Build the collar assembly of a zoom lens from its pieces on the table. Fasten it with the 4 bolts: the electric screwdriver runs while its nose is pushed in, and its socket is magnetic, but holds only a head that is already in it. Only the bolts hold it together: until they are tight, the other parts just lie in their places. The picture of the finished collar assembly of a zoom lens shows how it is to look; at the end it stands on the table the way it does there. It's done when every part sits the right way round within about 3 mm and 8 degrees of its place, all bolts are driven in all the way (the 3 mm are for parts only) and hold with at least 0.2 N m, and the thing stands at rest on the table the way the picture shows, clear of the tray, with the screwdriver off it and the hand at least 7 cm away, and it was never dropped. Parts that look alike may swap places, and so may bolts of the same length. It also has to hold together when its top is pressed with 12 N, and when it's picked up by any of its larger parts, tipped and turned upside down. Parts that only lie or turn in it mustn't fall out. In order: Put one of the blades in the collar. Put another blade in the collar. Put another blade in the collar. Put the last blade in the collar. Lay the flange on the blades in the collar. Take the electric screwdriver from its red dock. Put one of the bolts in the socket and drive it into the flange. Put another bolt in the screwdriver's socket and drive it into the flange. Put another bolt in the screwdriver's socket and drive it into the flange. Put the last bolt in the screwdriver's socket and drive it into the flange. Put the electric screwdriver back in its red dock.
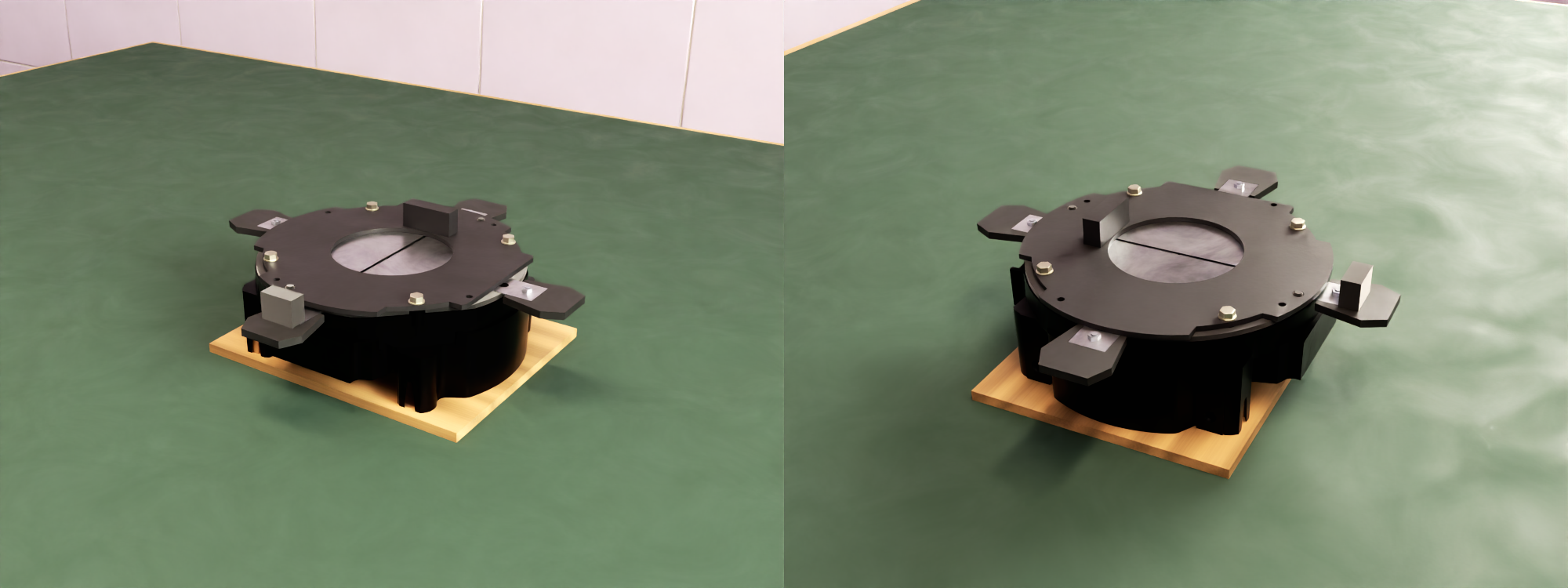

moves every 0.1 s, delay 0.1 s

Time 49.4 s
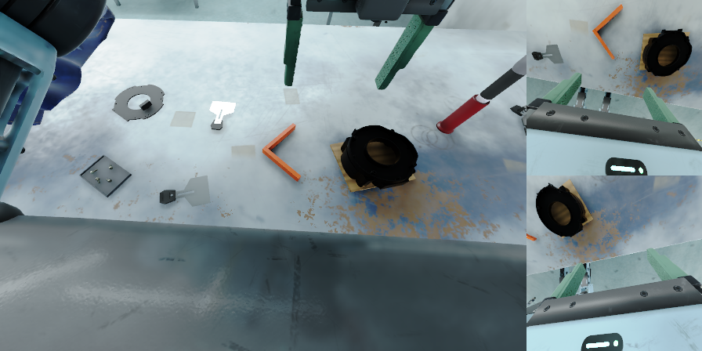C564 R621535286500600500600500495110e640504215 L524543305501600500600499495110e451514301

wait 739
L501500499
L501500498498500498500
L503500496497500497500e496500501
L504500495496499496500
L505500493495499494500e494500501
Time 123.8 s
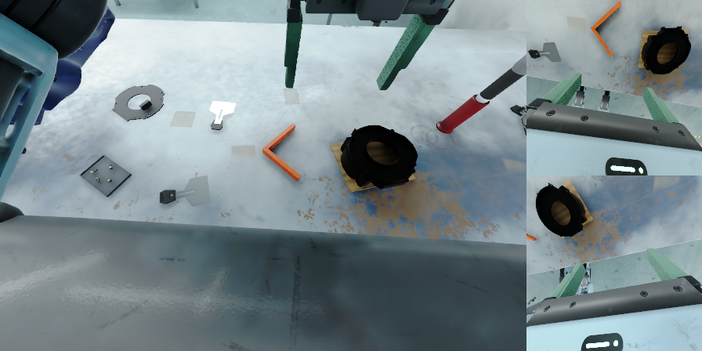C564 R621535286500600500600500495110e640504215 L524543304503600498600497495110e451515301

L506500491493499493500e491501501
L507498489492498492500e490500501
L508496487490498490500e489500502
L509495486488497489500e488502502
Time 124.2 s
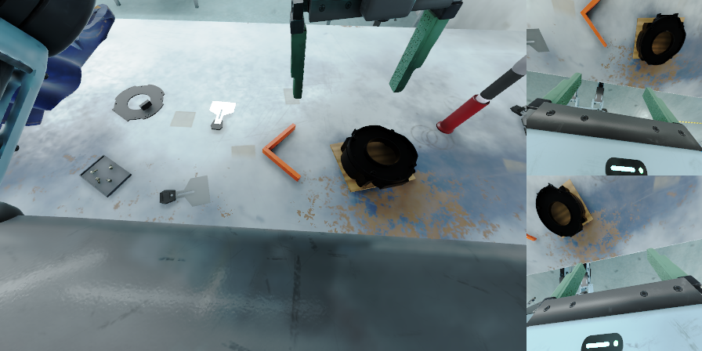C564 R621535286500600500600500495110e640504215 L527542300513598489599487498110e448514301

L510493485487496488500e487502502
L511490483486495487500e486503502
L511485482484494486500e484502501
L511482483482493486500e483503501
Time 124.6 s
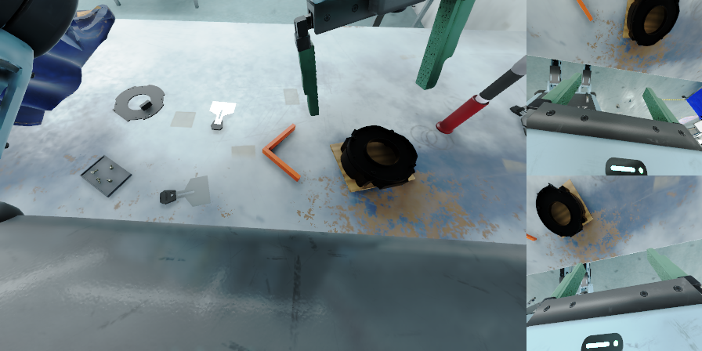C564 R621535286500600500600500495110e640504215 L532539294531591472595470508110e442515302

L510477484481492485500e482502501
L510472485479491485500e480502501
L509470488477490485500e480505501
L508465492475488485500e479504500
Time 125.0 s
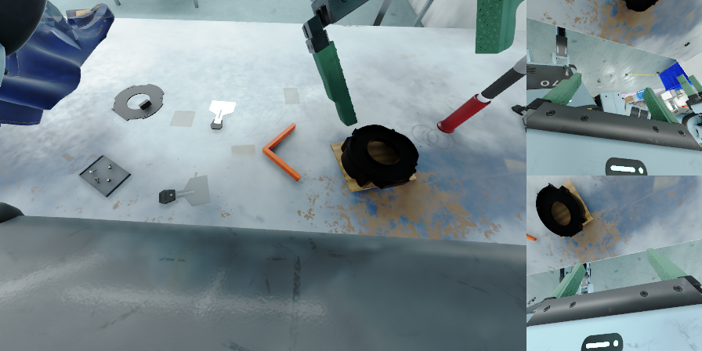C564 R621535286500600500600500495110e640504215 L536529286554571454584455530110e434516302

L506463497473486485500e477506499
L504458503472485485500e477505498
L501456510471484486500e477505498
L498454517469483487500e476504497
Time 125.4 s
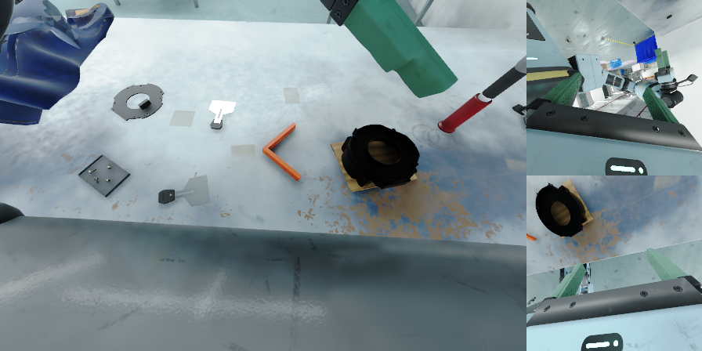C564 R621534286500600500600500495110e639503215 L539512285576536447564456563110e425516301

L495457525467482488500e475506496
L492463534466481489500e475507496
L488466541466480490500
L483472547464479491500e474506493
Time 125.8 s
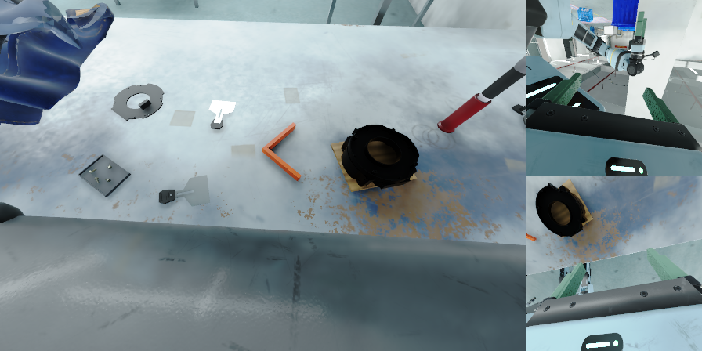C564 R621535286500600500600500495110e640504215 L537495296593498462537485592110e415519300

L479483553463479492500
L475490556463479493500
L470500557462478494500
L466511556462478496500
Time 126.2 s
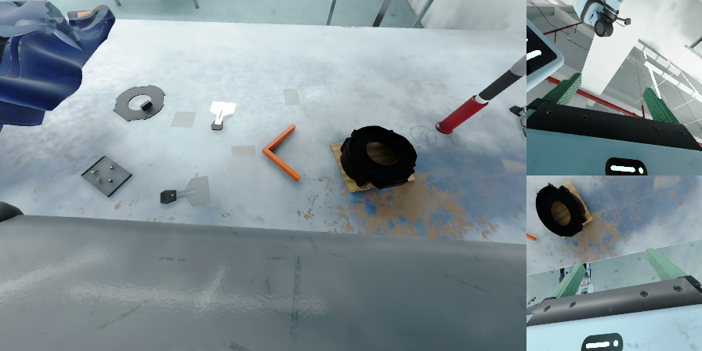C564 R621536286500600500600500495110e640504215 L528486318597475501508534594110e404523297

L463521553462478497500e476503488
L460531550463478499500e478507488
L458539544465478501500
L455542537467478502500e480502487
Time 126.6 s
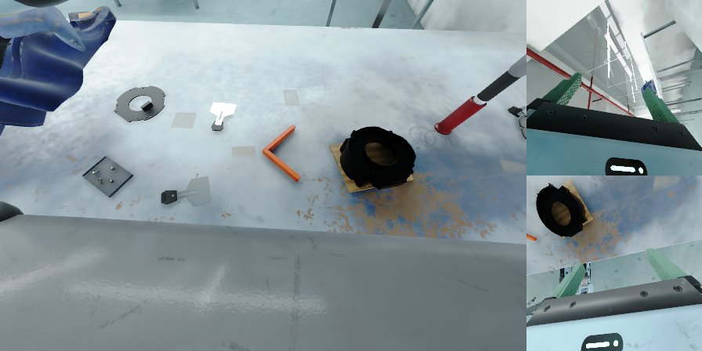C564 R621536287501600500600499495110e640504215 L512495341588484545485580559110e393525292

L452536529470478503500e481499486
L450538523473479506500
L450537517476480508500e485497487
L450529509479481509500
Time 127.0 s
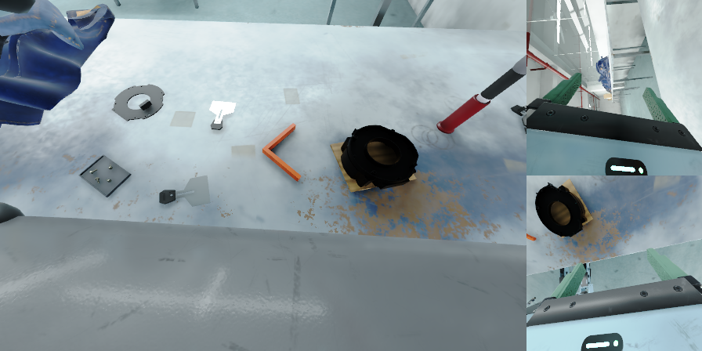C564 R621535286500600499600500495110e640503215 L491512354569515571470595509110e385524285

L450530503480482510500
L451527498480484510500
L453524492481486510500
L455522487482488510500
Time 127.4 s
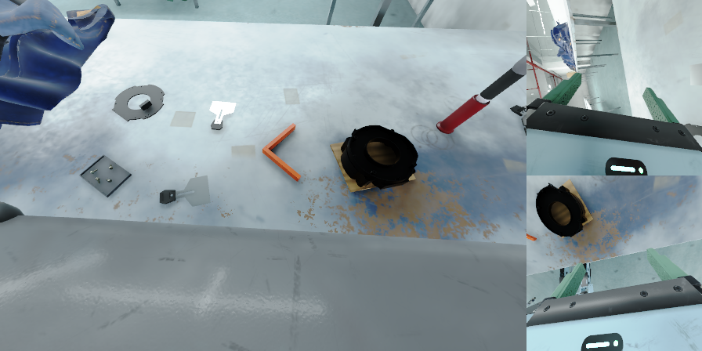C564 R621535286500600500600500495110e640504215 L469525356544545577460587472110e379522279

L459521483482489509500
L462519480483490509500
L465516478484492508500
L468513477484494508500
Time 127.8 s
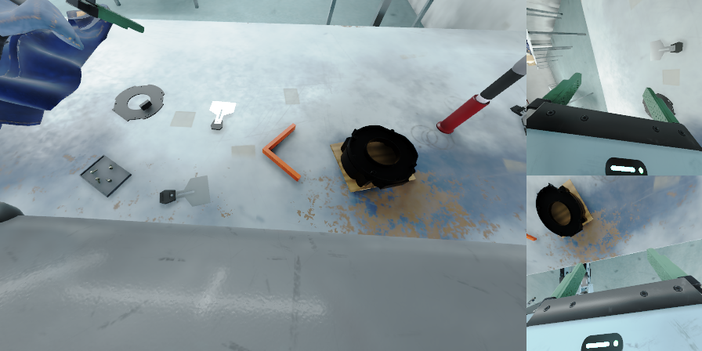C564 R621535286500600500600500495110e640504215 L451534348524570568457570443110e374520274

L471511477485495507500
L475509477487495506500
L478507478488496506500
L480506480489497506500
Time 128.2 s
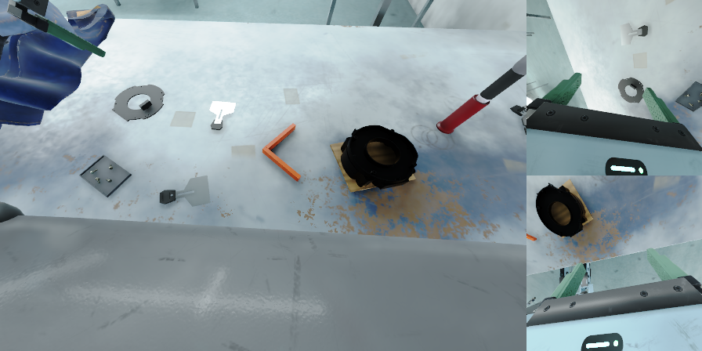C564 R621535286500600500600500495110e640504215 L438539338512585552456551426110e371520269

L483504482491498505500
L486503484492499503500
L489502487493499503500
L491502490495499503500
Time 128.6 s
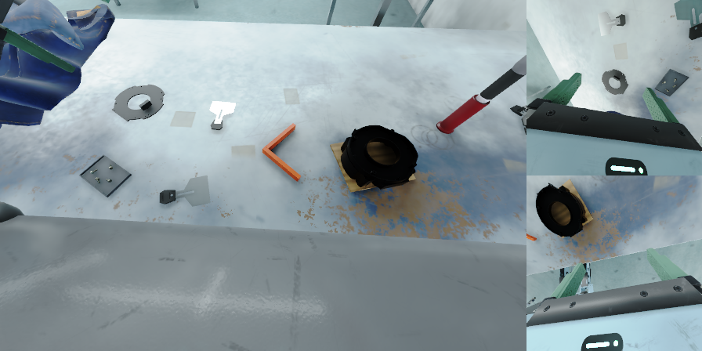C564 R621535286500600500600500495110e640504215 L430541330504592540456537418110e369520267

L494502492496499502500
L496501495
hold
hold
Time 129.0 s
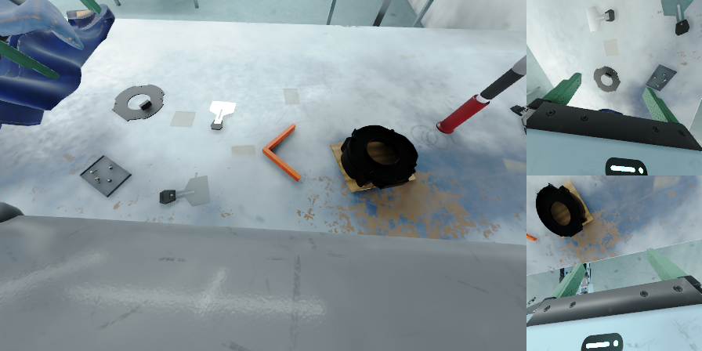C564 R621535286500600500600500495110e640504215 L427542326501594534456531416110e369520266

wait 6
R500500501501500500500
R500500503503501501500
R499501505504502501500
R499501507506502502500
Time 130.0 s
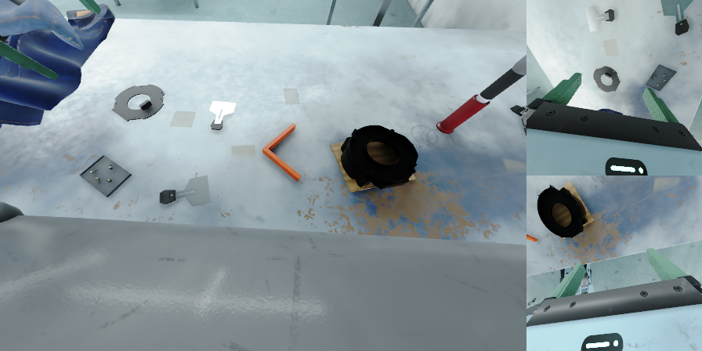C564 R621535287500600502600500494110e640504215 L427542326501594534456531416110e369520266

R498500509508503502500
R498499512510504503500
R497499514511504503500e504511496
R496498517513504504500
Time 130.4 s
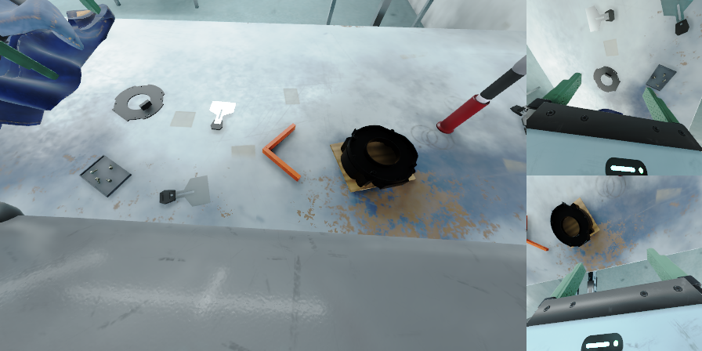C564 R621535291497599513599504490110e642508214 L427542326501594534456531416110e369520266

R495496519515504505500
R495493522517504505500e505518497
R494491525519503505500
R493488527520503505500e505518499
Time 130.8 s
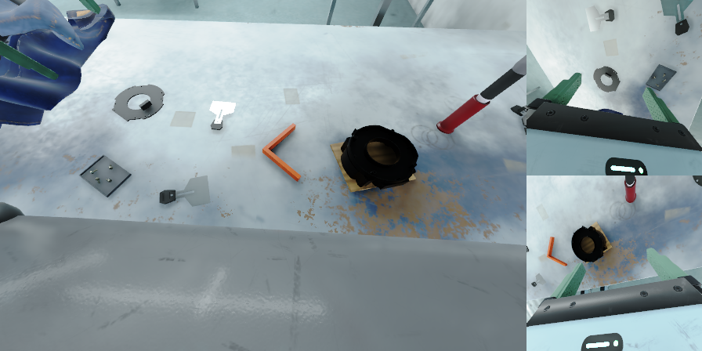C564 R618532300491592538598515486110e644517213 L427541326501594534456531416110e369520266

R492486528521502504500e504516500
R492483528522501503500e504516501
R491481528522499502500e503516502
R491478527523498500500e502514503
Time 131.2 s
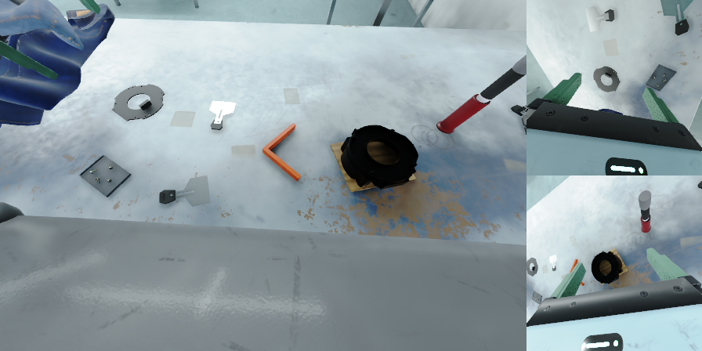C564 R615528311487578562596524489110e645522213 L427542326501594534456531416110e369520266

R490477526523497498500e502513503
R488473524524496496500e502510502
R487473521525495495500e502509502
R485471518525493493500
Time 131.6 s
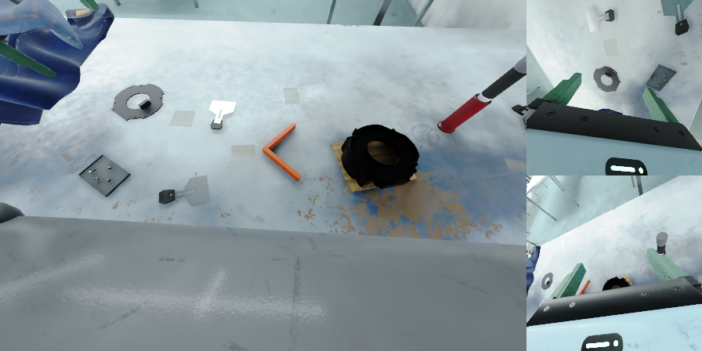C564 R611517321485553584597524502110e646525214 L427541326501594534456531416110e369519266

R481470515525492491500
R478472511525491490500e500502499
R474470505526490489500e500502498
R471471499526489488500
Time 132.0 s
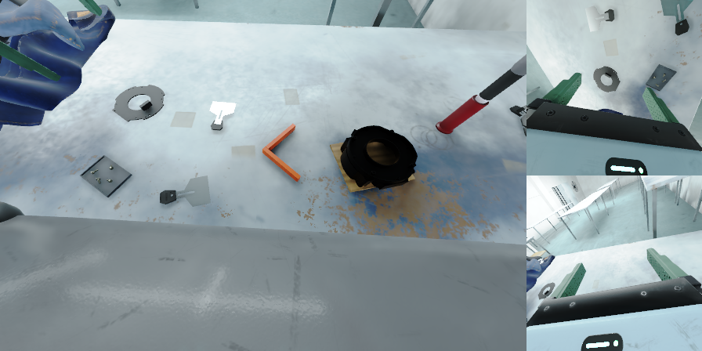C564 R603505328479521596598508520110e646529215 L427542326501594534456531416110e369520266

R467472493527487487500e500502498
R464474487527486486500
R462476482528486485500
R462478477529486483500
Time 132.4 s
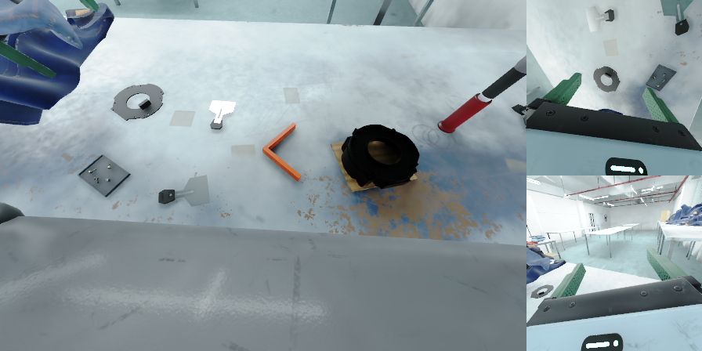C564 R587491324459485590590474536110e646529214 L427541326501594534456531416110e369519266

R464482472530486481500
R468486468531487478500
R474492469531489476500
R481498473529492476500e500501498
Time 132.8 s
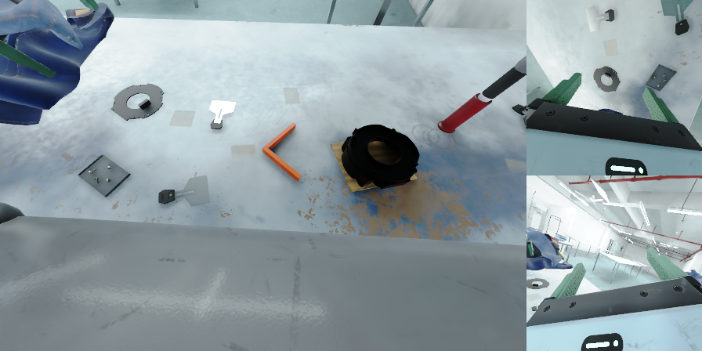C564 R574484313438465571572438532110e647530214 L427541326501594534456531416110e369519266

R488504479527495475500
R492509484526497475500e501503501
R494514488524497475500
R495518491522497475500
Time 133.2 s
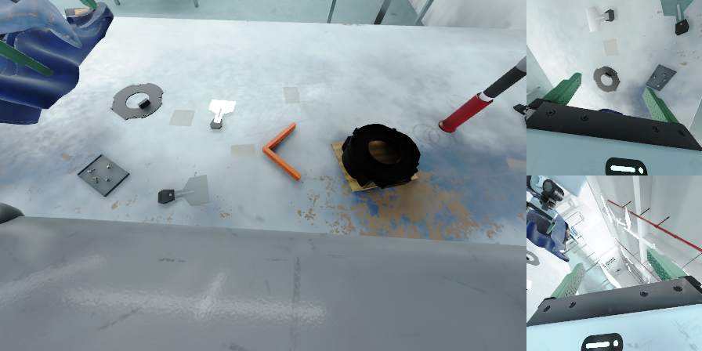C564 R568485303420467550541409504110e647530213 L427540326501594534456531416110e369519266

R495524494519497475500
R494527496516495475500
R492531497514494474500e501507516
R492536499511493474500e500504517
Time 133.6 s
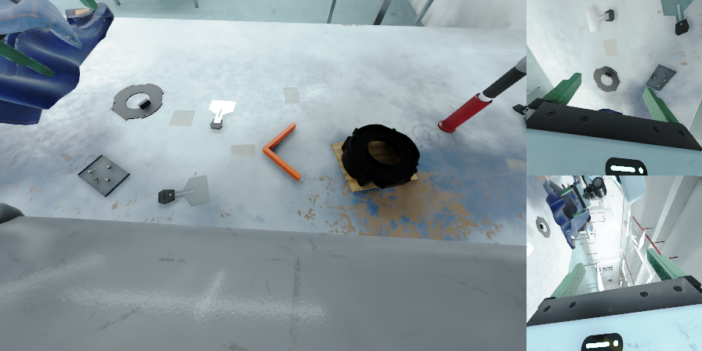C564 R565495300408486537505403477110e647532216 L427540326501594534456531416110e369519266

R491539500509492474500e499502519
R492541501508491473500e499502522 Le501502501
R494542502506492473500e498501523
R496544503506492470500e497500526
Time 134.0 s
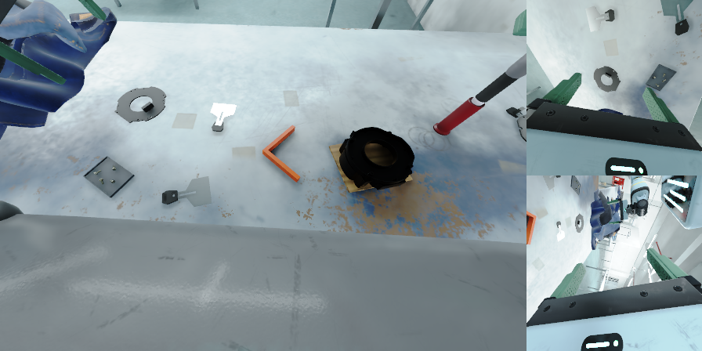C564 R562514301405516527474411461110e647537224 L428544327501594534456531416110e368521266

R499539505504493471500e496497526
R503536507503494473500e495495525 Le501502500
R507533509503496473500
R511529510504497472500
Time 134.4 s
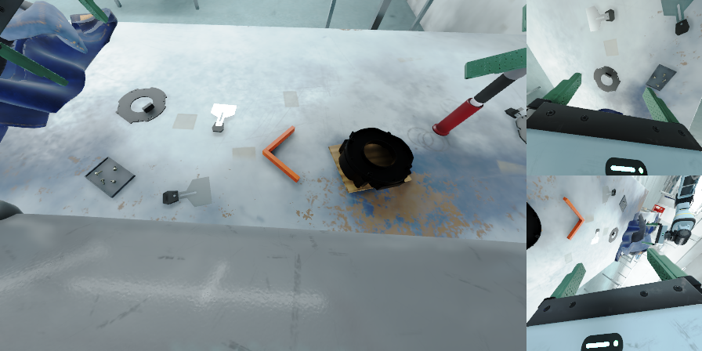C564 R561532303416552519446431451110e645537235 L428544327501594534456531416110e369522266

R513522512503498474500e494489521 L500497500500500500500
R515520513502500476500 Le501500500
R516515513503501477500e494489517
R516512512503502478500 L500501500e501503501
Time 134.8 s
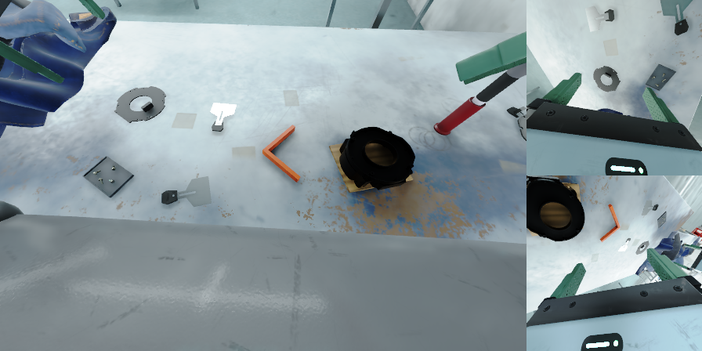C564 R567541308442579521426459446110e642533244 L428543326501594534456531416110e369520266

R517505512504502480500e494486512
R517507511503503481500 Le500504501
R516500511504503483500e494487509
R514502509502503485500
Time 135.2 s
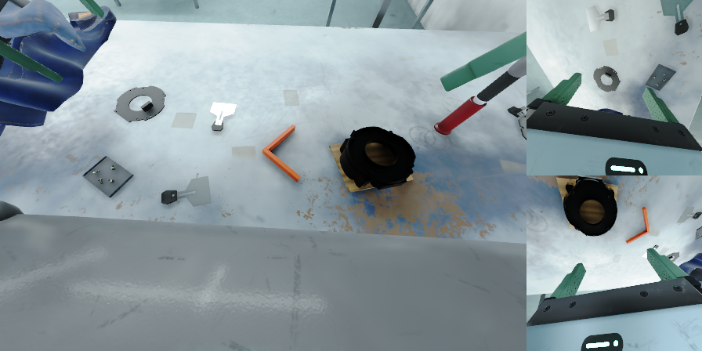C564 R574544313469591527416487448110e639529250 L428543327501594534456531416110e369520266

R513495509503503487500
R511497508503503489500
R510497507502503490500
R509497505502503491500
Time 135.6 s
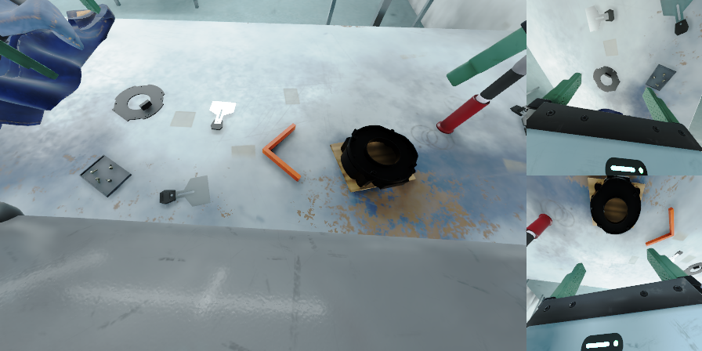C564 R579543317489594532413506451110e637524253 L428541326501594534456531416110e369520266

R507497504502503493500
R504498502501502496500
R502498501501501498500
R501499501
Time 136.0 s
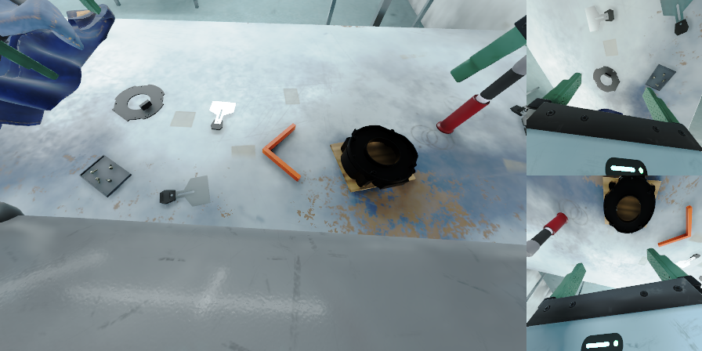C564 R582541319500594534412516455110e636523255 L427542326501594534456531416110e369520266

R501500501500500499500
hold
R500500500
hold
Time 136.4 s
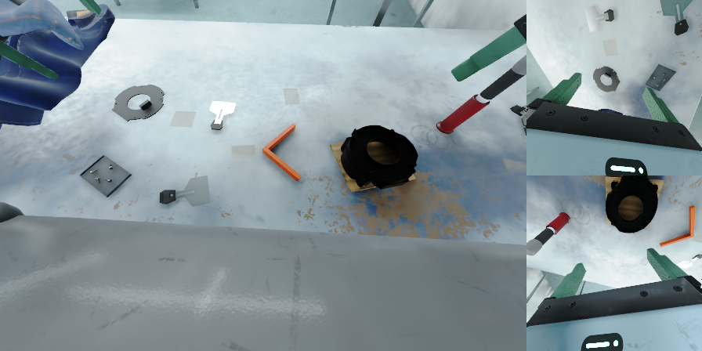C564 R583541319501594534412517456110e636523256 L427542326501594534456531416110e369520266

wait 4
B500499500
B500498500
B500497499
B500496499
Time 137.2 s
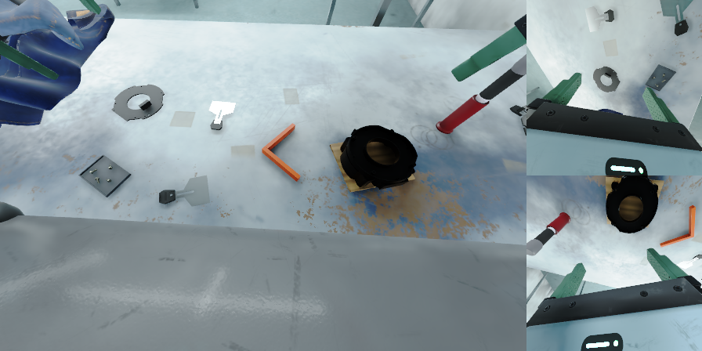C564 R583541319501594534412517456110e635523256 L427542326501594534456531416110e369520266

B500495499
B500493499
B501492498
B501492498
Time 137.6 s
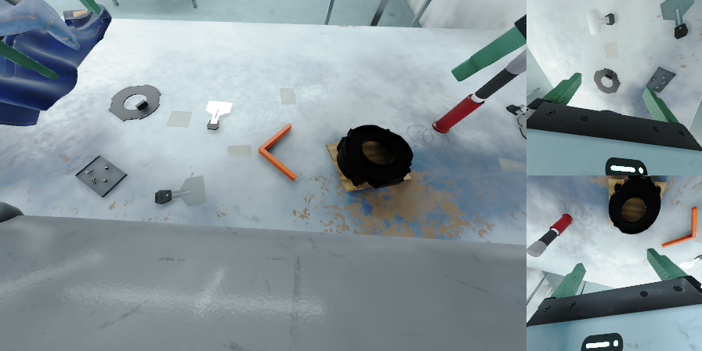C564 R583541319501594534412517456110e635523256 L428542326501594534456531416110e369520266

B500491498
B500491498
B500490497
B500490497
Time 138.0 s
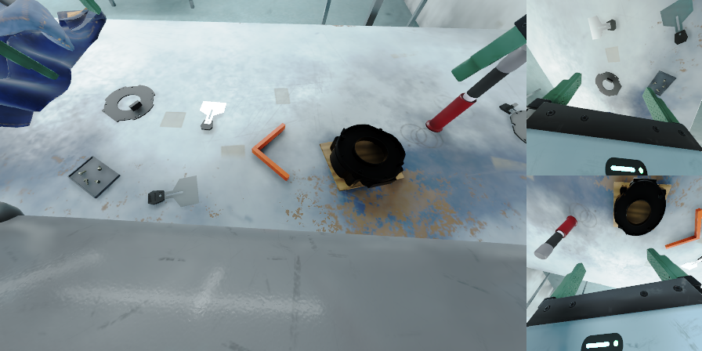C564 R583541319501594534412517456110e635523256 L427542326501594534456531416110e368520266

B501489498
B501489498
B500490498
B500490498
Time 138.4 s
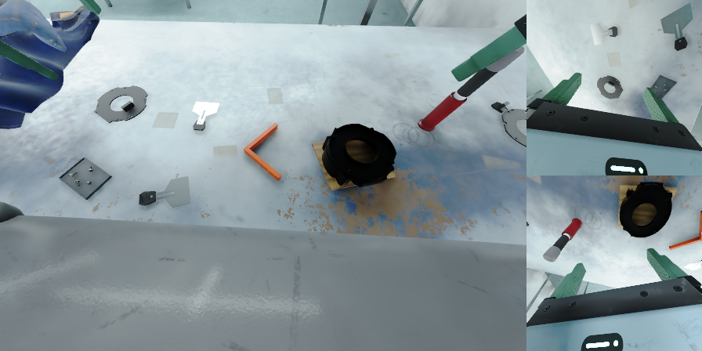C564 R583541319501594534412517456110e635523256 L427542326501594534456531416110e368520266

B500490498
B501490497
B501491497
B500492498
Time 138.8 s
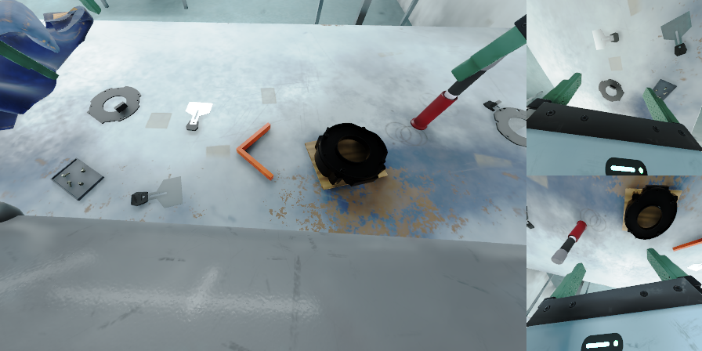C564 R583541319501594534412517456110e635523256 L427542326501594534456531416110e368520266

B500493499
B500494499
B500495499
B500496499
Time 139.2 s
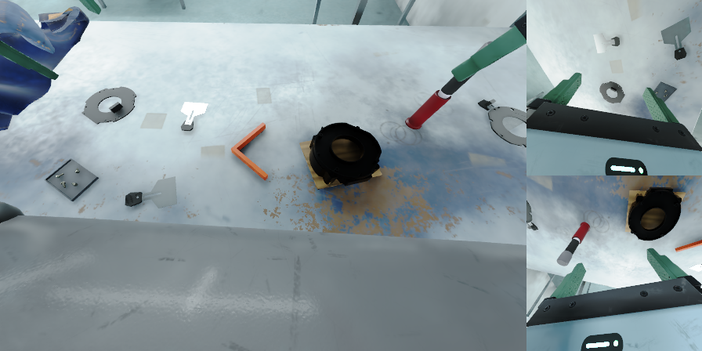C564 R583541319501594534412517456110e635523256 L427542326501594534456531416110e369520266

B500497499
B500498499
hold
hold
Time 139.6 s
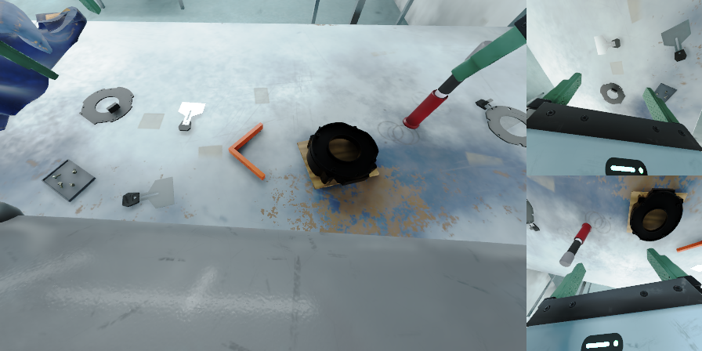C564 R583541319501594534412517456110e635523256 L427542326501594534456531416110e369520266

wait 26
B496500500
B488500500
B481499500
B483499500
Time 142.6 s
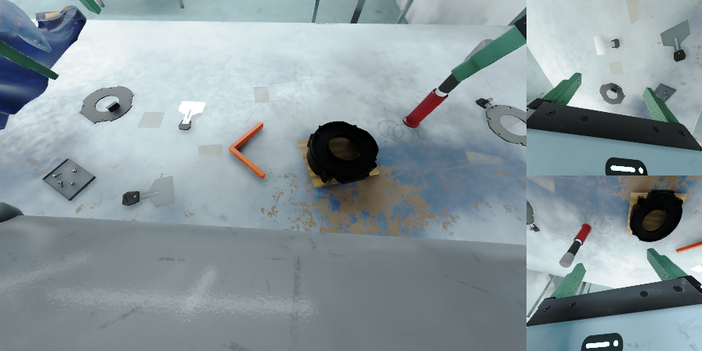C564 R583541319501594534412517455110e635522255 L427542326501594533456530415110e369520265

hold
B500499500
B502498500
B502497499
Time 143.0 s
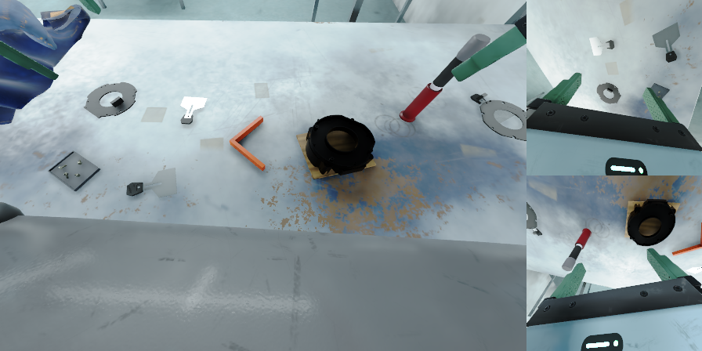C564 R583541319501594534412517456110e636522255 L427542326501594534456531416110e369520266

B501495499
B500494499
B500493498
B501493498
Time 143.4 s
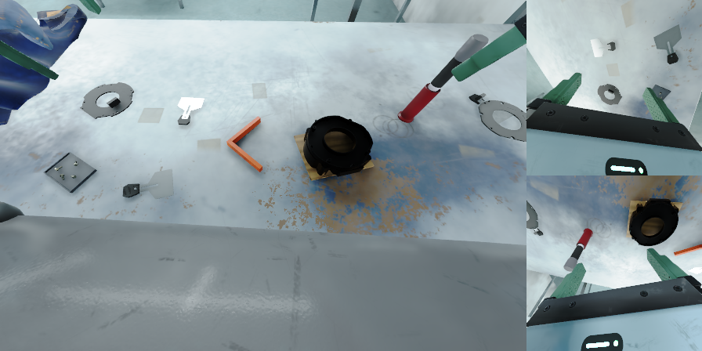C564 R583541319501594534412517456110e636523256 L427542326501594534456531416110e369520266

B501492498
B501491498
B501490498
B501490498
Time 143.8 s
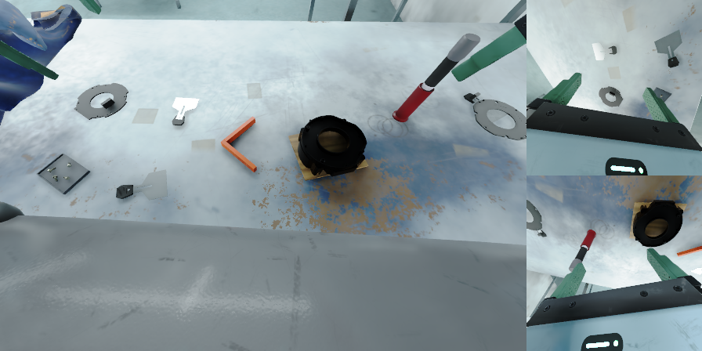C564 R583541319501594534412517456110e636523256 L428542326501594534456531416110e369520266

B501490498
B501490498
B501489498
B501489497
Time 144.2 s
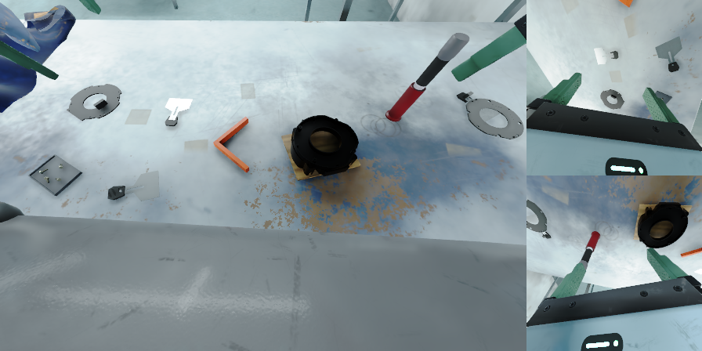C564 R583541319501594534412517456110e636523256 L427542326501594534456531416110e369520266

B501490497
B501491498
B501491498
B501491498
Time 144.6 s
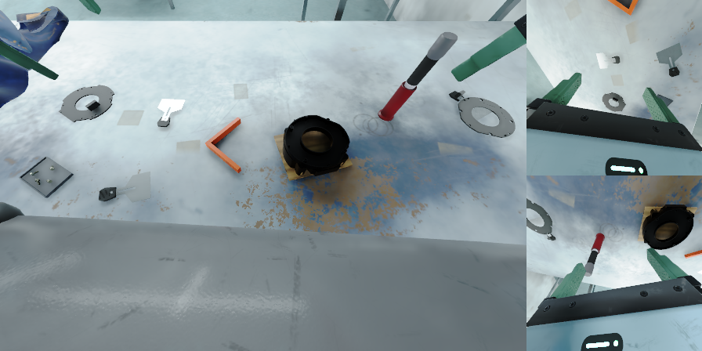C564 R583541319501594534412517456110e635523256 L427542326501594534456531416110e369520266

B501492498
B501493499
B501494499
B501495499
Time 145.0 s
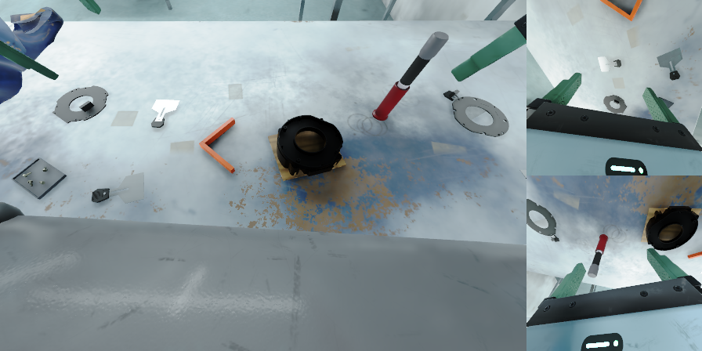C564 R583541319501594534412517456110e635523256 L427542326501594534456531416110e369520266

B501496499
B500497499
hold
hold
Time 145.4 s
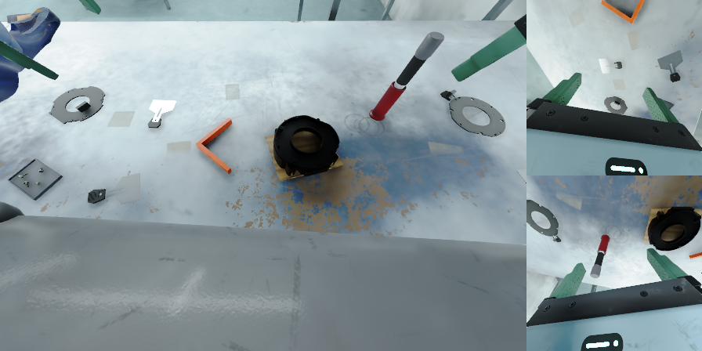C564 R583541319501594534412517456110e635523255 L427542326501594534456531416110e369520266

hold
hold
hold
hold
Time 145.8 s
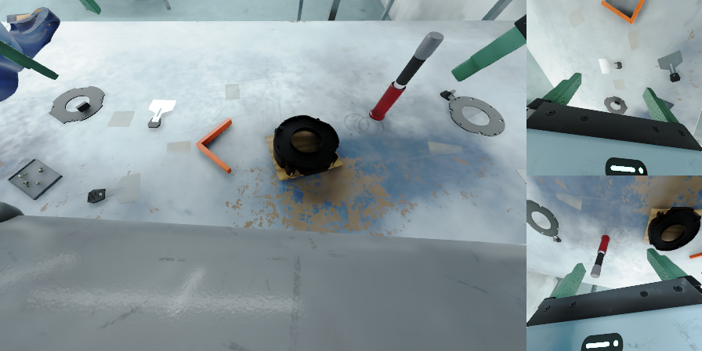C564 R583541319501594534412517456110e636523255 L427542326501594534456531416110e369520266

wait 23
B496500500
B487499500
B480499500
B484499500
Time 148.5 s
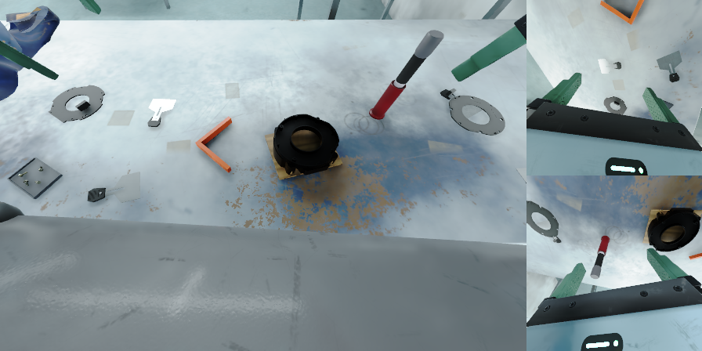C564 R583541319501594534412517455110e636522255 L427542326501594533456530415110e369520265

B493499500
B500496499
B503492498
B503487497
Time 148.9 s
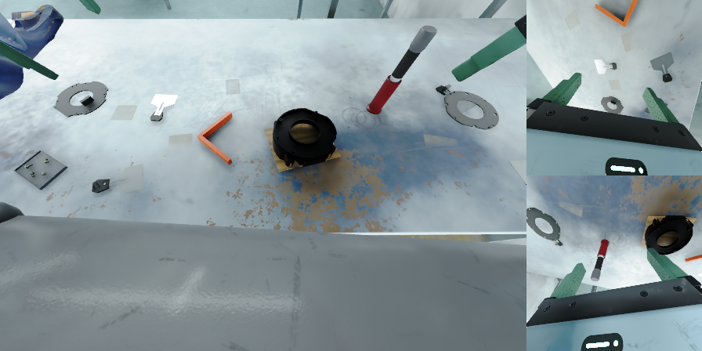C564 R583541319501594534412518456110e636523255 L428542326501594534456531416110e369520266

B502483496
B502479495
B503476495
B503473494
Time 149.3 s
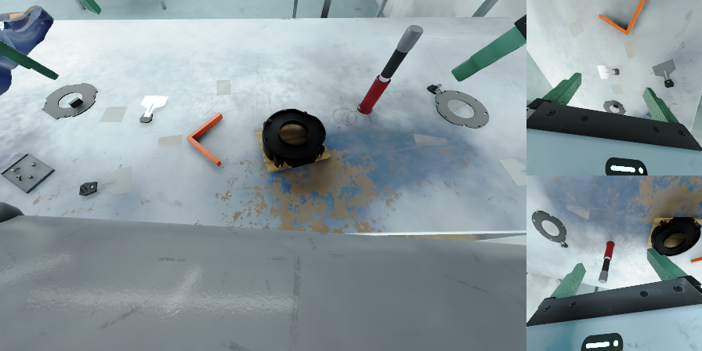C564 R583541319501594534412518456110e636523256 L428542326501594534456531416110e369520266

B504470493
B504467492
B504465492
B504464492
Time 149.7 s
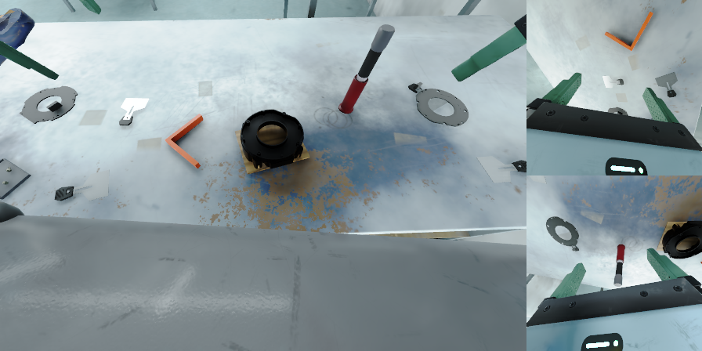C564 R583541319501594534412517456110e636523256 L428542326501594534456531416110e369520266

B504463492
B504462491
B505462491
B505462491
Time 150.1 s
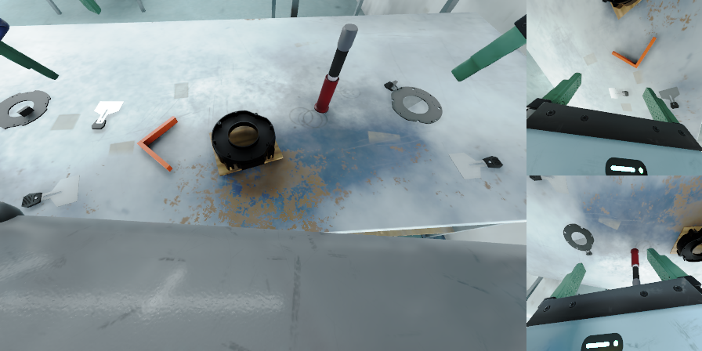C564 R583541319501594534412517456110e636523256 L428542326501594534456531416110e369520266

B504463492
B504464492
B504466492
B504469493
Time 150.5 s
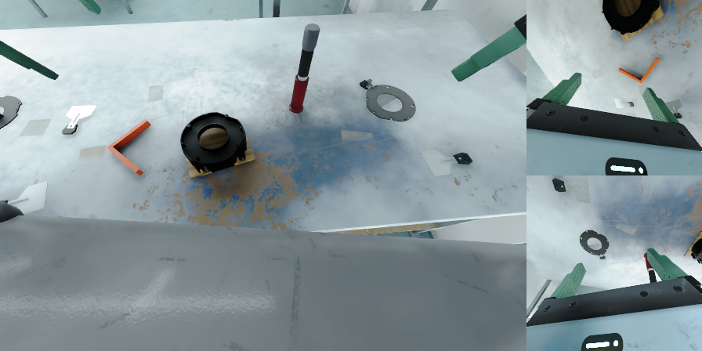C564 R583541319501594534412517456110e635523256 L427542326501594534456531416110e369520266

B503472494
B503475494
B503478495
B502481496
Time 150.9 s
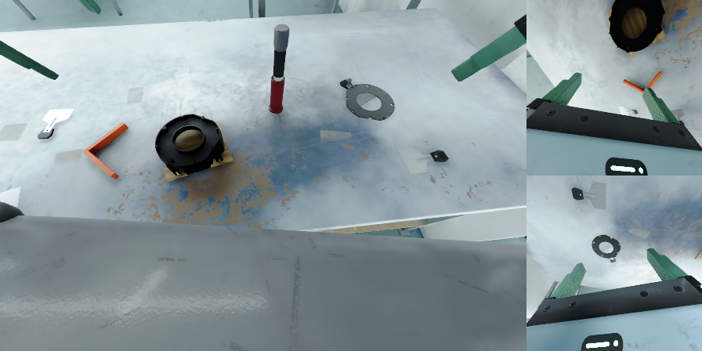C564 R583541319501594534412517456110e635523256 L427542326501594534456531416110e369520266

B502485497
B501489497
B501494498
hold
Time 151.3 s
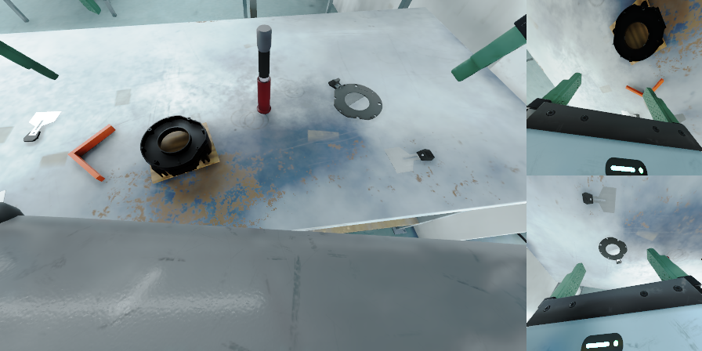C564 R583541319501594534412517455110e635523256 L427542326501594534456531416110e369520266

hold
hold
hold
hold
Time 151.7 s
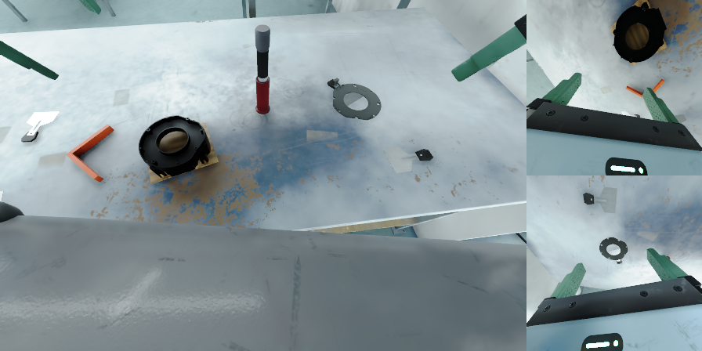C564 R583541319501594534412517456110e636523255 L428542326501594534456531416110e369520266

hold
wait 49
B500500501
B499495509
B497487526
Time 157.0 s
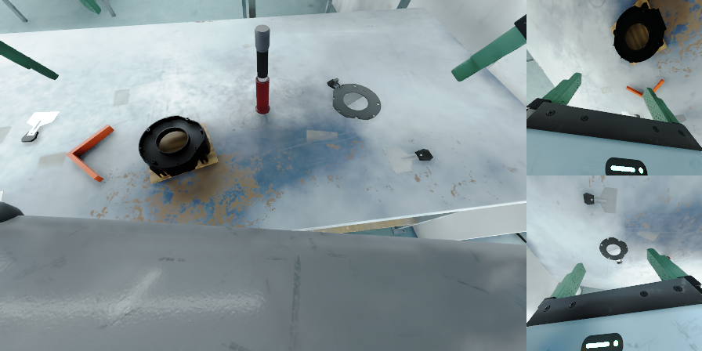C564 R583541319501594534412517456110e636523256 L427542326501594534456531416110e369520266

B496479542
B495475550
B496476548
B497482537
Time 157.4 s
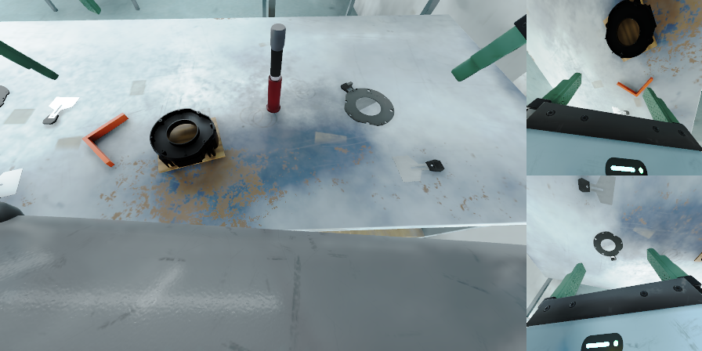C564 R583541319501594534412517456110e635523256 L427542326501594534456531416110e369520266

B498492519
hold
hold
hold
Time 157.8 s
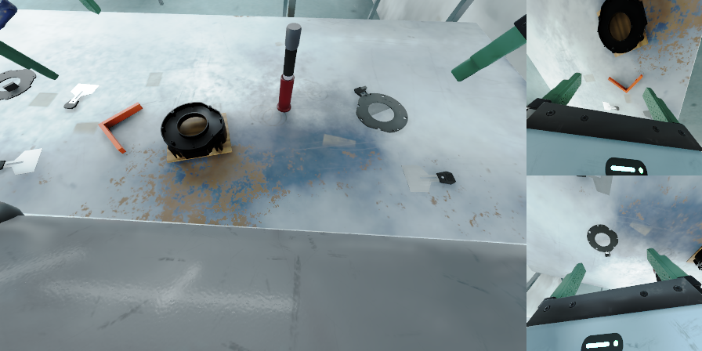C564 R583541319501594534412517456110e635523256 L427542326501594534456531416110e369520266

hold
hold
hold
hold
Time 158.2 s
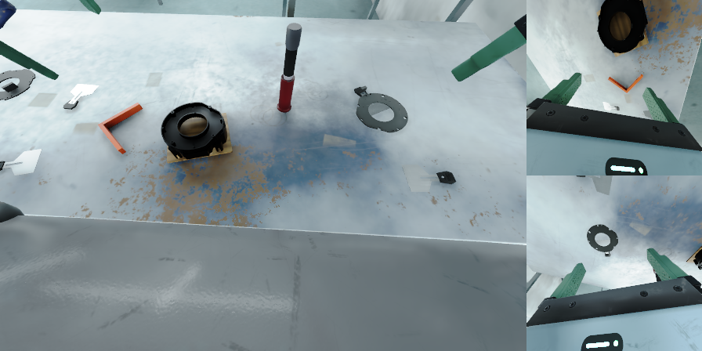C564 R583541319501594534412517456110e635523256 L427542326501594534456531416110e369520266

hold
hold
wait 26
R501502499500499500500
R503505498499498499500
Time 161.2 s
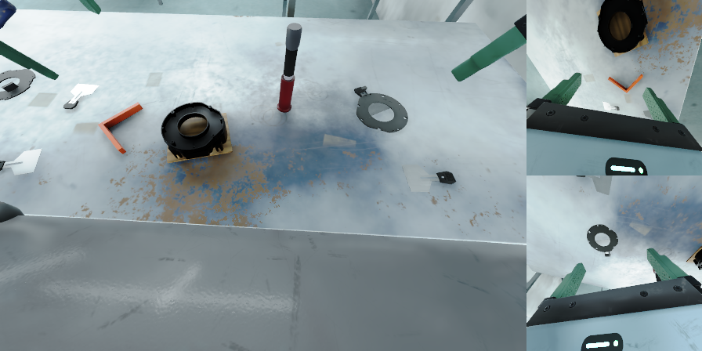C564 R583541319501594534412517455110e636523256 L427542326501594534456531416110e369520266

R507510497498495498491
R510516496497492497500
R515524494496488497488
R519530492494484496500
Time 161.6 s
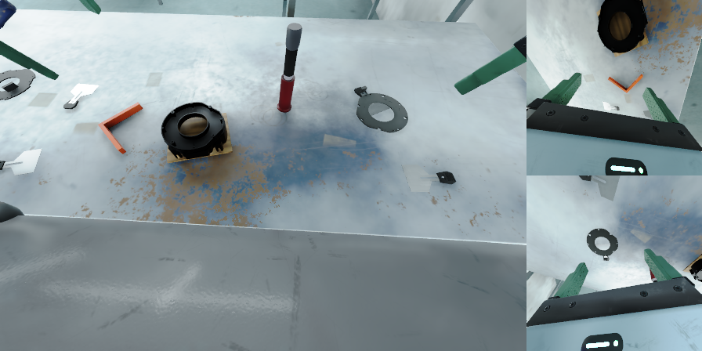C564 R586547317501595531417519447094e637525253 L427542326501594534456531416110e369520266

R523536490493482495487
R525540489492480494500
R526542489492478495488
R527542489492477495500
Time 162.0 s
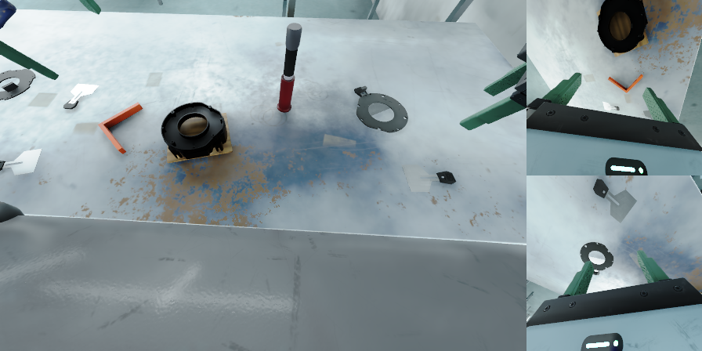C564 R596563313501598521438517424071e641531245 L427542326501594534456531416110e369520266

R527542489492477496491
R527542490492478497500
R526543490492478497496
R525542490493479498500
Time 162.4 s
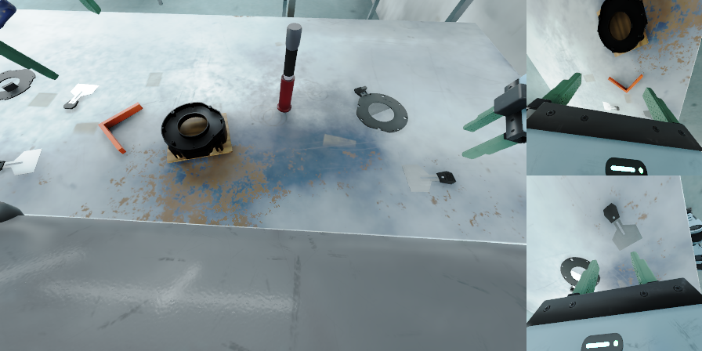C564 R608581309501600510468509406053e644537237 L427542326501594534456531416110e369520266

R522539491494482498500
R518535492495485499500
R513529494496488499500
R509523497498492499500e500500499
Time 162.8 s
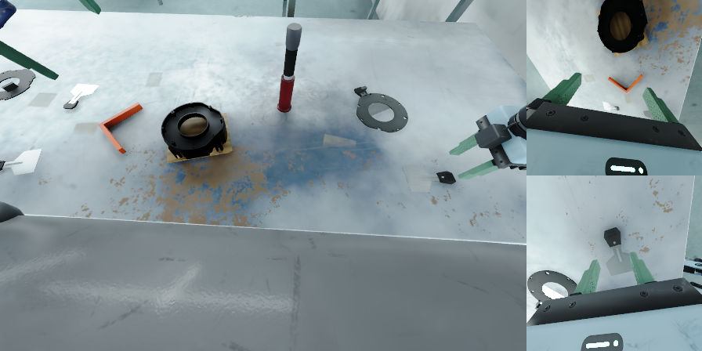C564 R617599305502600501495501400053e645540233 L427542326501594534456531416110e369520266

R506516498499496500503
R503509499
R500506499499500500496
hold
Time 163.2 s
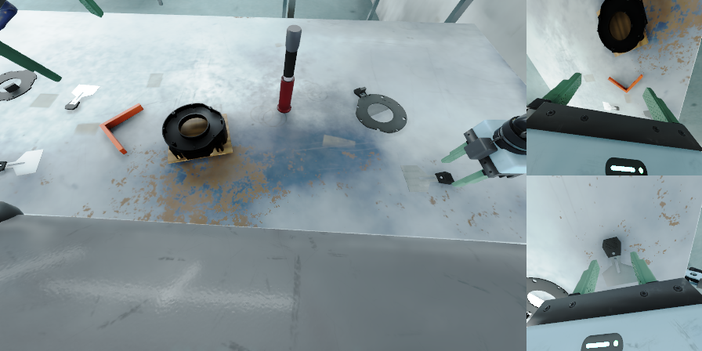C564 R619605305502600500498500400056e645541233 L427543326501594534456531416110e369520266

hold
hold
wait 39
R500501500
R500503500
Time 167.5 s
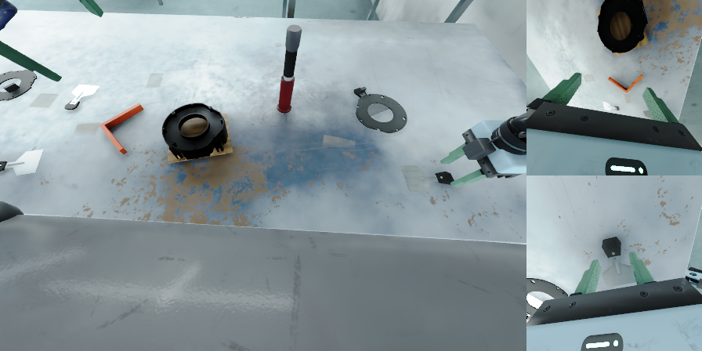C564 R619605305503600499498499400052e645541234 L427543326501594534456531416110e369520266

R500507501
R500511501500499499496
R500513501
R500513501500500499496
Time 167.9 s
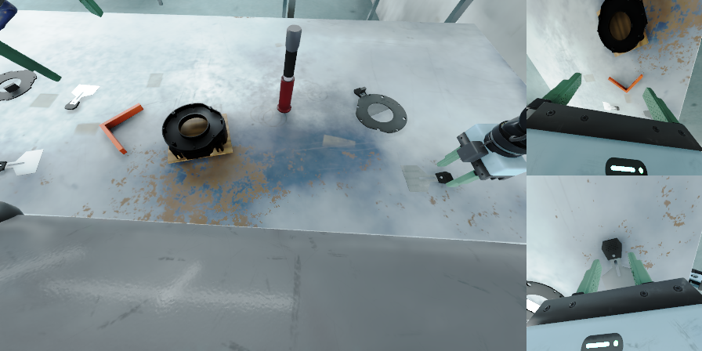C564 R619609305503600499499499400048e645542234 L427543326501594534456531416110e369520266

R500512500
R500509501
R501505501
R501503500
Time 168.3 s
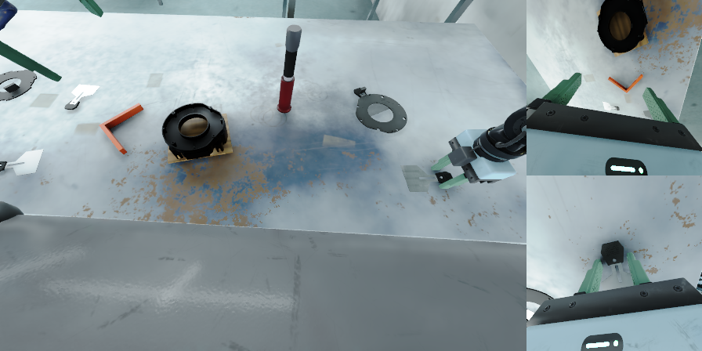C564 R619613305504600499499499400044e645543235 L427543326501594534456531416110e369520266

hold
R500501500500500500503
R500501500500500500460
R500501500500500500460
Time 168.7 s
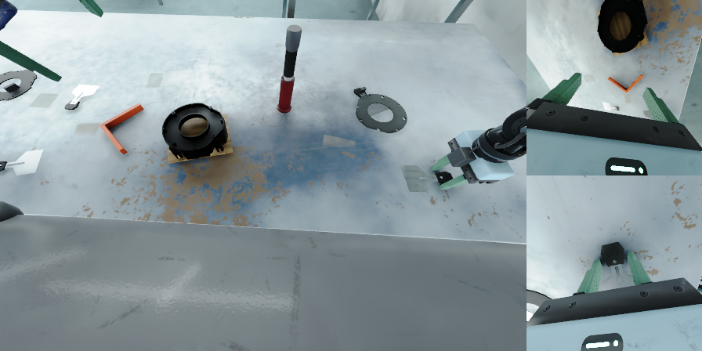C564 R619614305504600499499499400047e645543235 L427543326501594534456531416110e369520266

R500501500500500500460
R500500499500500500467
hold
hold
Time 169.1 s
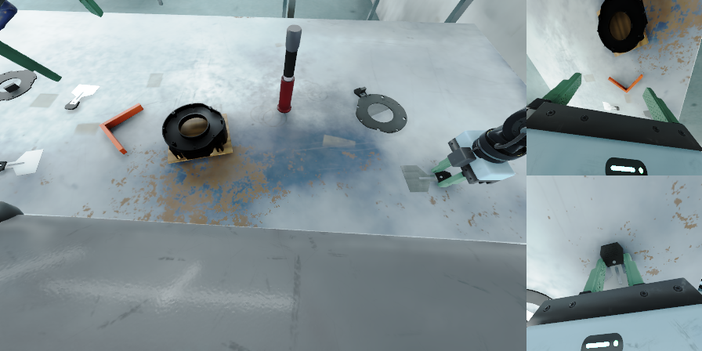C564 R619614305504600499499499400033e645543235 L427543326501594534456531416110e369520266

hold
R500499500
R499496500
R499491500
R500486500
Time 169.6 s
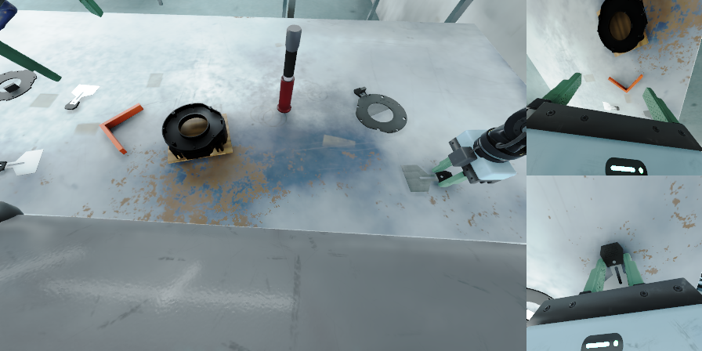C564 R619612305504600499499499400032e645543235 L427543326501594534456531416110e369520266

R501483500
R500482501
R500485500
R500491499
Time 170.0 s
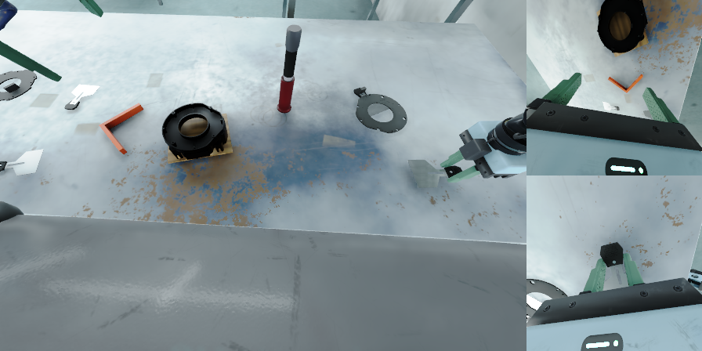C564 R619605305504600500499500400032e645542234 L427543326501594534456531416110e369520266

R500496500
hold
hold
hold
hold
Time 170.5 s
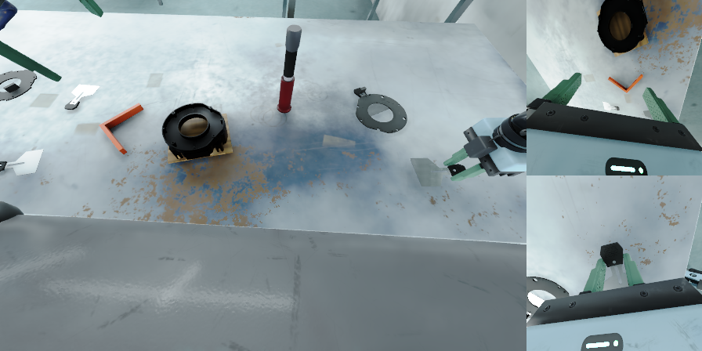C564 R619604305504600499499499400032e645541234 L427543326501594534456531416110e369520266

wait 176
R499499500500499501500 L500500501
R497498501 L501500504500499499500
R495497501500499502500 L503500509499497497500
R490495502500497504500 L506499517499495495500
R485492503500496507500 L508498525499494493495
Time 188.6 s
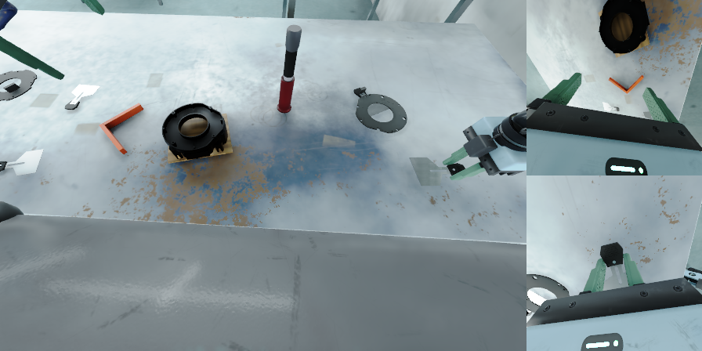C564 R618603305502600499500499400032e645541234 L428543328502594533458531415110e370520267

R480489504501495509500 L510498532499492490500
R476487504501494510500 L512498539498489488494
R472486504501493511500 L515497544497487486500
R470486505502493512500 L517497547496486484495
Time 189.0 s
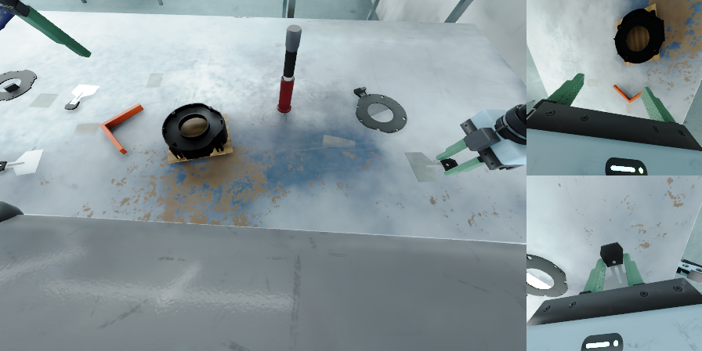C564 R610599307490600500508501400032e645541235 L432542342511594532474534410102e375521275

R470486505502493513500e499496505 L519498548495485483500
R470485504502493513500 L520498547494483482496
R469484505503493513500 L521498545493482481500
R469485505504492513500 L522499542492482479494
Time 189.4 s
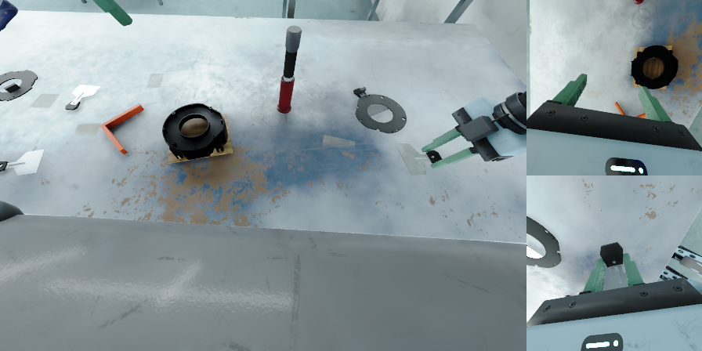C564 R597593309472596501518506402032e644540238 L440541362528592529503529404093e387521286

R469486505504492513500 L522500539490482479500
R469486505504493513500 L521501536488482479495
R470486505504494513500 L522501531486482479500
R470485505504493513500 L522502524485482479495
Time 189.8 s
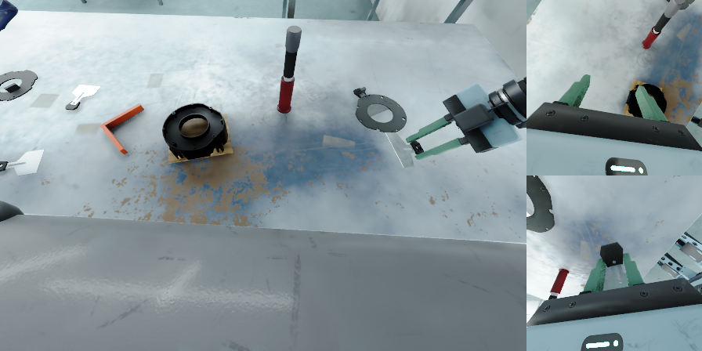C564 R583586311454589502527515405032e643541241 L449541379548584525535508407082e402523296

R469486506505493513500e498499509 L521502518484483479500
R469486506506494513500 L520503513483484480495e531502509
R469485505506494513500 L520504507481486480500
R470484504506494513500e497501508 L519501501480487481494
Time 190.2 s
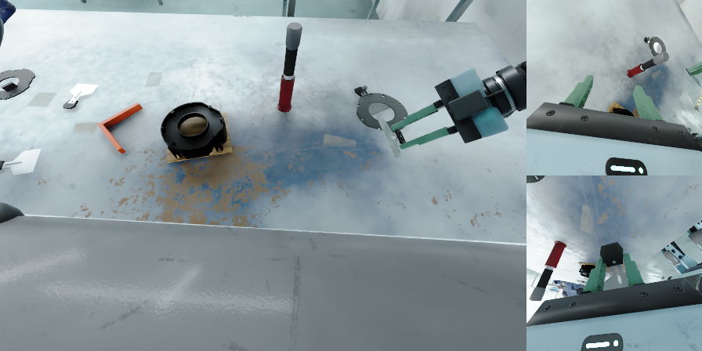C564 R570578312438578502532528409032e642539244 L458541387567572520554472421072e417522301

R469485505506495513500 L519506494479488481500
R468487505506495513500 L518508489478488482496
R468487505507495513500 L516510482476490482500
R468485505508495513500 L517508476476491482496
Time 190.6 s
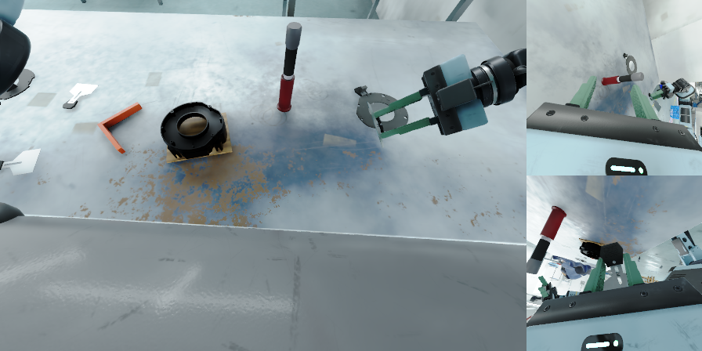C564 R556572314424565503533542415032e640541248 L467543385582556514554435447062e415529302

R469486504508495513500 L517509470475493483500
R469486504508496513500 L516510465475494483500
R470487505508497513500 L515511461475495484500
R470488506508497513500 L514511456475497485500
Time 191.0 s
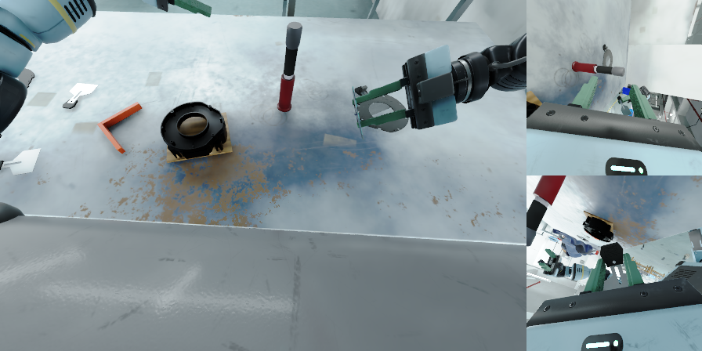C564 R542566316413549504529557423032e638545253 L475546373593537507538409481058e401543297

R470487506508497514500 L513510453476499486500
R470487506508497514500e489513514 L511511451477499487503
R470488505509497513500 L510511450478500489500e477528474
R470488505509498513500 L510511451480501490496e484532475
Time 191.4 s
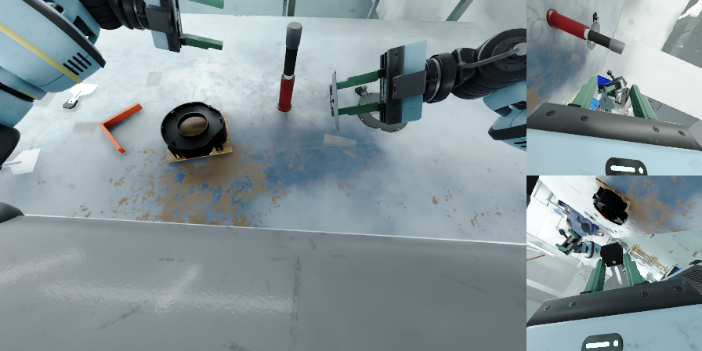C564 R529561319405530504519571432032e633551259 L480551353598518501518403517061e388555287

R471489505508499513500 L511511456483502491500
R472489505508499512500 L513507462486502492500e494526482
R474492504506499510500 L516506469489502494500
R476493504505500508500 L519505476492501496500
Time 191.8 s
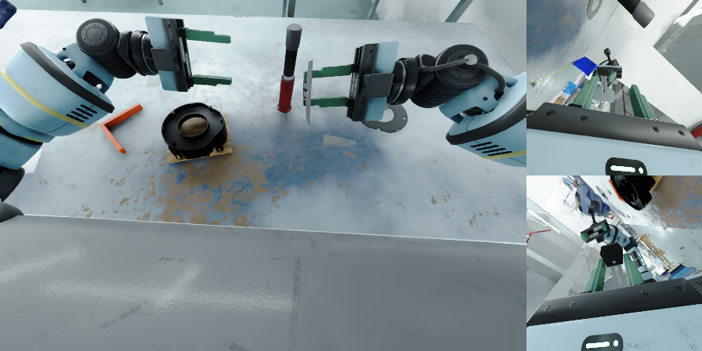C564 R517557321401511504507581442032e627560266 L485556335600505497505409542057e383568277

R479495503504500505500 L519503485495501498500
R483497502503500503500 L518503491497501499500
R488499501501500502500 L516502496499500499500
R492500500 L514501498
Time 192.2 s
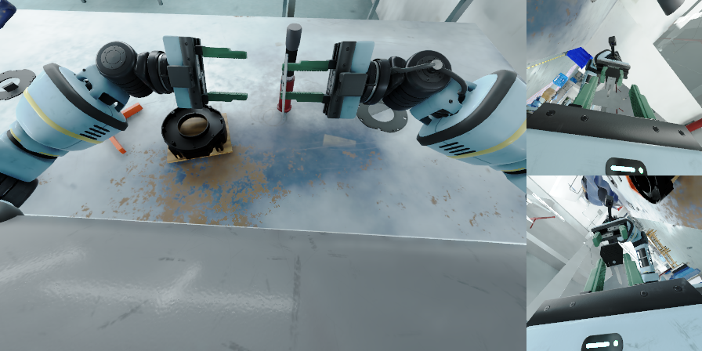C564 R507554322400502503500585447032e620565271 L494557327600500495502413550057e385572277

R494500500 L510500500
L505500500
R499500500
hold
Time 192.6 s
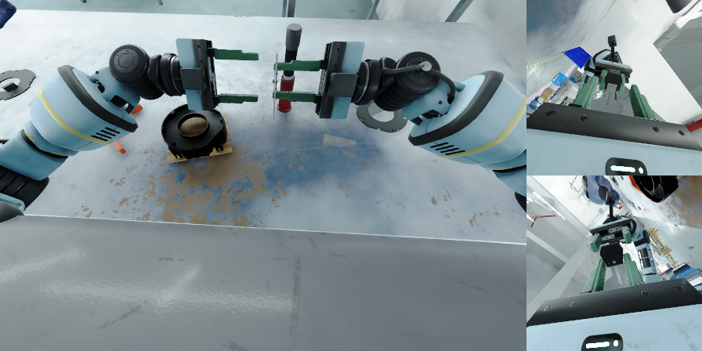C564 R505554322400501503499585447032e619566272 L498557327600500496502413550057e387573278

R500500500
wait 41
L502500500
L504500500
L508500500
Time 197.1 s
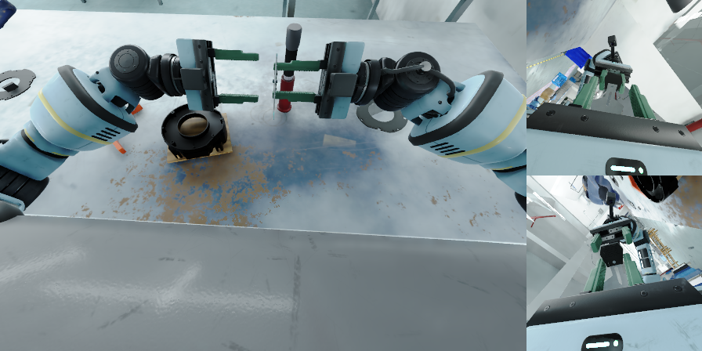C564 R505554322400501503499585447032e619566272 L498557327600500496502413550057e387573279

L512500500500499500496
L514500499
L514500499499499500496
L512500499
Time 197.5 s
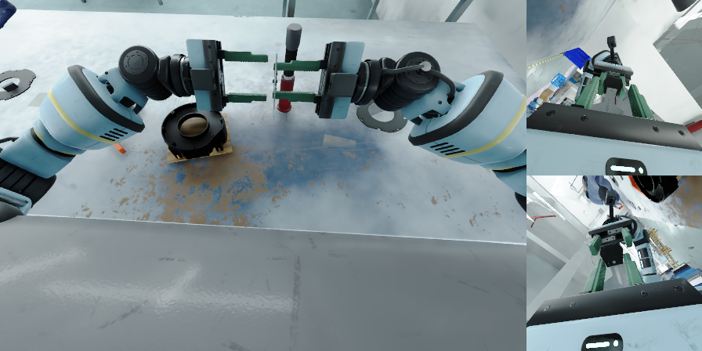C564 R505554322400501503499585447032e619566272 L503557327600500497501413550053e390573280

L509500500
L505500500
L503500500
hold
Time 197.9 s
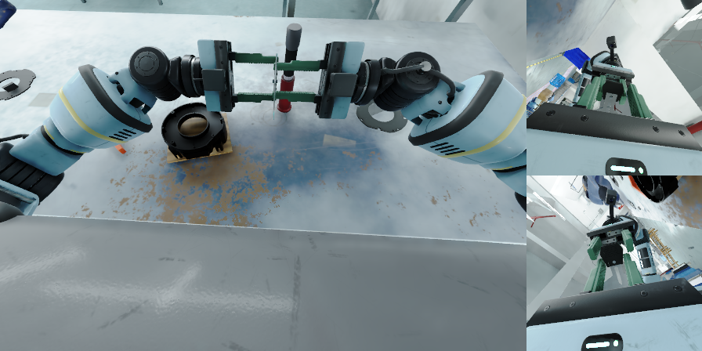C564 R505554322400501503499585447032e619566272 L507557327600500497501414551049e392573282

L501500500500500501503
L500500500500500501460
L500500500500500500460
L500500500500500500460
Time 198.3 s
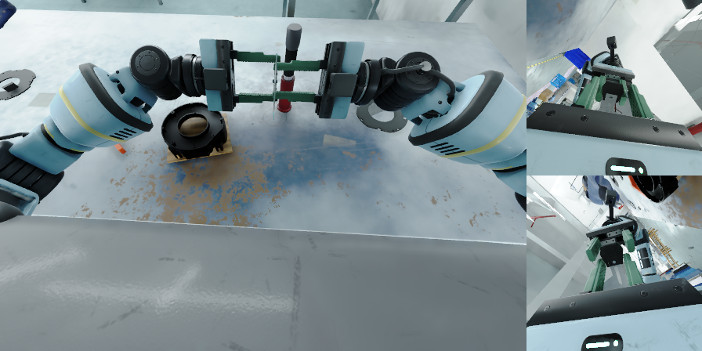C564 R505554322400501503499585447032e619566272 L507557327600500497502414551050e392573283

L500500500500500500490
L500500500500500500490
L500500500500500500490
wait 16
R500500500500500500520
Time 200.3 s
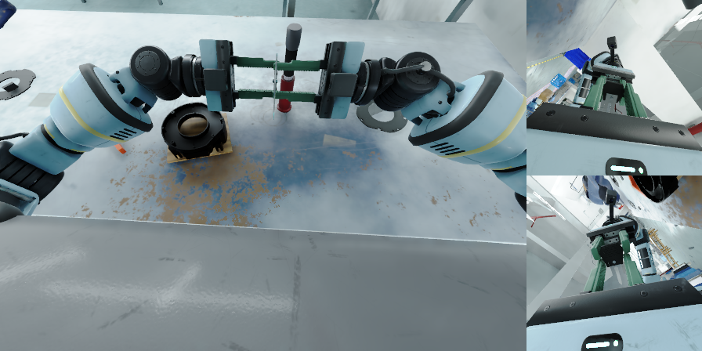C564 R505554322400501504499585447032e619566272 L507557327600500497502414551037e392573283

hold
hold
hold
hold
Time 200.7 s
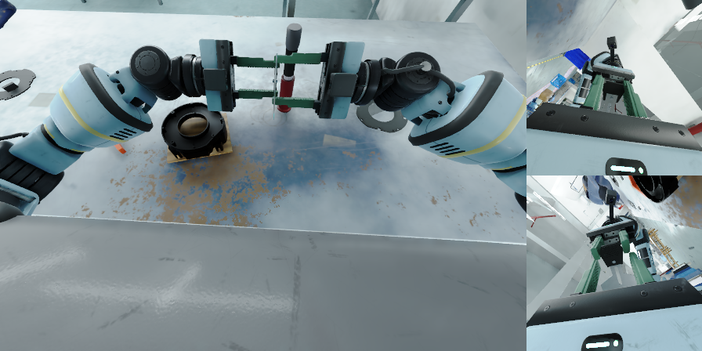C564 R505554322400501504499585447052e619566272 L507557327600500497502414551037e392573283

R502500500 L498500500
R505500500 L495500500
R509500499 L491501501500500501500
R514500499 L487503503501500503500
R521500498500500498500 L481506507502501507500
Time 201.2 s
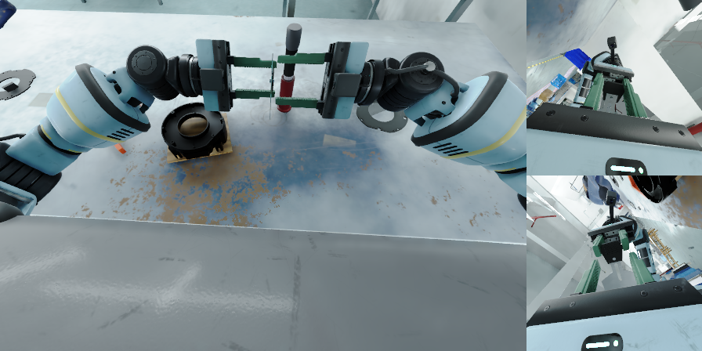C564 R507554322400501504499585447052e620566271 L505557327600501497502414551037e391572282

R527500499500501495500e518486486 L477510511502501511500
R532499498500503492500 L474515514503501517500
R534498498499505488500 L470518517504502522500
R536498498499506482500 L467522522505502526500
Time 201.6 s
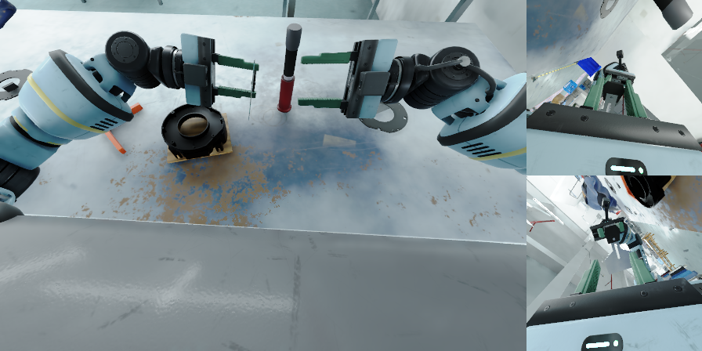C564 R518554321400508506504585447052e627561265 L496562331598517496517414548037e386566281

R537497497499507478500 L465525525506503529500e500466511
R538496497499509475500 L463526527506503531500
R540496497498510472500 L462524527505504532500
R540496496498510471500 L463524527505504532500
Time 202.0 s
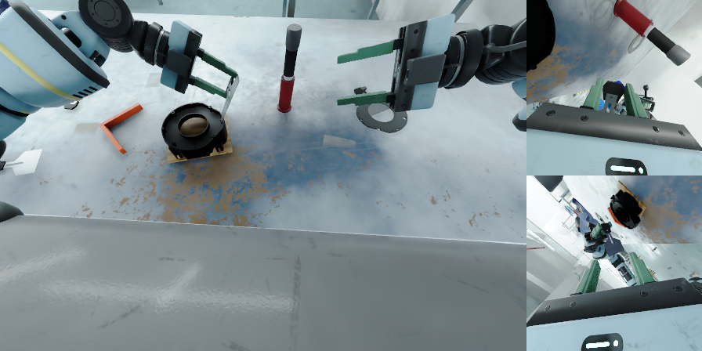C564 R534553320409538516523580445052e636545256 L481573341583556495553425540037e386553286

R540495496498510471500 L463524527505505532500
R541494496498510471500 L462524527504505532500
R542494496498510471500e500477497 L462523526504505531500
R542494496499509471500 L465523524503505529500
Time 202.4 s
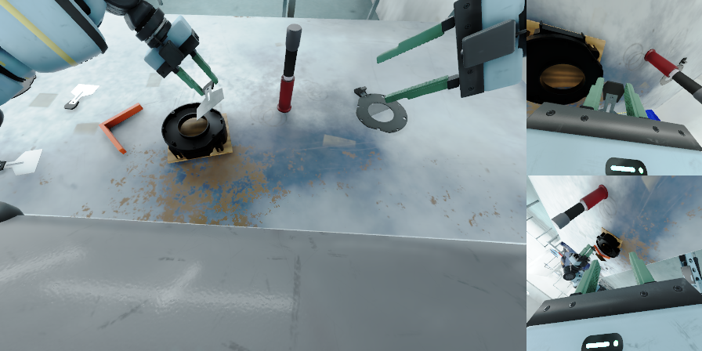C564 R551551319436572527546564438052e639533252 L464583353548588495584456531037e393543293

R541493495498509472500 L469522521503505526500
R538494495498509474500 L476523517502504521500
R534493496499508476500 L482519514502503516500
R528494496498506480500 L488516509501503511500
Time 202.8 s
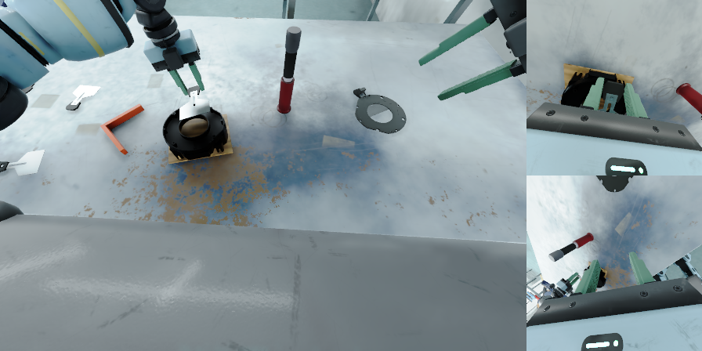C564 R569549318475591533557541429052e638527252 L450594362512599496596490524037e403540298

R521495497498504485500e496489503 L493512505500502506500
R513498498499503490500 L498510502e502502502
R508498499500502494500 L500506500
hold
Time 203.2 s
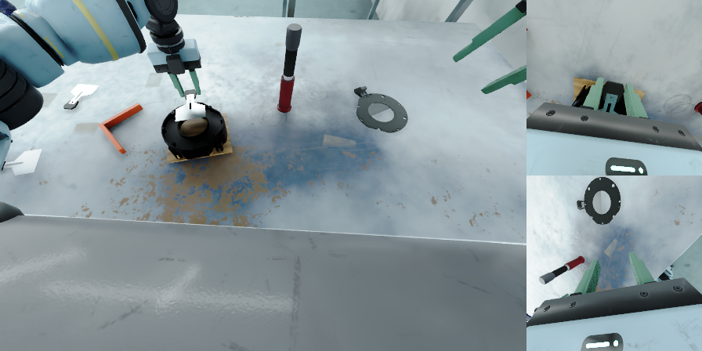C564 R579544316500595533560526424052e636520253 L446597364500600497598500522037e407539299

L501500500
hold
hold
hold
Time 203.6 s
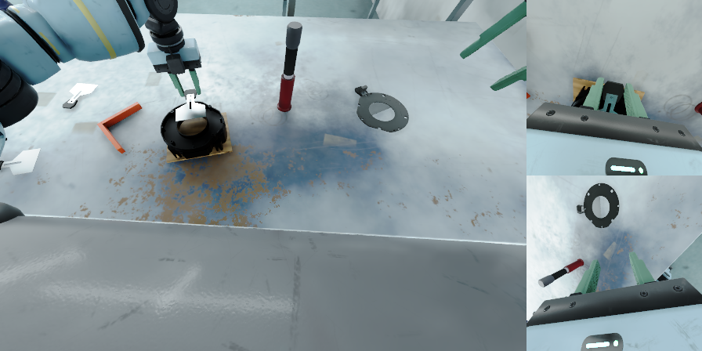C564 R580544316501594533560526424052e636520253 L446597364501600497598500522037e407539300

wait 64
L499502500501500500500
L498503500
L498504500501499501500
L499503500
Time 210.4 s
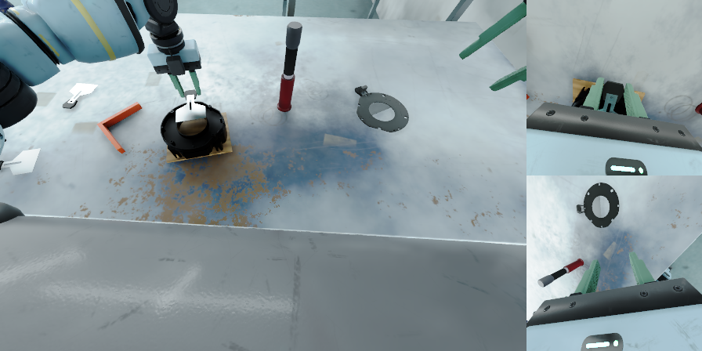C564 R580544316501595533560526424052e636520253 L446598364501600497598500522037e406539299

L500502500500500500500
L499502500
L500501500
L501501500
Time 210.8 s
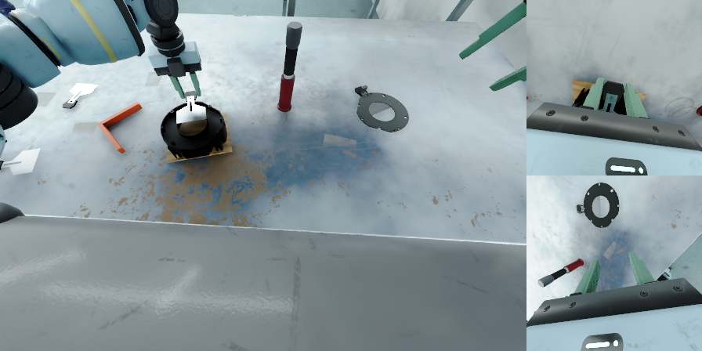C564 R580544316501595533560526424052e636520253 L445599364500600498598500522037e406540299

L500501500
L499501500
hold
L500501500
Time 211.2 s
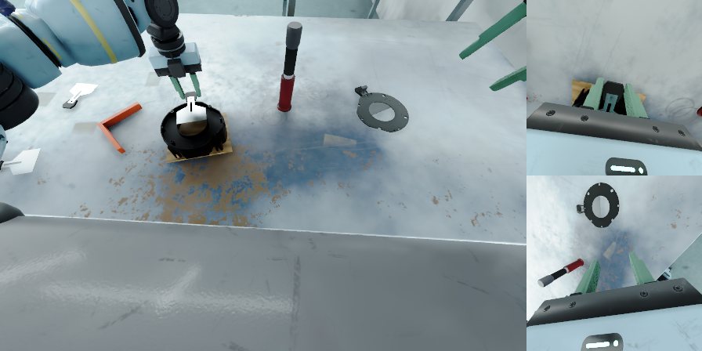C564 R580544316501594533560526424052e636520253 L445600364500600498598500522037e406540299

hold
L500501499
hold
L500501499
L500501498
L500500498501500500500
hold
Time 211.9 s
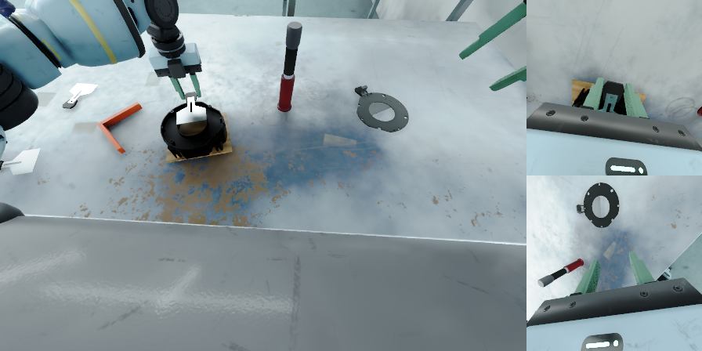C564 R580544316501595533560526424052e636520253 L445600364500600498598500522037e406540299

L500500499
hold
L500500499501500501500
R500500499
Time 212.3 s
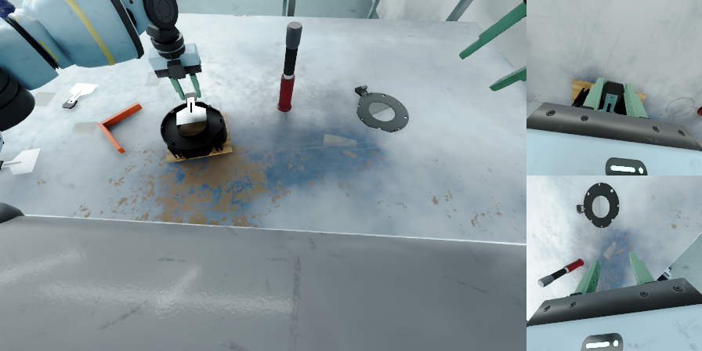C564 R580544316501595533560526424052e636520253 L445600364500600499597500522037e405540299

L500500499500501500500
hold
R500500500
hold
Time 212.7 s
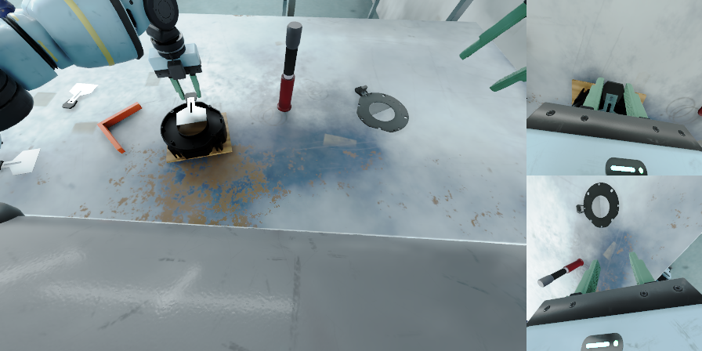C564 R580544316501595533560526424052e636520253 L445600364500600500598500522037e405540298

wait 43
L500501499500500500514
hold
hold
hold
L500499501
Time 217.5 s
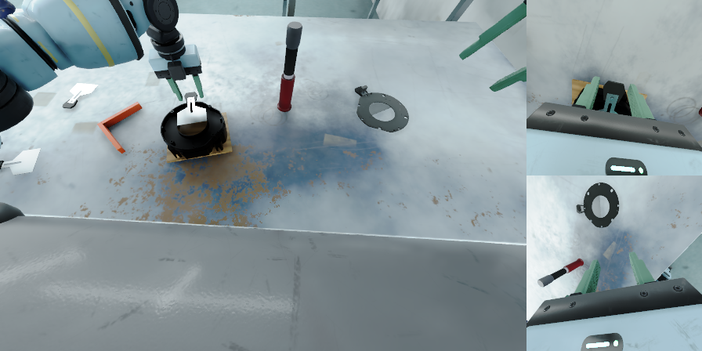C564 R580544316501594533560526424052e636520253 L445600363500600500598500522051e404540298

L500498501
L500496500
L500494500
L500491500
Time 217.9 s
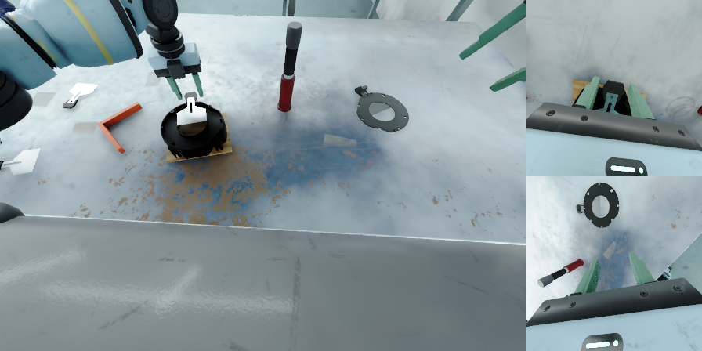C564 R580544316501595533560526424052e636520253 L445599363500600500598500522051e404540298

L500487501
L500485501
L500486500
L500488500
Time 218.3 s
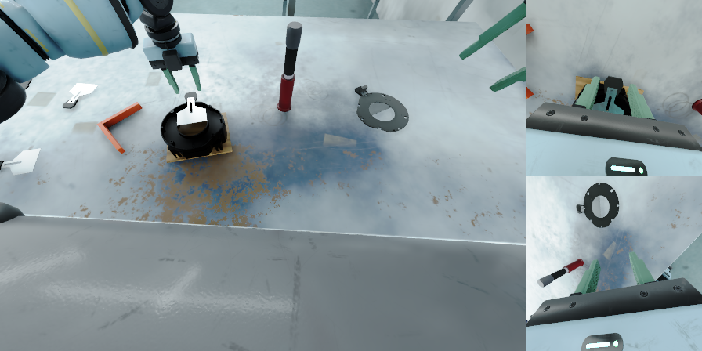C564 R580544316501594533560526424052e636520253 L445593364500600500598500522051e404537299

L500491500
L500493501
hold
L500499500
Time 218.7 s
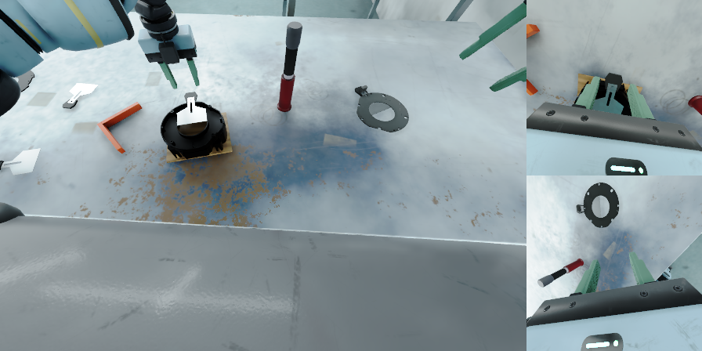C564 R580544316501595533560526424052e636520253 L445589364500600500598500522051e404536299

hold
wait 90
R500500501499501500500 L500499499
R500502502499503500500 L499497497501500500500
R501504503500506502500 L497493494502500500500
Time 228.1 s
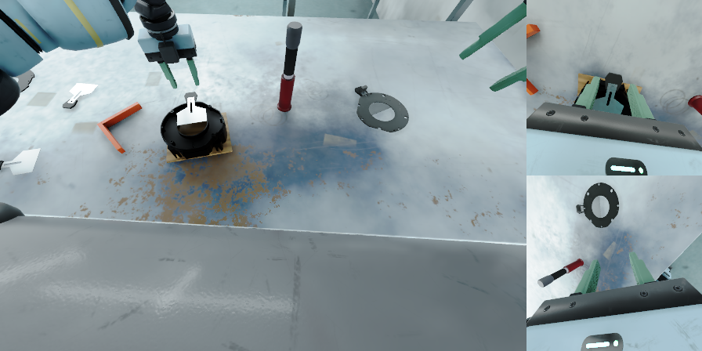C564 R580544316501595532559525423052e636520254 L445589363500600500598500522051e404535298

R502506505499510504500 L495488489503500500500
R503508508499515505500 L494482483504500500500e478489488
R503511511498520506500 L493477478505500499500
R504514512498524508500 L491473474506500499500
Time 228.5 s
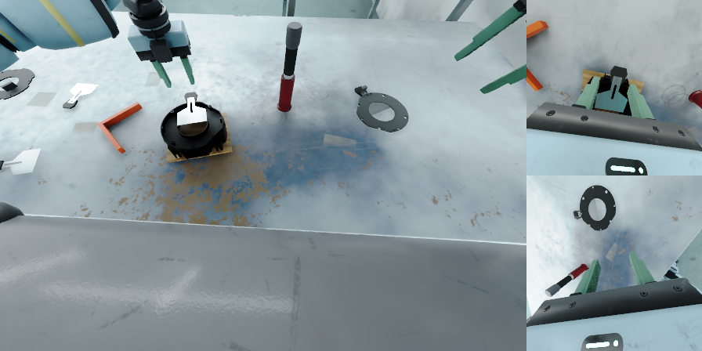C564 R581548318501595531546527415052e636521255 L444585359500600504598499522051e397534295

R505518514498527509500 L489471471506500500500
R505516515498529509503 L488466469506500500500
R505516515498530508500 L488465468507500499500
R505516515498530508496 L488465468507500499500e474486474
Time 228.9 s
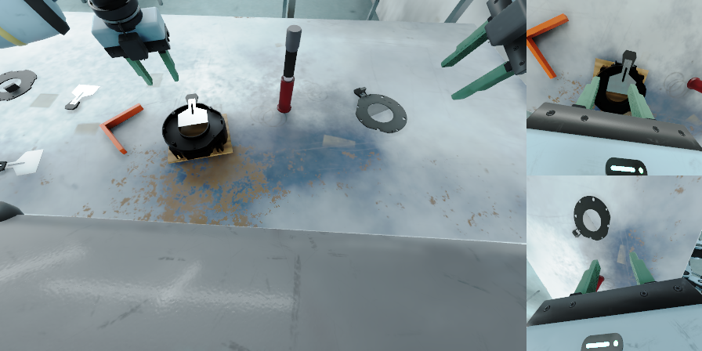C564 R583555325501596527506527404055e635524258 L439573347500599515598497522051e384530286

R505517515497530508500e496503507 L488465468507500499500
R506517515497530508500 L488466469506500500500
R505516516498530507500 L489468472506500500500
R505517516498531507500 L491471475505500499500
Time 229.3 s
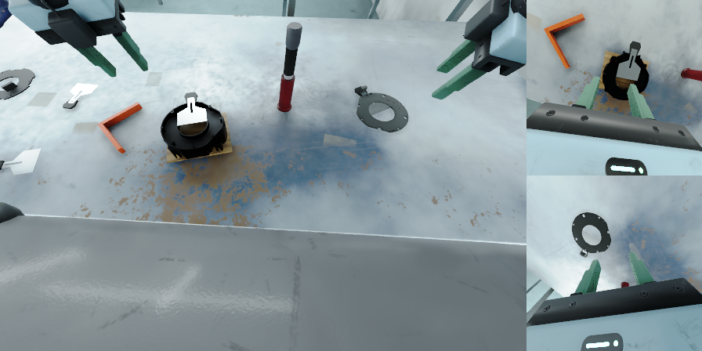C564 R585561331500598522460520410051e633525261 L434557333501597526598493521051e374524275

R505517515498531507500 L492478479504500499500e489492483
R505517515498530506500 L494483485503500500500
R506517516498530506500 L496489490502500500500
R506519515497531506500 L498494494
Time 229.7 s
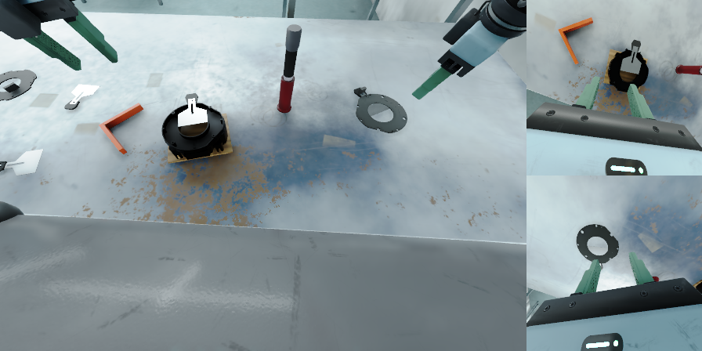C564 R587569338500598519423512438051e630528265 L431548324502594533597491521051e369522267

R505516516497531505500
R505517516498530504503
R505517516498530504500
R505517515497531504497
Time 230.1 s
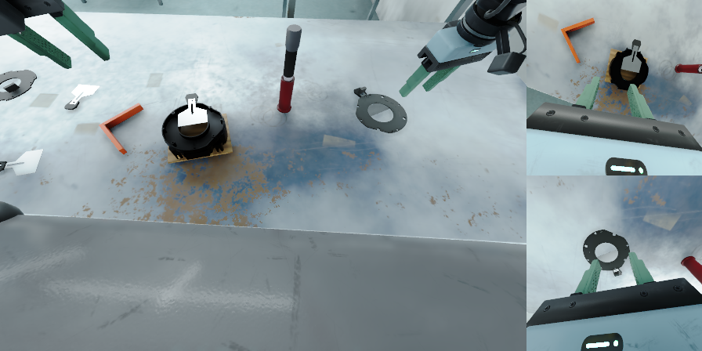C564 R589577345500599514402503479054e627531270 L430546323502594533597491521051e368522266

R505516515497531504500
R505517515498531503500
R506517516498531503500
R506517515498531503500e487504513
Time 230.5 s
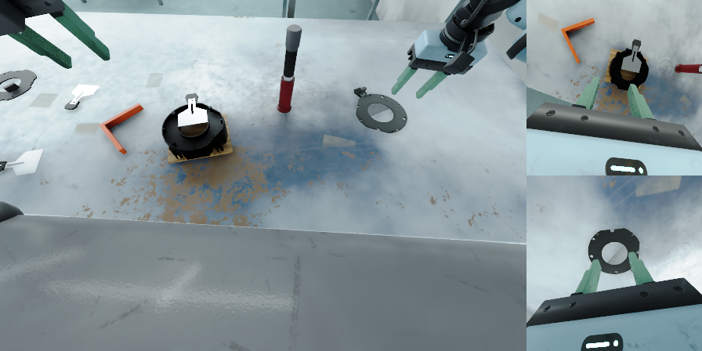C564 R592585352500599510403497525051e622534275 L430546323502594533597491521051e368522266

R505517515497531502500
R504518515497530502500
R504520514497528501500
R504517513498526501500
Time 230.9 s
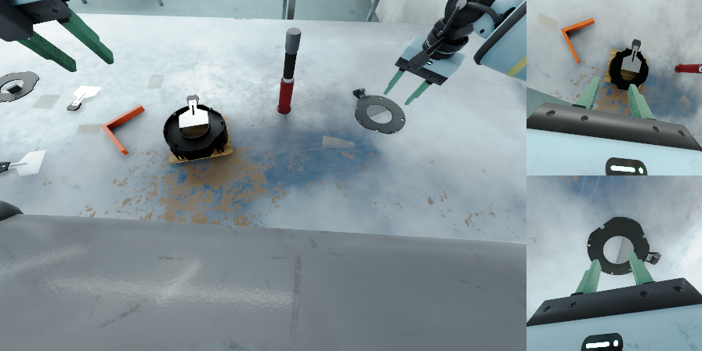C564 R594595359499600505429496570051e614539283 L430548323502594533597491521051e368523266

R503518510499522501500
R503517508499516500500
R502515506499511500500
R501512504500507500500
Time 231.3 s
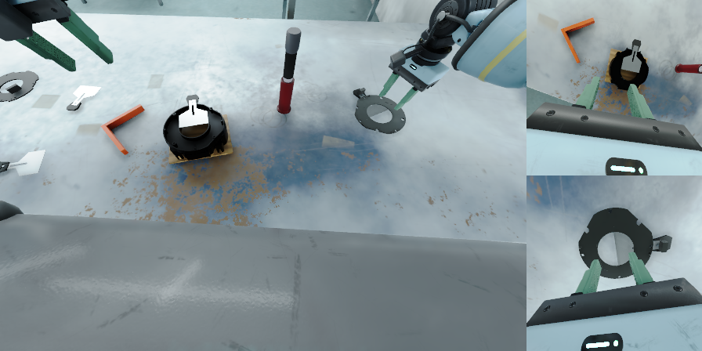C564 R595602363500600503451497587051e609542286 L430548323502594533597491521051e368523266

R501509502
R500506501
R500503500500500500500
R500500500
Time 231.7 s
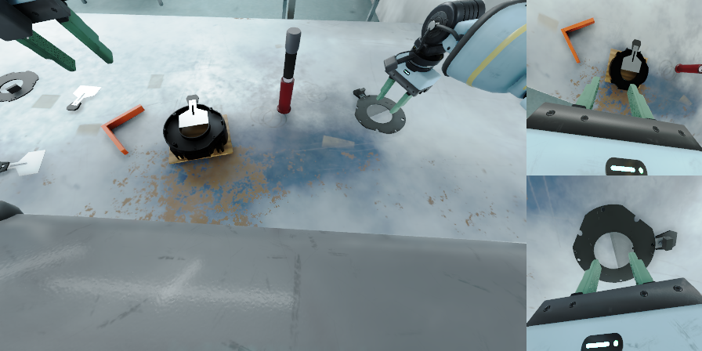C564 R596606364500600503456497590051e607544287 L430548323502594533597491521051e368523266

hold
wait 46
R500501500
R500503500
R500506500
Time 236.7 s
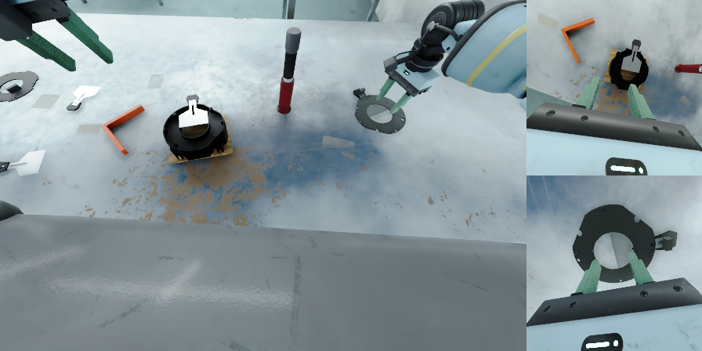C564 R596606364500600503456497590051e607544287 L430548323502594533597491521051e368523266

R500510500
R500513499
R500515499
R500513500
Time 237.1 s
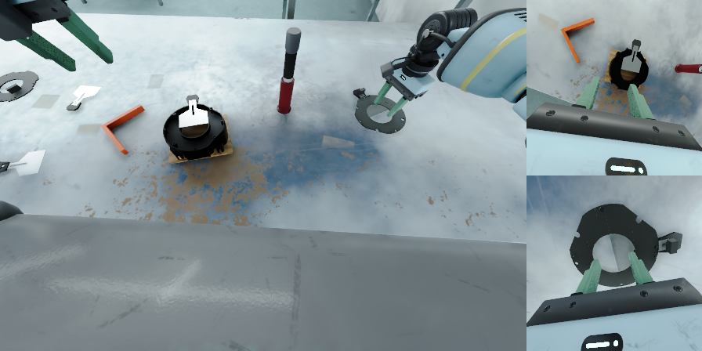C564 R596610364500600503456498590051e607546287 L430548323502594533597491521051e368523266

R499510500
R500506500500501500500
R500504500
hold
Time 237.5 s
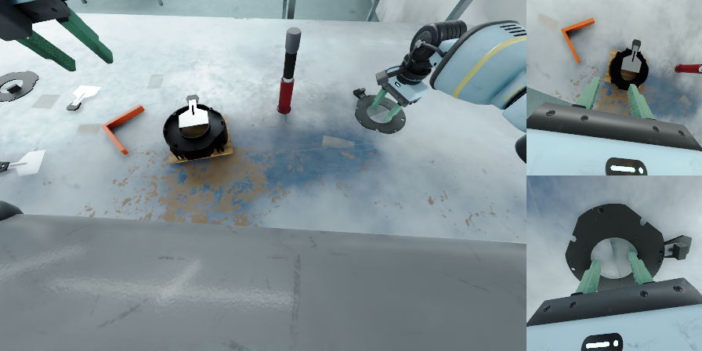C564 R595614364500600503457498590050e606548287 L430548323502594533597491521051e368523266

R501502500
R501502500500500500517
hold
hold
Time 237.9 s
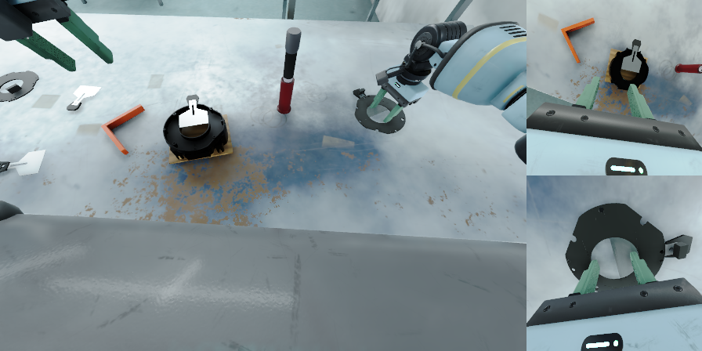C564 R596614364499600503457497590060e607548287 L430548323502594533597491521051e368523266

R500502500499500500500
hold
hold
hold
hold
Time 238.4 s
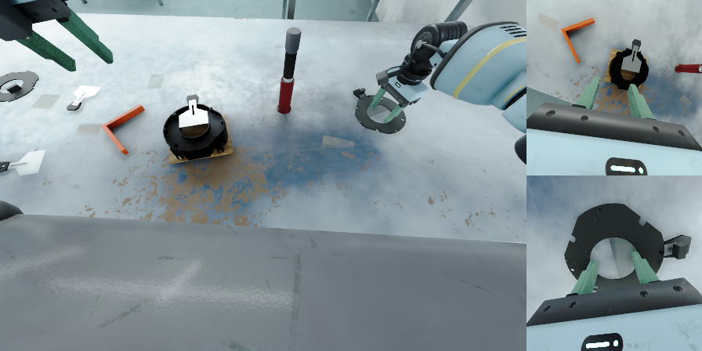C564 R596614364499600503457497590061e606548287 L430548323502594533597491521051e368523267

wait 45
R500500500
R500497500
R500490500
R500484500
R500480500
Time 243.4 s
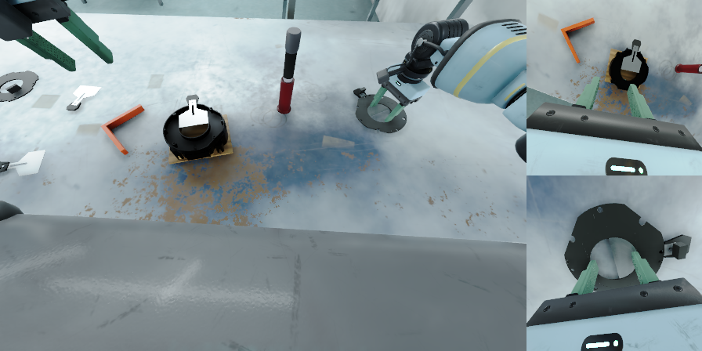C564 R595613364499600502457498590061e606547287 L430548323502594533597491521051e368523266

R500482500
R500487499
R499492500
hold
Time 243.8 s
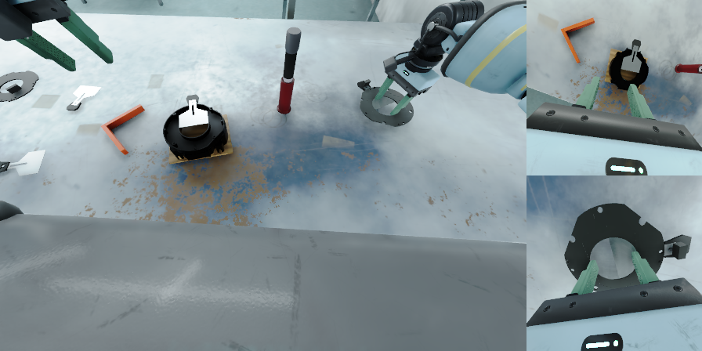C564 R596606364499600502457498590061e607544287 L430548323502594533597491521051e368522266

R500499500
hold
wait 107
R500499500
R499496499
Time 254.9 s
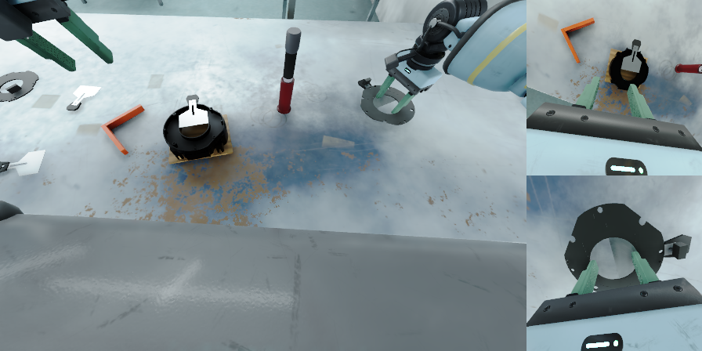C564 R595605364499600502457498590060e607544287 L430548323502594533597491521051e368523266

R499492498
R498484496
R497477494
R496468491
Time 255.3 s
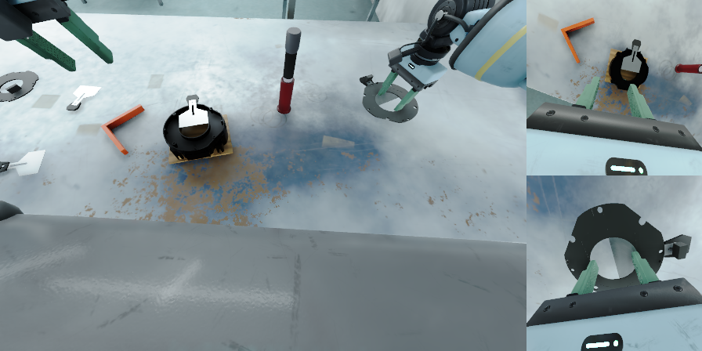C564 R595600363499600502457498590060e609542286 L430548323502594533597491521051e368523266

R495461489
R494455489
R492452488
R493451486
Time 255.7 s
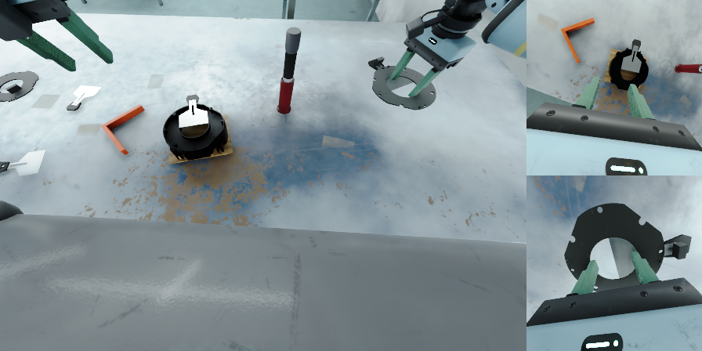C564 R592582358499600503457497590060e613535284 L430548323502594533597491521051e368523266

R493451486
R494451486
R494451487
R494454488e498476496
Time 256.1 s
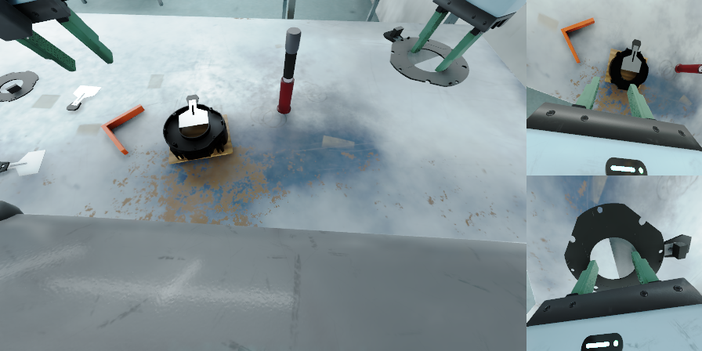C564 R590561352499600503457497590060e615526281 L430548323502594533597491521051e368523266

R492459488
R494467490e497476495
R496474493
R498481496
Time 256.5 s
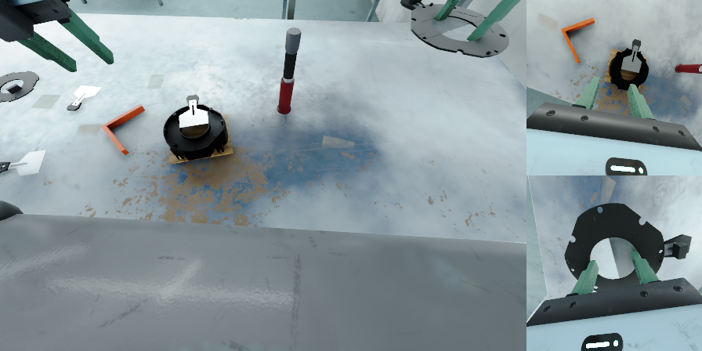C564 R587543347499600502457498590060e614514279 L430548323502594533597491521051e368523266

R499489497e498491498
R500495499
hold
hold
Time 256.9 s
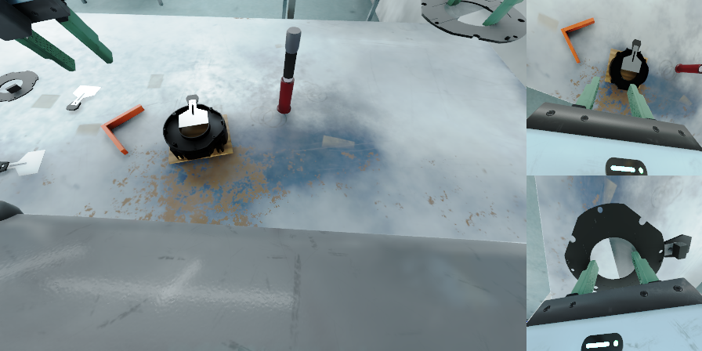C564 R587540346499600502457498590060e614512278 L430548323502594533597491521051e368522266

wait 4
B500501500
B500503500
B500507500
B500510500
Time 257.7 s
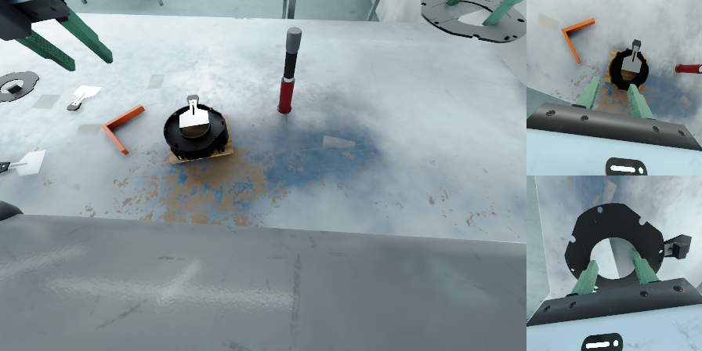C564 R587540346499600502457498590060e614512278 L430548323502594533597491521051e368522266

B500514500
B500517500
B500520500
B500522500
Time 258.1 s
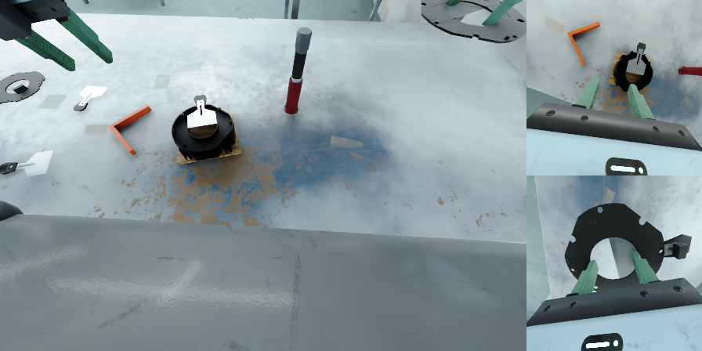C564 R587540346499600502457498590060e613512278 L430548323502594533597491521051e368522266

B500525500
B500527500
B500530500
B500532500
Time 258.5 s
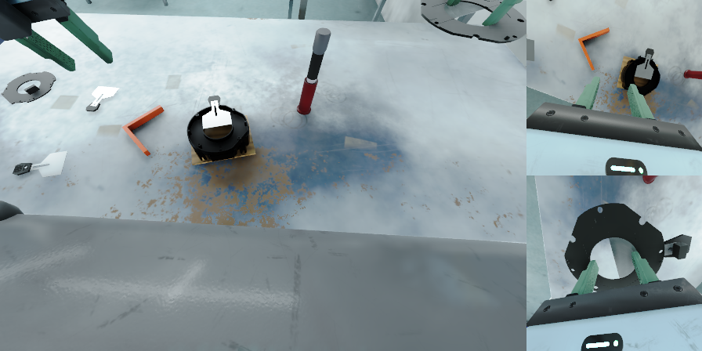C564 R587540346499600502457498590060e615512278 L430548323502594533597491521051e370522266

B500534500
B500535500
B500537500
B500538500
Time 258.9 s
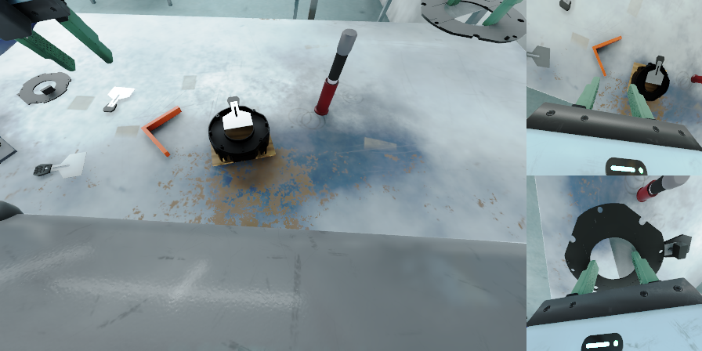C564 R587540346499600502457498590060e615512278 L430548323502594533597491521051e370522266

B500539500
B500539500
B500539500
B500539500
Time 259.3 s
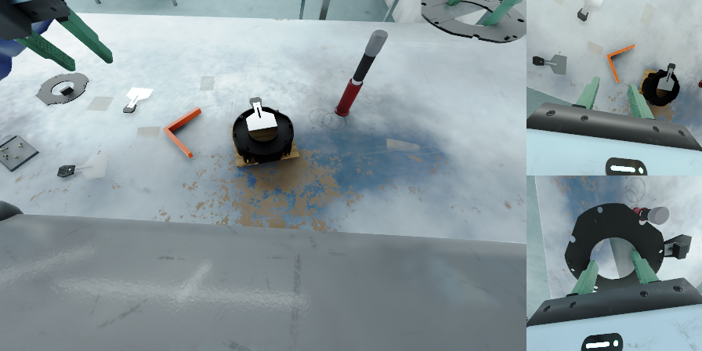C564 R587540346499600502457498590060e616512278 L430548323502594533597491521051e371522266

B500539500
B500538500
B500537500
B500536500
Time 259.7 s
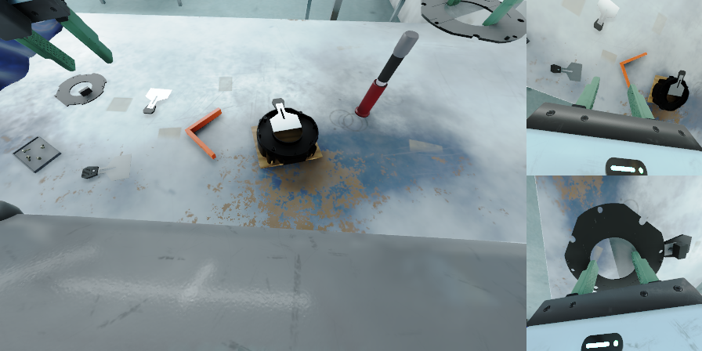C564 R587540346499600502457498590060e616512278 L430548323502594533597491521051e370522266

B500535500
B500533500
B500531500
B500529500
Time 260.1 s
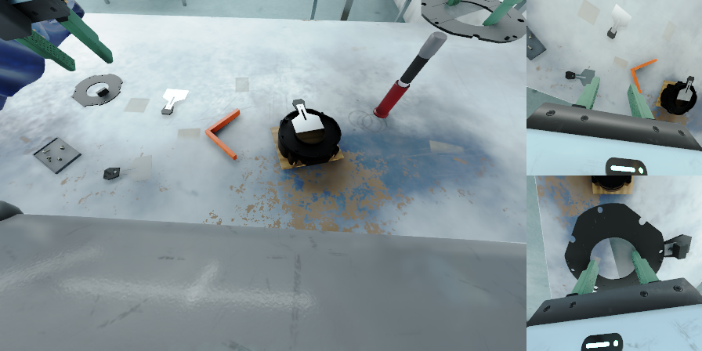C564 R587540346499600502457498590060e615512278 L430548323502594533597491521051e370522266

B500526500
B500523501
B500521501
B500518500
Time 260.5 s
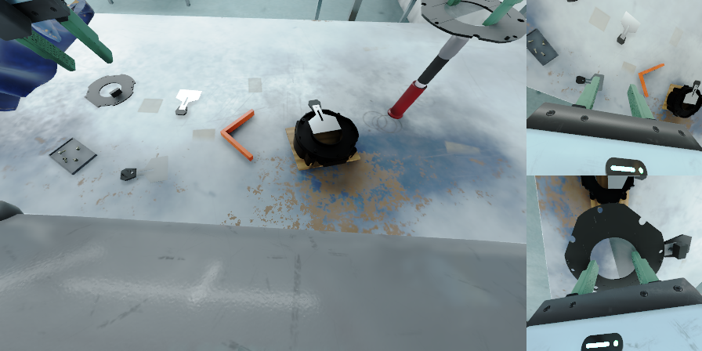C564 R587540346499600502457498590060e615512278 L430548323502594533597491521051e370522266

B500515499
B500512500
B500509500
B500505500
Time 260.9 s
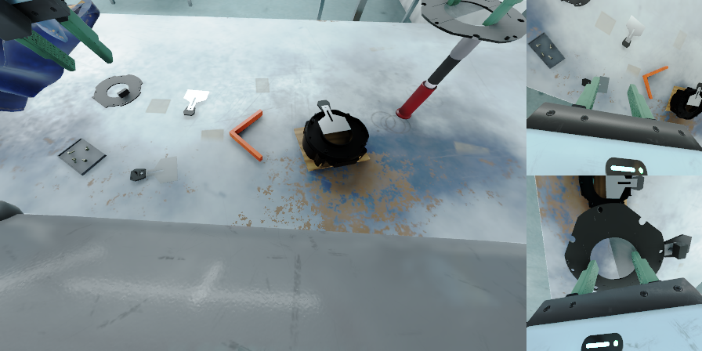C564 R587540346499600502457498590060e614512278 L430548323502594533597491521051e369522266

hold
hold
hold
hold
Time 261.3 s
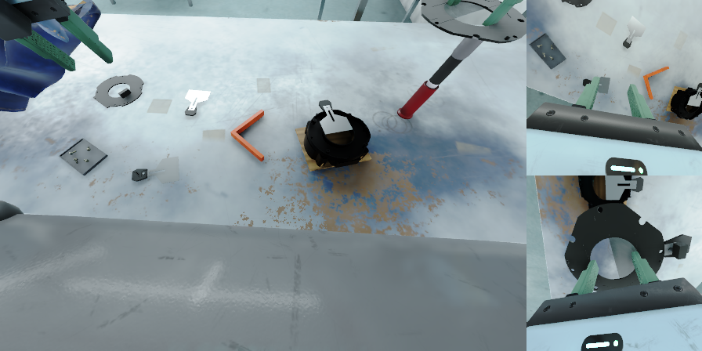C564 R587540346499600502457498590060e613512278 L430548323502594533597491521051e368522266

hold
hold
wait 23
R499501500500498500500
R498503499500495500500
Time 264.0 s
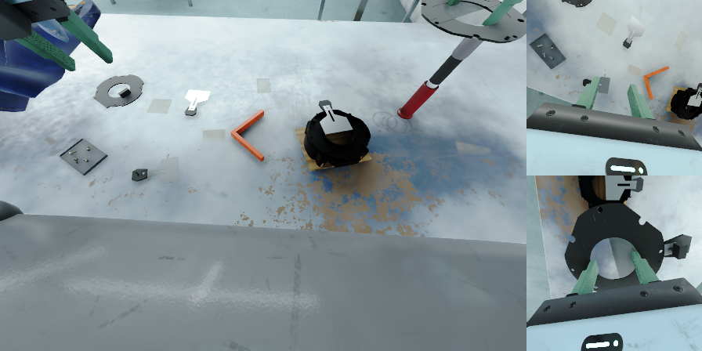C564 R587540346499600502457498590060e613512278 L430548323502594533597491521051e368522266

R496506498500490499500
R494509497500485499500
R491512497499479499500
R489514496499475499500
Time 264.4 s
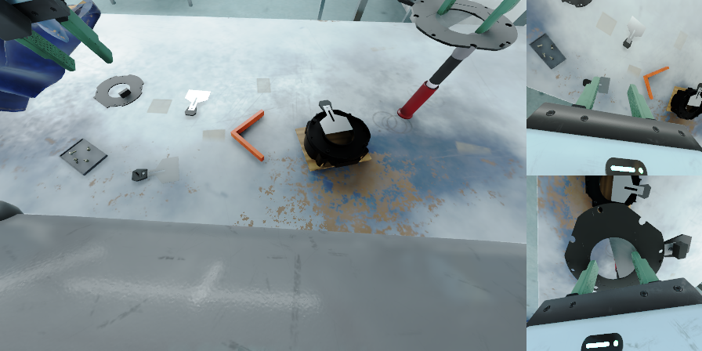C564 R585543345500600502441499581060e614513278 L430548323502594533597491521051e368522266

R487517495499472499500
R487519495499469499500
R487519495498468499500
R486518495498468499500
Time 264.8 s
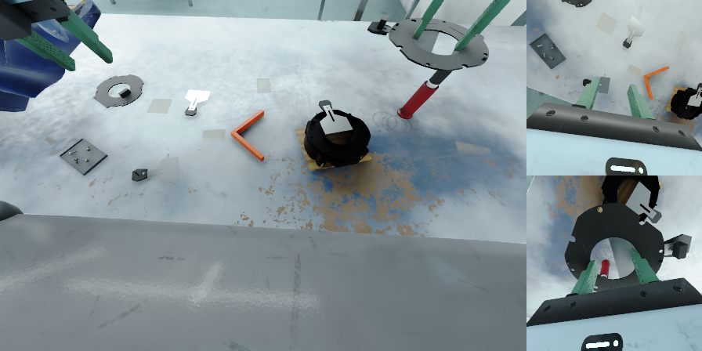C564 R579551343501600500412501548060e615517279 L430548323502594533597491521051e368522266

R486518495499468499500
R486518495498468499500
R486518495498468500500e498505503
R485518495498468500500
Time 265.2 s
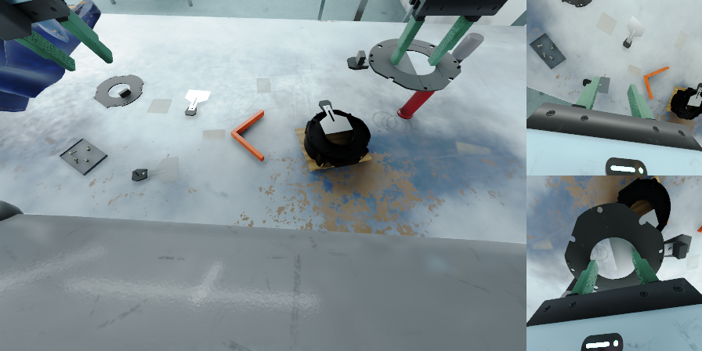C564 R573559341503600499400503501060e614521280 L430548323502594533597491521051e368522266

R486518494498468500500
R486519494497468499500
R486519495497468499500
R485518496497468500500
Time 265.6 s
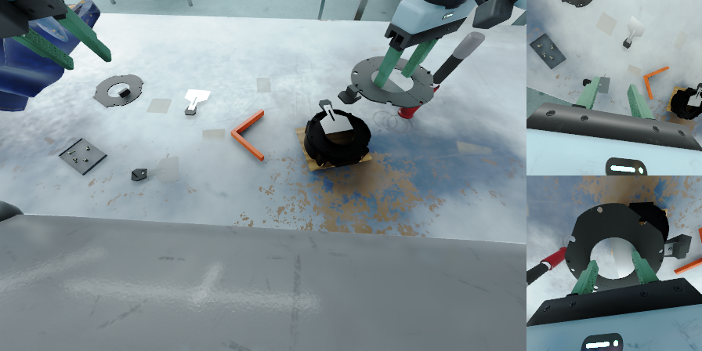C564 R567567339505600497411503455060e613523282 L430547323502594533597491521051e368522266

R486519495497468501500
R486519495497469501500
R486519495497469500500
R486518495497468500500e494505505
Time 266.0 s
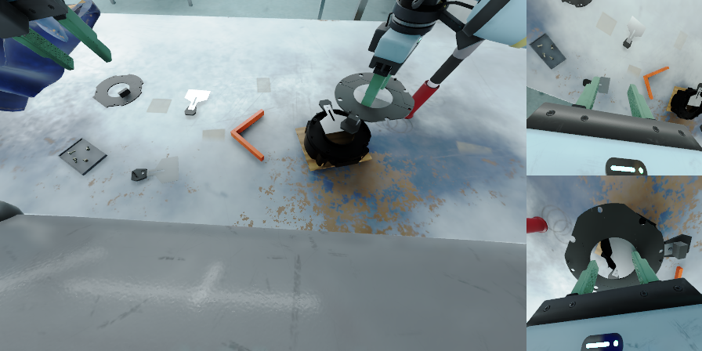C564 R561575337507600495442500419060e611527284 L430547323502594533597491521051e368522266

R486518494497468500500
R487518494497469501500
R487519495496471501500
R489520496496474500500
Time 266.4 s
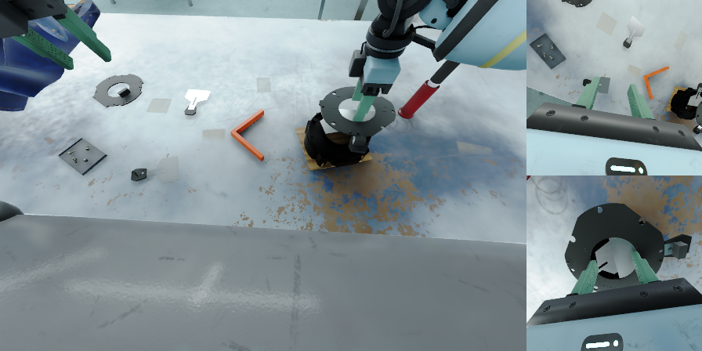C564 R555583334509599494486496401060e609530286 L430547323502594533597491521051e368522266

R491519497497478500500
R493518497498483501500
R496516498499489501500
R498513499499493500500
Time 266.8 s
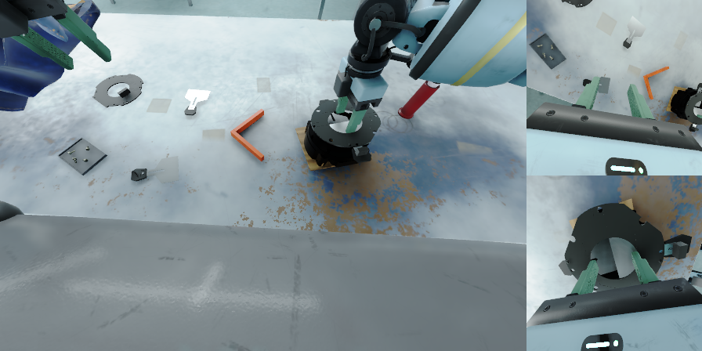C564 R551591333510599493516492402060e606535288 L430547323502594533597491521051e368522266

R499509500
R499505500
R500503500
hold
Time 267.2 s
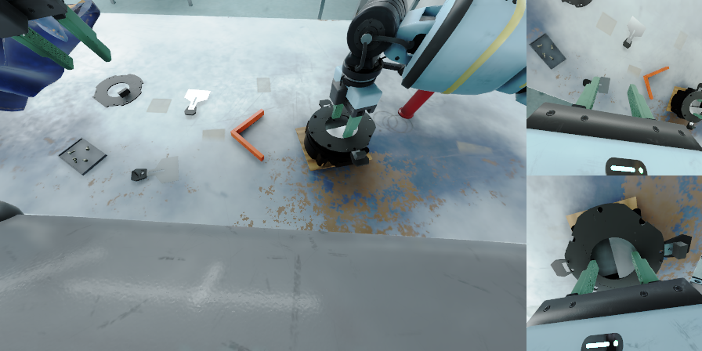C564 R550594333511599493520491402060e605537289 L430547323502594533597491521051e368522266

hold
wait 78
R500501500501500501500
R501502500
R501503500
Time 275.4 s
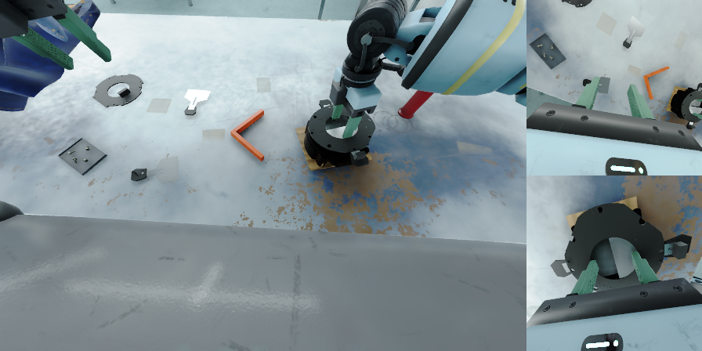C564 R551595333510599493520492402060e606537288 L430547323502594533597491521051e368522266

R500503500
R500502500
R500502499
R501501498
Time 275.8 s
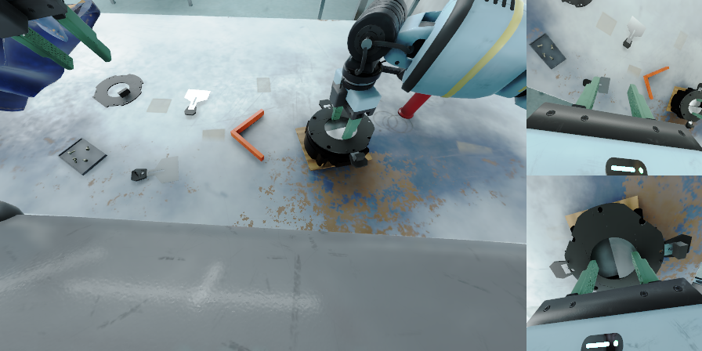C564 R551596333510599494520492402060e606538288 L430547323502594533597491521051e368522266

R501501498
hold
hold
R501501499
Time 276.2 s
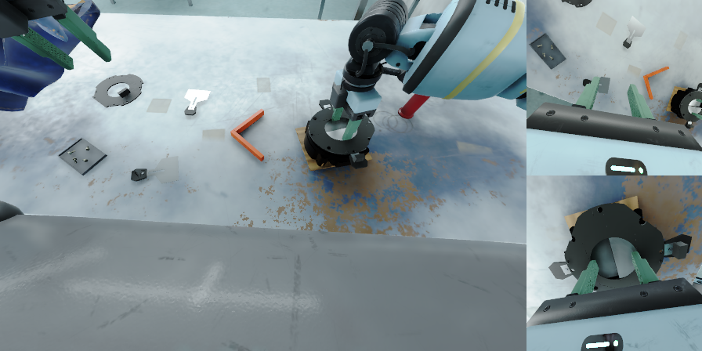C564 R551596332510599494520493402060e607538288 L430547323502594533597491521051e368522266

R501501500
R502501500
R502501501
hold
R501500500
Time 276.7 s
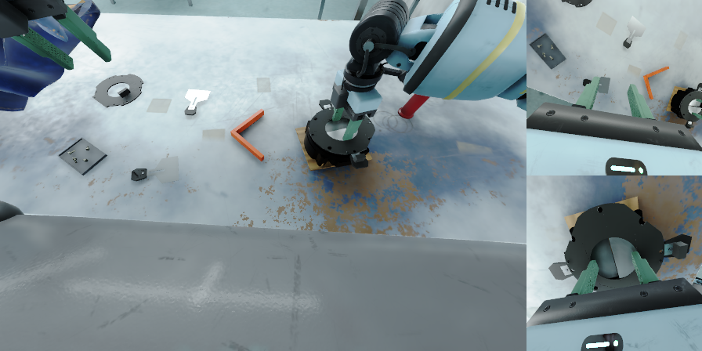C564 R551597332509599494520492402060e607538288 L430547323502594533597491521051e368522266

R500500499
R500500498
R499500498
hold
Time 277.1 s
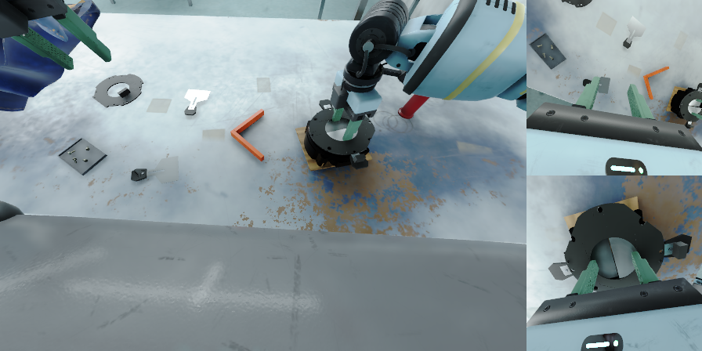C564 R551597332509599494520492402060e607538288 L430547323502594533597491521051e368522266

R500500498
hold
R501500499
R501500500
R502500500
hold
hold
R501500499
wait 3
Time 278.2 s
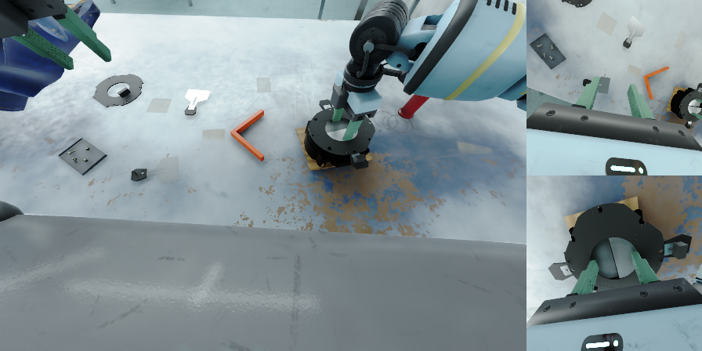C564 R551597332509599494520492402060e607538288 L430547323502594533597491521051e368522266

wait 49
R501501499500499501500
R501502499501499503500
R501503499502500504500
R500503498502501503500
R500502499501500502500
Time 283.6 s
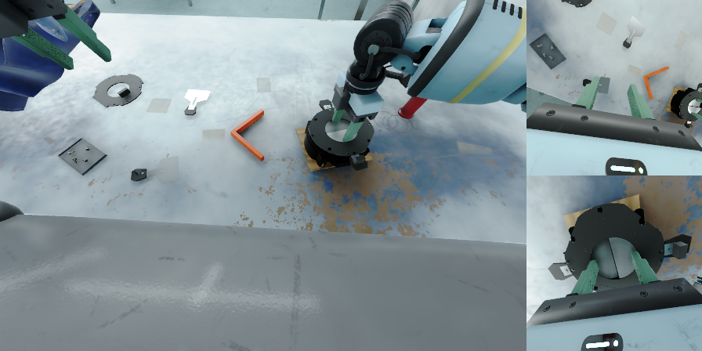C564 R551597332505600496521495402060e609539286 L430547323502594533597491521051e368522266

R501502500501498502500
R500502499501499501500
R500502498501501501500
R500502499
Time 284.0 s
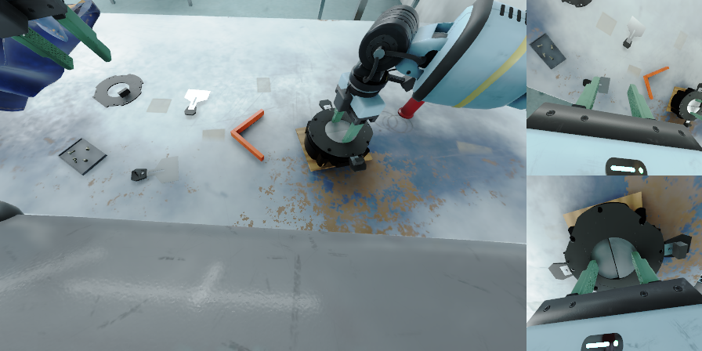C564 R552598332502600498521498402060e611540285 L430547323502594533597491521051e368522266

R500502500500499501500
R500502500501499501500
R499503499501501501500
R499501499500500501500
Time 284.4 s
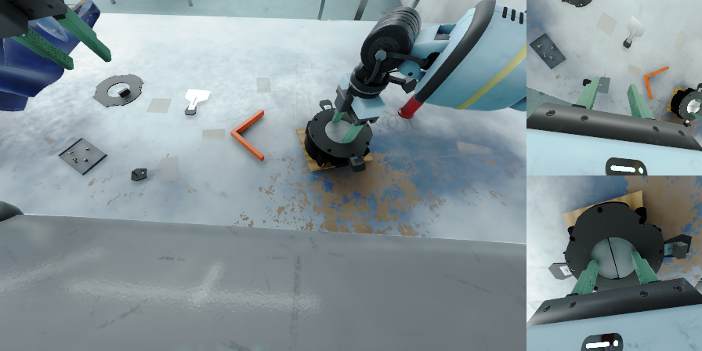C564 R552599332501600499520499402060e612540284 L430547323502594533597491521051e368522266

R500501500500499500500e500497500
R500501501500499500500
R500501500
R500500500500500501500
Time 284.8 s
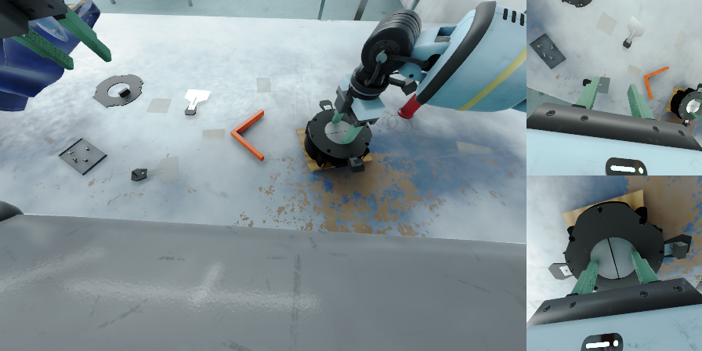C564 R552599332500600500520500402060e612540284 L430547323502594533597491521051e368522266

hold
hold
hold
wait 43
R500500500500500500490
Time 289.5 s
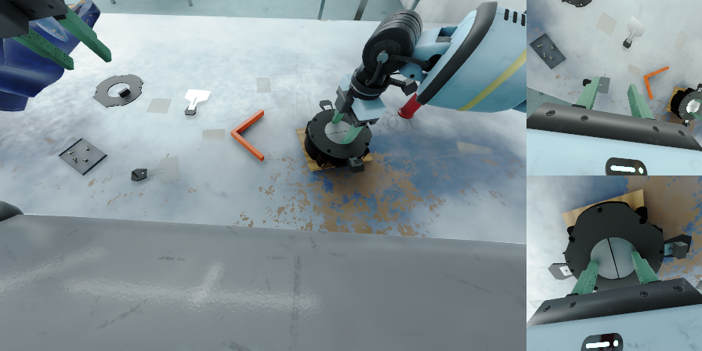C564 R552599332499600500520500402060e612540284 L430547323502594533597491521051e368522266

hold
hold
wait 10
R500499500
R500498500
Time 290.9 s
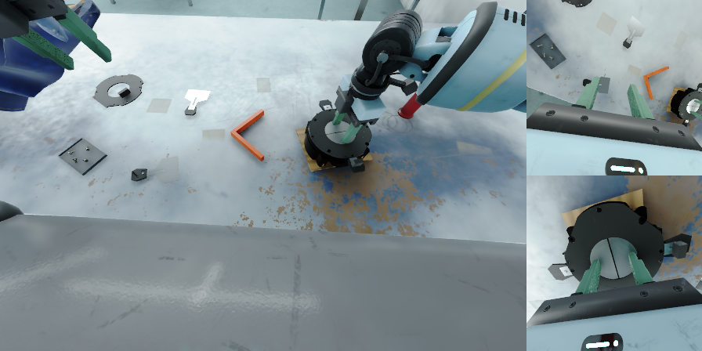C564 R552599332499600500520500402050e612540284 L430547323502594533597491521051e368522266

R500497500
R500497500
R500498500
R500498500500500499540
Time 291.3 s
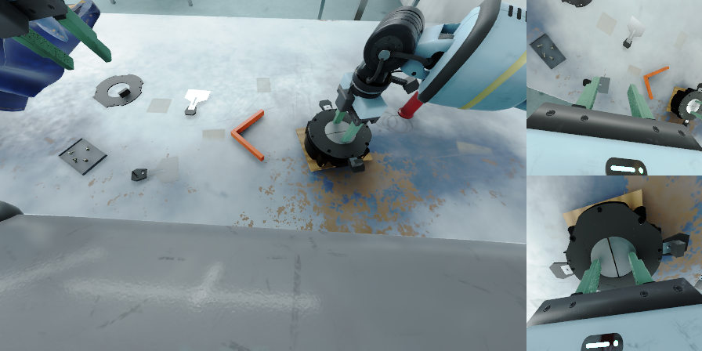C564 R552598332499600500520500402050e612539284 L430547323502594533597491521051e368522266

R500499500500500499540
R500500500500500500540
hold
hold
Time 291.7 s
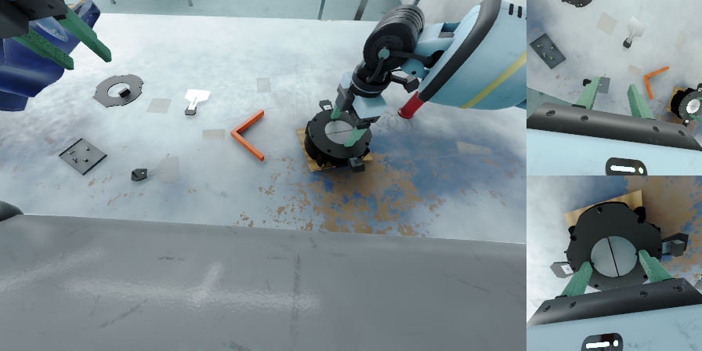C564 R552598332500600500520500402092e612539284 L430547323502594533597491521051e368522266

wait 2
R500501500
R500502500
R500504500
R500504500
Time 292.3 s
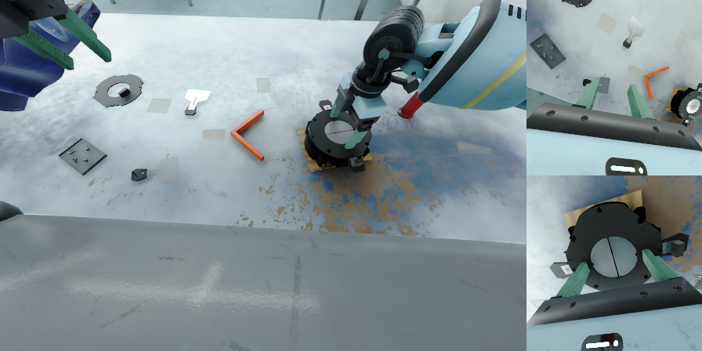C564 R552598332500600500520500402096e612539284 L430547323502594533597491521051e368522266

R500503500
R500503500
hold
hold
R500503500
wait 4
R500502500
R500501500
R500497500
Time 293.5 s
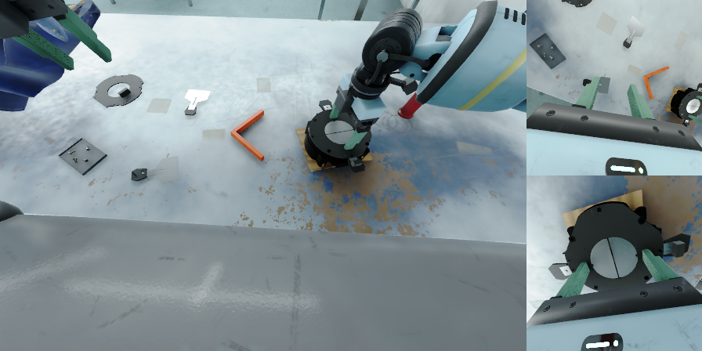C564 R552599332500600499520500402096e612540284 L430547323502594533597491521051e368522266

R500492500
R500487500
R500485500
R500485500
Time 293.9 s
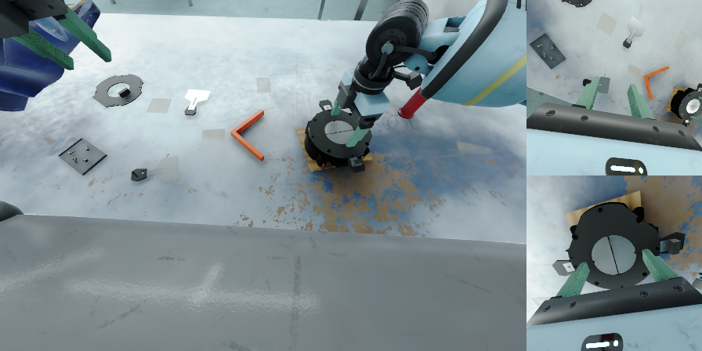C564 R552595332500600499520500402096e612539284 L430547323502594533597491521051e368522266

R500485500
R500488500
R500492500
R500496501
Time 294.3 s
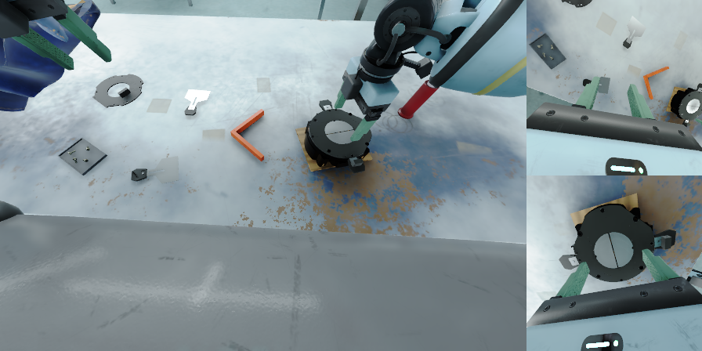C564 R552589332500600500520500402096e612536284 L430547323502594533597491521051e368522266

hold
hold
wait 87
R501498499501500500500 L500502501
R503495498 L501505503499501500500
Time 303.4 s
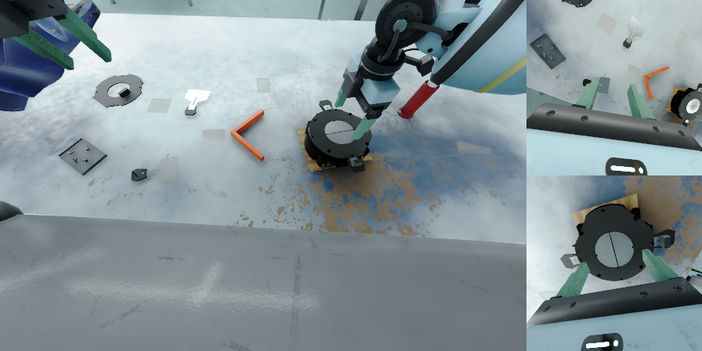C564 R552589332500600500520500402096e612536284 L430547323502594533597491521051e368522266

R507490496502500500500 L502510507498502501500
R510485494504500500500 L503516512497503501504
R515479492505500500500 L504523517495504501500
R519473490506500499500 L505529522494505502500
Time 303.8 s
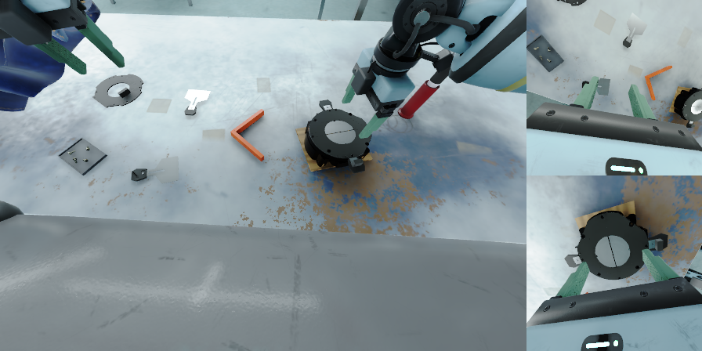C564 R556582329500600505520505402096e618533280 L431554328502596528598493517055e370524270

R523467488507500499500 L506533526493506502500
R525463487508500500500e523484473 L506536528492506502500
R526462486509500500500 L506539529492506502500
R525462485509500499500 L507540529493507502500
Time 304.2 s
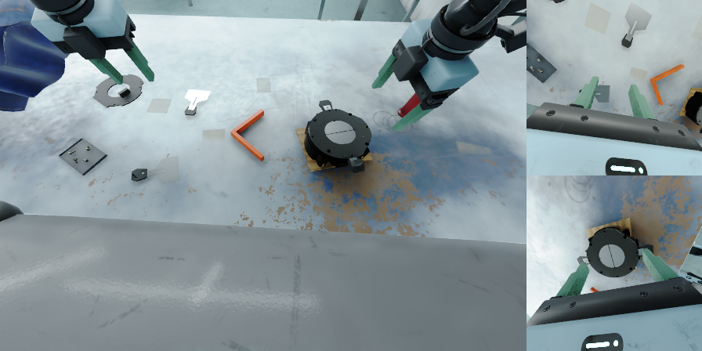C564 R565569325500599516520516403096e625529272 L434568338501598518600497509055e375528277

R524464485508500499500 L508540530492507501500e524512523
R523466487507500499500 L508540531492507501500
R520472489506500500500 L507539529493507501500
R516478491505500500500 L506539527493507501504
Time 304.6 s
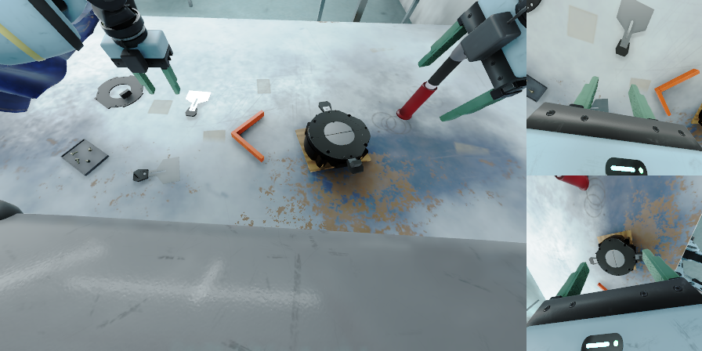C564 R576555319501596528521527406096e633525260 L437586352501600505600499499055e386535288

R511483494 L506535523494506501500
R507489496502500500500 L505533519495505501500
R503494498 L503528515497503500497
L503522510498502500500e514508507
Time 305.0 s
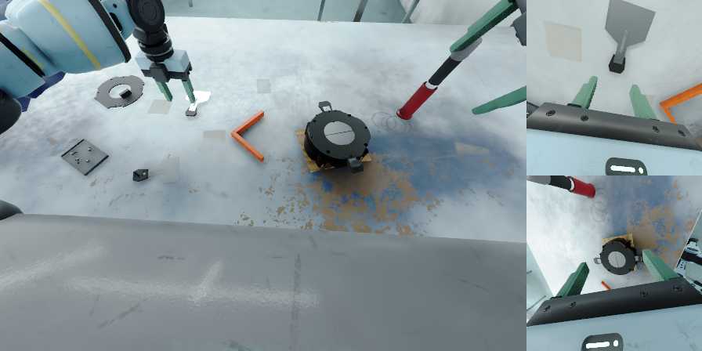C564 R580548316501594533521532407096e637524254 L439601361500600496600500491059e399542296

Re499500501 L502515505
L500509502
L500503502
hold
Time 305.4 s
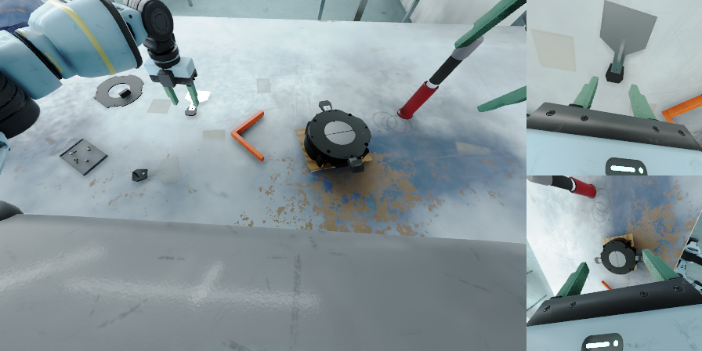C564 R580547316501595533521532407096e637523254 L439606363500600494599500489056e403543298

L500500500
hold
hold
hold
hold
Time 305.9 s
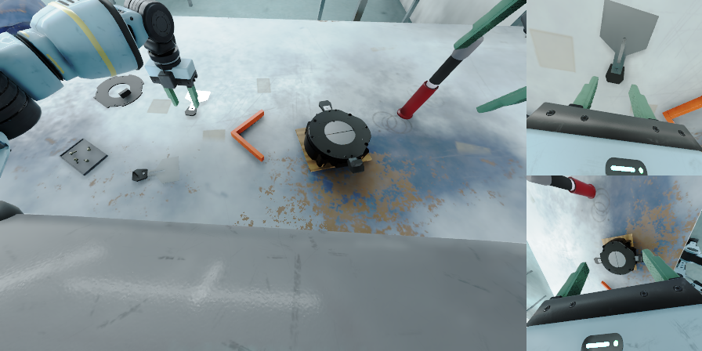C564 R580547316501595533521532407096e637523254 L439607363500600495599500489056e403544298

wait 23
L500501500
L500503500
L500506500
L500509500
L500512499499501499497
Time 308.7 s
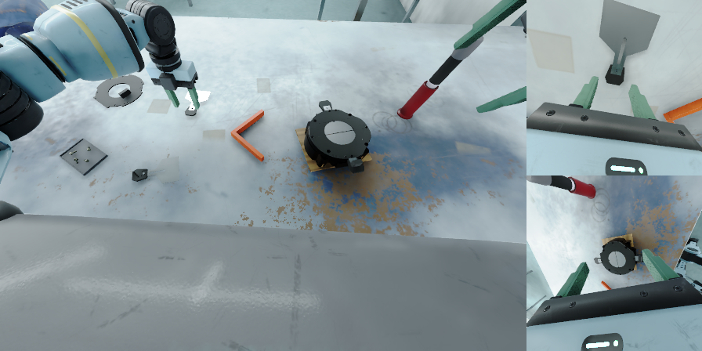C564 R580547316501595533521532407096e637523254 L439609363500600494599500489056e403544298

L500512499499501499507
L500511499500500500504
L500509499
L500506500500500500505
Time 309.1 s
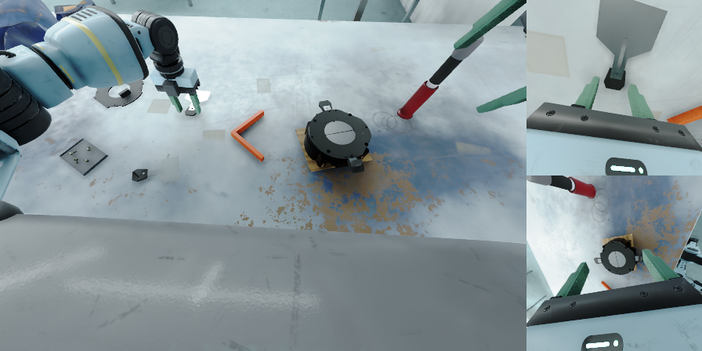C564 R580547316501595533521532407096e637523254 L439614362500600494599499489049e404547298

L500504500
hold
L500501500
L500500500500500500460
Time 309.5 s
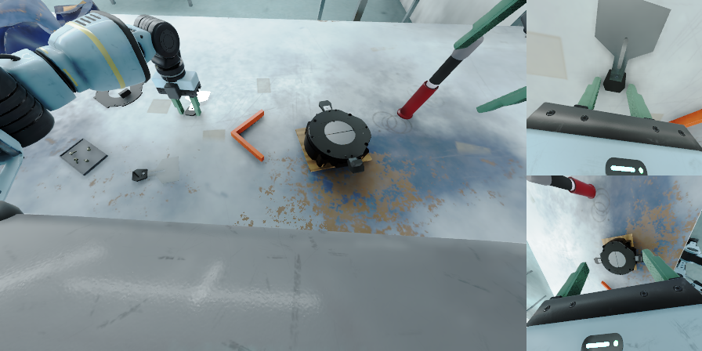C564 R580547316501595533521532407096e637523254 L439615362501600494599499489047e404548298

L500500500500500500460
L500500500500500500490
L500500500500500500490
L500500500500500500490
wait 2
L500499500
L500497500
L500492500
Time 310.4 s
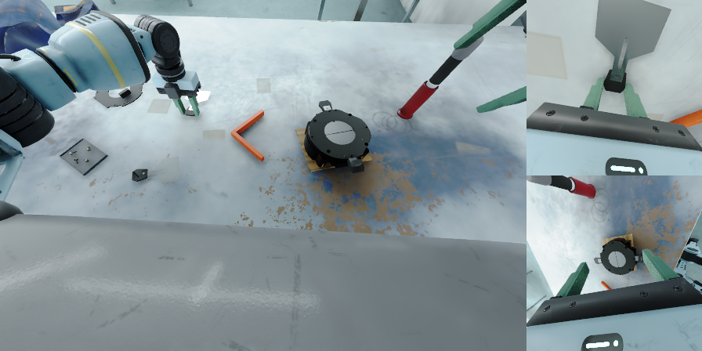C564 R580547316501595533521532407096e637523254 L439615362501600494599499489037e404548298

L499487500
L500483500
L500482500
L500485500
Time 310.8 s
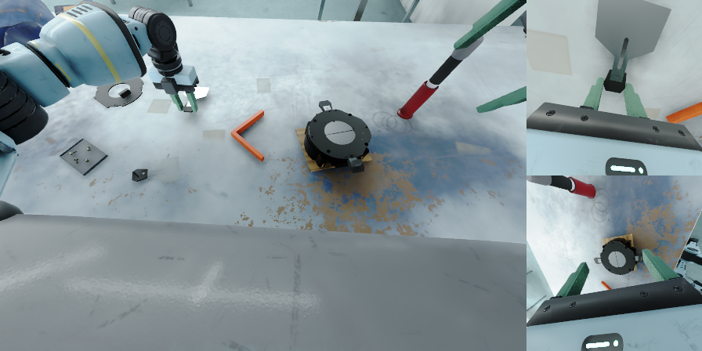C564 R580547316501595533521532407096e637523254 L439610362501600494599499489037e403546298

L500489500
hold
hold
L500500500
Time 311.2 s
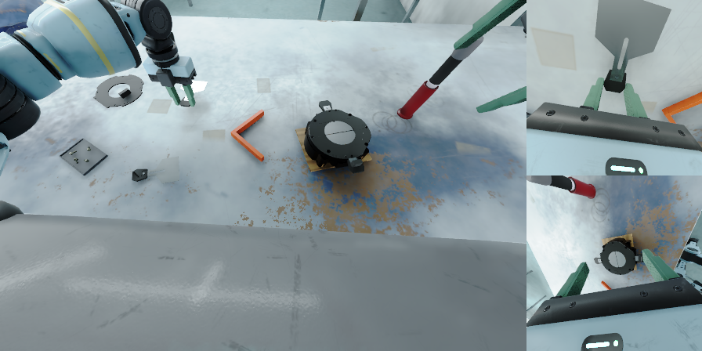C564 R580547316501595533521532407096e637523254 L439605362501600494599499489037e403544298

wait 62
L501499500
L504497499500501500500
L509494496500503500500
R501500500 L514491493500506500500
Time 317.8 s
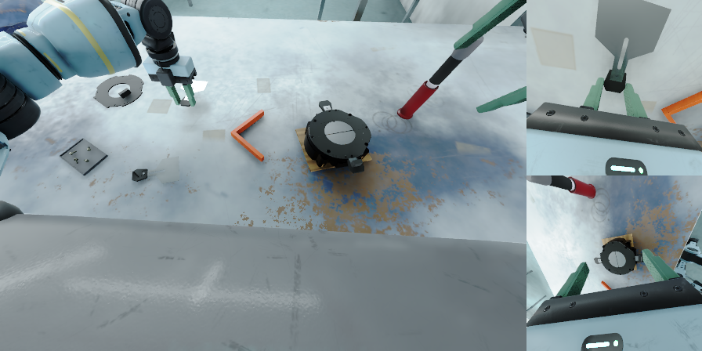C564 R580547316501595533521532407096e637523254 L440605362501600494599499488037e403544298

L520488490500509499500
L527485487500512499500e503491502
L533482485501514499500
L538480484501516499500
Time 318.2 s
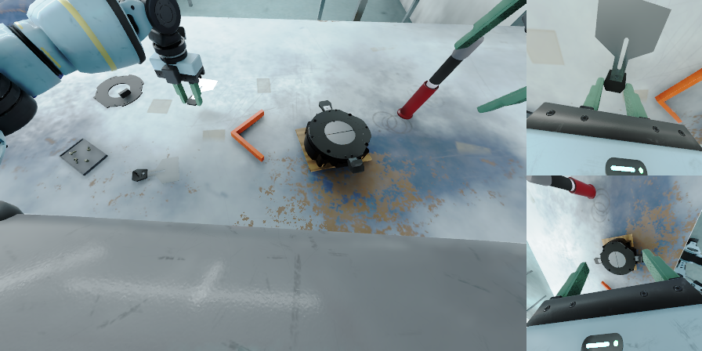C564 R580547316501595533521532407096e637523254 L449599358501600494597498475037e404541298

L541480482501517499500
L543483481500518499500e517491506
L545485481500518498500
L545487480501519498500
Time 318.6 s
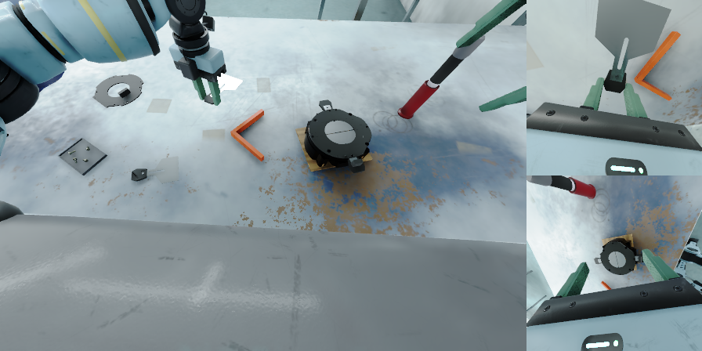C564 R580547316501595533521532407096e637523254 L466591350500600495588497452037e409537301

L544490479501519499500
L544492480501519499500e526494506
L545496480501519499500
L545499479501519499500
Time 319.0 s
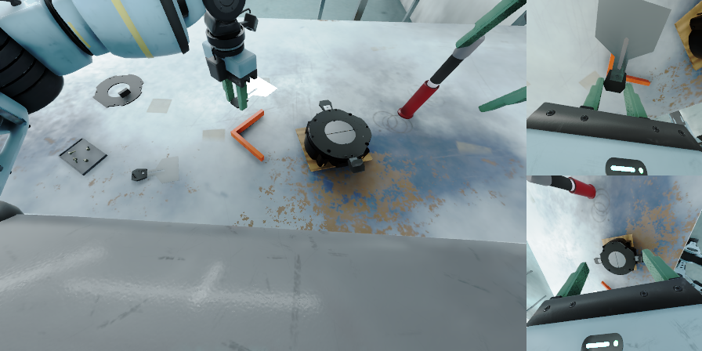C564 R580547316501595533521532407096e637523254 L485587342501600496570497429037e419535304

L545502479501519499500
L545504479501519499500
L543508480501518499500e532501502
Re499499500 L539511482501517499500
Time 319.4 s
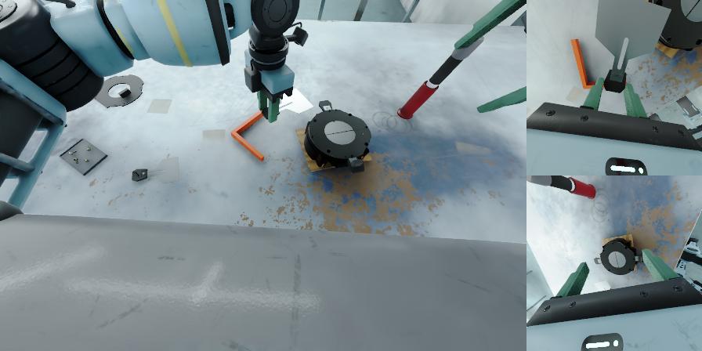C564 R580547316501595533521532407096e637523254 L505587333501600498547497412037e433536306

L533513485501514499500
L527514489501511499500
L520517491501508499500
L513514495501505499500
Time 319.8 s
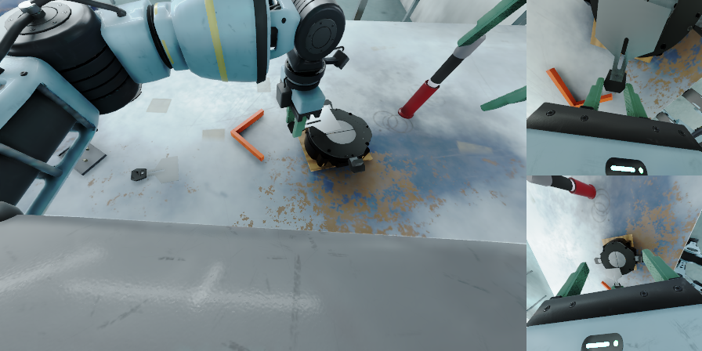C564 R580546316501595533521532407096e637522254 L520592327502600498527498404037e445537305

L507511497500503500500
L503507499500501500500
L501504500
L500502500
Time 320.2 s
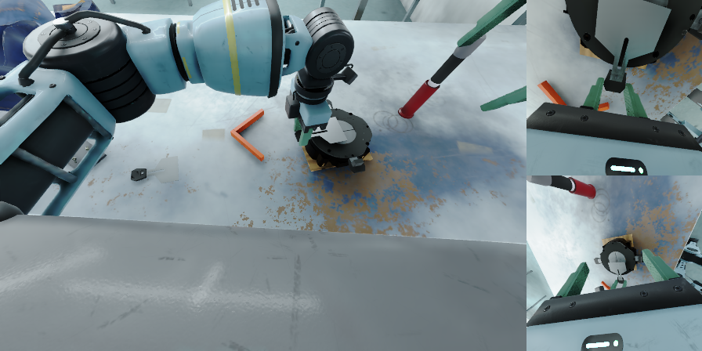C564 R580546316501595533521532407096e637522253 L524597325502600499522499402037e448540305

hold
hold
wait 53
L500502500500501500500
L500504501
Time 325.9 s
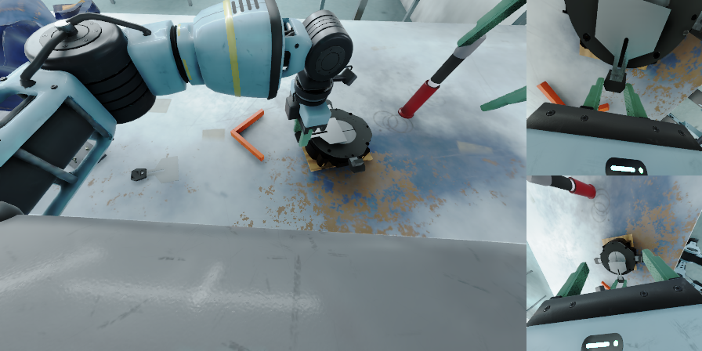C564 R580546316501595533521532407096e637522253 L524598325502600499522499402037e448540305

L500505501
L501504501
L501503500
hold
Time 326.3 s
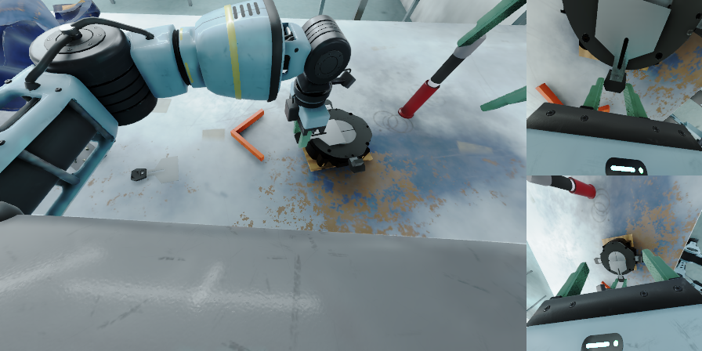C564 R580546316501595533521532407096e637522253 L524599325502600499521499402037e449541305

L500501499
hold
hold
L499501500
L499501501
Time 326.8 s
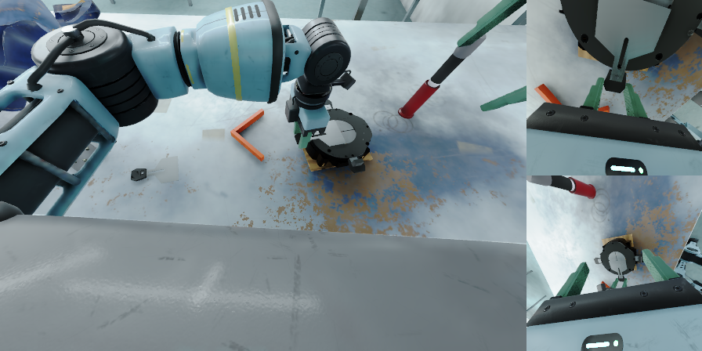C564 R580546316501595533521532407096e637522253 L524600325502600499521499402037e448541305

L500501502
hold
L500500500
hold
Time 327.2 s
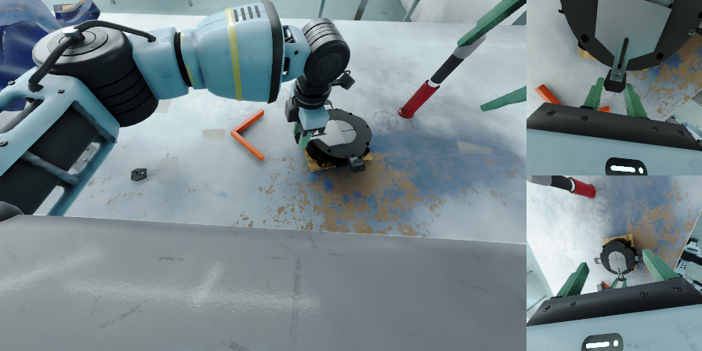C564 R580546316501595533521532407096e637522254 L524600326502600499521498402037e449542305

hold
hold
L500501501
L501501501
hold
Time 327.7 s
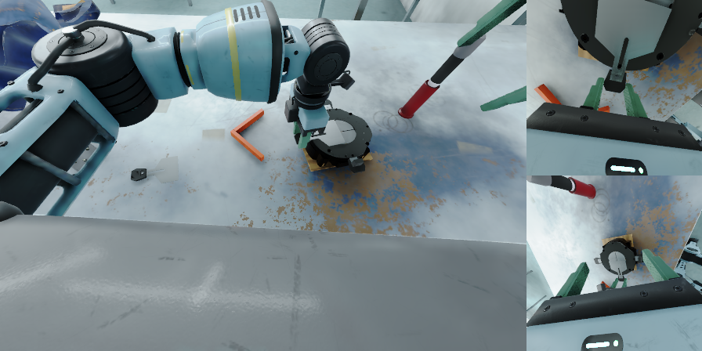C564 R580546316501595533521532407096e637522254 L524600326502600499521499402037e448542305

L502500500
L502500501500500501500
hold
L501500500
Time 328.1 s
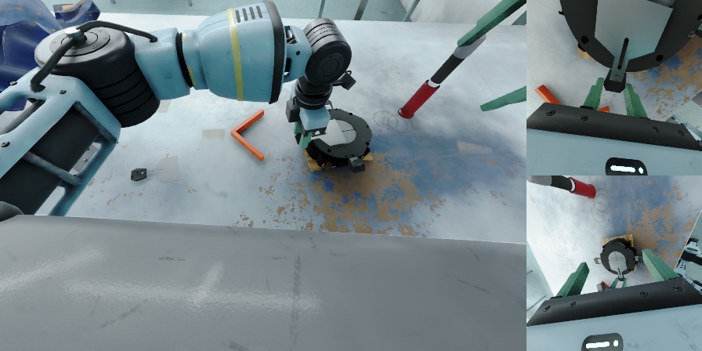C564 R580546316501595533521532407096e637522253 L524600326501600499521499402037e450542305

hold
L501500500500500500500
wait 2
L502500500500500500500
hold
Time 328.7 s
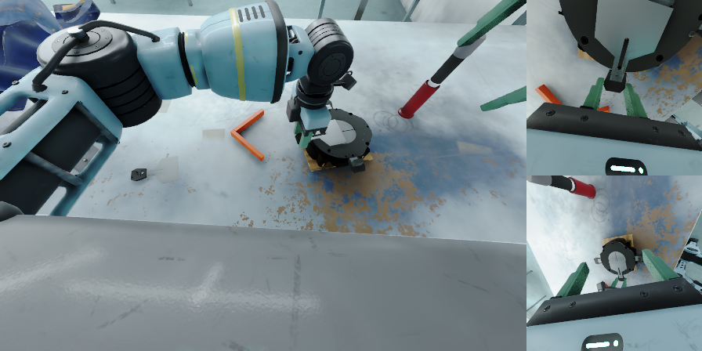C564 R580546316501595533521532407096e637522253 L524600326501600499521499402037e450542305

hold
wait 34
L501500501500500499515
L501500501500500499513
L501500500500500500500
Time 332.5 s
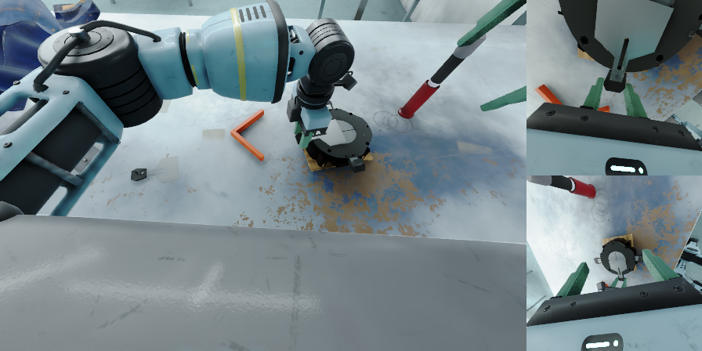C564 R580546316501595533521532407096e637522253 L524600326501600499521499402041e450542305

hold
hold
L499499500
L499498500
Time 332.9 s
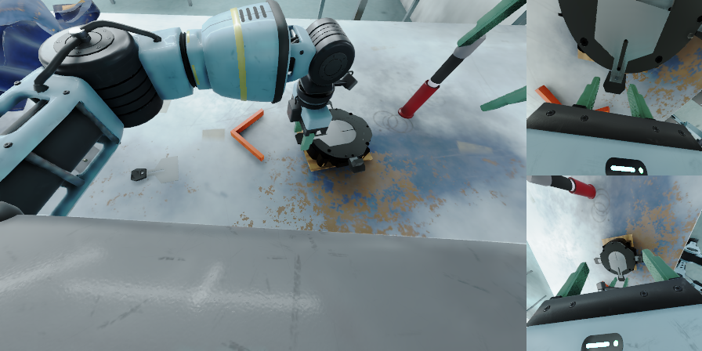C564 R580546316501595533521532407096e637522253 L525600326501600499521499402050e451542305

L500495500
L500491500
L500488500
L499486500
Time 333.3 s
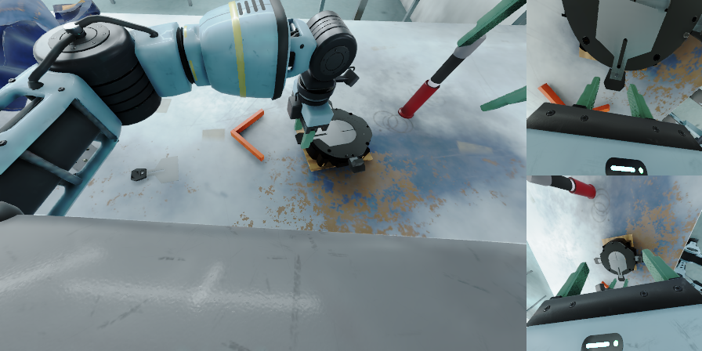C564 R580546316501595533521532407096e637522253 L524597326501600499521499402050e450540305

L499486500
L499487500
L500490500
L501493501
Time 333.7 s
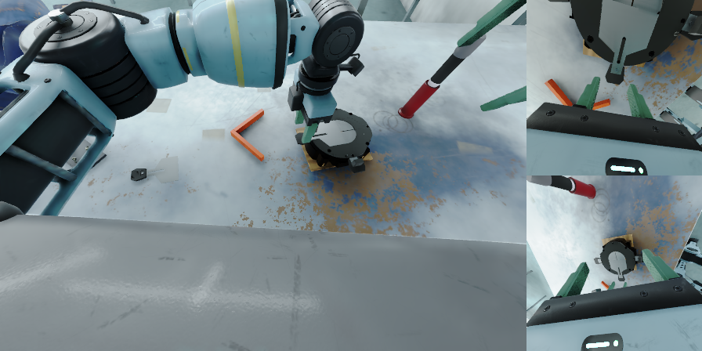C564 R580546316501595533521532407096e637522253 L524592326501600499521499402050e450538305

L501496501
hold
hold
hold
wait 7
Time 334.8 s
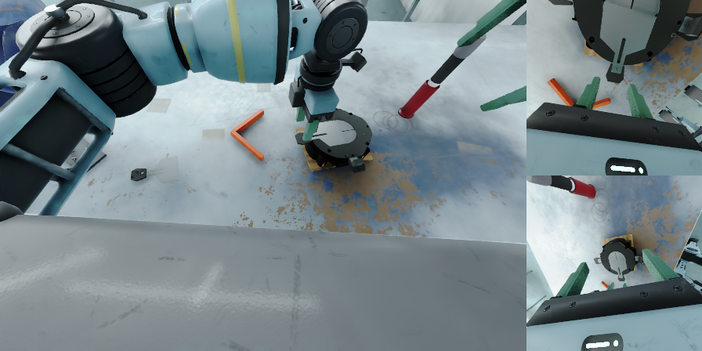C564 R580546316501595533521532407096e637522253 L524590326501600499521499402050e450537305

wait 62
L498500499
L494499499500500501500
L488499498e489496501
L481498497
L473498495
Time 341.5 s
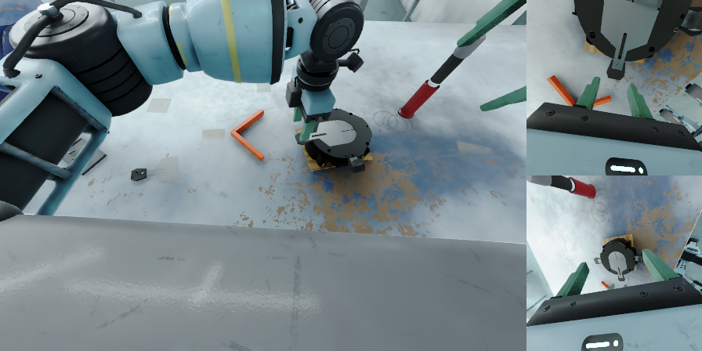C564 R580547316501595533521532407096e637522253 L522590325500600499521499402050e448536305

L465499494
L459498493499500500504
L455498492499499501500e455497498
L453499491500499501497
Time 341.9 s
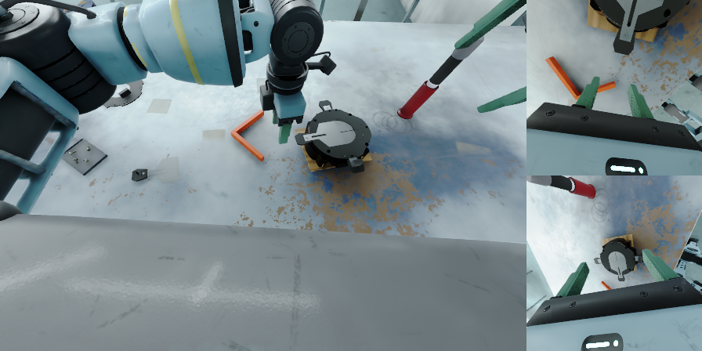C564 R580547316501595533521532407096e637522253 L507590323500600499521499402054e432537306

L452500490
L452500491
L451502491499500501500e455499485
L452503491
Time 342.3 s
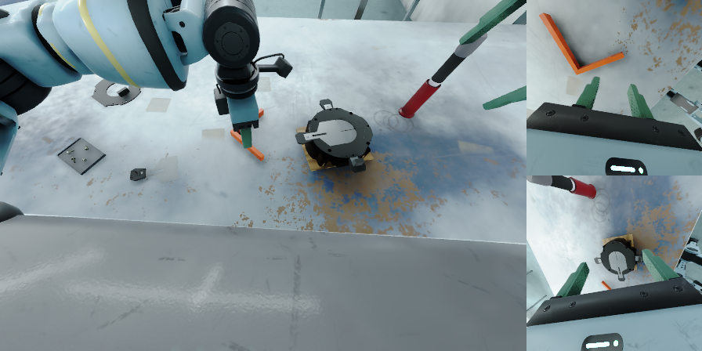C564 R580545316501594533521532408096e637522253 L487588318499600499522499402051e412535302

L452504491499499501500
L452506491
L452504492
L452505492e461500472
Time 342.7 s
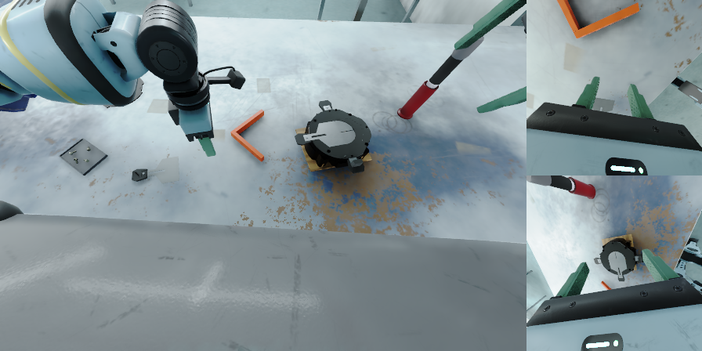C564 R580547316501595533521532407096e637523253 L466592315498600498522499403051e393538293

L452506492500499501500
L453507492
L453509492
L454511492499500501500
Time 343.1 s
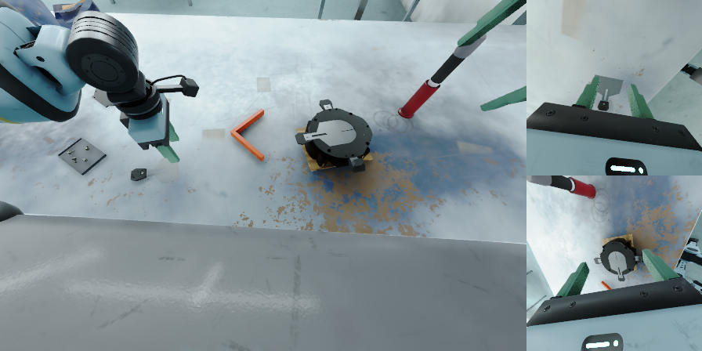C564 R580546316501595533521532407096e637522253 L445593311498600499523499403051e376538279

L456513492
L462515493e480501469
L470515495500499501500
L478514497
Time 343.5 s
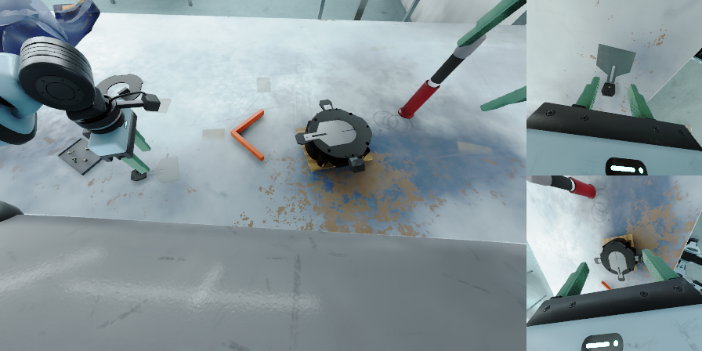C564 R580546316501595533521532407096e637522253 L426599307497600498523498403051e365540264

L485513498
L491511499
L496508499
L499505500
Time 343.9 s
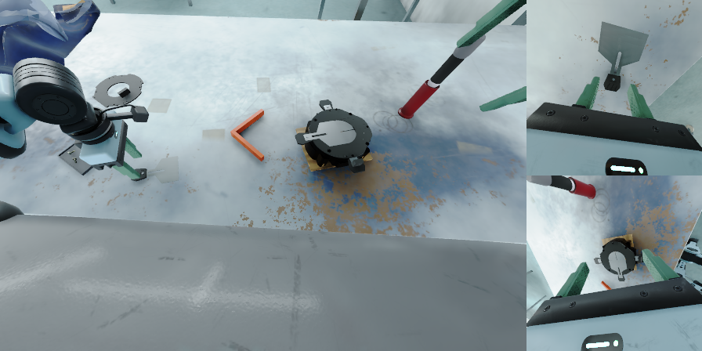C564 R580546316501595533521532407096e637522253 L419605306497600498524499403051e362541258

hold
hold
hold
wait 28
L500502500
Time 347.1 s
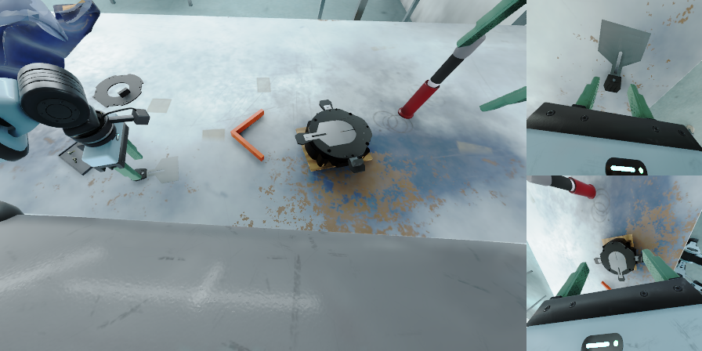C564 R580546316501595533521532407096e637522253 L419606306497600498524499403051e362541258

L500504500
L500508500
L500512499500500500503
L499514499
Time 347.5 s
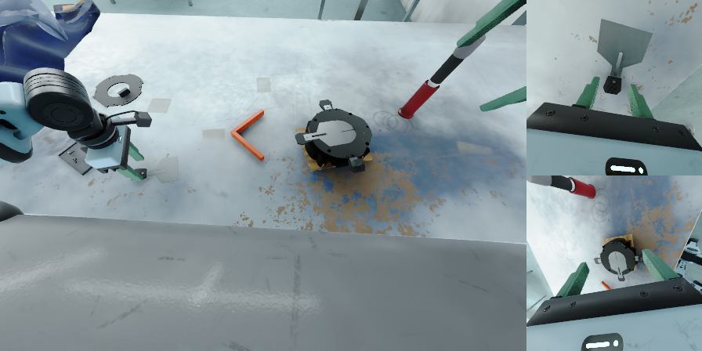C564 R580546316501595533521532407096e637522253 L419608306497600498524499403051e362542258

L499513500501500500491
L500511500
L500509500500500500494
L500506500
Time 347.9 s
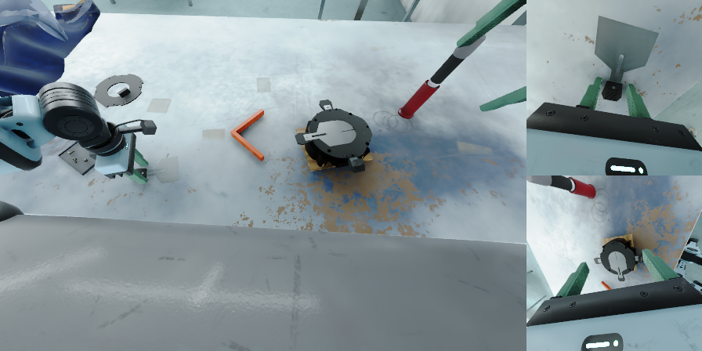C564 R580546316501595533521532407096e637522253 L419614306497600498524499403043e362544258

hold
L500501500
L500501500500500499460
L500501500500500499460
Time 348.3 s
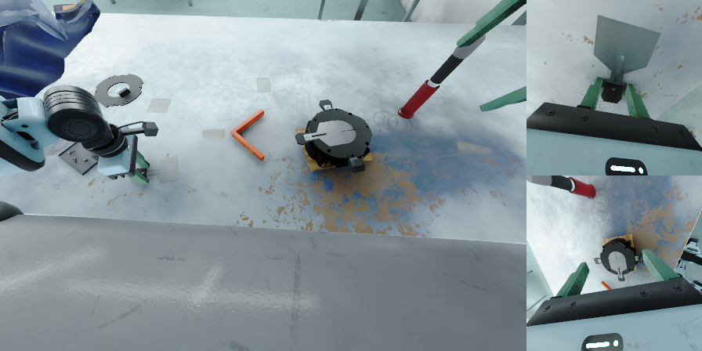C564 R580546316501595533521532407096e637522253 L419615306497600498524499403036e363544258

L500501500500500500490
L500501499500500500490
L500501499500500500490
hold
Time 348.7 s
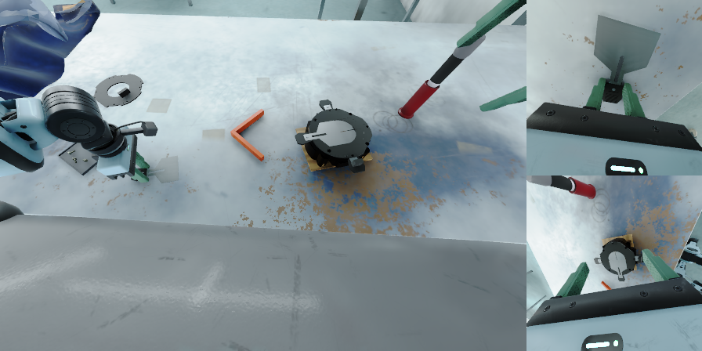C564 R580546316501595533521532407096e637522253 L419615306497600499524500403032e362544258

hold
L500500500
L500498500
L500493500
L500487500
L500483500
L500481500
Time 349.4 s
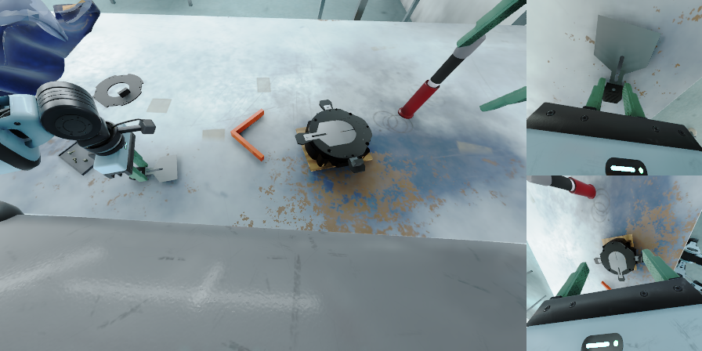C564 R580546316501595533521532407096e637522253 L419612306497600499524499403032e362543257

L500484500
L500489500
L500494500
hold
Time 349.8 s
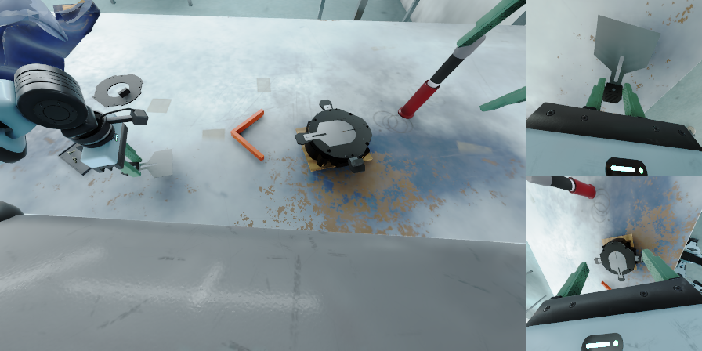C564 R580546316501595533521532407096e637522253 L419605306497600499524500403032e362542257

hold
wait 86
R500500500500500500503
R498501501500501501500 L502498501500500499500
R495501501500501504492 L506496502500501497500
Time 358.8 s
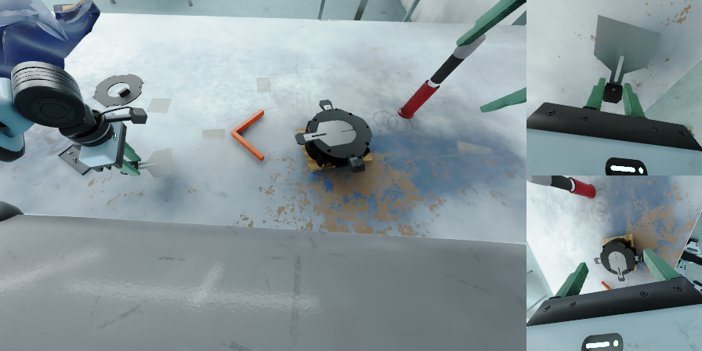C564 R580546316501595533520532407099e637522253 L419605306497600499524499403032e362541257

R489503502500500509500 L513492503499501493500e501495503
R484505503500500513488 L520488504499502490500
R478507504500500518500 L528482506500503485500
R471508504499500523492 L535477507500503481500
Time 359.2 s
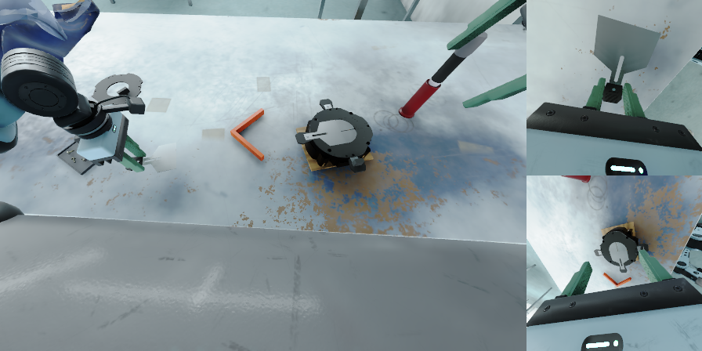C564 R574547317487594532515534407084e637524253 L425600307509600498521496402032e362539258

R466510505498500528500 L541474509500504478500
R463510506497500531492e505515493 L546471510500504475500
R462509507496500532500 L548470510500504473500
R462508506496499532494 L548470510501504473500
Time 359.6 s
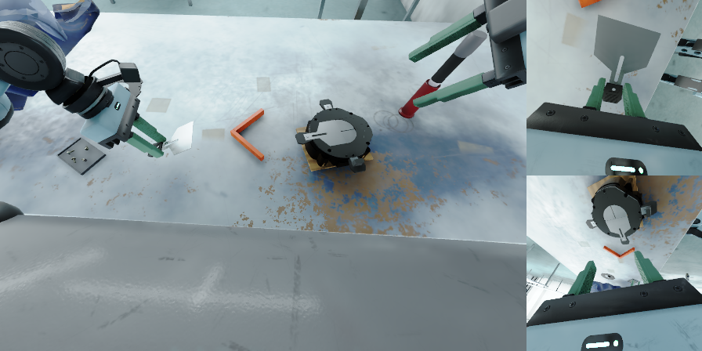C564 R560551319450581529500533406068e639530251 L444588311542591497514490401032e363539261

R463508506495498533500 L548470510501504473500
R463507506493497532495 L548469511501504472500e508506513
R463507505492496532500 L548470512502503472500
R464506505492496531500 L547471511503502472500
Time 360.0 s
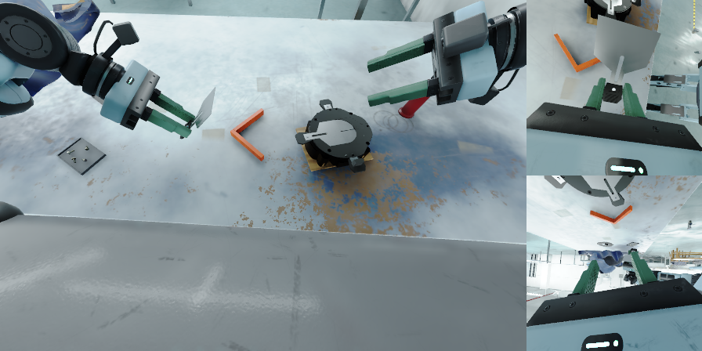C564 R544555321417552520490521403057e639539252 L465575316574567494503489401032e366541266

R466506505492495529500 L548471510503502472500
R467505505493495526500 L548470511503502472500
R469505504494495522500 L546472511503502473500
R470503503495496517503e481529516 L543475509503501475500e525529518
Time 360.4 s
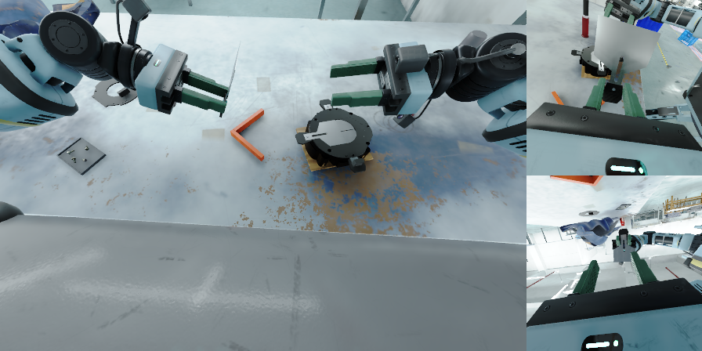C564 R529557323402516509492505400057e634553259 L485562321594533494496494400032e373550274

R472502502496497512500 L539479507502500479500
R475501502498498508496 L534483505502500483500e527532512
R480501501 L527489503502500488500
R484500500 L520493502501500493500
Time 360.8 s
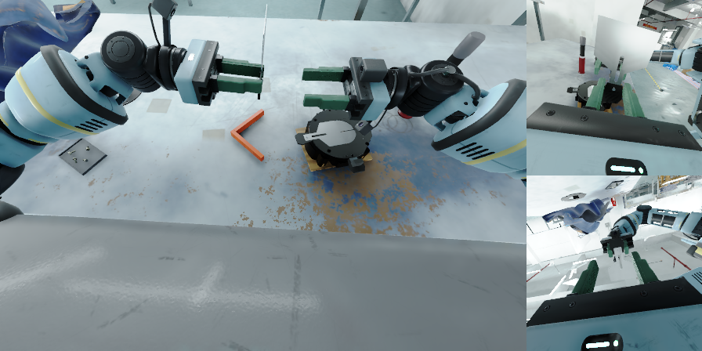C564 R518559325400500504496499400056e626564265 L502555324600505493493499400032e384563281

R488500500500500500500 L513496500500500497500
R492500500 L508499499
L504500500
R499500500
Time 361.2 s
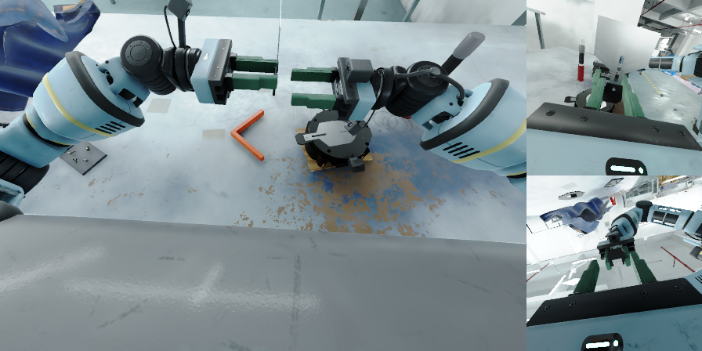C564 R513559325400500504496499400056e623565268 L507553324600500493493500400032e390567284

hold
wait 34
R499500500
R497500500
R493500500
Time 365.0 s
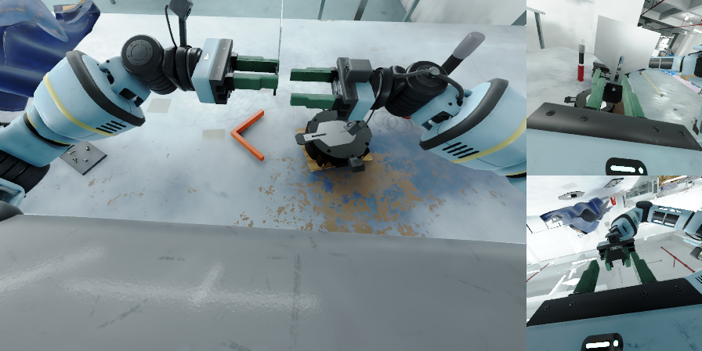C564 R513559325400500504496499400056e623565268 L507553324600501493493500400032e390567284

R489500500500500500496
R487500500
R486500500500500501496
R488500500
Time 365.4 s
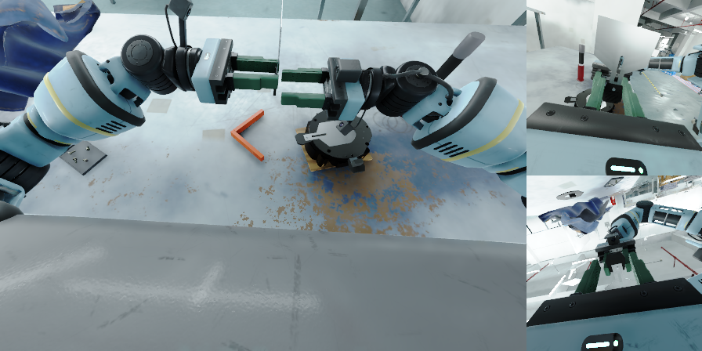C564 R508559325400500504496499400048e621566271 L507553324600501493493500400032e390567284

R491500500
R494500500
hold
R499500500
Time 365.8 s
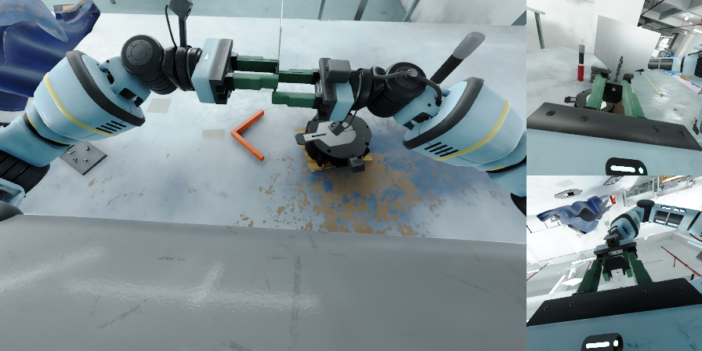C564 R505559325400499504496499400048e618567273 L507553324600501493493500400032e390567284

R499500500500500500460
R499500500500500500460
R500500500500500500460
R501500500500500500463
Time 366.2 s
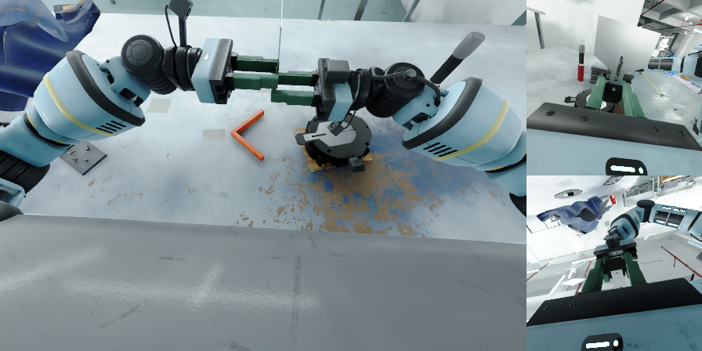C564 R504559325400499504496499400037e618567273 L507553324600501493493500400032e390567284

hold
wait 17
L499500499500500500520
hold
L500500500
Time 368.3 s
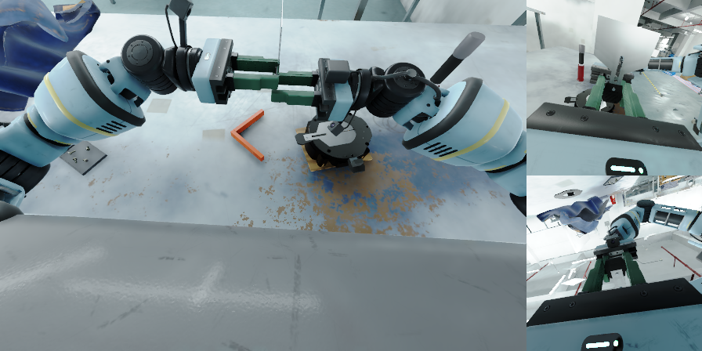C564 R504559325400499504496499400037e618567273 L507553324600501493493500400040e390567284

hold
hold
R501499500 L499500500
R503499500 L497500500
R507500500500500499500 L492500501
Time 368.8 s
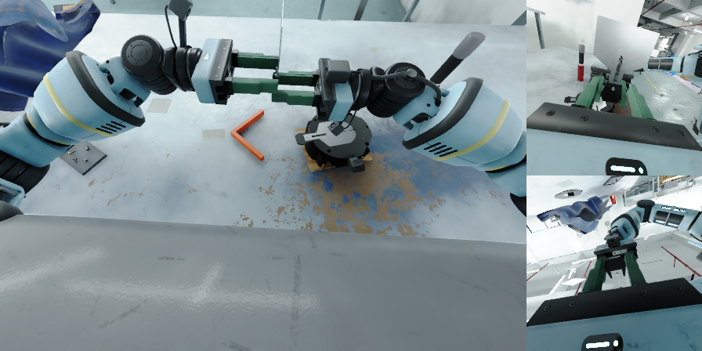C564 R505559325400499504496499400037e618567273 L507553324600501493493500400052e390567284

R512502500500500498500 L487500501
R518504501500500494500e513486493 L481500501500499501500e491505490
R524508501501500490500 L477500501500499503500
R530512503502499485500 L471500502501498507500
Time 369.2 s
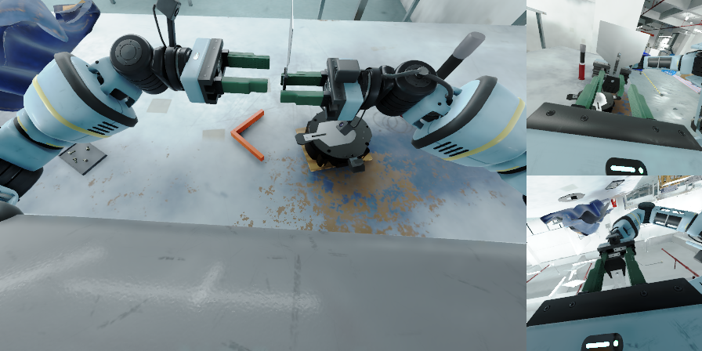C564 R510560325400504505495499400037e621564271 L501553325600501494494500400052e387568281

R535517505502498481500 L466499502501496510500
R540520507502498475500 L463499501501494515500
R544523508503498471500 L463499500501493520500
R546524509503498469500e506466499 L462498500502492524500e475455485
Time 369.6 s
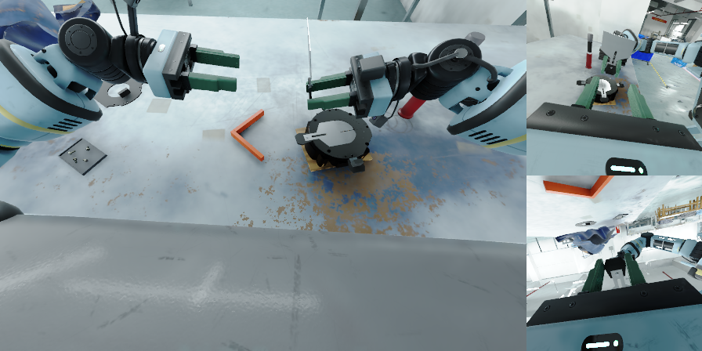C564 R524567327405531503498504400037e628553267 L487553325599516500500500400052e376560274

R547525510502497468500 L461499500502491527500
R548524510502496468500 L460498499502490529500
R549524509502496468500 L460497499502490529500
R550524508501496468500 L459497500502490529500
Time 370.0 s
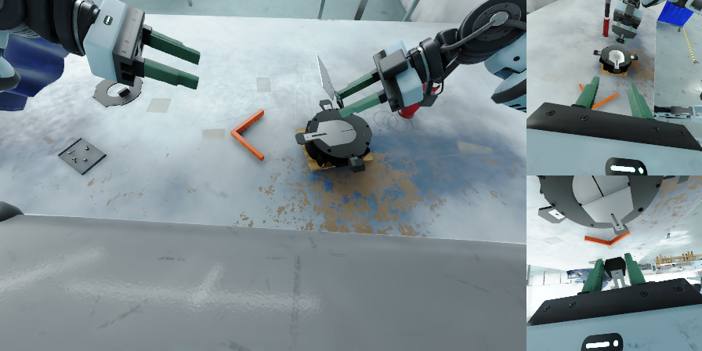C564 R547578332433574502506508401037e629538268 L468552324581557515514506401052e367540267

R550522508501495468500e492482509 L459496500501490529500
R546522508500495470500 L458496499501490529500
R542522508500495473500 L457495499502491529500
R535523506500495477500 L459496498502491528500
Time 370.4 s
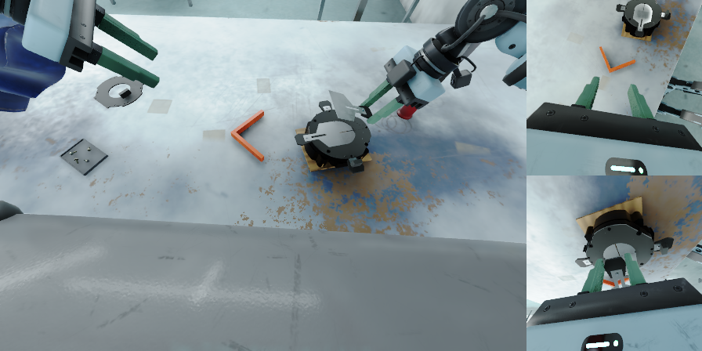C564 R568589336472596500516504401037e626534272 L449552325547584527525517405052e366532266

R528519505500496482500 L463494498501492525500e504484503
R518517503500497488500e495499506 L469495498501493521500
R511514502500499492500 L475496499501495517500
R505509501 L484497499500497513500
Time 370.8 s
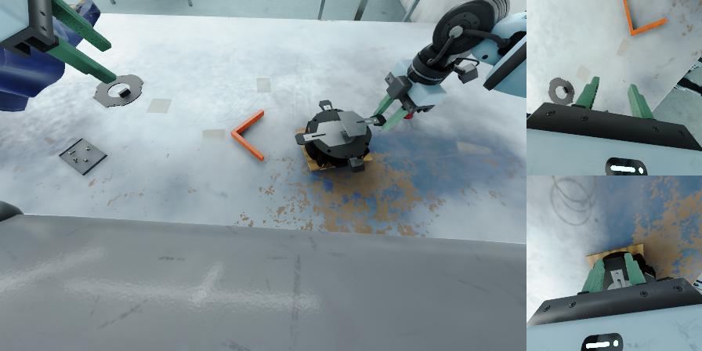C564 R579595337494600499521500402037e624533274 L435548324516593533528527408052e367526266

R501507500 L490498499500498508500
L495500500500499504500
R499501500
hold
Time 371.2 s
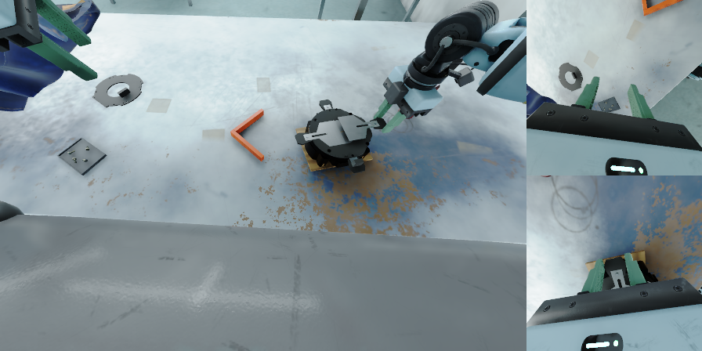C564 R580598338498600499521500402037e624533274 L430547323502594533528532409052e368524267

hold
hold
R500500500
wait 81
R500502501499499500500
R501505502
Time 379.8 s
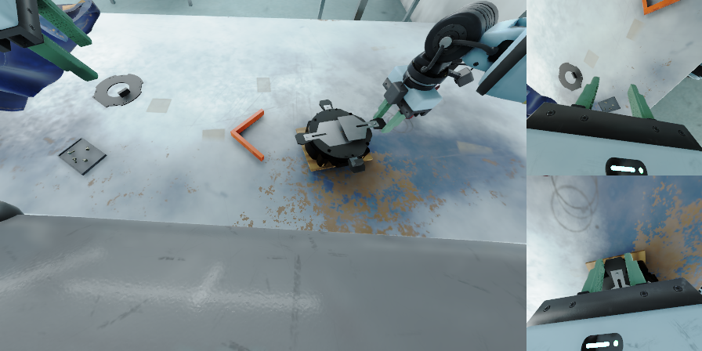C564 R580598338497600499521499402037e624533274 L430547323502594533528531409052e368524267

R501506502
R500504501
R500502501
hold
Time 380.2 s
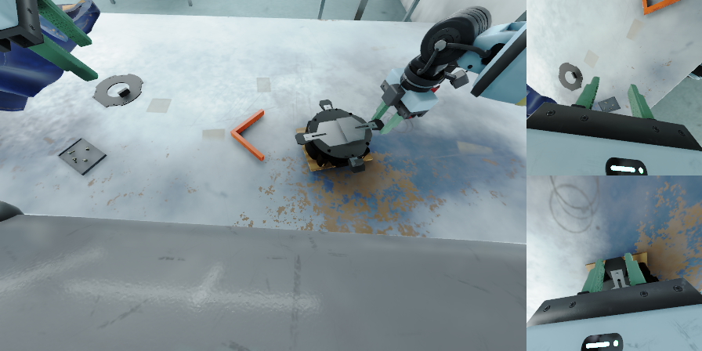C564 R580600338497600498522499402037e623534275 L430547323502594533528531409052e368524267

R500501501
R500501501
R500501500
R501501499
R501501498
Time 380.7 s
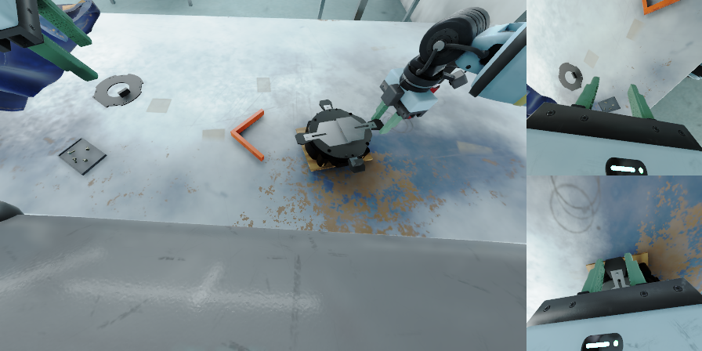C564 R580600339497600498522499402037e623534275 L430547323502594533528531409052e368524267

R501501498
R500502499
R500501500
R500501501
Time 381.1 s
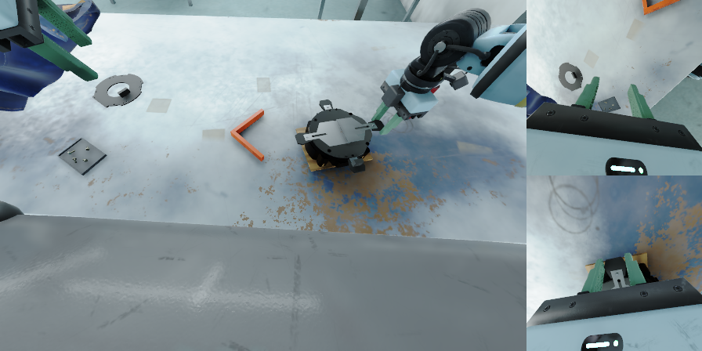C564 R580601338497600498521499402037e623535275 L430547323502594533528531409052e368524267

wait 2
R500501500 L500500500
R499501500
hold
R498501500
R498500500500500499500
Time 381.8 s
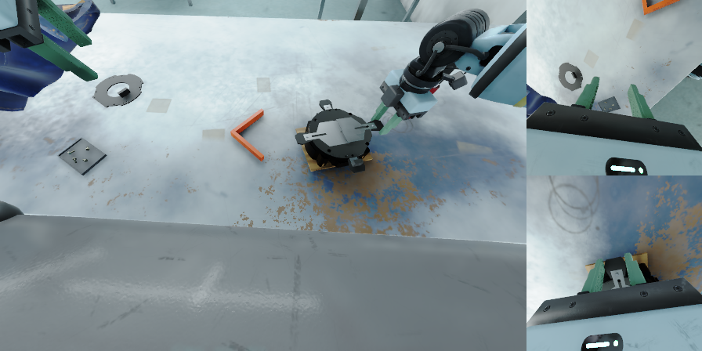C564 R580601338497600498522499402037e623535275 L430547323502594533528531409052e368524267

hold
R499500500
hold
R498500500501500499500
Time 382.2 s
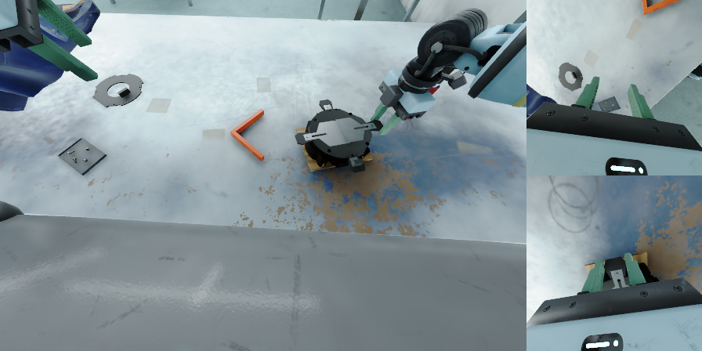C564 R580601338498600498522499402037e622534275 L430547323502594533528531409052e368524267

hold
hold
L500500500
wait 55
R499501500500500500514
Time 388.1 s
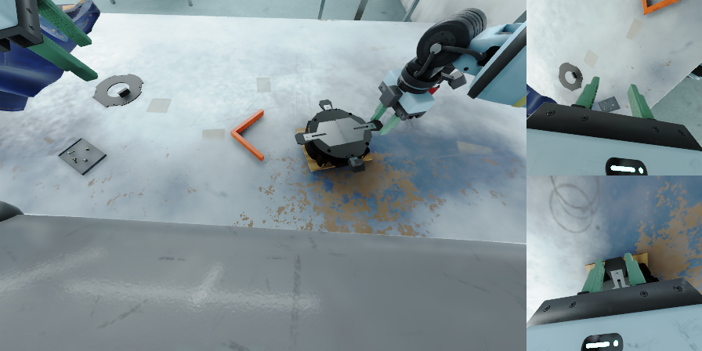C564 R580601338499600499522499402037e622534275 L430547323502594533528531409052e368524267

hold
R499500500
hold
hold
hold
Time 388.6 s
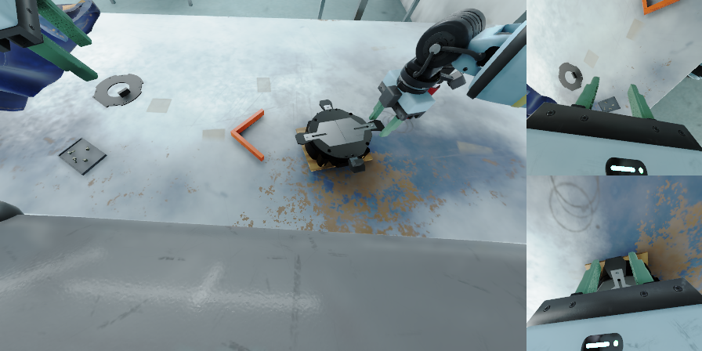C564 R579601338499600499522499402051e622534275 L430547323502594533528531409052e368524267

R500498500
R501495500
R501491500
R501488501
R501486501
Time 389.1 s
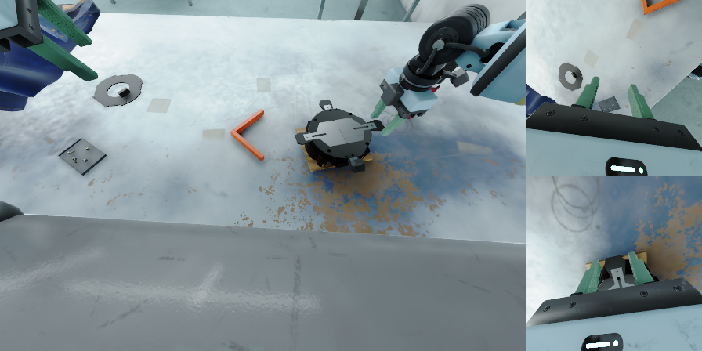C564 R580599338499600499522499402051e623533275 L430547323502594533528531409052e368524267

R501486500
R500487500
R500489500
R500493500
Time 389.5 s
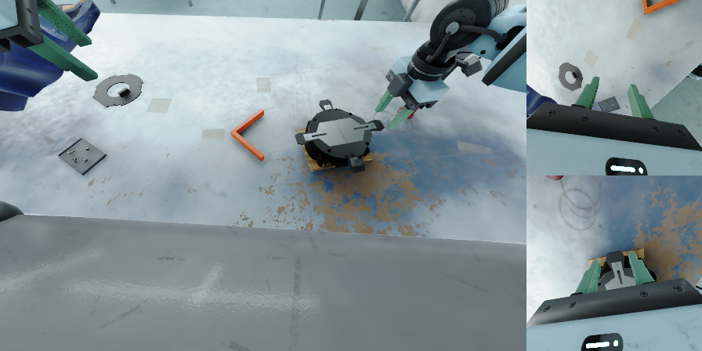C564 R580592339499600499522499402051e623531275 L430547323502594533528531409052e368524267

R500496500
hold
hold
hold
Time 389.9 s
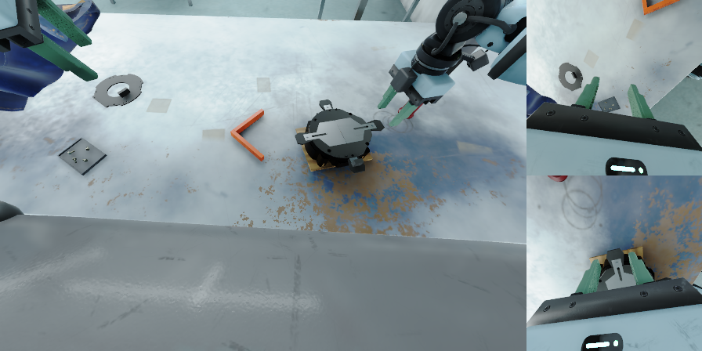C564 R580591339499600499522499402051e623530275 L430547323502594533528531409052e368524267

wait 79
R500497499
R500493496501500500500
R500486493503500500500
R500480490505500499500
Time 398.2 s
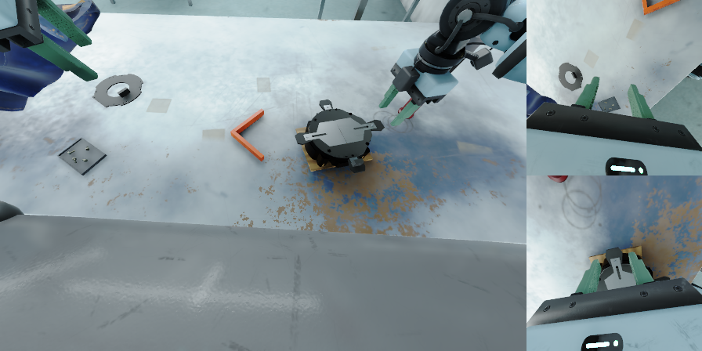C564 R580589337499600500522500402051e623530274 L430547323502594533528531409052e368524267

R500474487506500499500e511487484
R500469484507500500500 Le500496499
R500463482508500500500e513487479
R499459481509500499500 Le500496499
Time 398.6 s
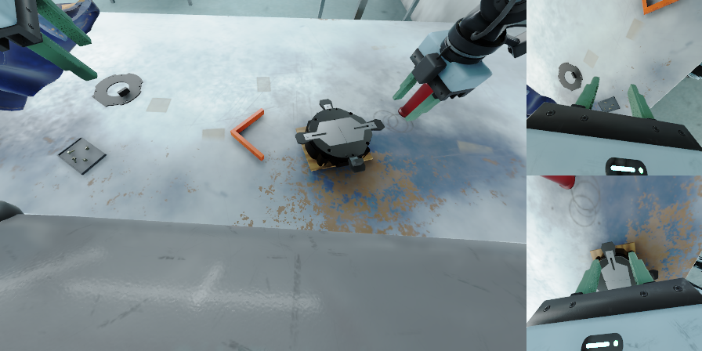C564 R580576331500599511522510403051e628525267 L430547323502594533528532409052e369525267

R500462479508500499500e511493480
R499458482509500500500 Le500496499
R500466480507500499500
R499465483507500499500
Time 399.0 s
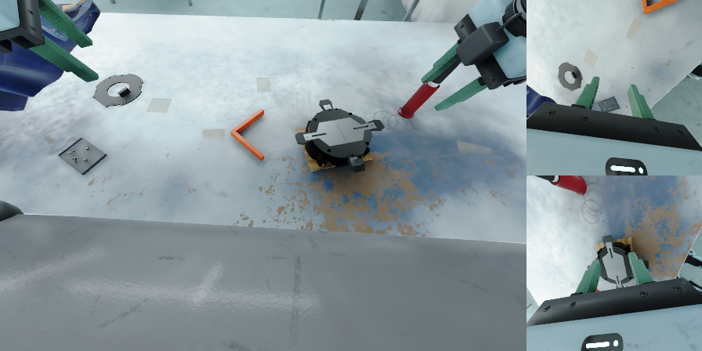C564 R580559323501597524522523405051e634521258 L430547323502594533528531409052e368525267

R500475486505500500500
R500479490504500500500
R500486493502500500500
R500491496502500500500
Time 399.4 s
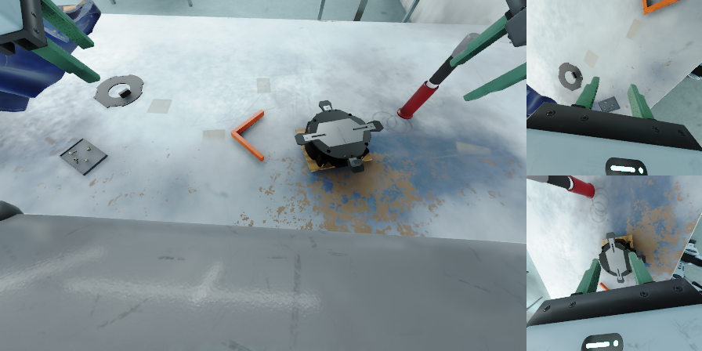C564 R580549317501595531522530407051e636518253 L430548323502594533528531409052e368524267

hold
hold
R500500500
hold
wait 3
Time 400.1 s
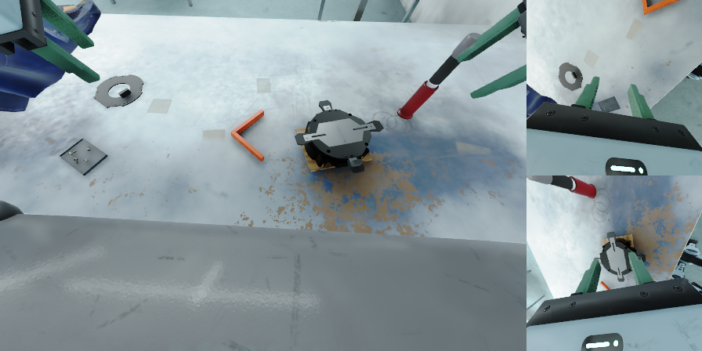C564 R580547317501595533522531408051e636517252 L430548323502594533528531409052e368524267

B500503498
B500508495
B501515490
B502521486
B502526482
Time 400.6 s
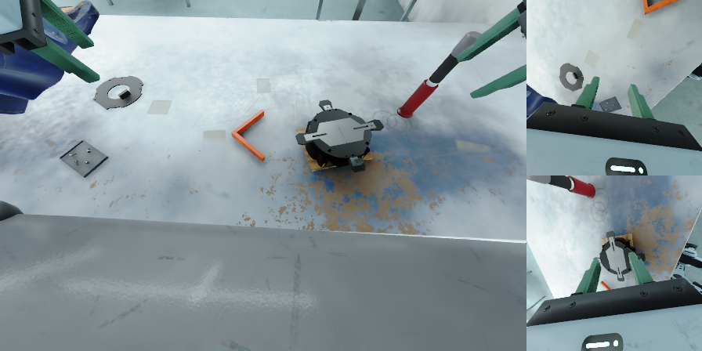C564 R580547317501595533522532408051e636517252 L430548323502594533528531409052e368524267

B502530479
B503533477
B503534477
B502534477
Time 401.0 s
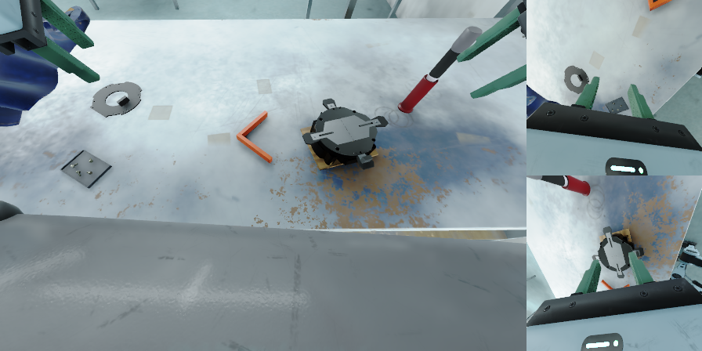C564 R580547317501595533522532408051e636517252 L430548323502594533528531409052e368524267

B502532478
B502529480
R501500500 B502525483
B502520487
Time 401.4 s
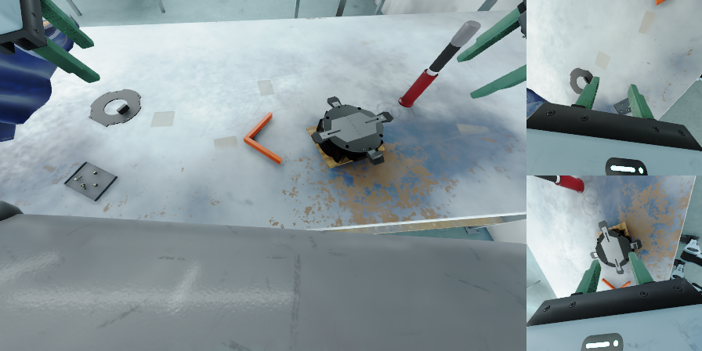C564 R580547317501595533522532408051e637517252 L430548323502594533528531409052e369524267

B501514491
B500507495
hold
hold
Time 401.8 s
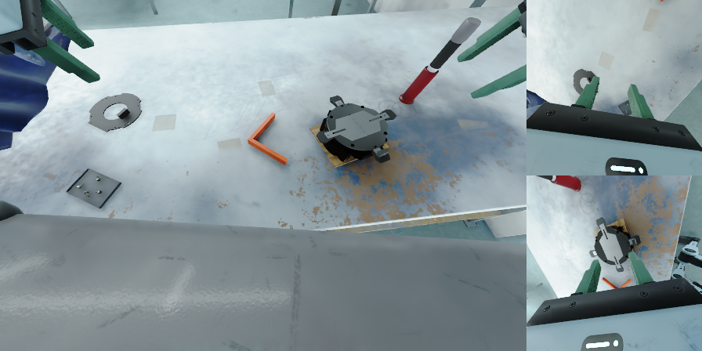C564 R580547317501595533522531408051e637517251 L430548323502594533528531409052e369524267

hold
hold
hold
hold
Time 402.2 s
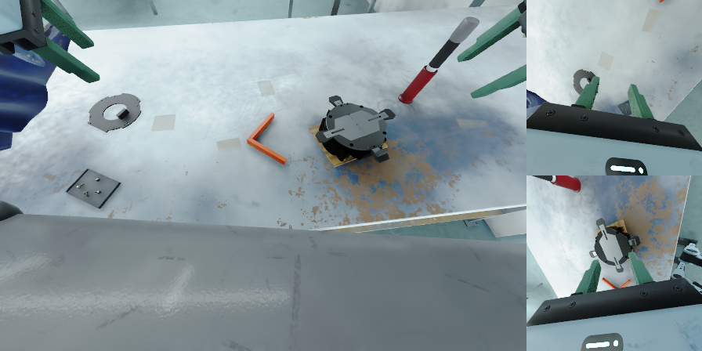C564 R580547317501595533522531408051e636517252 L430548323502594533528531409052e368524267

hold
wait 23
L498502502500499500500
L495506504499497499497
L491511507498495498507
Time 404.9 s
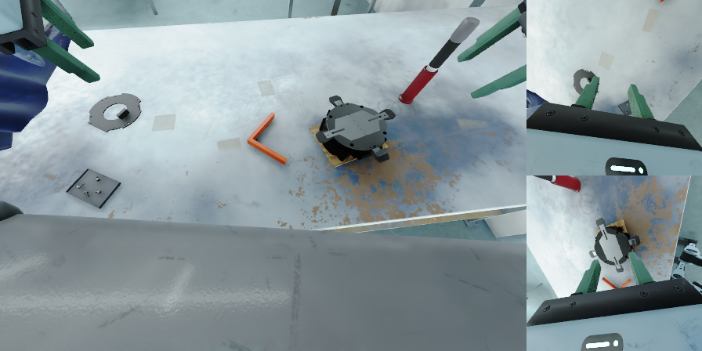C564 R580547317501595533522531408051e636517252 L430548324502594533528531409052e368525267

L487516511497493498496
L482521515496491498500
L478527518495489497494
L474531521494486497500
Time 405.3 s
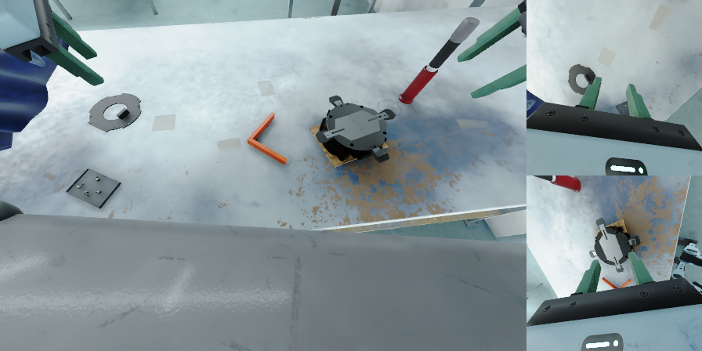C564 R580547317501595533522532408051e636517252 L424555328501596529538526411045e367528266

L472533523494485497496
L472533524494485497500
L472533524494484498496
L472533523494484498500e505506508
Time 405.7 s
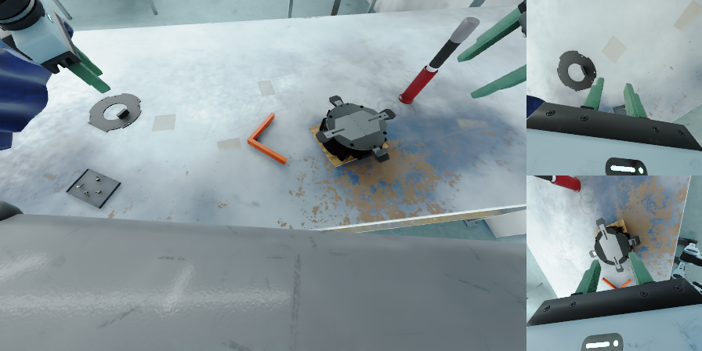C564 R580547317501595533522531408051e636517252 L412569338501598520557516420037e367533266

L472533523494484498497
L471533524494484499500
L472533523494485499500
L474532522495486499500
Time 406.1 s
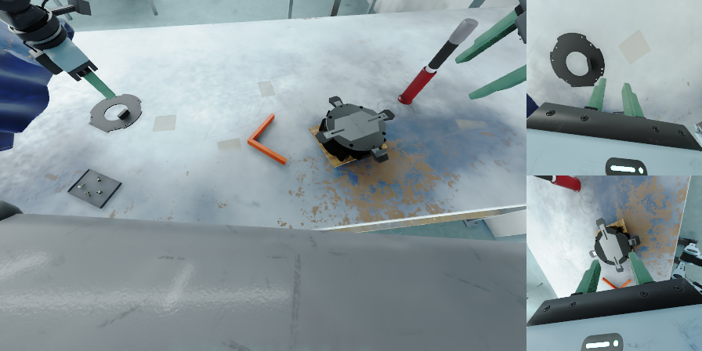C564 R580548317501595533522532408051e636518252 L400584348500599510576506435030e370537271

L476532520495486500500
L481530517496488500500
L485527514497491500503
L489523510498494501500
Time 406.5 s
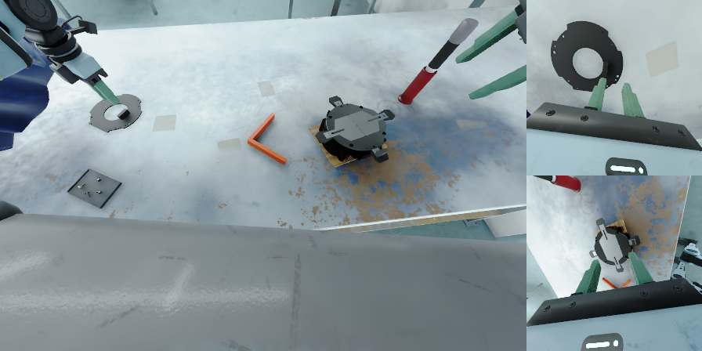C564 R580548317501595533522531408051e636518252 L390598356500600502587501451030e376542279

L493518506499496501496
L497511503
L499507501
L500503500500500500500
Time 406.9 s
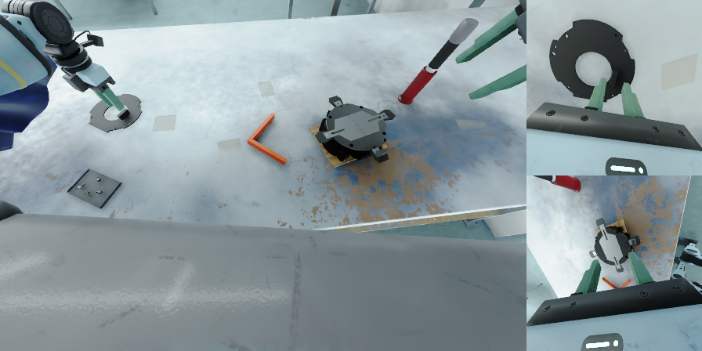C564 R580548317501595533522531408051e636518252 L386606359500600500590500457029e380545282

L500501500
Le500496501
hold
hold
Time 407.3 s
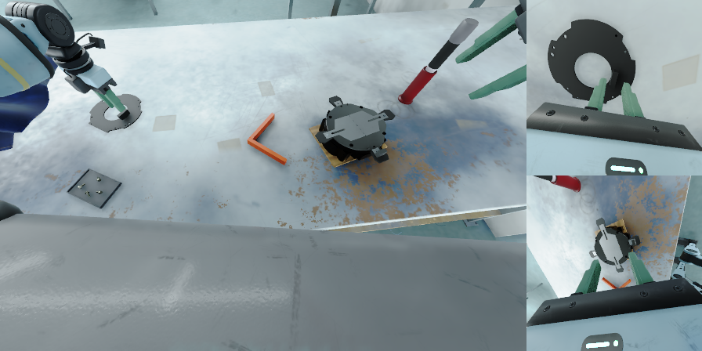C564 R580548317501595533522531408051e636518252 L386607359500600500590500457029e380545282

hold
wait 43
L500501500
L500503500
L499506501
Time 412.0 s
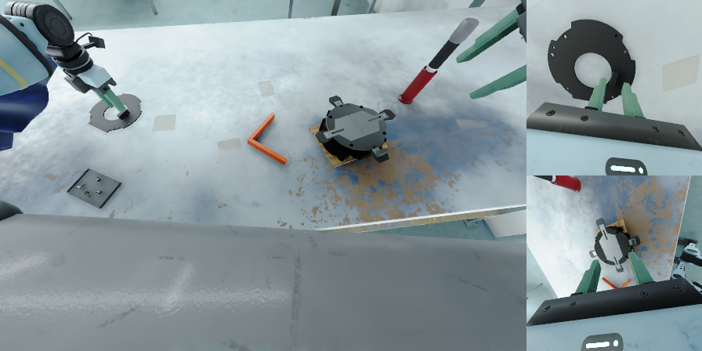C564 R580548317501595533522531408051e636518252 L386607359500600500590500457029e380544282

L499510501
L499512501500500500497
L500513500
L500512500500500499494
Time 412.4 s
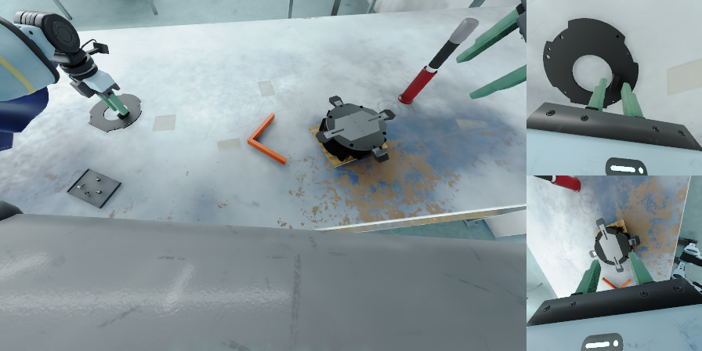C564 R580548317501595533522531408051e636518252 L386611359500600499590500457026e381546283

L500509500
L500506500
L500504500
hold
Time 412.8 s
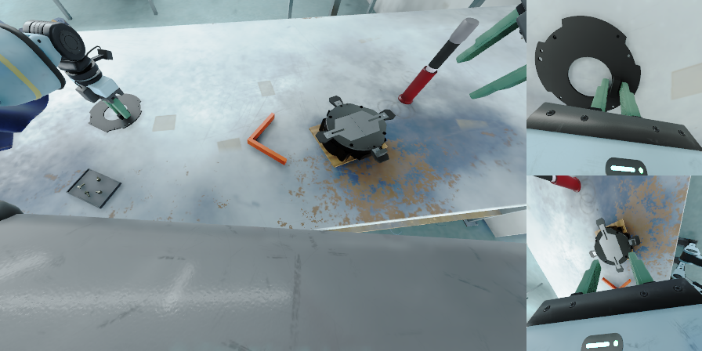C564 R580548317501595533522531408051e636518252 L386615359501600499590499457022e381548283

hold
L500500500500500500478
hold
hold
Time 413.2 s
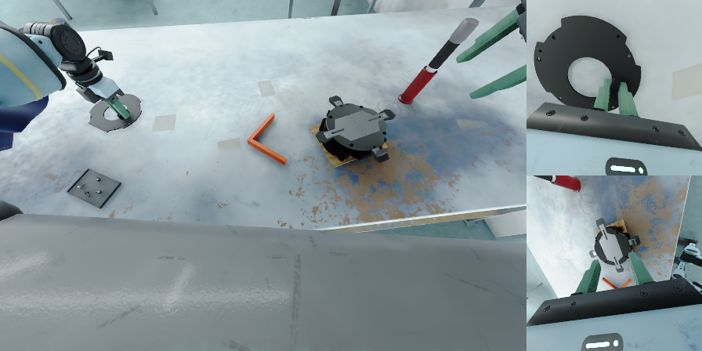C564 R580548317501595533522531408051e636518252 L386615359501600499590499457011e381548283

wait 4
L499499500
L499497500
L500492501
L501485501
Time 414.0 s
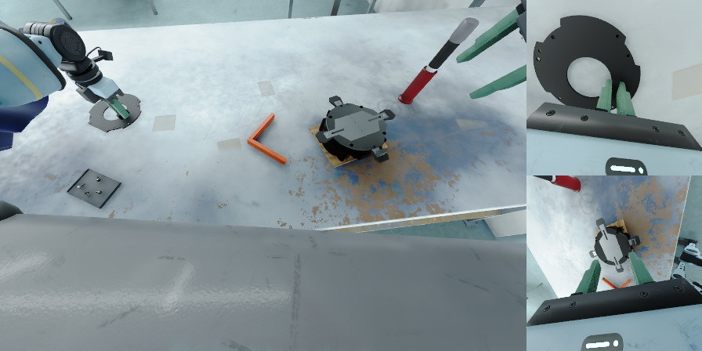C564 R580548317501595532522531408051e636517252 L386615359501600499590499457011e381548283

L501479501501500501500
L500479500
L500483500
L500488500
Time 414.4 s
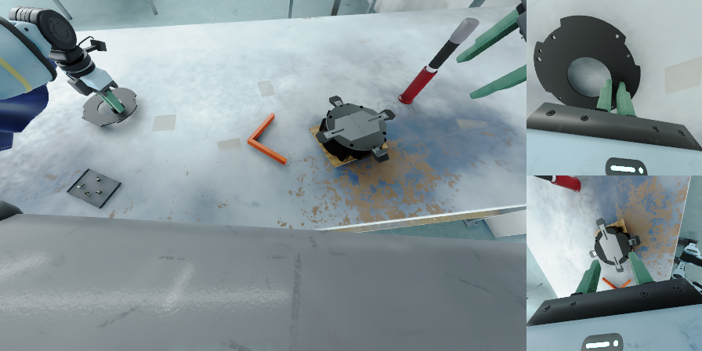C564 R580548317501595533522531408051e636517252 L386608359501600500590499457011e380546283

hold
L500497500
hold
hold
hold
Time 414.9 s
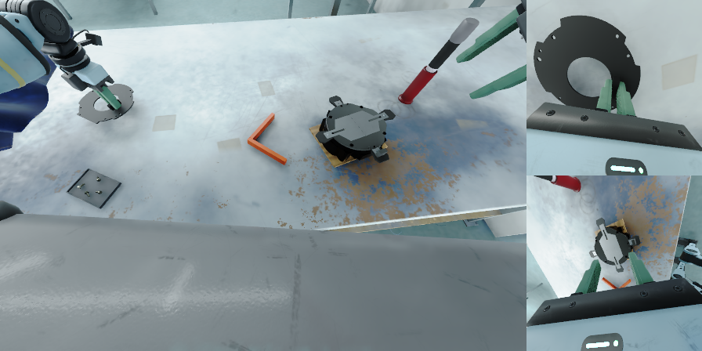C564 R580548317501595532522531408051e637518252 L386605359501600500590499457011e380545282

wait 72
L502497499
L505496499
L511493498
L518490497
L526486496e499492500
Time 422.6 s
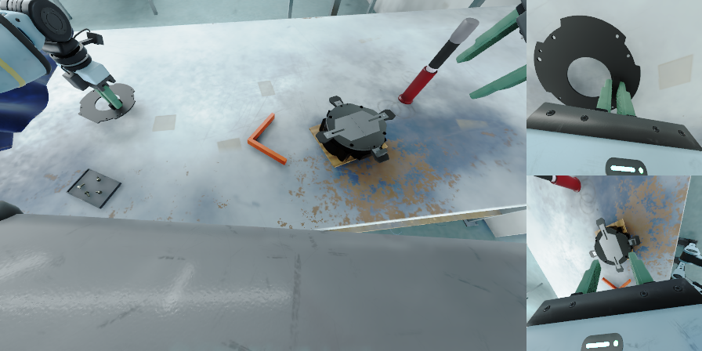C564 R580548317501595532522531408051e637518252 L388604359501600500590499457011e380544282

L533483495
L539481494
L544480493
L543480492e507491507
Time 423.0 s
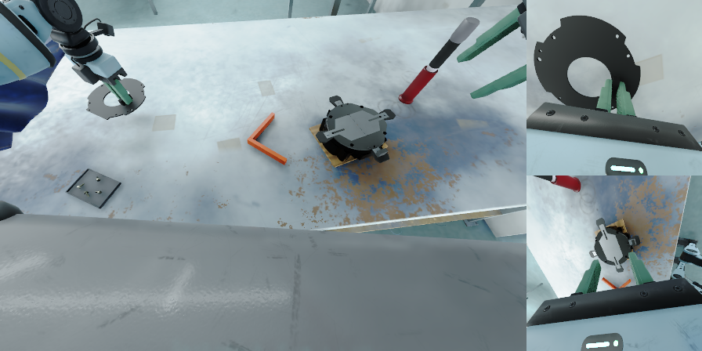C564 R580547317501595532522531408051e636517252 L402597357501600500591500457011e380541283

L541481493
L535483495
L528486496
L520490497
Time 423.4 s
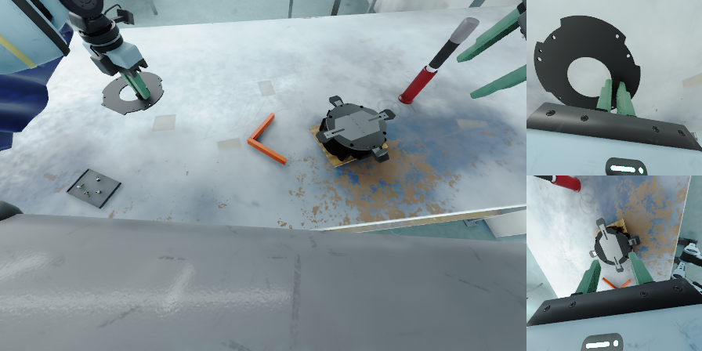C564 R580548317501595533522531408051e636517252 L419590354500600500591500457011e383538286

L512493498
L507495499
hold
hold
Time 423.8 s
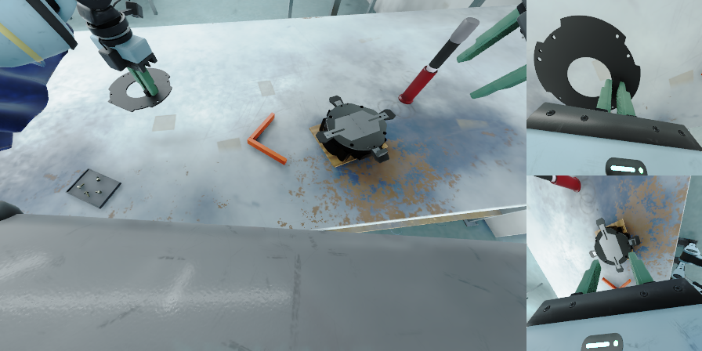C564 R580548317501595532522531408051e636517252 L425587353501600500590499457011e385538287

hold
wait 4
B500498501
B500495503
B499492505
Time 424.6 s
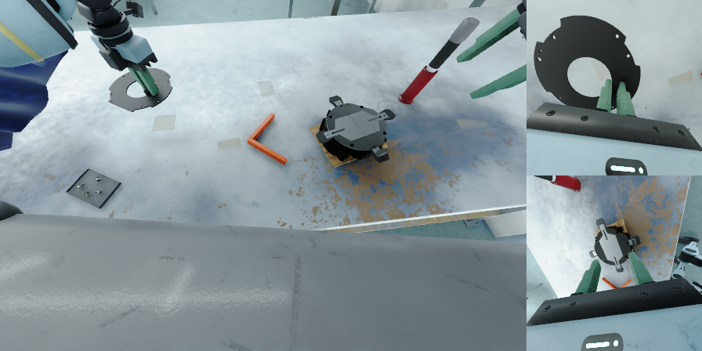C564 R580547317501595532522531408051e637517252 L426587353501600500590499457011e386538287

B499489506
B499487508
B499485510
B498482511
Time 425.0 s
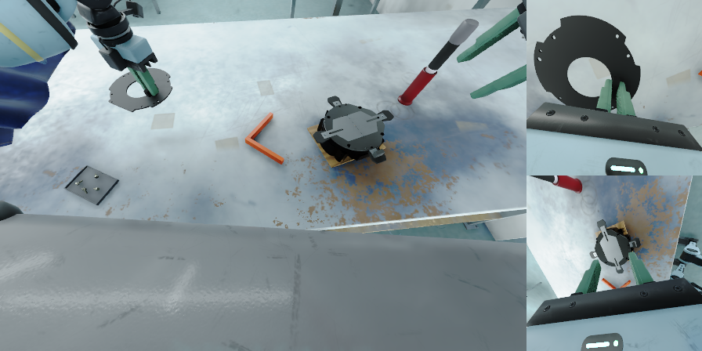C564 R580547317501595533522531408051e637517252 L426587353501600500590499457011e385538287

B498479512
B498477514
B498474515
B498472517
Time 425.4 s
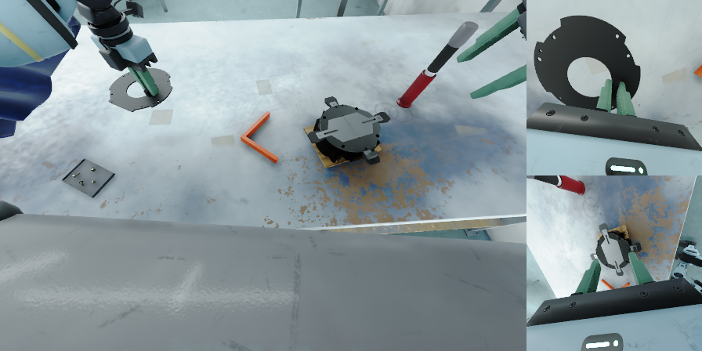C564 R580547317501595533522531408051e636517252 L426587353501600500590499457011e385538287

B498471518
B498469519
B498467520
B498465521
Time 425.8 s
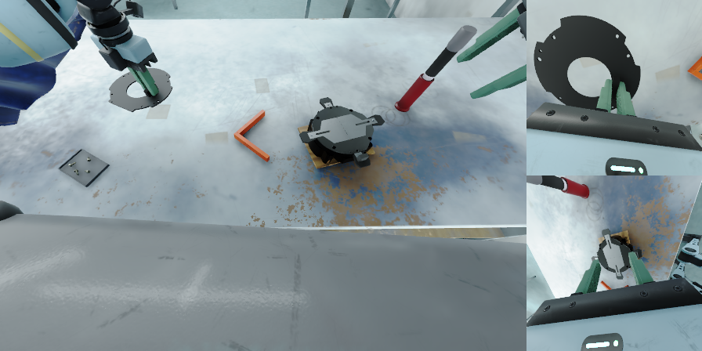C564 R580547317501595532522531408051e637517252 L426587353501600500590499457011e386538287

B498464521
B497463522
B497462523
B498461524
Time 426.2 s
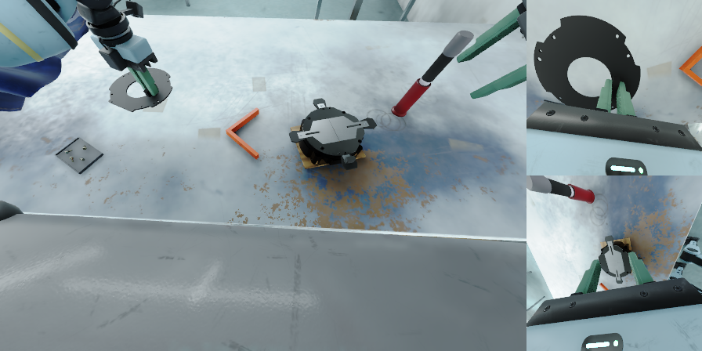C564 R580548317501595532522531408051e636517252 L426587353501600500590499457011e385538287

B498461524
B497460524
B497460524
B497460524
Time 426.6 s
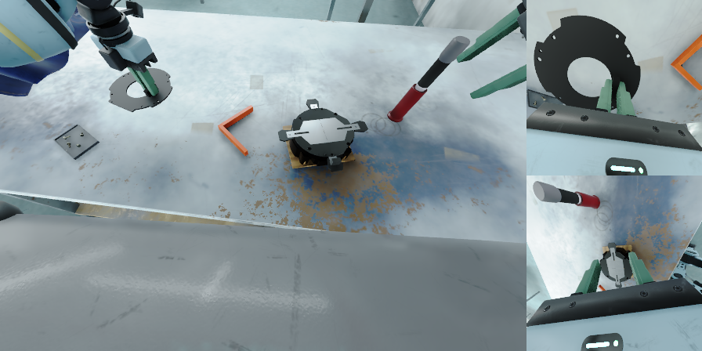C564 R580548317501595532522531408051e637517251 L426587353501600500590499457011e385538287

B498460524
B498460524
B497461524
B497462523
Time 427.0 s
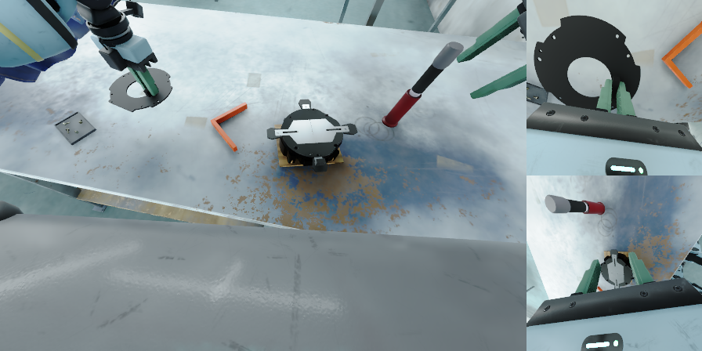C564 R580548317501595532522531408051e636517252 L426587353501600500590499457011e385538287

B498463522
B498464522
B498465521
B497467520
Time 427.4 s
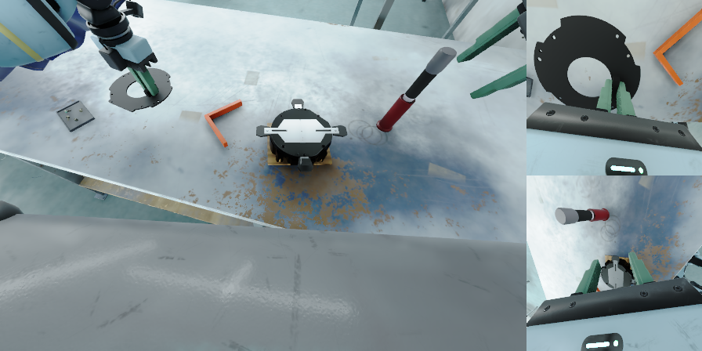C564 R580548317501595532522531408051e636517252 L426587353501600500590499457011e385538287

B497469519
B498471518
B498472517
B498474516
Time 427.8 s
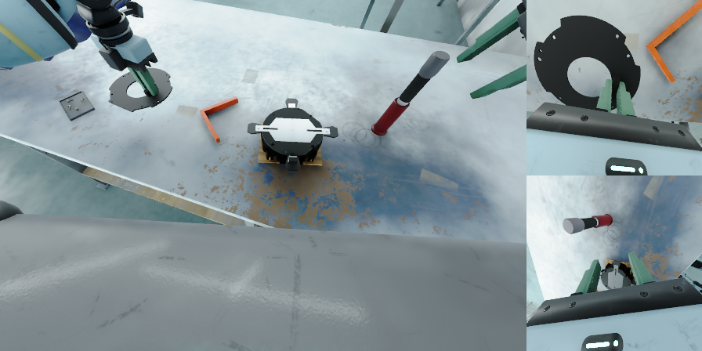C564 R580547317501595533522531408051e636517252 L426587353501600500590499457011e385538288

B498476514
B499479512
B499482511
B499484510
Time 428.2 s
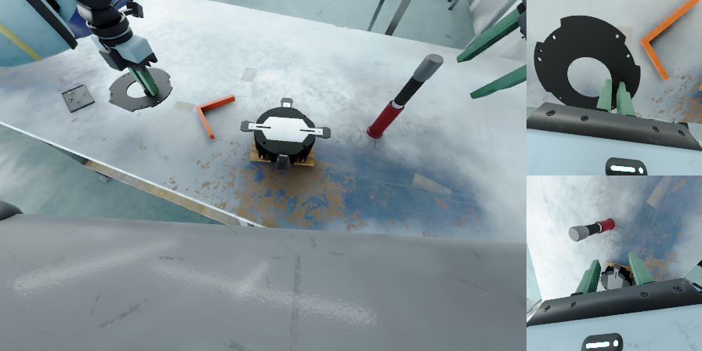C564 R580548317501595533522531408051e636517252 L425587353501600500590499457011e385538288

B499487508
B499489506
B499492505
B499495503
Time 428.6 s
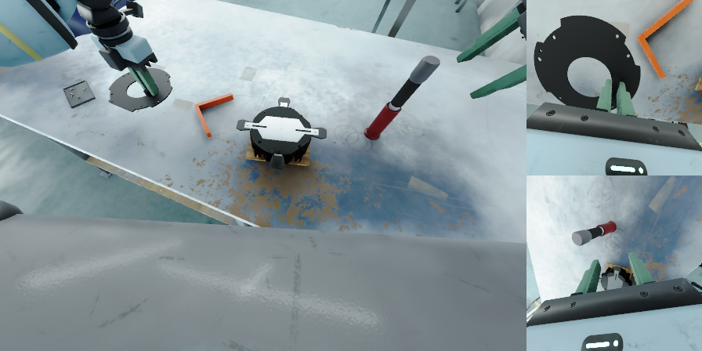C564 R580548317501595533522531408051e636517252 L425587353501600500590499457011e385538287

hold
hold
hold
hold
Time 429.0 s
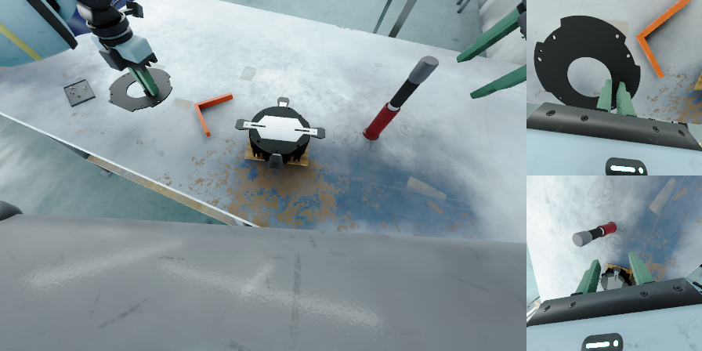C564 R580548317501595533522531408051e636517252 L426587353501600500590499457011e385538287

hold
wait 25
L504498499500498501500
L508498499500495501500
L515498499500491500500
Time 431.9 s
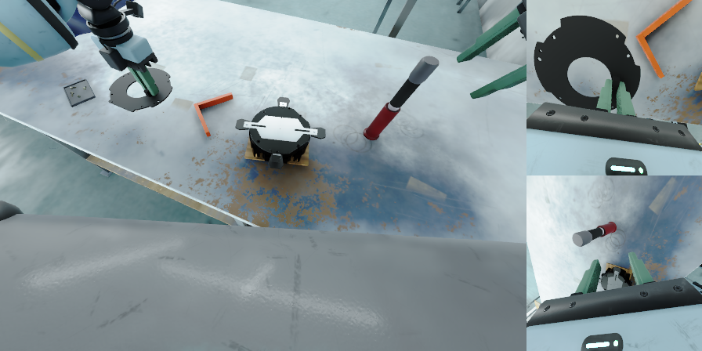C564 R580548317501595533522531408051e637517252 L426587353500600500591499458011e386538288

L522498498501486500500
L531498497501481501500
L539498496500477501500
L545498495500473500500e523498514
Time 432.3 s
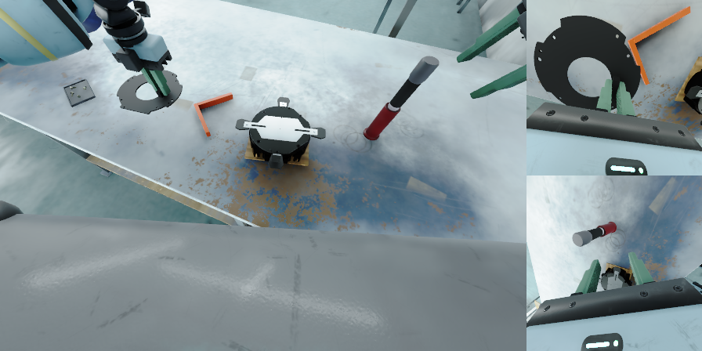C564 R580548317501595532522531408051e637517252 L435587352500600500598500478011e390538290

L548498494500471500500
L550498494500469500500
L551500494500469500500e531499515
L551499495500469500500
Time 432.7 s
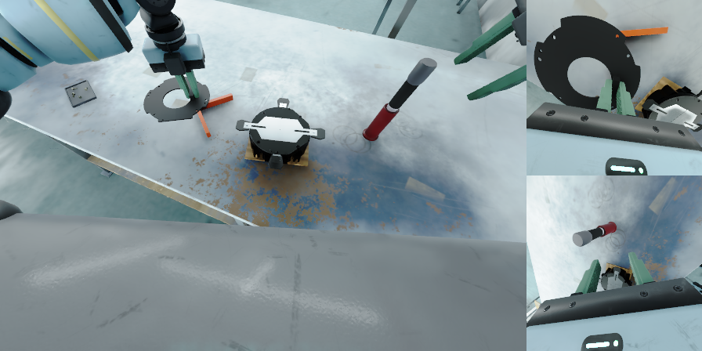C564 R580549317501595532522531408051e637518252 L456588350501600500598500521011e401539297

L550499495500469501500
L549500495500469501500
L549501494500468500500e538499509
L549500494500468500500
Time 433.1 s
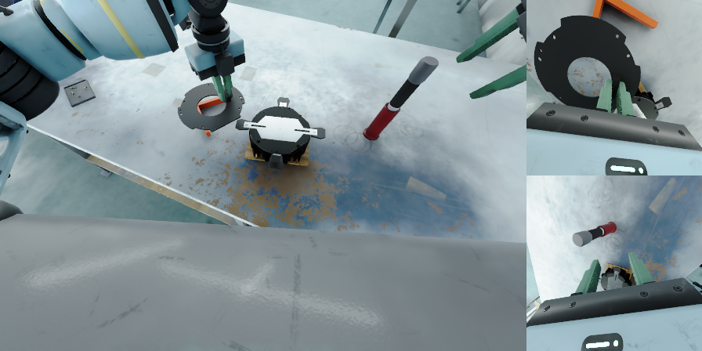C564 R580548317501595533522531408051e636517252 L478587348500600500577500563011e416538303

L549500495500469500500
L547503495500472500500e541500504
L542504495500475501500
L534506496500479501500
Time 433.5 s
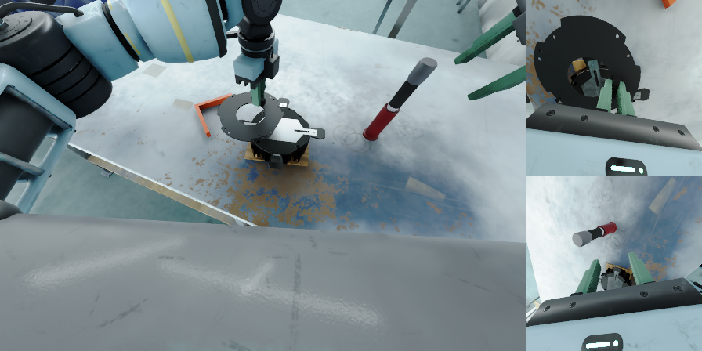C564 R580548317501595532522531408051e636518252 L499589347500600500541499591011e434539306

L527508497500483500500
L518510498500489499500
L511508499499493500500
L504506500
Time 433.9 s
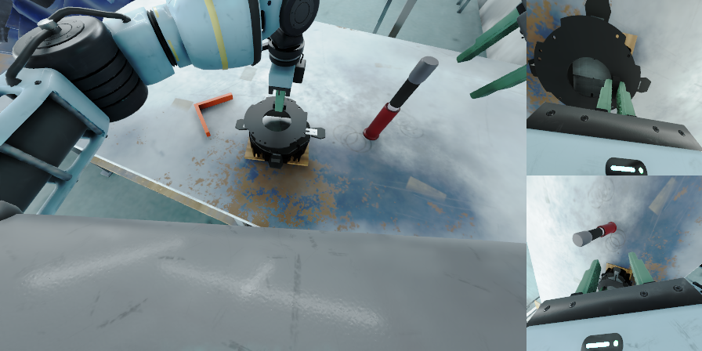C564 R580548317501595533522531408051e636517252 L512592346500600501516499599011e445540305

L502504499
L500502499
hold
hold
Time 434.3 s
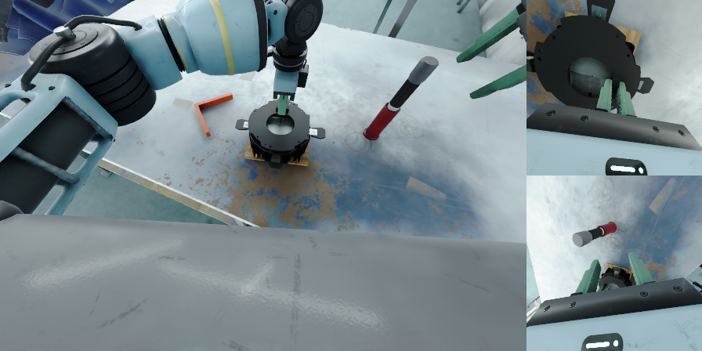C564 R580548317501595533522531408051e636517252 L513595345500600500513500599011e447542305

hold
hold
hold
L500498500499499499500
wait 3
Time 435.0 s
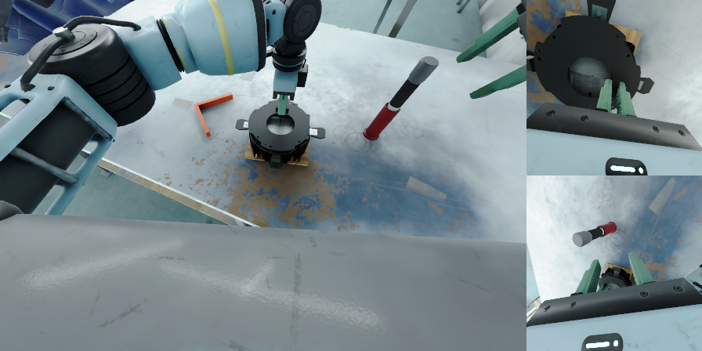C564 R580548317501595533522531408051e636517252 L513595346501600500512500599011e447542305

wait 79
L500499500
L500503499
L500506499499501501500
L500506500
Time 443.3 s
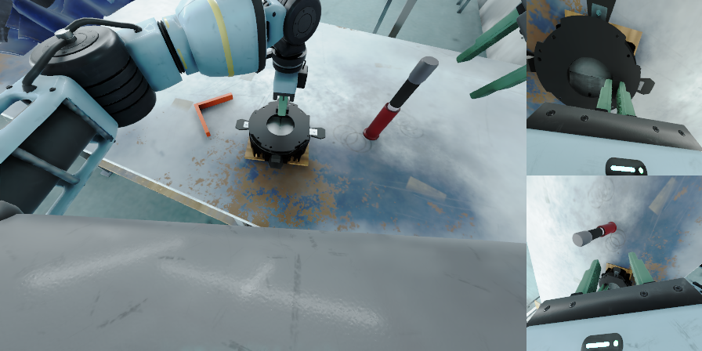C564 R580548317501595533522531408051e636517252 L513596345500600500512500599011e447542305

L500503500
L500502499e499498500
L499501499
L500500500
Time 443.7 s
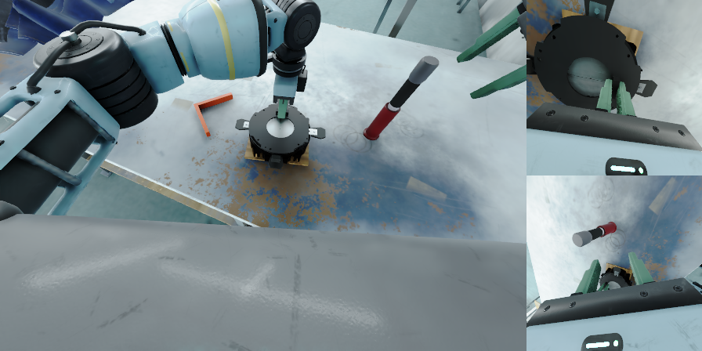C564 R580547317501595532522531408051e636517252 L513598345500600500513500599011e447543305

L500500500
hold
L499500500
hold
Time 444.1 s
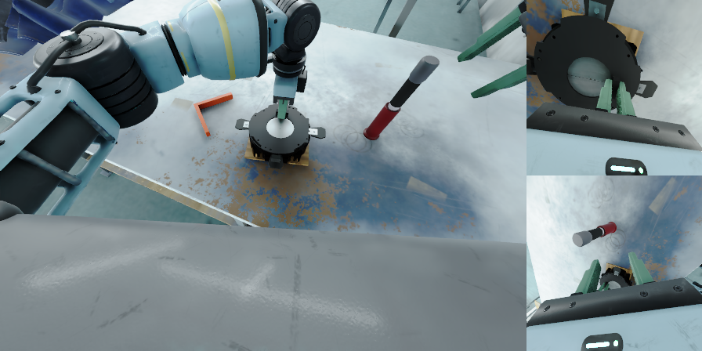C564 R580547317501595533522531408051e636517252 L513598345500600499513501599011e447543305

hold
L499499499
L499500499
hold
L500500500
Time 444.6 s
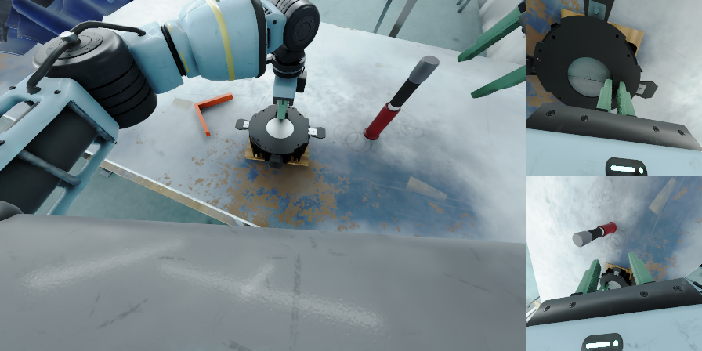C564 R580547317501595533522531408051e636517252 L513598345500600500513500599011e447543305

hold
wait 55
L500502500500500500514
L500502500500500500512
hold
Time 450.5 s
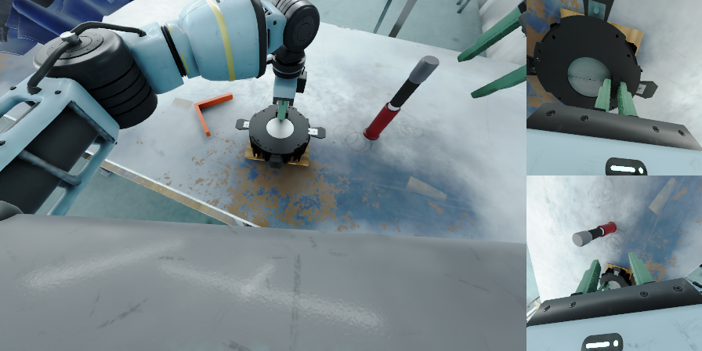C564 R580547317501595533522531408051e636517252 L513599346500600500513500599021e447543305

hold
L499500500
L500499500
L500498500
L500495500
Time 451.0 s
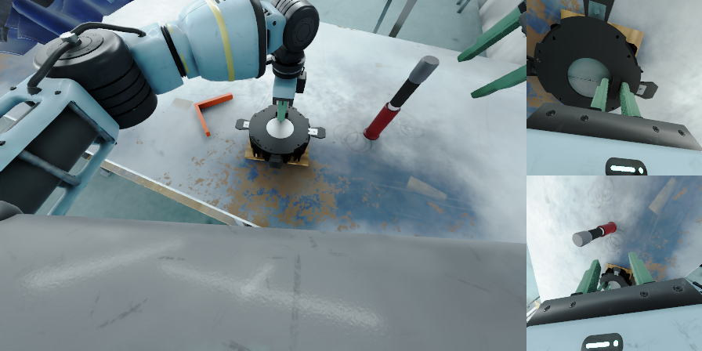C564 R580547317501595533522531408051e636517252 L513599345500600500513500599023e447543305

L500491500
L500488500
L500486500
L499486500
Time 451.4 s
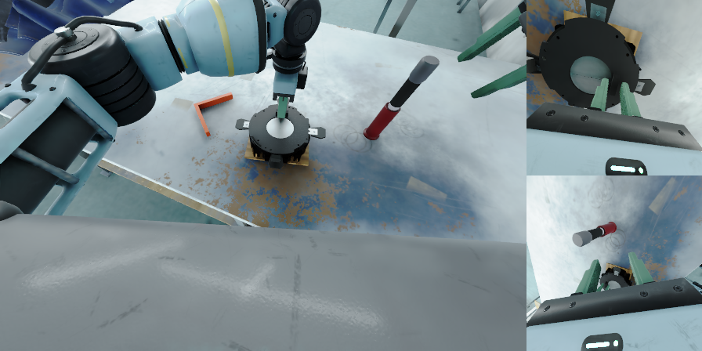C564 R580547317501595533522531408051e636517252 L513595345500600500513500599023e447541305

L500487500
L500489500
L500492500
hold
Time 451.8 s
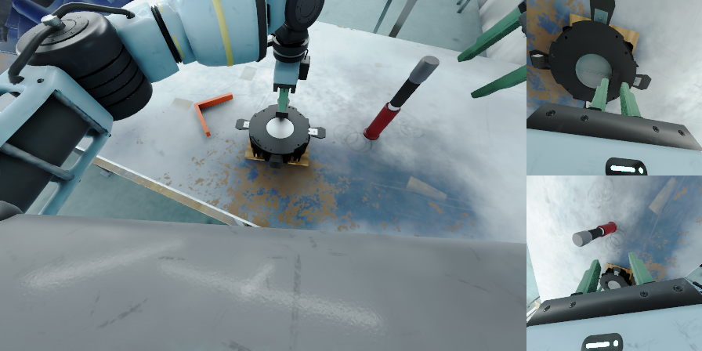C564 R580547317501595533522531408051e636517252 L513590345500600500513500599023e447539305

L500499500
hold
hold
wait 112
R500500501500499500500 L498499500
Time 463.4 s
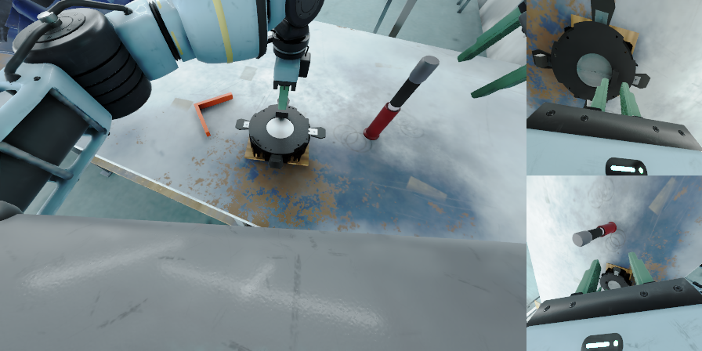C564 R580547317501595533522531408051e636517252 L513589345500600500513500599023e447538305

R500500502499497499500 L495498499501501500500
R501500505498494498504 L491495498501502500500
R501500508497489497500 L485492496502503500500
R501499511496485496500 L478489494503504500500e472491501
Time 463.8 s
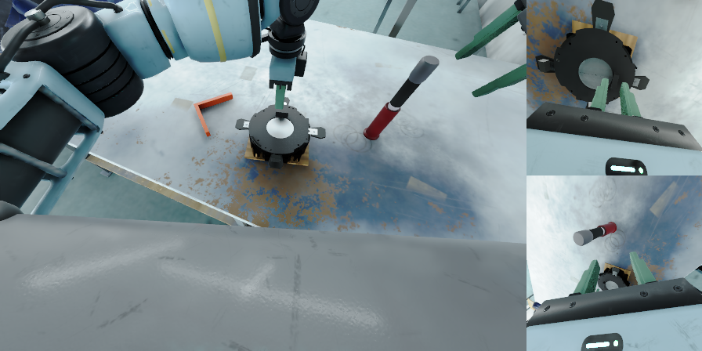C564 R580547319501595530531528409055e635517253 L509587344500600502515498599023e442538306

R502498515494480495500 L471486492503505500500
R503498518493476494500 L465483491504505500500
R503500520493473494500 L461482490504506501500
R503498521493471494505 L459479490504507501500
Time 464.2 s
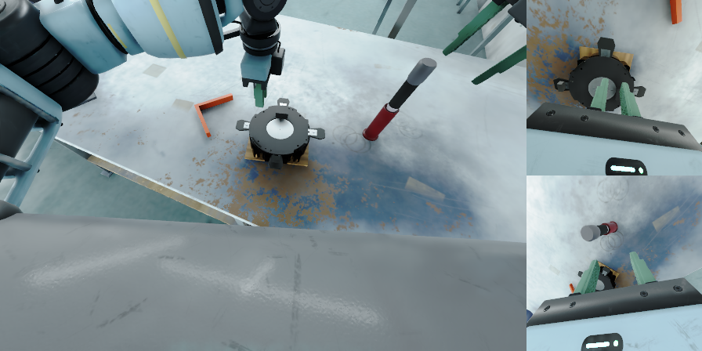C564 R581548325500598522558518421055e633517258 L497582341500600507522493597023e429536305

R504498522492471495500 L458479489504507500500e455488490
R504498522492471496506e483496520 L458479489505507500500
R503499521493470497500 L458479489505507501500
R503499520494471497500 L458477489505507501500
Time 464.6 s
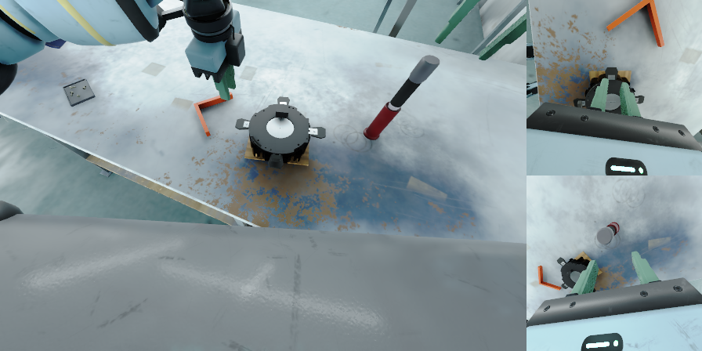C564 R583546335499600509590505457061e624514269 L476571336501599516534485593023e405529299

R504504518494475498500 L457479488504507501500
R503507515495479499500 L458479488504507501500
R502510512496483499500 L459479489505507502500
R502511508497488499504 L459478489505507502500
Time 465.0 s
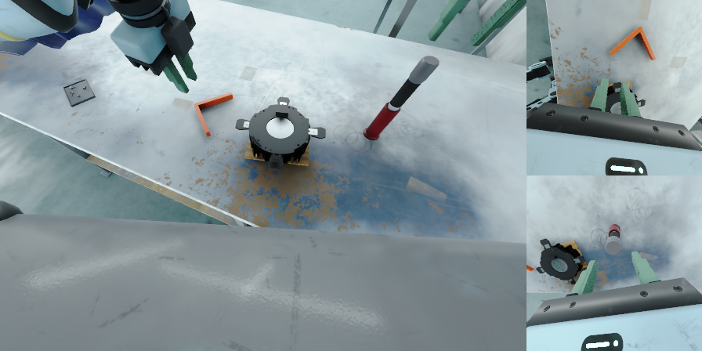C564 R584548342499600501599501485061e619515274 L460563331501598522542479588023e392528291

R502511505499493499500 L458479489504506502500e467494472
R501510502500496500500 L460480490504506502500
R500508500500499500497 L463481491504506502500
R500506500 L467485492504505501500
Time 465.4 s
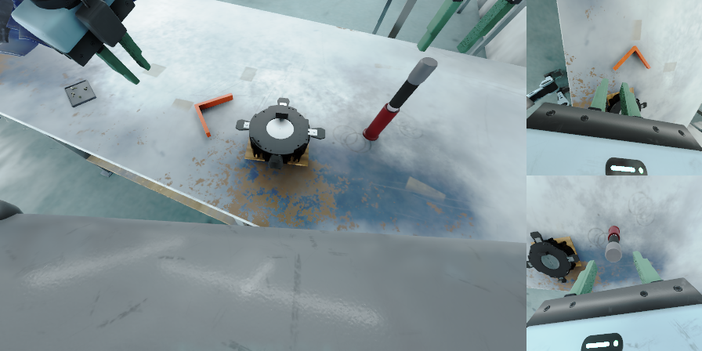C564 R584553344500600499600500495065e618517277 L443554326501596529551474582023e378526280

L473487493503504501500
L480490495502503501500
L488493497501502501500
L494496498501501501500
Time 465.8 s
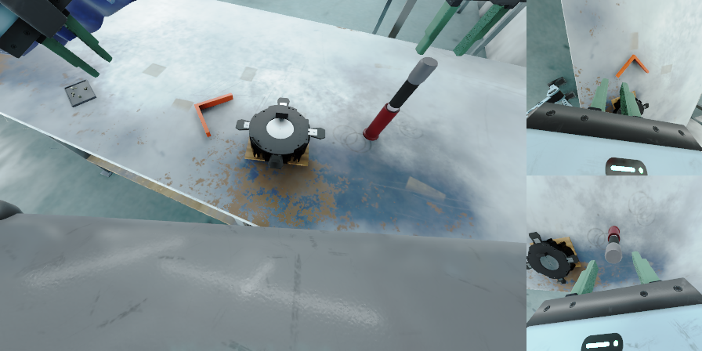C564 R584554344500600499600500495062e618518277 L432549324502594533556472578023e370527270

L497499499
L499500500
hold
hold
hold
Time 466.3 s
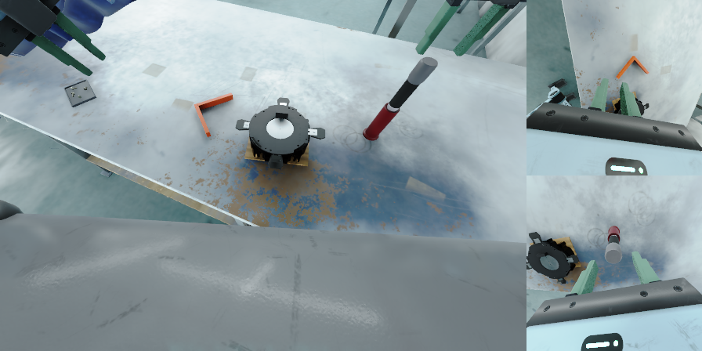C564 R584554344500600499600500495062e618518277 L431548323501594534557472577023e369527269

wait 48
R500502500
R499506500
R499511500500500500503
R499517500
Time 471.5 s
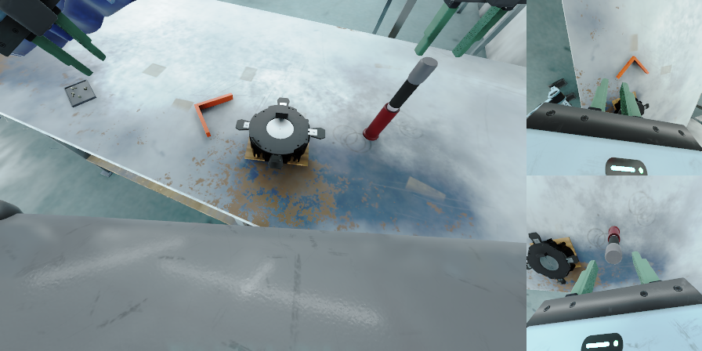C564 R584555344500600499600500495062e618518277 L431549323501594534557472577023e369527269

R500521500500500500490
R500522500
R500521499500499500489
R499517499
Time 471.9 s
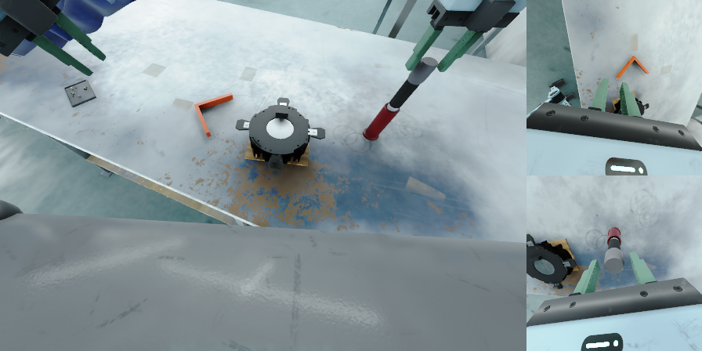C564 R584564344500600499600500495055e619522277 L431549323501594534557472577023e369527269

R499512500500500500497
R499507501
R500504500
hold
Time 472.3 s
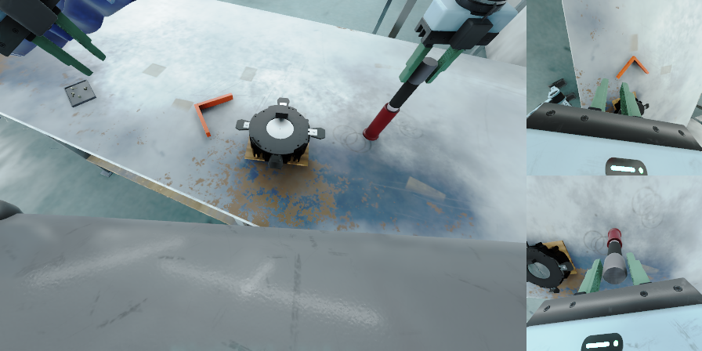C564 R583569344500600499600500495044e620525277 L431549323501594534557472577023e369527269

hold
R500500500500500500460
R500500500500500500460
R500500500500500500490
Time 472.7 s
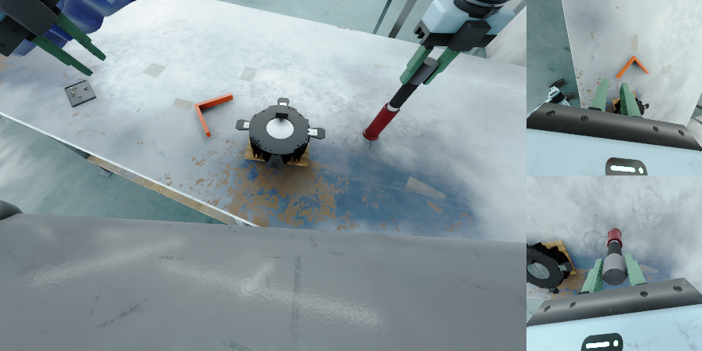C564 R583570343500600499600500495035e620525276 L431549323501594534557472577023e369527269

R500500500500500500490
R500500500500500500490
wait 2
R500498500
R500496501
R500491500
R499486500
R500480500
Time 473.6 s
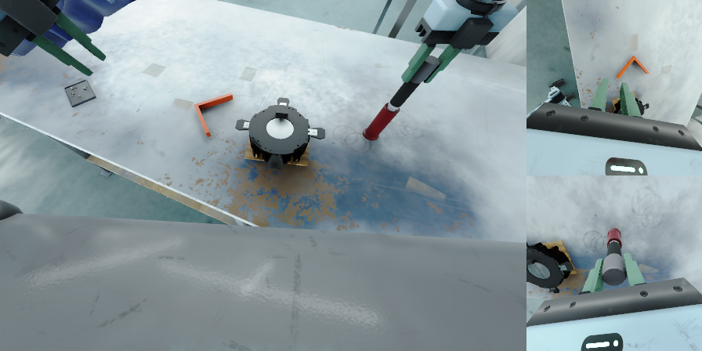C564 R584568343500600499600500495035e620524276 L431549323501594534557472577023e369527269

R500475500e496486500
R500470500
R500467500
R500465500
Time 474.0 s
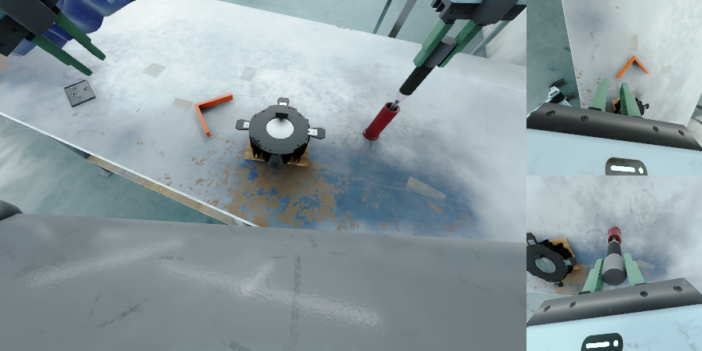C564 R584558343500600499600500495035e618519277 L431548323501594534557472577023e369526269

R500465500
R499468500
R499473500
R500481500
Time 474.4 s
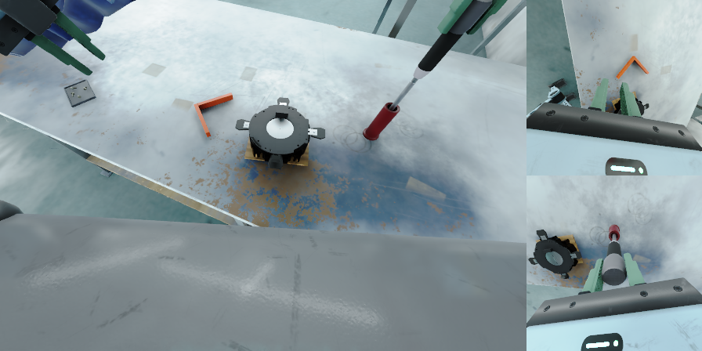C564 R584544343500600499600500495035e615513277 L431548323501594534557472577023e369526269

R501488500
R500495500
hold
hold
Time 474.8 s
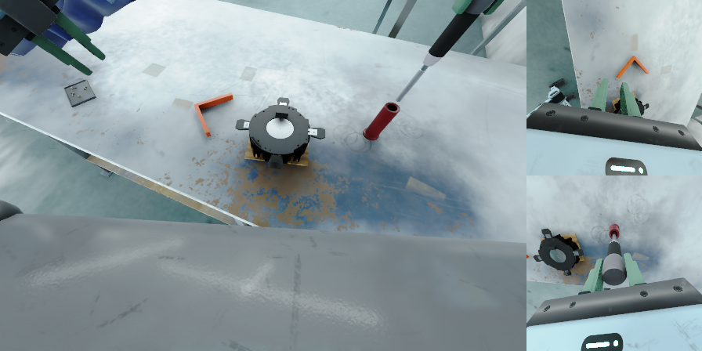C564 R584538344500600499600500495035e613511278 L431548323501594534557472577023e369526269

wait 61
R500498499
R500495500
R500491500
R499485501
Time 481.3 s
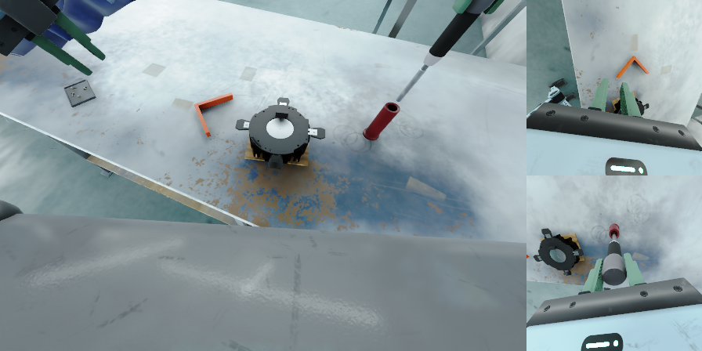C564 R584538343500600499600500495035e613511278 L431548323501594534557472577023e369526269

R499480502
R500479503
R500480503
R500483503
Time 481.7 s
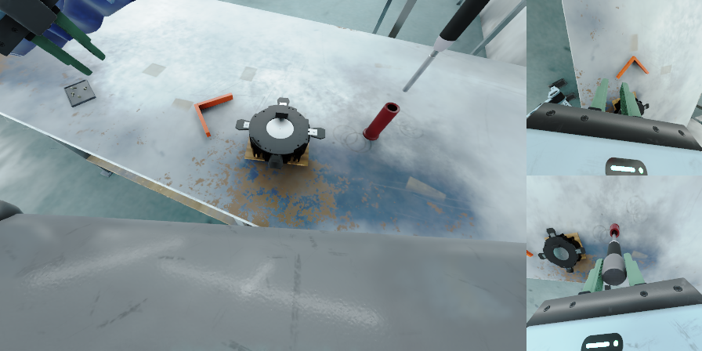C564 R583530344500600499600500496035e610507279 L431548323501594534557472577023e369526269

R500487503
R500494502
R500498502
hold
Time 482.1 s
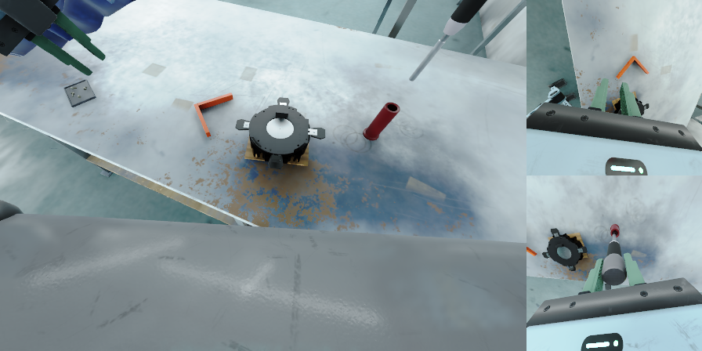C564 R583525346500600499600500495035e606505280 L431548323501594534557472577023e369526269

R500500500
hold
hold
hold
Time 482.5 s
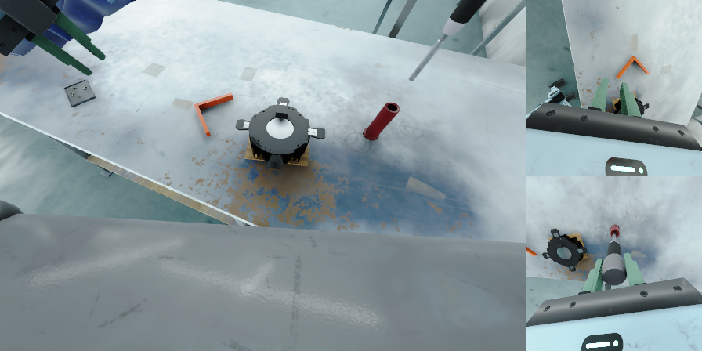C564 R583526346500600499600500495035e606505280 L431548323501594534557472577023e369526269

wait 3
B500503499
B501506497
B502509496
B502512495
B503515493
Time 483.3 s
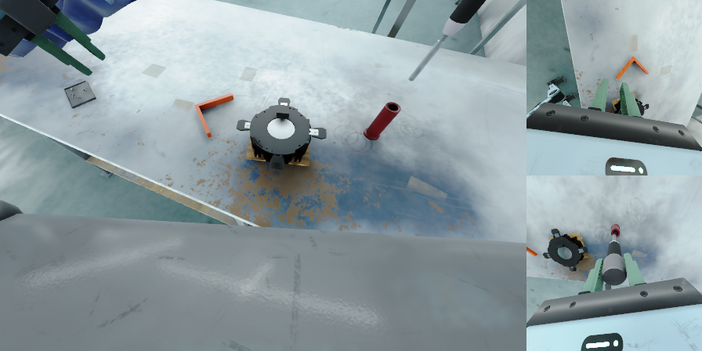C564 R583526346500600499600500495035e606505280 L431548323501594534557472577023e369526269

B503518492
B504521491
B504523490
B504525488
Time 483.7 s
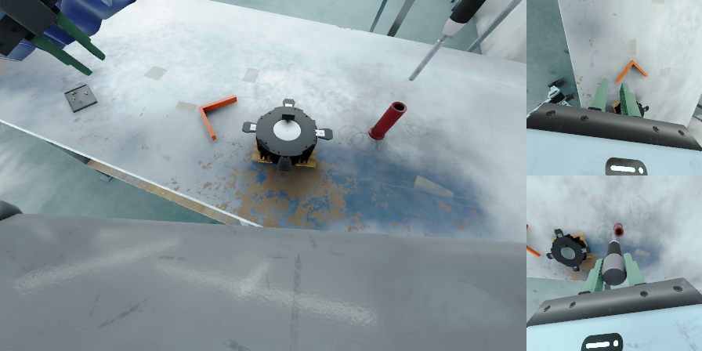C564 R583526346500600499600500495035e606505280 L431548323501594534557472577023e369526269

R500499500 B505527487
B506530486
B506532486
B506534485
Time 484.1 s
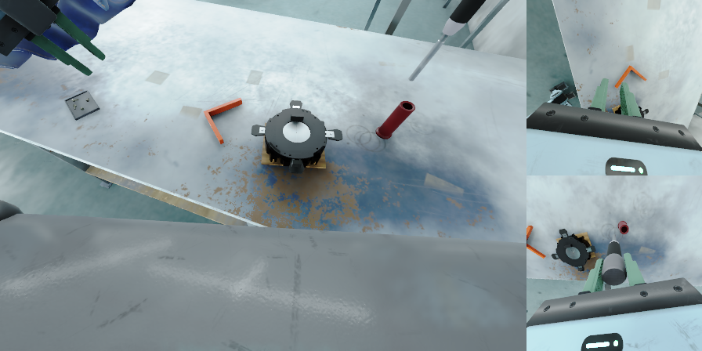C564 R584526346500600499600500495035e606505280 L431548323501594534557472577023e369526269

B506535484
B507536483
B507537483
B507538483
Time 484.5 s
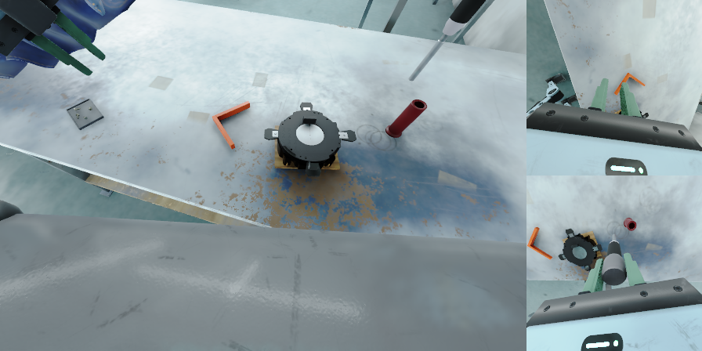C564 R584526346500600499600500495035e606505280 L431548323501594534557472577023e369526269

B507539482
B507540482
B507540482
B508540482
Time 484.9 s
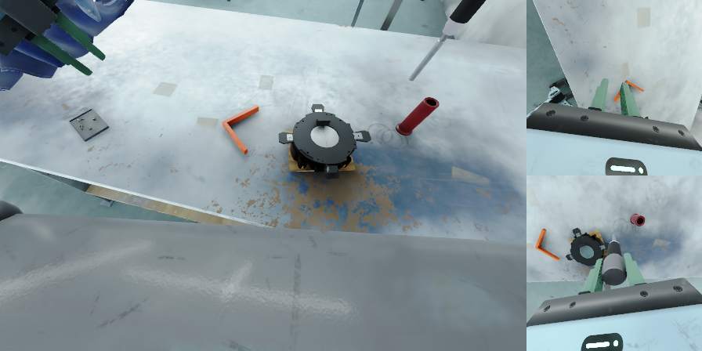C564 R584526346500600499600500495035e606505280 L431548323501594534557472577023e369526269

B508539482
B507538483
L500500500 B507537483
B507537483
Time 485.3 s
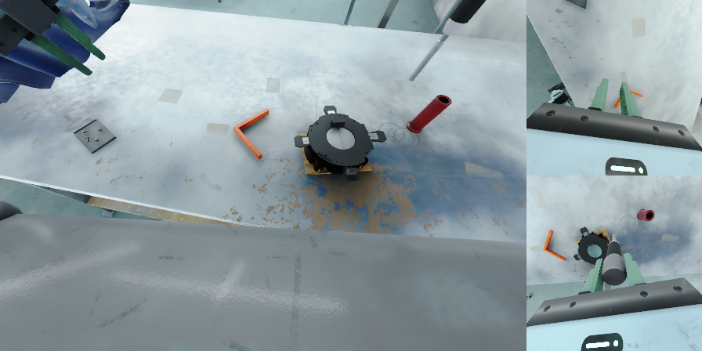C564 R584526346500600499600500495035e606505280 L431548323501594534557472577023e369526268

B506536484
B506534485
B506532485
B506530486
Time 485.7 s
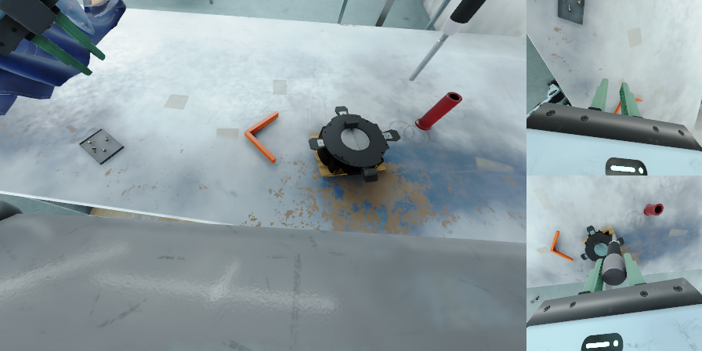C564 R584525346500600499600500495035e606505280 L431548323501594534557472577023e369526269

B505528487
B504526488
B504524489
B504522491
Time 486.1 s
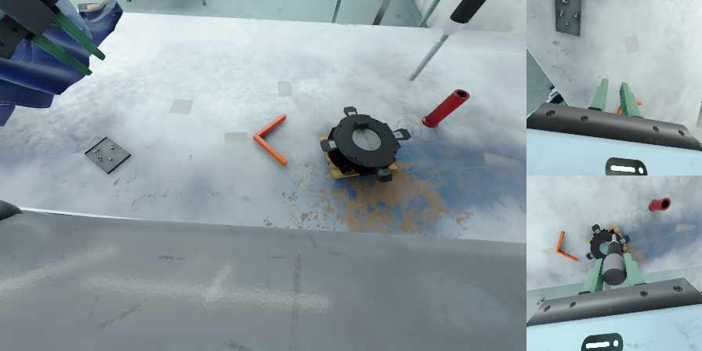C564 R584526346500600499600500495035e606505280 L431548323501594534557472577023e369526269

B503519492
B503515493
B502512494
B502510495
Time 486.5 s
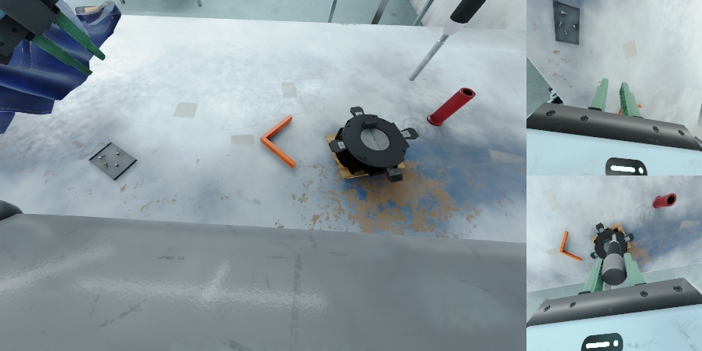C564 R584525346500600499600500495035e606505280 L431548323501594534557472577023e369526269

B501507497
B501504499
hold
hold
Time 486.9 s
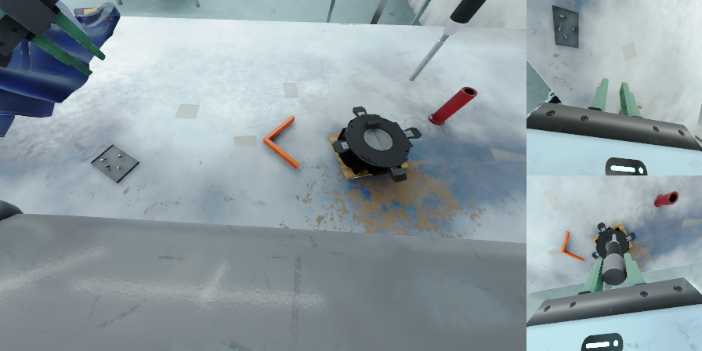C564 R584525346500600499600500495035e606505280 L431548323501594534557472577023e369526269

hold
hold
hold
hold
hold
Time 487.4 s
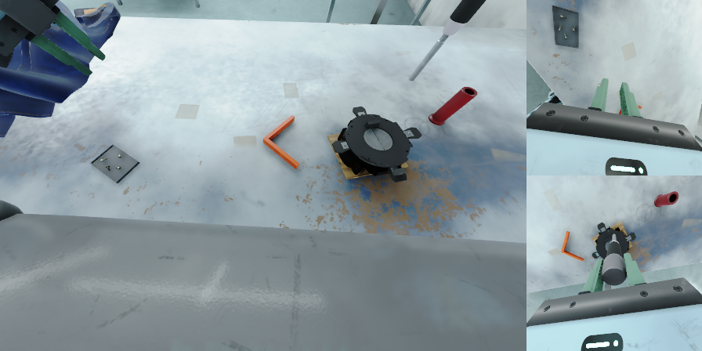C564 R584526346500600499600500495035e606505280 L431548323501594534557472577023e369526269

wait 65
L499502500500501500500
L497504499499503501500
L493509499498507503500
L489514499498512504500
L484521499497516505500
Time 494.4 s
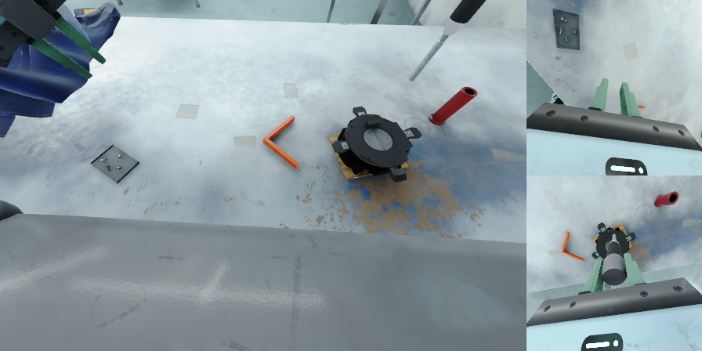C564 R584526346500600499600500495035e606505280 L429551323501595532564475573023e367528267

L479526498496520506500
L475530498495525507500
L473533498495528507500
L472535497494529507500
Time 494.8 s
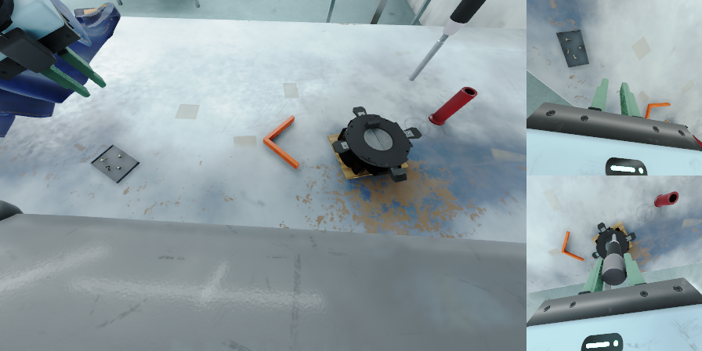C564 R584526346500600499600500495035e606505280 L421561322502597526583484554023e364532261

L473535497494529506504
L473534497494529506500
L472534497494530505500
L472534497494530504500
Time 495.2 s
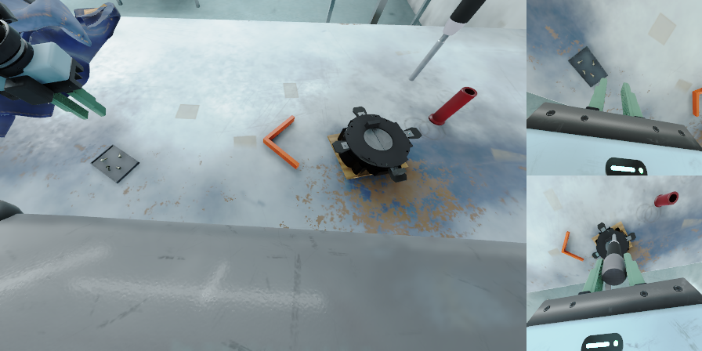C564 R584526346500600499600500495035e606505280 L409576321502599516599496515027e360537254

L471535497495530504500
L473535497495529503500
L474535497495527503500
L477532498495523502503
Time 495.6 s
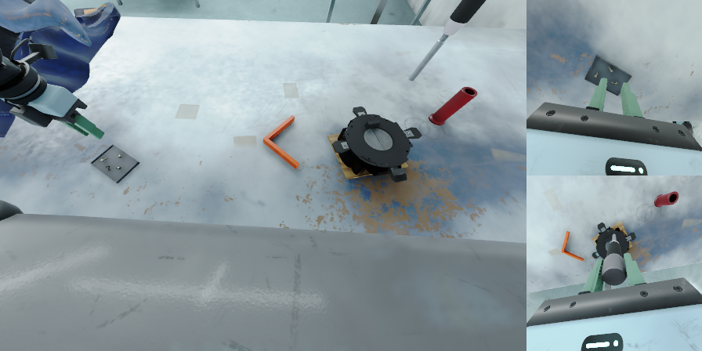C564 R584526346500600499600500495035e606505280 L397592319502600506596500471027e358540249

L481530499496519501500e500501499
L487525499498515501494
L491519499499510501500
L495514499499505501500
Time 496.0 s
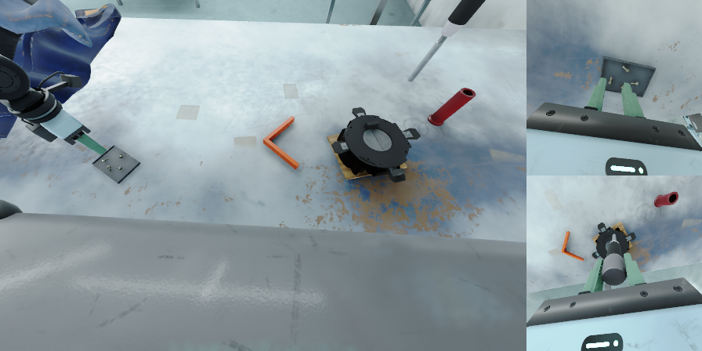C564 R584526346500600499600500495035e606505280 L388606319501600500583499444029e358542248

L498508501
L500504501
L500501500500500500500
hold
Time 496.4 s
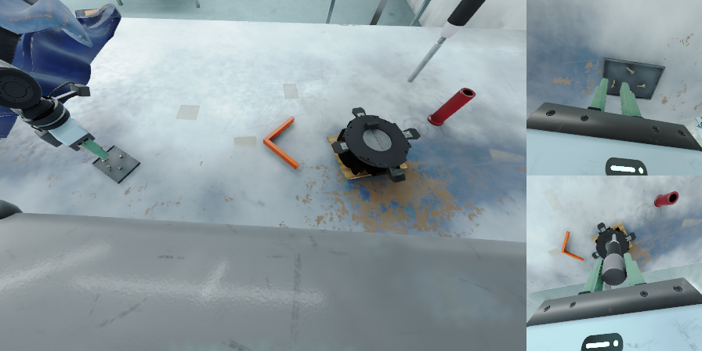C564 R584527346500600499600500495035e606505280 L387610319500600499580499440024e358543249

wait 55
L500500500500500500503
L500501500
L500503500500500500493
L500505499
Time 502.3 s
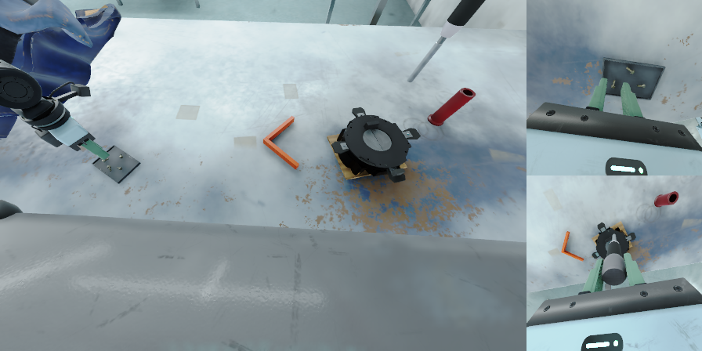C564 R584527346500600499600500495035e606505280 L387610319500600499580499440027e358543249

L500506499500500500487
L500506499
L500505500500499500497
L500505500
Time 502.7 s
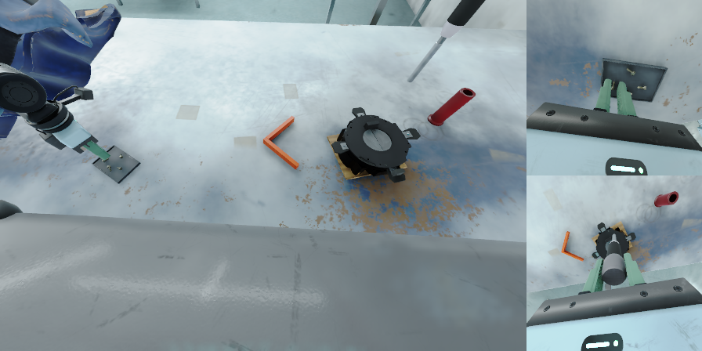C564 R584527346500600499600500495035e606505280 L387612319500600499580499440013e359544249

L500506500
L500506499
L500505499
L500504500
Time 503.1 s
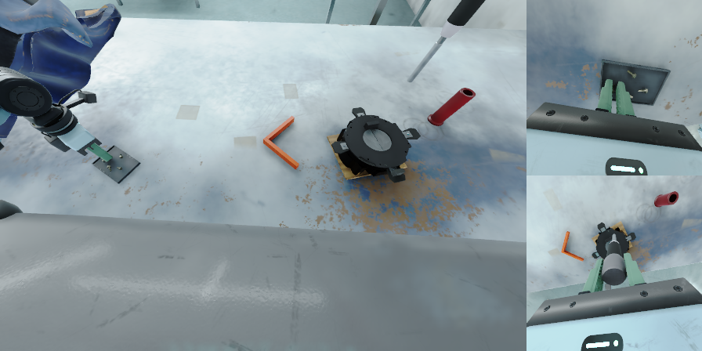C564 R584527346500600499600500495035e606505280 L387615319500600499581499441009e359545249

L500504500
L500503500
L500503500
L500503500
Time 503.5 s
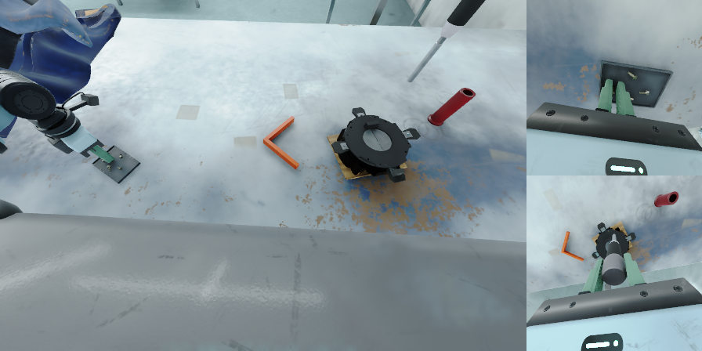C564 R584527346500600499600500495035e606505280 L387616319500600499581499441009e359545249

L500500500
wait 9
L500500499
hold
hold
L500501500500500499491
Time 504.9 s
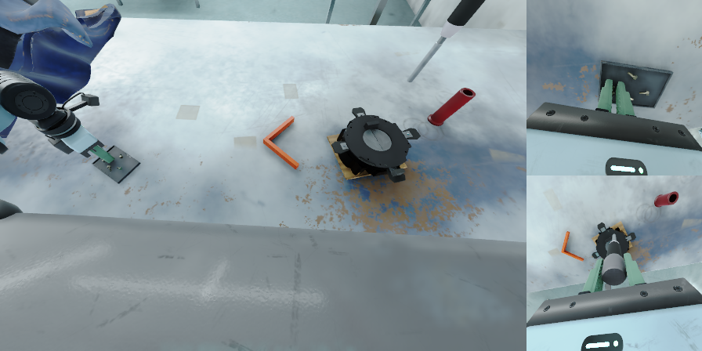C564 R584527346500600499600500495035e606505280 L387616319500600499581499441009e359545249

hold
hold
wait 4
L500500499
L500498499
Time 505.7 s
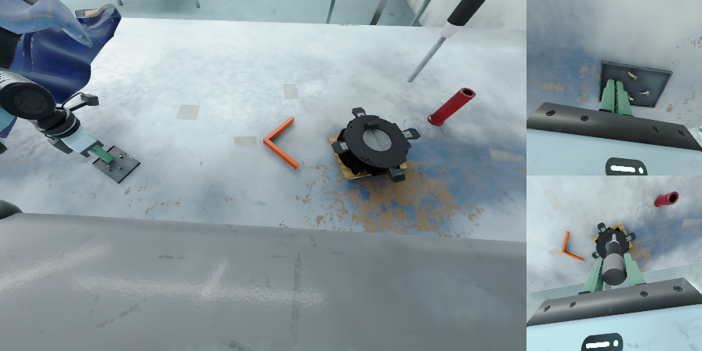C564 R584527346500600499600500495035e606505280 L387616319501600499581499441003e359545249

L500494500
L500489500
L499487500
L499486500
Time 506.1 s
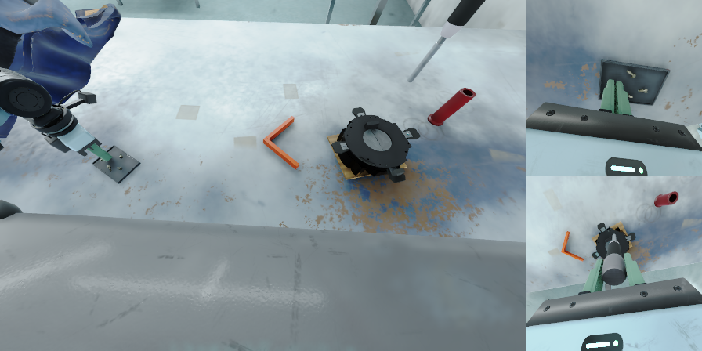C564 R584527346500600499600500495035e606505280 L387614319501600499581499441003e359544249

L500489500
L500493500
L500497500
hold
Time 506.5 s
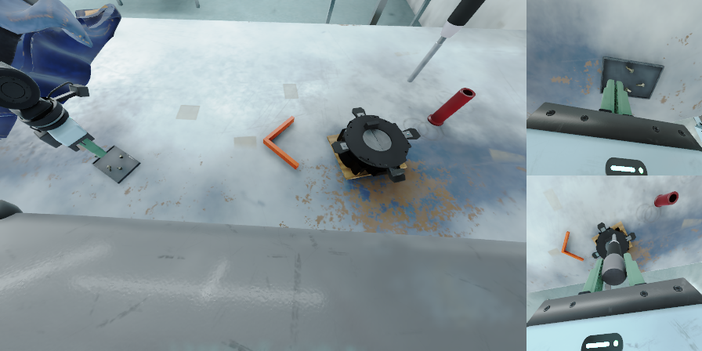C564 R584527346500600499600500495035e606505280 L387609319501600499581499441003e358543248

hold
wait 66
L501500500
R498499499 L504498500499499500500
R496500498 L508497500497498499500
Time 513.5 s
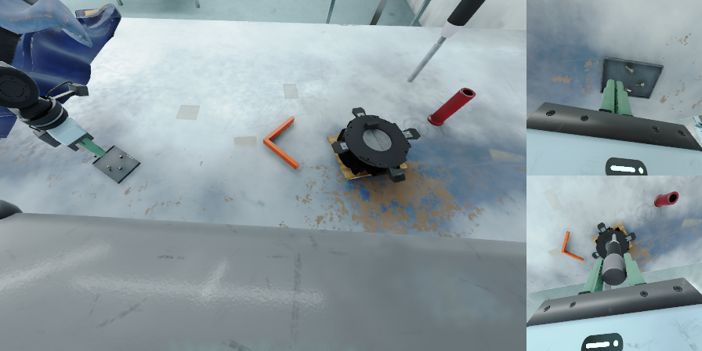C564 R584527346500600499600500495035e606505280 L387609319501600499581499441003e358543248

R493500496 L515494500496496498500
R490500494e502497496 L523492499494493496500
R486500492e502493495 L532489498492491495500
R483501491 L539487498490489494500
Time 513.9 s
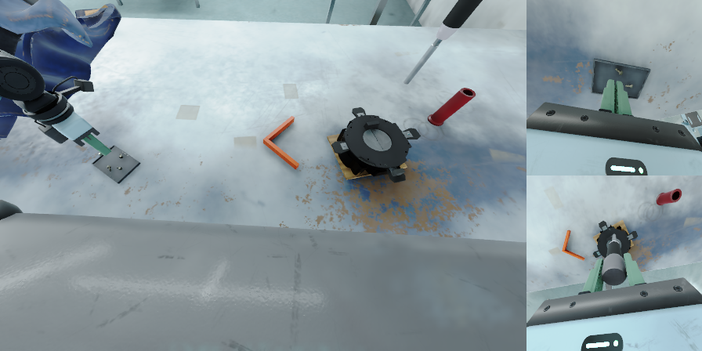C564 R581527344500600499600500495035e607505280 L394607319504600493584493446003e360544252

R480501489 L546484499488487493500
R479503488 L550484499486486493500
R478502488 L552485500485486494500e519502532
R478502488 L553486499485486494500
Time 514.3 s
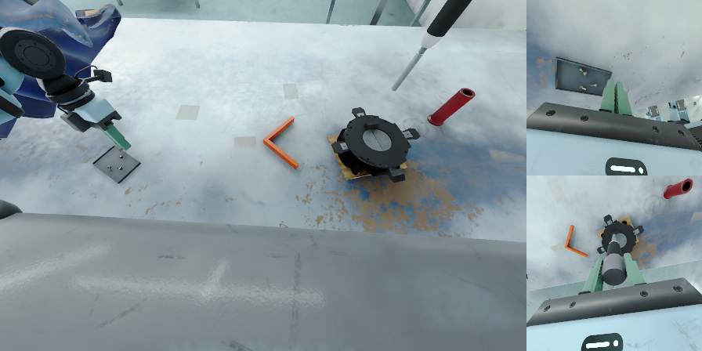C564 R572528340500600499600499495035e608504279 L413601318516596478591477466003e365546263

R478501487 L553487499484486495500
R478501487e499496499 L553487499484486495500
R479502488 L552488498483486496500
R479502489 L552489499483487497500
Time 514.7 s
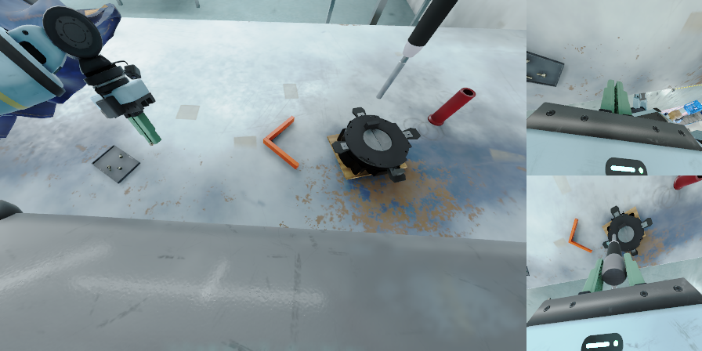C564 R563529334500600499600500495035e608504279 L436594318530587461593465492003e375547277

R478503489 L552490499482488497500
R477502489 L553490499482488497500e529505523
R477502488 L553492499482488498500
R477501488 L553493499481489499500
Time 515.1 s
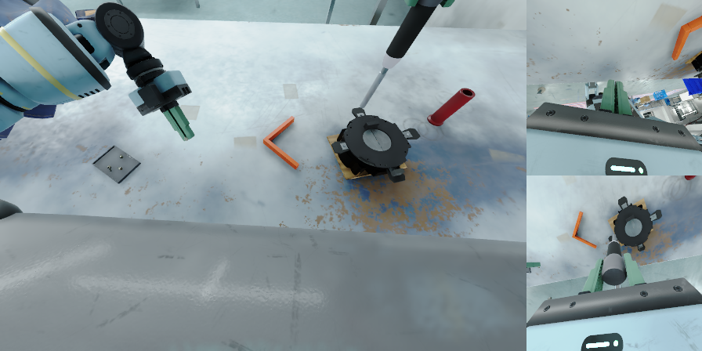C564 R554531330500600499600500495035e606503280 L459590318542573446591463520003e387550288

R478502488 L553494498481490499500
R478502489e492495502 L553494499480490500500
R478502489 L553495499480491500500e538510515
R479501488 L552496500480492500500
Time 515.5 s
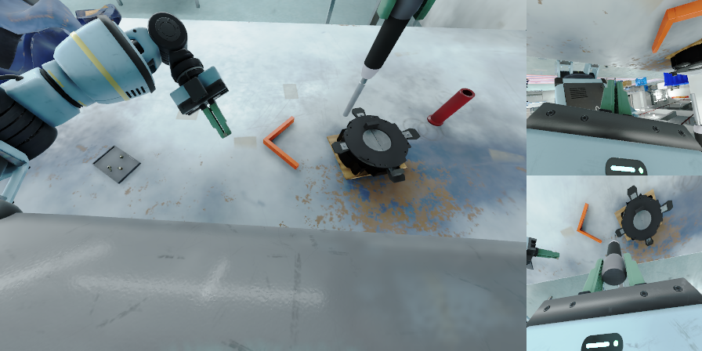C564 R544532324500600499600500495035e603502281 L482587318552555435585471543003e402555296

R478501488 L551497500480493501500
R478502489 L549498499481494501500
R478503488 L545499497483495501500
R479502487 L539501494486495501500
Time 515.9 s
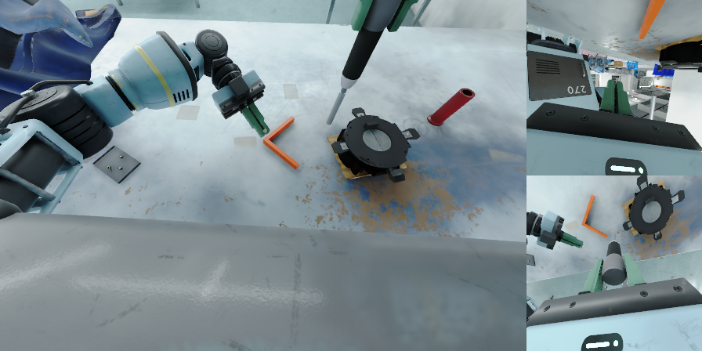C564 R534533319500600499600500495035e599500282 L504585318558535427580488558003e421561301

R480501488 L531502492490497501500e522515498
R481501490e489495502 L524502491493498500500
R485501492 L518502491496499500500e510513496
R488500493 L511501492498499500500
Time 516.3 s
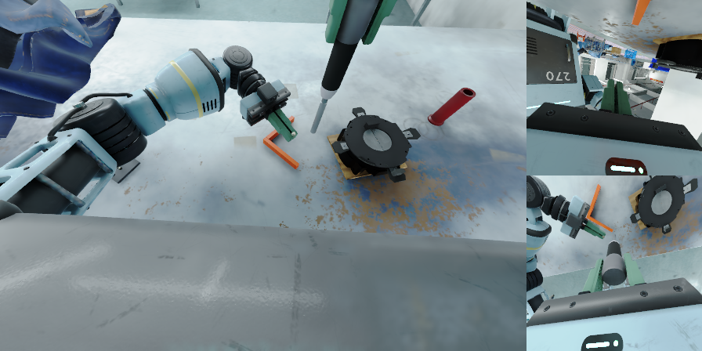C564 R526534314500600499600500495035e594499284 L518586315561523424578499563003e432566301

R492501495 L506501493
R495500498 L503500496
L502500498
R499499500
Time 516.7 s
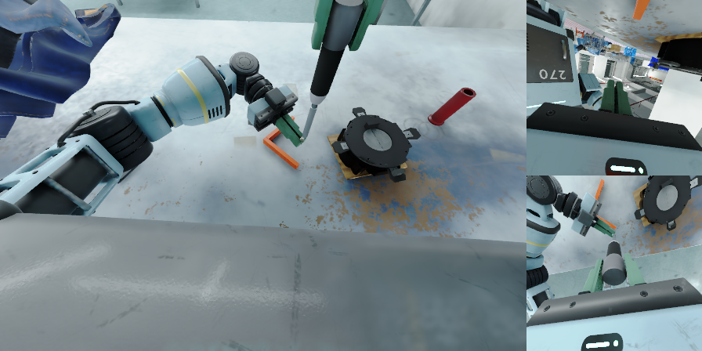C564 R522535312500600499600500495035e592498284 L522586312562521425577500564003e433569300

hold
hold
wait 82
L500499500
L500497500
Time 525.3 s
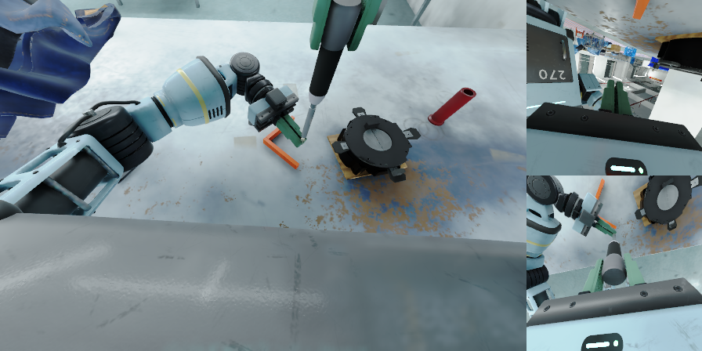C564 R522535312500600499600500495035e592498284 L522586312562521425577500564003e433569300

L500496500
L500496500
L500496500
L500496500
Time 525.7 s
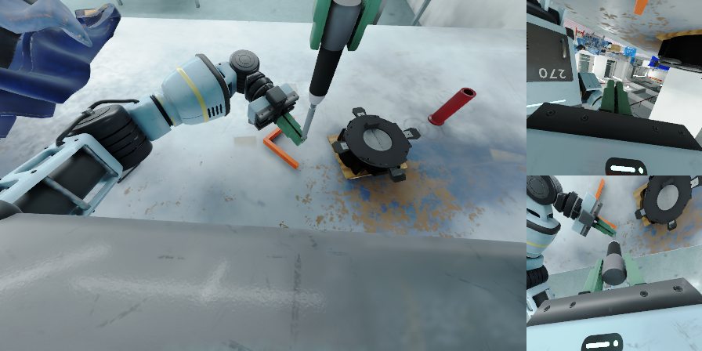C564 R522535312500600499600500495035e592498284 L522584312562522425577500564003e433568300

hold
L500499501
hold
R500499499499500500500 L499499500
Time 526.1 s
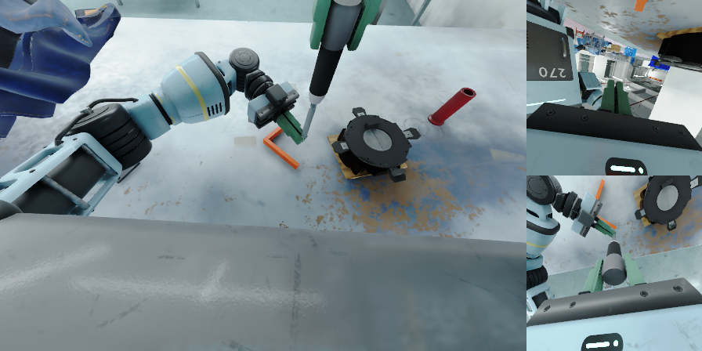C564 R522534312500600500600500495035e592498284 L522583312562522425577500564003e433568300

L499499499
L500500498
L501500499
R500500500 L502500501
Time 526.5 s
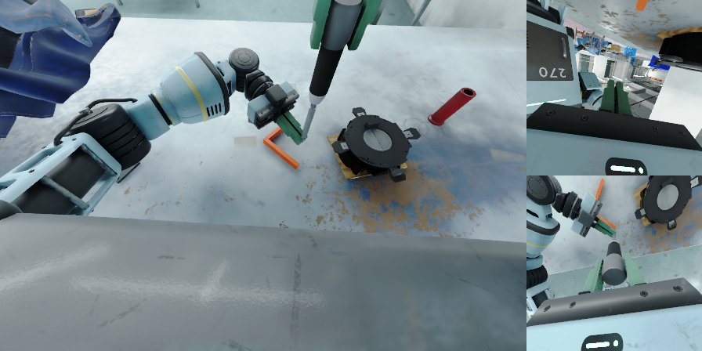C564 R522534312500600499600500495035e592498284 L522583312562522425577500564003e432568300

L501499502
L500498502
L498498502
L497499500
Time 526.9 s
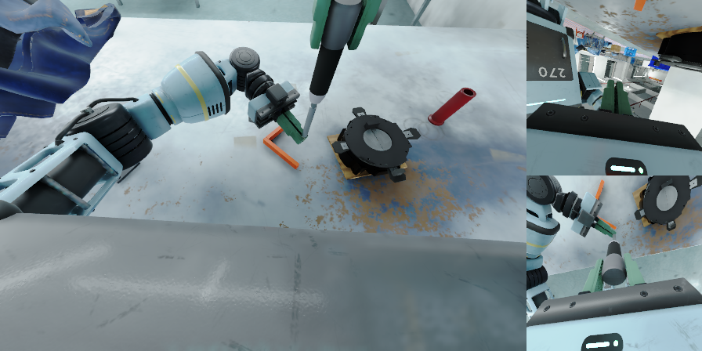C564 R522534312501600500600499495035e591498284 L522583312562522425577500563003e433567300

L498499498
L500499497
L502498499
L502498501
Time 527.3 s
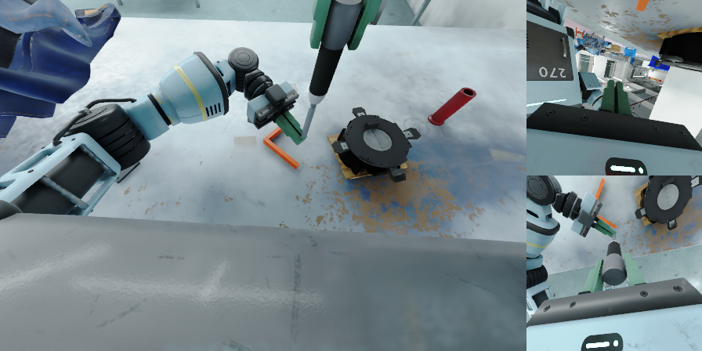C564 R522534312500600499600500495035e592498284 L522583312562522425577500564003e432568300

hold
R500501500 L500499501
hold
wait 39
L499499500500498500500
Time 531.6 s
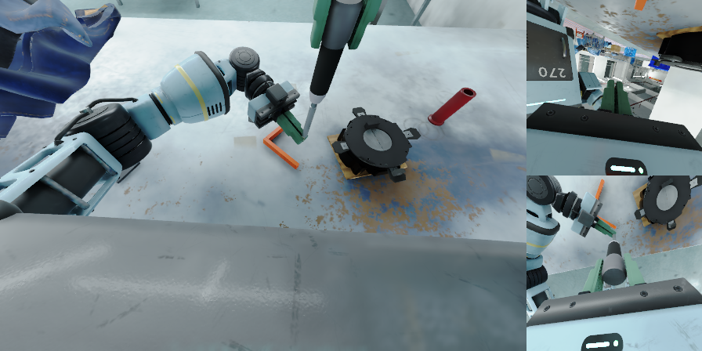C564 R522534312501600499600499495035e591498284 L522583312562522425577500564003e433568300

L499499499500492500500
L499499499500486499500
L499499500500484499500
L499500500499483500500
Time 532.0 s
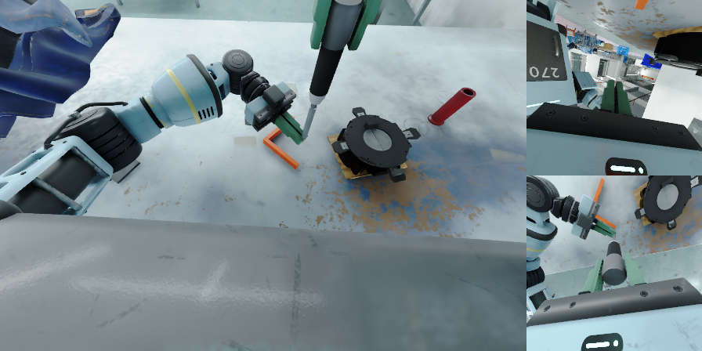C564 R522535312500600499600500495035e592498284 L522583312570522432570500572003e425569299

L500500500499483500500
L500500500500483500500
L500500500500483500500
L500500500500483500500
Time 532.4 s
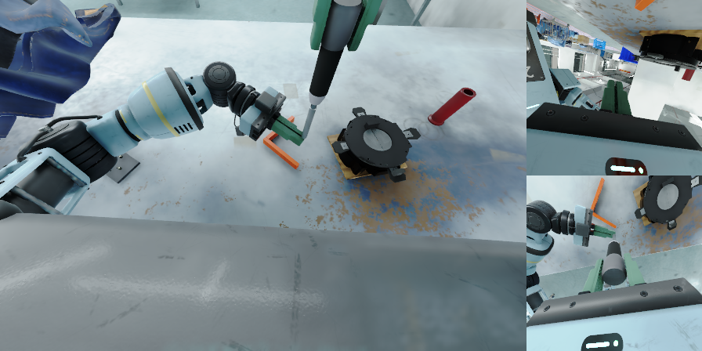C564 R522535312500600499600500495035e592498284 L522583312585522452549500587003e412573294

L500501500500483500500
L500501500500483500500
L500501501500483500500
L500500501500483500500e482488495
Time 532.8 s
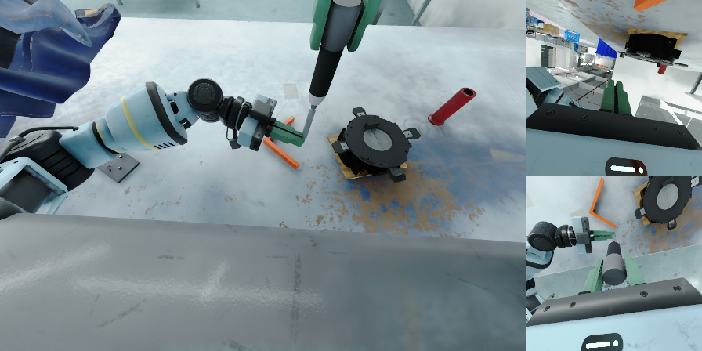C564 R522535312500600498600500495035e591498284 L522583312594522475525500597003e402573289

L500500500500483500500
L500500500500484500500
L500501500500488500500
L500500500500491500500
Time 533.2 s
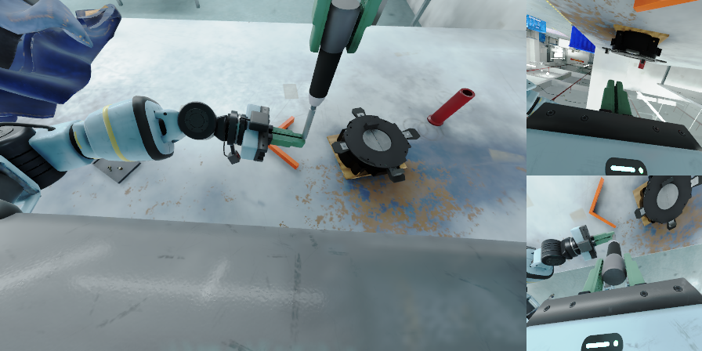C564 R522535312501600498600499495035e591498285 L523584312598522500500500600003e396566289

L503499497500493500500
L502499498500493500500
L500499500500490500500
L498500501500486500500e527444514
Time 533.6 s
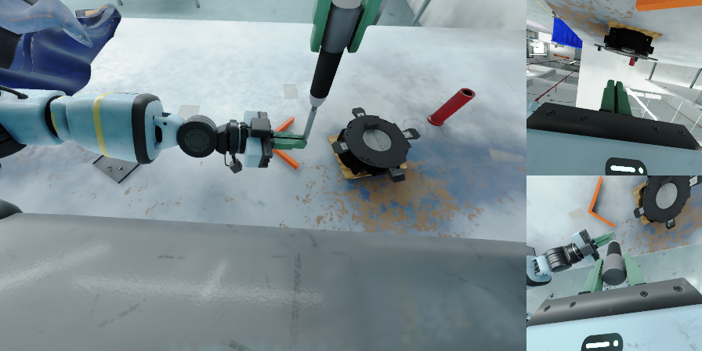C564 R522535312501600497600499495035e591498285 L523583311597521512488501599003e397546295

L498501502501491501500
L499501501501500501500
L500500499500507500500
L501500498500511500500e481536492
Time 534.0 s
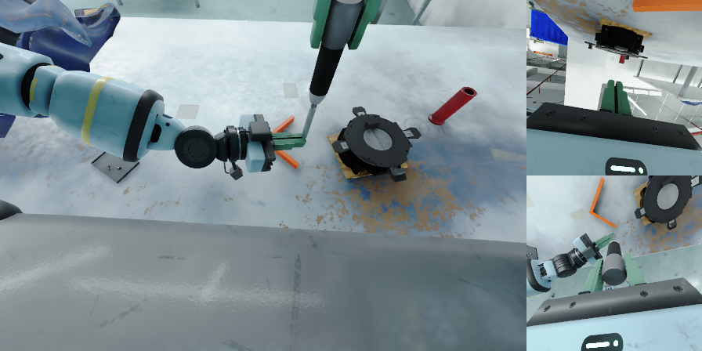C564 R522534312500600499600500495035e591498284 L522582312595521523477500597002e403532298

L500501500500508501500
L499501501
hold
hold
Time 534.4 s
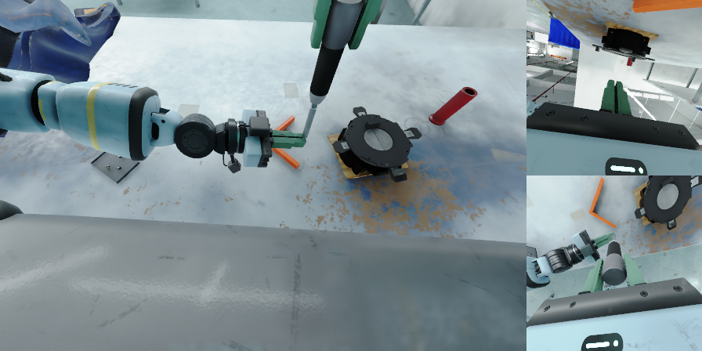C564 R522534312501600498600499495035e591498284 L522582312597522513487500599002e398541296

hold
hold
hold
hold
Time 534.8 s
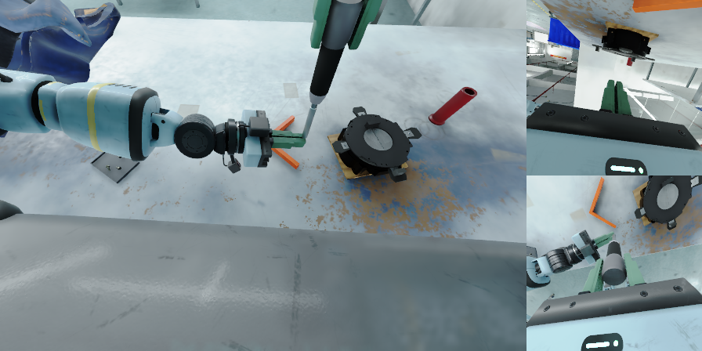C564 R522534312500600498600499495035e591498284 L522582312597522513487500599002e398542296

hold
hold
hold
hold
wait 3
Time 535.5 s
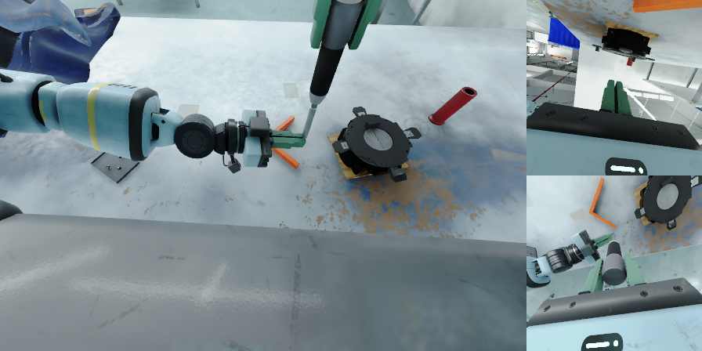C564 R522534312501600498600499495035e591498284 L522582312597522513487500599002e398542296

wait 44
R502499500 L500500500500500500515
R505500500 L500500500500500500511
R511501500 L499500500
R518502499 L498500500
R526503498 L496500499
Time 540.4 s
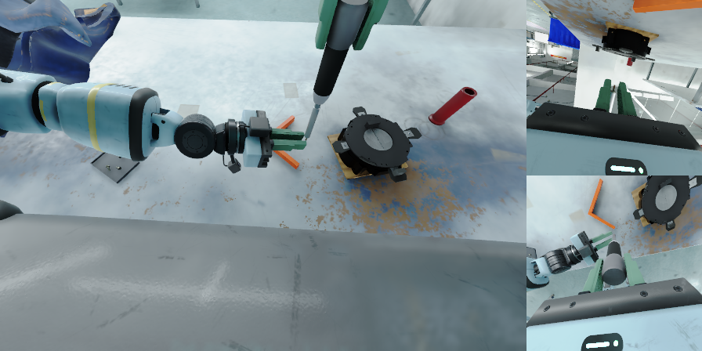C564 R524534312500600499600500495035e594498284 L522582312597522513487500599013e398542296

R533504498 L494500499
R539506498e532509485 L489499499
R544507499500500500500 L483497499500500501500
R545506499 L476497498501500503500
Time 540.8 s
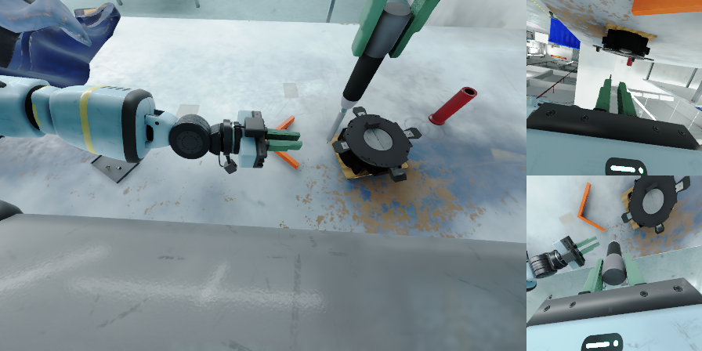C564 R538537311500600499600500495035e605502279 L519582311597522513487500599013e394543294

R544506498 L470499498501501505500
R540508498e528511480 L464501499502501508505e467509473
R534510499 L457505499502502511500e468497472
R526511500 L454506500503502514500
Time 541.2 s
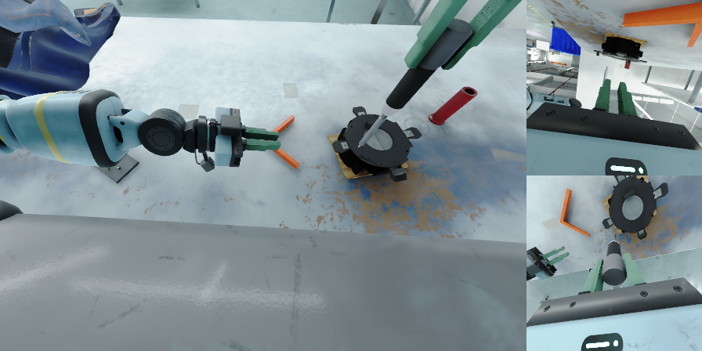C564 R557540311500600499600500495035e619508271 L506582311595529513488497599019e382546284

R519514499 L451509499503503516500
R512513499 L450510500503503518500
R506511499 L448512500503504519500
R502508500 L447512501503504519504
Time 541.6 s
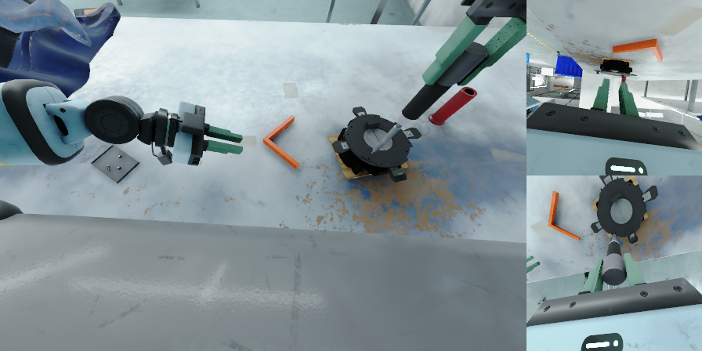C564 R566546311500600499600500495035e625513267 L486586310586550511493491599018e370540272

R500505500 L447511502502504519500
R499503500 L447511502502504520500
L447511502502505520500
R500499500 L447511502502506520500
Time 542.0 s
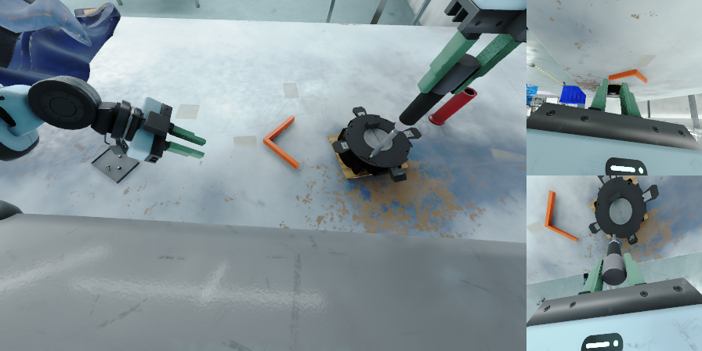C564 R566549311500600499600500495035e626514267 L463591310569571508502486599022e363537261

L447510502502506519500
L447510503501505519500e494495487
L446510502500505520504
L446510502500506520500
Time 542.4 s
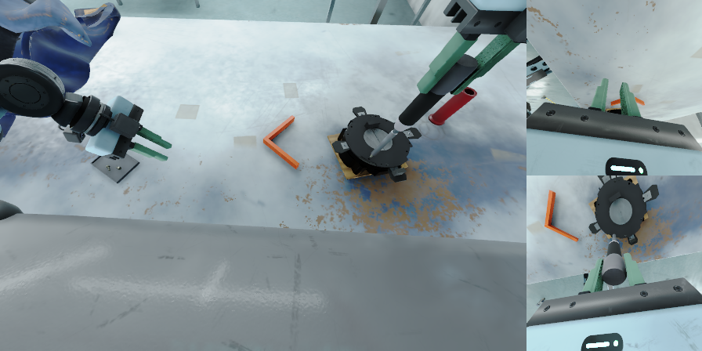C564 R566549311500600499600500495035e626514267 L440595311548588505514487598022e360536253

L446511502500507519500
L447511502500506518500
L450511501500505518505
L456512501499505516500
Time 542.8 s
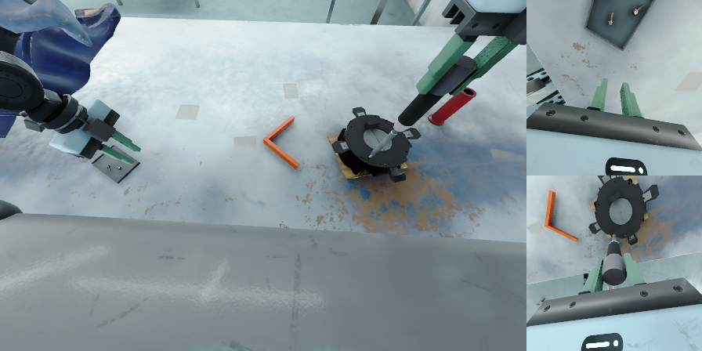C564 R566550311500600499600500495035e626514267 L417600311523597502526492596026e358537249

L465513502499505513497
L474513501499503510500
L482511501500502507500
L489509500500501504500
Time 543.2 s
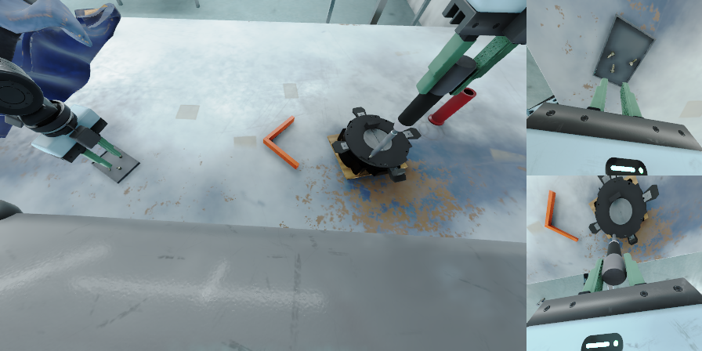C564 R566550311500600499600500495035e626514267 L401605311504600499533499594024e358538247

L496507500
L499505500
hold
hold
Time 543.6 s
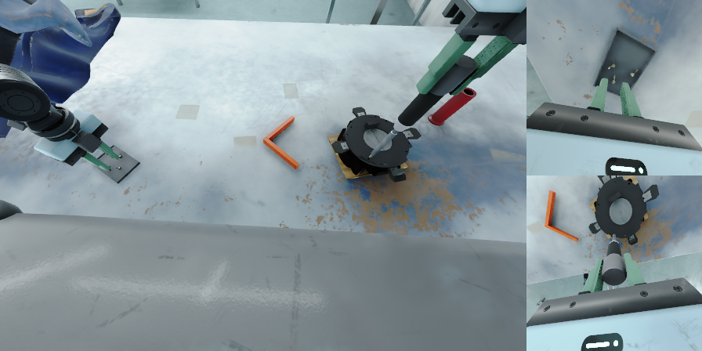C564 R566550311500600499600500495035e626514267 L398608311500600499534501594024e358538247

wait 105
R500501500
R500503499
R500504499
R500503500
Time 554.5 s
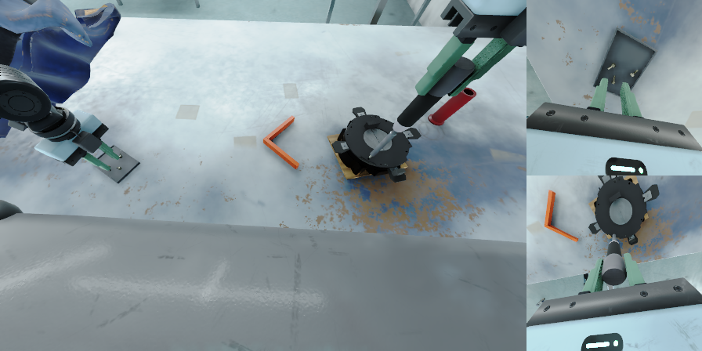C564 R566550311500600499600500495035e626515267 L398609311500600499534501594024e358538247

R500502500
hold
R500500501
hold
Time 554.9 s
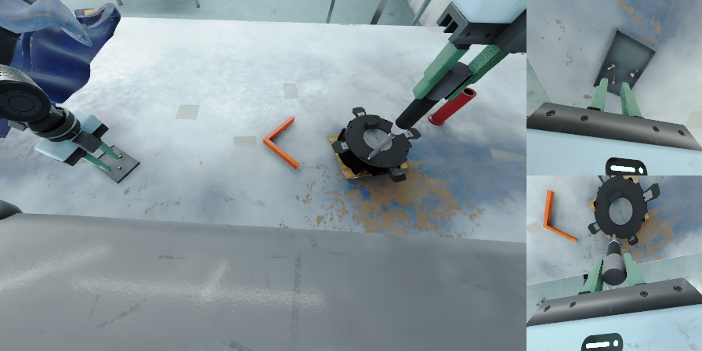C564 R566552311500600499600500495035e626515266 L398609311500600499534501594024e358538247

R499499500
R498499499501500500500
R499499498
R501500498
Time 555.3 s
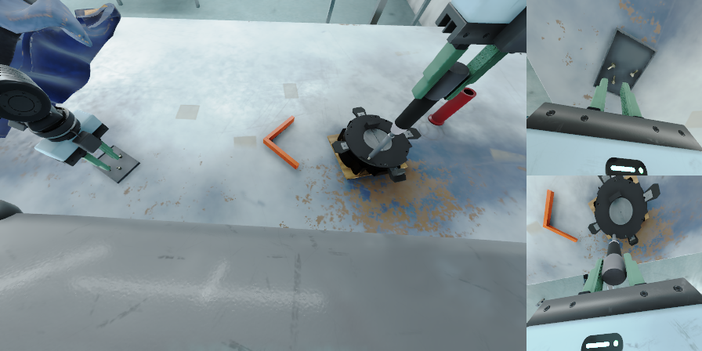C564 R566552311501600499600499495035e626515267 L398609311500600499534501594024e358538247

R502500499500500501500
R502499501
R501499502
R499499503
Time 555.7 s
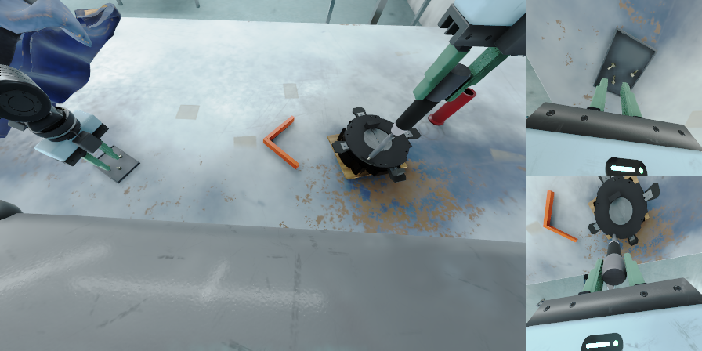C564 R567552311500600499600500495035e627516266 L398609311500600499534501594024e358538247

R497500501
R497500499
R499499497
R501499497
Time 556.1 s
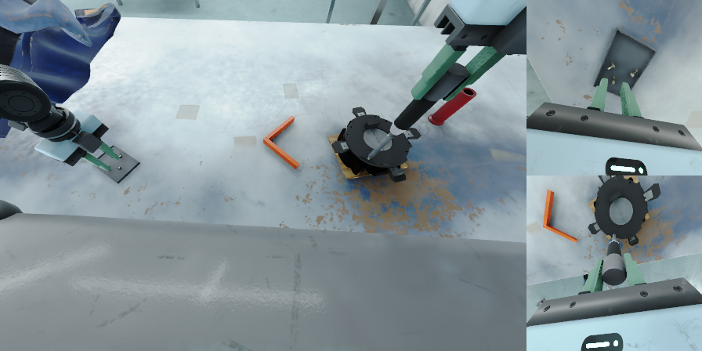C564 R566552311501600499600499495035e626516267 L398609311500600499534501594024e358538247

R501500499
R500500501
R500500502
L500500500
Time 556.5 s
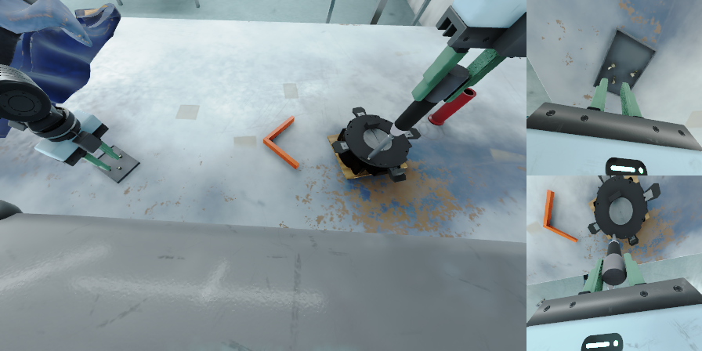C564 R566552311500600500600500495035e627516266 L398609311500600499534501594024e358538247

R500499500
hold
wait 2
L500500500500500500503
R500500500 L500500500500499500500
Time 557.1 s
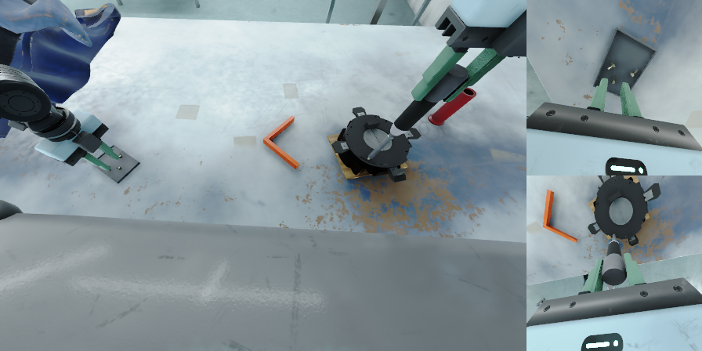C564 R566553311500600499600500495035e627516266 L399609311500600499534501594025e358538247

R500503500 L499501500500498500491
R500504500 L498504500501494500500
R500504500 L497506499501490500488e500498499
R499505500 L497508499501488501500
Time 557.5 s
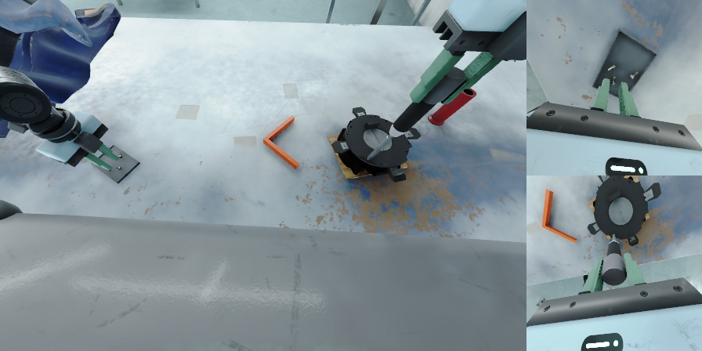C564 R566554311500600499600500495035e627517266 L398610311500600500527500596013e358538247

R499506500 L497509500501487501500
R500506500 L497510500500489500500
R500505500 L497508501501492500500
R500505500 L499508500501495500500
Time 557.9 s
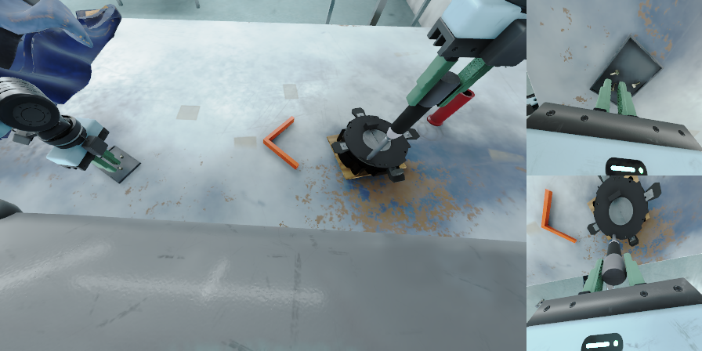C564 R566555311500600499600500495035e627517267 L397614311499600501511499599013e358539247

R500505501 L500507500500498500503
L500504501
R500505501 L500503501
R500505500 L500502500500500500495
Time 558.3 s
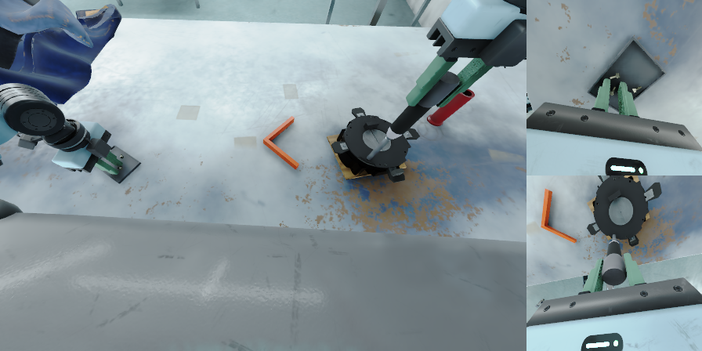C564 R566555311500600499600500495035e627517267 L397617311499600501508499600016e358540247

R500505500 L500501500500500500484
hold
R500505501
hold
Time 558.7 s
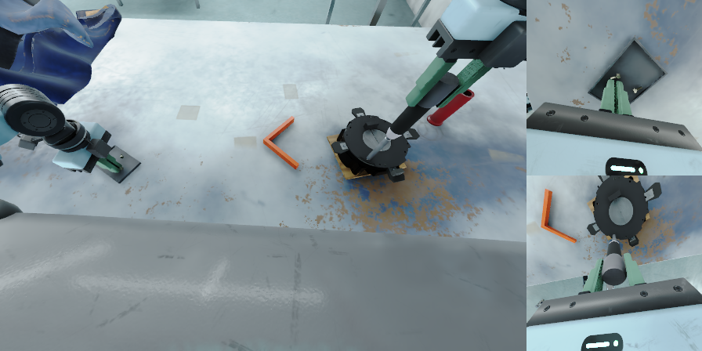C564 R566556311500600499600500495035e627517267 L397617311499600501508499600003e358540248

hold
R500505501 L500500501
L500499501
L500496501
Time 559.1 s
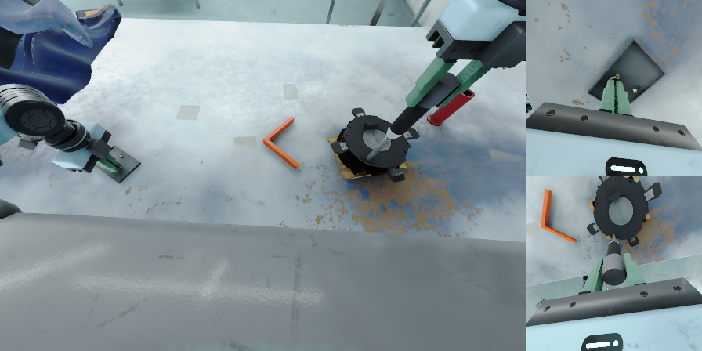C564 R566556311500600499600500495035e627518267 L397617311499600501508499600003e358540248

L501492500
R500505500 L501488500
L500486500
L500487500
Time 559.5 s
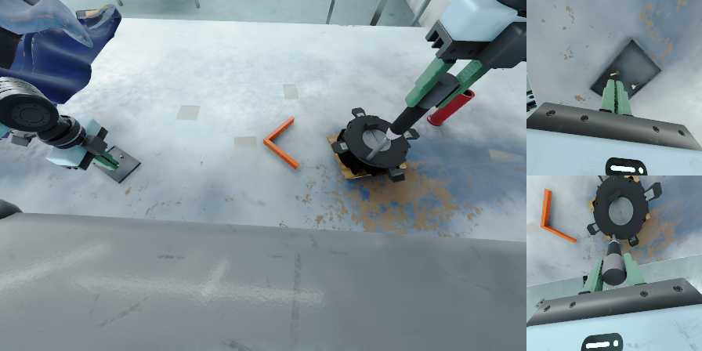C564 R566556311500600499600500495035e627518267 L397613311499600501508499600003e358539247

L500491501
L500495501
hold
hold
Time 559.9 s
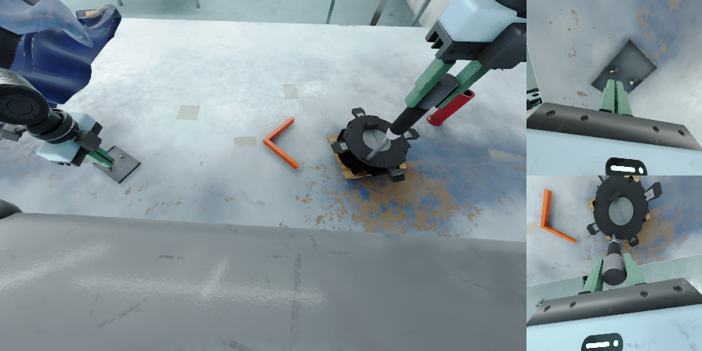C564 R566556311500600499600500495035e627518267 L397609311499600501508499600003e357539246

R500505501 L500500500
hold
hold
hold
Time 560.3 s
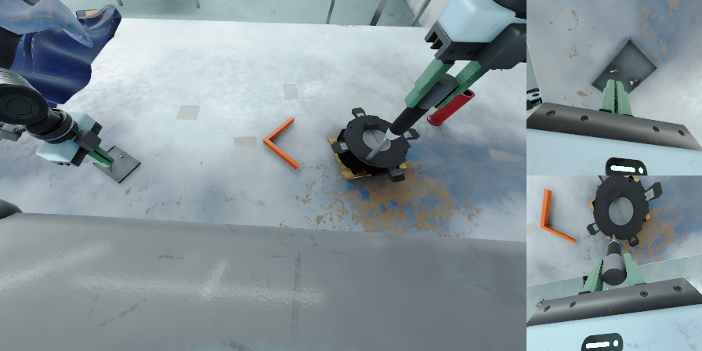C564 R566556311500600499600500495035e627518267 L397609311499600501508499600003e357539246

hold
hold
hold
hold
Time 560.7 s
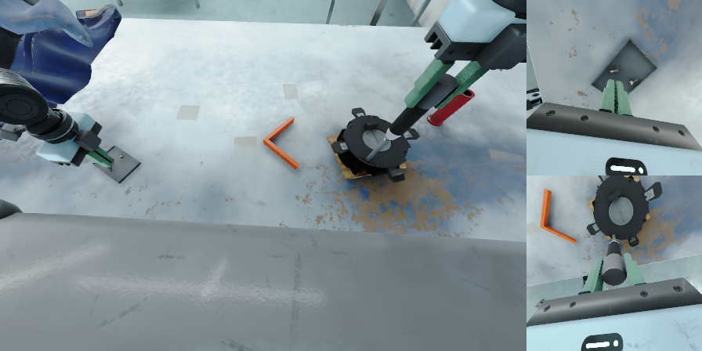C564 R566556311500600499600500496035e627518267 L397609311499600501508499600003e357539246

hold
hold
hold
hold
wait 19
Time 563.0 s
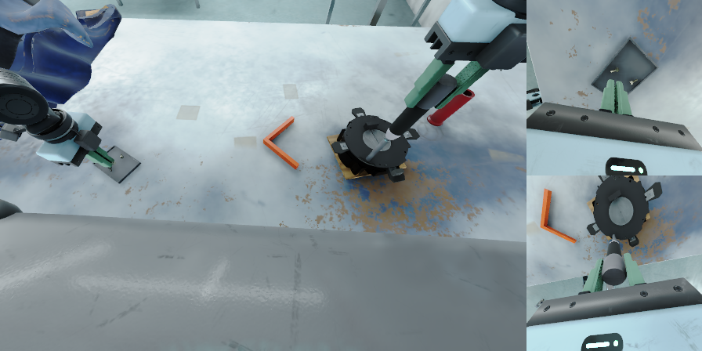C564 R566556311500600499600500495035e627518267 L397609311499600501508499600003e357539246

hold
hold
hold
hold
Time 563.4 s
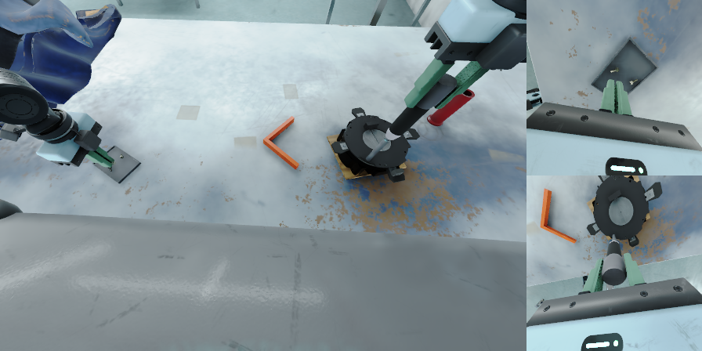C564 R566556311500600499600500495035e627518267 L397609311499600501508499600003e357539246

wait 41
L502500500
R500503500 L505498501499501499500
L511496501497502498500
R500502500 L518493501495504496500
R500500501 L526491502494505494500
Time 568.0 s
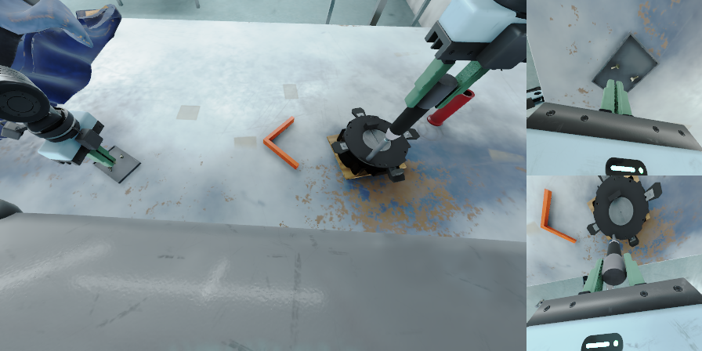C564 R566556311500600499600500495035e627518267 L399608311501600499509501600003e358538248

R500498500 L535488502492506492500
R500497500 L543487502490508490500
R500493500 L548484502489509489500
R500488500 L551483502489509488500e519494535
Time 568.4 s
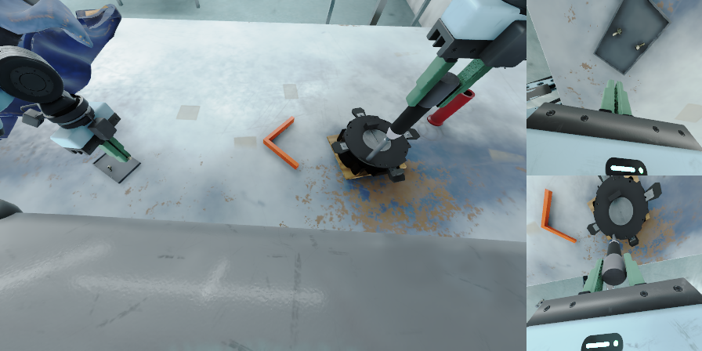C564 R566555311500600499600500495035e627517267 L413603312512599487519510598003e362538257

R499485500 L552484501489509487500
R499485500 L553485502489509486500
R497484501 L554487502490509485500
R493485501e494489504 L554488503490509485500
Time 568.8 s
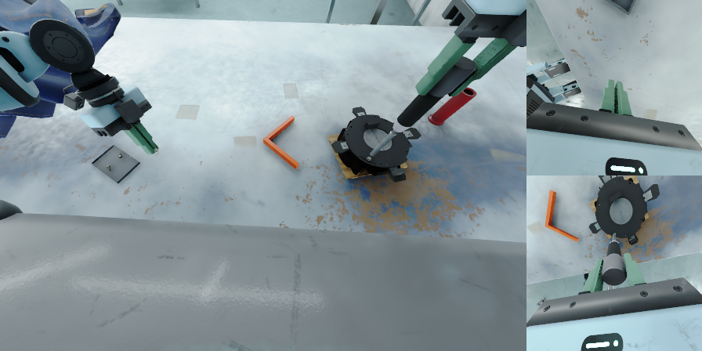C564 R566549311500600499600500495035e626515267 L436595313526591469535521591003e371536272

R488486500 L553488503490509484500
R483487500 L554489503491508484500
R479490501 L553492503491507484500
R475491501 L553491503491507483500
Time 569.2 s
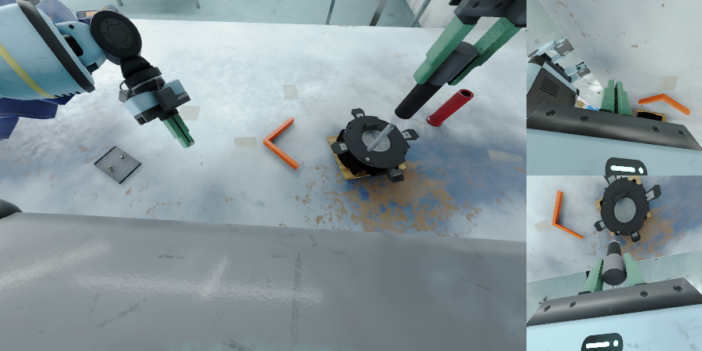C564 R561545312500600499600500495035e623512270 L459592314541577452552524582003e383540286

R473493501 L554493503491507482500e537517523
R472493501e481489512 L554494503492506482500
R472493501 L554496503492506483500
R472493501 L553497503493505482500
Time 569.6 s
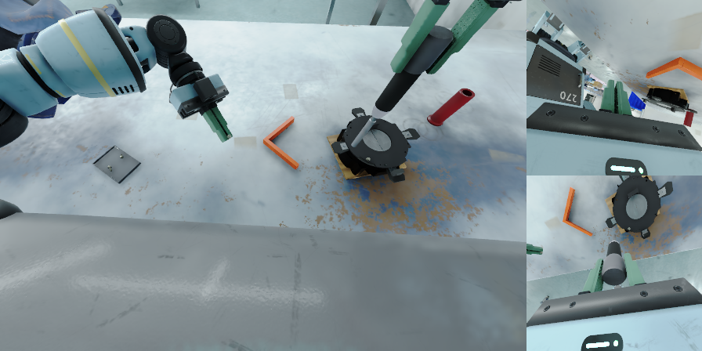C564 R550541312500600499600500495035e615508275 L483588316552558437566518572003e399547296

R472495501 L552499502493504482500e545531510
R472494502 L548499501493503484500e544533505
R471493501 L544500498494503486500e542531501
R472493501 L538501495496502488500
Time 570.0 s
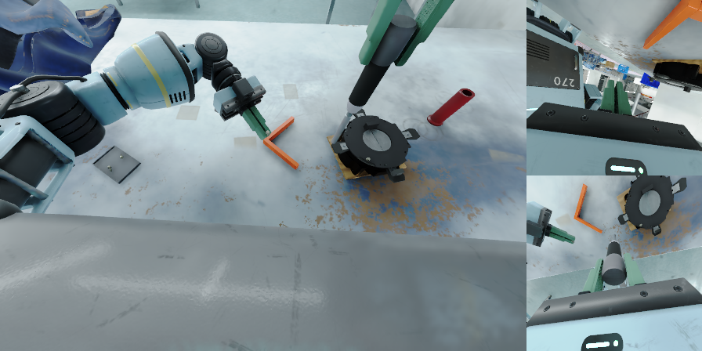C564 R538539312500600499600500495035e605504281 L505587317560536428575507566003e419559301

R474494500e478490507 L531502493497501491500
R478494500 L523502492498500494500
R482495501 L516502491499500497500
R486497501 L510501492e505508497
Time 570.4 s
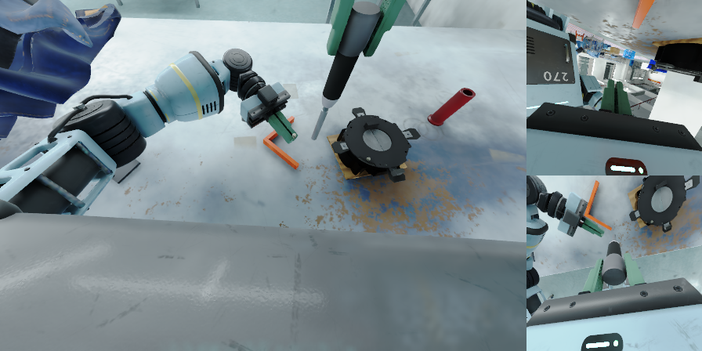C564 R527536312500600499600500495035e596500284 L519587315562523425577500564003e431567301

R491498501 L505501494
R495498500 L503501497
hold
hold
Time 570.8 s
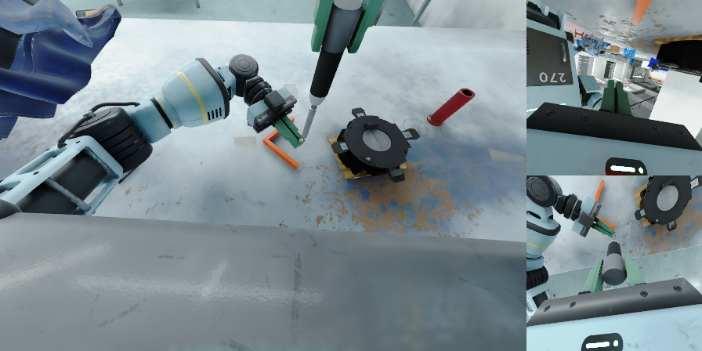C564 R522535313500600499600500495035e592500285 L522588312562523425577499564003e432569300

hold
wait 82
L500499499
L500498500
L501496500
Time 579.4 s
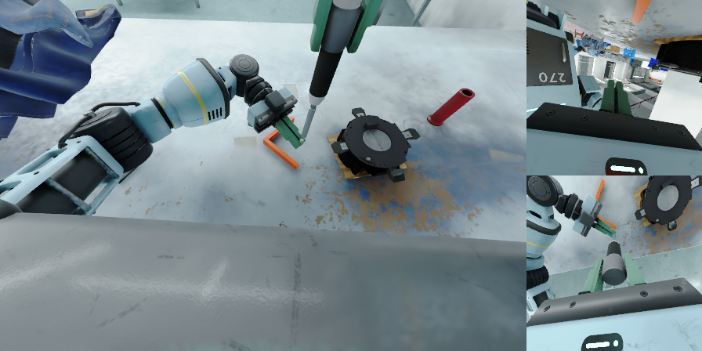C564 R522535313500600499600500495035e592500285 L522587312562523425577499564003e432569300

L501494501
L501494501
L501495500
hold
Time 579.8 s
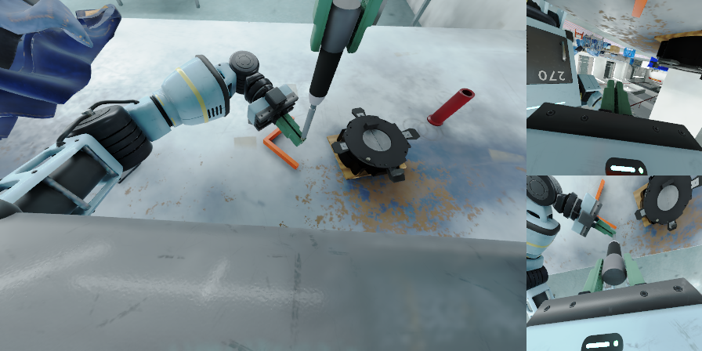C564 R522535313500600499600500495035e592500285 L522585313562523425577499564003e433568300

L500498501
hold
L499499500
hold
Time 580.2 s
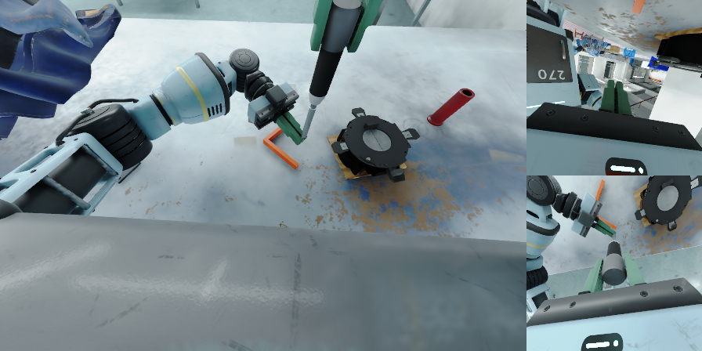C564 R522535313500600500600500495035e592500285 L522585313562523425577499564003e433568300

R500500500 L499499499
L501499498
L502499499
L502499501
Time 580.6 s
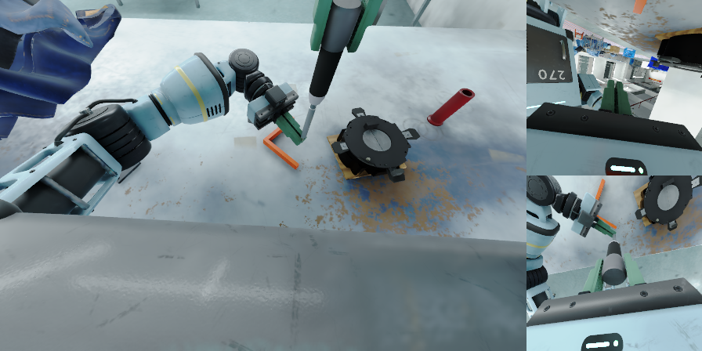C564 R522535313500600499600500495035e592500285 L522585312562523425577499564003e432568300

L501498502
L499498502
hold
L498499499
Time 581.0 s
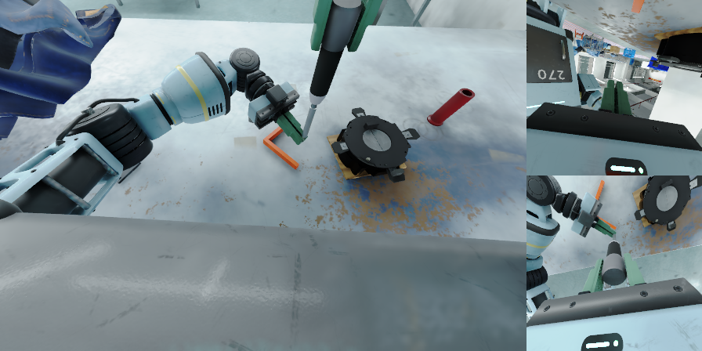C564 R522535313500600500600500495035e592500285 L522584313562523425577499564003e433568300

L499499498
L501498497
L502498499
L502498501
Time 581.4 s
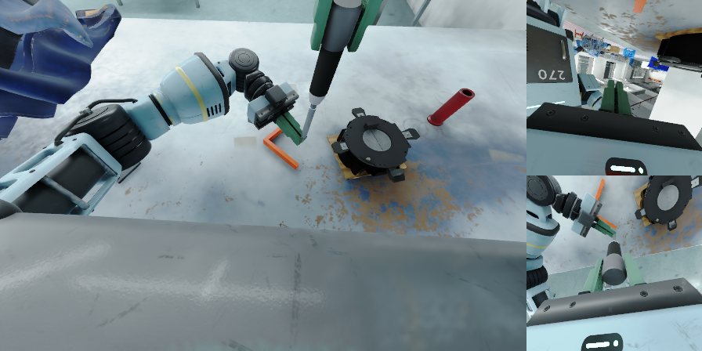C564 R522535313500600499600500495035e592500285 L522584312562523425577499564003e432568300

hold
L500498500
L499499500
L499499500
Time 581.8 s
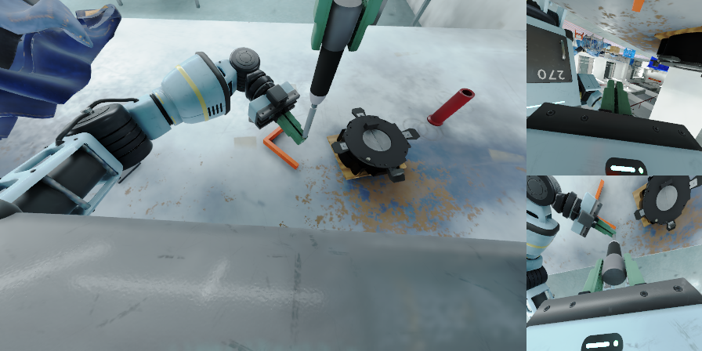C564 R522535313500600499600500495035e592499285 L523584312562523425577499564003e433568300

hold
hold
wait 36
L500499500499498499500
L500499500499492499500
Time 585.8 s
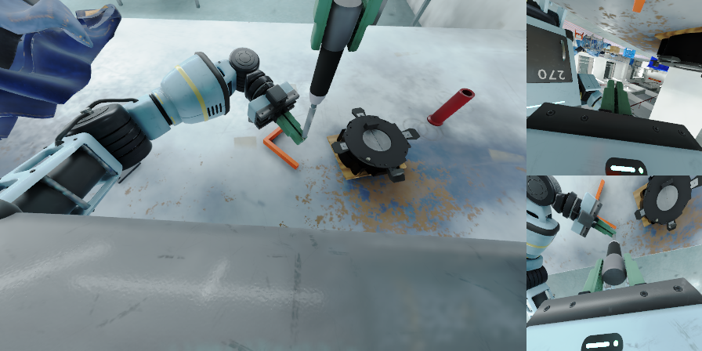C564 R522535313500600499600500495035e592500285 L522584313563523425577499564003e432568300

L499500501499486500500
L499500501500483500500
L499500500500483500500
L500500500500483500500
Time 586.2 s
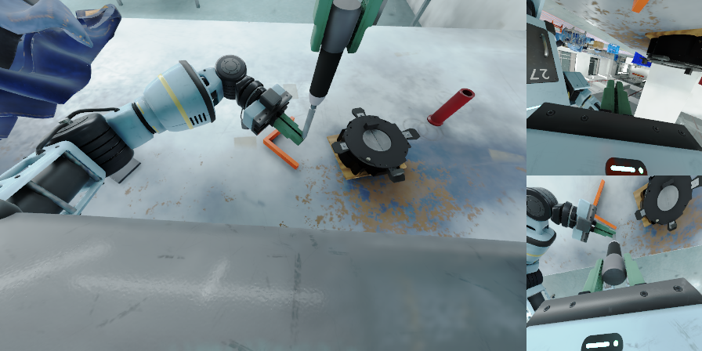C564 R522535313500600499600500495035e592500285 L522584313577523440562499579003e422571298

L500500500500483500500
L500501500500483500500
L499501500500483500500
L500500500500483500500
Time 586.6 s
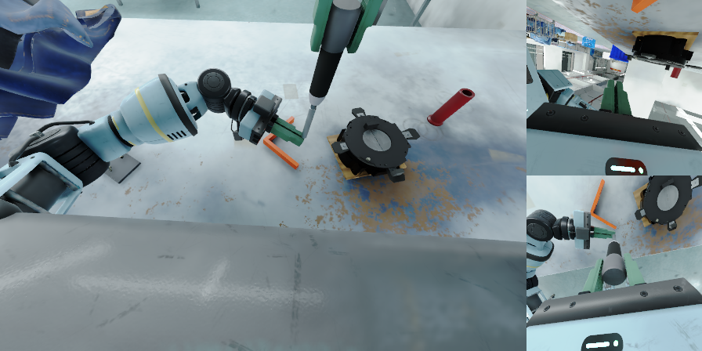C564 R522535313500600499600500495035e592500285 L522584313589523461540499592003e410574293

L500500500500483500500
L500500501500483500500
L499500501500483500500
L500501501500483500500
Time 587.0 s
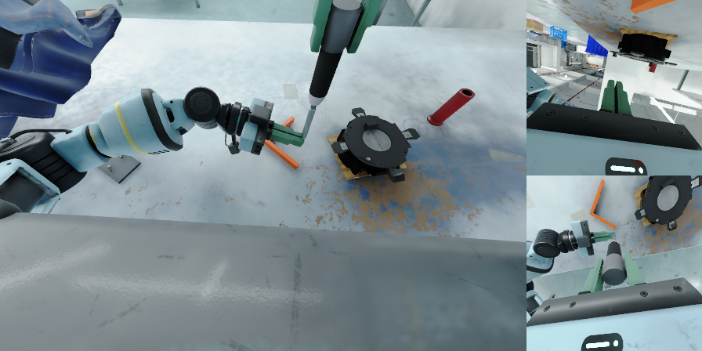C564 R522536313500600499600500495035e592500285 L523584313596523485515500599003e400573289

L500500500500484500500
L500501500500488500500
L500500500500492500500
L504499496499495499500
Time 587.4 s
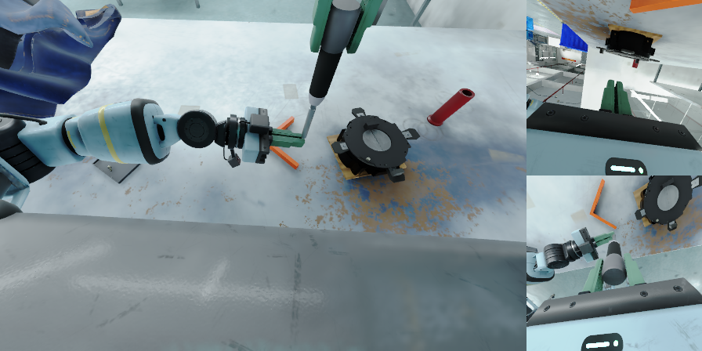C564 R522536313500600499600500496035e592500285 L523584313597522506494500600003e395563290

L504499496500495500500
L500499499500492500500
L497499503500488501500e526436515
R500500501502500501500 L498501502500488501500
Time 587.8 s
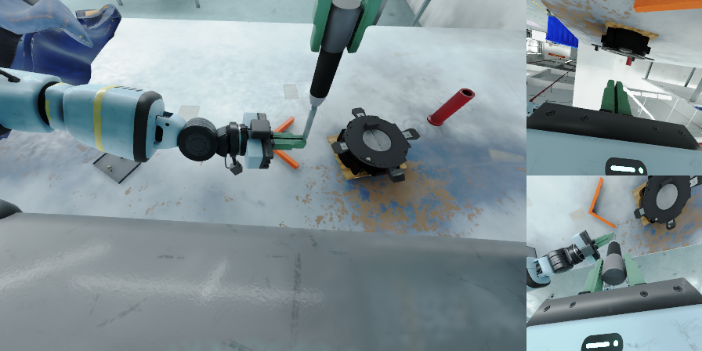C564 R522535312500600498600500496035e591500285 L523584312596521516483501599003e399541297

L499501502501495501500e508488503
Re501497499 L500500500501504501500e491514497
L501500499500510500500
R499498500 L500500500500509500500
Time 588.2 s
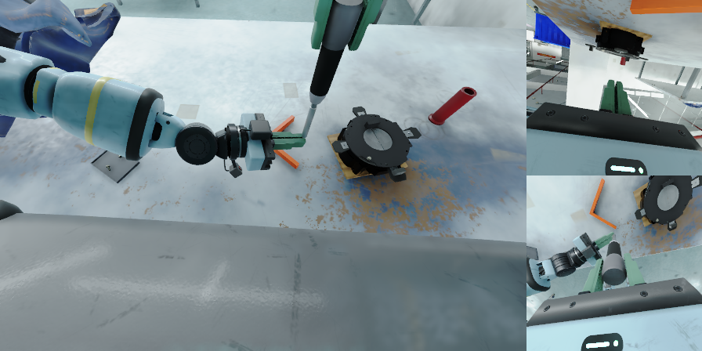C564 R522535312500600499600500496035e592500285 L523583313596522519480500598003e403533298

L499502500500505501500
L499500500
L500500500
hold
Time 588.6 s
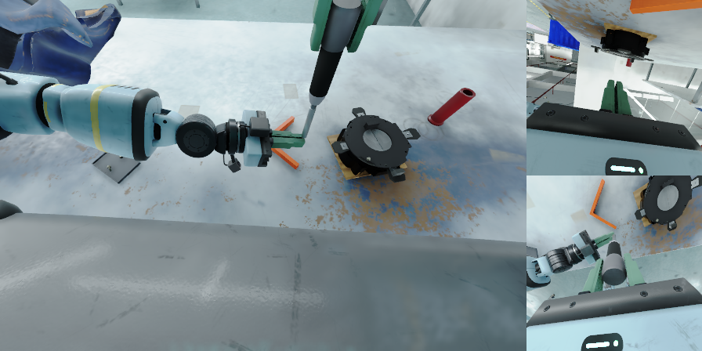C564 R522535312500600499600500496035e592499285 L522584313597523513487500599003e398543296

hold
hold
hold
hold
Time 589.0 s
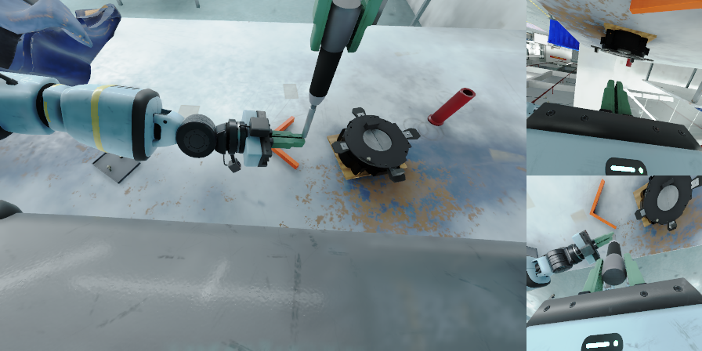C564 R522535312500600499600500496035e592500285 L522584313597523513487500599003e398543296

hold
hold
hold
hold
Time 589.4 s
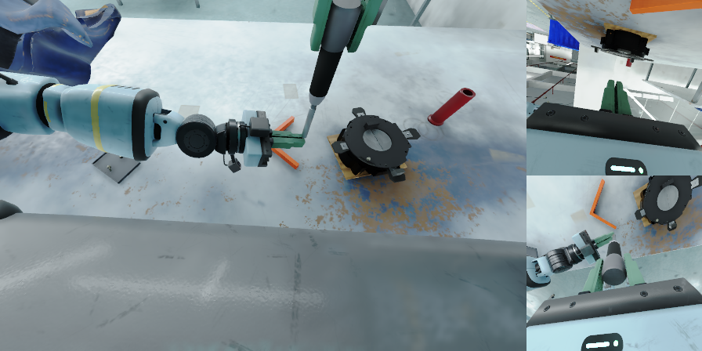C564 R522535312500600499600500496035e592499285 L522584313597523513487500599003e398543296

hold
hold
hold
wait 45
L500500500500500500514
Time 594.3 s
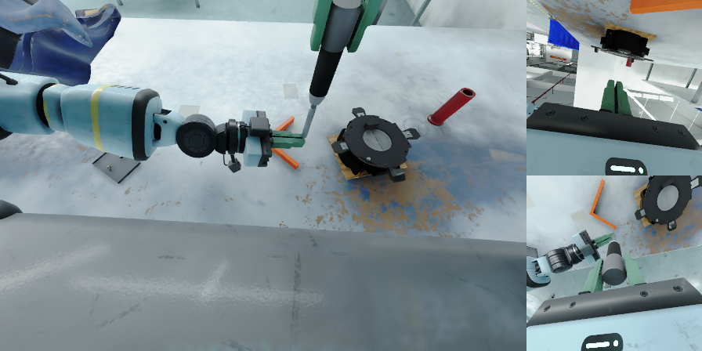C564 R522535312500600499600500496035e592499285 L522584313597523513487500599003e398543296

R502499501 L500501500500500500511
R506499502
R512500505 L499500500
R518501508
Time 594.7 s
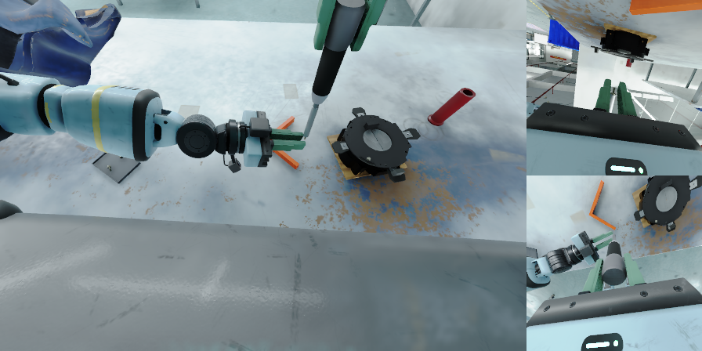C564 R525535314500600500600500496035e594500285 L522584313597523513487500599014e398543296

R526502512 L496499499
R533503515 L493499499
R539503518e522508492 L488498498501500500500
R543504520 L483497498502501501500
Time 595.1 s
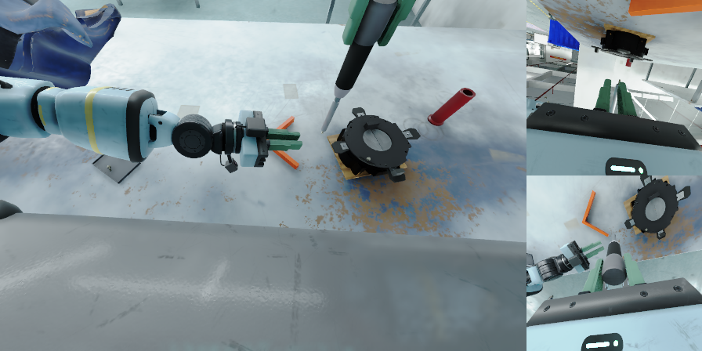C564 R536537319500600500600500496035e600503283 L520584312596523513487500599014e396544295

R545504520 L479496498505502502500
R545504520 L475498498508503503500
R545504521e517507491 L473499498513504506500e473518476
R545504521 L470501499517506508505e476506478
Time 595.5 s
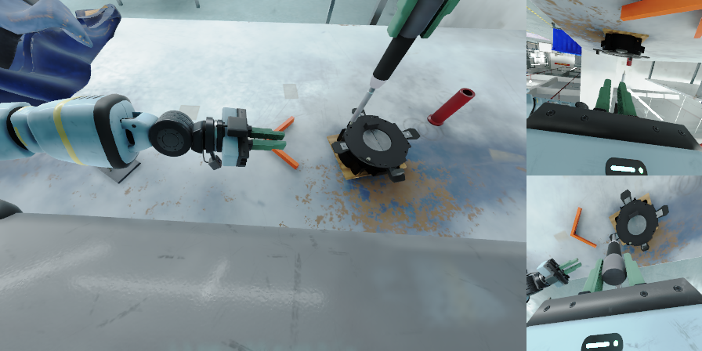C564 R555539328500600499600500496035e609508280 L510583311596526512490490599014e386551287

R545504520 L472501499521508509500
R544505519 L472505499524510511497
R540506517 L472506501526511512500
R534508515 L471506501526512512500
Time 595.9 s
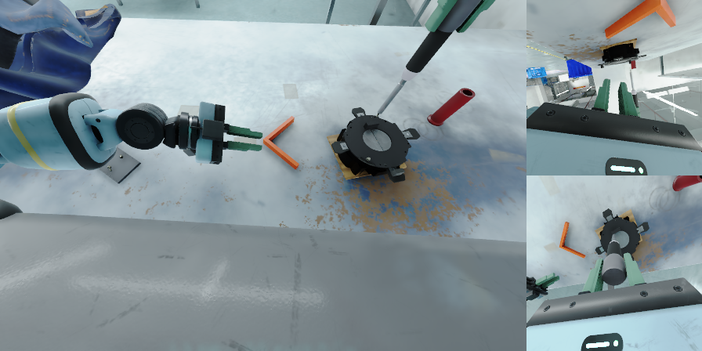C564 R574541337500600499600500496035e615511277 L498584311592537511506458590016e377553278

R526511512500500499500 L471505501525513512500
R520512509 L471505501525514512500
R512512506 L472506501525515512500
R506511502 L472506501525515512503
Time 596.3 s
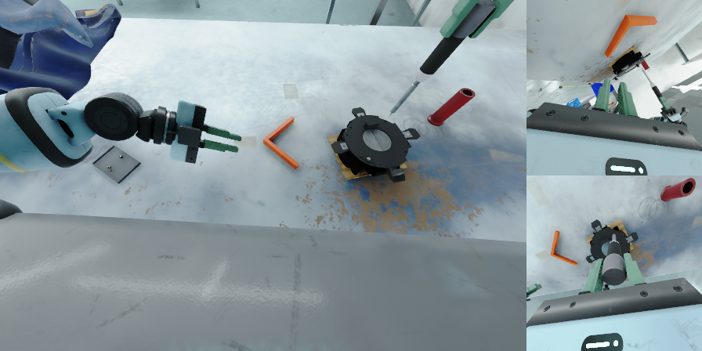C564 R585546342500600499600500496035e617515276 L485587311587549509532431565016e371552270

R501508500 L471506501524516512500
R499505500 L471506500523518512500e491491488
R499502500 L471506501522519512500
R500501500 L471505501522519512500
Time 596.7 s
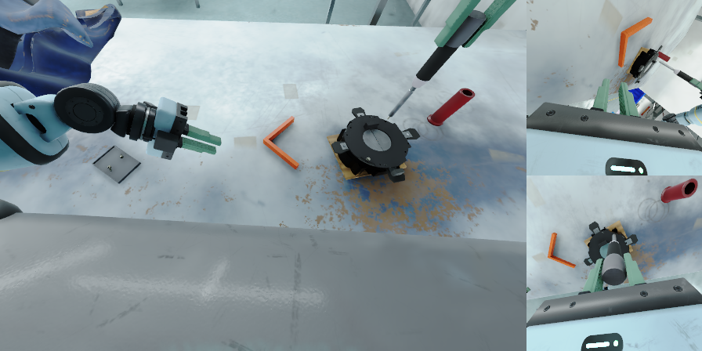C564 R586550343501600499600499496035e618517276 L472590312579561508557422526019e366549264

L471506500521520512500
L471506501520521512500
L470506501520521512505
L470505501519522511503
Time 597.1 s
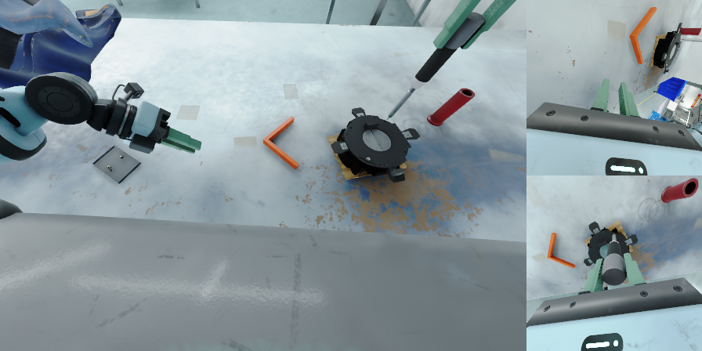C564 R586551343501600499600499496035e618517276 L460592312569572506572433483019e363547259

L470505501518523511500
L471506501517524511500
L470506500516525511500
L470505501516525511500
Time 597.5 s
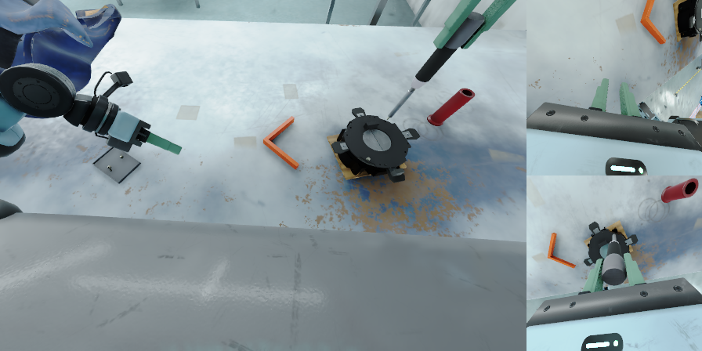C564 R586551343500600499600499496035e618517276 L446595312558581505568455443022e361545255

L470505501515525511500
L471505500514526511500
L471505501513527511505e498494495
L470505501512527511500
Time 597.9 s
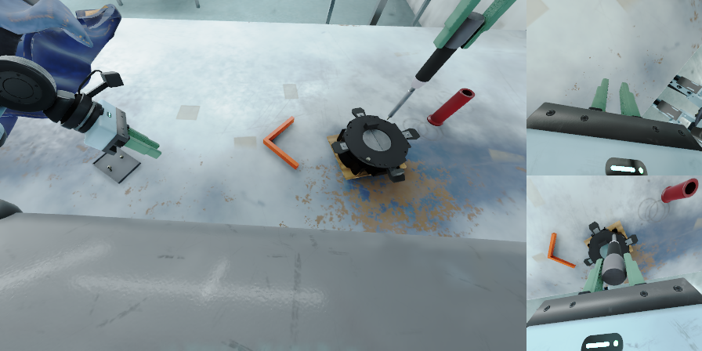C564 R586551343500600499600499496035e618517276 L433597312546589503545480413022e359544251

L470505500511527511500
L470506500510528511500
L470505501509528510500
L471505502508529510500
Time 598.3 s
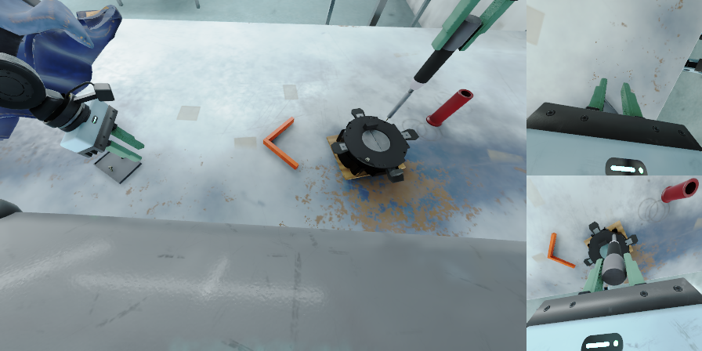C564 R586552343500600499600499496035e618517276 L420600313532595502507500400027e358543249

L470505502507529510500
L470504501506529510503
L470504500505530510500
L470504501504530510494
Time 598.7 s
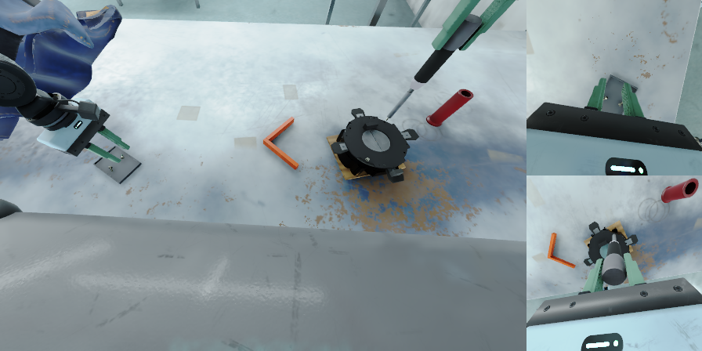C564 R586551343500600499600499496035e619517276 L407602314518598500463507407030e358543247

L471505501503528509500
L473507501502527508500
L476509501501524508500
L481510500501519507500
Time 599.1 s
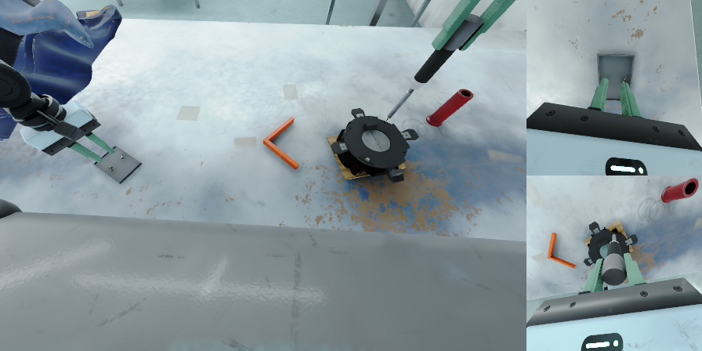C564 R586551343500600499600499496035e619517276 L395604314505600499428503431024e357543246

L486510500501514505500
L491509500501510503500
L495508500500506501500
L498507500
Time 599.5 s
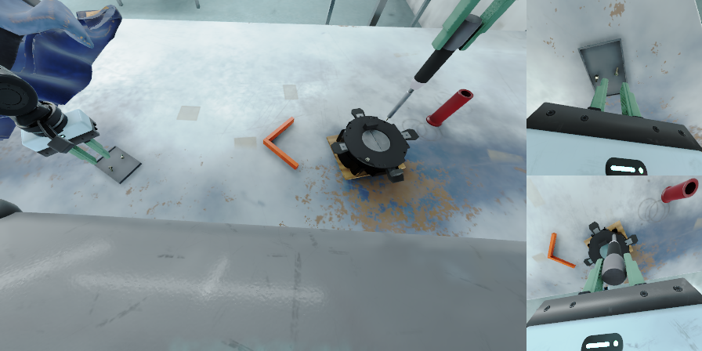C564 R586551343500600499600499496035e619517276 L390609314499600500416499446024e357543245

L499504501
hold
L500500500
hold
hold
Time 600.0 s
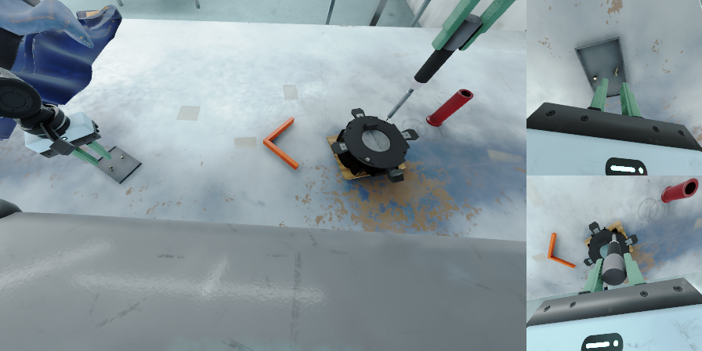C564 R586551343501600499600499496035e618517276 L390610314499600499415499447024e357544245

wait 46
L500501500500500500503
L500503500
L500506500500500500491
L500509500500501499500
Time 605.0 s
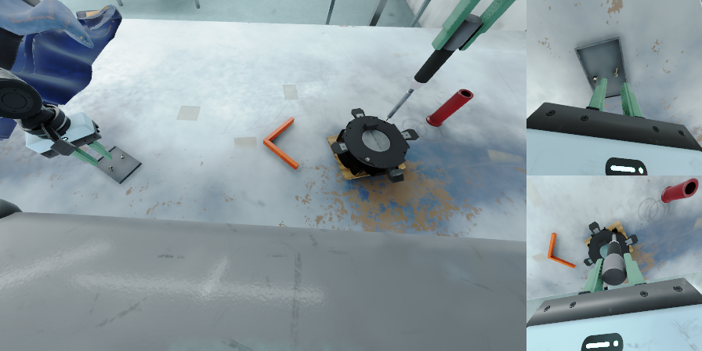C564 R586551343500600499600499496035e618517276 L390611314499600499416499447027e357544245

L500511499500501499489
L500511499
L500510500
L500508500
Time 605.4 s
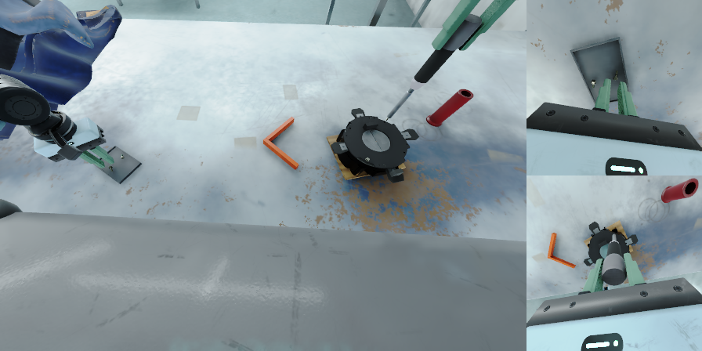C564 R586551343501600499600499496035e619517276 L390615314500600499415499447015e357545245

L500505500
L500503500
hold
hold
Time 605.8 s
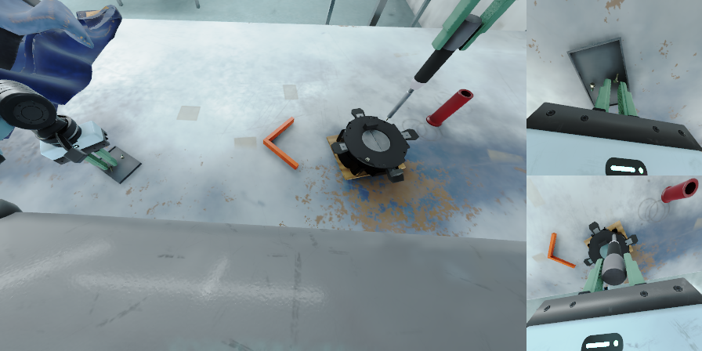C564 R586551343501600499600499496035e618517276 L390617314500600499415499447015e358545246

L499500500500500499486
hold
hold
hold
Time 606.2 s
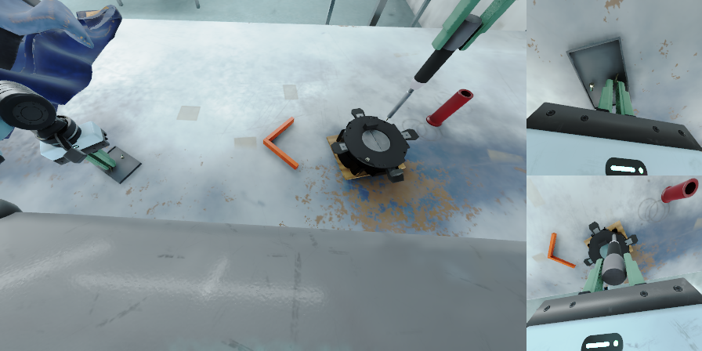C564 R586551343500600499600499496035e618517276 L389618314500600499415500447007e358545246

hold
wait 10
L500498499
L501496500
L501495501
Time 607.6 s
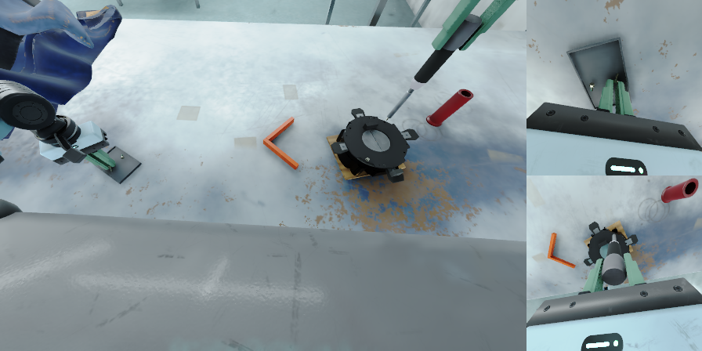C564 R586551343500600499600499496035e619517276 L390617314501600499415500447007e358545246

L502496503
L502498504
L502501504
L501504503
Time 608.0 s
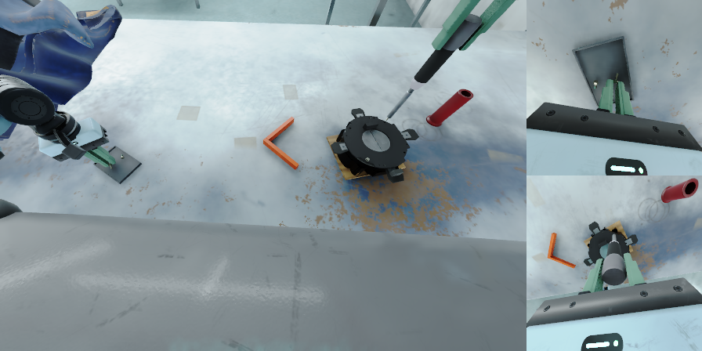C564 R586551343501600499600499496035e618517276 L390616316501600499415500447007e358545247

L501505501
L501504500
hold
L500501500
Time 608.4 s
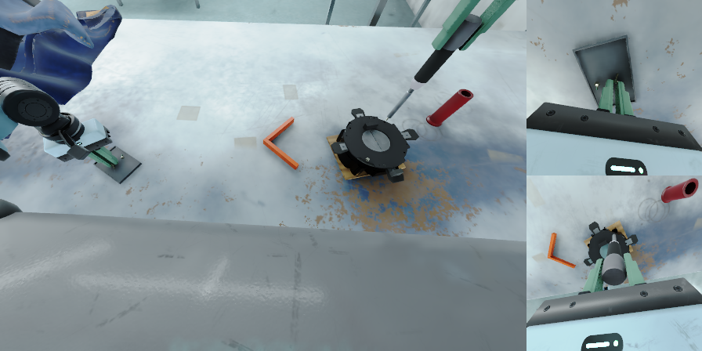C564 R586551343501600499600499496035e619517276 L391617316501600499415500447007e358546248

L500500500500500500515
L500500500500500500507
hold
hold
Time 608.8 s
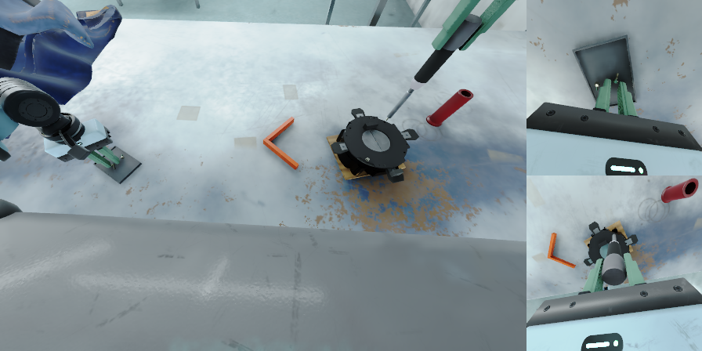C564 R586551343501600499600499496035e618517276 L391618316501600499415500447014e358546248

L500499500
L500497500
L500494498500500500503
L502491496
L504490493500500500505
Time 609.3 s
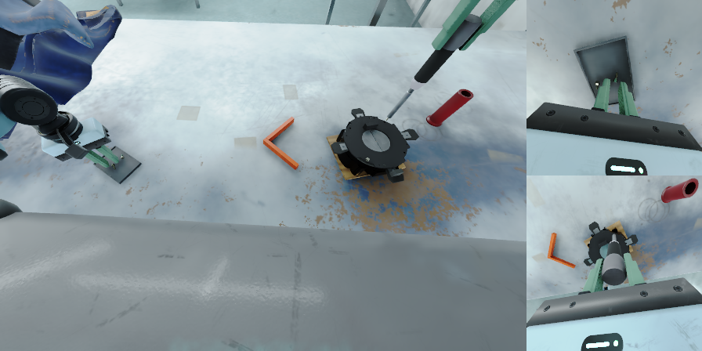C564 R586551343501600499600499496035e618517276 L391616316500600499415500447017e358546247

L505490491
L505491490
L505493492
L503496495
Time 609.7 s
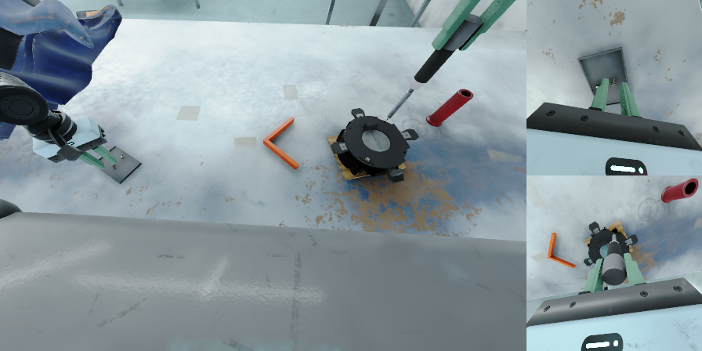C564 R586551343500600499600499496035e618517276 L393612312500600499415500447022e357544245

hold
L500500500500500500505
L500500500
L500500500500500500497
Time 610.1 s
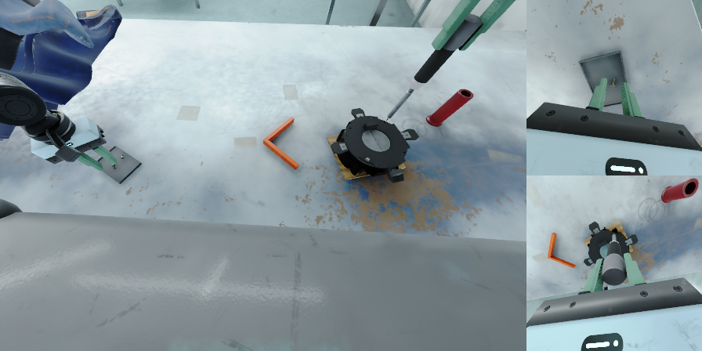C564 R586551343501600499600499496035e619517276 L394611311500600499415500447027e357544244

hold
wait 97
R500500500
R500502500
R500503499
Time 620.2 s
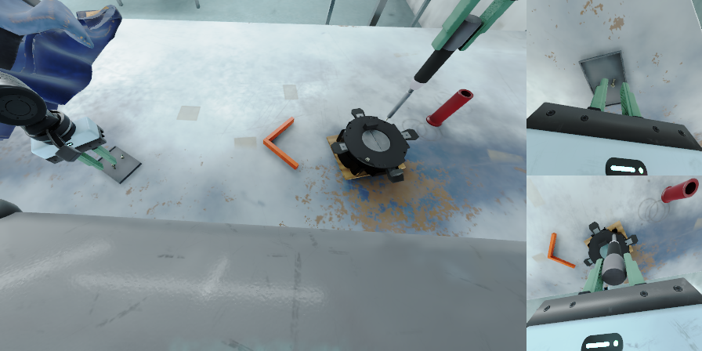C564 R586552343500600499600499496035e619517276 L394611311500600499415500447024e357544244

R500503499
R500502500
R499501500
R499500500
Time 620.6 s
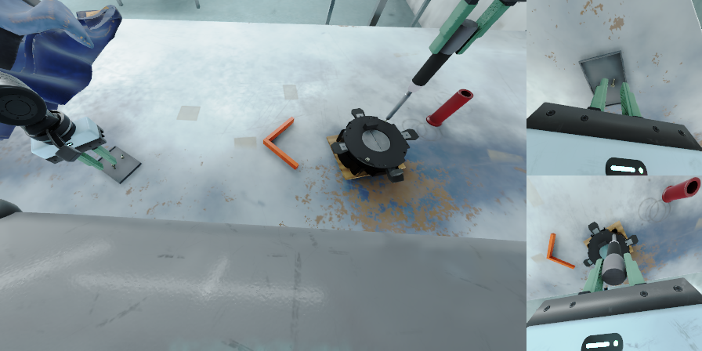C564 R586553343500600499600500496035e619518276 L394611311500600499415500447024e357544244

R500500501
R499499501
R498499499
R499499498
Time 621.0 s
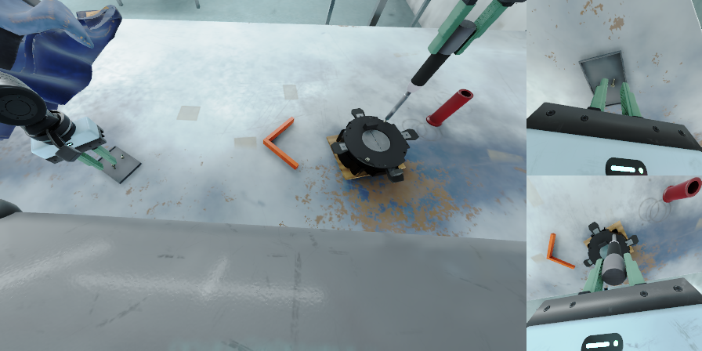C564 R586553343501600499600499496035e619518276 L394611311500600499415500447024e357544244

R501499497
R502499499500500501500
R502500500
R501500502
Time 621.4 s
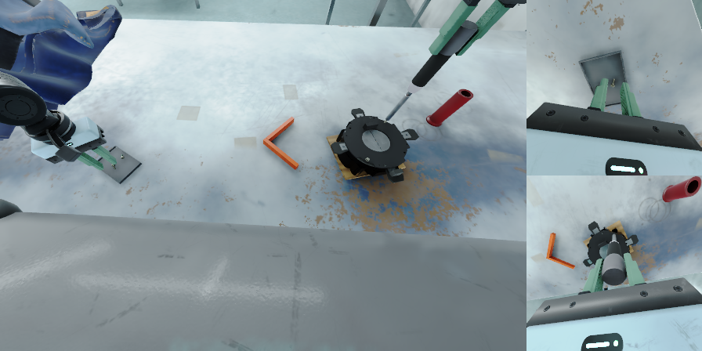C564 R586553342500600500600500496035e619518276 L394611311500600499415500447024e357544244

R499500503
R497500502
R497499499
R499499498
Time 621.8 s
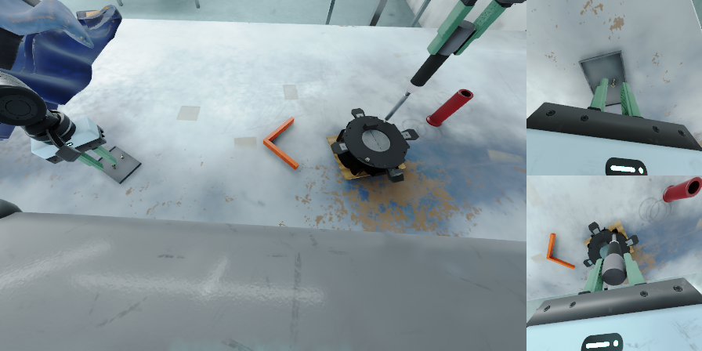C564 R586554343501600499600499496035e619518276 L394611311500600499415500447024e357544244

R501499497
hold
R500500501
hold
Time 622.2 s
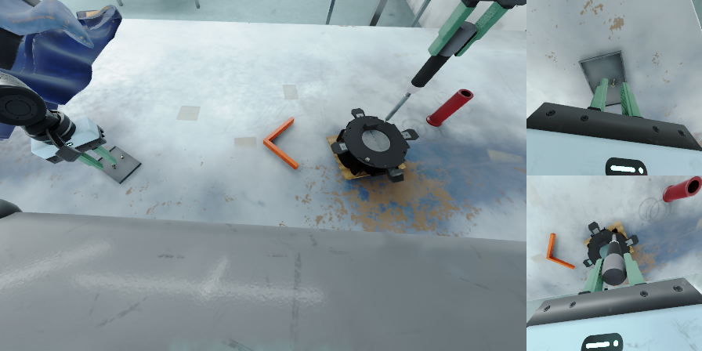C564 R586554342500600500600500496035e620519275 L394611311500600499415500447024e357544244

hold
R500499500
hold
hold
hold
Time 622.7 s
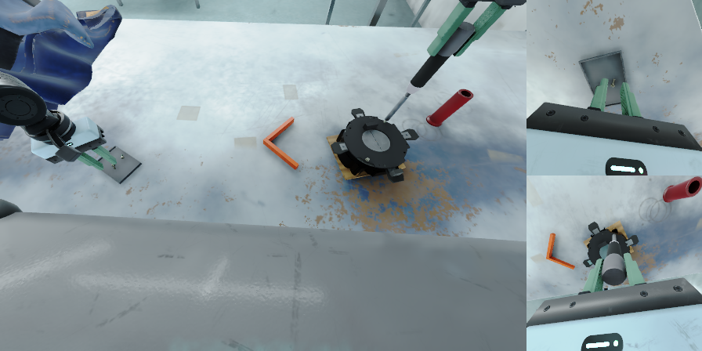C564 R586554343500600499600500496035e619519276 L394611311500600499415500447024e357544244

hold
R500500500 L500501499500500500496
R500502499 L500502499
R500504499 L500505499500499500493
R500504500 L500508499
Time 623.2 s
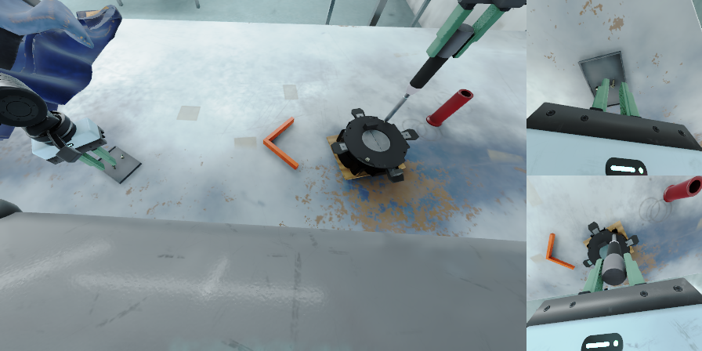C564 R586555343500600499600500496035e619519276 L394612311500600499415500447014e357544244

R499504500 L501510499500499500497
R499505501 L501510500
R500506501 L500509501
R500506500 L500507501
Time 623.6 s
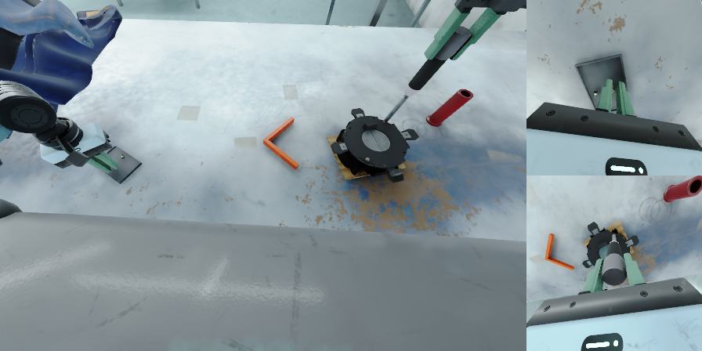C564 R586556343501600499600499496035e620520276 L394616311500600499416500446010e357545245

L500505500
R500505500 L501503500
L501502500
hold
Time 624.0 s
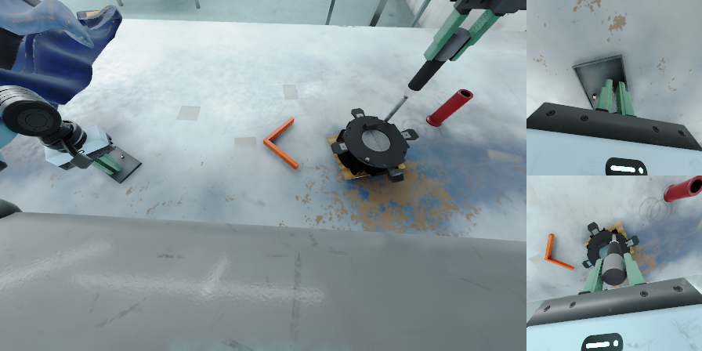C564 R586556343501600500600499496035e620520276 L394618311500600499416500446010e357545245

hold
L500501500500500500491
hold
R500505501
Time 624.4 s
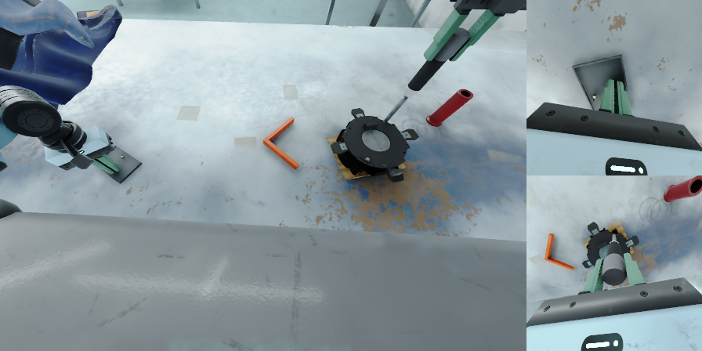C564 R586556343501600500600499496035e620520276 L394618311500600500416500446004e357545245

hold
hold
hold
L501500501
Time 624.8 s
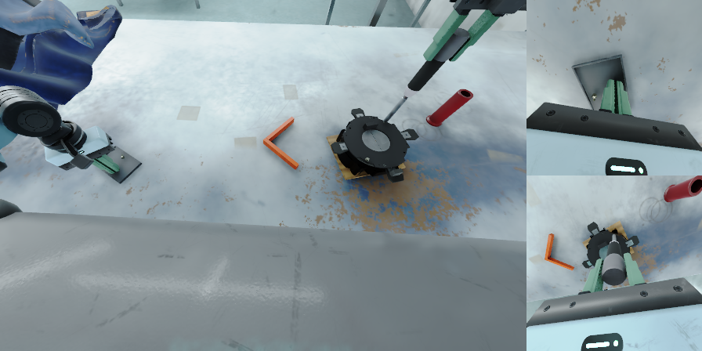C564 R586556343501600499600499496035e620520276 L394618311500600500416500446003e357545245

hold
L500497501
L500492500
R500505500 L500488500
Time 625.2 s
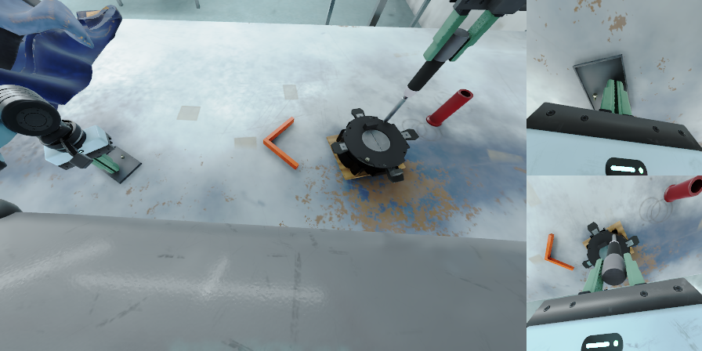C564 R586556343501600499600499496035e620520276 L394617311500600500416500446003e357545245

L500486500
L500487501
L500491500
L500495500
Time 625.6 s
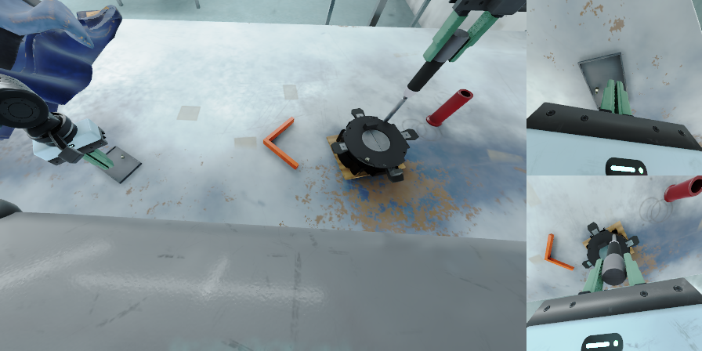C564 R586557343501600500600499496035e620520276 L394611311500600500416500446003e357544244

hold
L500499501
R500505500
hold
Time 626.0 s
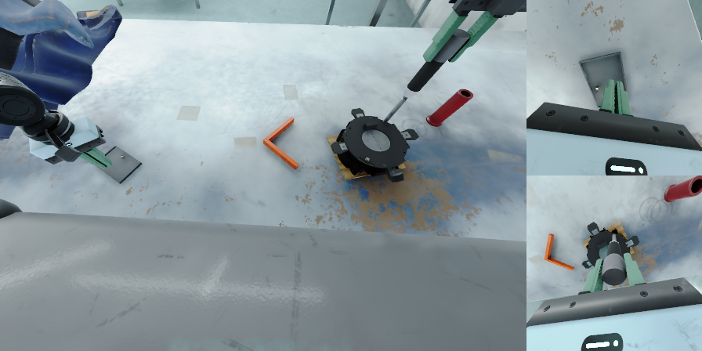C564 R586557343501600500600499496035e620520276 L394610311500600500416500446003e357544244

hold
hold
hold
hold
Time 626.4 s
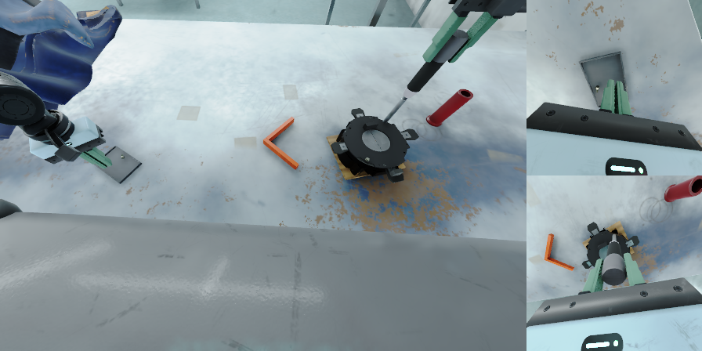C564 R586557343500600500600499496035e620520276 L394610311500600500416500446003e357544244

hold
hold
hold
hold
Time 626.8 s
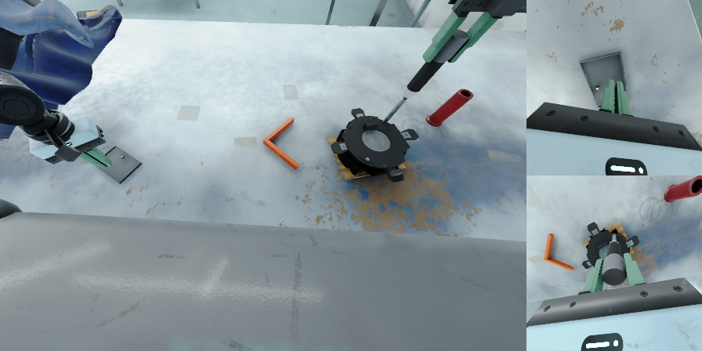C564 R586557343501600500600499496035e620520276 L394610311500600500416500446003e357544244

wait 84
L502500500500499500500
L504498500499497500500
R500502501 L508496501497494499500
R500501500 L514494501496489498500
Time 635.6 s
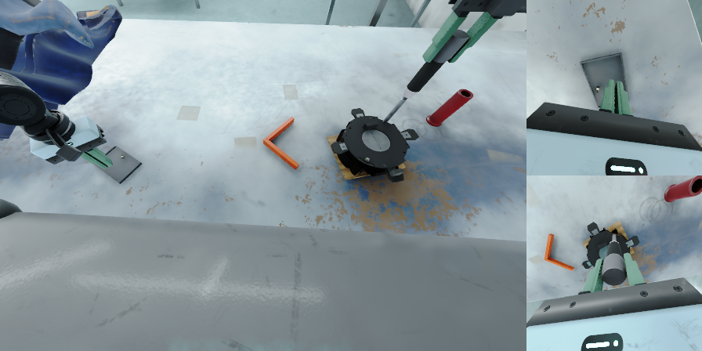C564 R586557343500600500600500496035e620520276 L395610311500600499417500444003e357544244

R499500500 L521493501494484497500
R500498500 L528491501491480497500
R500496500 L533489502489476496500e510503525
R500492500 L536488502488473496500
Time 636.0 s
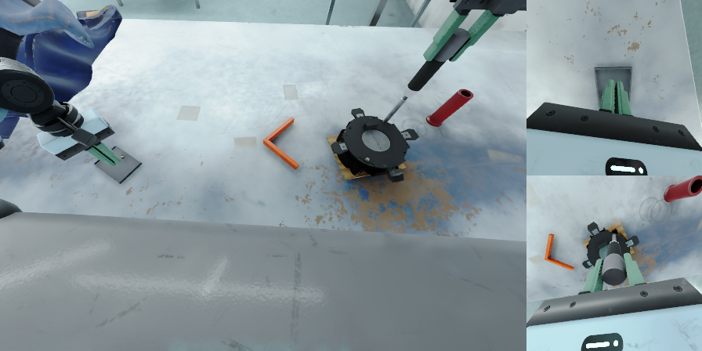C564 R586556343501600499600499496035e620520276 L403607311505599491431497427003e359546251

R500487500 L538487501487471497500
R499486500 L539488501486471499500
R498485499 L540488502485471500500
R496485498 L540488502485472500500
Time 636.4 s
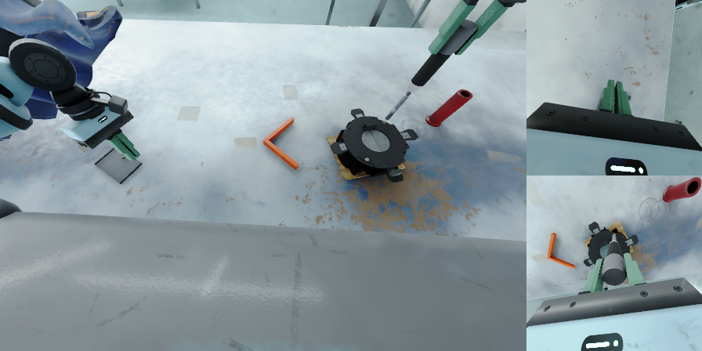C564 R586553343500600499600500496035e619518276 L419602312516596477466483407003e365548262

R493485497 L539489502484472501500e517502525
R489486494 L539490502483473502500
R484488492 L539490502482473503500
R480491491 L539490502481474504500
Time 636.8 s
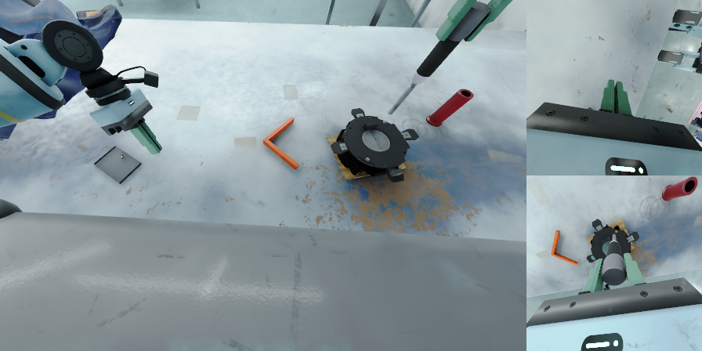C564 R583546341500600499600500496035e617516276 L436597313527589463506460409003e372549273

R477494490 L539491502481475505500
R475495489e495493502 L539492502480476506500
R474495488 L539492502479476507500
R473495488 L539493502479477508500e523501519
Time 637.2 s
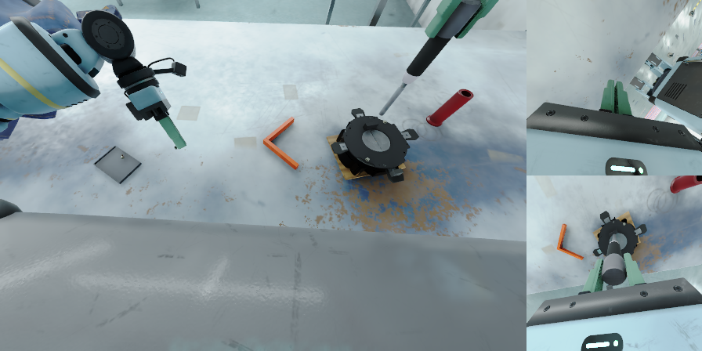C564 R573544337500600499600500496035e616513277 L453593314537579451541438433003e382552283

R473496488 L539494502478478509500
R474495489 L539494502477479509500
R474495489 L539495503477480510500
R473495488e491492504 L539496502476481511500
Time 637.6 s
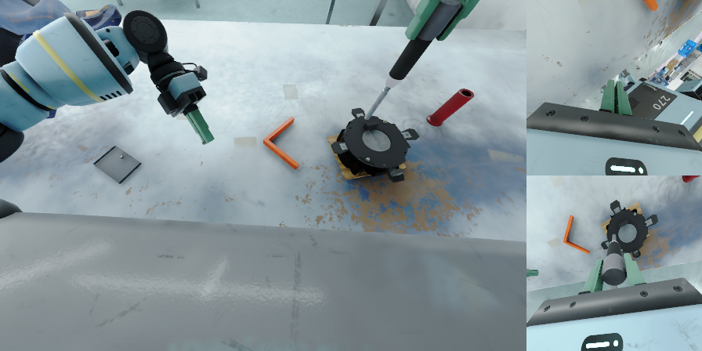C564 R562542332500600499600500496035e613511279 L471589315546566440566430473003e393552291

R473496487 L539497502476483511500
R473496488 L539497502476484512500
R474496488 L538498502475484513500e530504512
R474495488 L538497503474485513500
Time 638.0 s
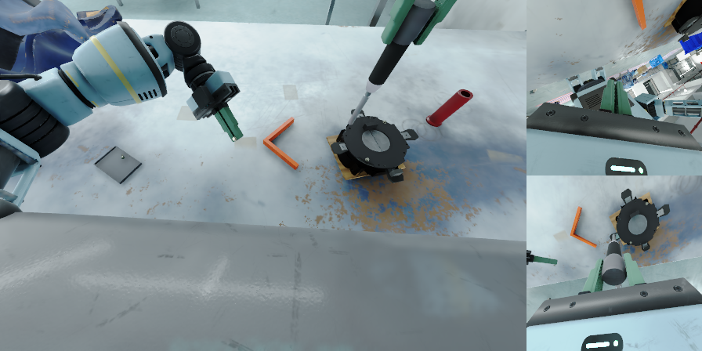C564 R550541326500600499600500496035e608509281 L488588316553551432579441517003e406555298

R474495488 L538498503474487513500e535513507
R474495488 L538499502475489513500e536519504
R474495488 L536500500477490512500e534520501
R474495488 L532501497480492511500e529518499
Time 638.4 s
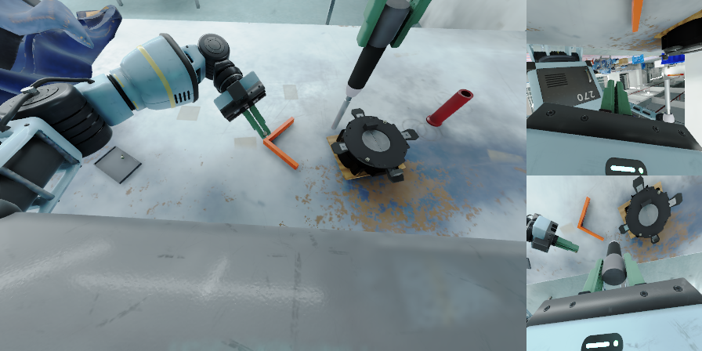C564 R539538321500600499600500496035e603506283 L504586318558534426581470550003e421560301

R474495488 L528501495483494509500
R476497489499500500500 L524503493488496507500e517514497
R479496491e487493503 L519502492492497504500
R483497492 L513502491496498502500e505511496
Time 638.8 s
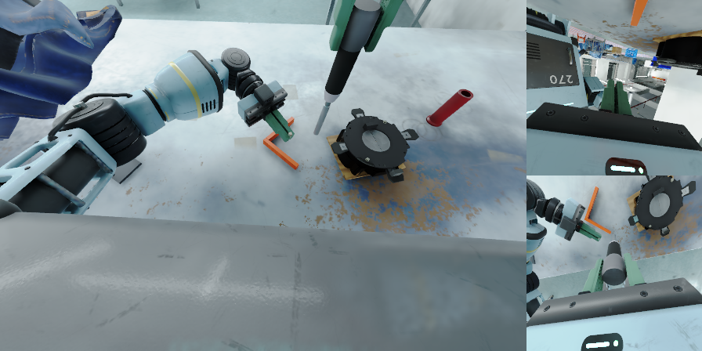C564 R528537316500600499600500496035e596504286 L517587316561523424578496562003e432566301

R487497494 L509501492
R492499496 L505502494
R496498498 L503500497
L501500499
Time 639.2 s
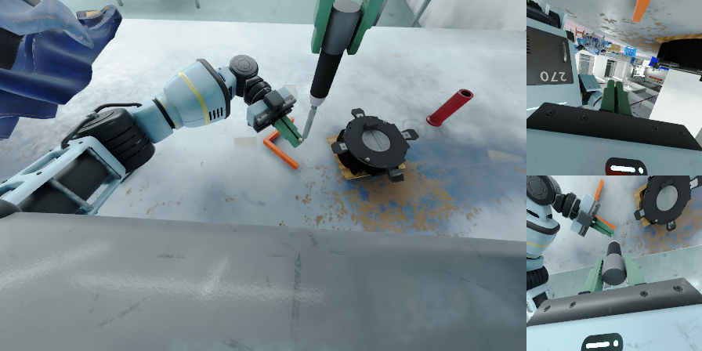C564 R522536313500600499600500496035e592502287 L521588313562521425577499564003e433570300

hold
hold
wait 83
L500499500
L501497500
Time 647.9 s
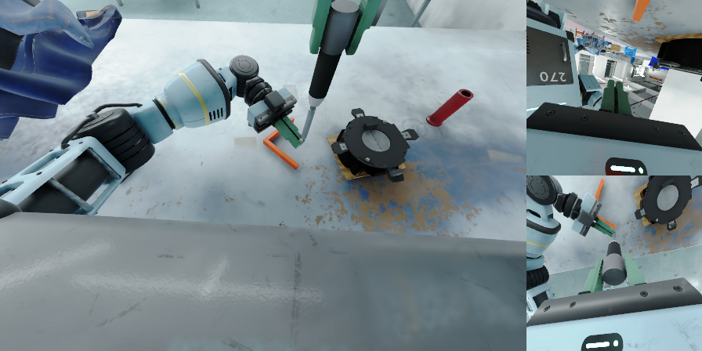C564 R522536313500600499600500496035e592502287 L522588313562521425577499564003e433570300

L502496499
L502496499
L501496499
L501496500
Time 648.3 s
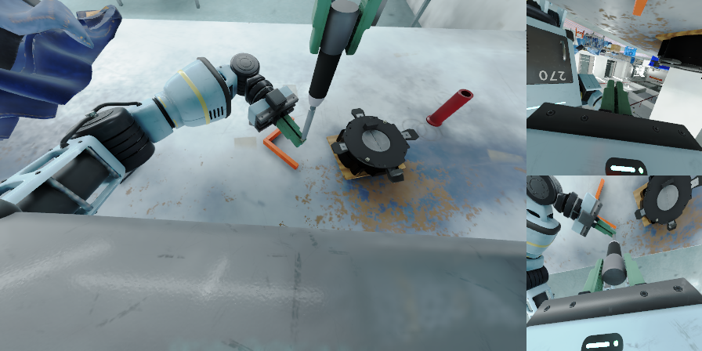C564 R522536313500600499600500496035e592502287 L522586312562521425577499564003e433569300

hold
L500499501
hold
L499499500
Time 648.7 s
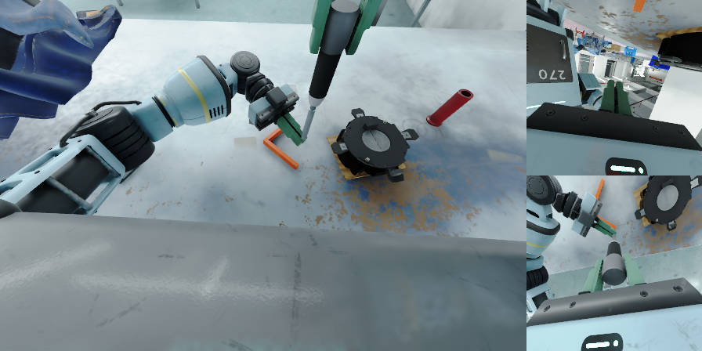C564 R522536313500600499600500496035e592502287 L522585313562521425577499564003e433569300

L499499499
L500499498
L501499498
L502499499
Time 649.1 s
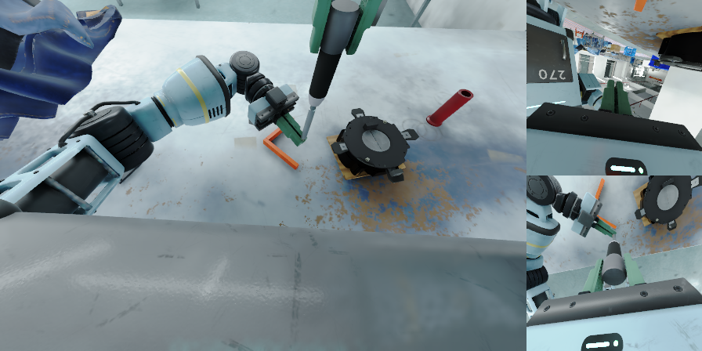C564 R522536313500600498600500496035e592502287 L522585312562522425577499564003e433569300

L502499501
L500499502
hold
L498499500
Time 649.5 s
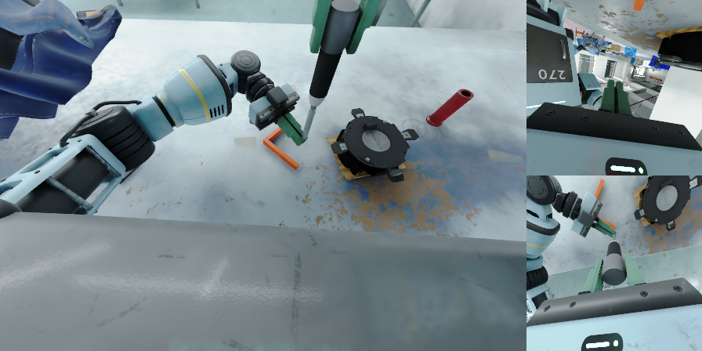C564 R522536313501600499600499496035e591502287 L523585313562522425577499563003e434569300

L498499499
L499499498
L501499498
L502499499
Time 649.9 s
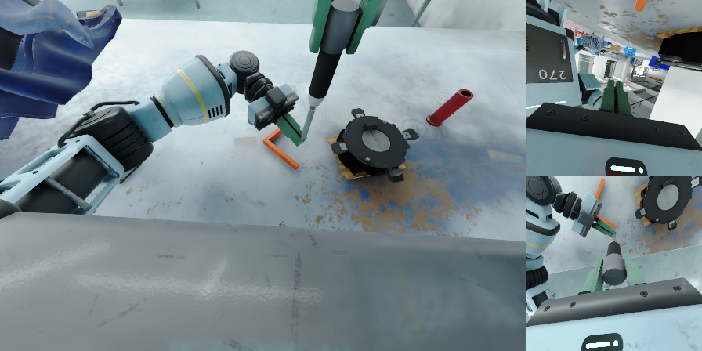C564 R522536313500600498600500496035e592502287 L522585312562522425577499564003e433569300

L502499501
L500498501
hold
hold
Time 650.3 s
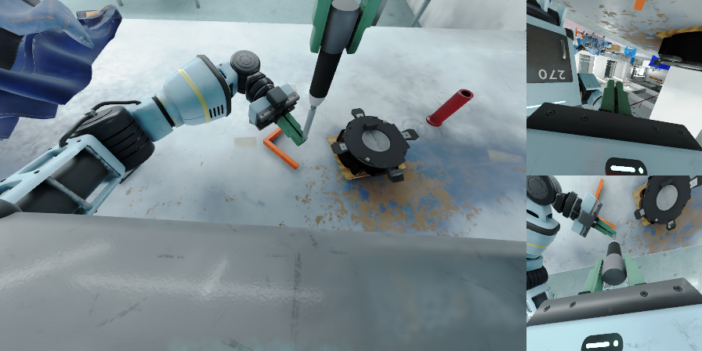C564 R522536313500600499600499496035e591502287 L523585312562522425577499564003e433569300

hold
L500499500
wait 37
L500499500499494500500
L500499500499487500500
L499500500499484499500
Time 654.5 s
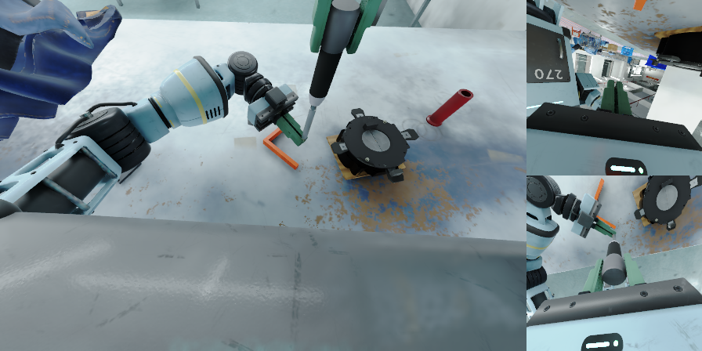C564 R522536313500600498600500496035e591502286 L523585312567521429573500568003e431569300

L499501500500483499500
L500501500500483500500
L500500501500483500500
L500500501500483500500
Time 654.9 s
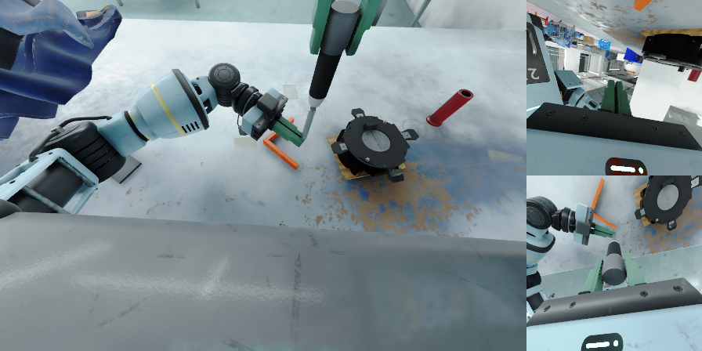C564 R522536313500600498600500496035e592502287 L523585312582521447554499584003e417574295

L500500500500483500500
L500500500500483500500e475498491
L500500500500483500500
L500500500500483500500
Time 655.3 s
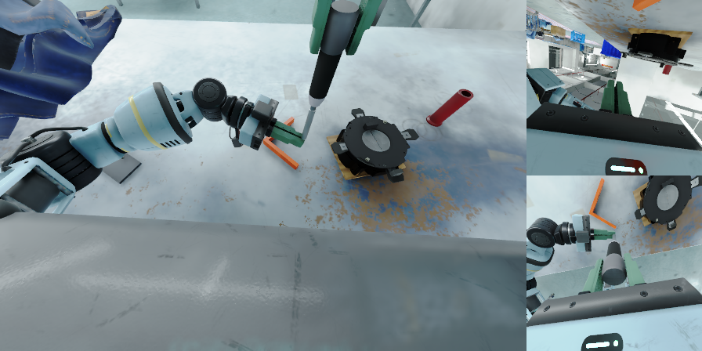C564 R522536313500600498600500496035e592502287 L523585313594521473527499596003e403574290

L500501500500483500500
L500501500500483500500
L500500500500484500500
L500500501500486501500
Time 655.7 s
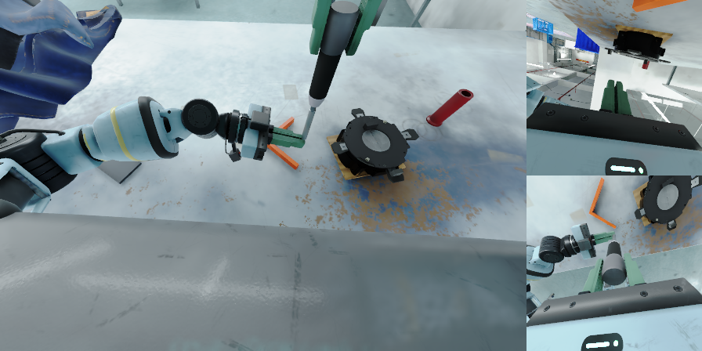C564 R522536313500600498600500496035e592502287 L523585312598521495505500600003e398571288

L500500501500490500500
L503499498500493499500
L502499498499492500500
L500499499499490500500
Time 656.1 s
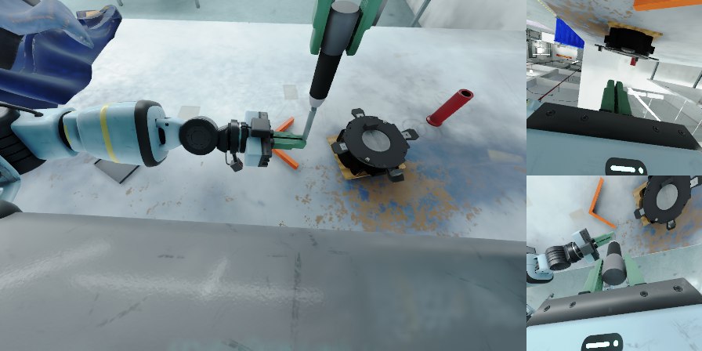C564 R522536313501600497600499496035e592502287 L524585312597520510490500599003e396558292

L498500501500486501500e527437517
L499501501501490501500
L499501502501499501500
L500501500500507500500
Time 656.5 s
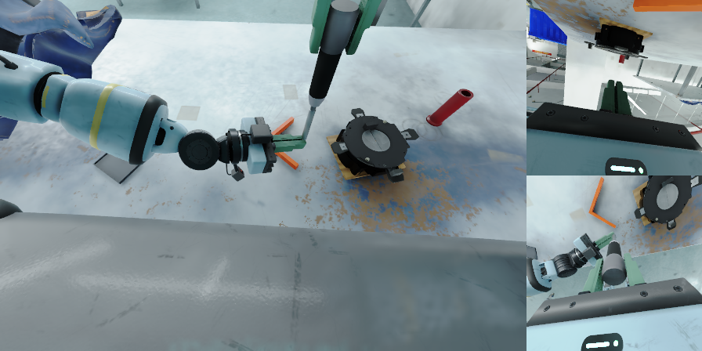C564 R522536313500600498600500496035e591502287 L523585313595521524475500597002e403535299

L500500499500511500500
L499500500500508501500
hold
R500499500
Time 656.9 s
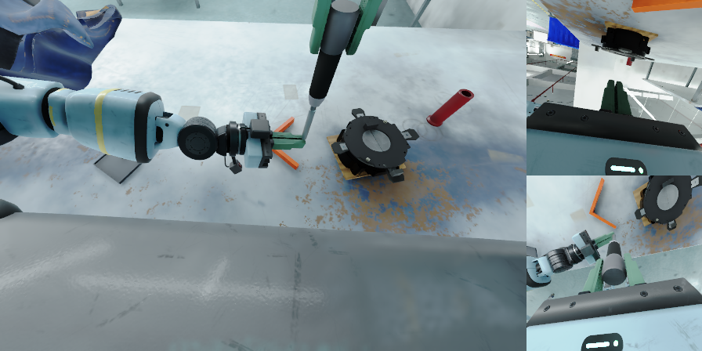C564 R522536313500600498600500496035e592502286 L523585313597522513487500599002e398545296

hold
hold
L500500500
hold
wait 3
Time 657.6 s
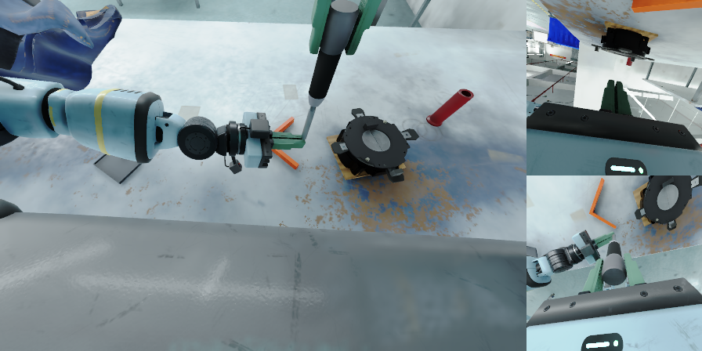C564 R522536313500600498600500496035e592502287 L523585313597521513487500599002e398545296

hold
hold
hold
hold
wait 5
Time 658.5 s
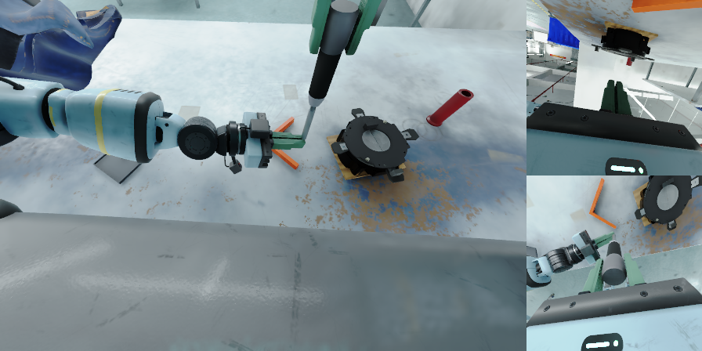C564 R522536313500600498600500496035e592502287 L523585313597521513487500599002e398545296

hold
hold
hold
hold
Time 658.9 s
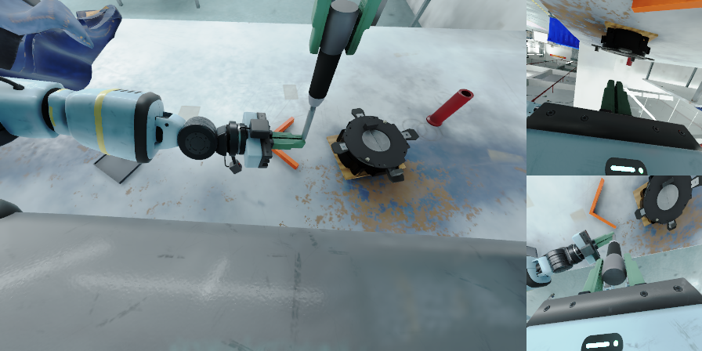C564 R522536313500600498600500496035e592502287 L523585313597521513487500599002e398545296

hold
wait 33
L500500500500500500515
R502499501 L500501500501500500511
R505500503
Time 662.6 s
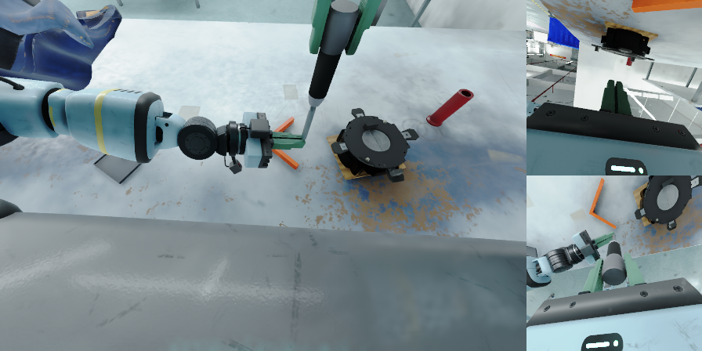C564 R522536313500600498600500496035e592502287 L523585313597521513487500599005e398545296

R510501506
R516502510 L499500499
R523502514 L496499499
R530504518e518506494 L493499499
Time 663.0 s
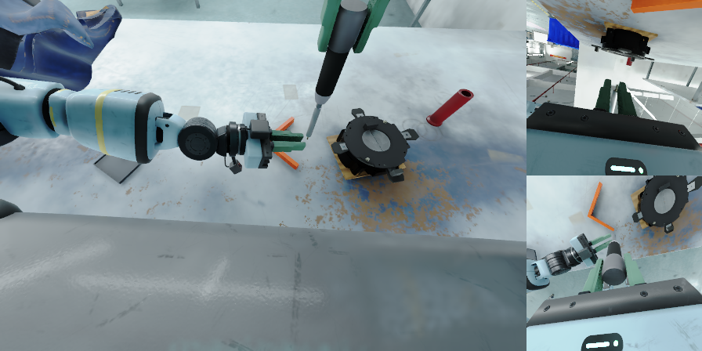C564 R526537316500600499600500496035e594503286 L523585312597521513487499599013e398545296

R535505521 L488498499
R539506523 L483498499501501501500
R539506524 L477498498504502503500
R538506524501500500500 L471499498507503505504e471518475
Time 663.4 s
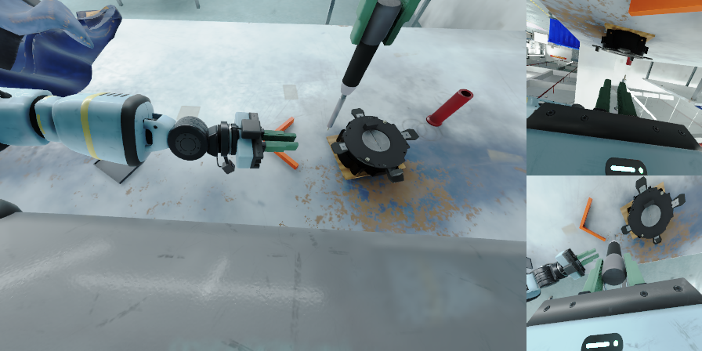C564 R541539325500600498600500496035e602507284 L517584312597522513487499599013e392548292

R535509521 L467500499511504508500e470515473
R530511517 L464501500515506510500e473508474
R522513513 L462505502519508513500
R516513510 L462506503522510514500
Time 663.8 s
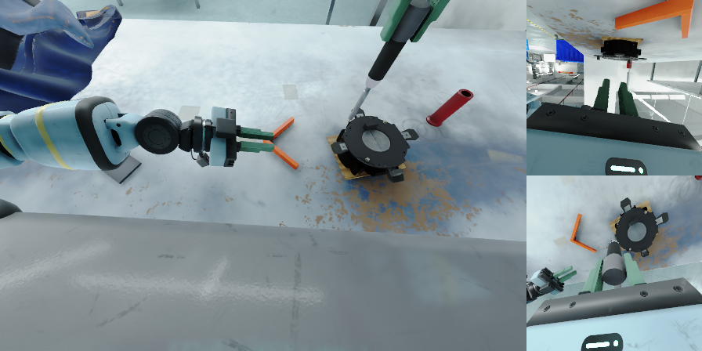C564 R556544334500600499600500496035e608512282 L503584312594531512494482598017e380554281

R509513506 L461509503522511516500
R504511503 L460509503522513516500
R501508501 L459509504522515516500
R500505500 L459509504522515516505
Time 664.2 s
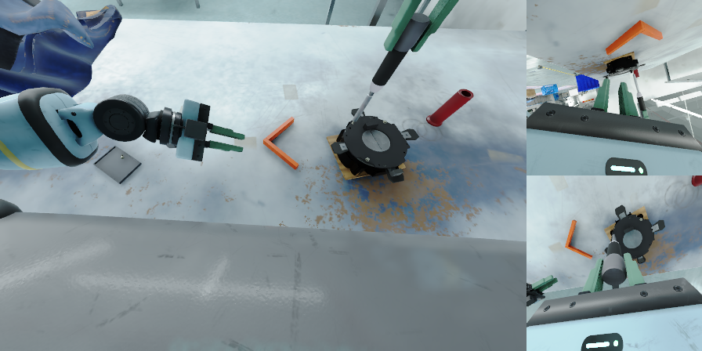C564 R560550337500600499600500496035e610515282 L486588313587549510517452586017e371551271

R500502500 L459508504521516516500e488487485
Re500497499 L459508504520518517500
L459508504518519517500
L458508503517520516500
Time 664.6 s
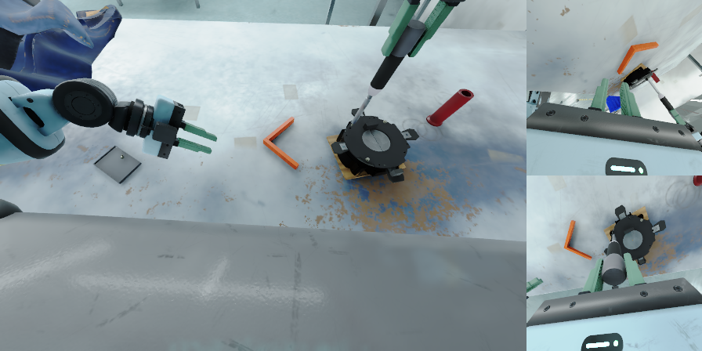C564 R561551337500600499600500496035e611515282 L466592314573568508554436555022e365546263

L458509503517521515500
L458508504516522515500
R500499499 L458508504514523516500
L458508505513523516504
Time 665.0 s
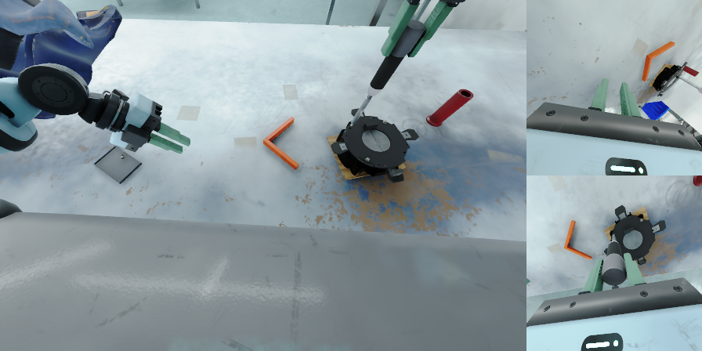C564 R561551337500600499600500496035e611515282 L450595315560580505577441524022e362544259

L459508504512524515500
L458507504511525515500
L458507504510526515500
L458507503508527515500e498495496
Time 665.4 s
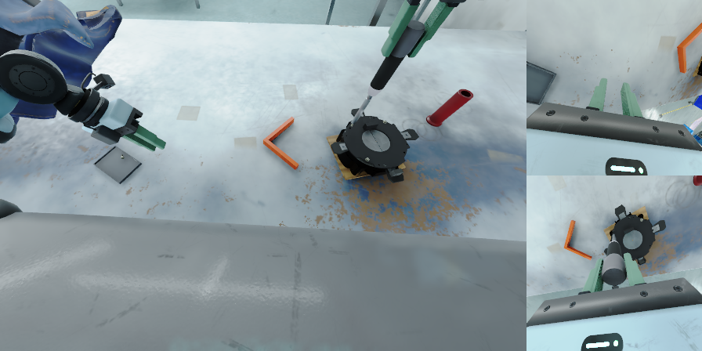C564 R561551337500600499600500496035e611515282 L431599317541591503590460484026e361543255

L458507503507527515500
L458506503505527514503
L459507503504526514500
L461508504503525513495
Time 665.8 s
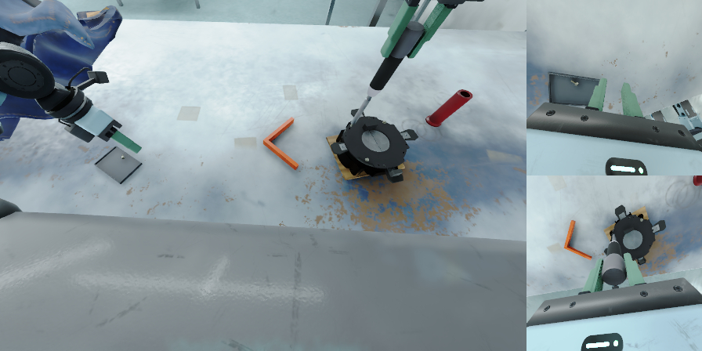C564 R561552337500600499600500496035e611515282 L413602318521598500582482445030e360542254

L467510504502522511500
L473511503501518509500
L481511502501513507500
L487511501500509505500
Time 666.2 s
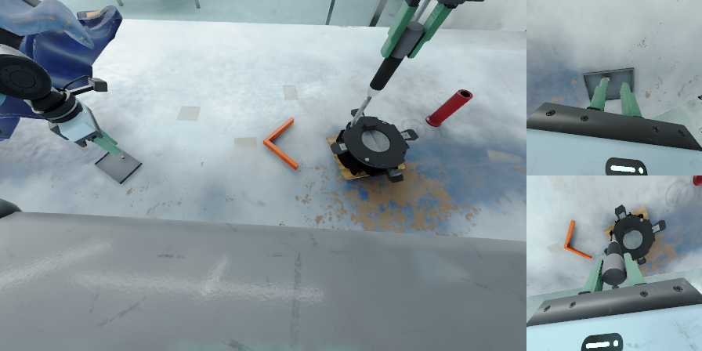C564 R561552337500600499600500496035e611515282 L398606320505600498561496421025e360543253

L493509500500505503500
L497507500
hold
L500501500
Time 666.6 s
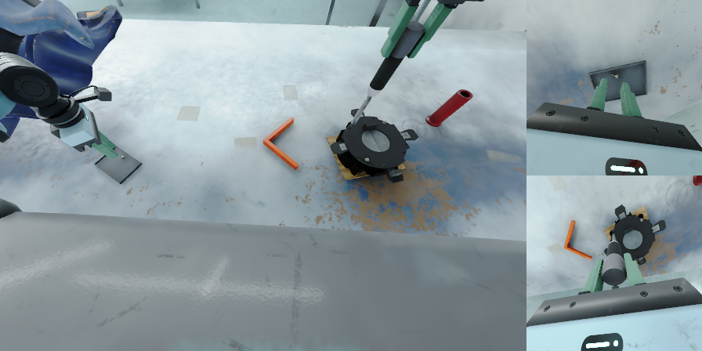C564 R561552337500600499600500496035e611515282 L394610320500600498554499416025e360544253

hold
hold
hold
hold
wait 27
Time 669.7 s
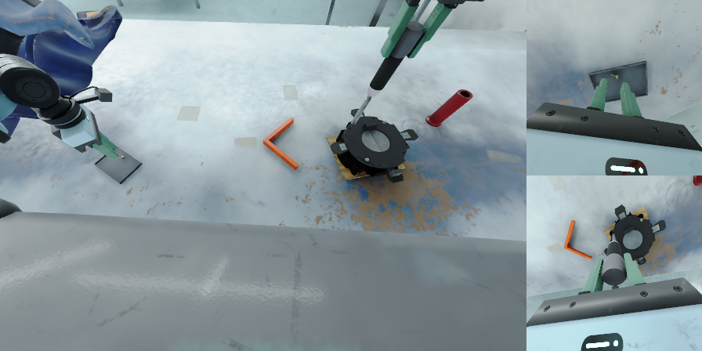C564 R561552337500600499600500496035e611515282 L394610320500600498554499416025e360544253

hold
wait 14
L500502500
L500504500500500500503
L500507500
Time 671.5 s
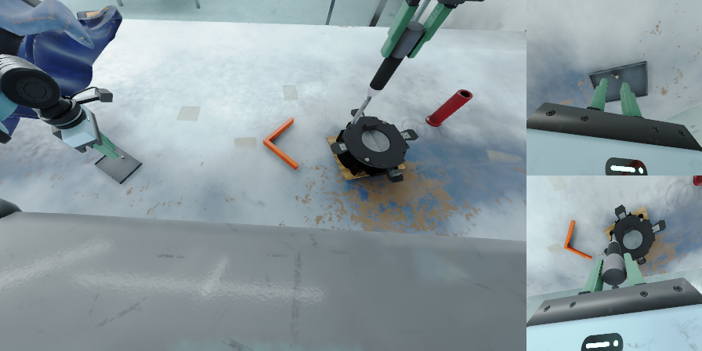C564 R561552337500600499600500496035e611515282 L394611320500600498554499416025e360544253

L499509500500500500496
L499511500
L500511500
L500510500
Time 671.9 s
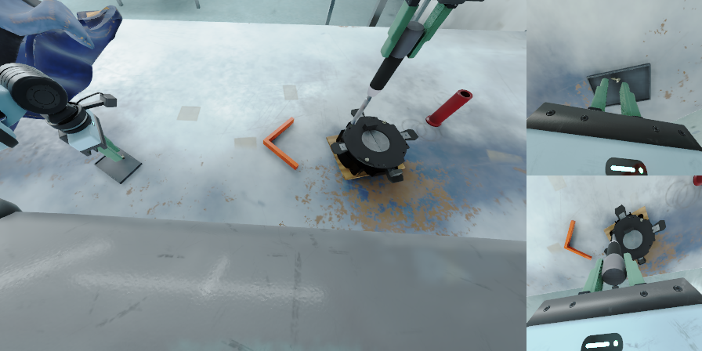C564 R561552337500600499600500496035e611515282 L394615320500600498554499416023e360545253

L500508500e500498501
L500505500
L500502500501500500500
hold
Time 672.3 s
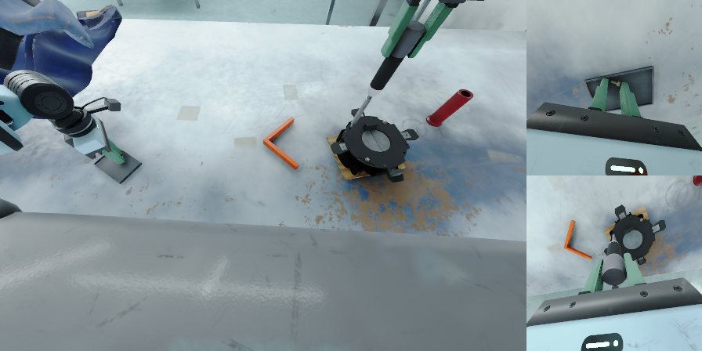C564 R561551337500600499600500496035e611515282 L394618320500600499554499416022e360544254

hold
L500501500500500500478
hold
hold
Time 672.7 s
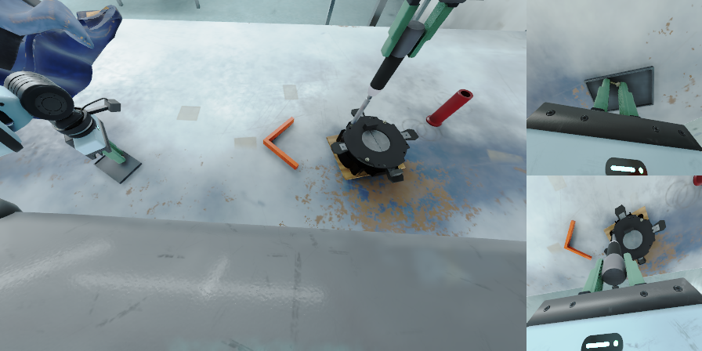C564 R561551337500600499600500496035e611515282 L394618321500600499554500416016e360544254

hold
hold
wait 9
L500500499
L499499499
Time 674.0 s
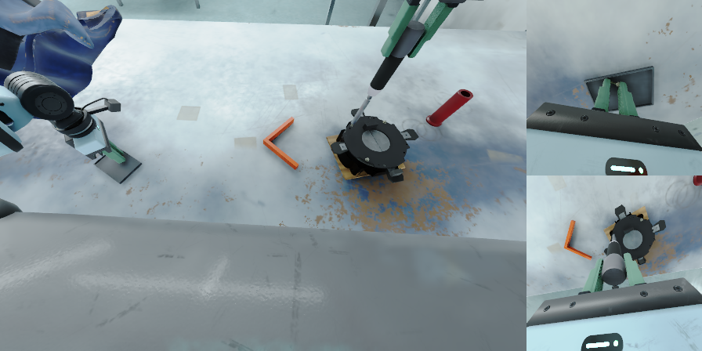C564 R561551337500600499600500496035e611515282 L394618320500600499554500416016e360544254

L499497499
L499495498499500499500
L499495495
L498497494
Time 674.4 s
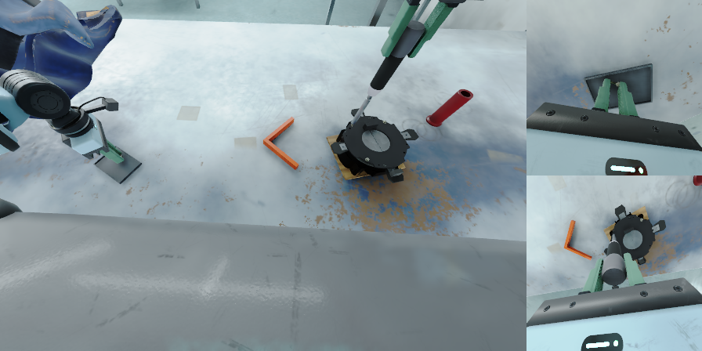C564 R561551337500600499600500496035e611515282 L394616320501600498554498416016e360544253

L498500494
L498503495
L499505497
L500504499
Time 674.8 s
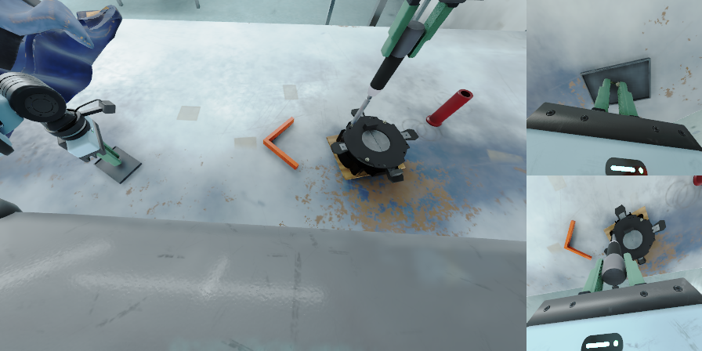C564 R561551337500600499600500496035e611515282 L393617317501600498554498416016e359544251

L500503500
hold
L500500499500500500515
L500500499500500500507
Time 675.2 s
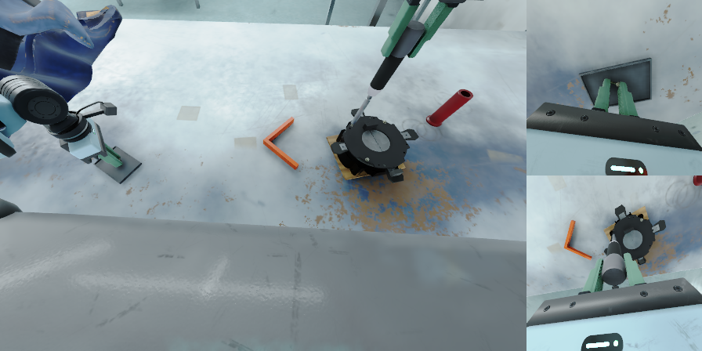C564 R561551337500600499600500496035e611515282 L393618317501600498554498416016e359544251

L500500500
hold
hold
L500498500
L500496500500498500500
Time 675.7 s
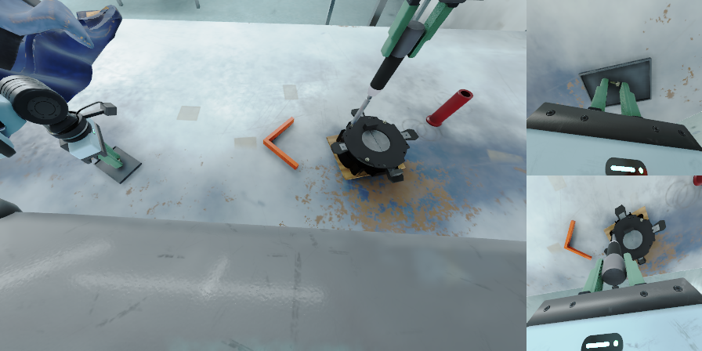C564 R561551337500600499600500496035e611515282 L393618317500600498554498416023e359544251

L500493501500494500500
L500492501500489500500
L500493501500481500500
L500495501500475500500
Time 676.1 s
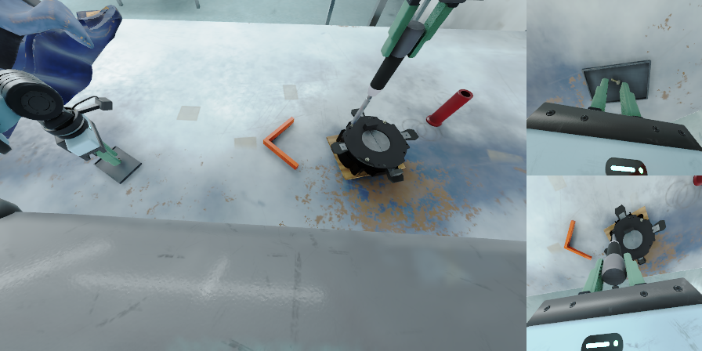C564 R561551337500600499600500496035e611515282 L393615317501600498564498423023e359544251

L501497501500470500500
L501498502500467500500
L500497502500467500500
L500497502500467501500
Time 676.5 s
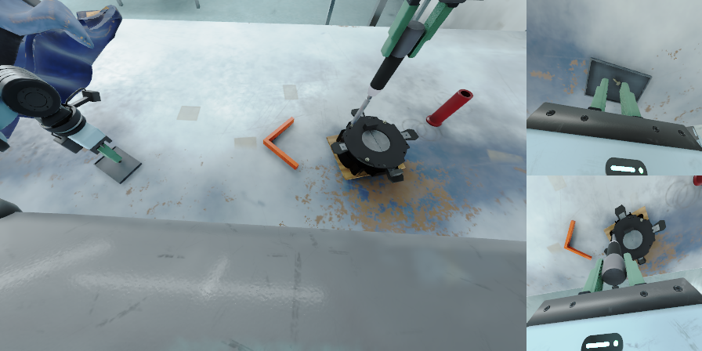C564 R561551337500600499600500496035e611515282 L394613318501600499591499460023e359544251

L500498502500466501500
L500498502500466500500e501497502
L500497502500466500500
L500497502500467500504
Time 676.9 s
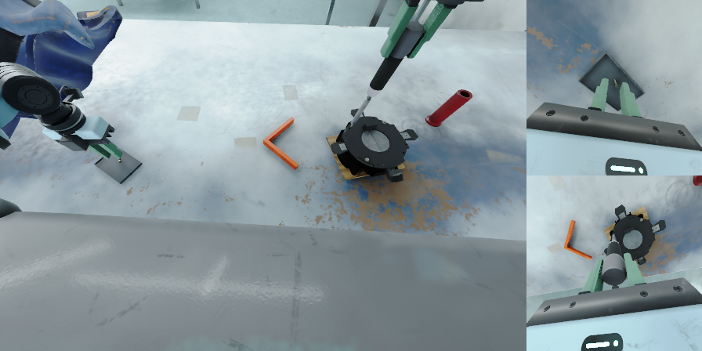C564 R561552337500600499600500496035e611516282 L394613319501600499600499509023e359544252

L500499501500470500500
L500498502500475500497
L500499501500483500500
L500499500500489500500
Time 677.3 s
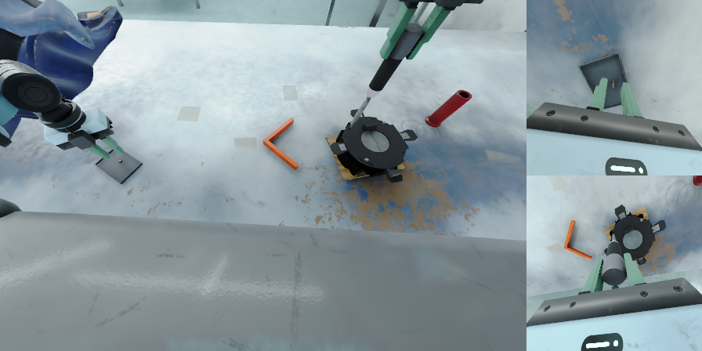C564 R561552337500600499600500496035e611516282 L394612320501600500588499548024e360544252

hold
hold
L500500500500500500500
hold
hold
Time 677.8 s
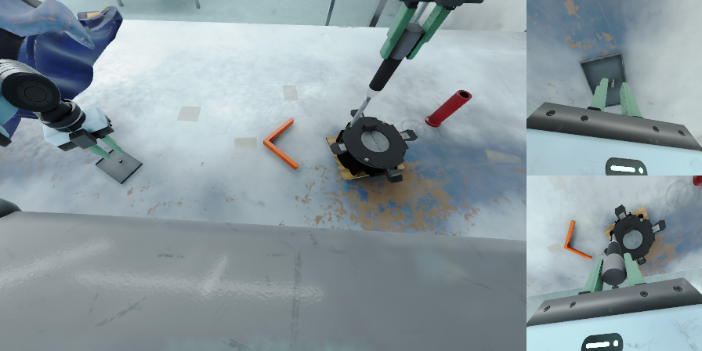C564 R561552337500600499600500496035e611516282 L394612320501600500584500554024e360544252

hold
hold
hold
hold
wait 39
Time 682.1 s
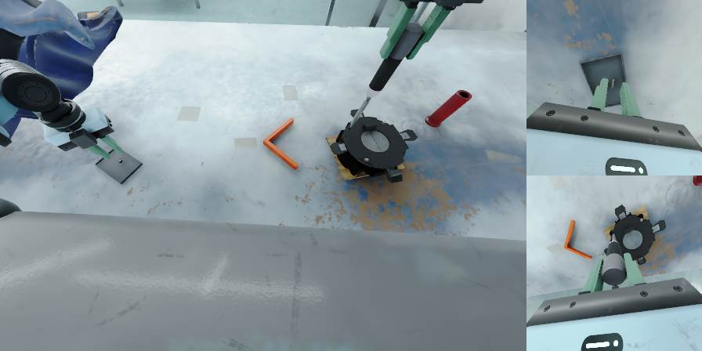C564 R561552337500600499600500496035e611516282 L394612320501600500584500554024e360544252

hold
hold
hold
hold
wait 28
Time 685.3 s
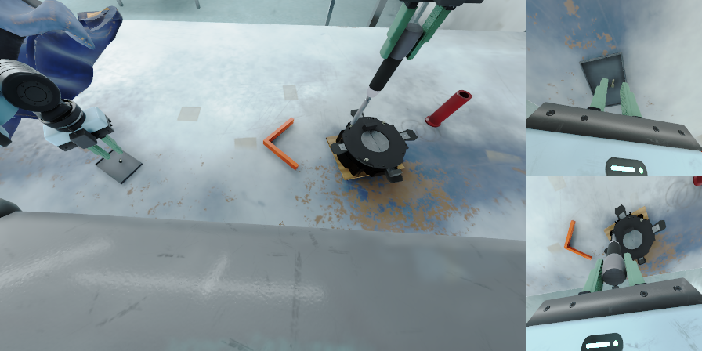C564 R561552337500600499600500496035e611516282 L394612320501600500584500554024e360544252

hold
hold
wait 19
R500501500
R500503500
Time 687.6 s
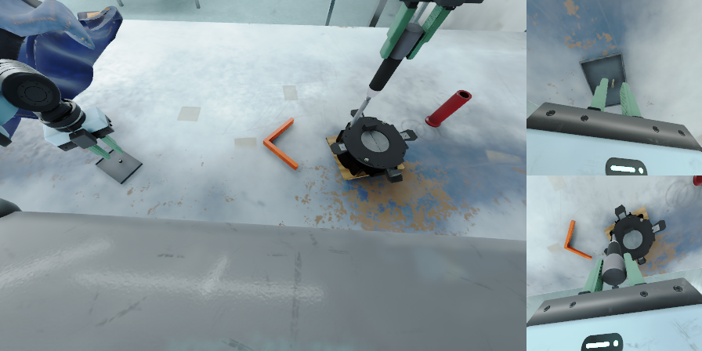C564 R561552337500600499600500496035e611516282 L394612320501600500584500554024e360544252

R500504500
R500503500
R500502500
hold
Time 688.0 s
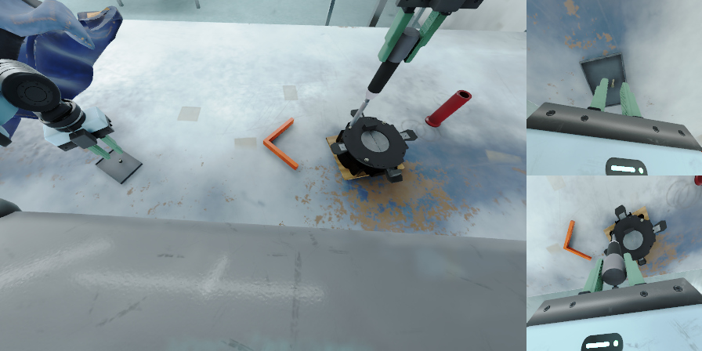C564 R561554337500600499600500496035e611517282 L394612320501600500584500554024e360544252

hold
R500499501
R499500500
R498500499
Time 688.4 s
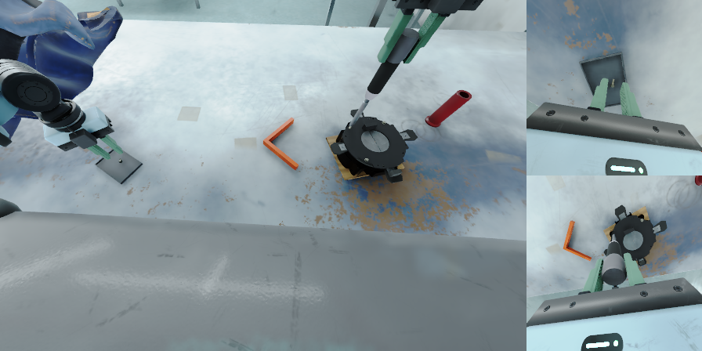C564 R561554338500600499600500496035e611517282 L394612320501600500584500554024e360544252

R499500498
R500500498
R502500499
R503500500
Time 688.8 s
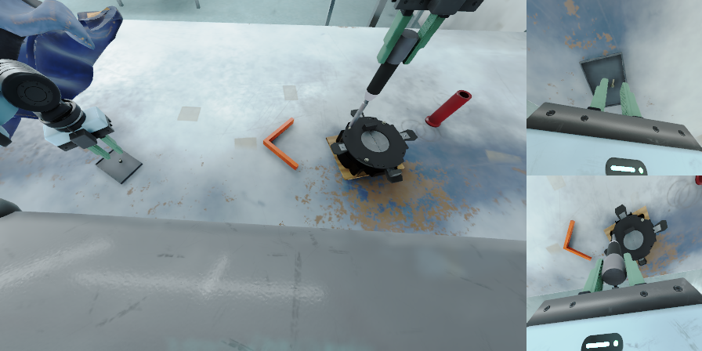C564 R560554337500600500600500496035e612517282 L394612320501600500584500554024e360544252

R502500502
R500499502
R498499501
R497499500
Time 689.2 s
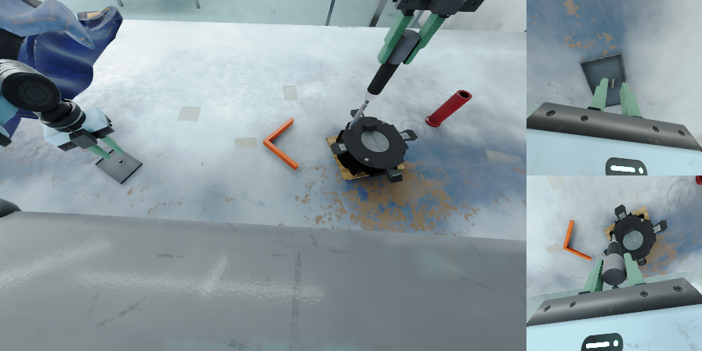C564 R561555338500600499600500496035e612517282 L394612320501600500584500554024e360544252

R498499498
R500499497
R501500499
R501500501
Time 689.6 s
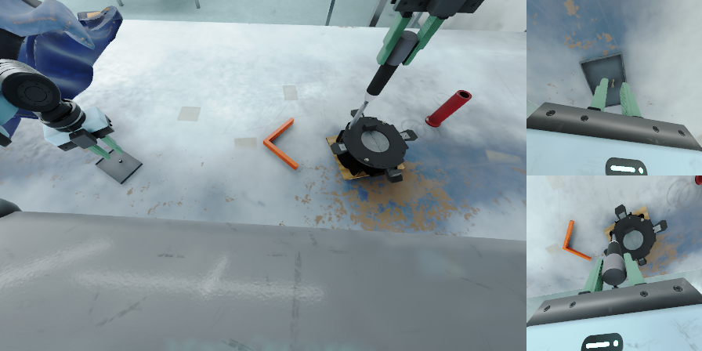C564 R560555337500600500600500496035e612517282 L394612320501600500584500554024e360544252

hold
hold
R500499500
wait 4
R500500500 L500501500500500500496
R500503500 L500502500
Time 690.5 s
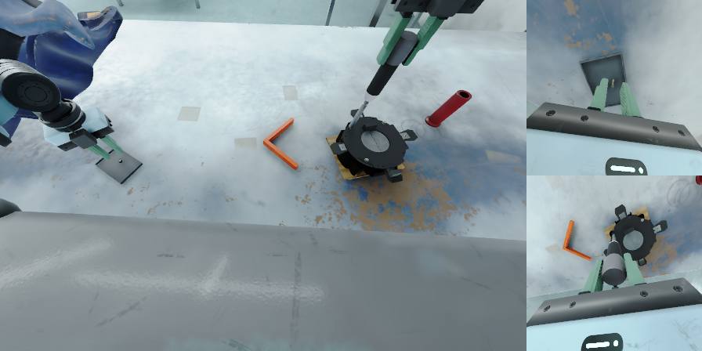C564 R561555337500600499600500496035e612517282 L394612320501600500584500554024e360544252

R500505500 L499505500500499500489
R500504500 L499508500501498501500
R499504500 L499510500501498501497
R500506500 L499510500
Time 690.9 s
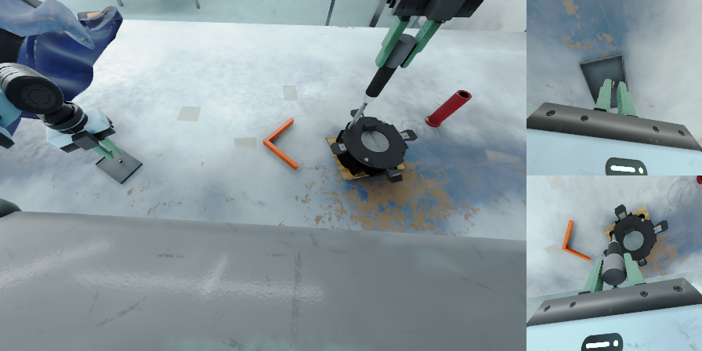C564 R561556337500600499600500496035e612518282 L394614320500600500583500555013e360545252

R500506500 L499509500500499500500
R500506500 L500507500
L501505500
L501504500
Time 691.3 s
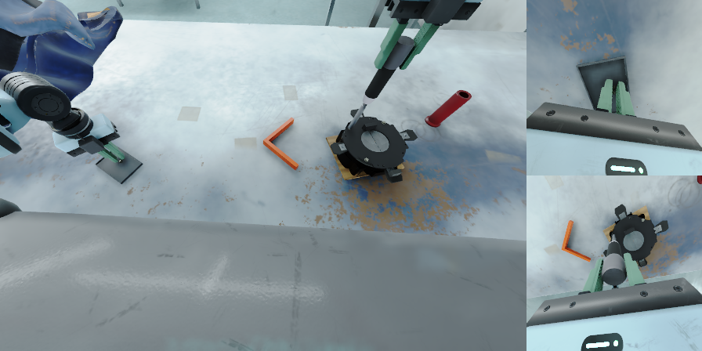C564 R561557337500600499600500496035e612518282 L394618320500600501582500557009e360546253

hold
R500505501 L500501501
R500506501 L500501501500500500491
hold
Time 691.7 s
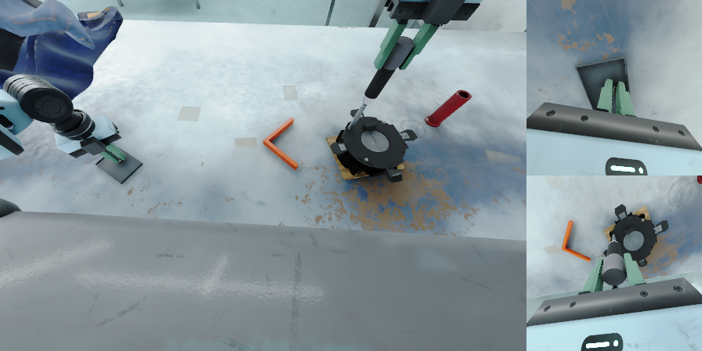C564 R561557337500600499600500496035e612518282 L394619320500600501582500557009e360546253

hold
L500501500
hold
hold
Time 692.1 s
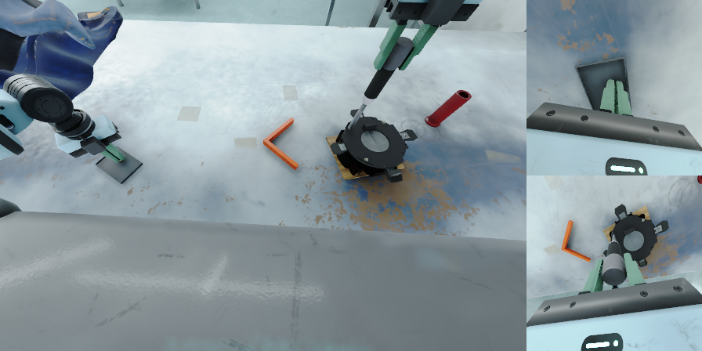C564 R560557337500600499600500496035e612518282 L394619320500600501582500557003e360546253

hold
L500500500
L500497500
L500493501
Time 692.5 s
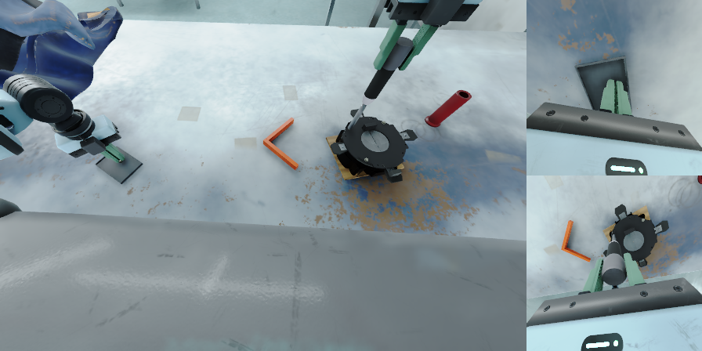C564 R560558337500600499600500496035e612518282 L394619320500600501582500557003e360546253

R501505500 L500489501
L500486500
L500487500
R500505500 L500490501
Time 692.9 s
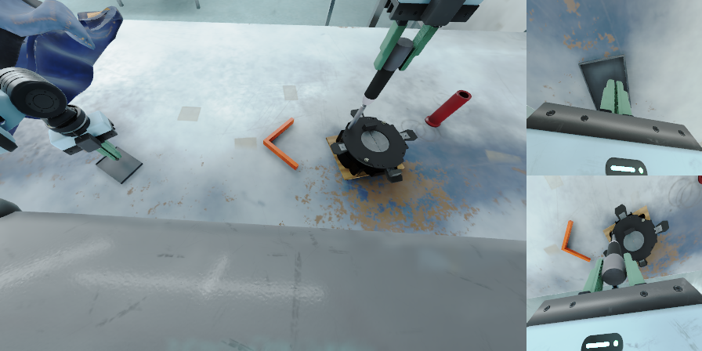C564 R561558337500600499600500496035e612519282 L394615320500600501582500557003e360545252

L500494501
R500505501
L500500500
hold
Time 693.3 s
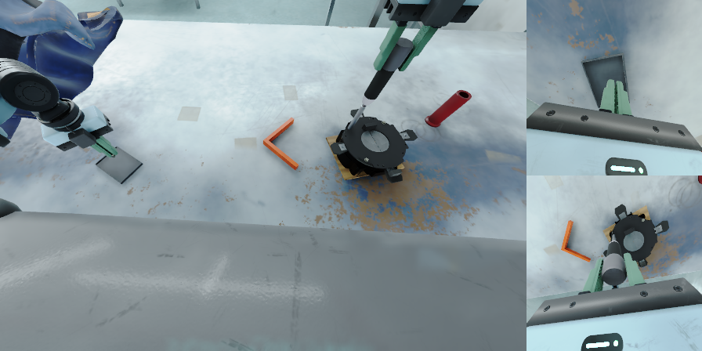C564 R561558337500600499600500496035e612519282 L394611320500600501582500557003e360544252

R500505500
hold
hold
hold
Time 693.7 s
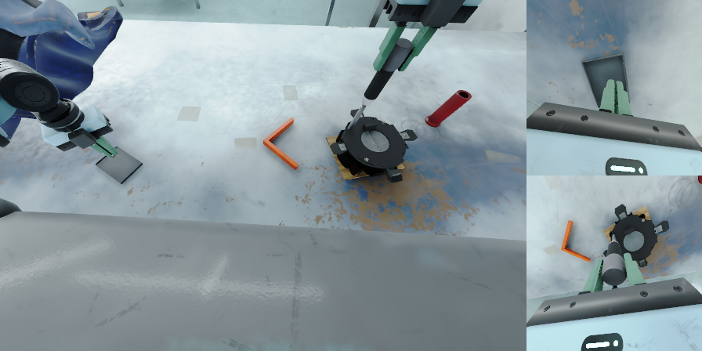C564 R561558337500600499600500496035e612519282 L394612320500600501582500557003e360544252

hold
hold
hold
hold
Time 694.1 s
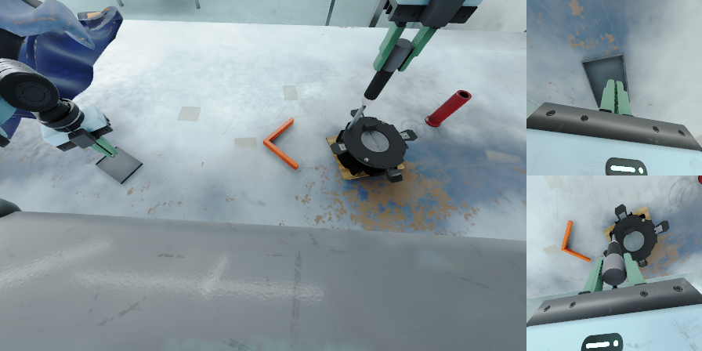C564 R561558337500600499600500496035e612519282 L394612320500600501582500557003e359544252

hold
hold
hold
hold
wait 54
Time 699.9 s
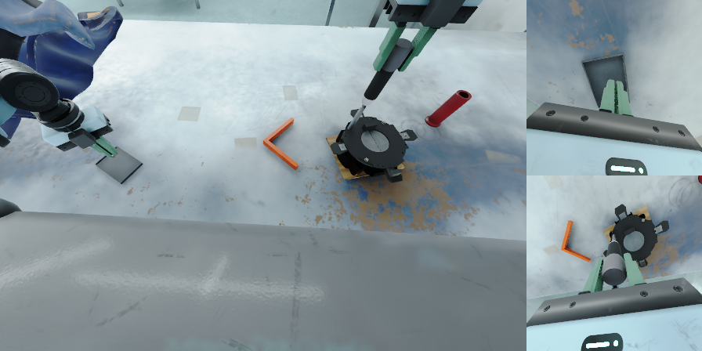C564 R561558337500600499600500496035e612519282 L394612320500600501582500557003e360544252

hold
hold
hold
hold
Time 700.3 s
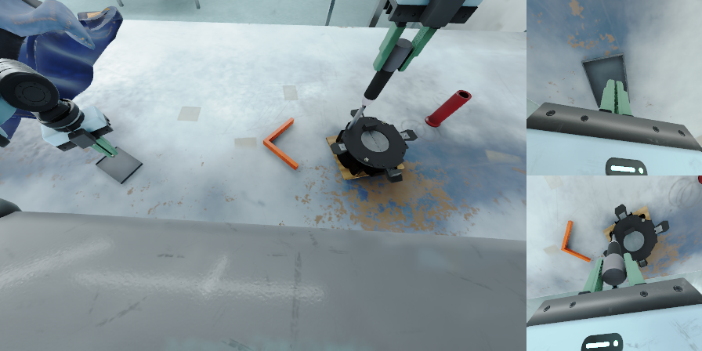C564 R561558337500600499600500496035e612519282 L394612320500600501582500557003e360544252

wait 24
L503499500499500499500
L507497500498500498500
R500503500 L514494500496500498500
R500501500 L522491500495500496500
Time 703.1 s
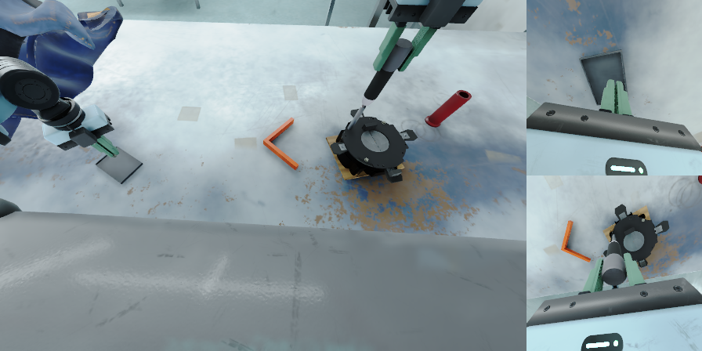C564 R561558337500600499600500496035e612519282 L396611320502600499582499557003e360545252

R500500500 L532489500493499494500
R500498500 L539487499490499492500
R500495500 L546485499488499491500e515500528
R500491500 L550483498487499490500
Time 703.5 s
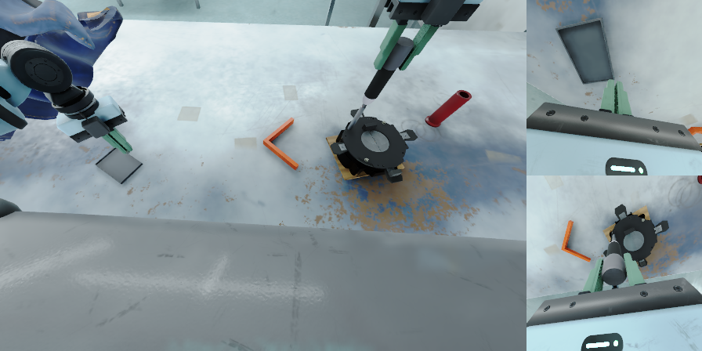C564 R561557337500600499600500496035e612518282 L410605319511598487582498558003e363546260

R500486500 L553483497487499490500
R500485500 L554485497487499490500
R497484499 L554486499487499489500
R495484497 L554487499486499489500e526505529
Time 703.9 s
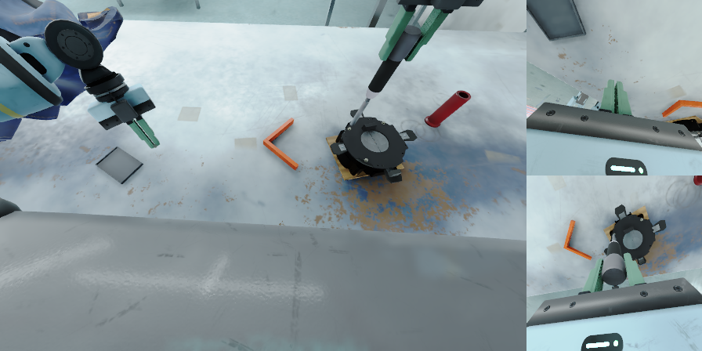C564 R560552337500600499600500496035e611517282 L433599319526591468580498559003e372547273

R491485495 L554488499486499489500
R488486493 L554488499487499489500
R484488490 L555489498486499489500
R480491488 L555491498486499490500e533510523
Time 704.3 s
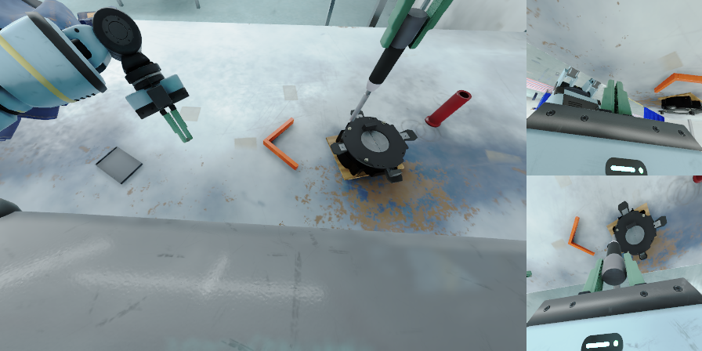C564 R556546335500600499600500496035e609513282 L457593319540577451579497561003e383550285

R477492486e492491502 L555492498486499490500
R476493485 L555492499486499489500
R475493485 L555493499486499489500
R476495485 L555496499486499490500
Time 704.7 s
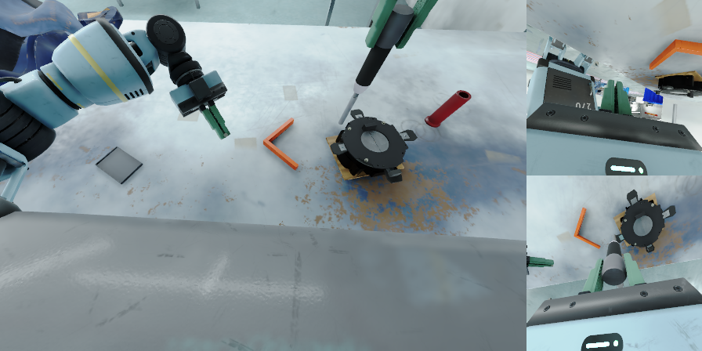C564 R546543329500600499600500496035e606510283 L481589319551558437578498562003e399555295

R476494485 L554496499487499490500
R475493484 L553496498487499490500
R475493484e487490503 L549498497488499491500e541514506
R476493485 L544500495490499492500
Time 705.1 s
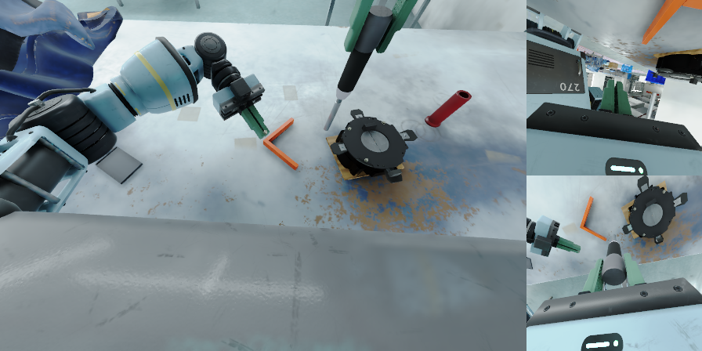C564 R536541322500600499600500496035e601508285 L504587318559536428578499563003e418563300

R477494486 L537501493493499494500
R478493487 L529502491494500496500
R482495490 L520503491496500497500
R485496492 L514502492
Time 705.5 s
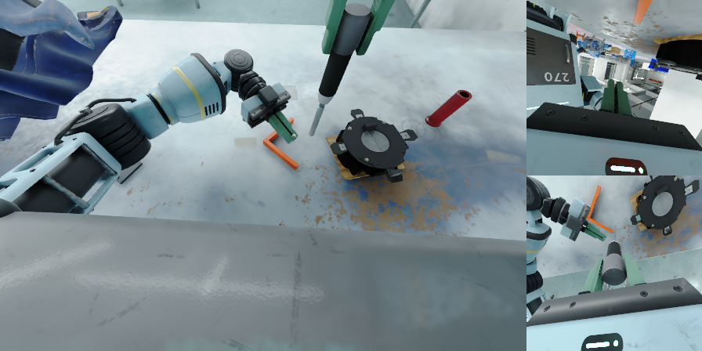C564 R526538316500600499600500496035e595504286 L519588315561523425578500563003e432568300

R489497494 L509501493
R493498496 L504501495
R497498498 L502502497
L500501499
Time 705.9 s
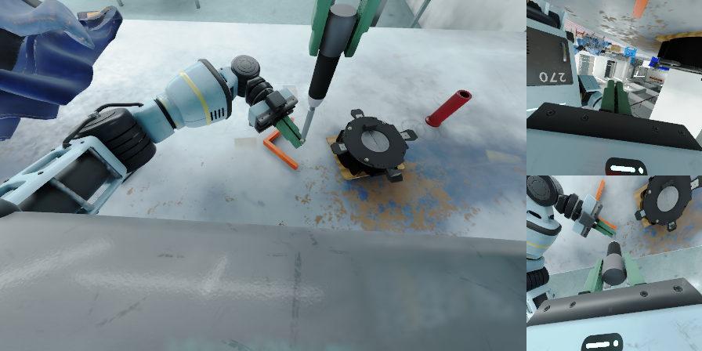C564 R522537314500600499600500496035e592503287 L522588313562522425577499563003e434570300

hold
L500499500
hold
hold
hold
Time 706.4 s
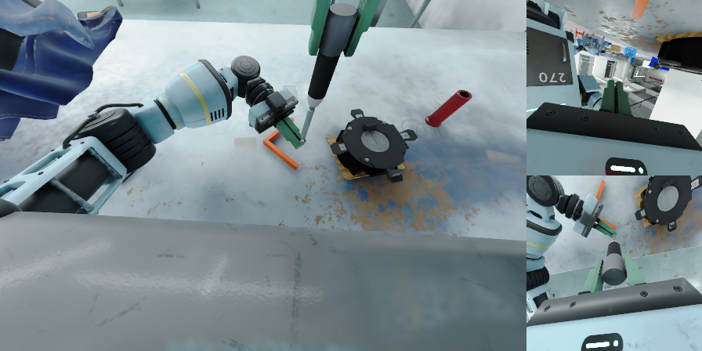C564 R522537314500600499600500496035e592503287 L522588312562522425577499563003e434570300

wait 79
L500499501
L500498502
L500497502
L499496502
hold
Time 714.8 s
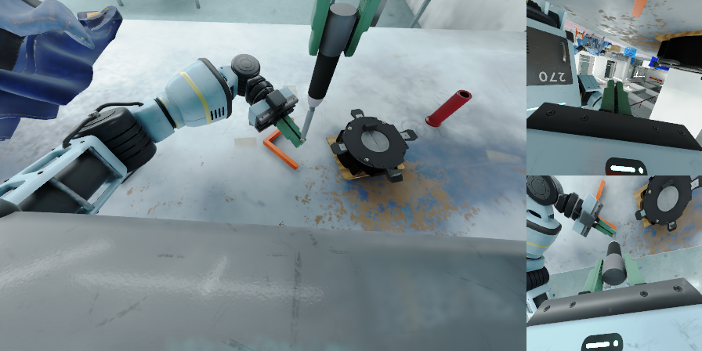C564 R522537314500600499600500496035e592503287 L522587313562522425577499563003e434569300

L500498500
L500498500
L500498501
hold
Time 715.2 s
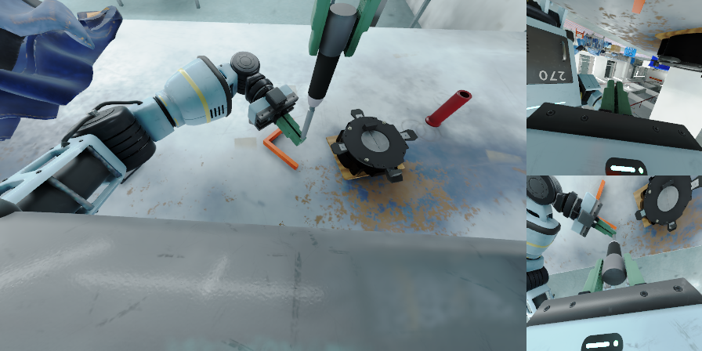C564 R522537314500600499600500496035e592503287 L522586313562522425577499563003e434569300

L499500500
L499500499
R500500499499500499500 L500500498
L501499499
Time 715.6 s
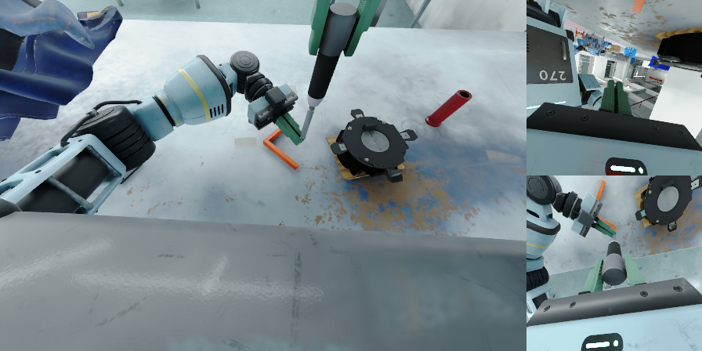C564 R522537314500600500600500496035e592503287 L522586313562522425577499563003e434569300

L502499501
L501499502
L499499502
hold
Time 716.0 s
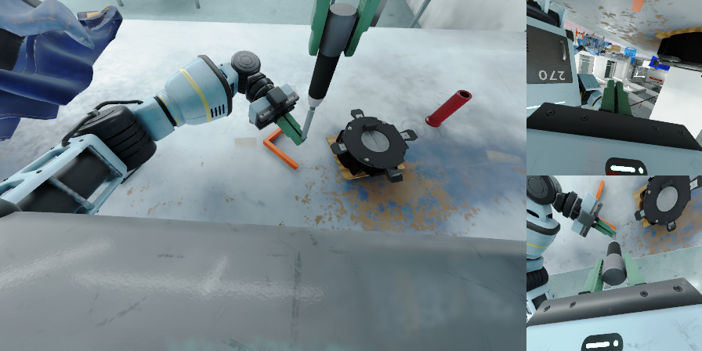C564 R522537314501600500600499496035e592503287 L523586313562522425577500563003e434569300

L497499500
L498499498e496498500
L500500498
L502499499
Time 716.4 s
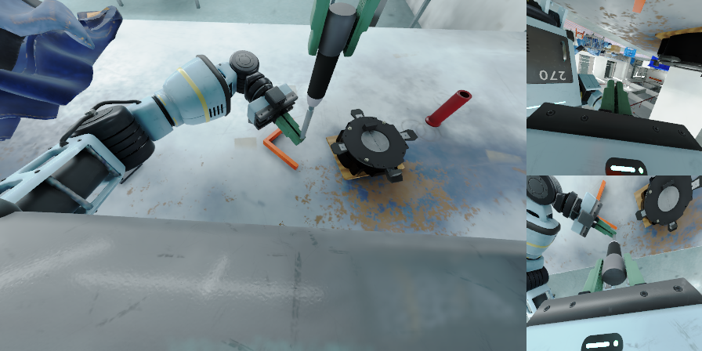C564 R522537314499600499600501496035e592503287 L522586313562522425577500564003e433569300

L502499501
hold
L499499501
hold
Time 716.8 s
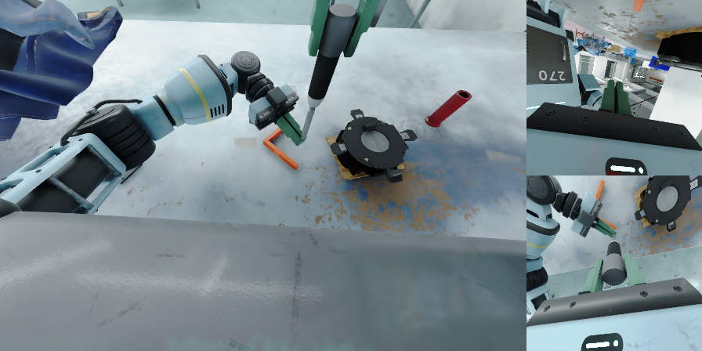C564 R522537314500600499600500496035e592503287 L522586313562522425577500563003e434568300

hold
hold
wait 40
L500499500500497500500
L500499500500491500500
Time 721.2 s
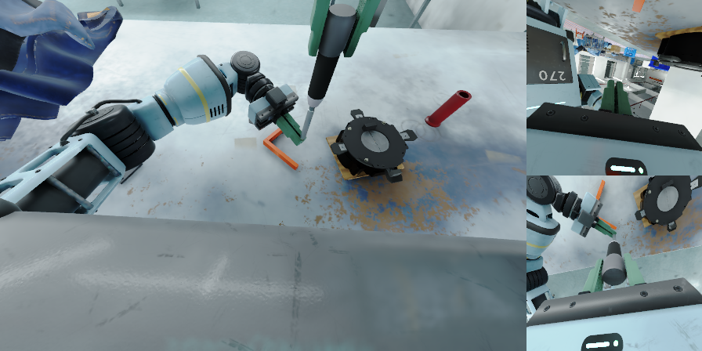C564 R522537314500600499600500496035e592503287 L522586313562522425577499563003e434568300

L500498500499486500500
L499500500499483500500
L500500500500483499500
L500500500500483500500e468504491
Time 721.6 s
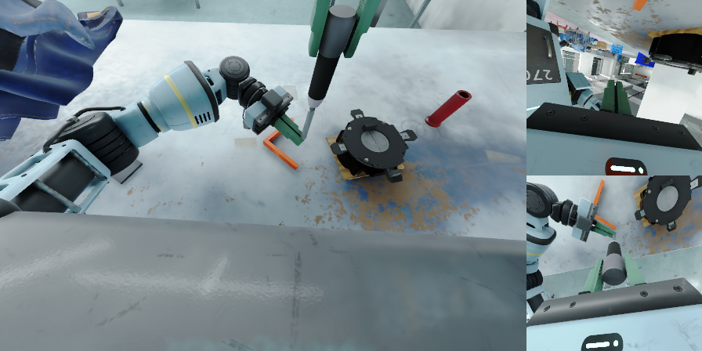C564 R522538314500600499600500496035e592503287 L523586313575522437564500577003e423571298

L500500500500483500500
L499500500500483500500
L499500500500483500500
L500500500500483500500
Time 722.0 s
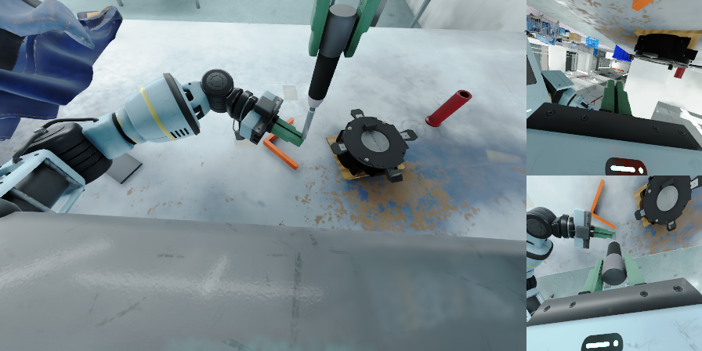C564 R522537313500600499600500496035e592503287 L523586313588522458543500590003e410573293

R500499500500500500500 L500500500500483500500
L500500501500483500500
L500500501500483500500
L500500501500483500500e485482500
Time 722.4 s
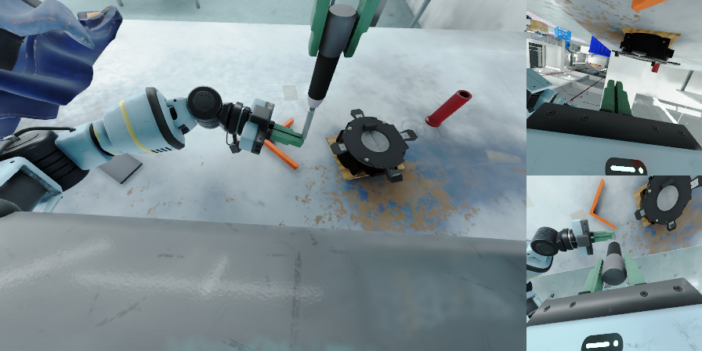C564 R522537314500600499600500496035e592503287 L523586313596522482518500598002e401572289

L500500500500484500500
L500500500500486500500
L501499499500488499500
L501499499500488499500e511442519
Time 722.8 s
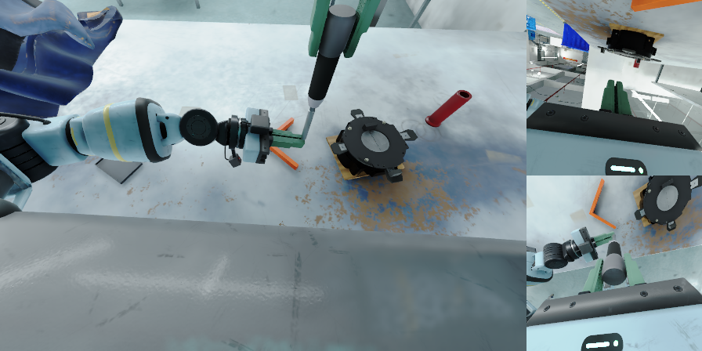C564 R522537313501600499600499496035e592503287 L523586313597522505495500600003e395561291

L501499500500486500500
L499500502500487501500
L499501501500496501500
L500501500500505501500
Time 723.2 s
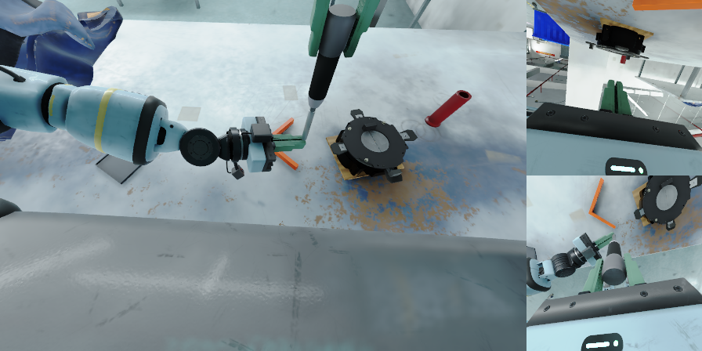C564 R522537314501600498600499496035e591503287 L523586313595521524476500597003e401539298

L500500499500510500500
L499500500501509500500
L499500501501505500500
L500500500
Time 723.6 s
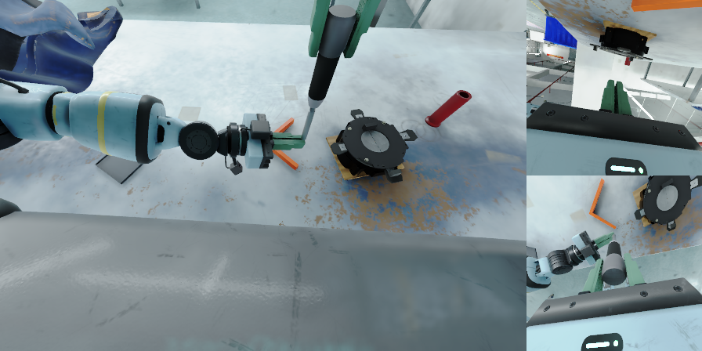C564 R522538313501600499600499496035e592503287 L523586313597522514486500599003e397548295

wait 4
L500500500
hold
hold
hold
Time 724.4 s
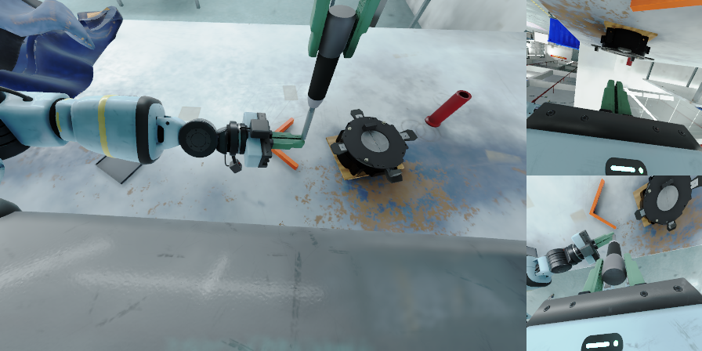C564 R522538314500600499600500496035e592503287 L523586313597522513487500599002e397550294

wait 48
L500500500500500500515
R502499500 L500500500500500500511
R506500500
R513500500
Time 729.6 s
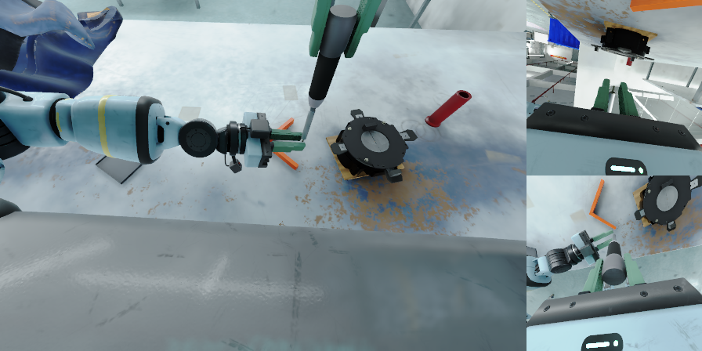C564 R523538314500600499600500496035e592503287 L523586313597522513487500599013e397550294

R520501500 L499501500
R528502501e523504490 L496500499
R535503502 L493499499
R542503502 L488498499500500501500
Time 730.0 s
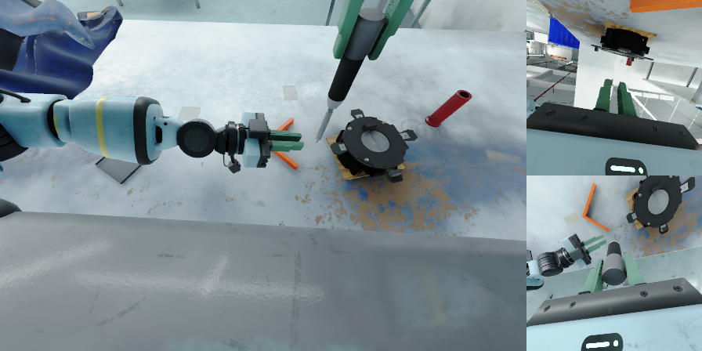C564 R533538314500600499600500496035e599504285 L521586313597522513487500599013e396551294

R547504502 L483496500
R550504502e535510479 L479494504502500503500
R550504502 L475493509504500505500
R550504501 L472490516505499508500
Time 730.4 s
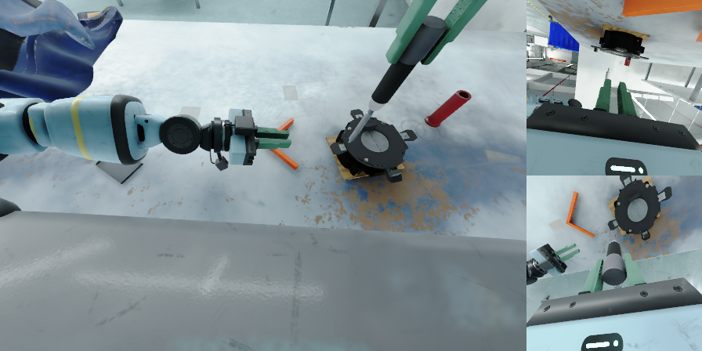C564 R553541316500600499600500496035e613510278 L514584315596525513487497599013e389551290

R550505501500500500500 L468490522506499511500
R548503502e524510476 L466486528509500514500
R546505502 L465487532510500517500
R542506502 L463486532511500520500
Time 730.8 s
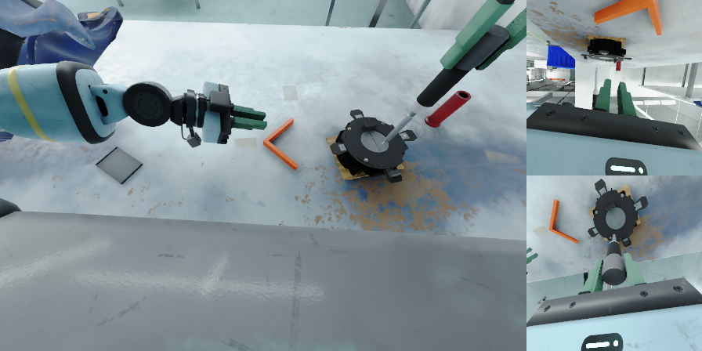C564 R574543316500600499600500496035e626515268 L499579324590540518488484598013e382541285

R537508502 L461484531512501521500
R529511502 L458484526511502523500
R520512501 L456484521511503524500
R512512500 L454483516511504525500
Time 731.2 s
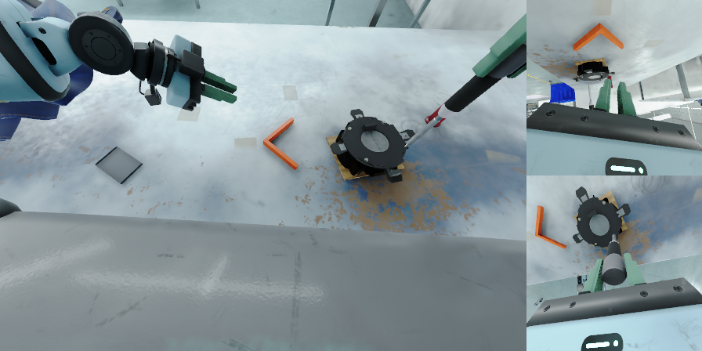C564 R589548317500600499600500496035e632520260 L482572337573563525498465594013e378528281

R506511500 L452482510510505526500
R502508500 L451480503509506527500e495475486
R501505500e501499497 L451481496507506527500
L452481489506507526500
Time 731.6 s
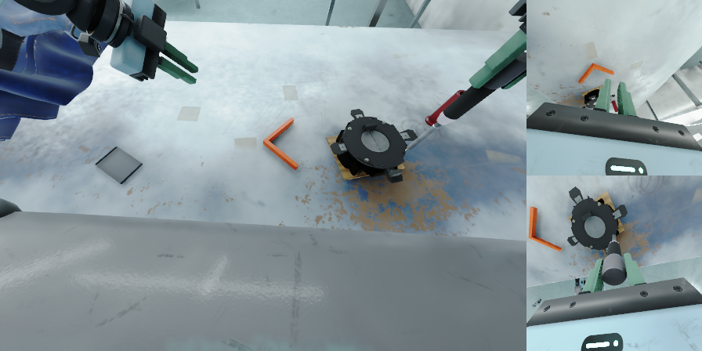C564 R592552317500600499600500496035e634522258 L461564340547583531521456587013e375518275

L453481484505508525500e490494485
R499499500 L456481481504507524500e489501487
L461485479502506522500
L468489479501505518500e492505490
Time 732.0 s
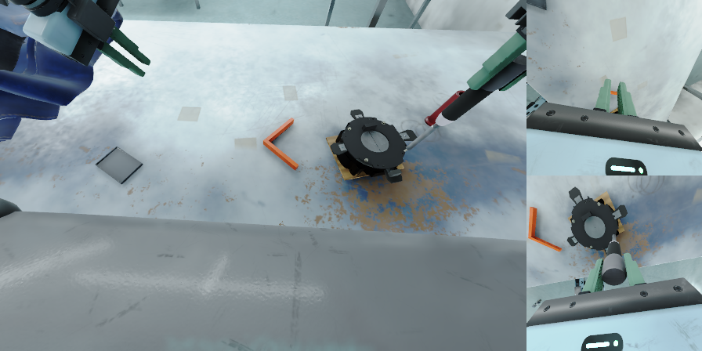C564 R592553318500600499600500496035e635521258 L441556333519592533544462581013e371515268

L475489482501505514500
L482493486500503510500e495507496
L489495491500502506500
L495500495499501503500
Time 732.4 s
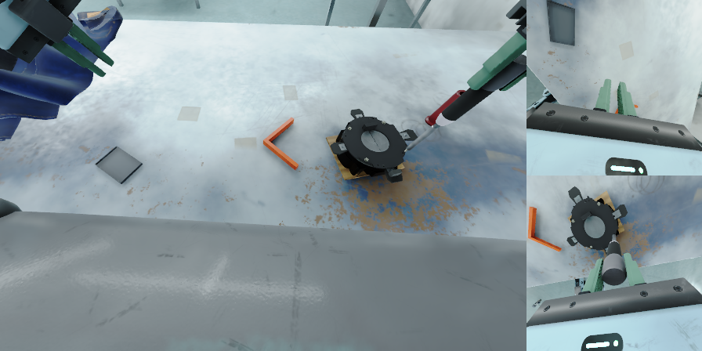C564 R592553317500600499600500496035e634521258 L431552326503594534555470578013e368517264

L498500498
L500500499
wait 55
R500500500
R501502500
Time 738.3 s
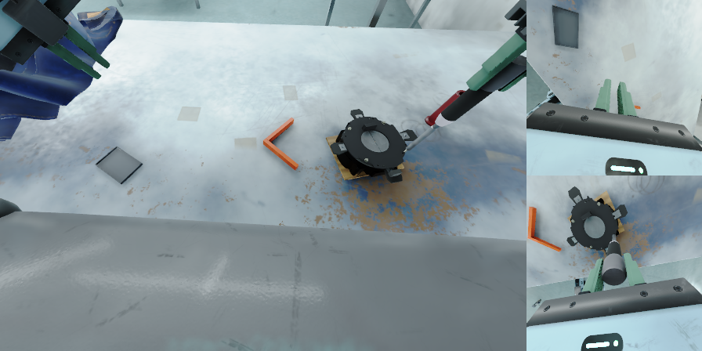C564 R592553317500600499600500496035e634521258 L430552325502594533556471578013e368518263

R501503500
R501502500
R500501500
R500501500
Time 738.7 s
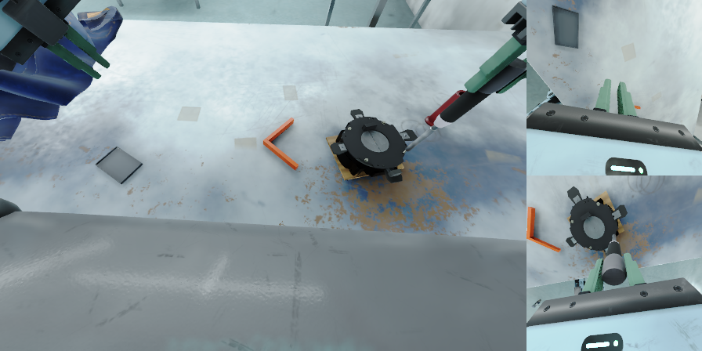C564 R592554318500600499600500496035e635522257 L430552325502594533556471578013e368518263

hold
R500499501
R499499501
R498499499
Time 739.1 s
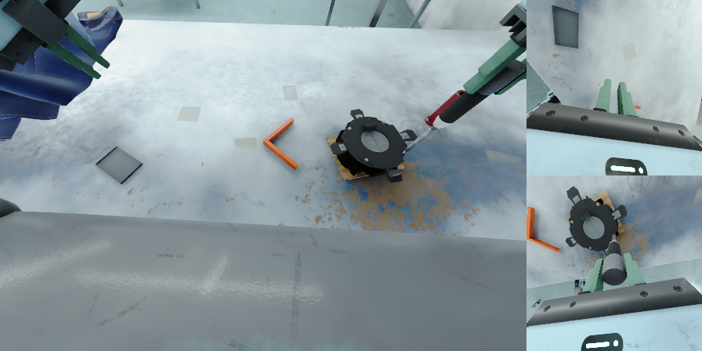C564 R592554318500600499600500496035e635522258 L430552325502594533556471578013e368518263

R499499498
R501499498
R502499499
R502500501
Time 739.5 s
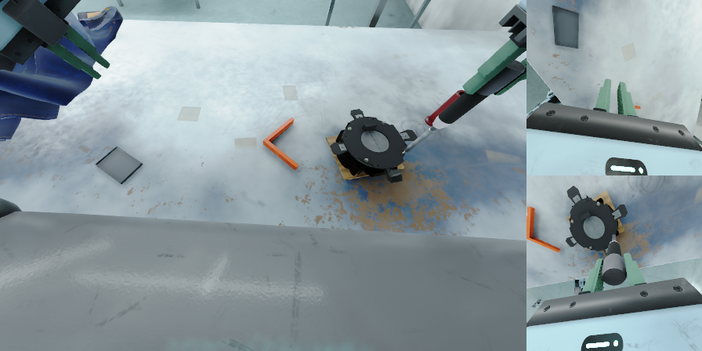C564 R592555317500600499600500496035e635522257 L430552325502594533556471578013e368518264

R501500503
R499500503
R498500501
R497500499
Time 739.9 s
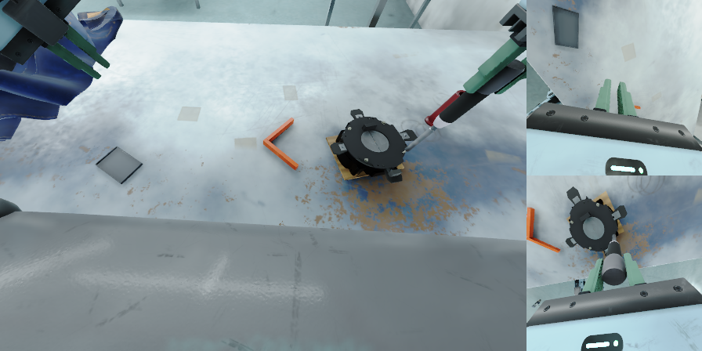C564 R592555318500600499600500496035e635522258 L430552325502594533556471578013e368518264

R498500498
R501500497
R502501498
R501501501
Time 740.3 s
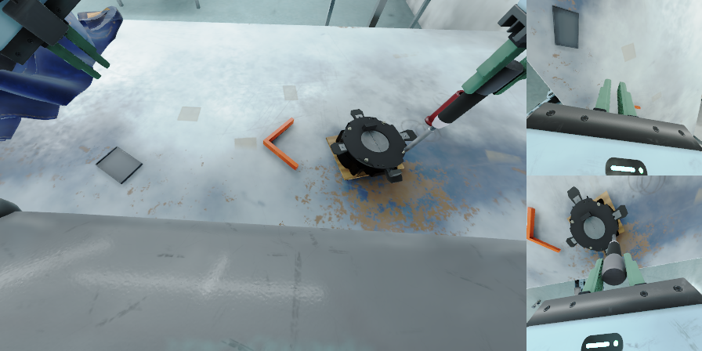C564 R592555317500600499600500496035e635522257 L430552325502594533556471578013e368518264

hold
hold
hold
hold
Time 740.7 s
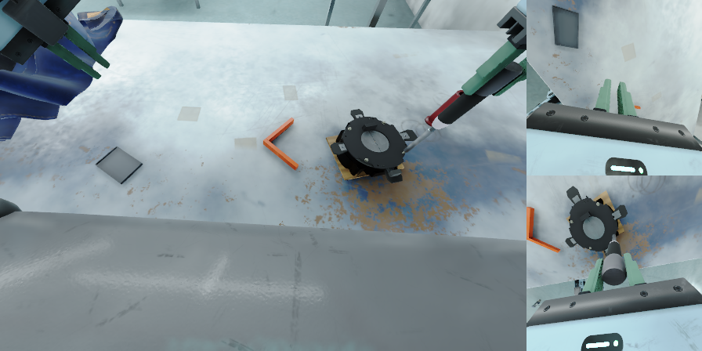C564 R592555318500600499600500496035e635523257 L430552325502594533556471578013e368518264

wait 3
R500500500
R500502500
R500504500
R500505500
R500504500
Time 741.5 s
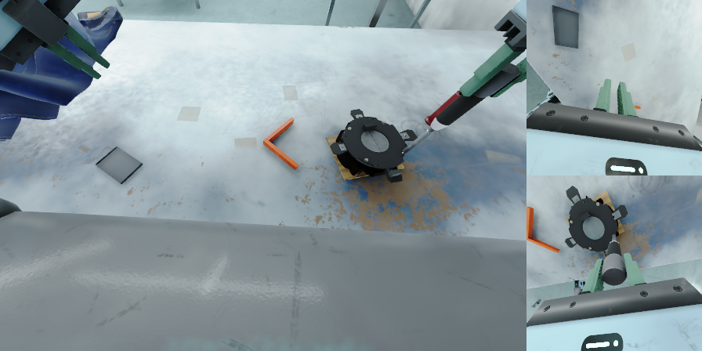C564 R592556318500600499600500496035e635523257 L430552325502594533556471578013e368518263

R500505500
R500505500
R501505500
R501505500
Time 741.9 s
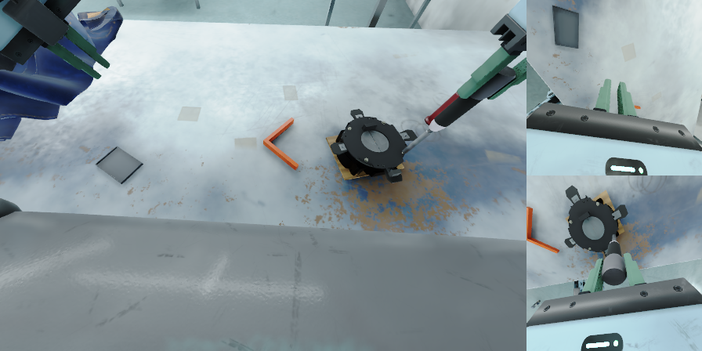C564 R592557318500600499600500496035e635523258 L430552325502594533556471578013e368518264

hold
R500505500
hold
hold
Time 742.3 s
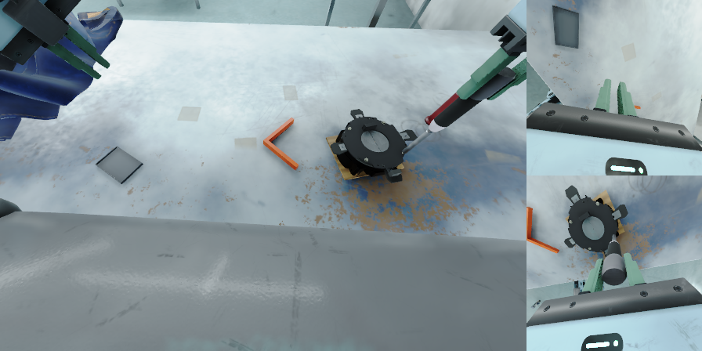C564 R592557318500600499600500496035e635524257 L430552325502594533556471578013e368518264

hold
R501505501
hold
hold
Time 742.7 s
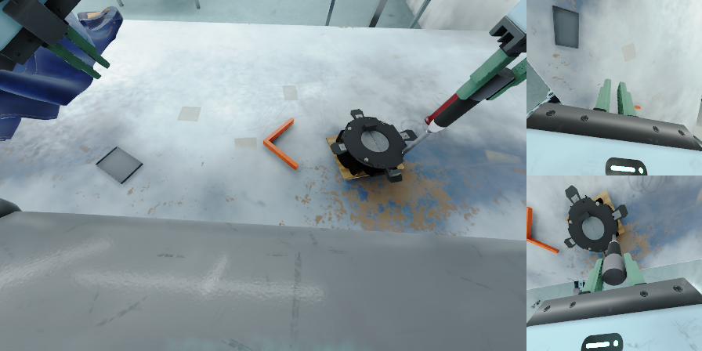C564 R592557318500600499600500496035e635524257 L430552325502594533556471578013e368518264

R500505500
hold
hold
hold
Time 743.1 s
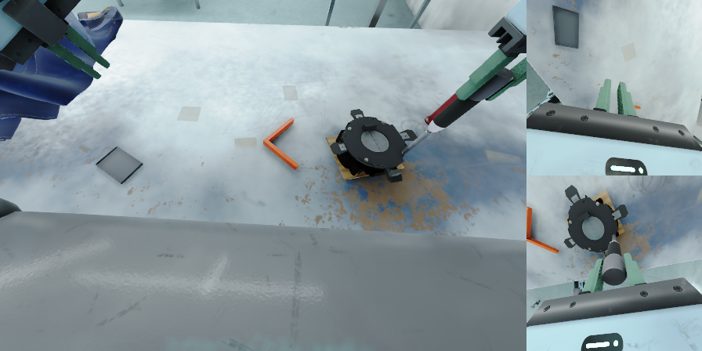C564 R592558318500600499600500496035e635524258 L430552325502594533556471578013e368518264

hold
hold
R501505500
hold
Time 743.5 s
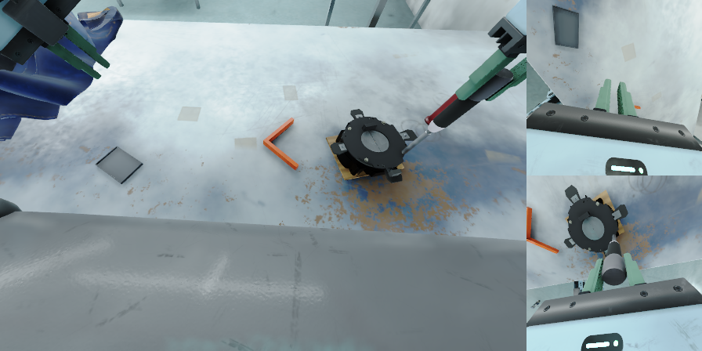C564 R592558318500600499600500496035e635524258 L430552325502594533556471578013e368518264

hold
hold
hold
hold
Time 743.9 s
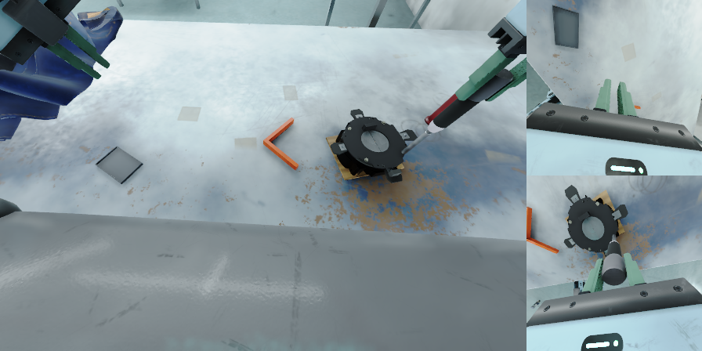C564 R592558318500600499600500496035e635524257 L430552325502594533556471578013e368518264

hold
hold
hold
hold
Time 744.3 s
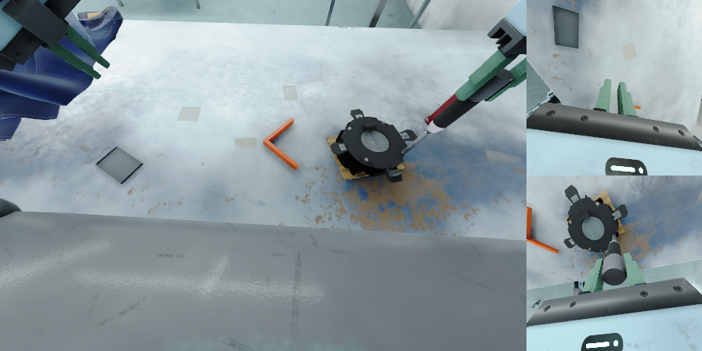C564 R592558318500600499600500496035e635524257 L430552325502594533556471578013e368518264

R500504500
hold
hold
hold
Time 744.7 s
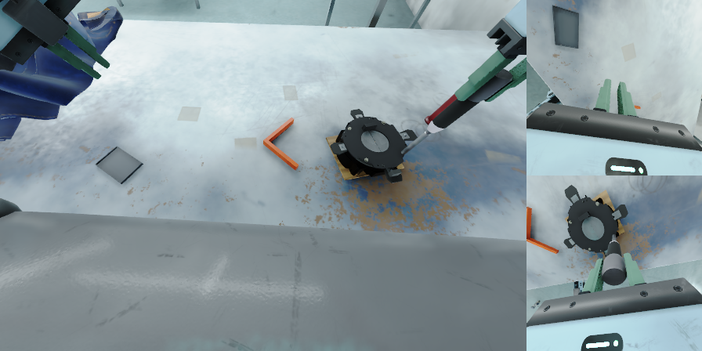C564 R592558318500600499600500496035e635524257 L430552325502594533556471578013e368518264

hold
hold
hold
hold
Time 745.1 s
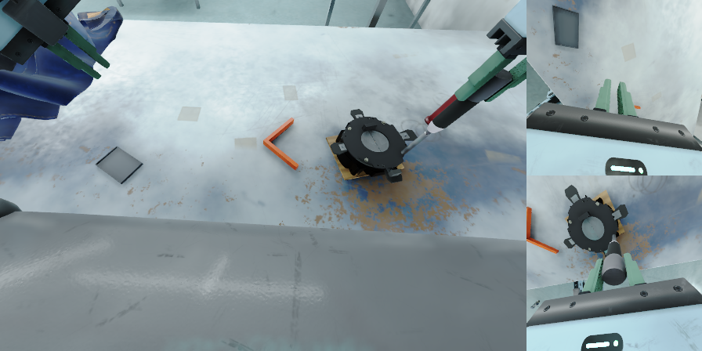C564 R592558318500600499600500496035e635524257 L430552325502594533556471578013e368518264

hold
hold
hold
hold
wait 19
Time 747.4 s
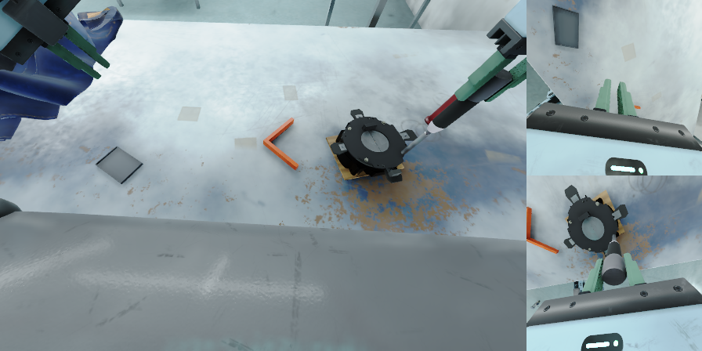C564 R592558318500600499600500496035e635524257 L430552325502594533556471578013e368518264

hold
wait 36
R501503500
R501501500
R501499500
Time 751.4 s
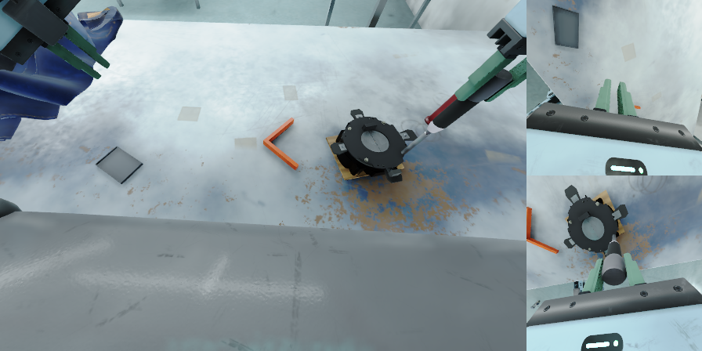C564 R592558318500600499600500496035e635524257 L430552325502594533556471578013e368518264

R500496500
R500492500
R499486500
R497482500
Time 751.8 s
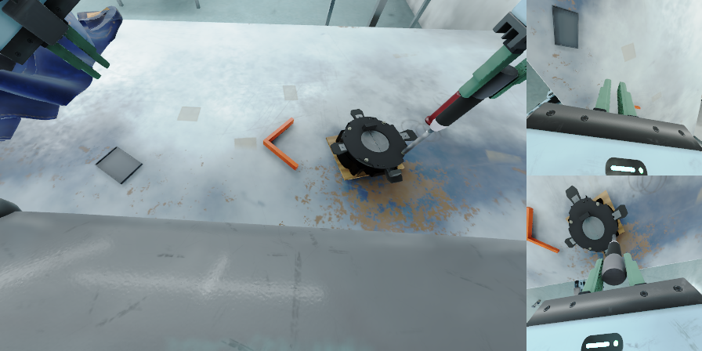C564 R592556318500600499600500496035e635523257 L430552325502594533556471578013e367518263

R494482500
R491483501
R489486501
R489489501
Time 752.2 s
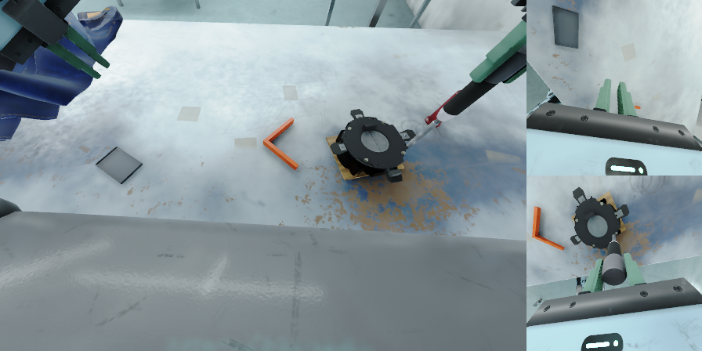C564 R589549318500600499600500496035e633521259 L430552325502594533556471578013e368518263

R490493500
R492497500
R495499500
R498499500
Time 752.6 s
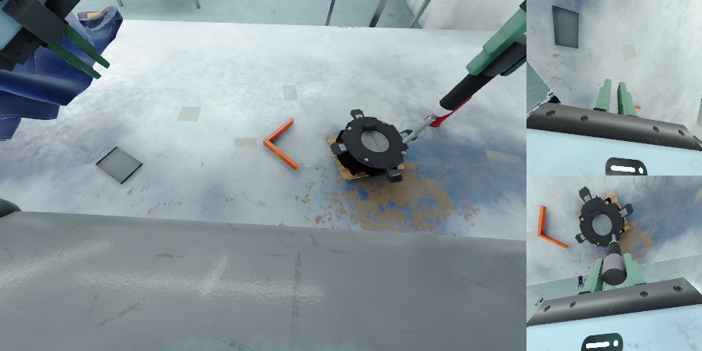C564 R585546318500600499600500496035e631519262 L430552325502594533556471578013e368518264

hold
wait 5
B500498501
B500494502
B499490502
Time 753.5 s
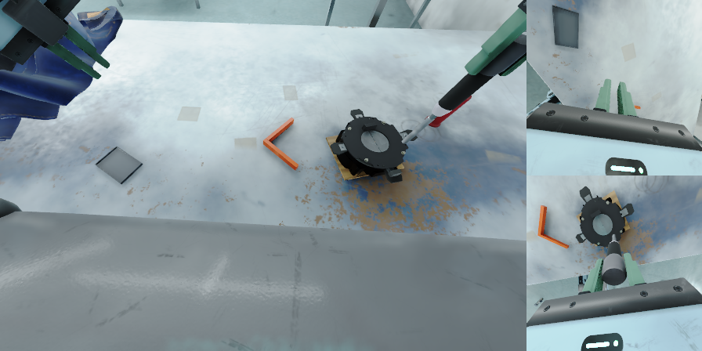C564 R585546318500600499600500496035e631519262 L430552325502594533556471578013e368518263

B499487503
B498484504
B498481505
R500499500 B498478506
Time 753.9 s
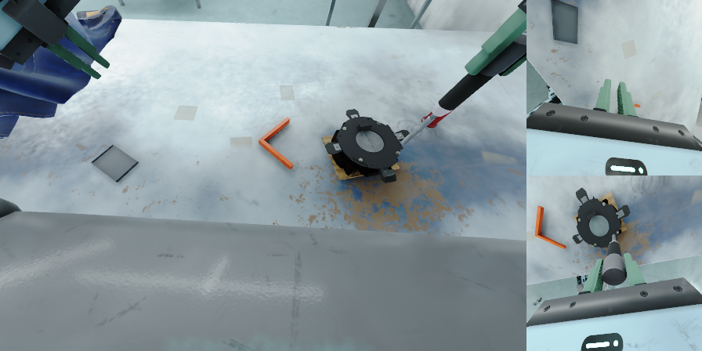C564 R585546318500600499600500496035e632519262 L430552325502594533556471578013e369518263

B498476507
B498473507
B498470507
B498468508
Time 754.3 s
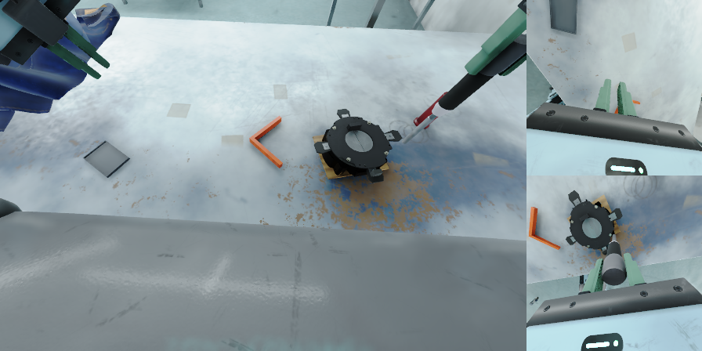C564 R585546318500600499600500496035e631519262 L430552325502594533556471578013e368518263

B498466509
B497465510
B497464510
B497462510
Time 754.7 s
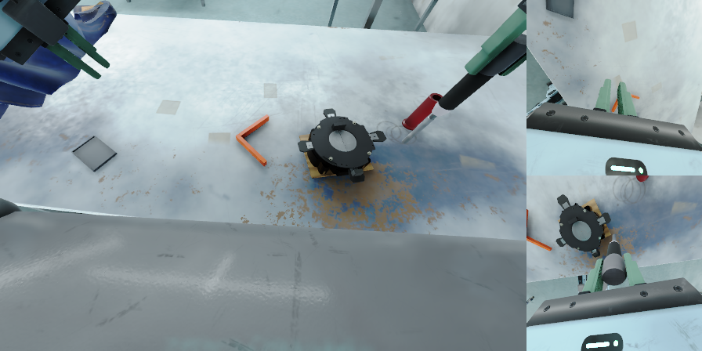C564 R585546318500600499600500496035e631519262 L430552325502594533556471578013e368518263

B497461510
B497461510
B497461510
B497461510
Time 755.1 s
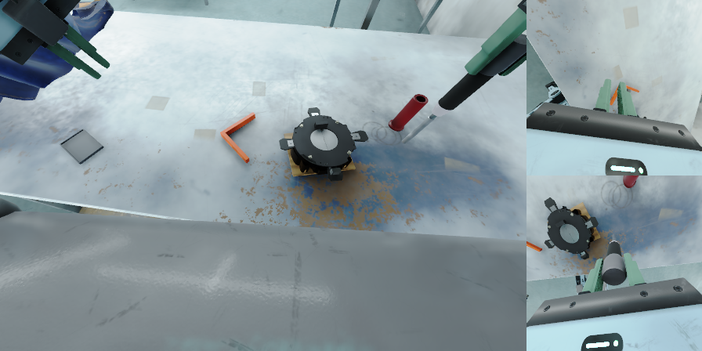C564 R585546318500600499600500496035e631519262 L430552325502594533556471578013e367518263

B497461511
B497462510
B497463510
B497464509
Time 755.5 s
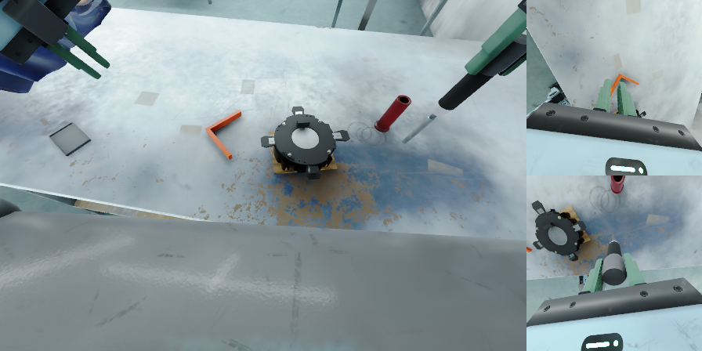C564 R585546318500600499600500496035e631519262 L430552325502594533556471578013e367518263

B498466509
B498468509
B498470508
B498472507
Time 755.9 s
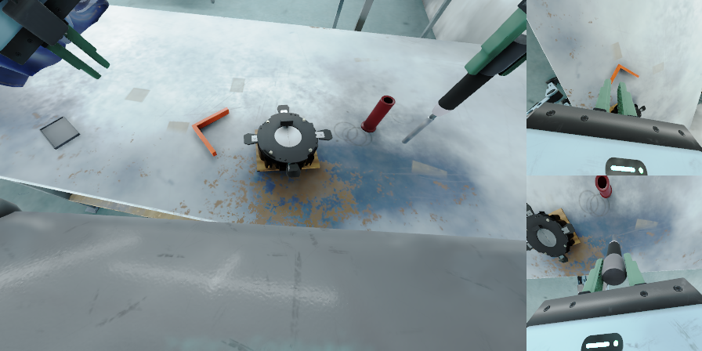C564 R585546318500600499600500496035e631519262 L430552325502594533556471578013e367518263

B498474507
B498477506
B498481505
B498484504
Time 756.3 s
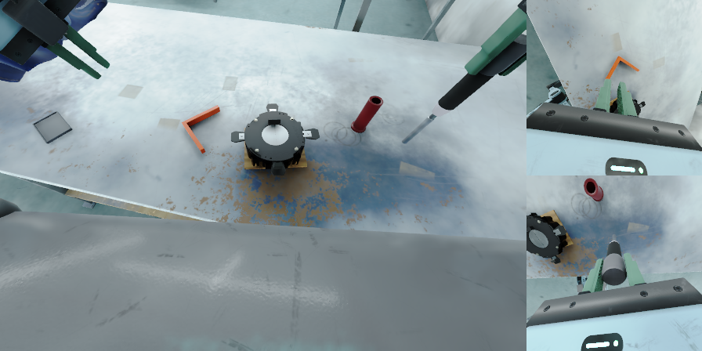C564 R585546318500600499600500496035e631519262 L430552325502594533556471578013e367518263

B499486504
B499489503
B499493502
hold
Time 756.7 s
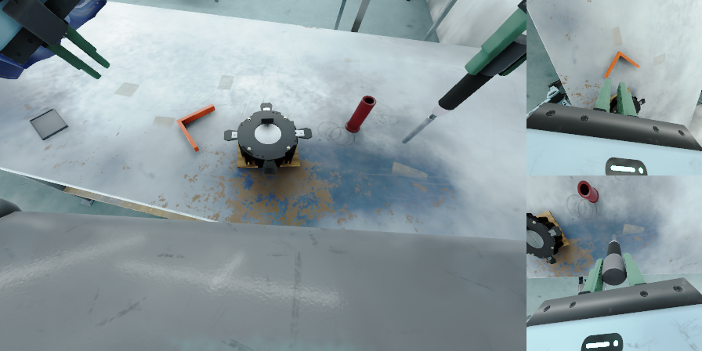C564 R585547318500600499600500496035e631519262 L430552325502594533556471578013e367518263

hold
hold
hold
hold
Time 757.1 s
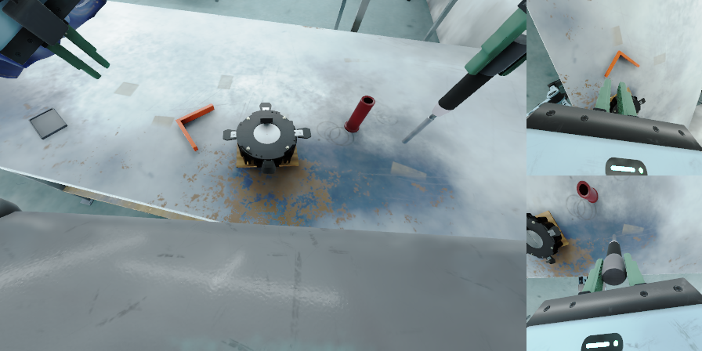C564 R585546318500600499600500496035e631519262 L430552325502594533556471578013e368518263

hold
hold
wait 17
R500498501
R499495503
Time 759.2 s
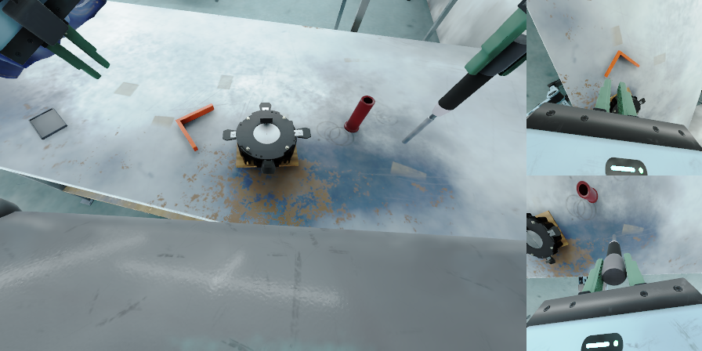C564 R585546318500600499600500496035e631519262 L430552325502594533556471578013e368518263

R497490507
R495486513e490486509
R493482520
R491480527e478482519
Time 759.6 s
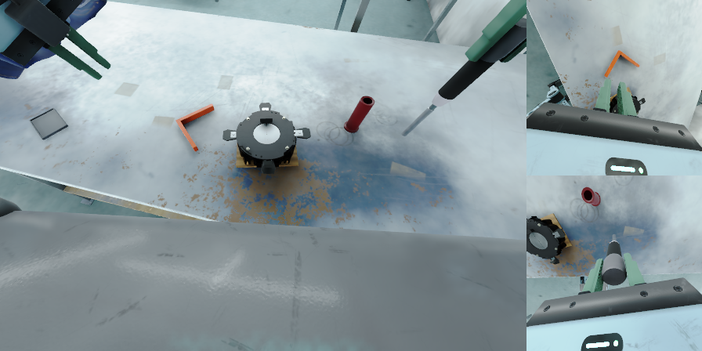C564 R583543323500600499600500496035e628517265 L430553325502594533556471578013e367518264

R488482534
R486484540
R485491542
R486501540
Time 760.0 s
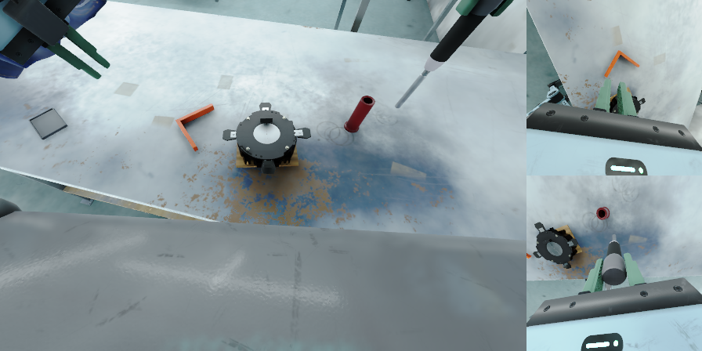C564 R578535338500600499600500496035e617510275 L430552325502594533556471578013e368518264

R489509535
R491513528
R493515520
R496514512
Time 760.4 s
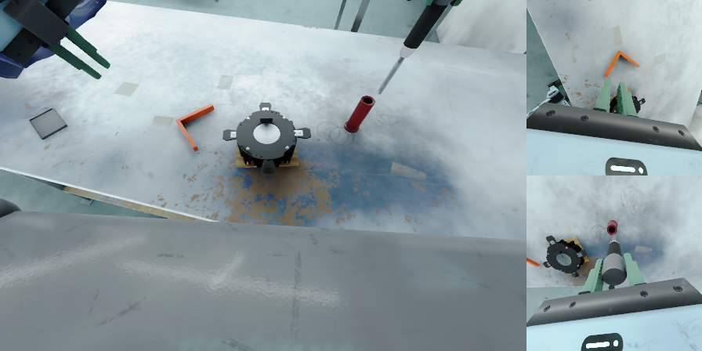C564 R573539351500600499600500496035e604510285 L430552325502594533556471578013e368518263

R498512506
R499508502
R500504500
R500501500
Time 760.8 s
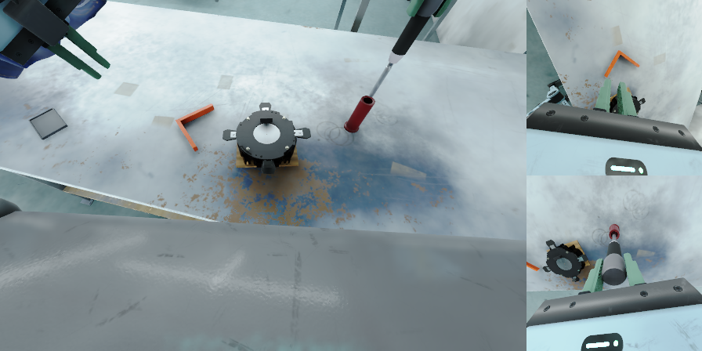C564 R572544354500600499600500496035e602512287 L430552325502594533556471578013e368518264

hold
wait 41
R500500499
R500502499
R500505500
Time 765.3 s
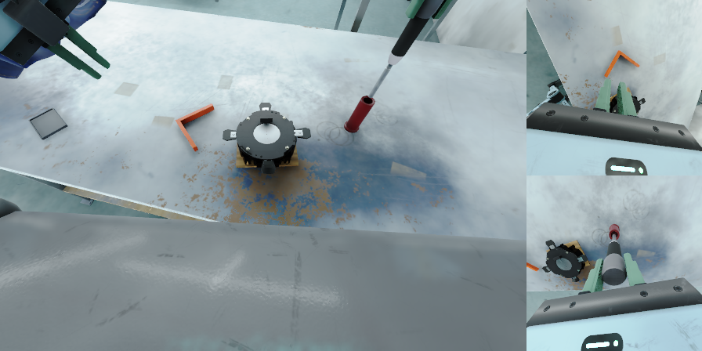C564 R572544354500600499600500496035e602513287 L430552325502594533556471578013e368518263

R500510500
R500517500e506505498
R500525500
R500530499
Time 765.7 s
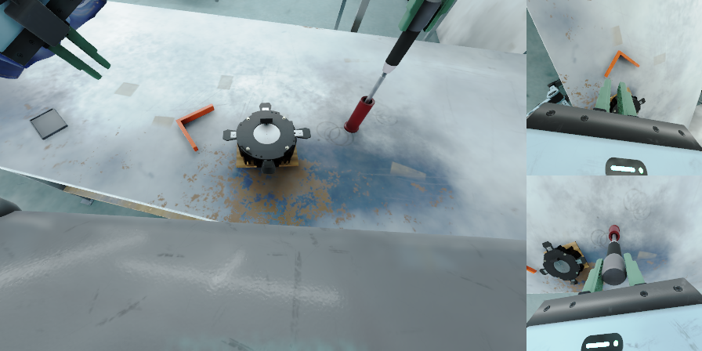C564 R572551354500600499600500496035e604515287 L430553325502594533556471578013e368518264

R500534499
R500531500
R500528500
R500522499
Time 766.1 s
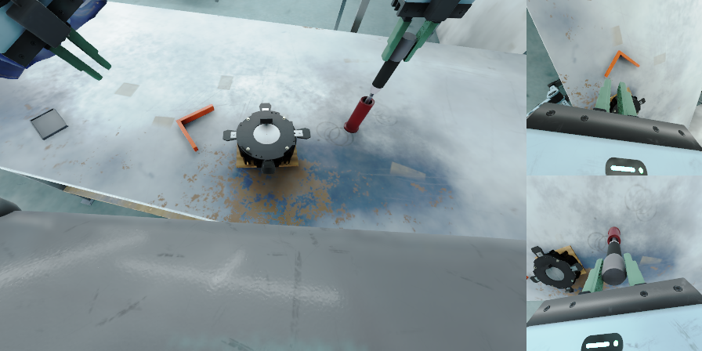C564 R572567354500600499600500496035e607523286 L430553325502594533556471578013e367518264

R500516499
R500510500
R500508500
R500505500
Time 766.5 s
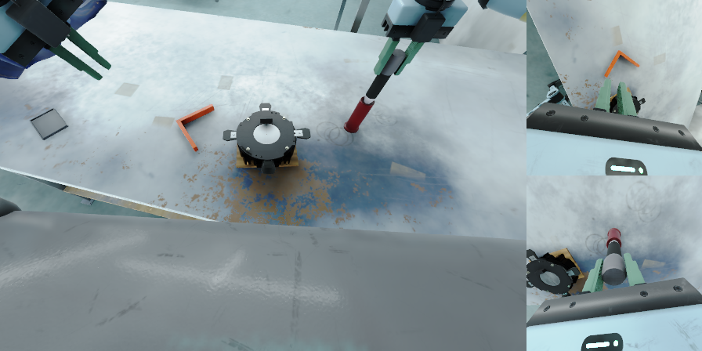C564 R572573354500600499600500496035e608526286 L430553325502594533556471578013e367518264

R500503500
R500501500
hold
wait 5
R500501500500500500527
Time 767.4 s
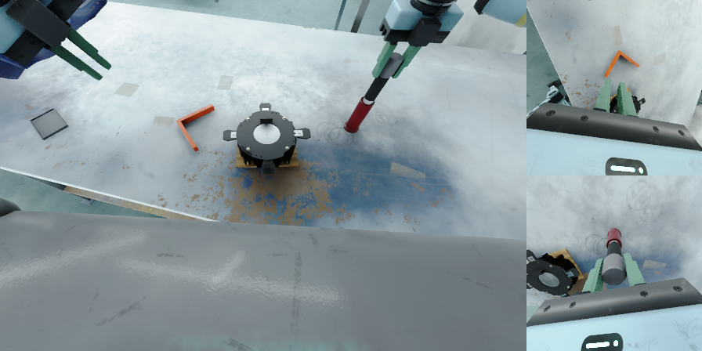C564 R572574354500600499600500496035e609526286 L430553325502594533556471578013e368518264

hold
hold
hold
hold
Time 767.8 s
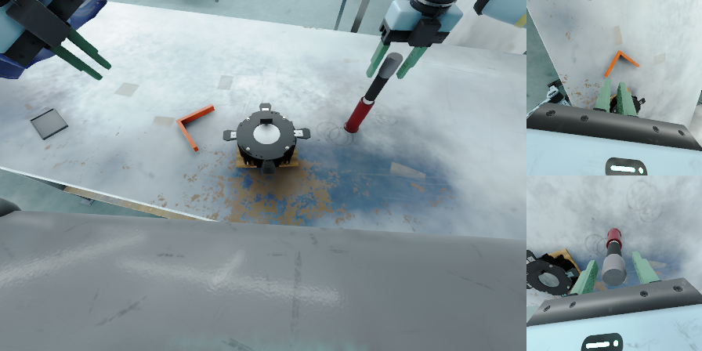C564 R572574354500600499600500496062e609526286 L430553325502594533556471578013e368518264

R500498500
R501495500
R501491500
R500486500
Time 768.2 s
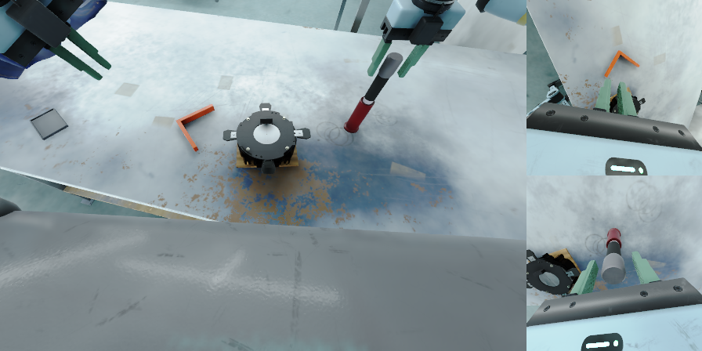C564 R573572354500600499600500496062e609526286 L430553325502594533556471578013e368518264

R500480500
R500475500
R500473501
R500472501
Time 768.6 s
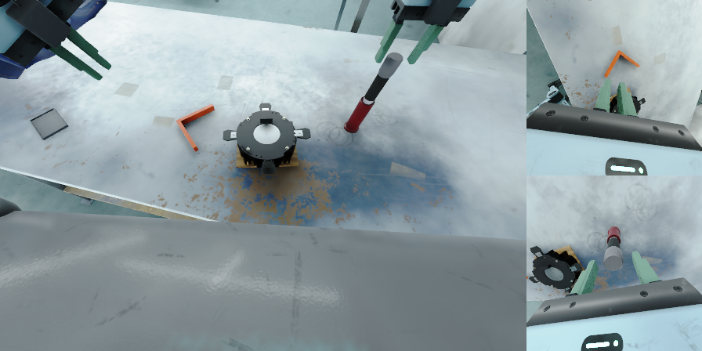C564 R573563354500600499600500496062e608523286 L430553325502594533556471578013e368518264

R500475500e494485499
R500479500
R500486501
R500490501
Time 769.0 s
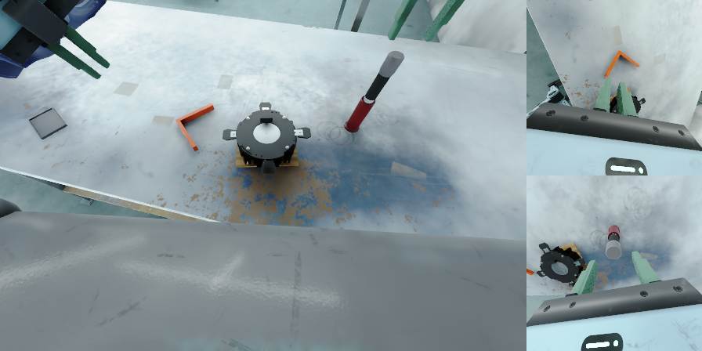C564 R573552354500600499600500496062e605516286 L430552325502594533556471578013e368518264

hold
R500499500
hold
hold
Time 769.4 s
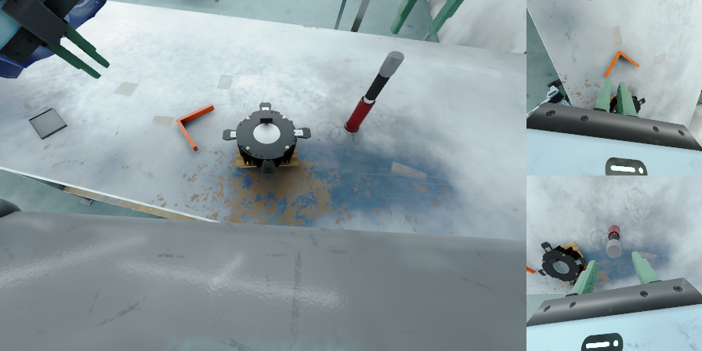C564 R573551354500600499600500496062e604515286 L430552325502594533556471578013e368518264

hold
hold
hold
hold
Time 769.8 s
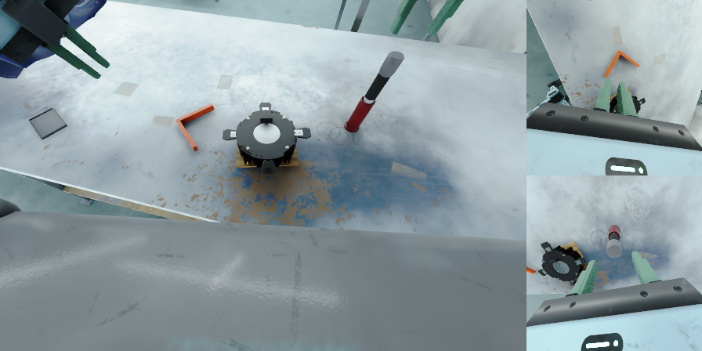C564 R573551354500600499600500496062e604515286 L430552325502594533556471578013e368518264

hold
hold
hold
hold
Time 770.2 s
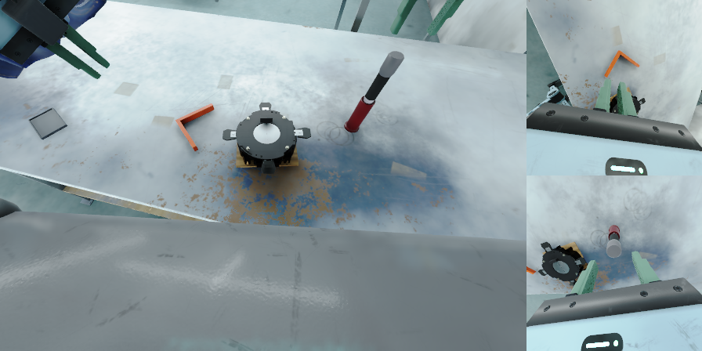C564 R573551354500600499600500496062e604515286 L430552325502594533556471578013e368518264

done
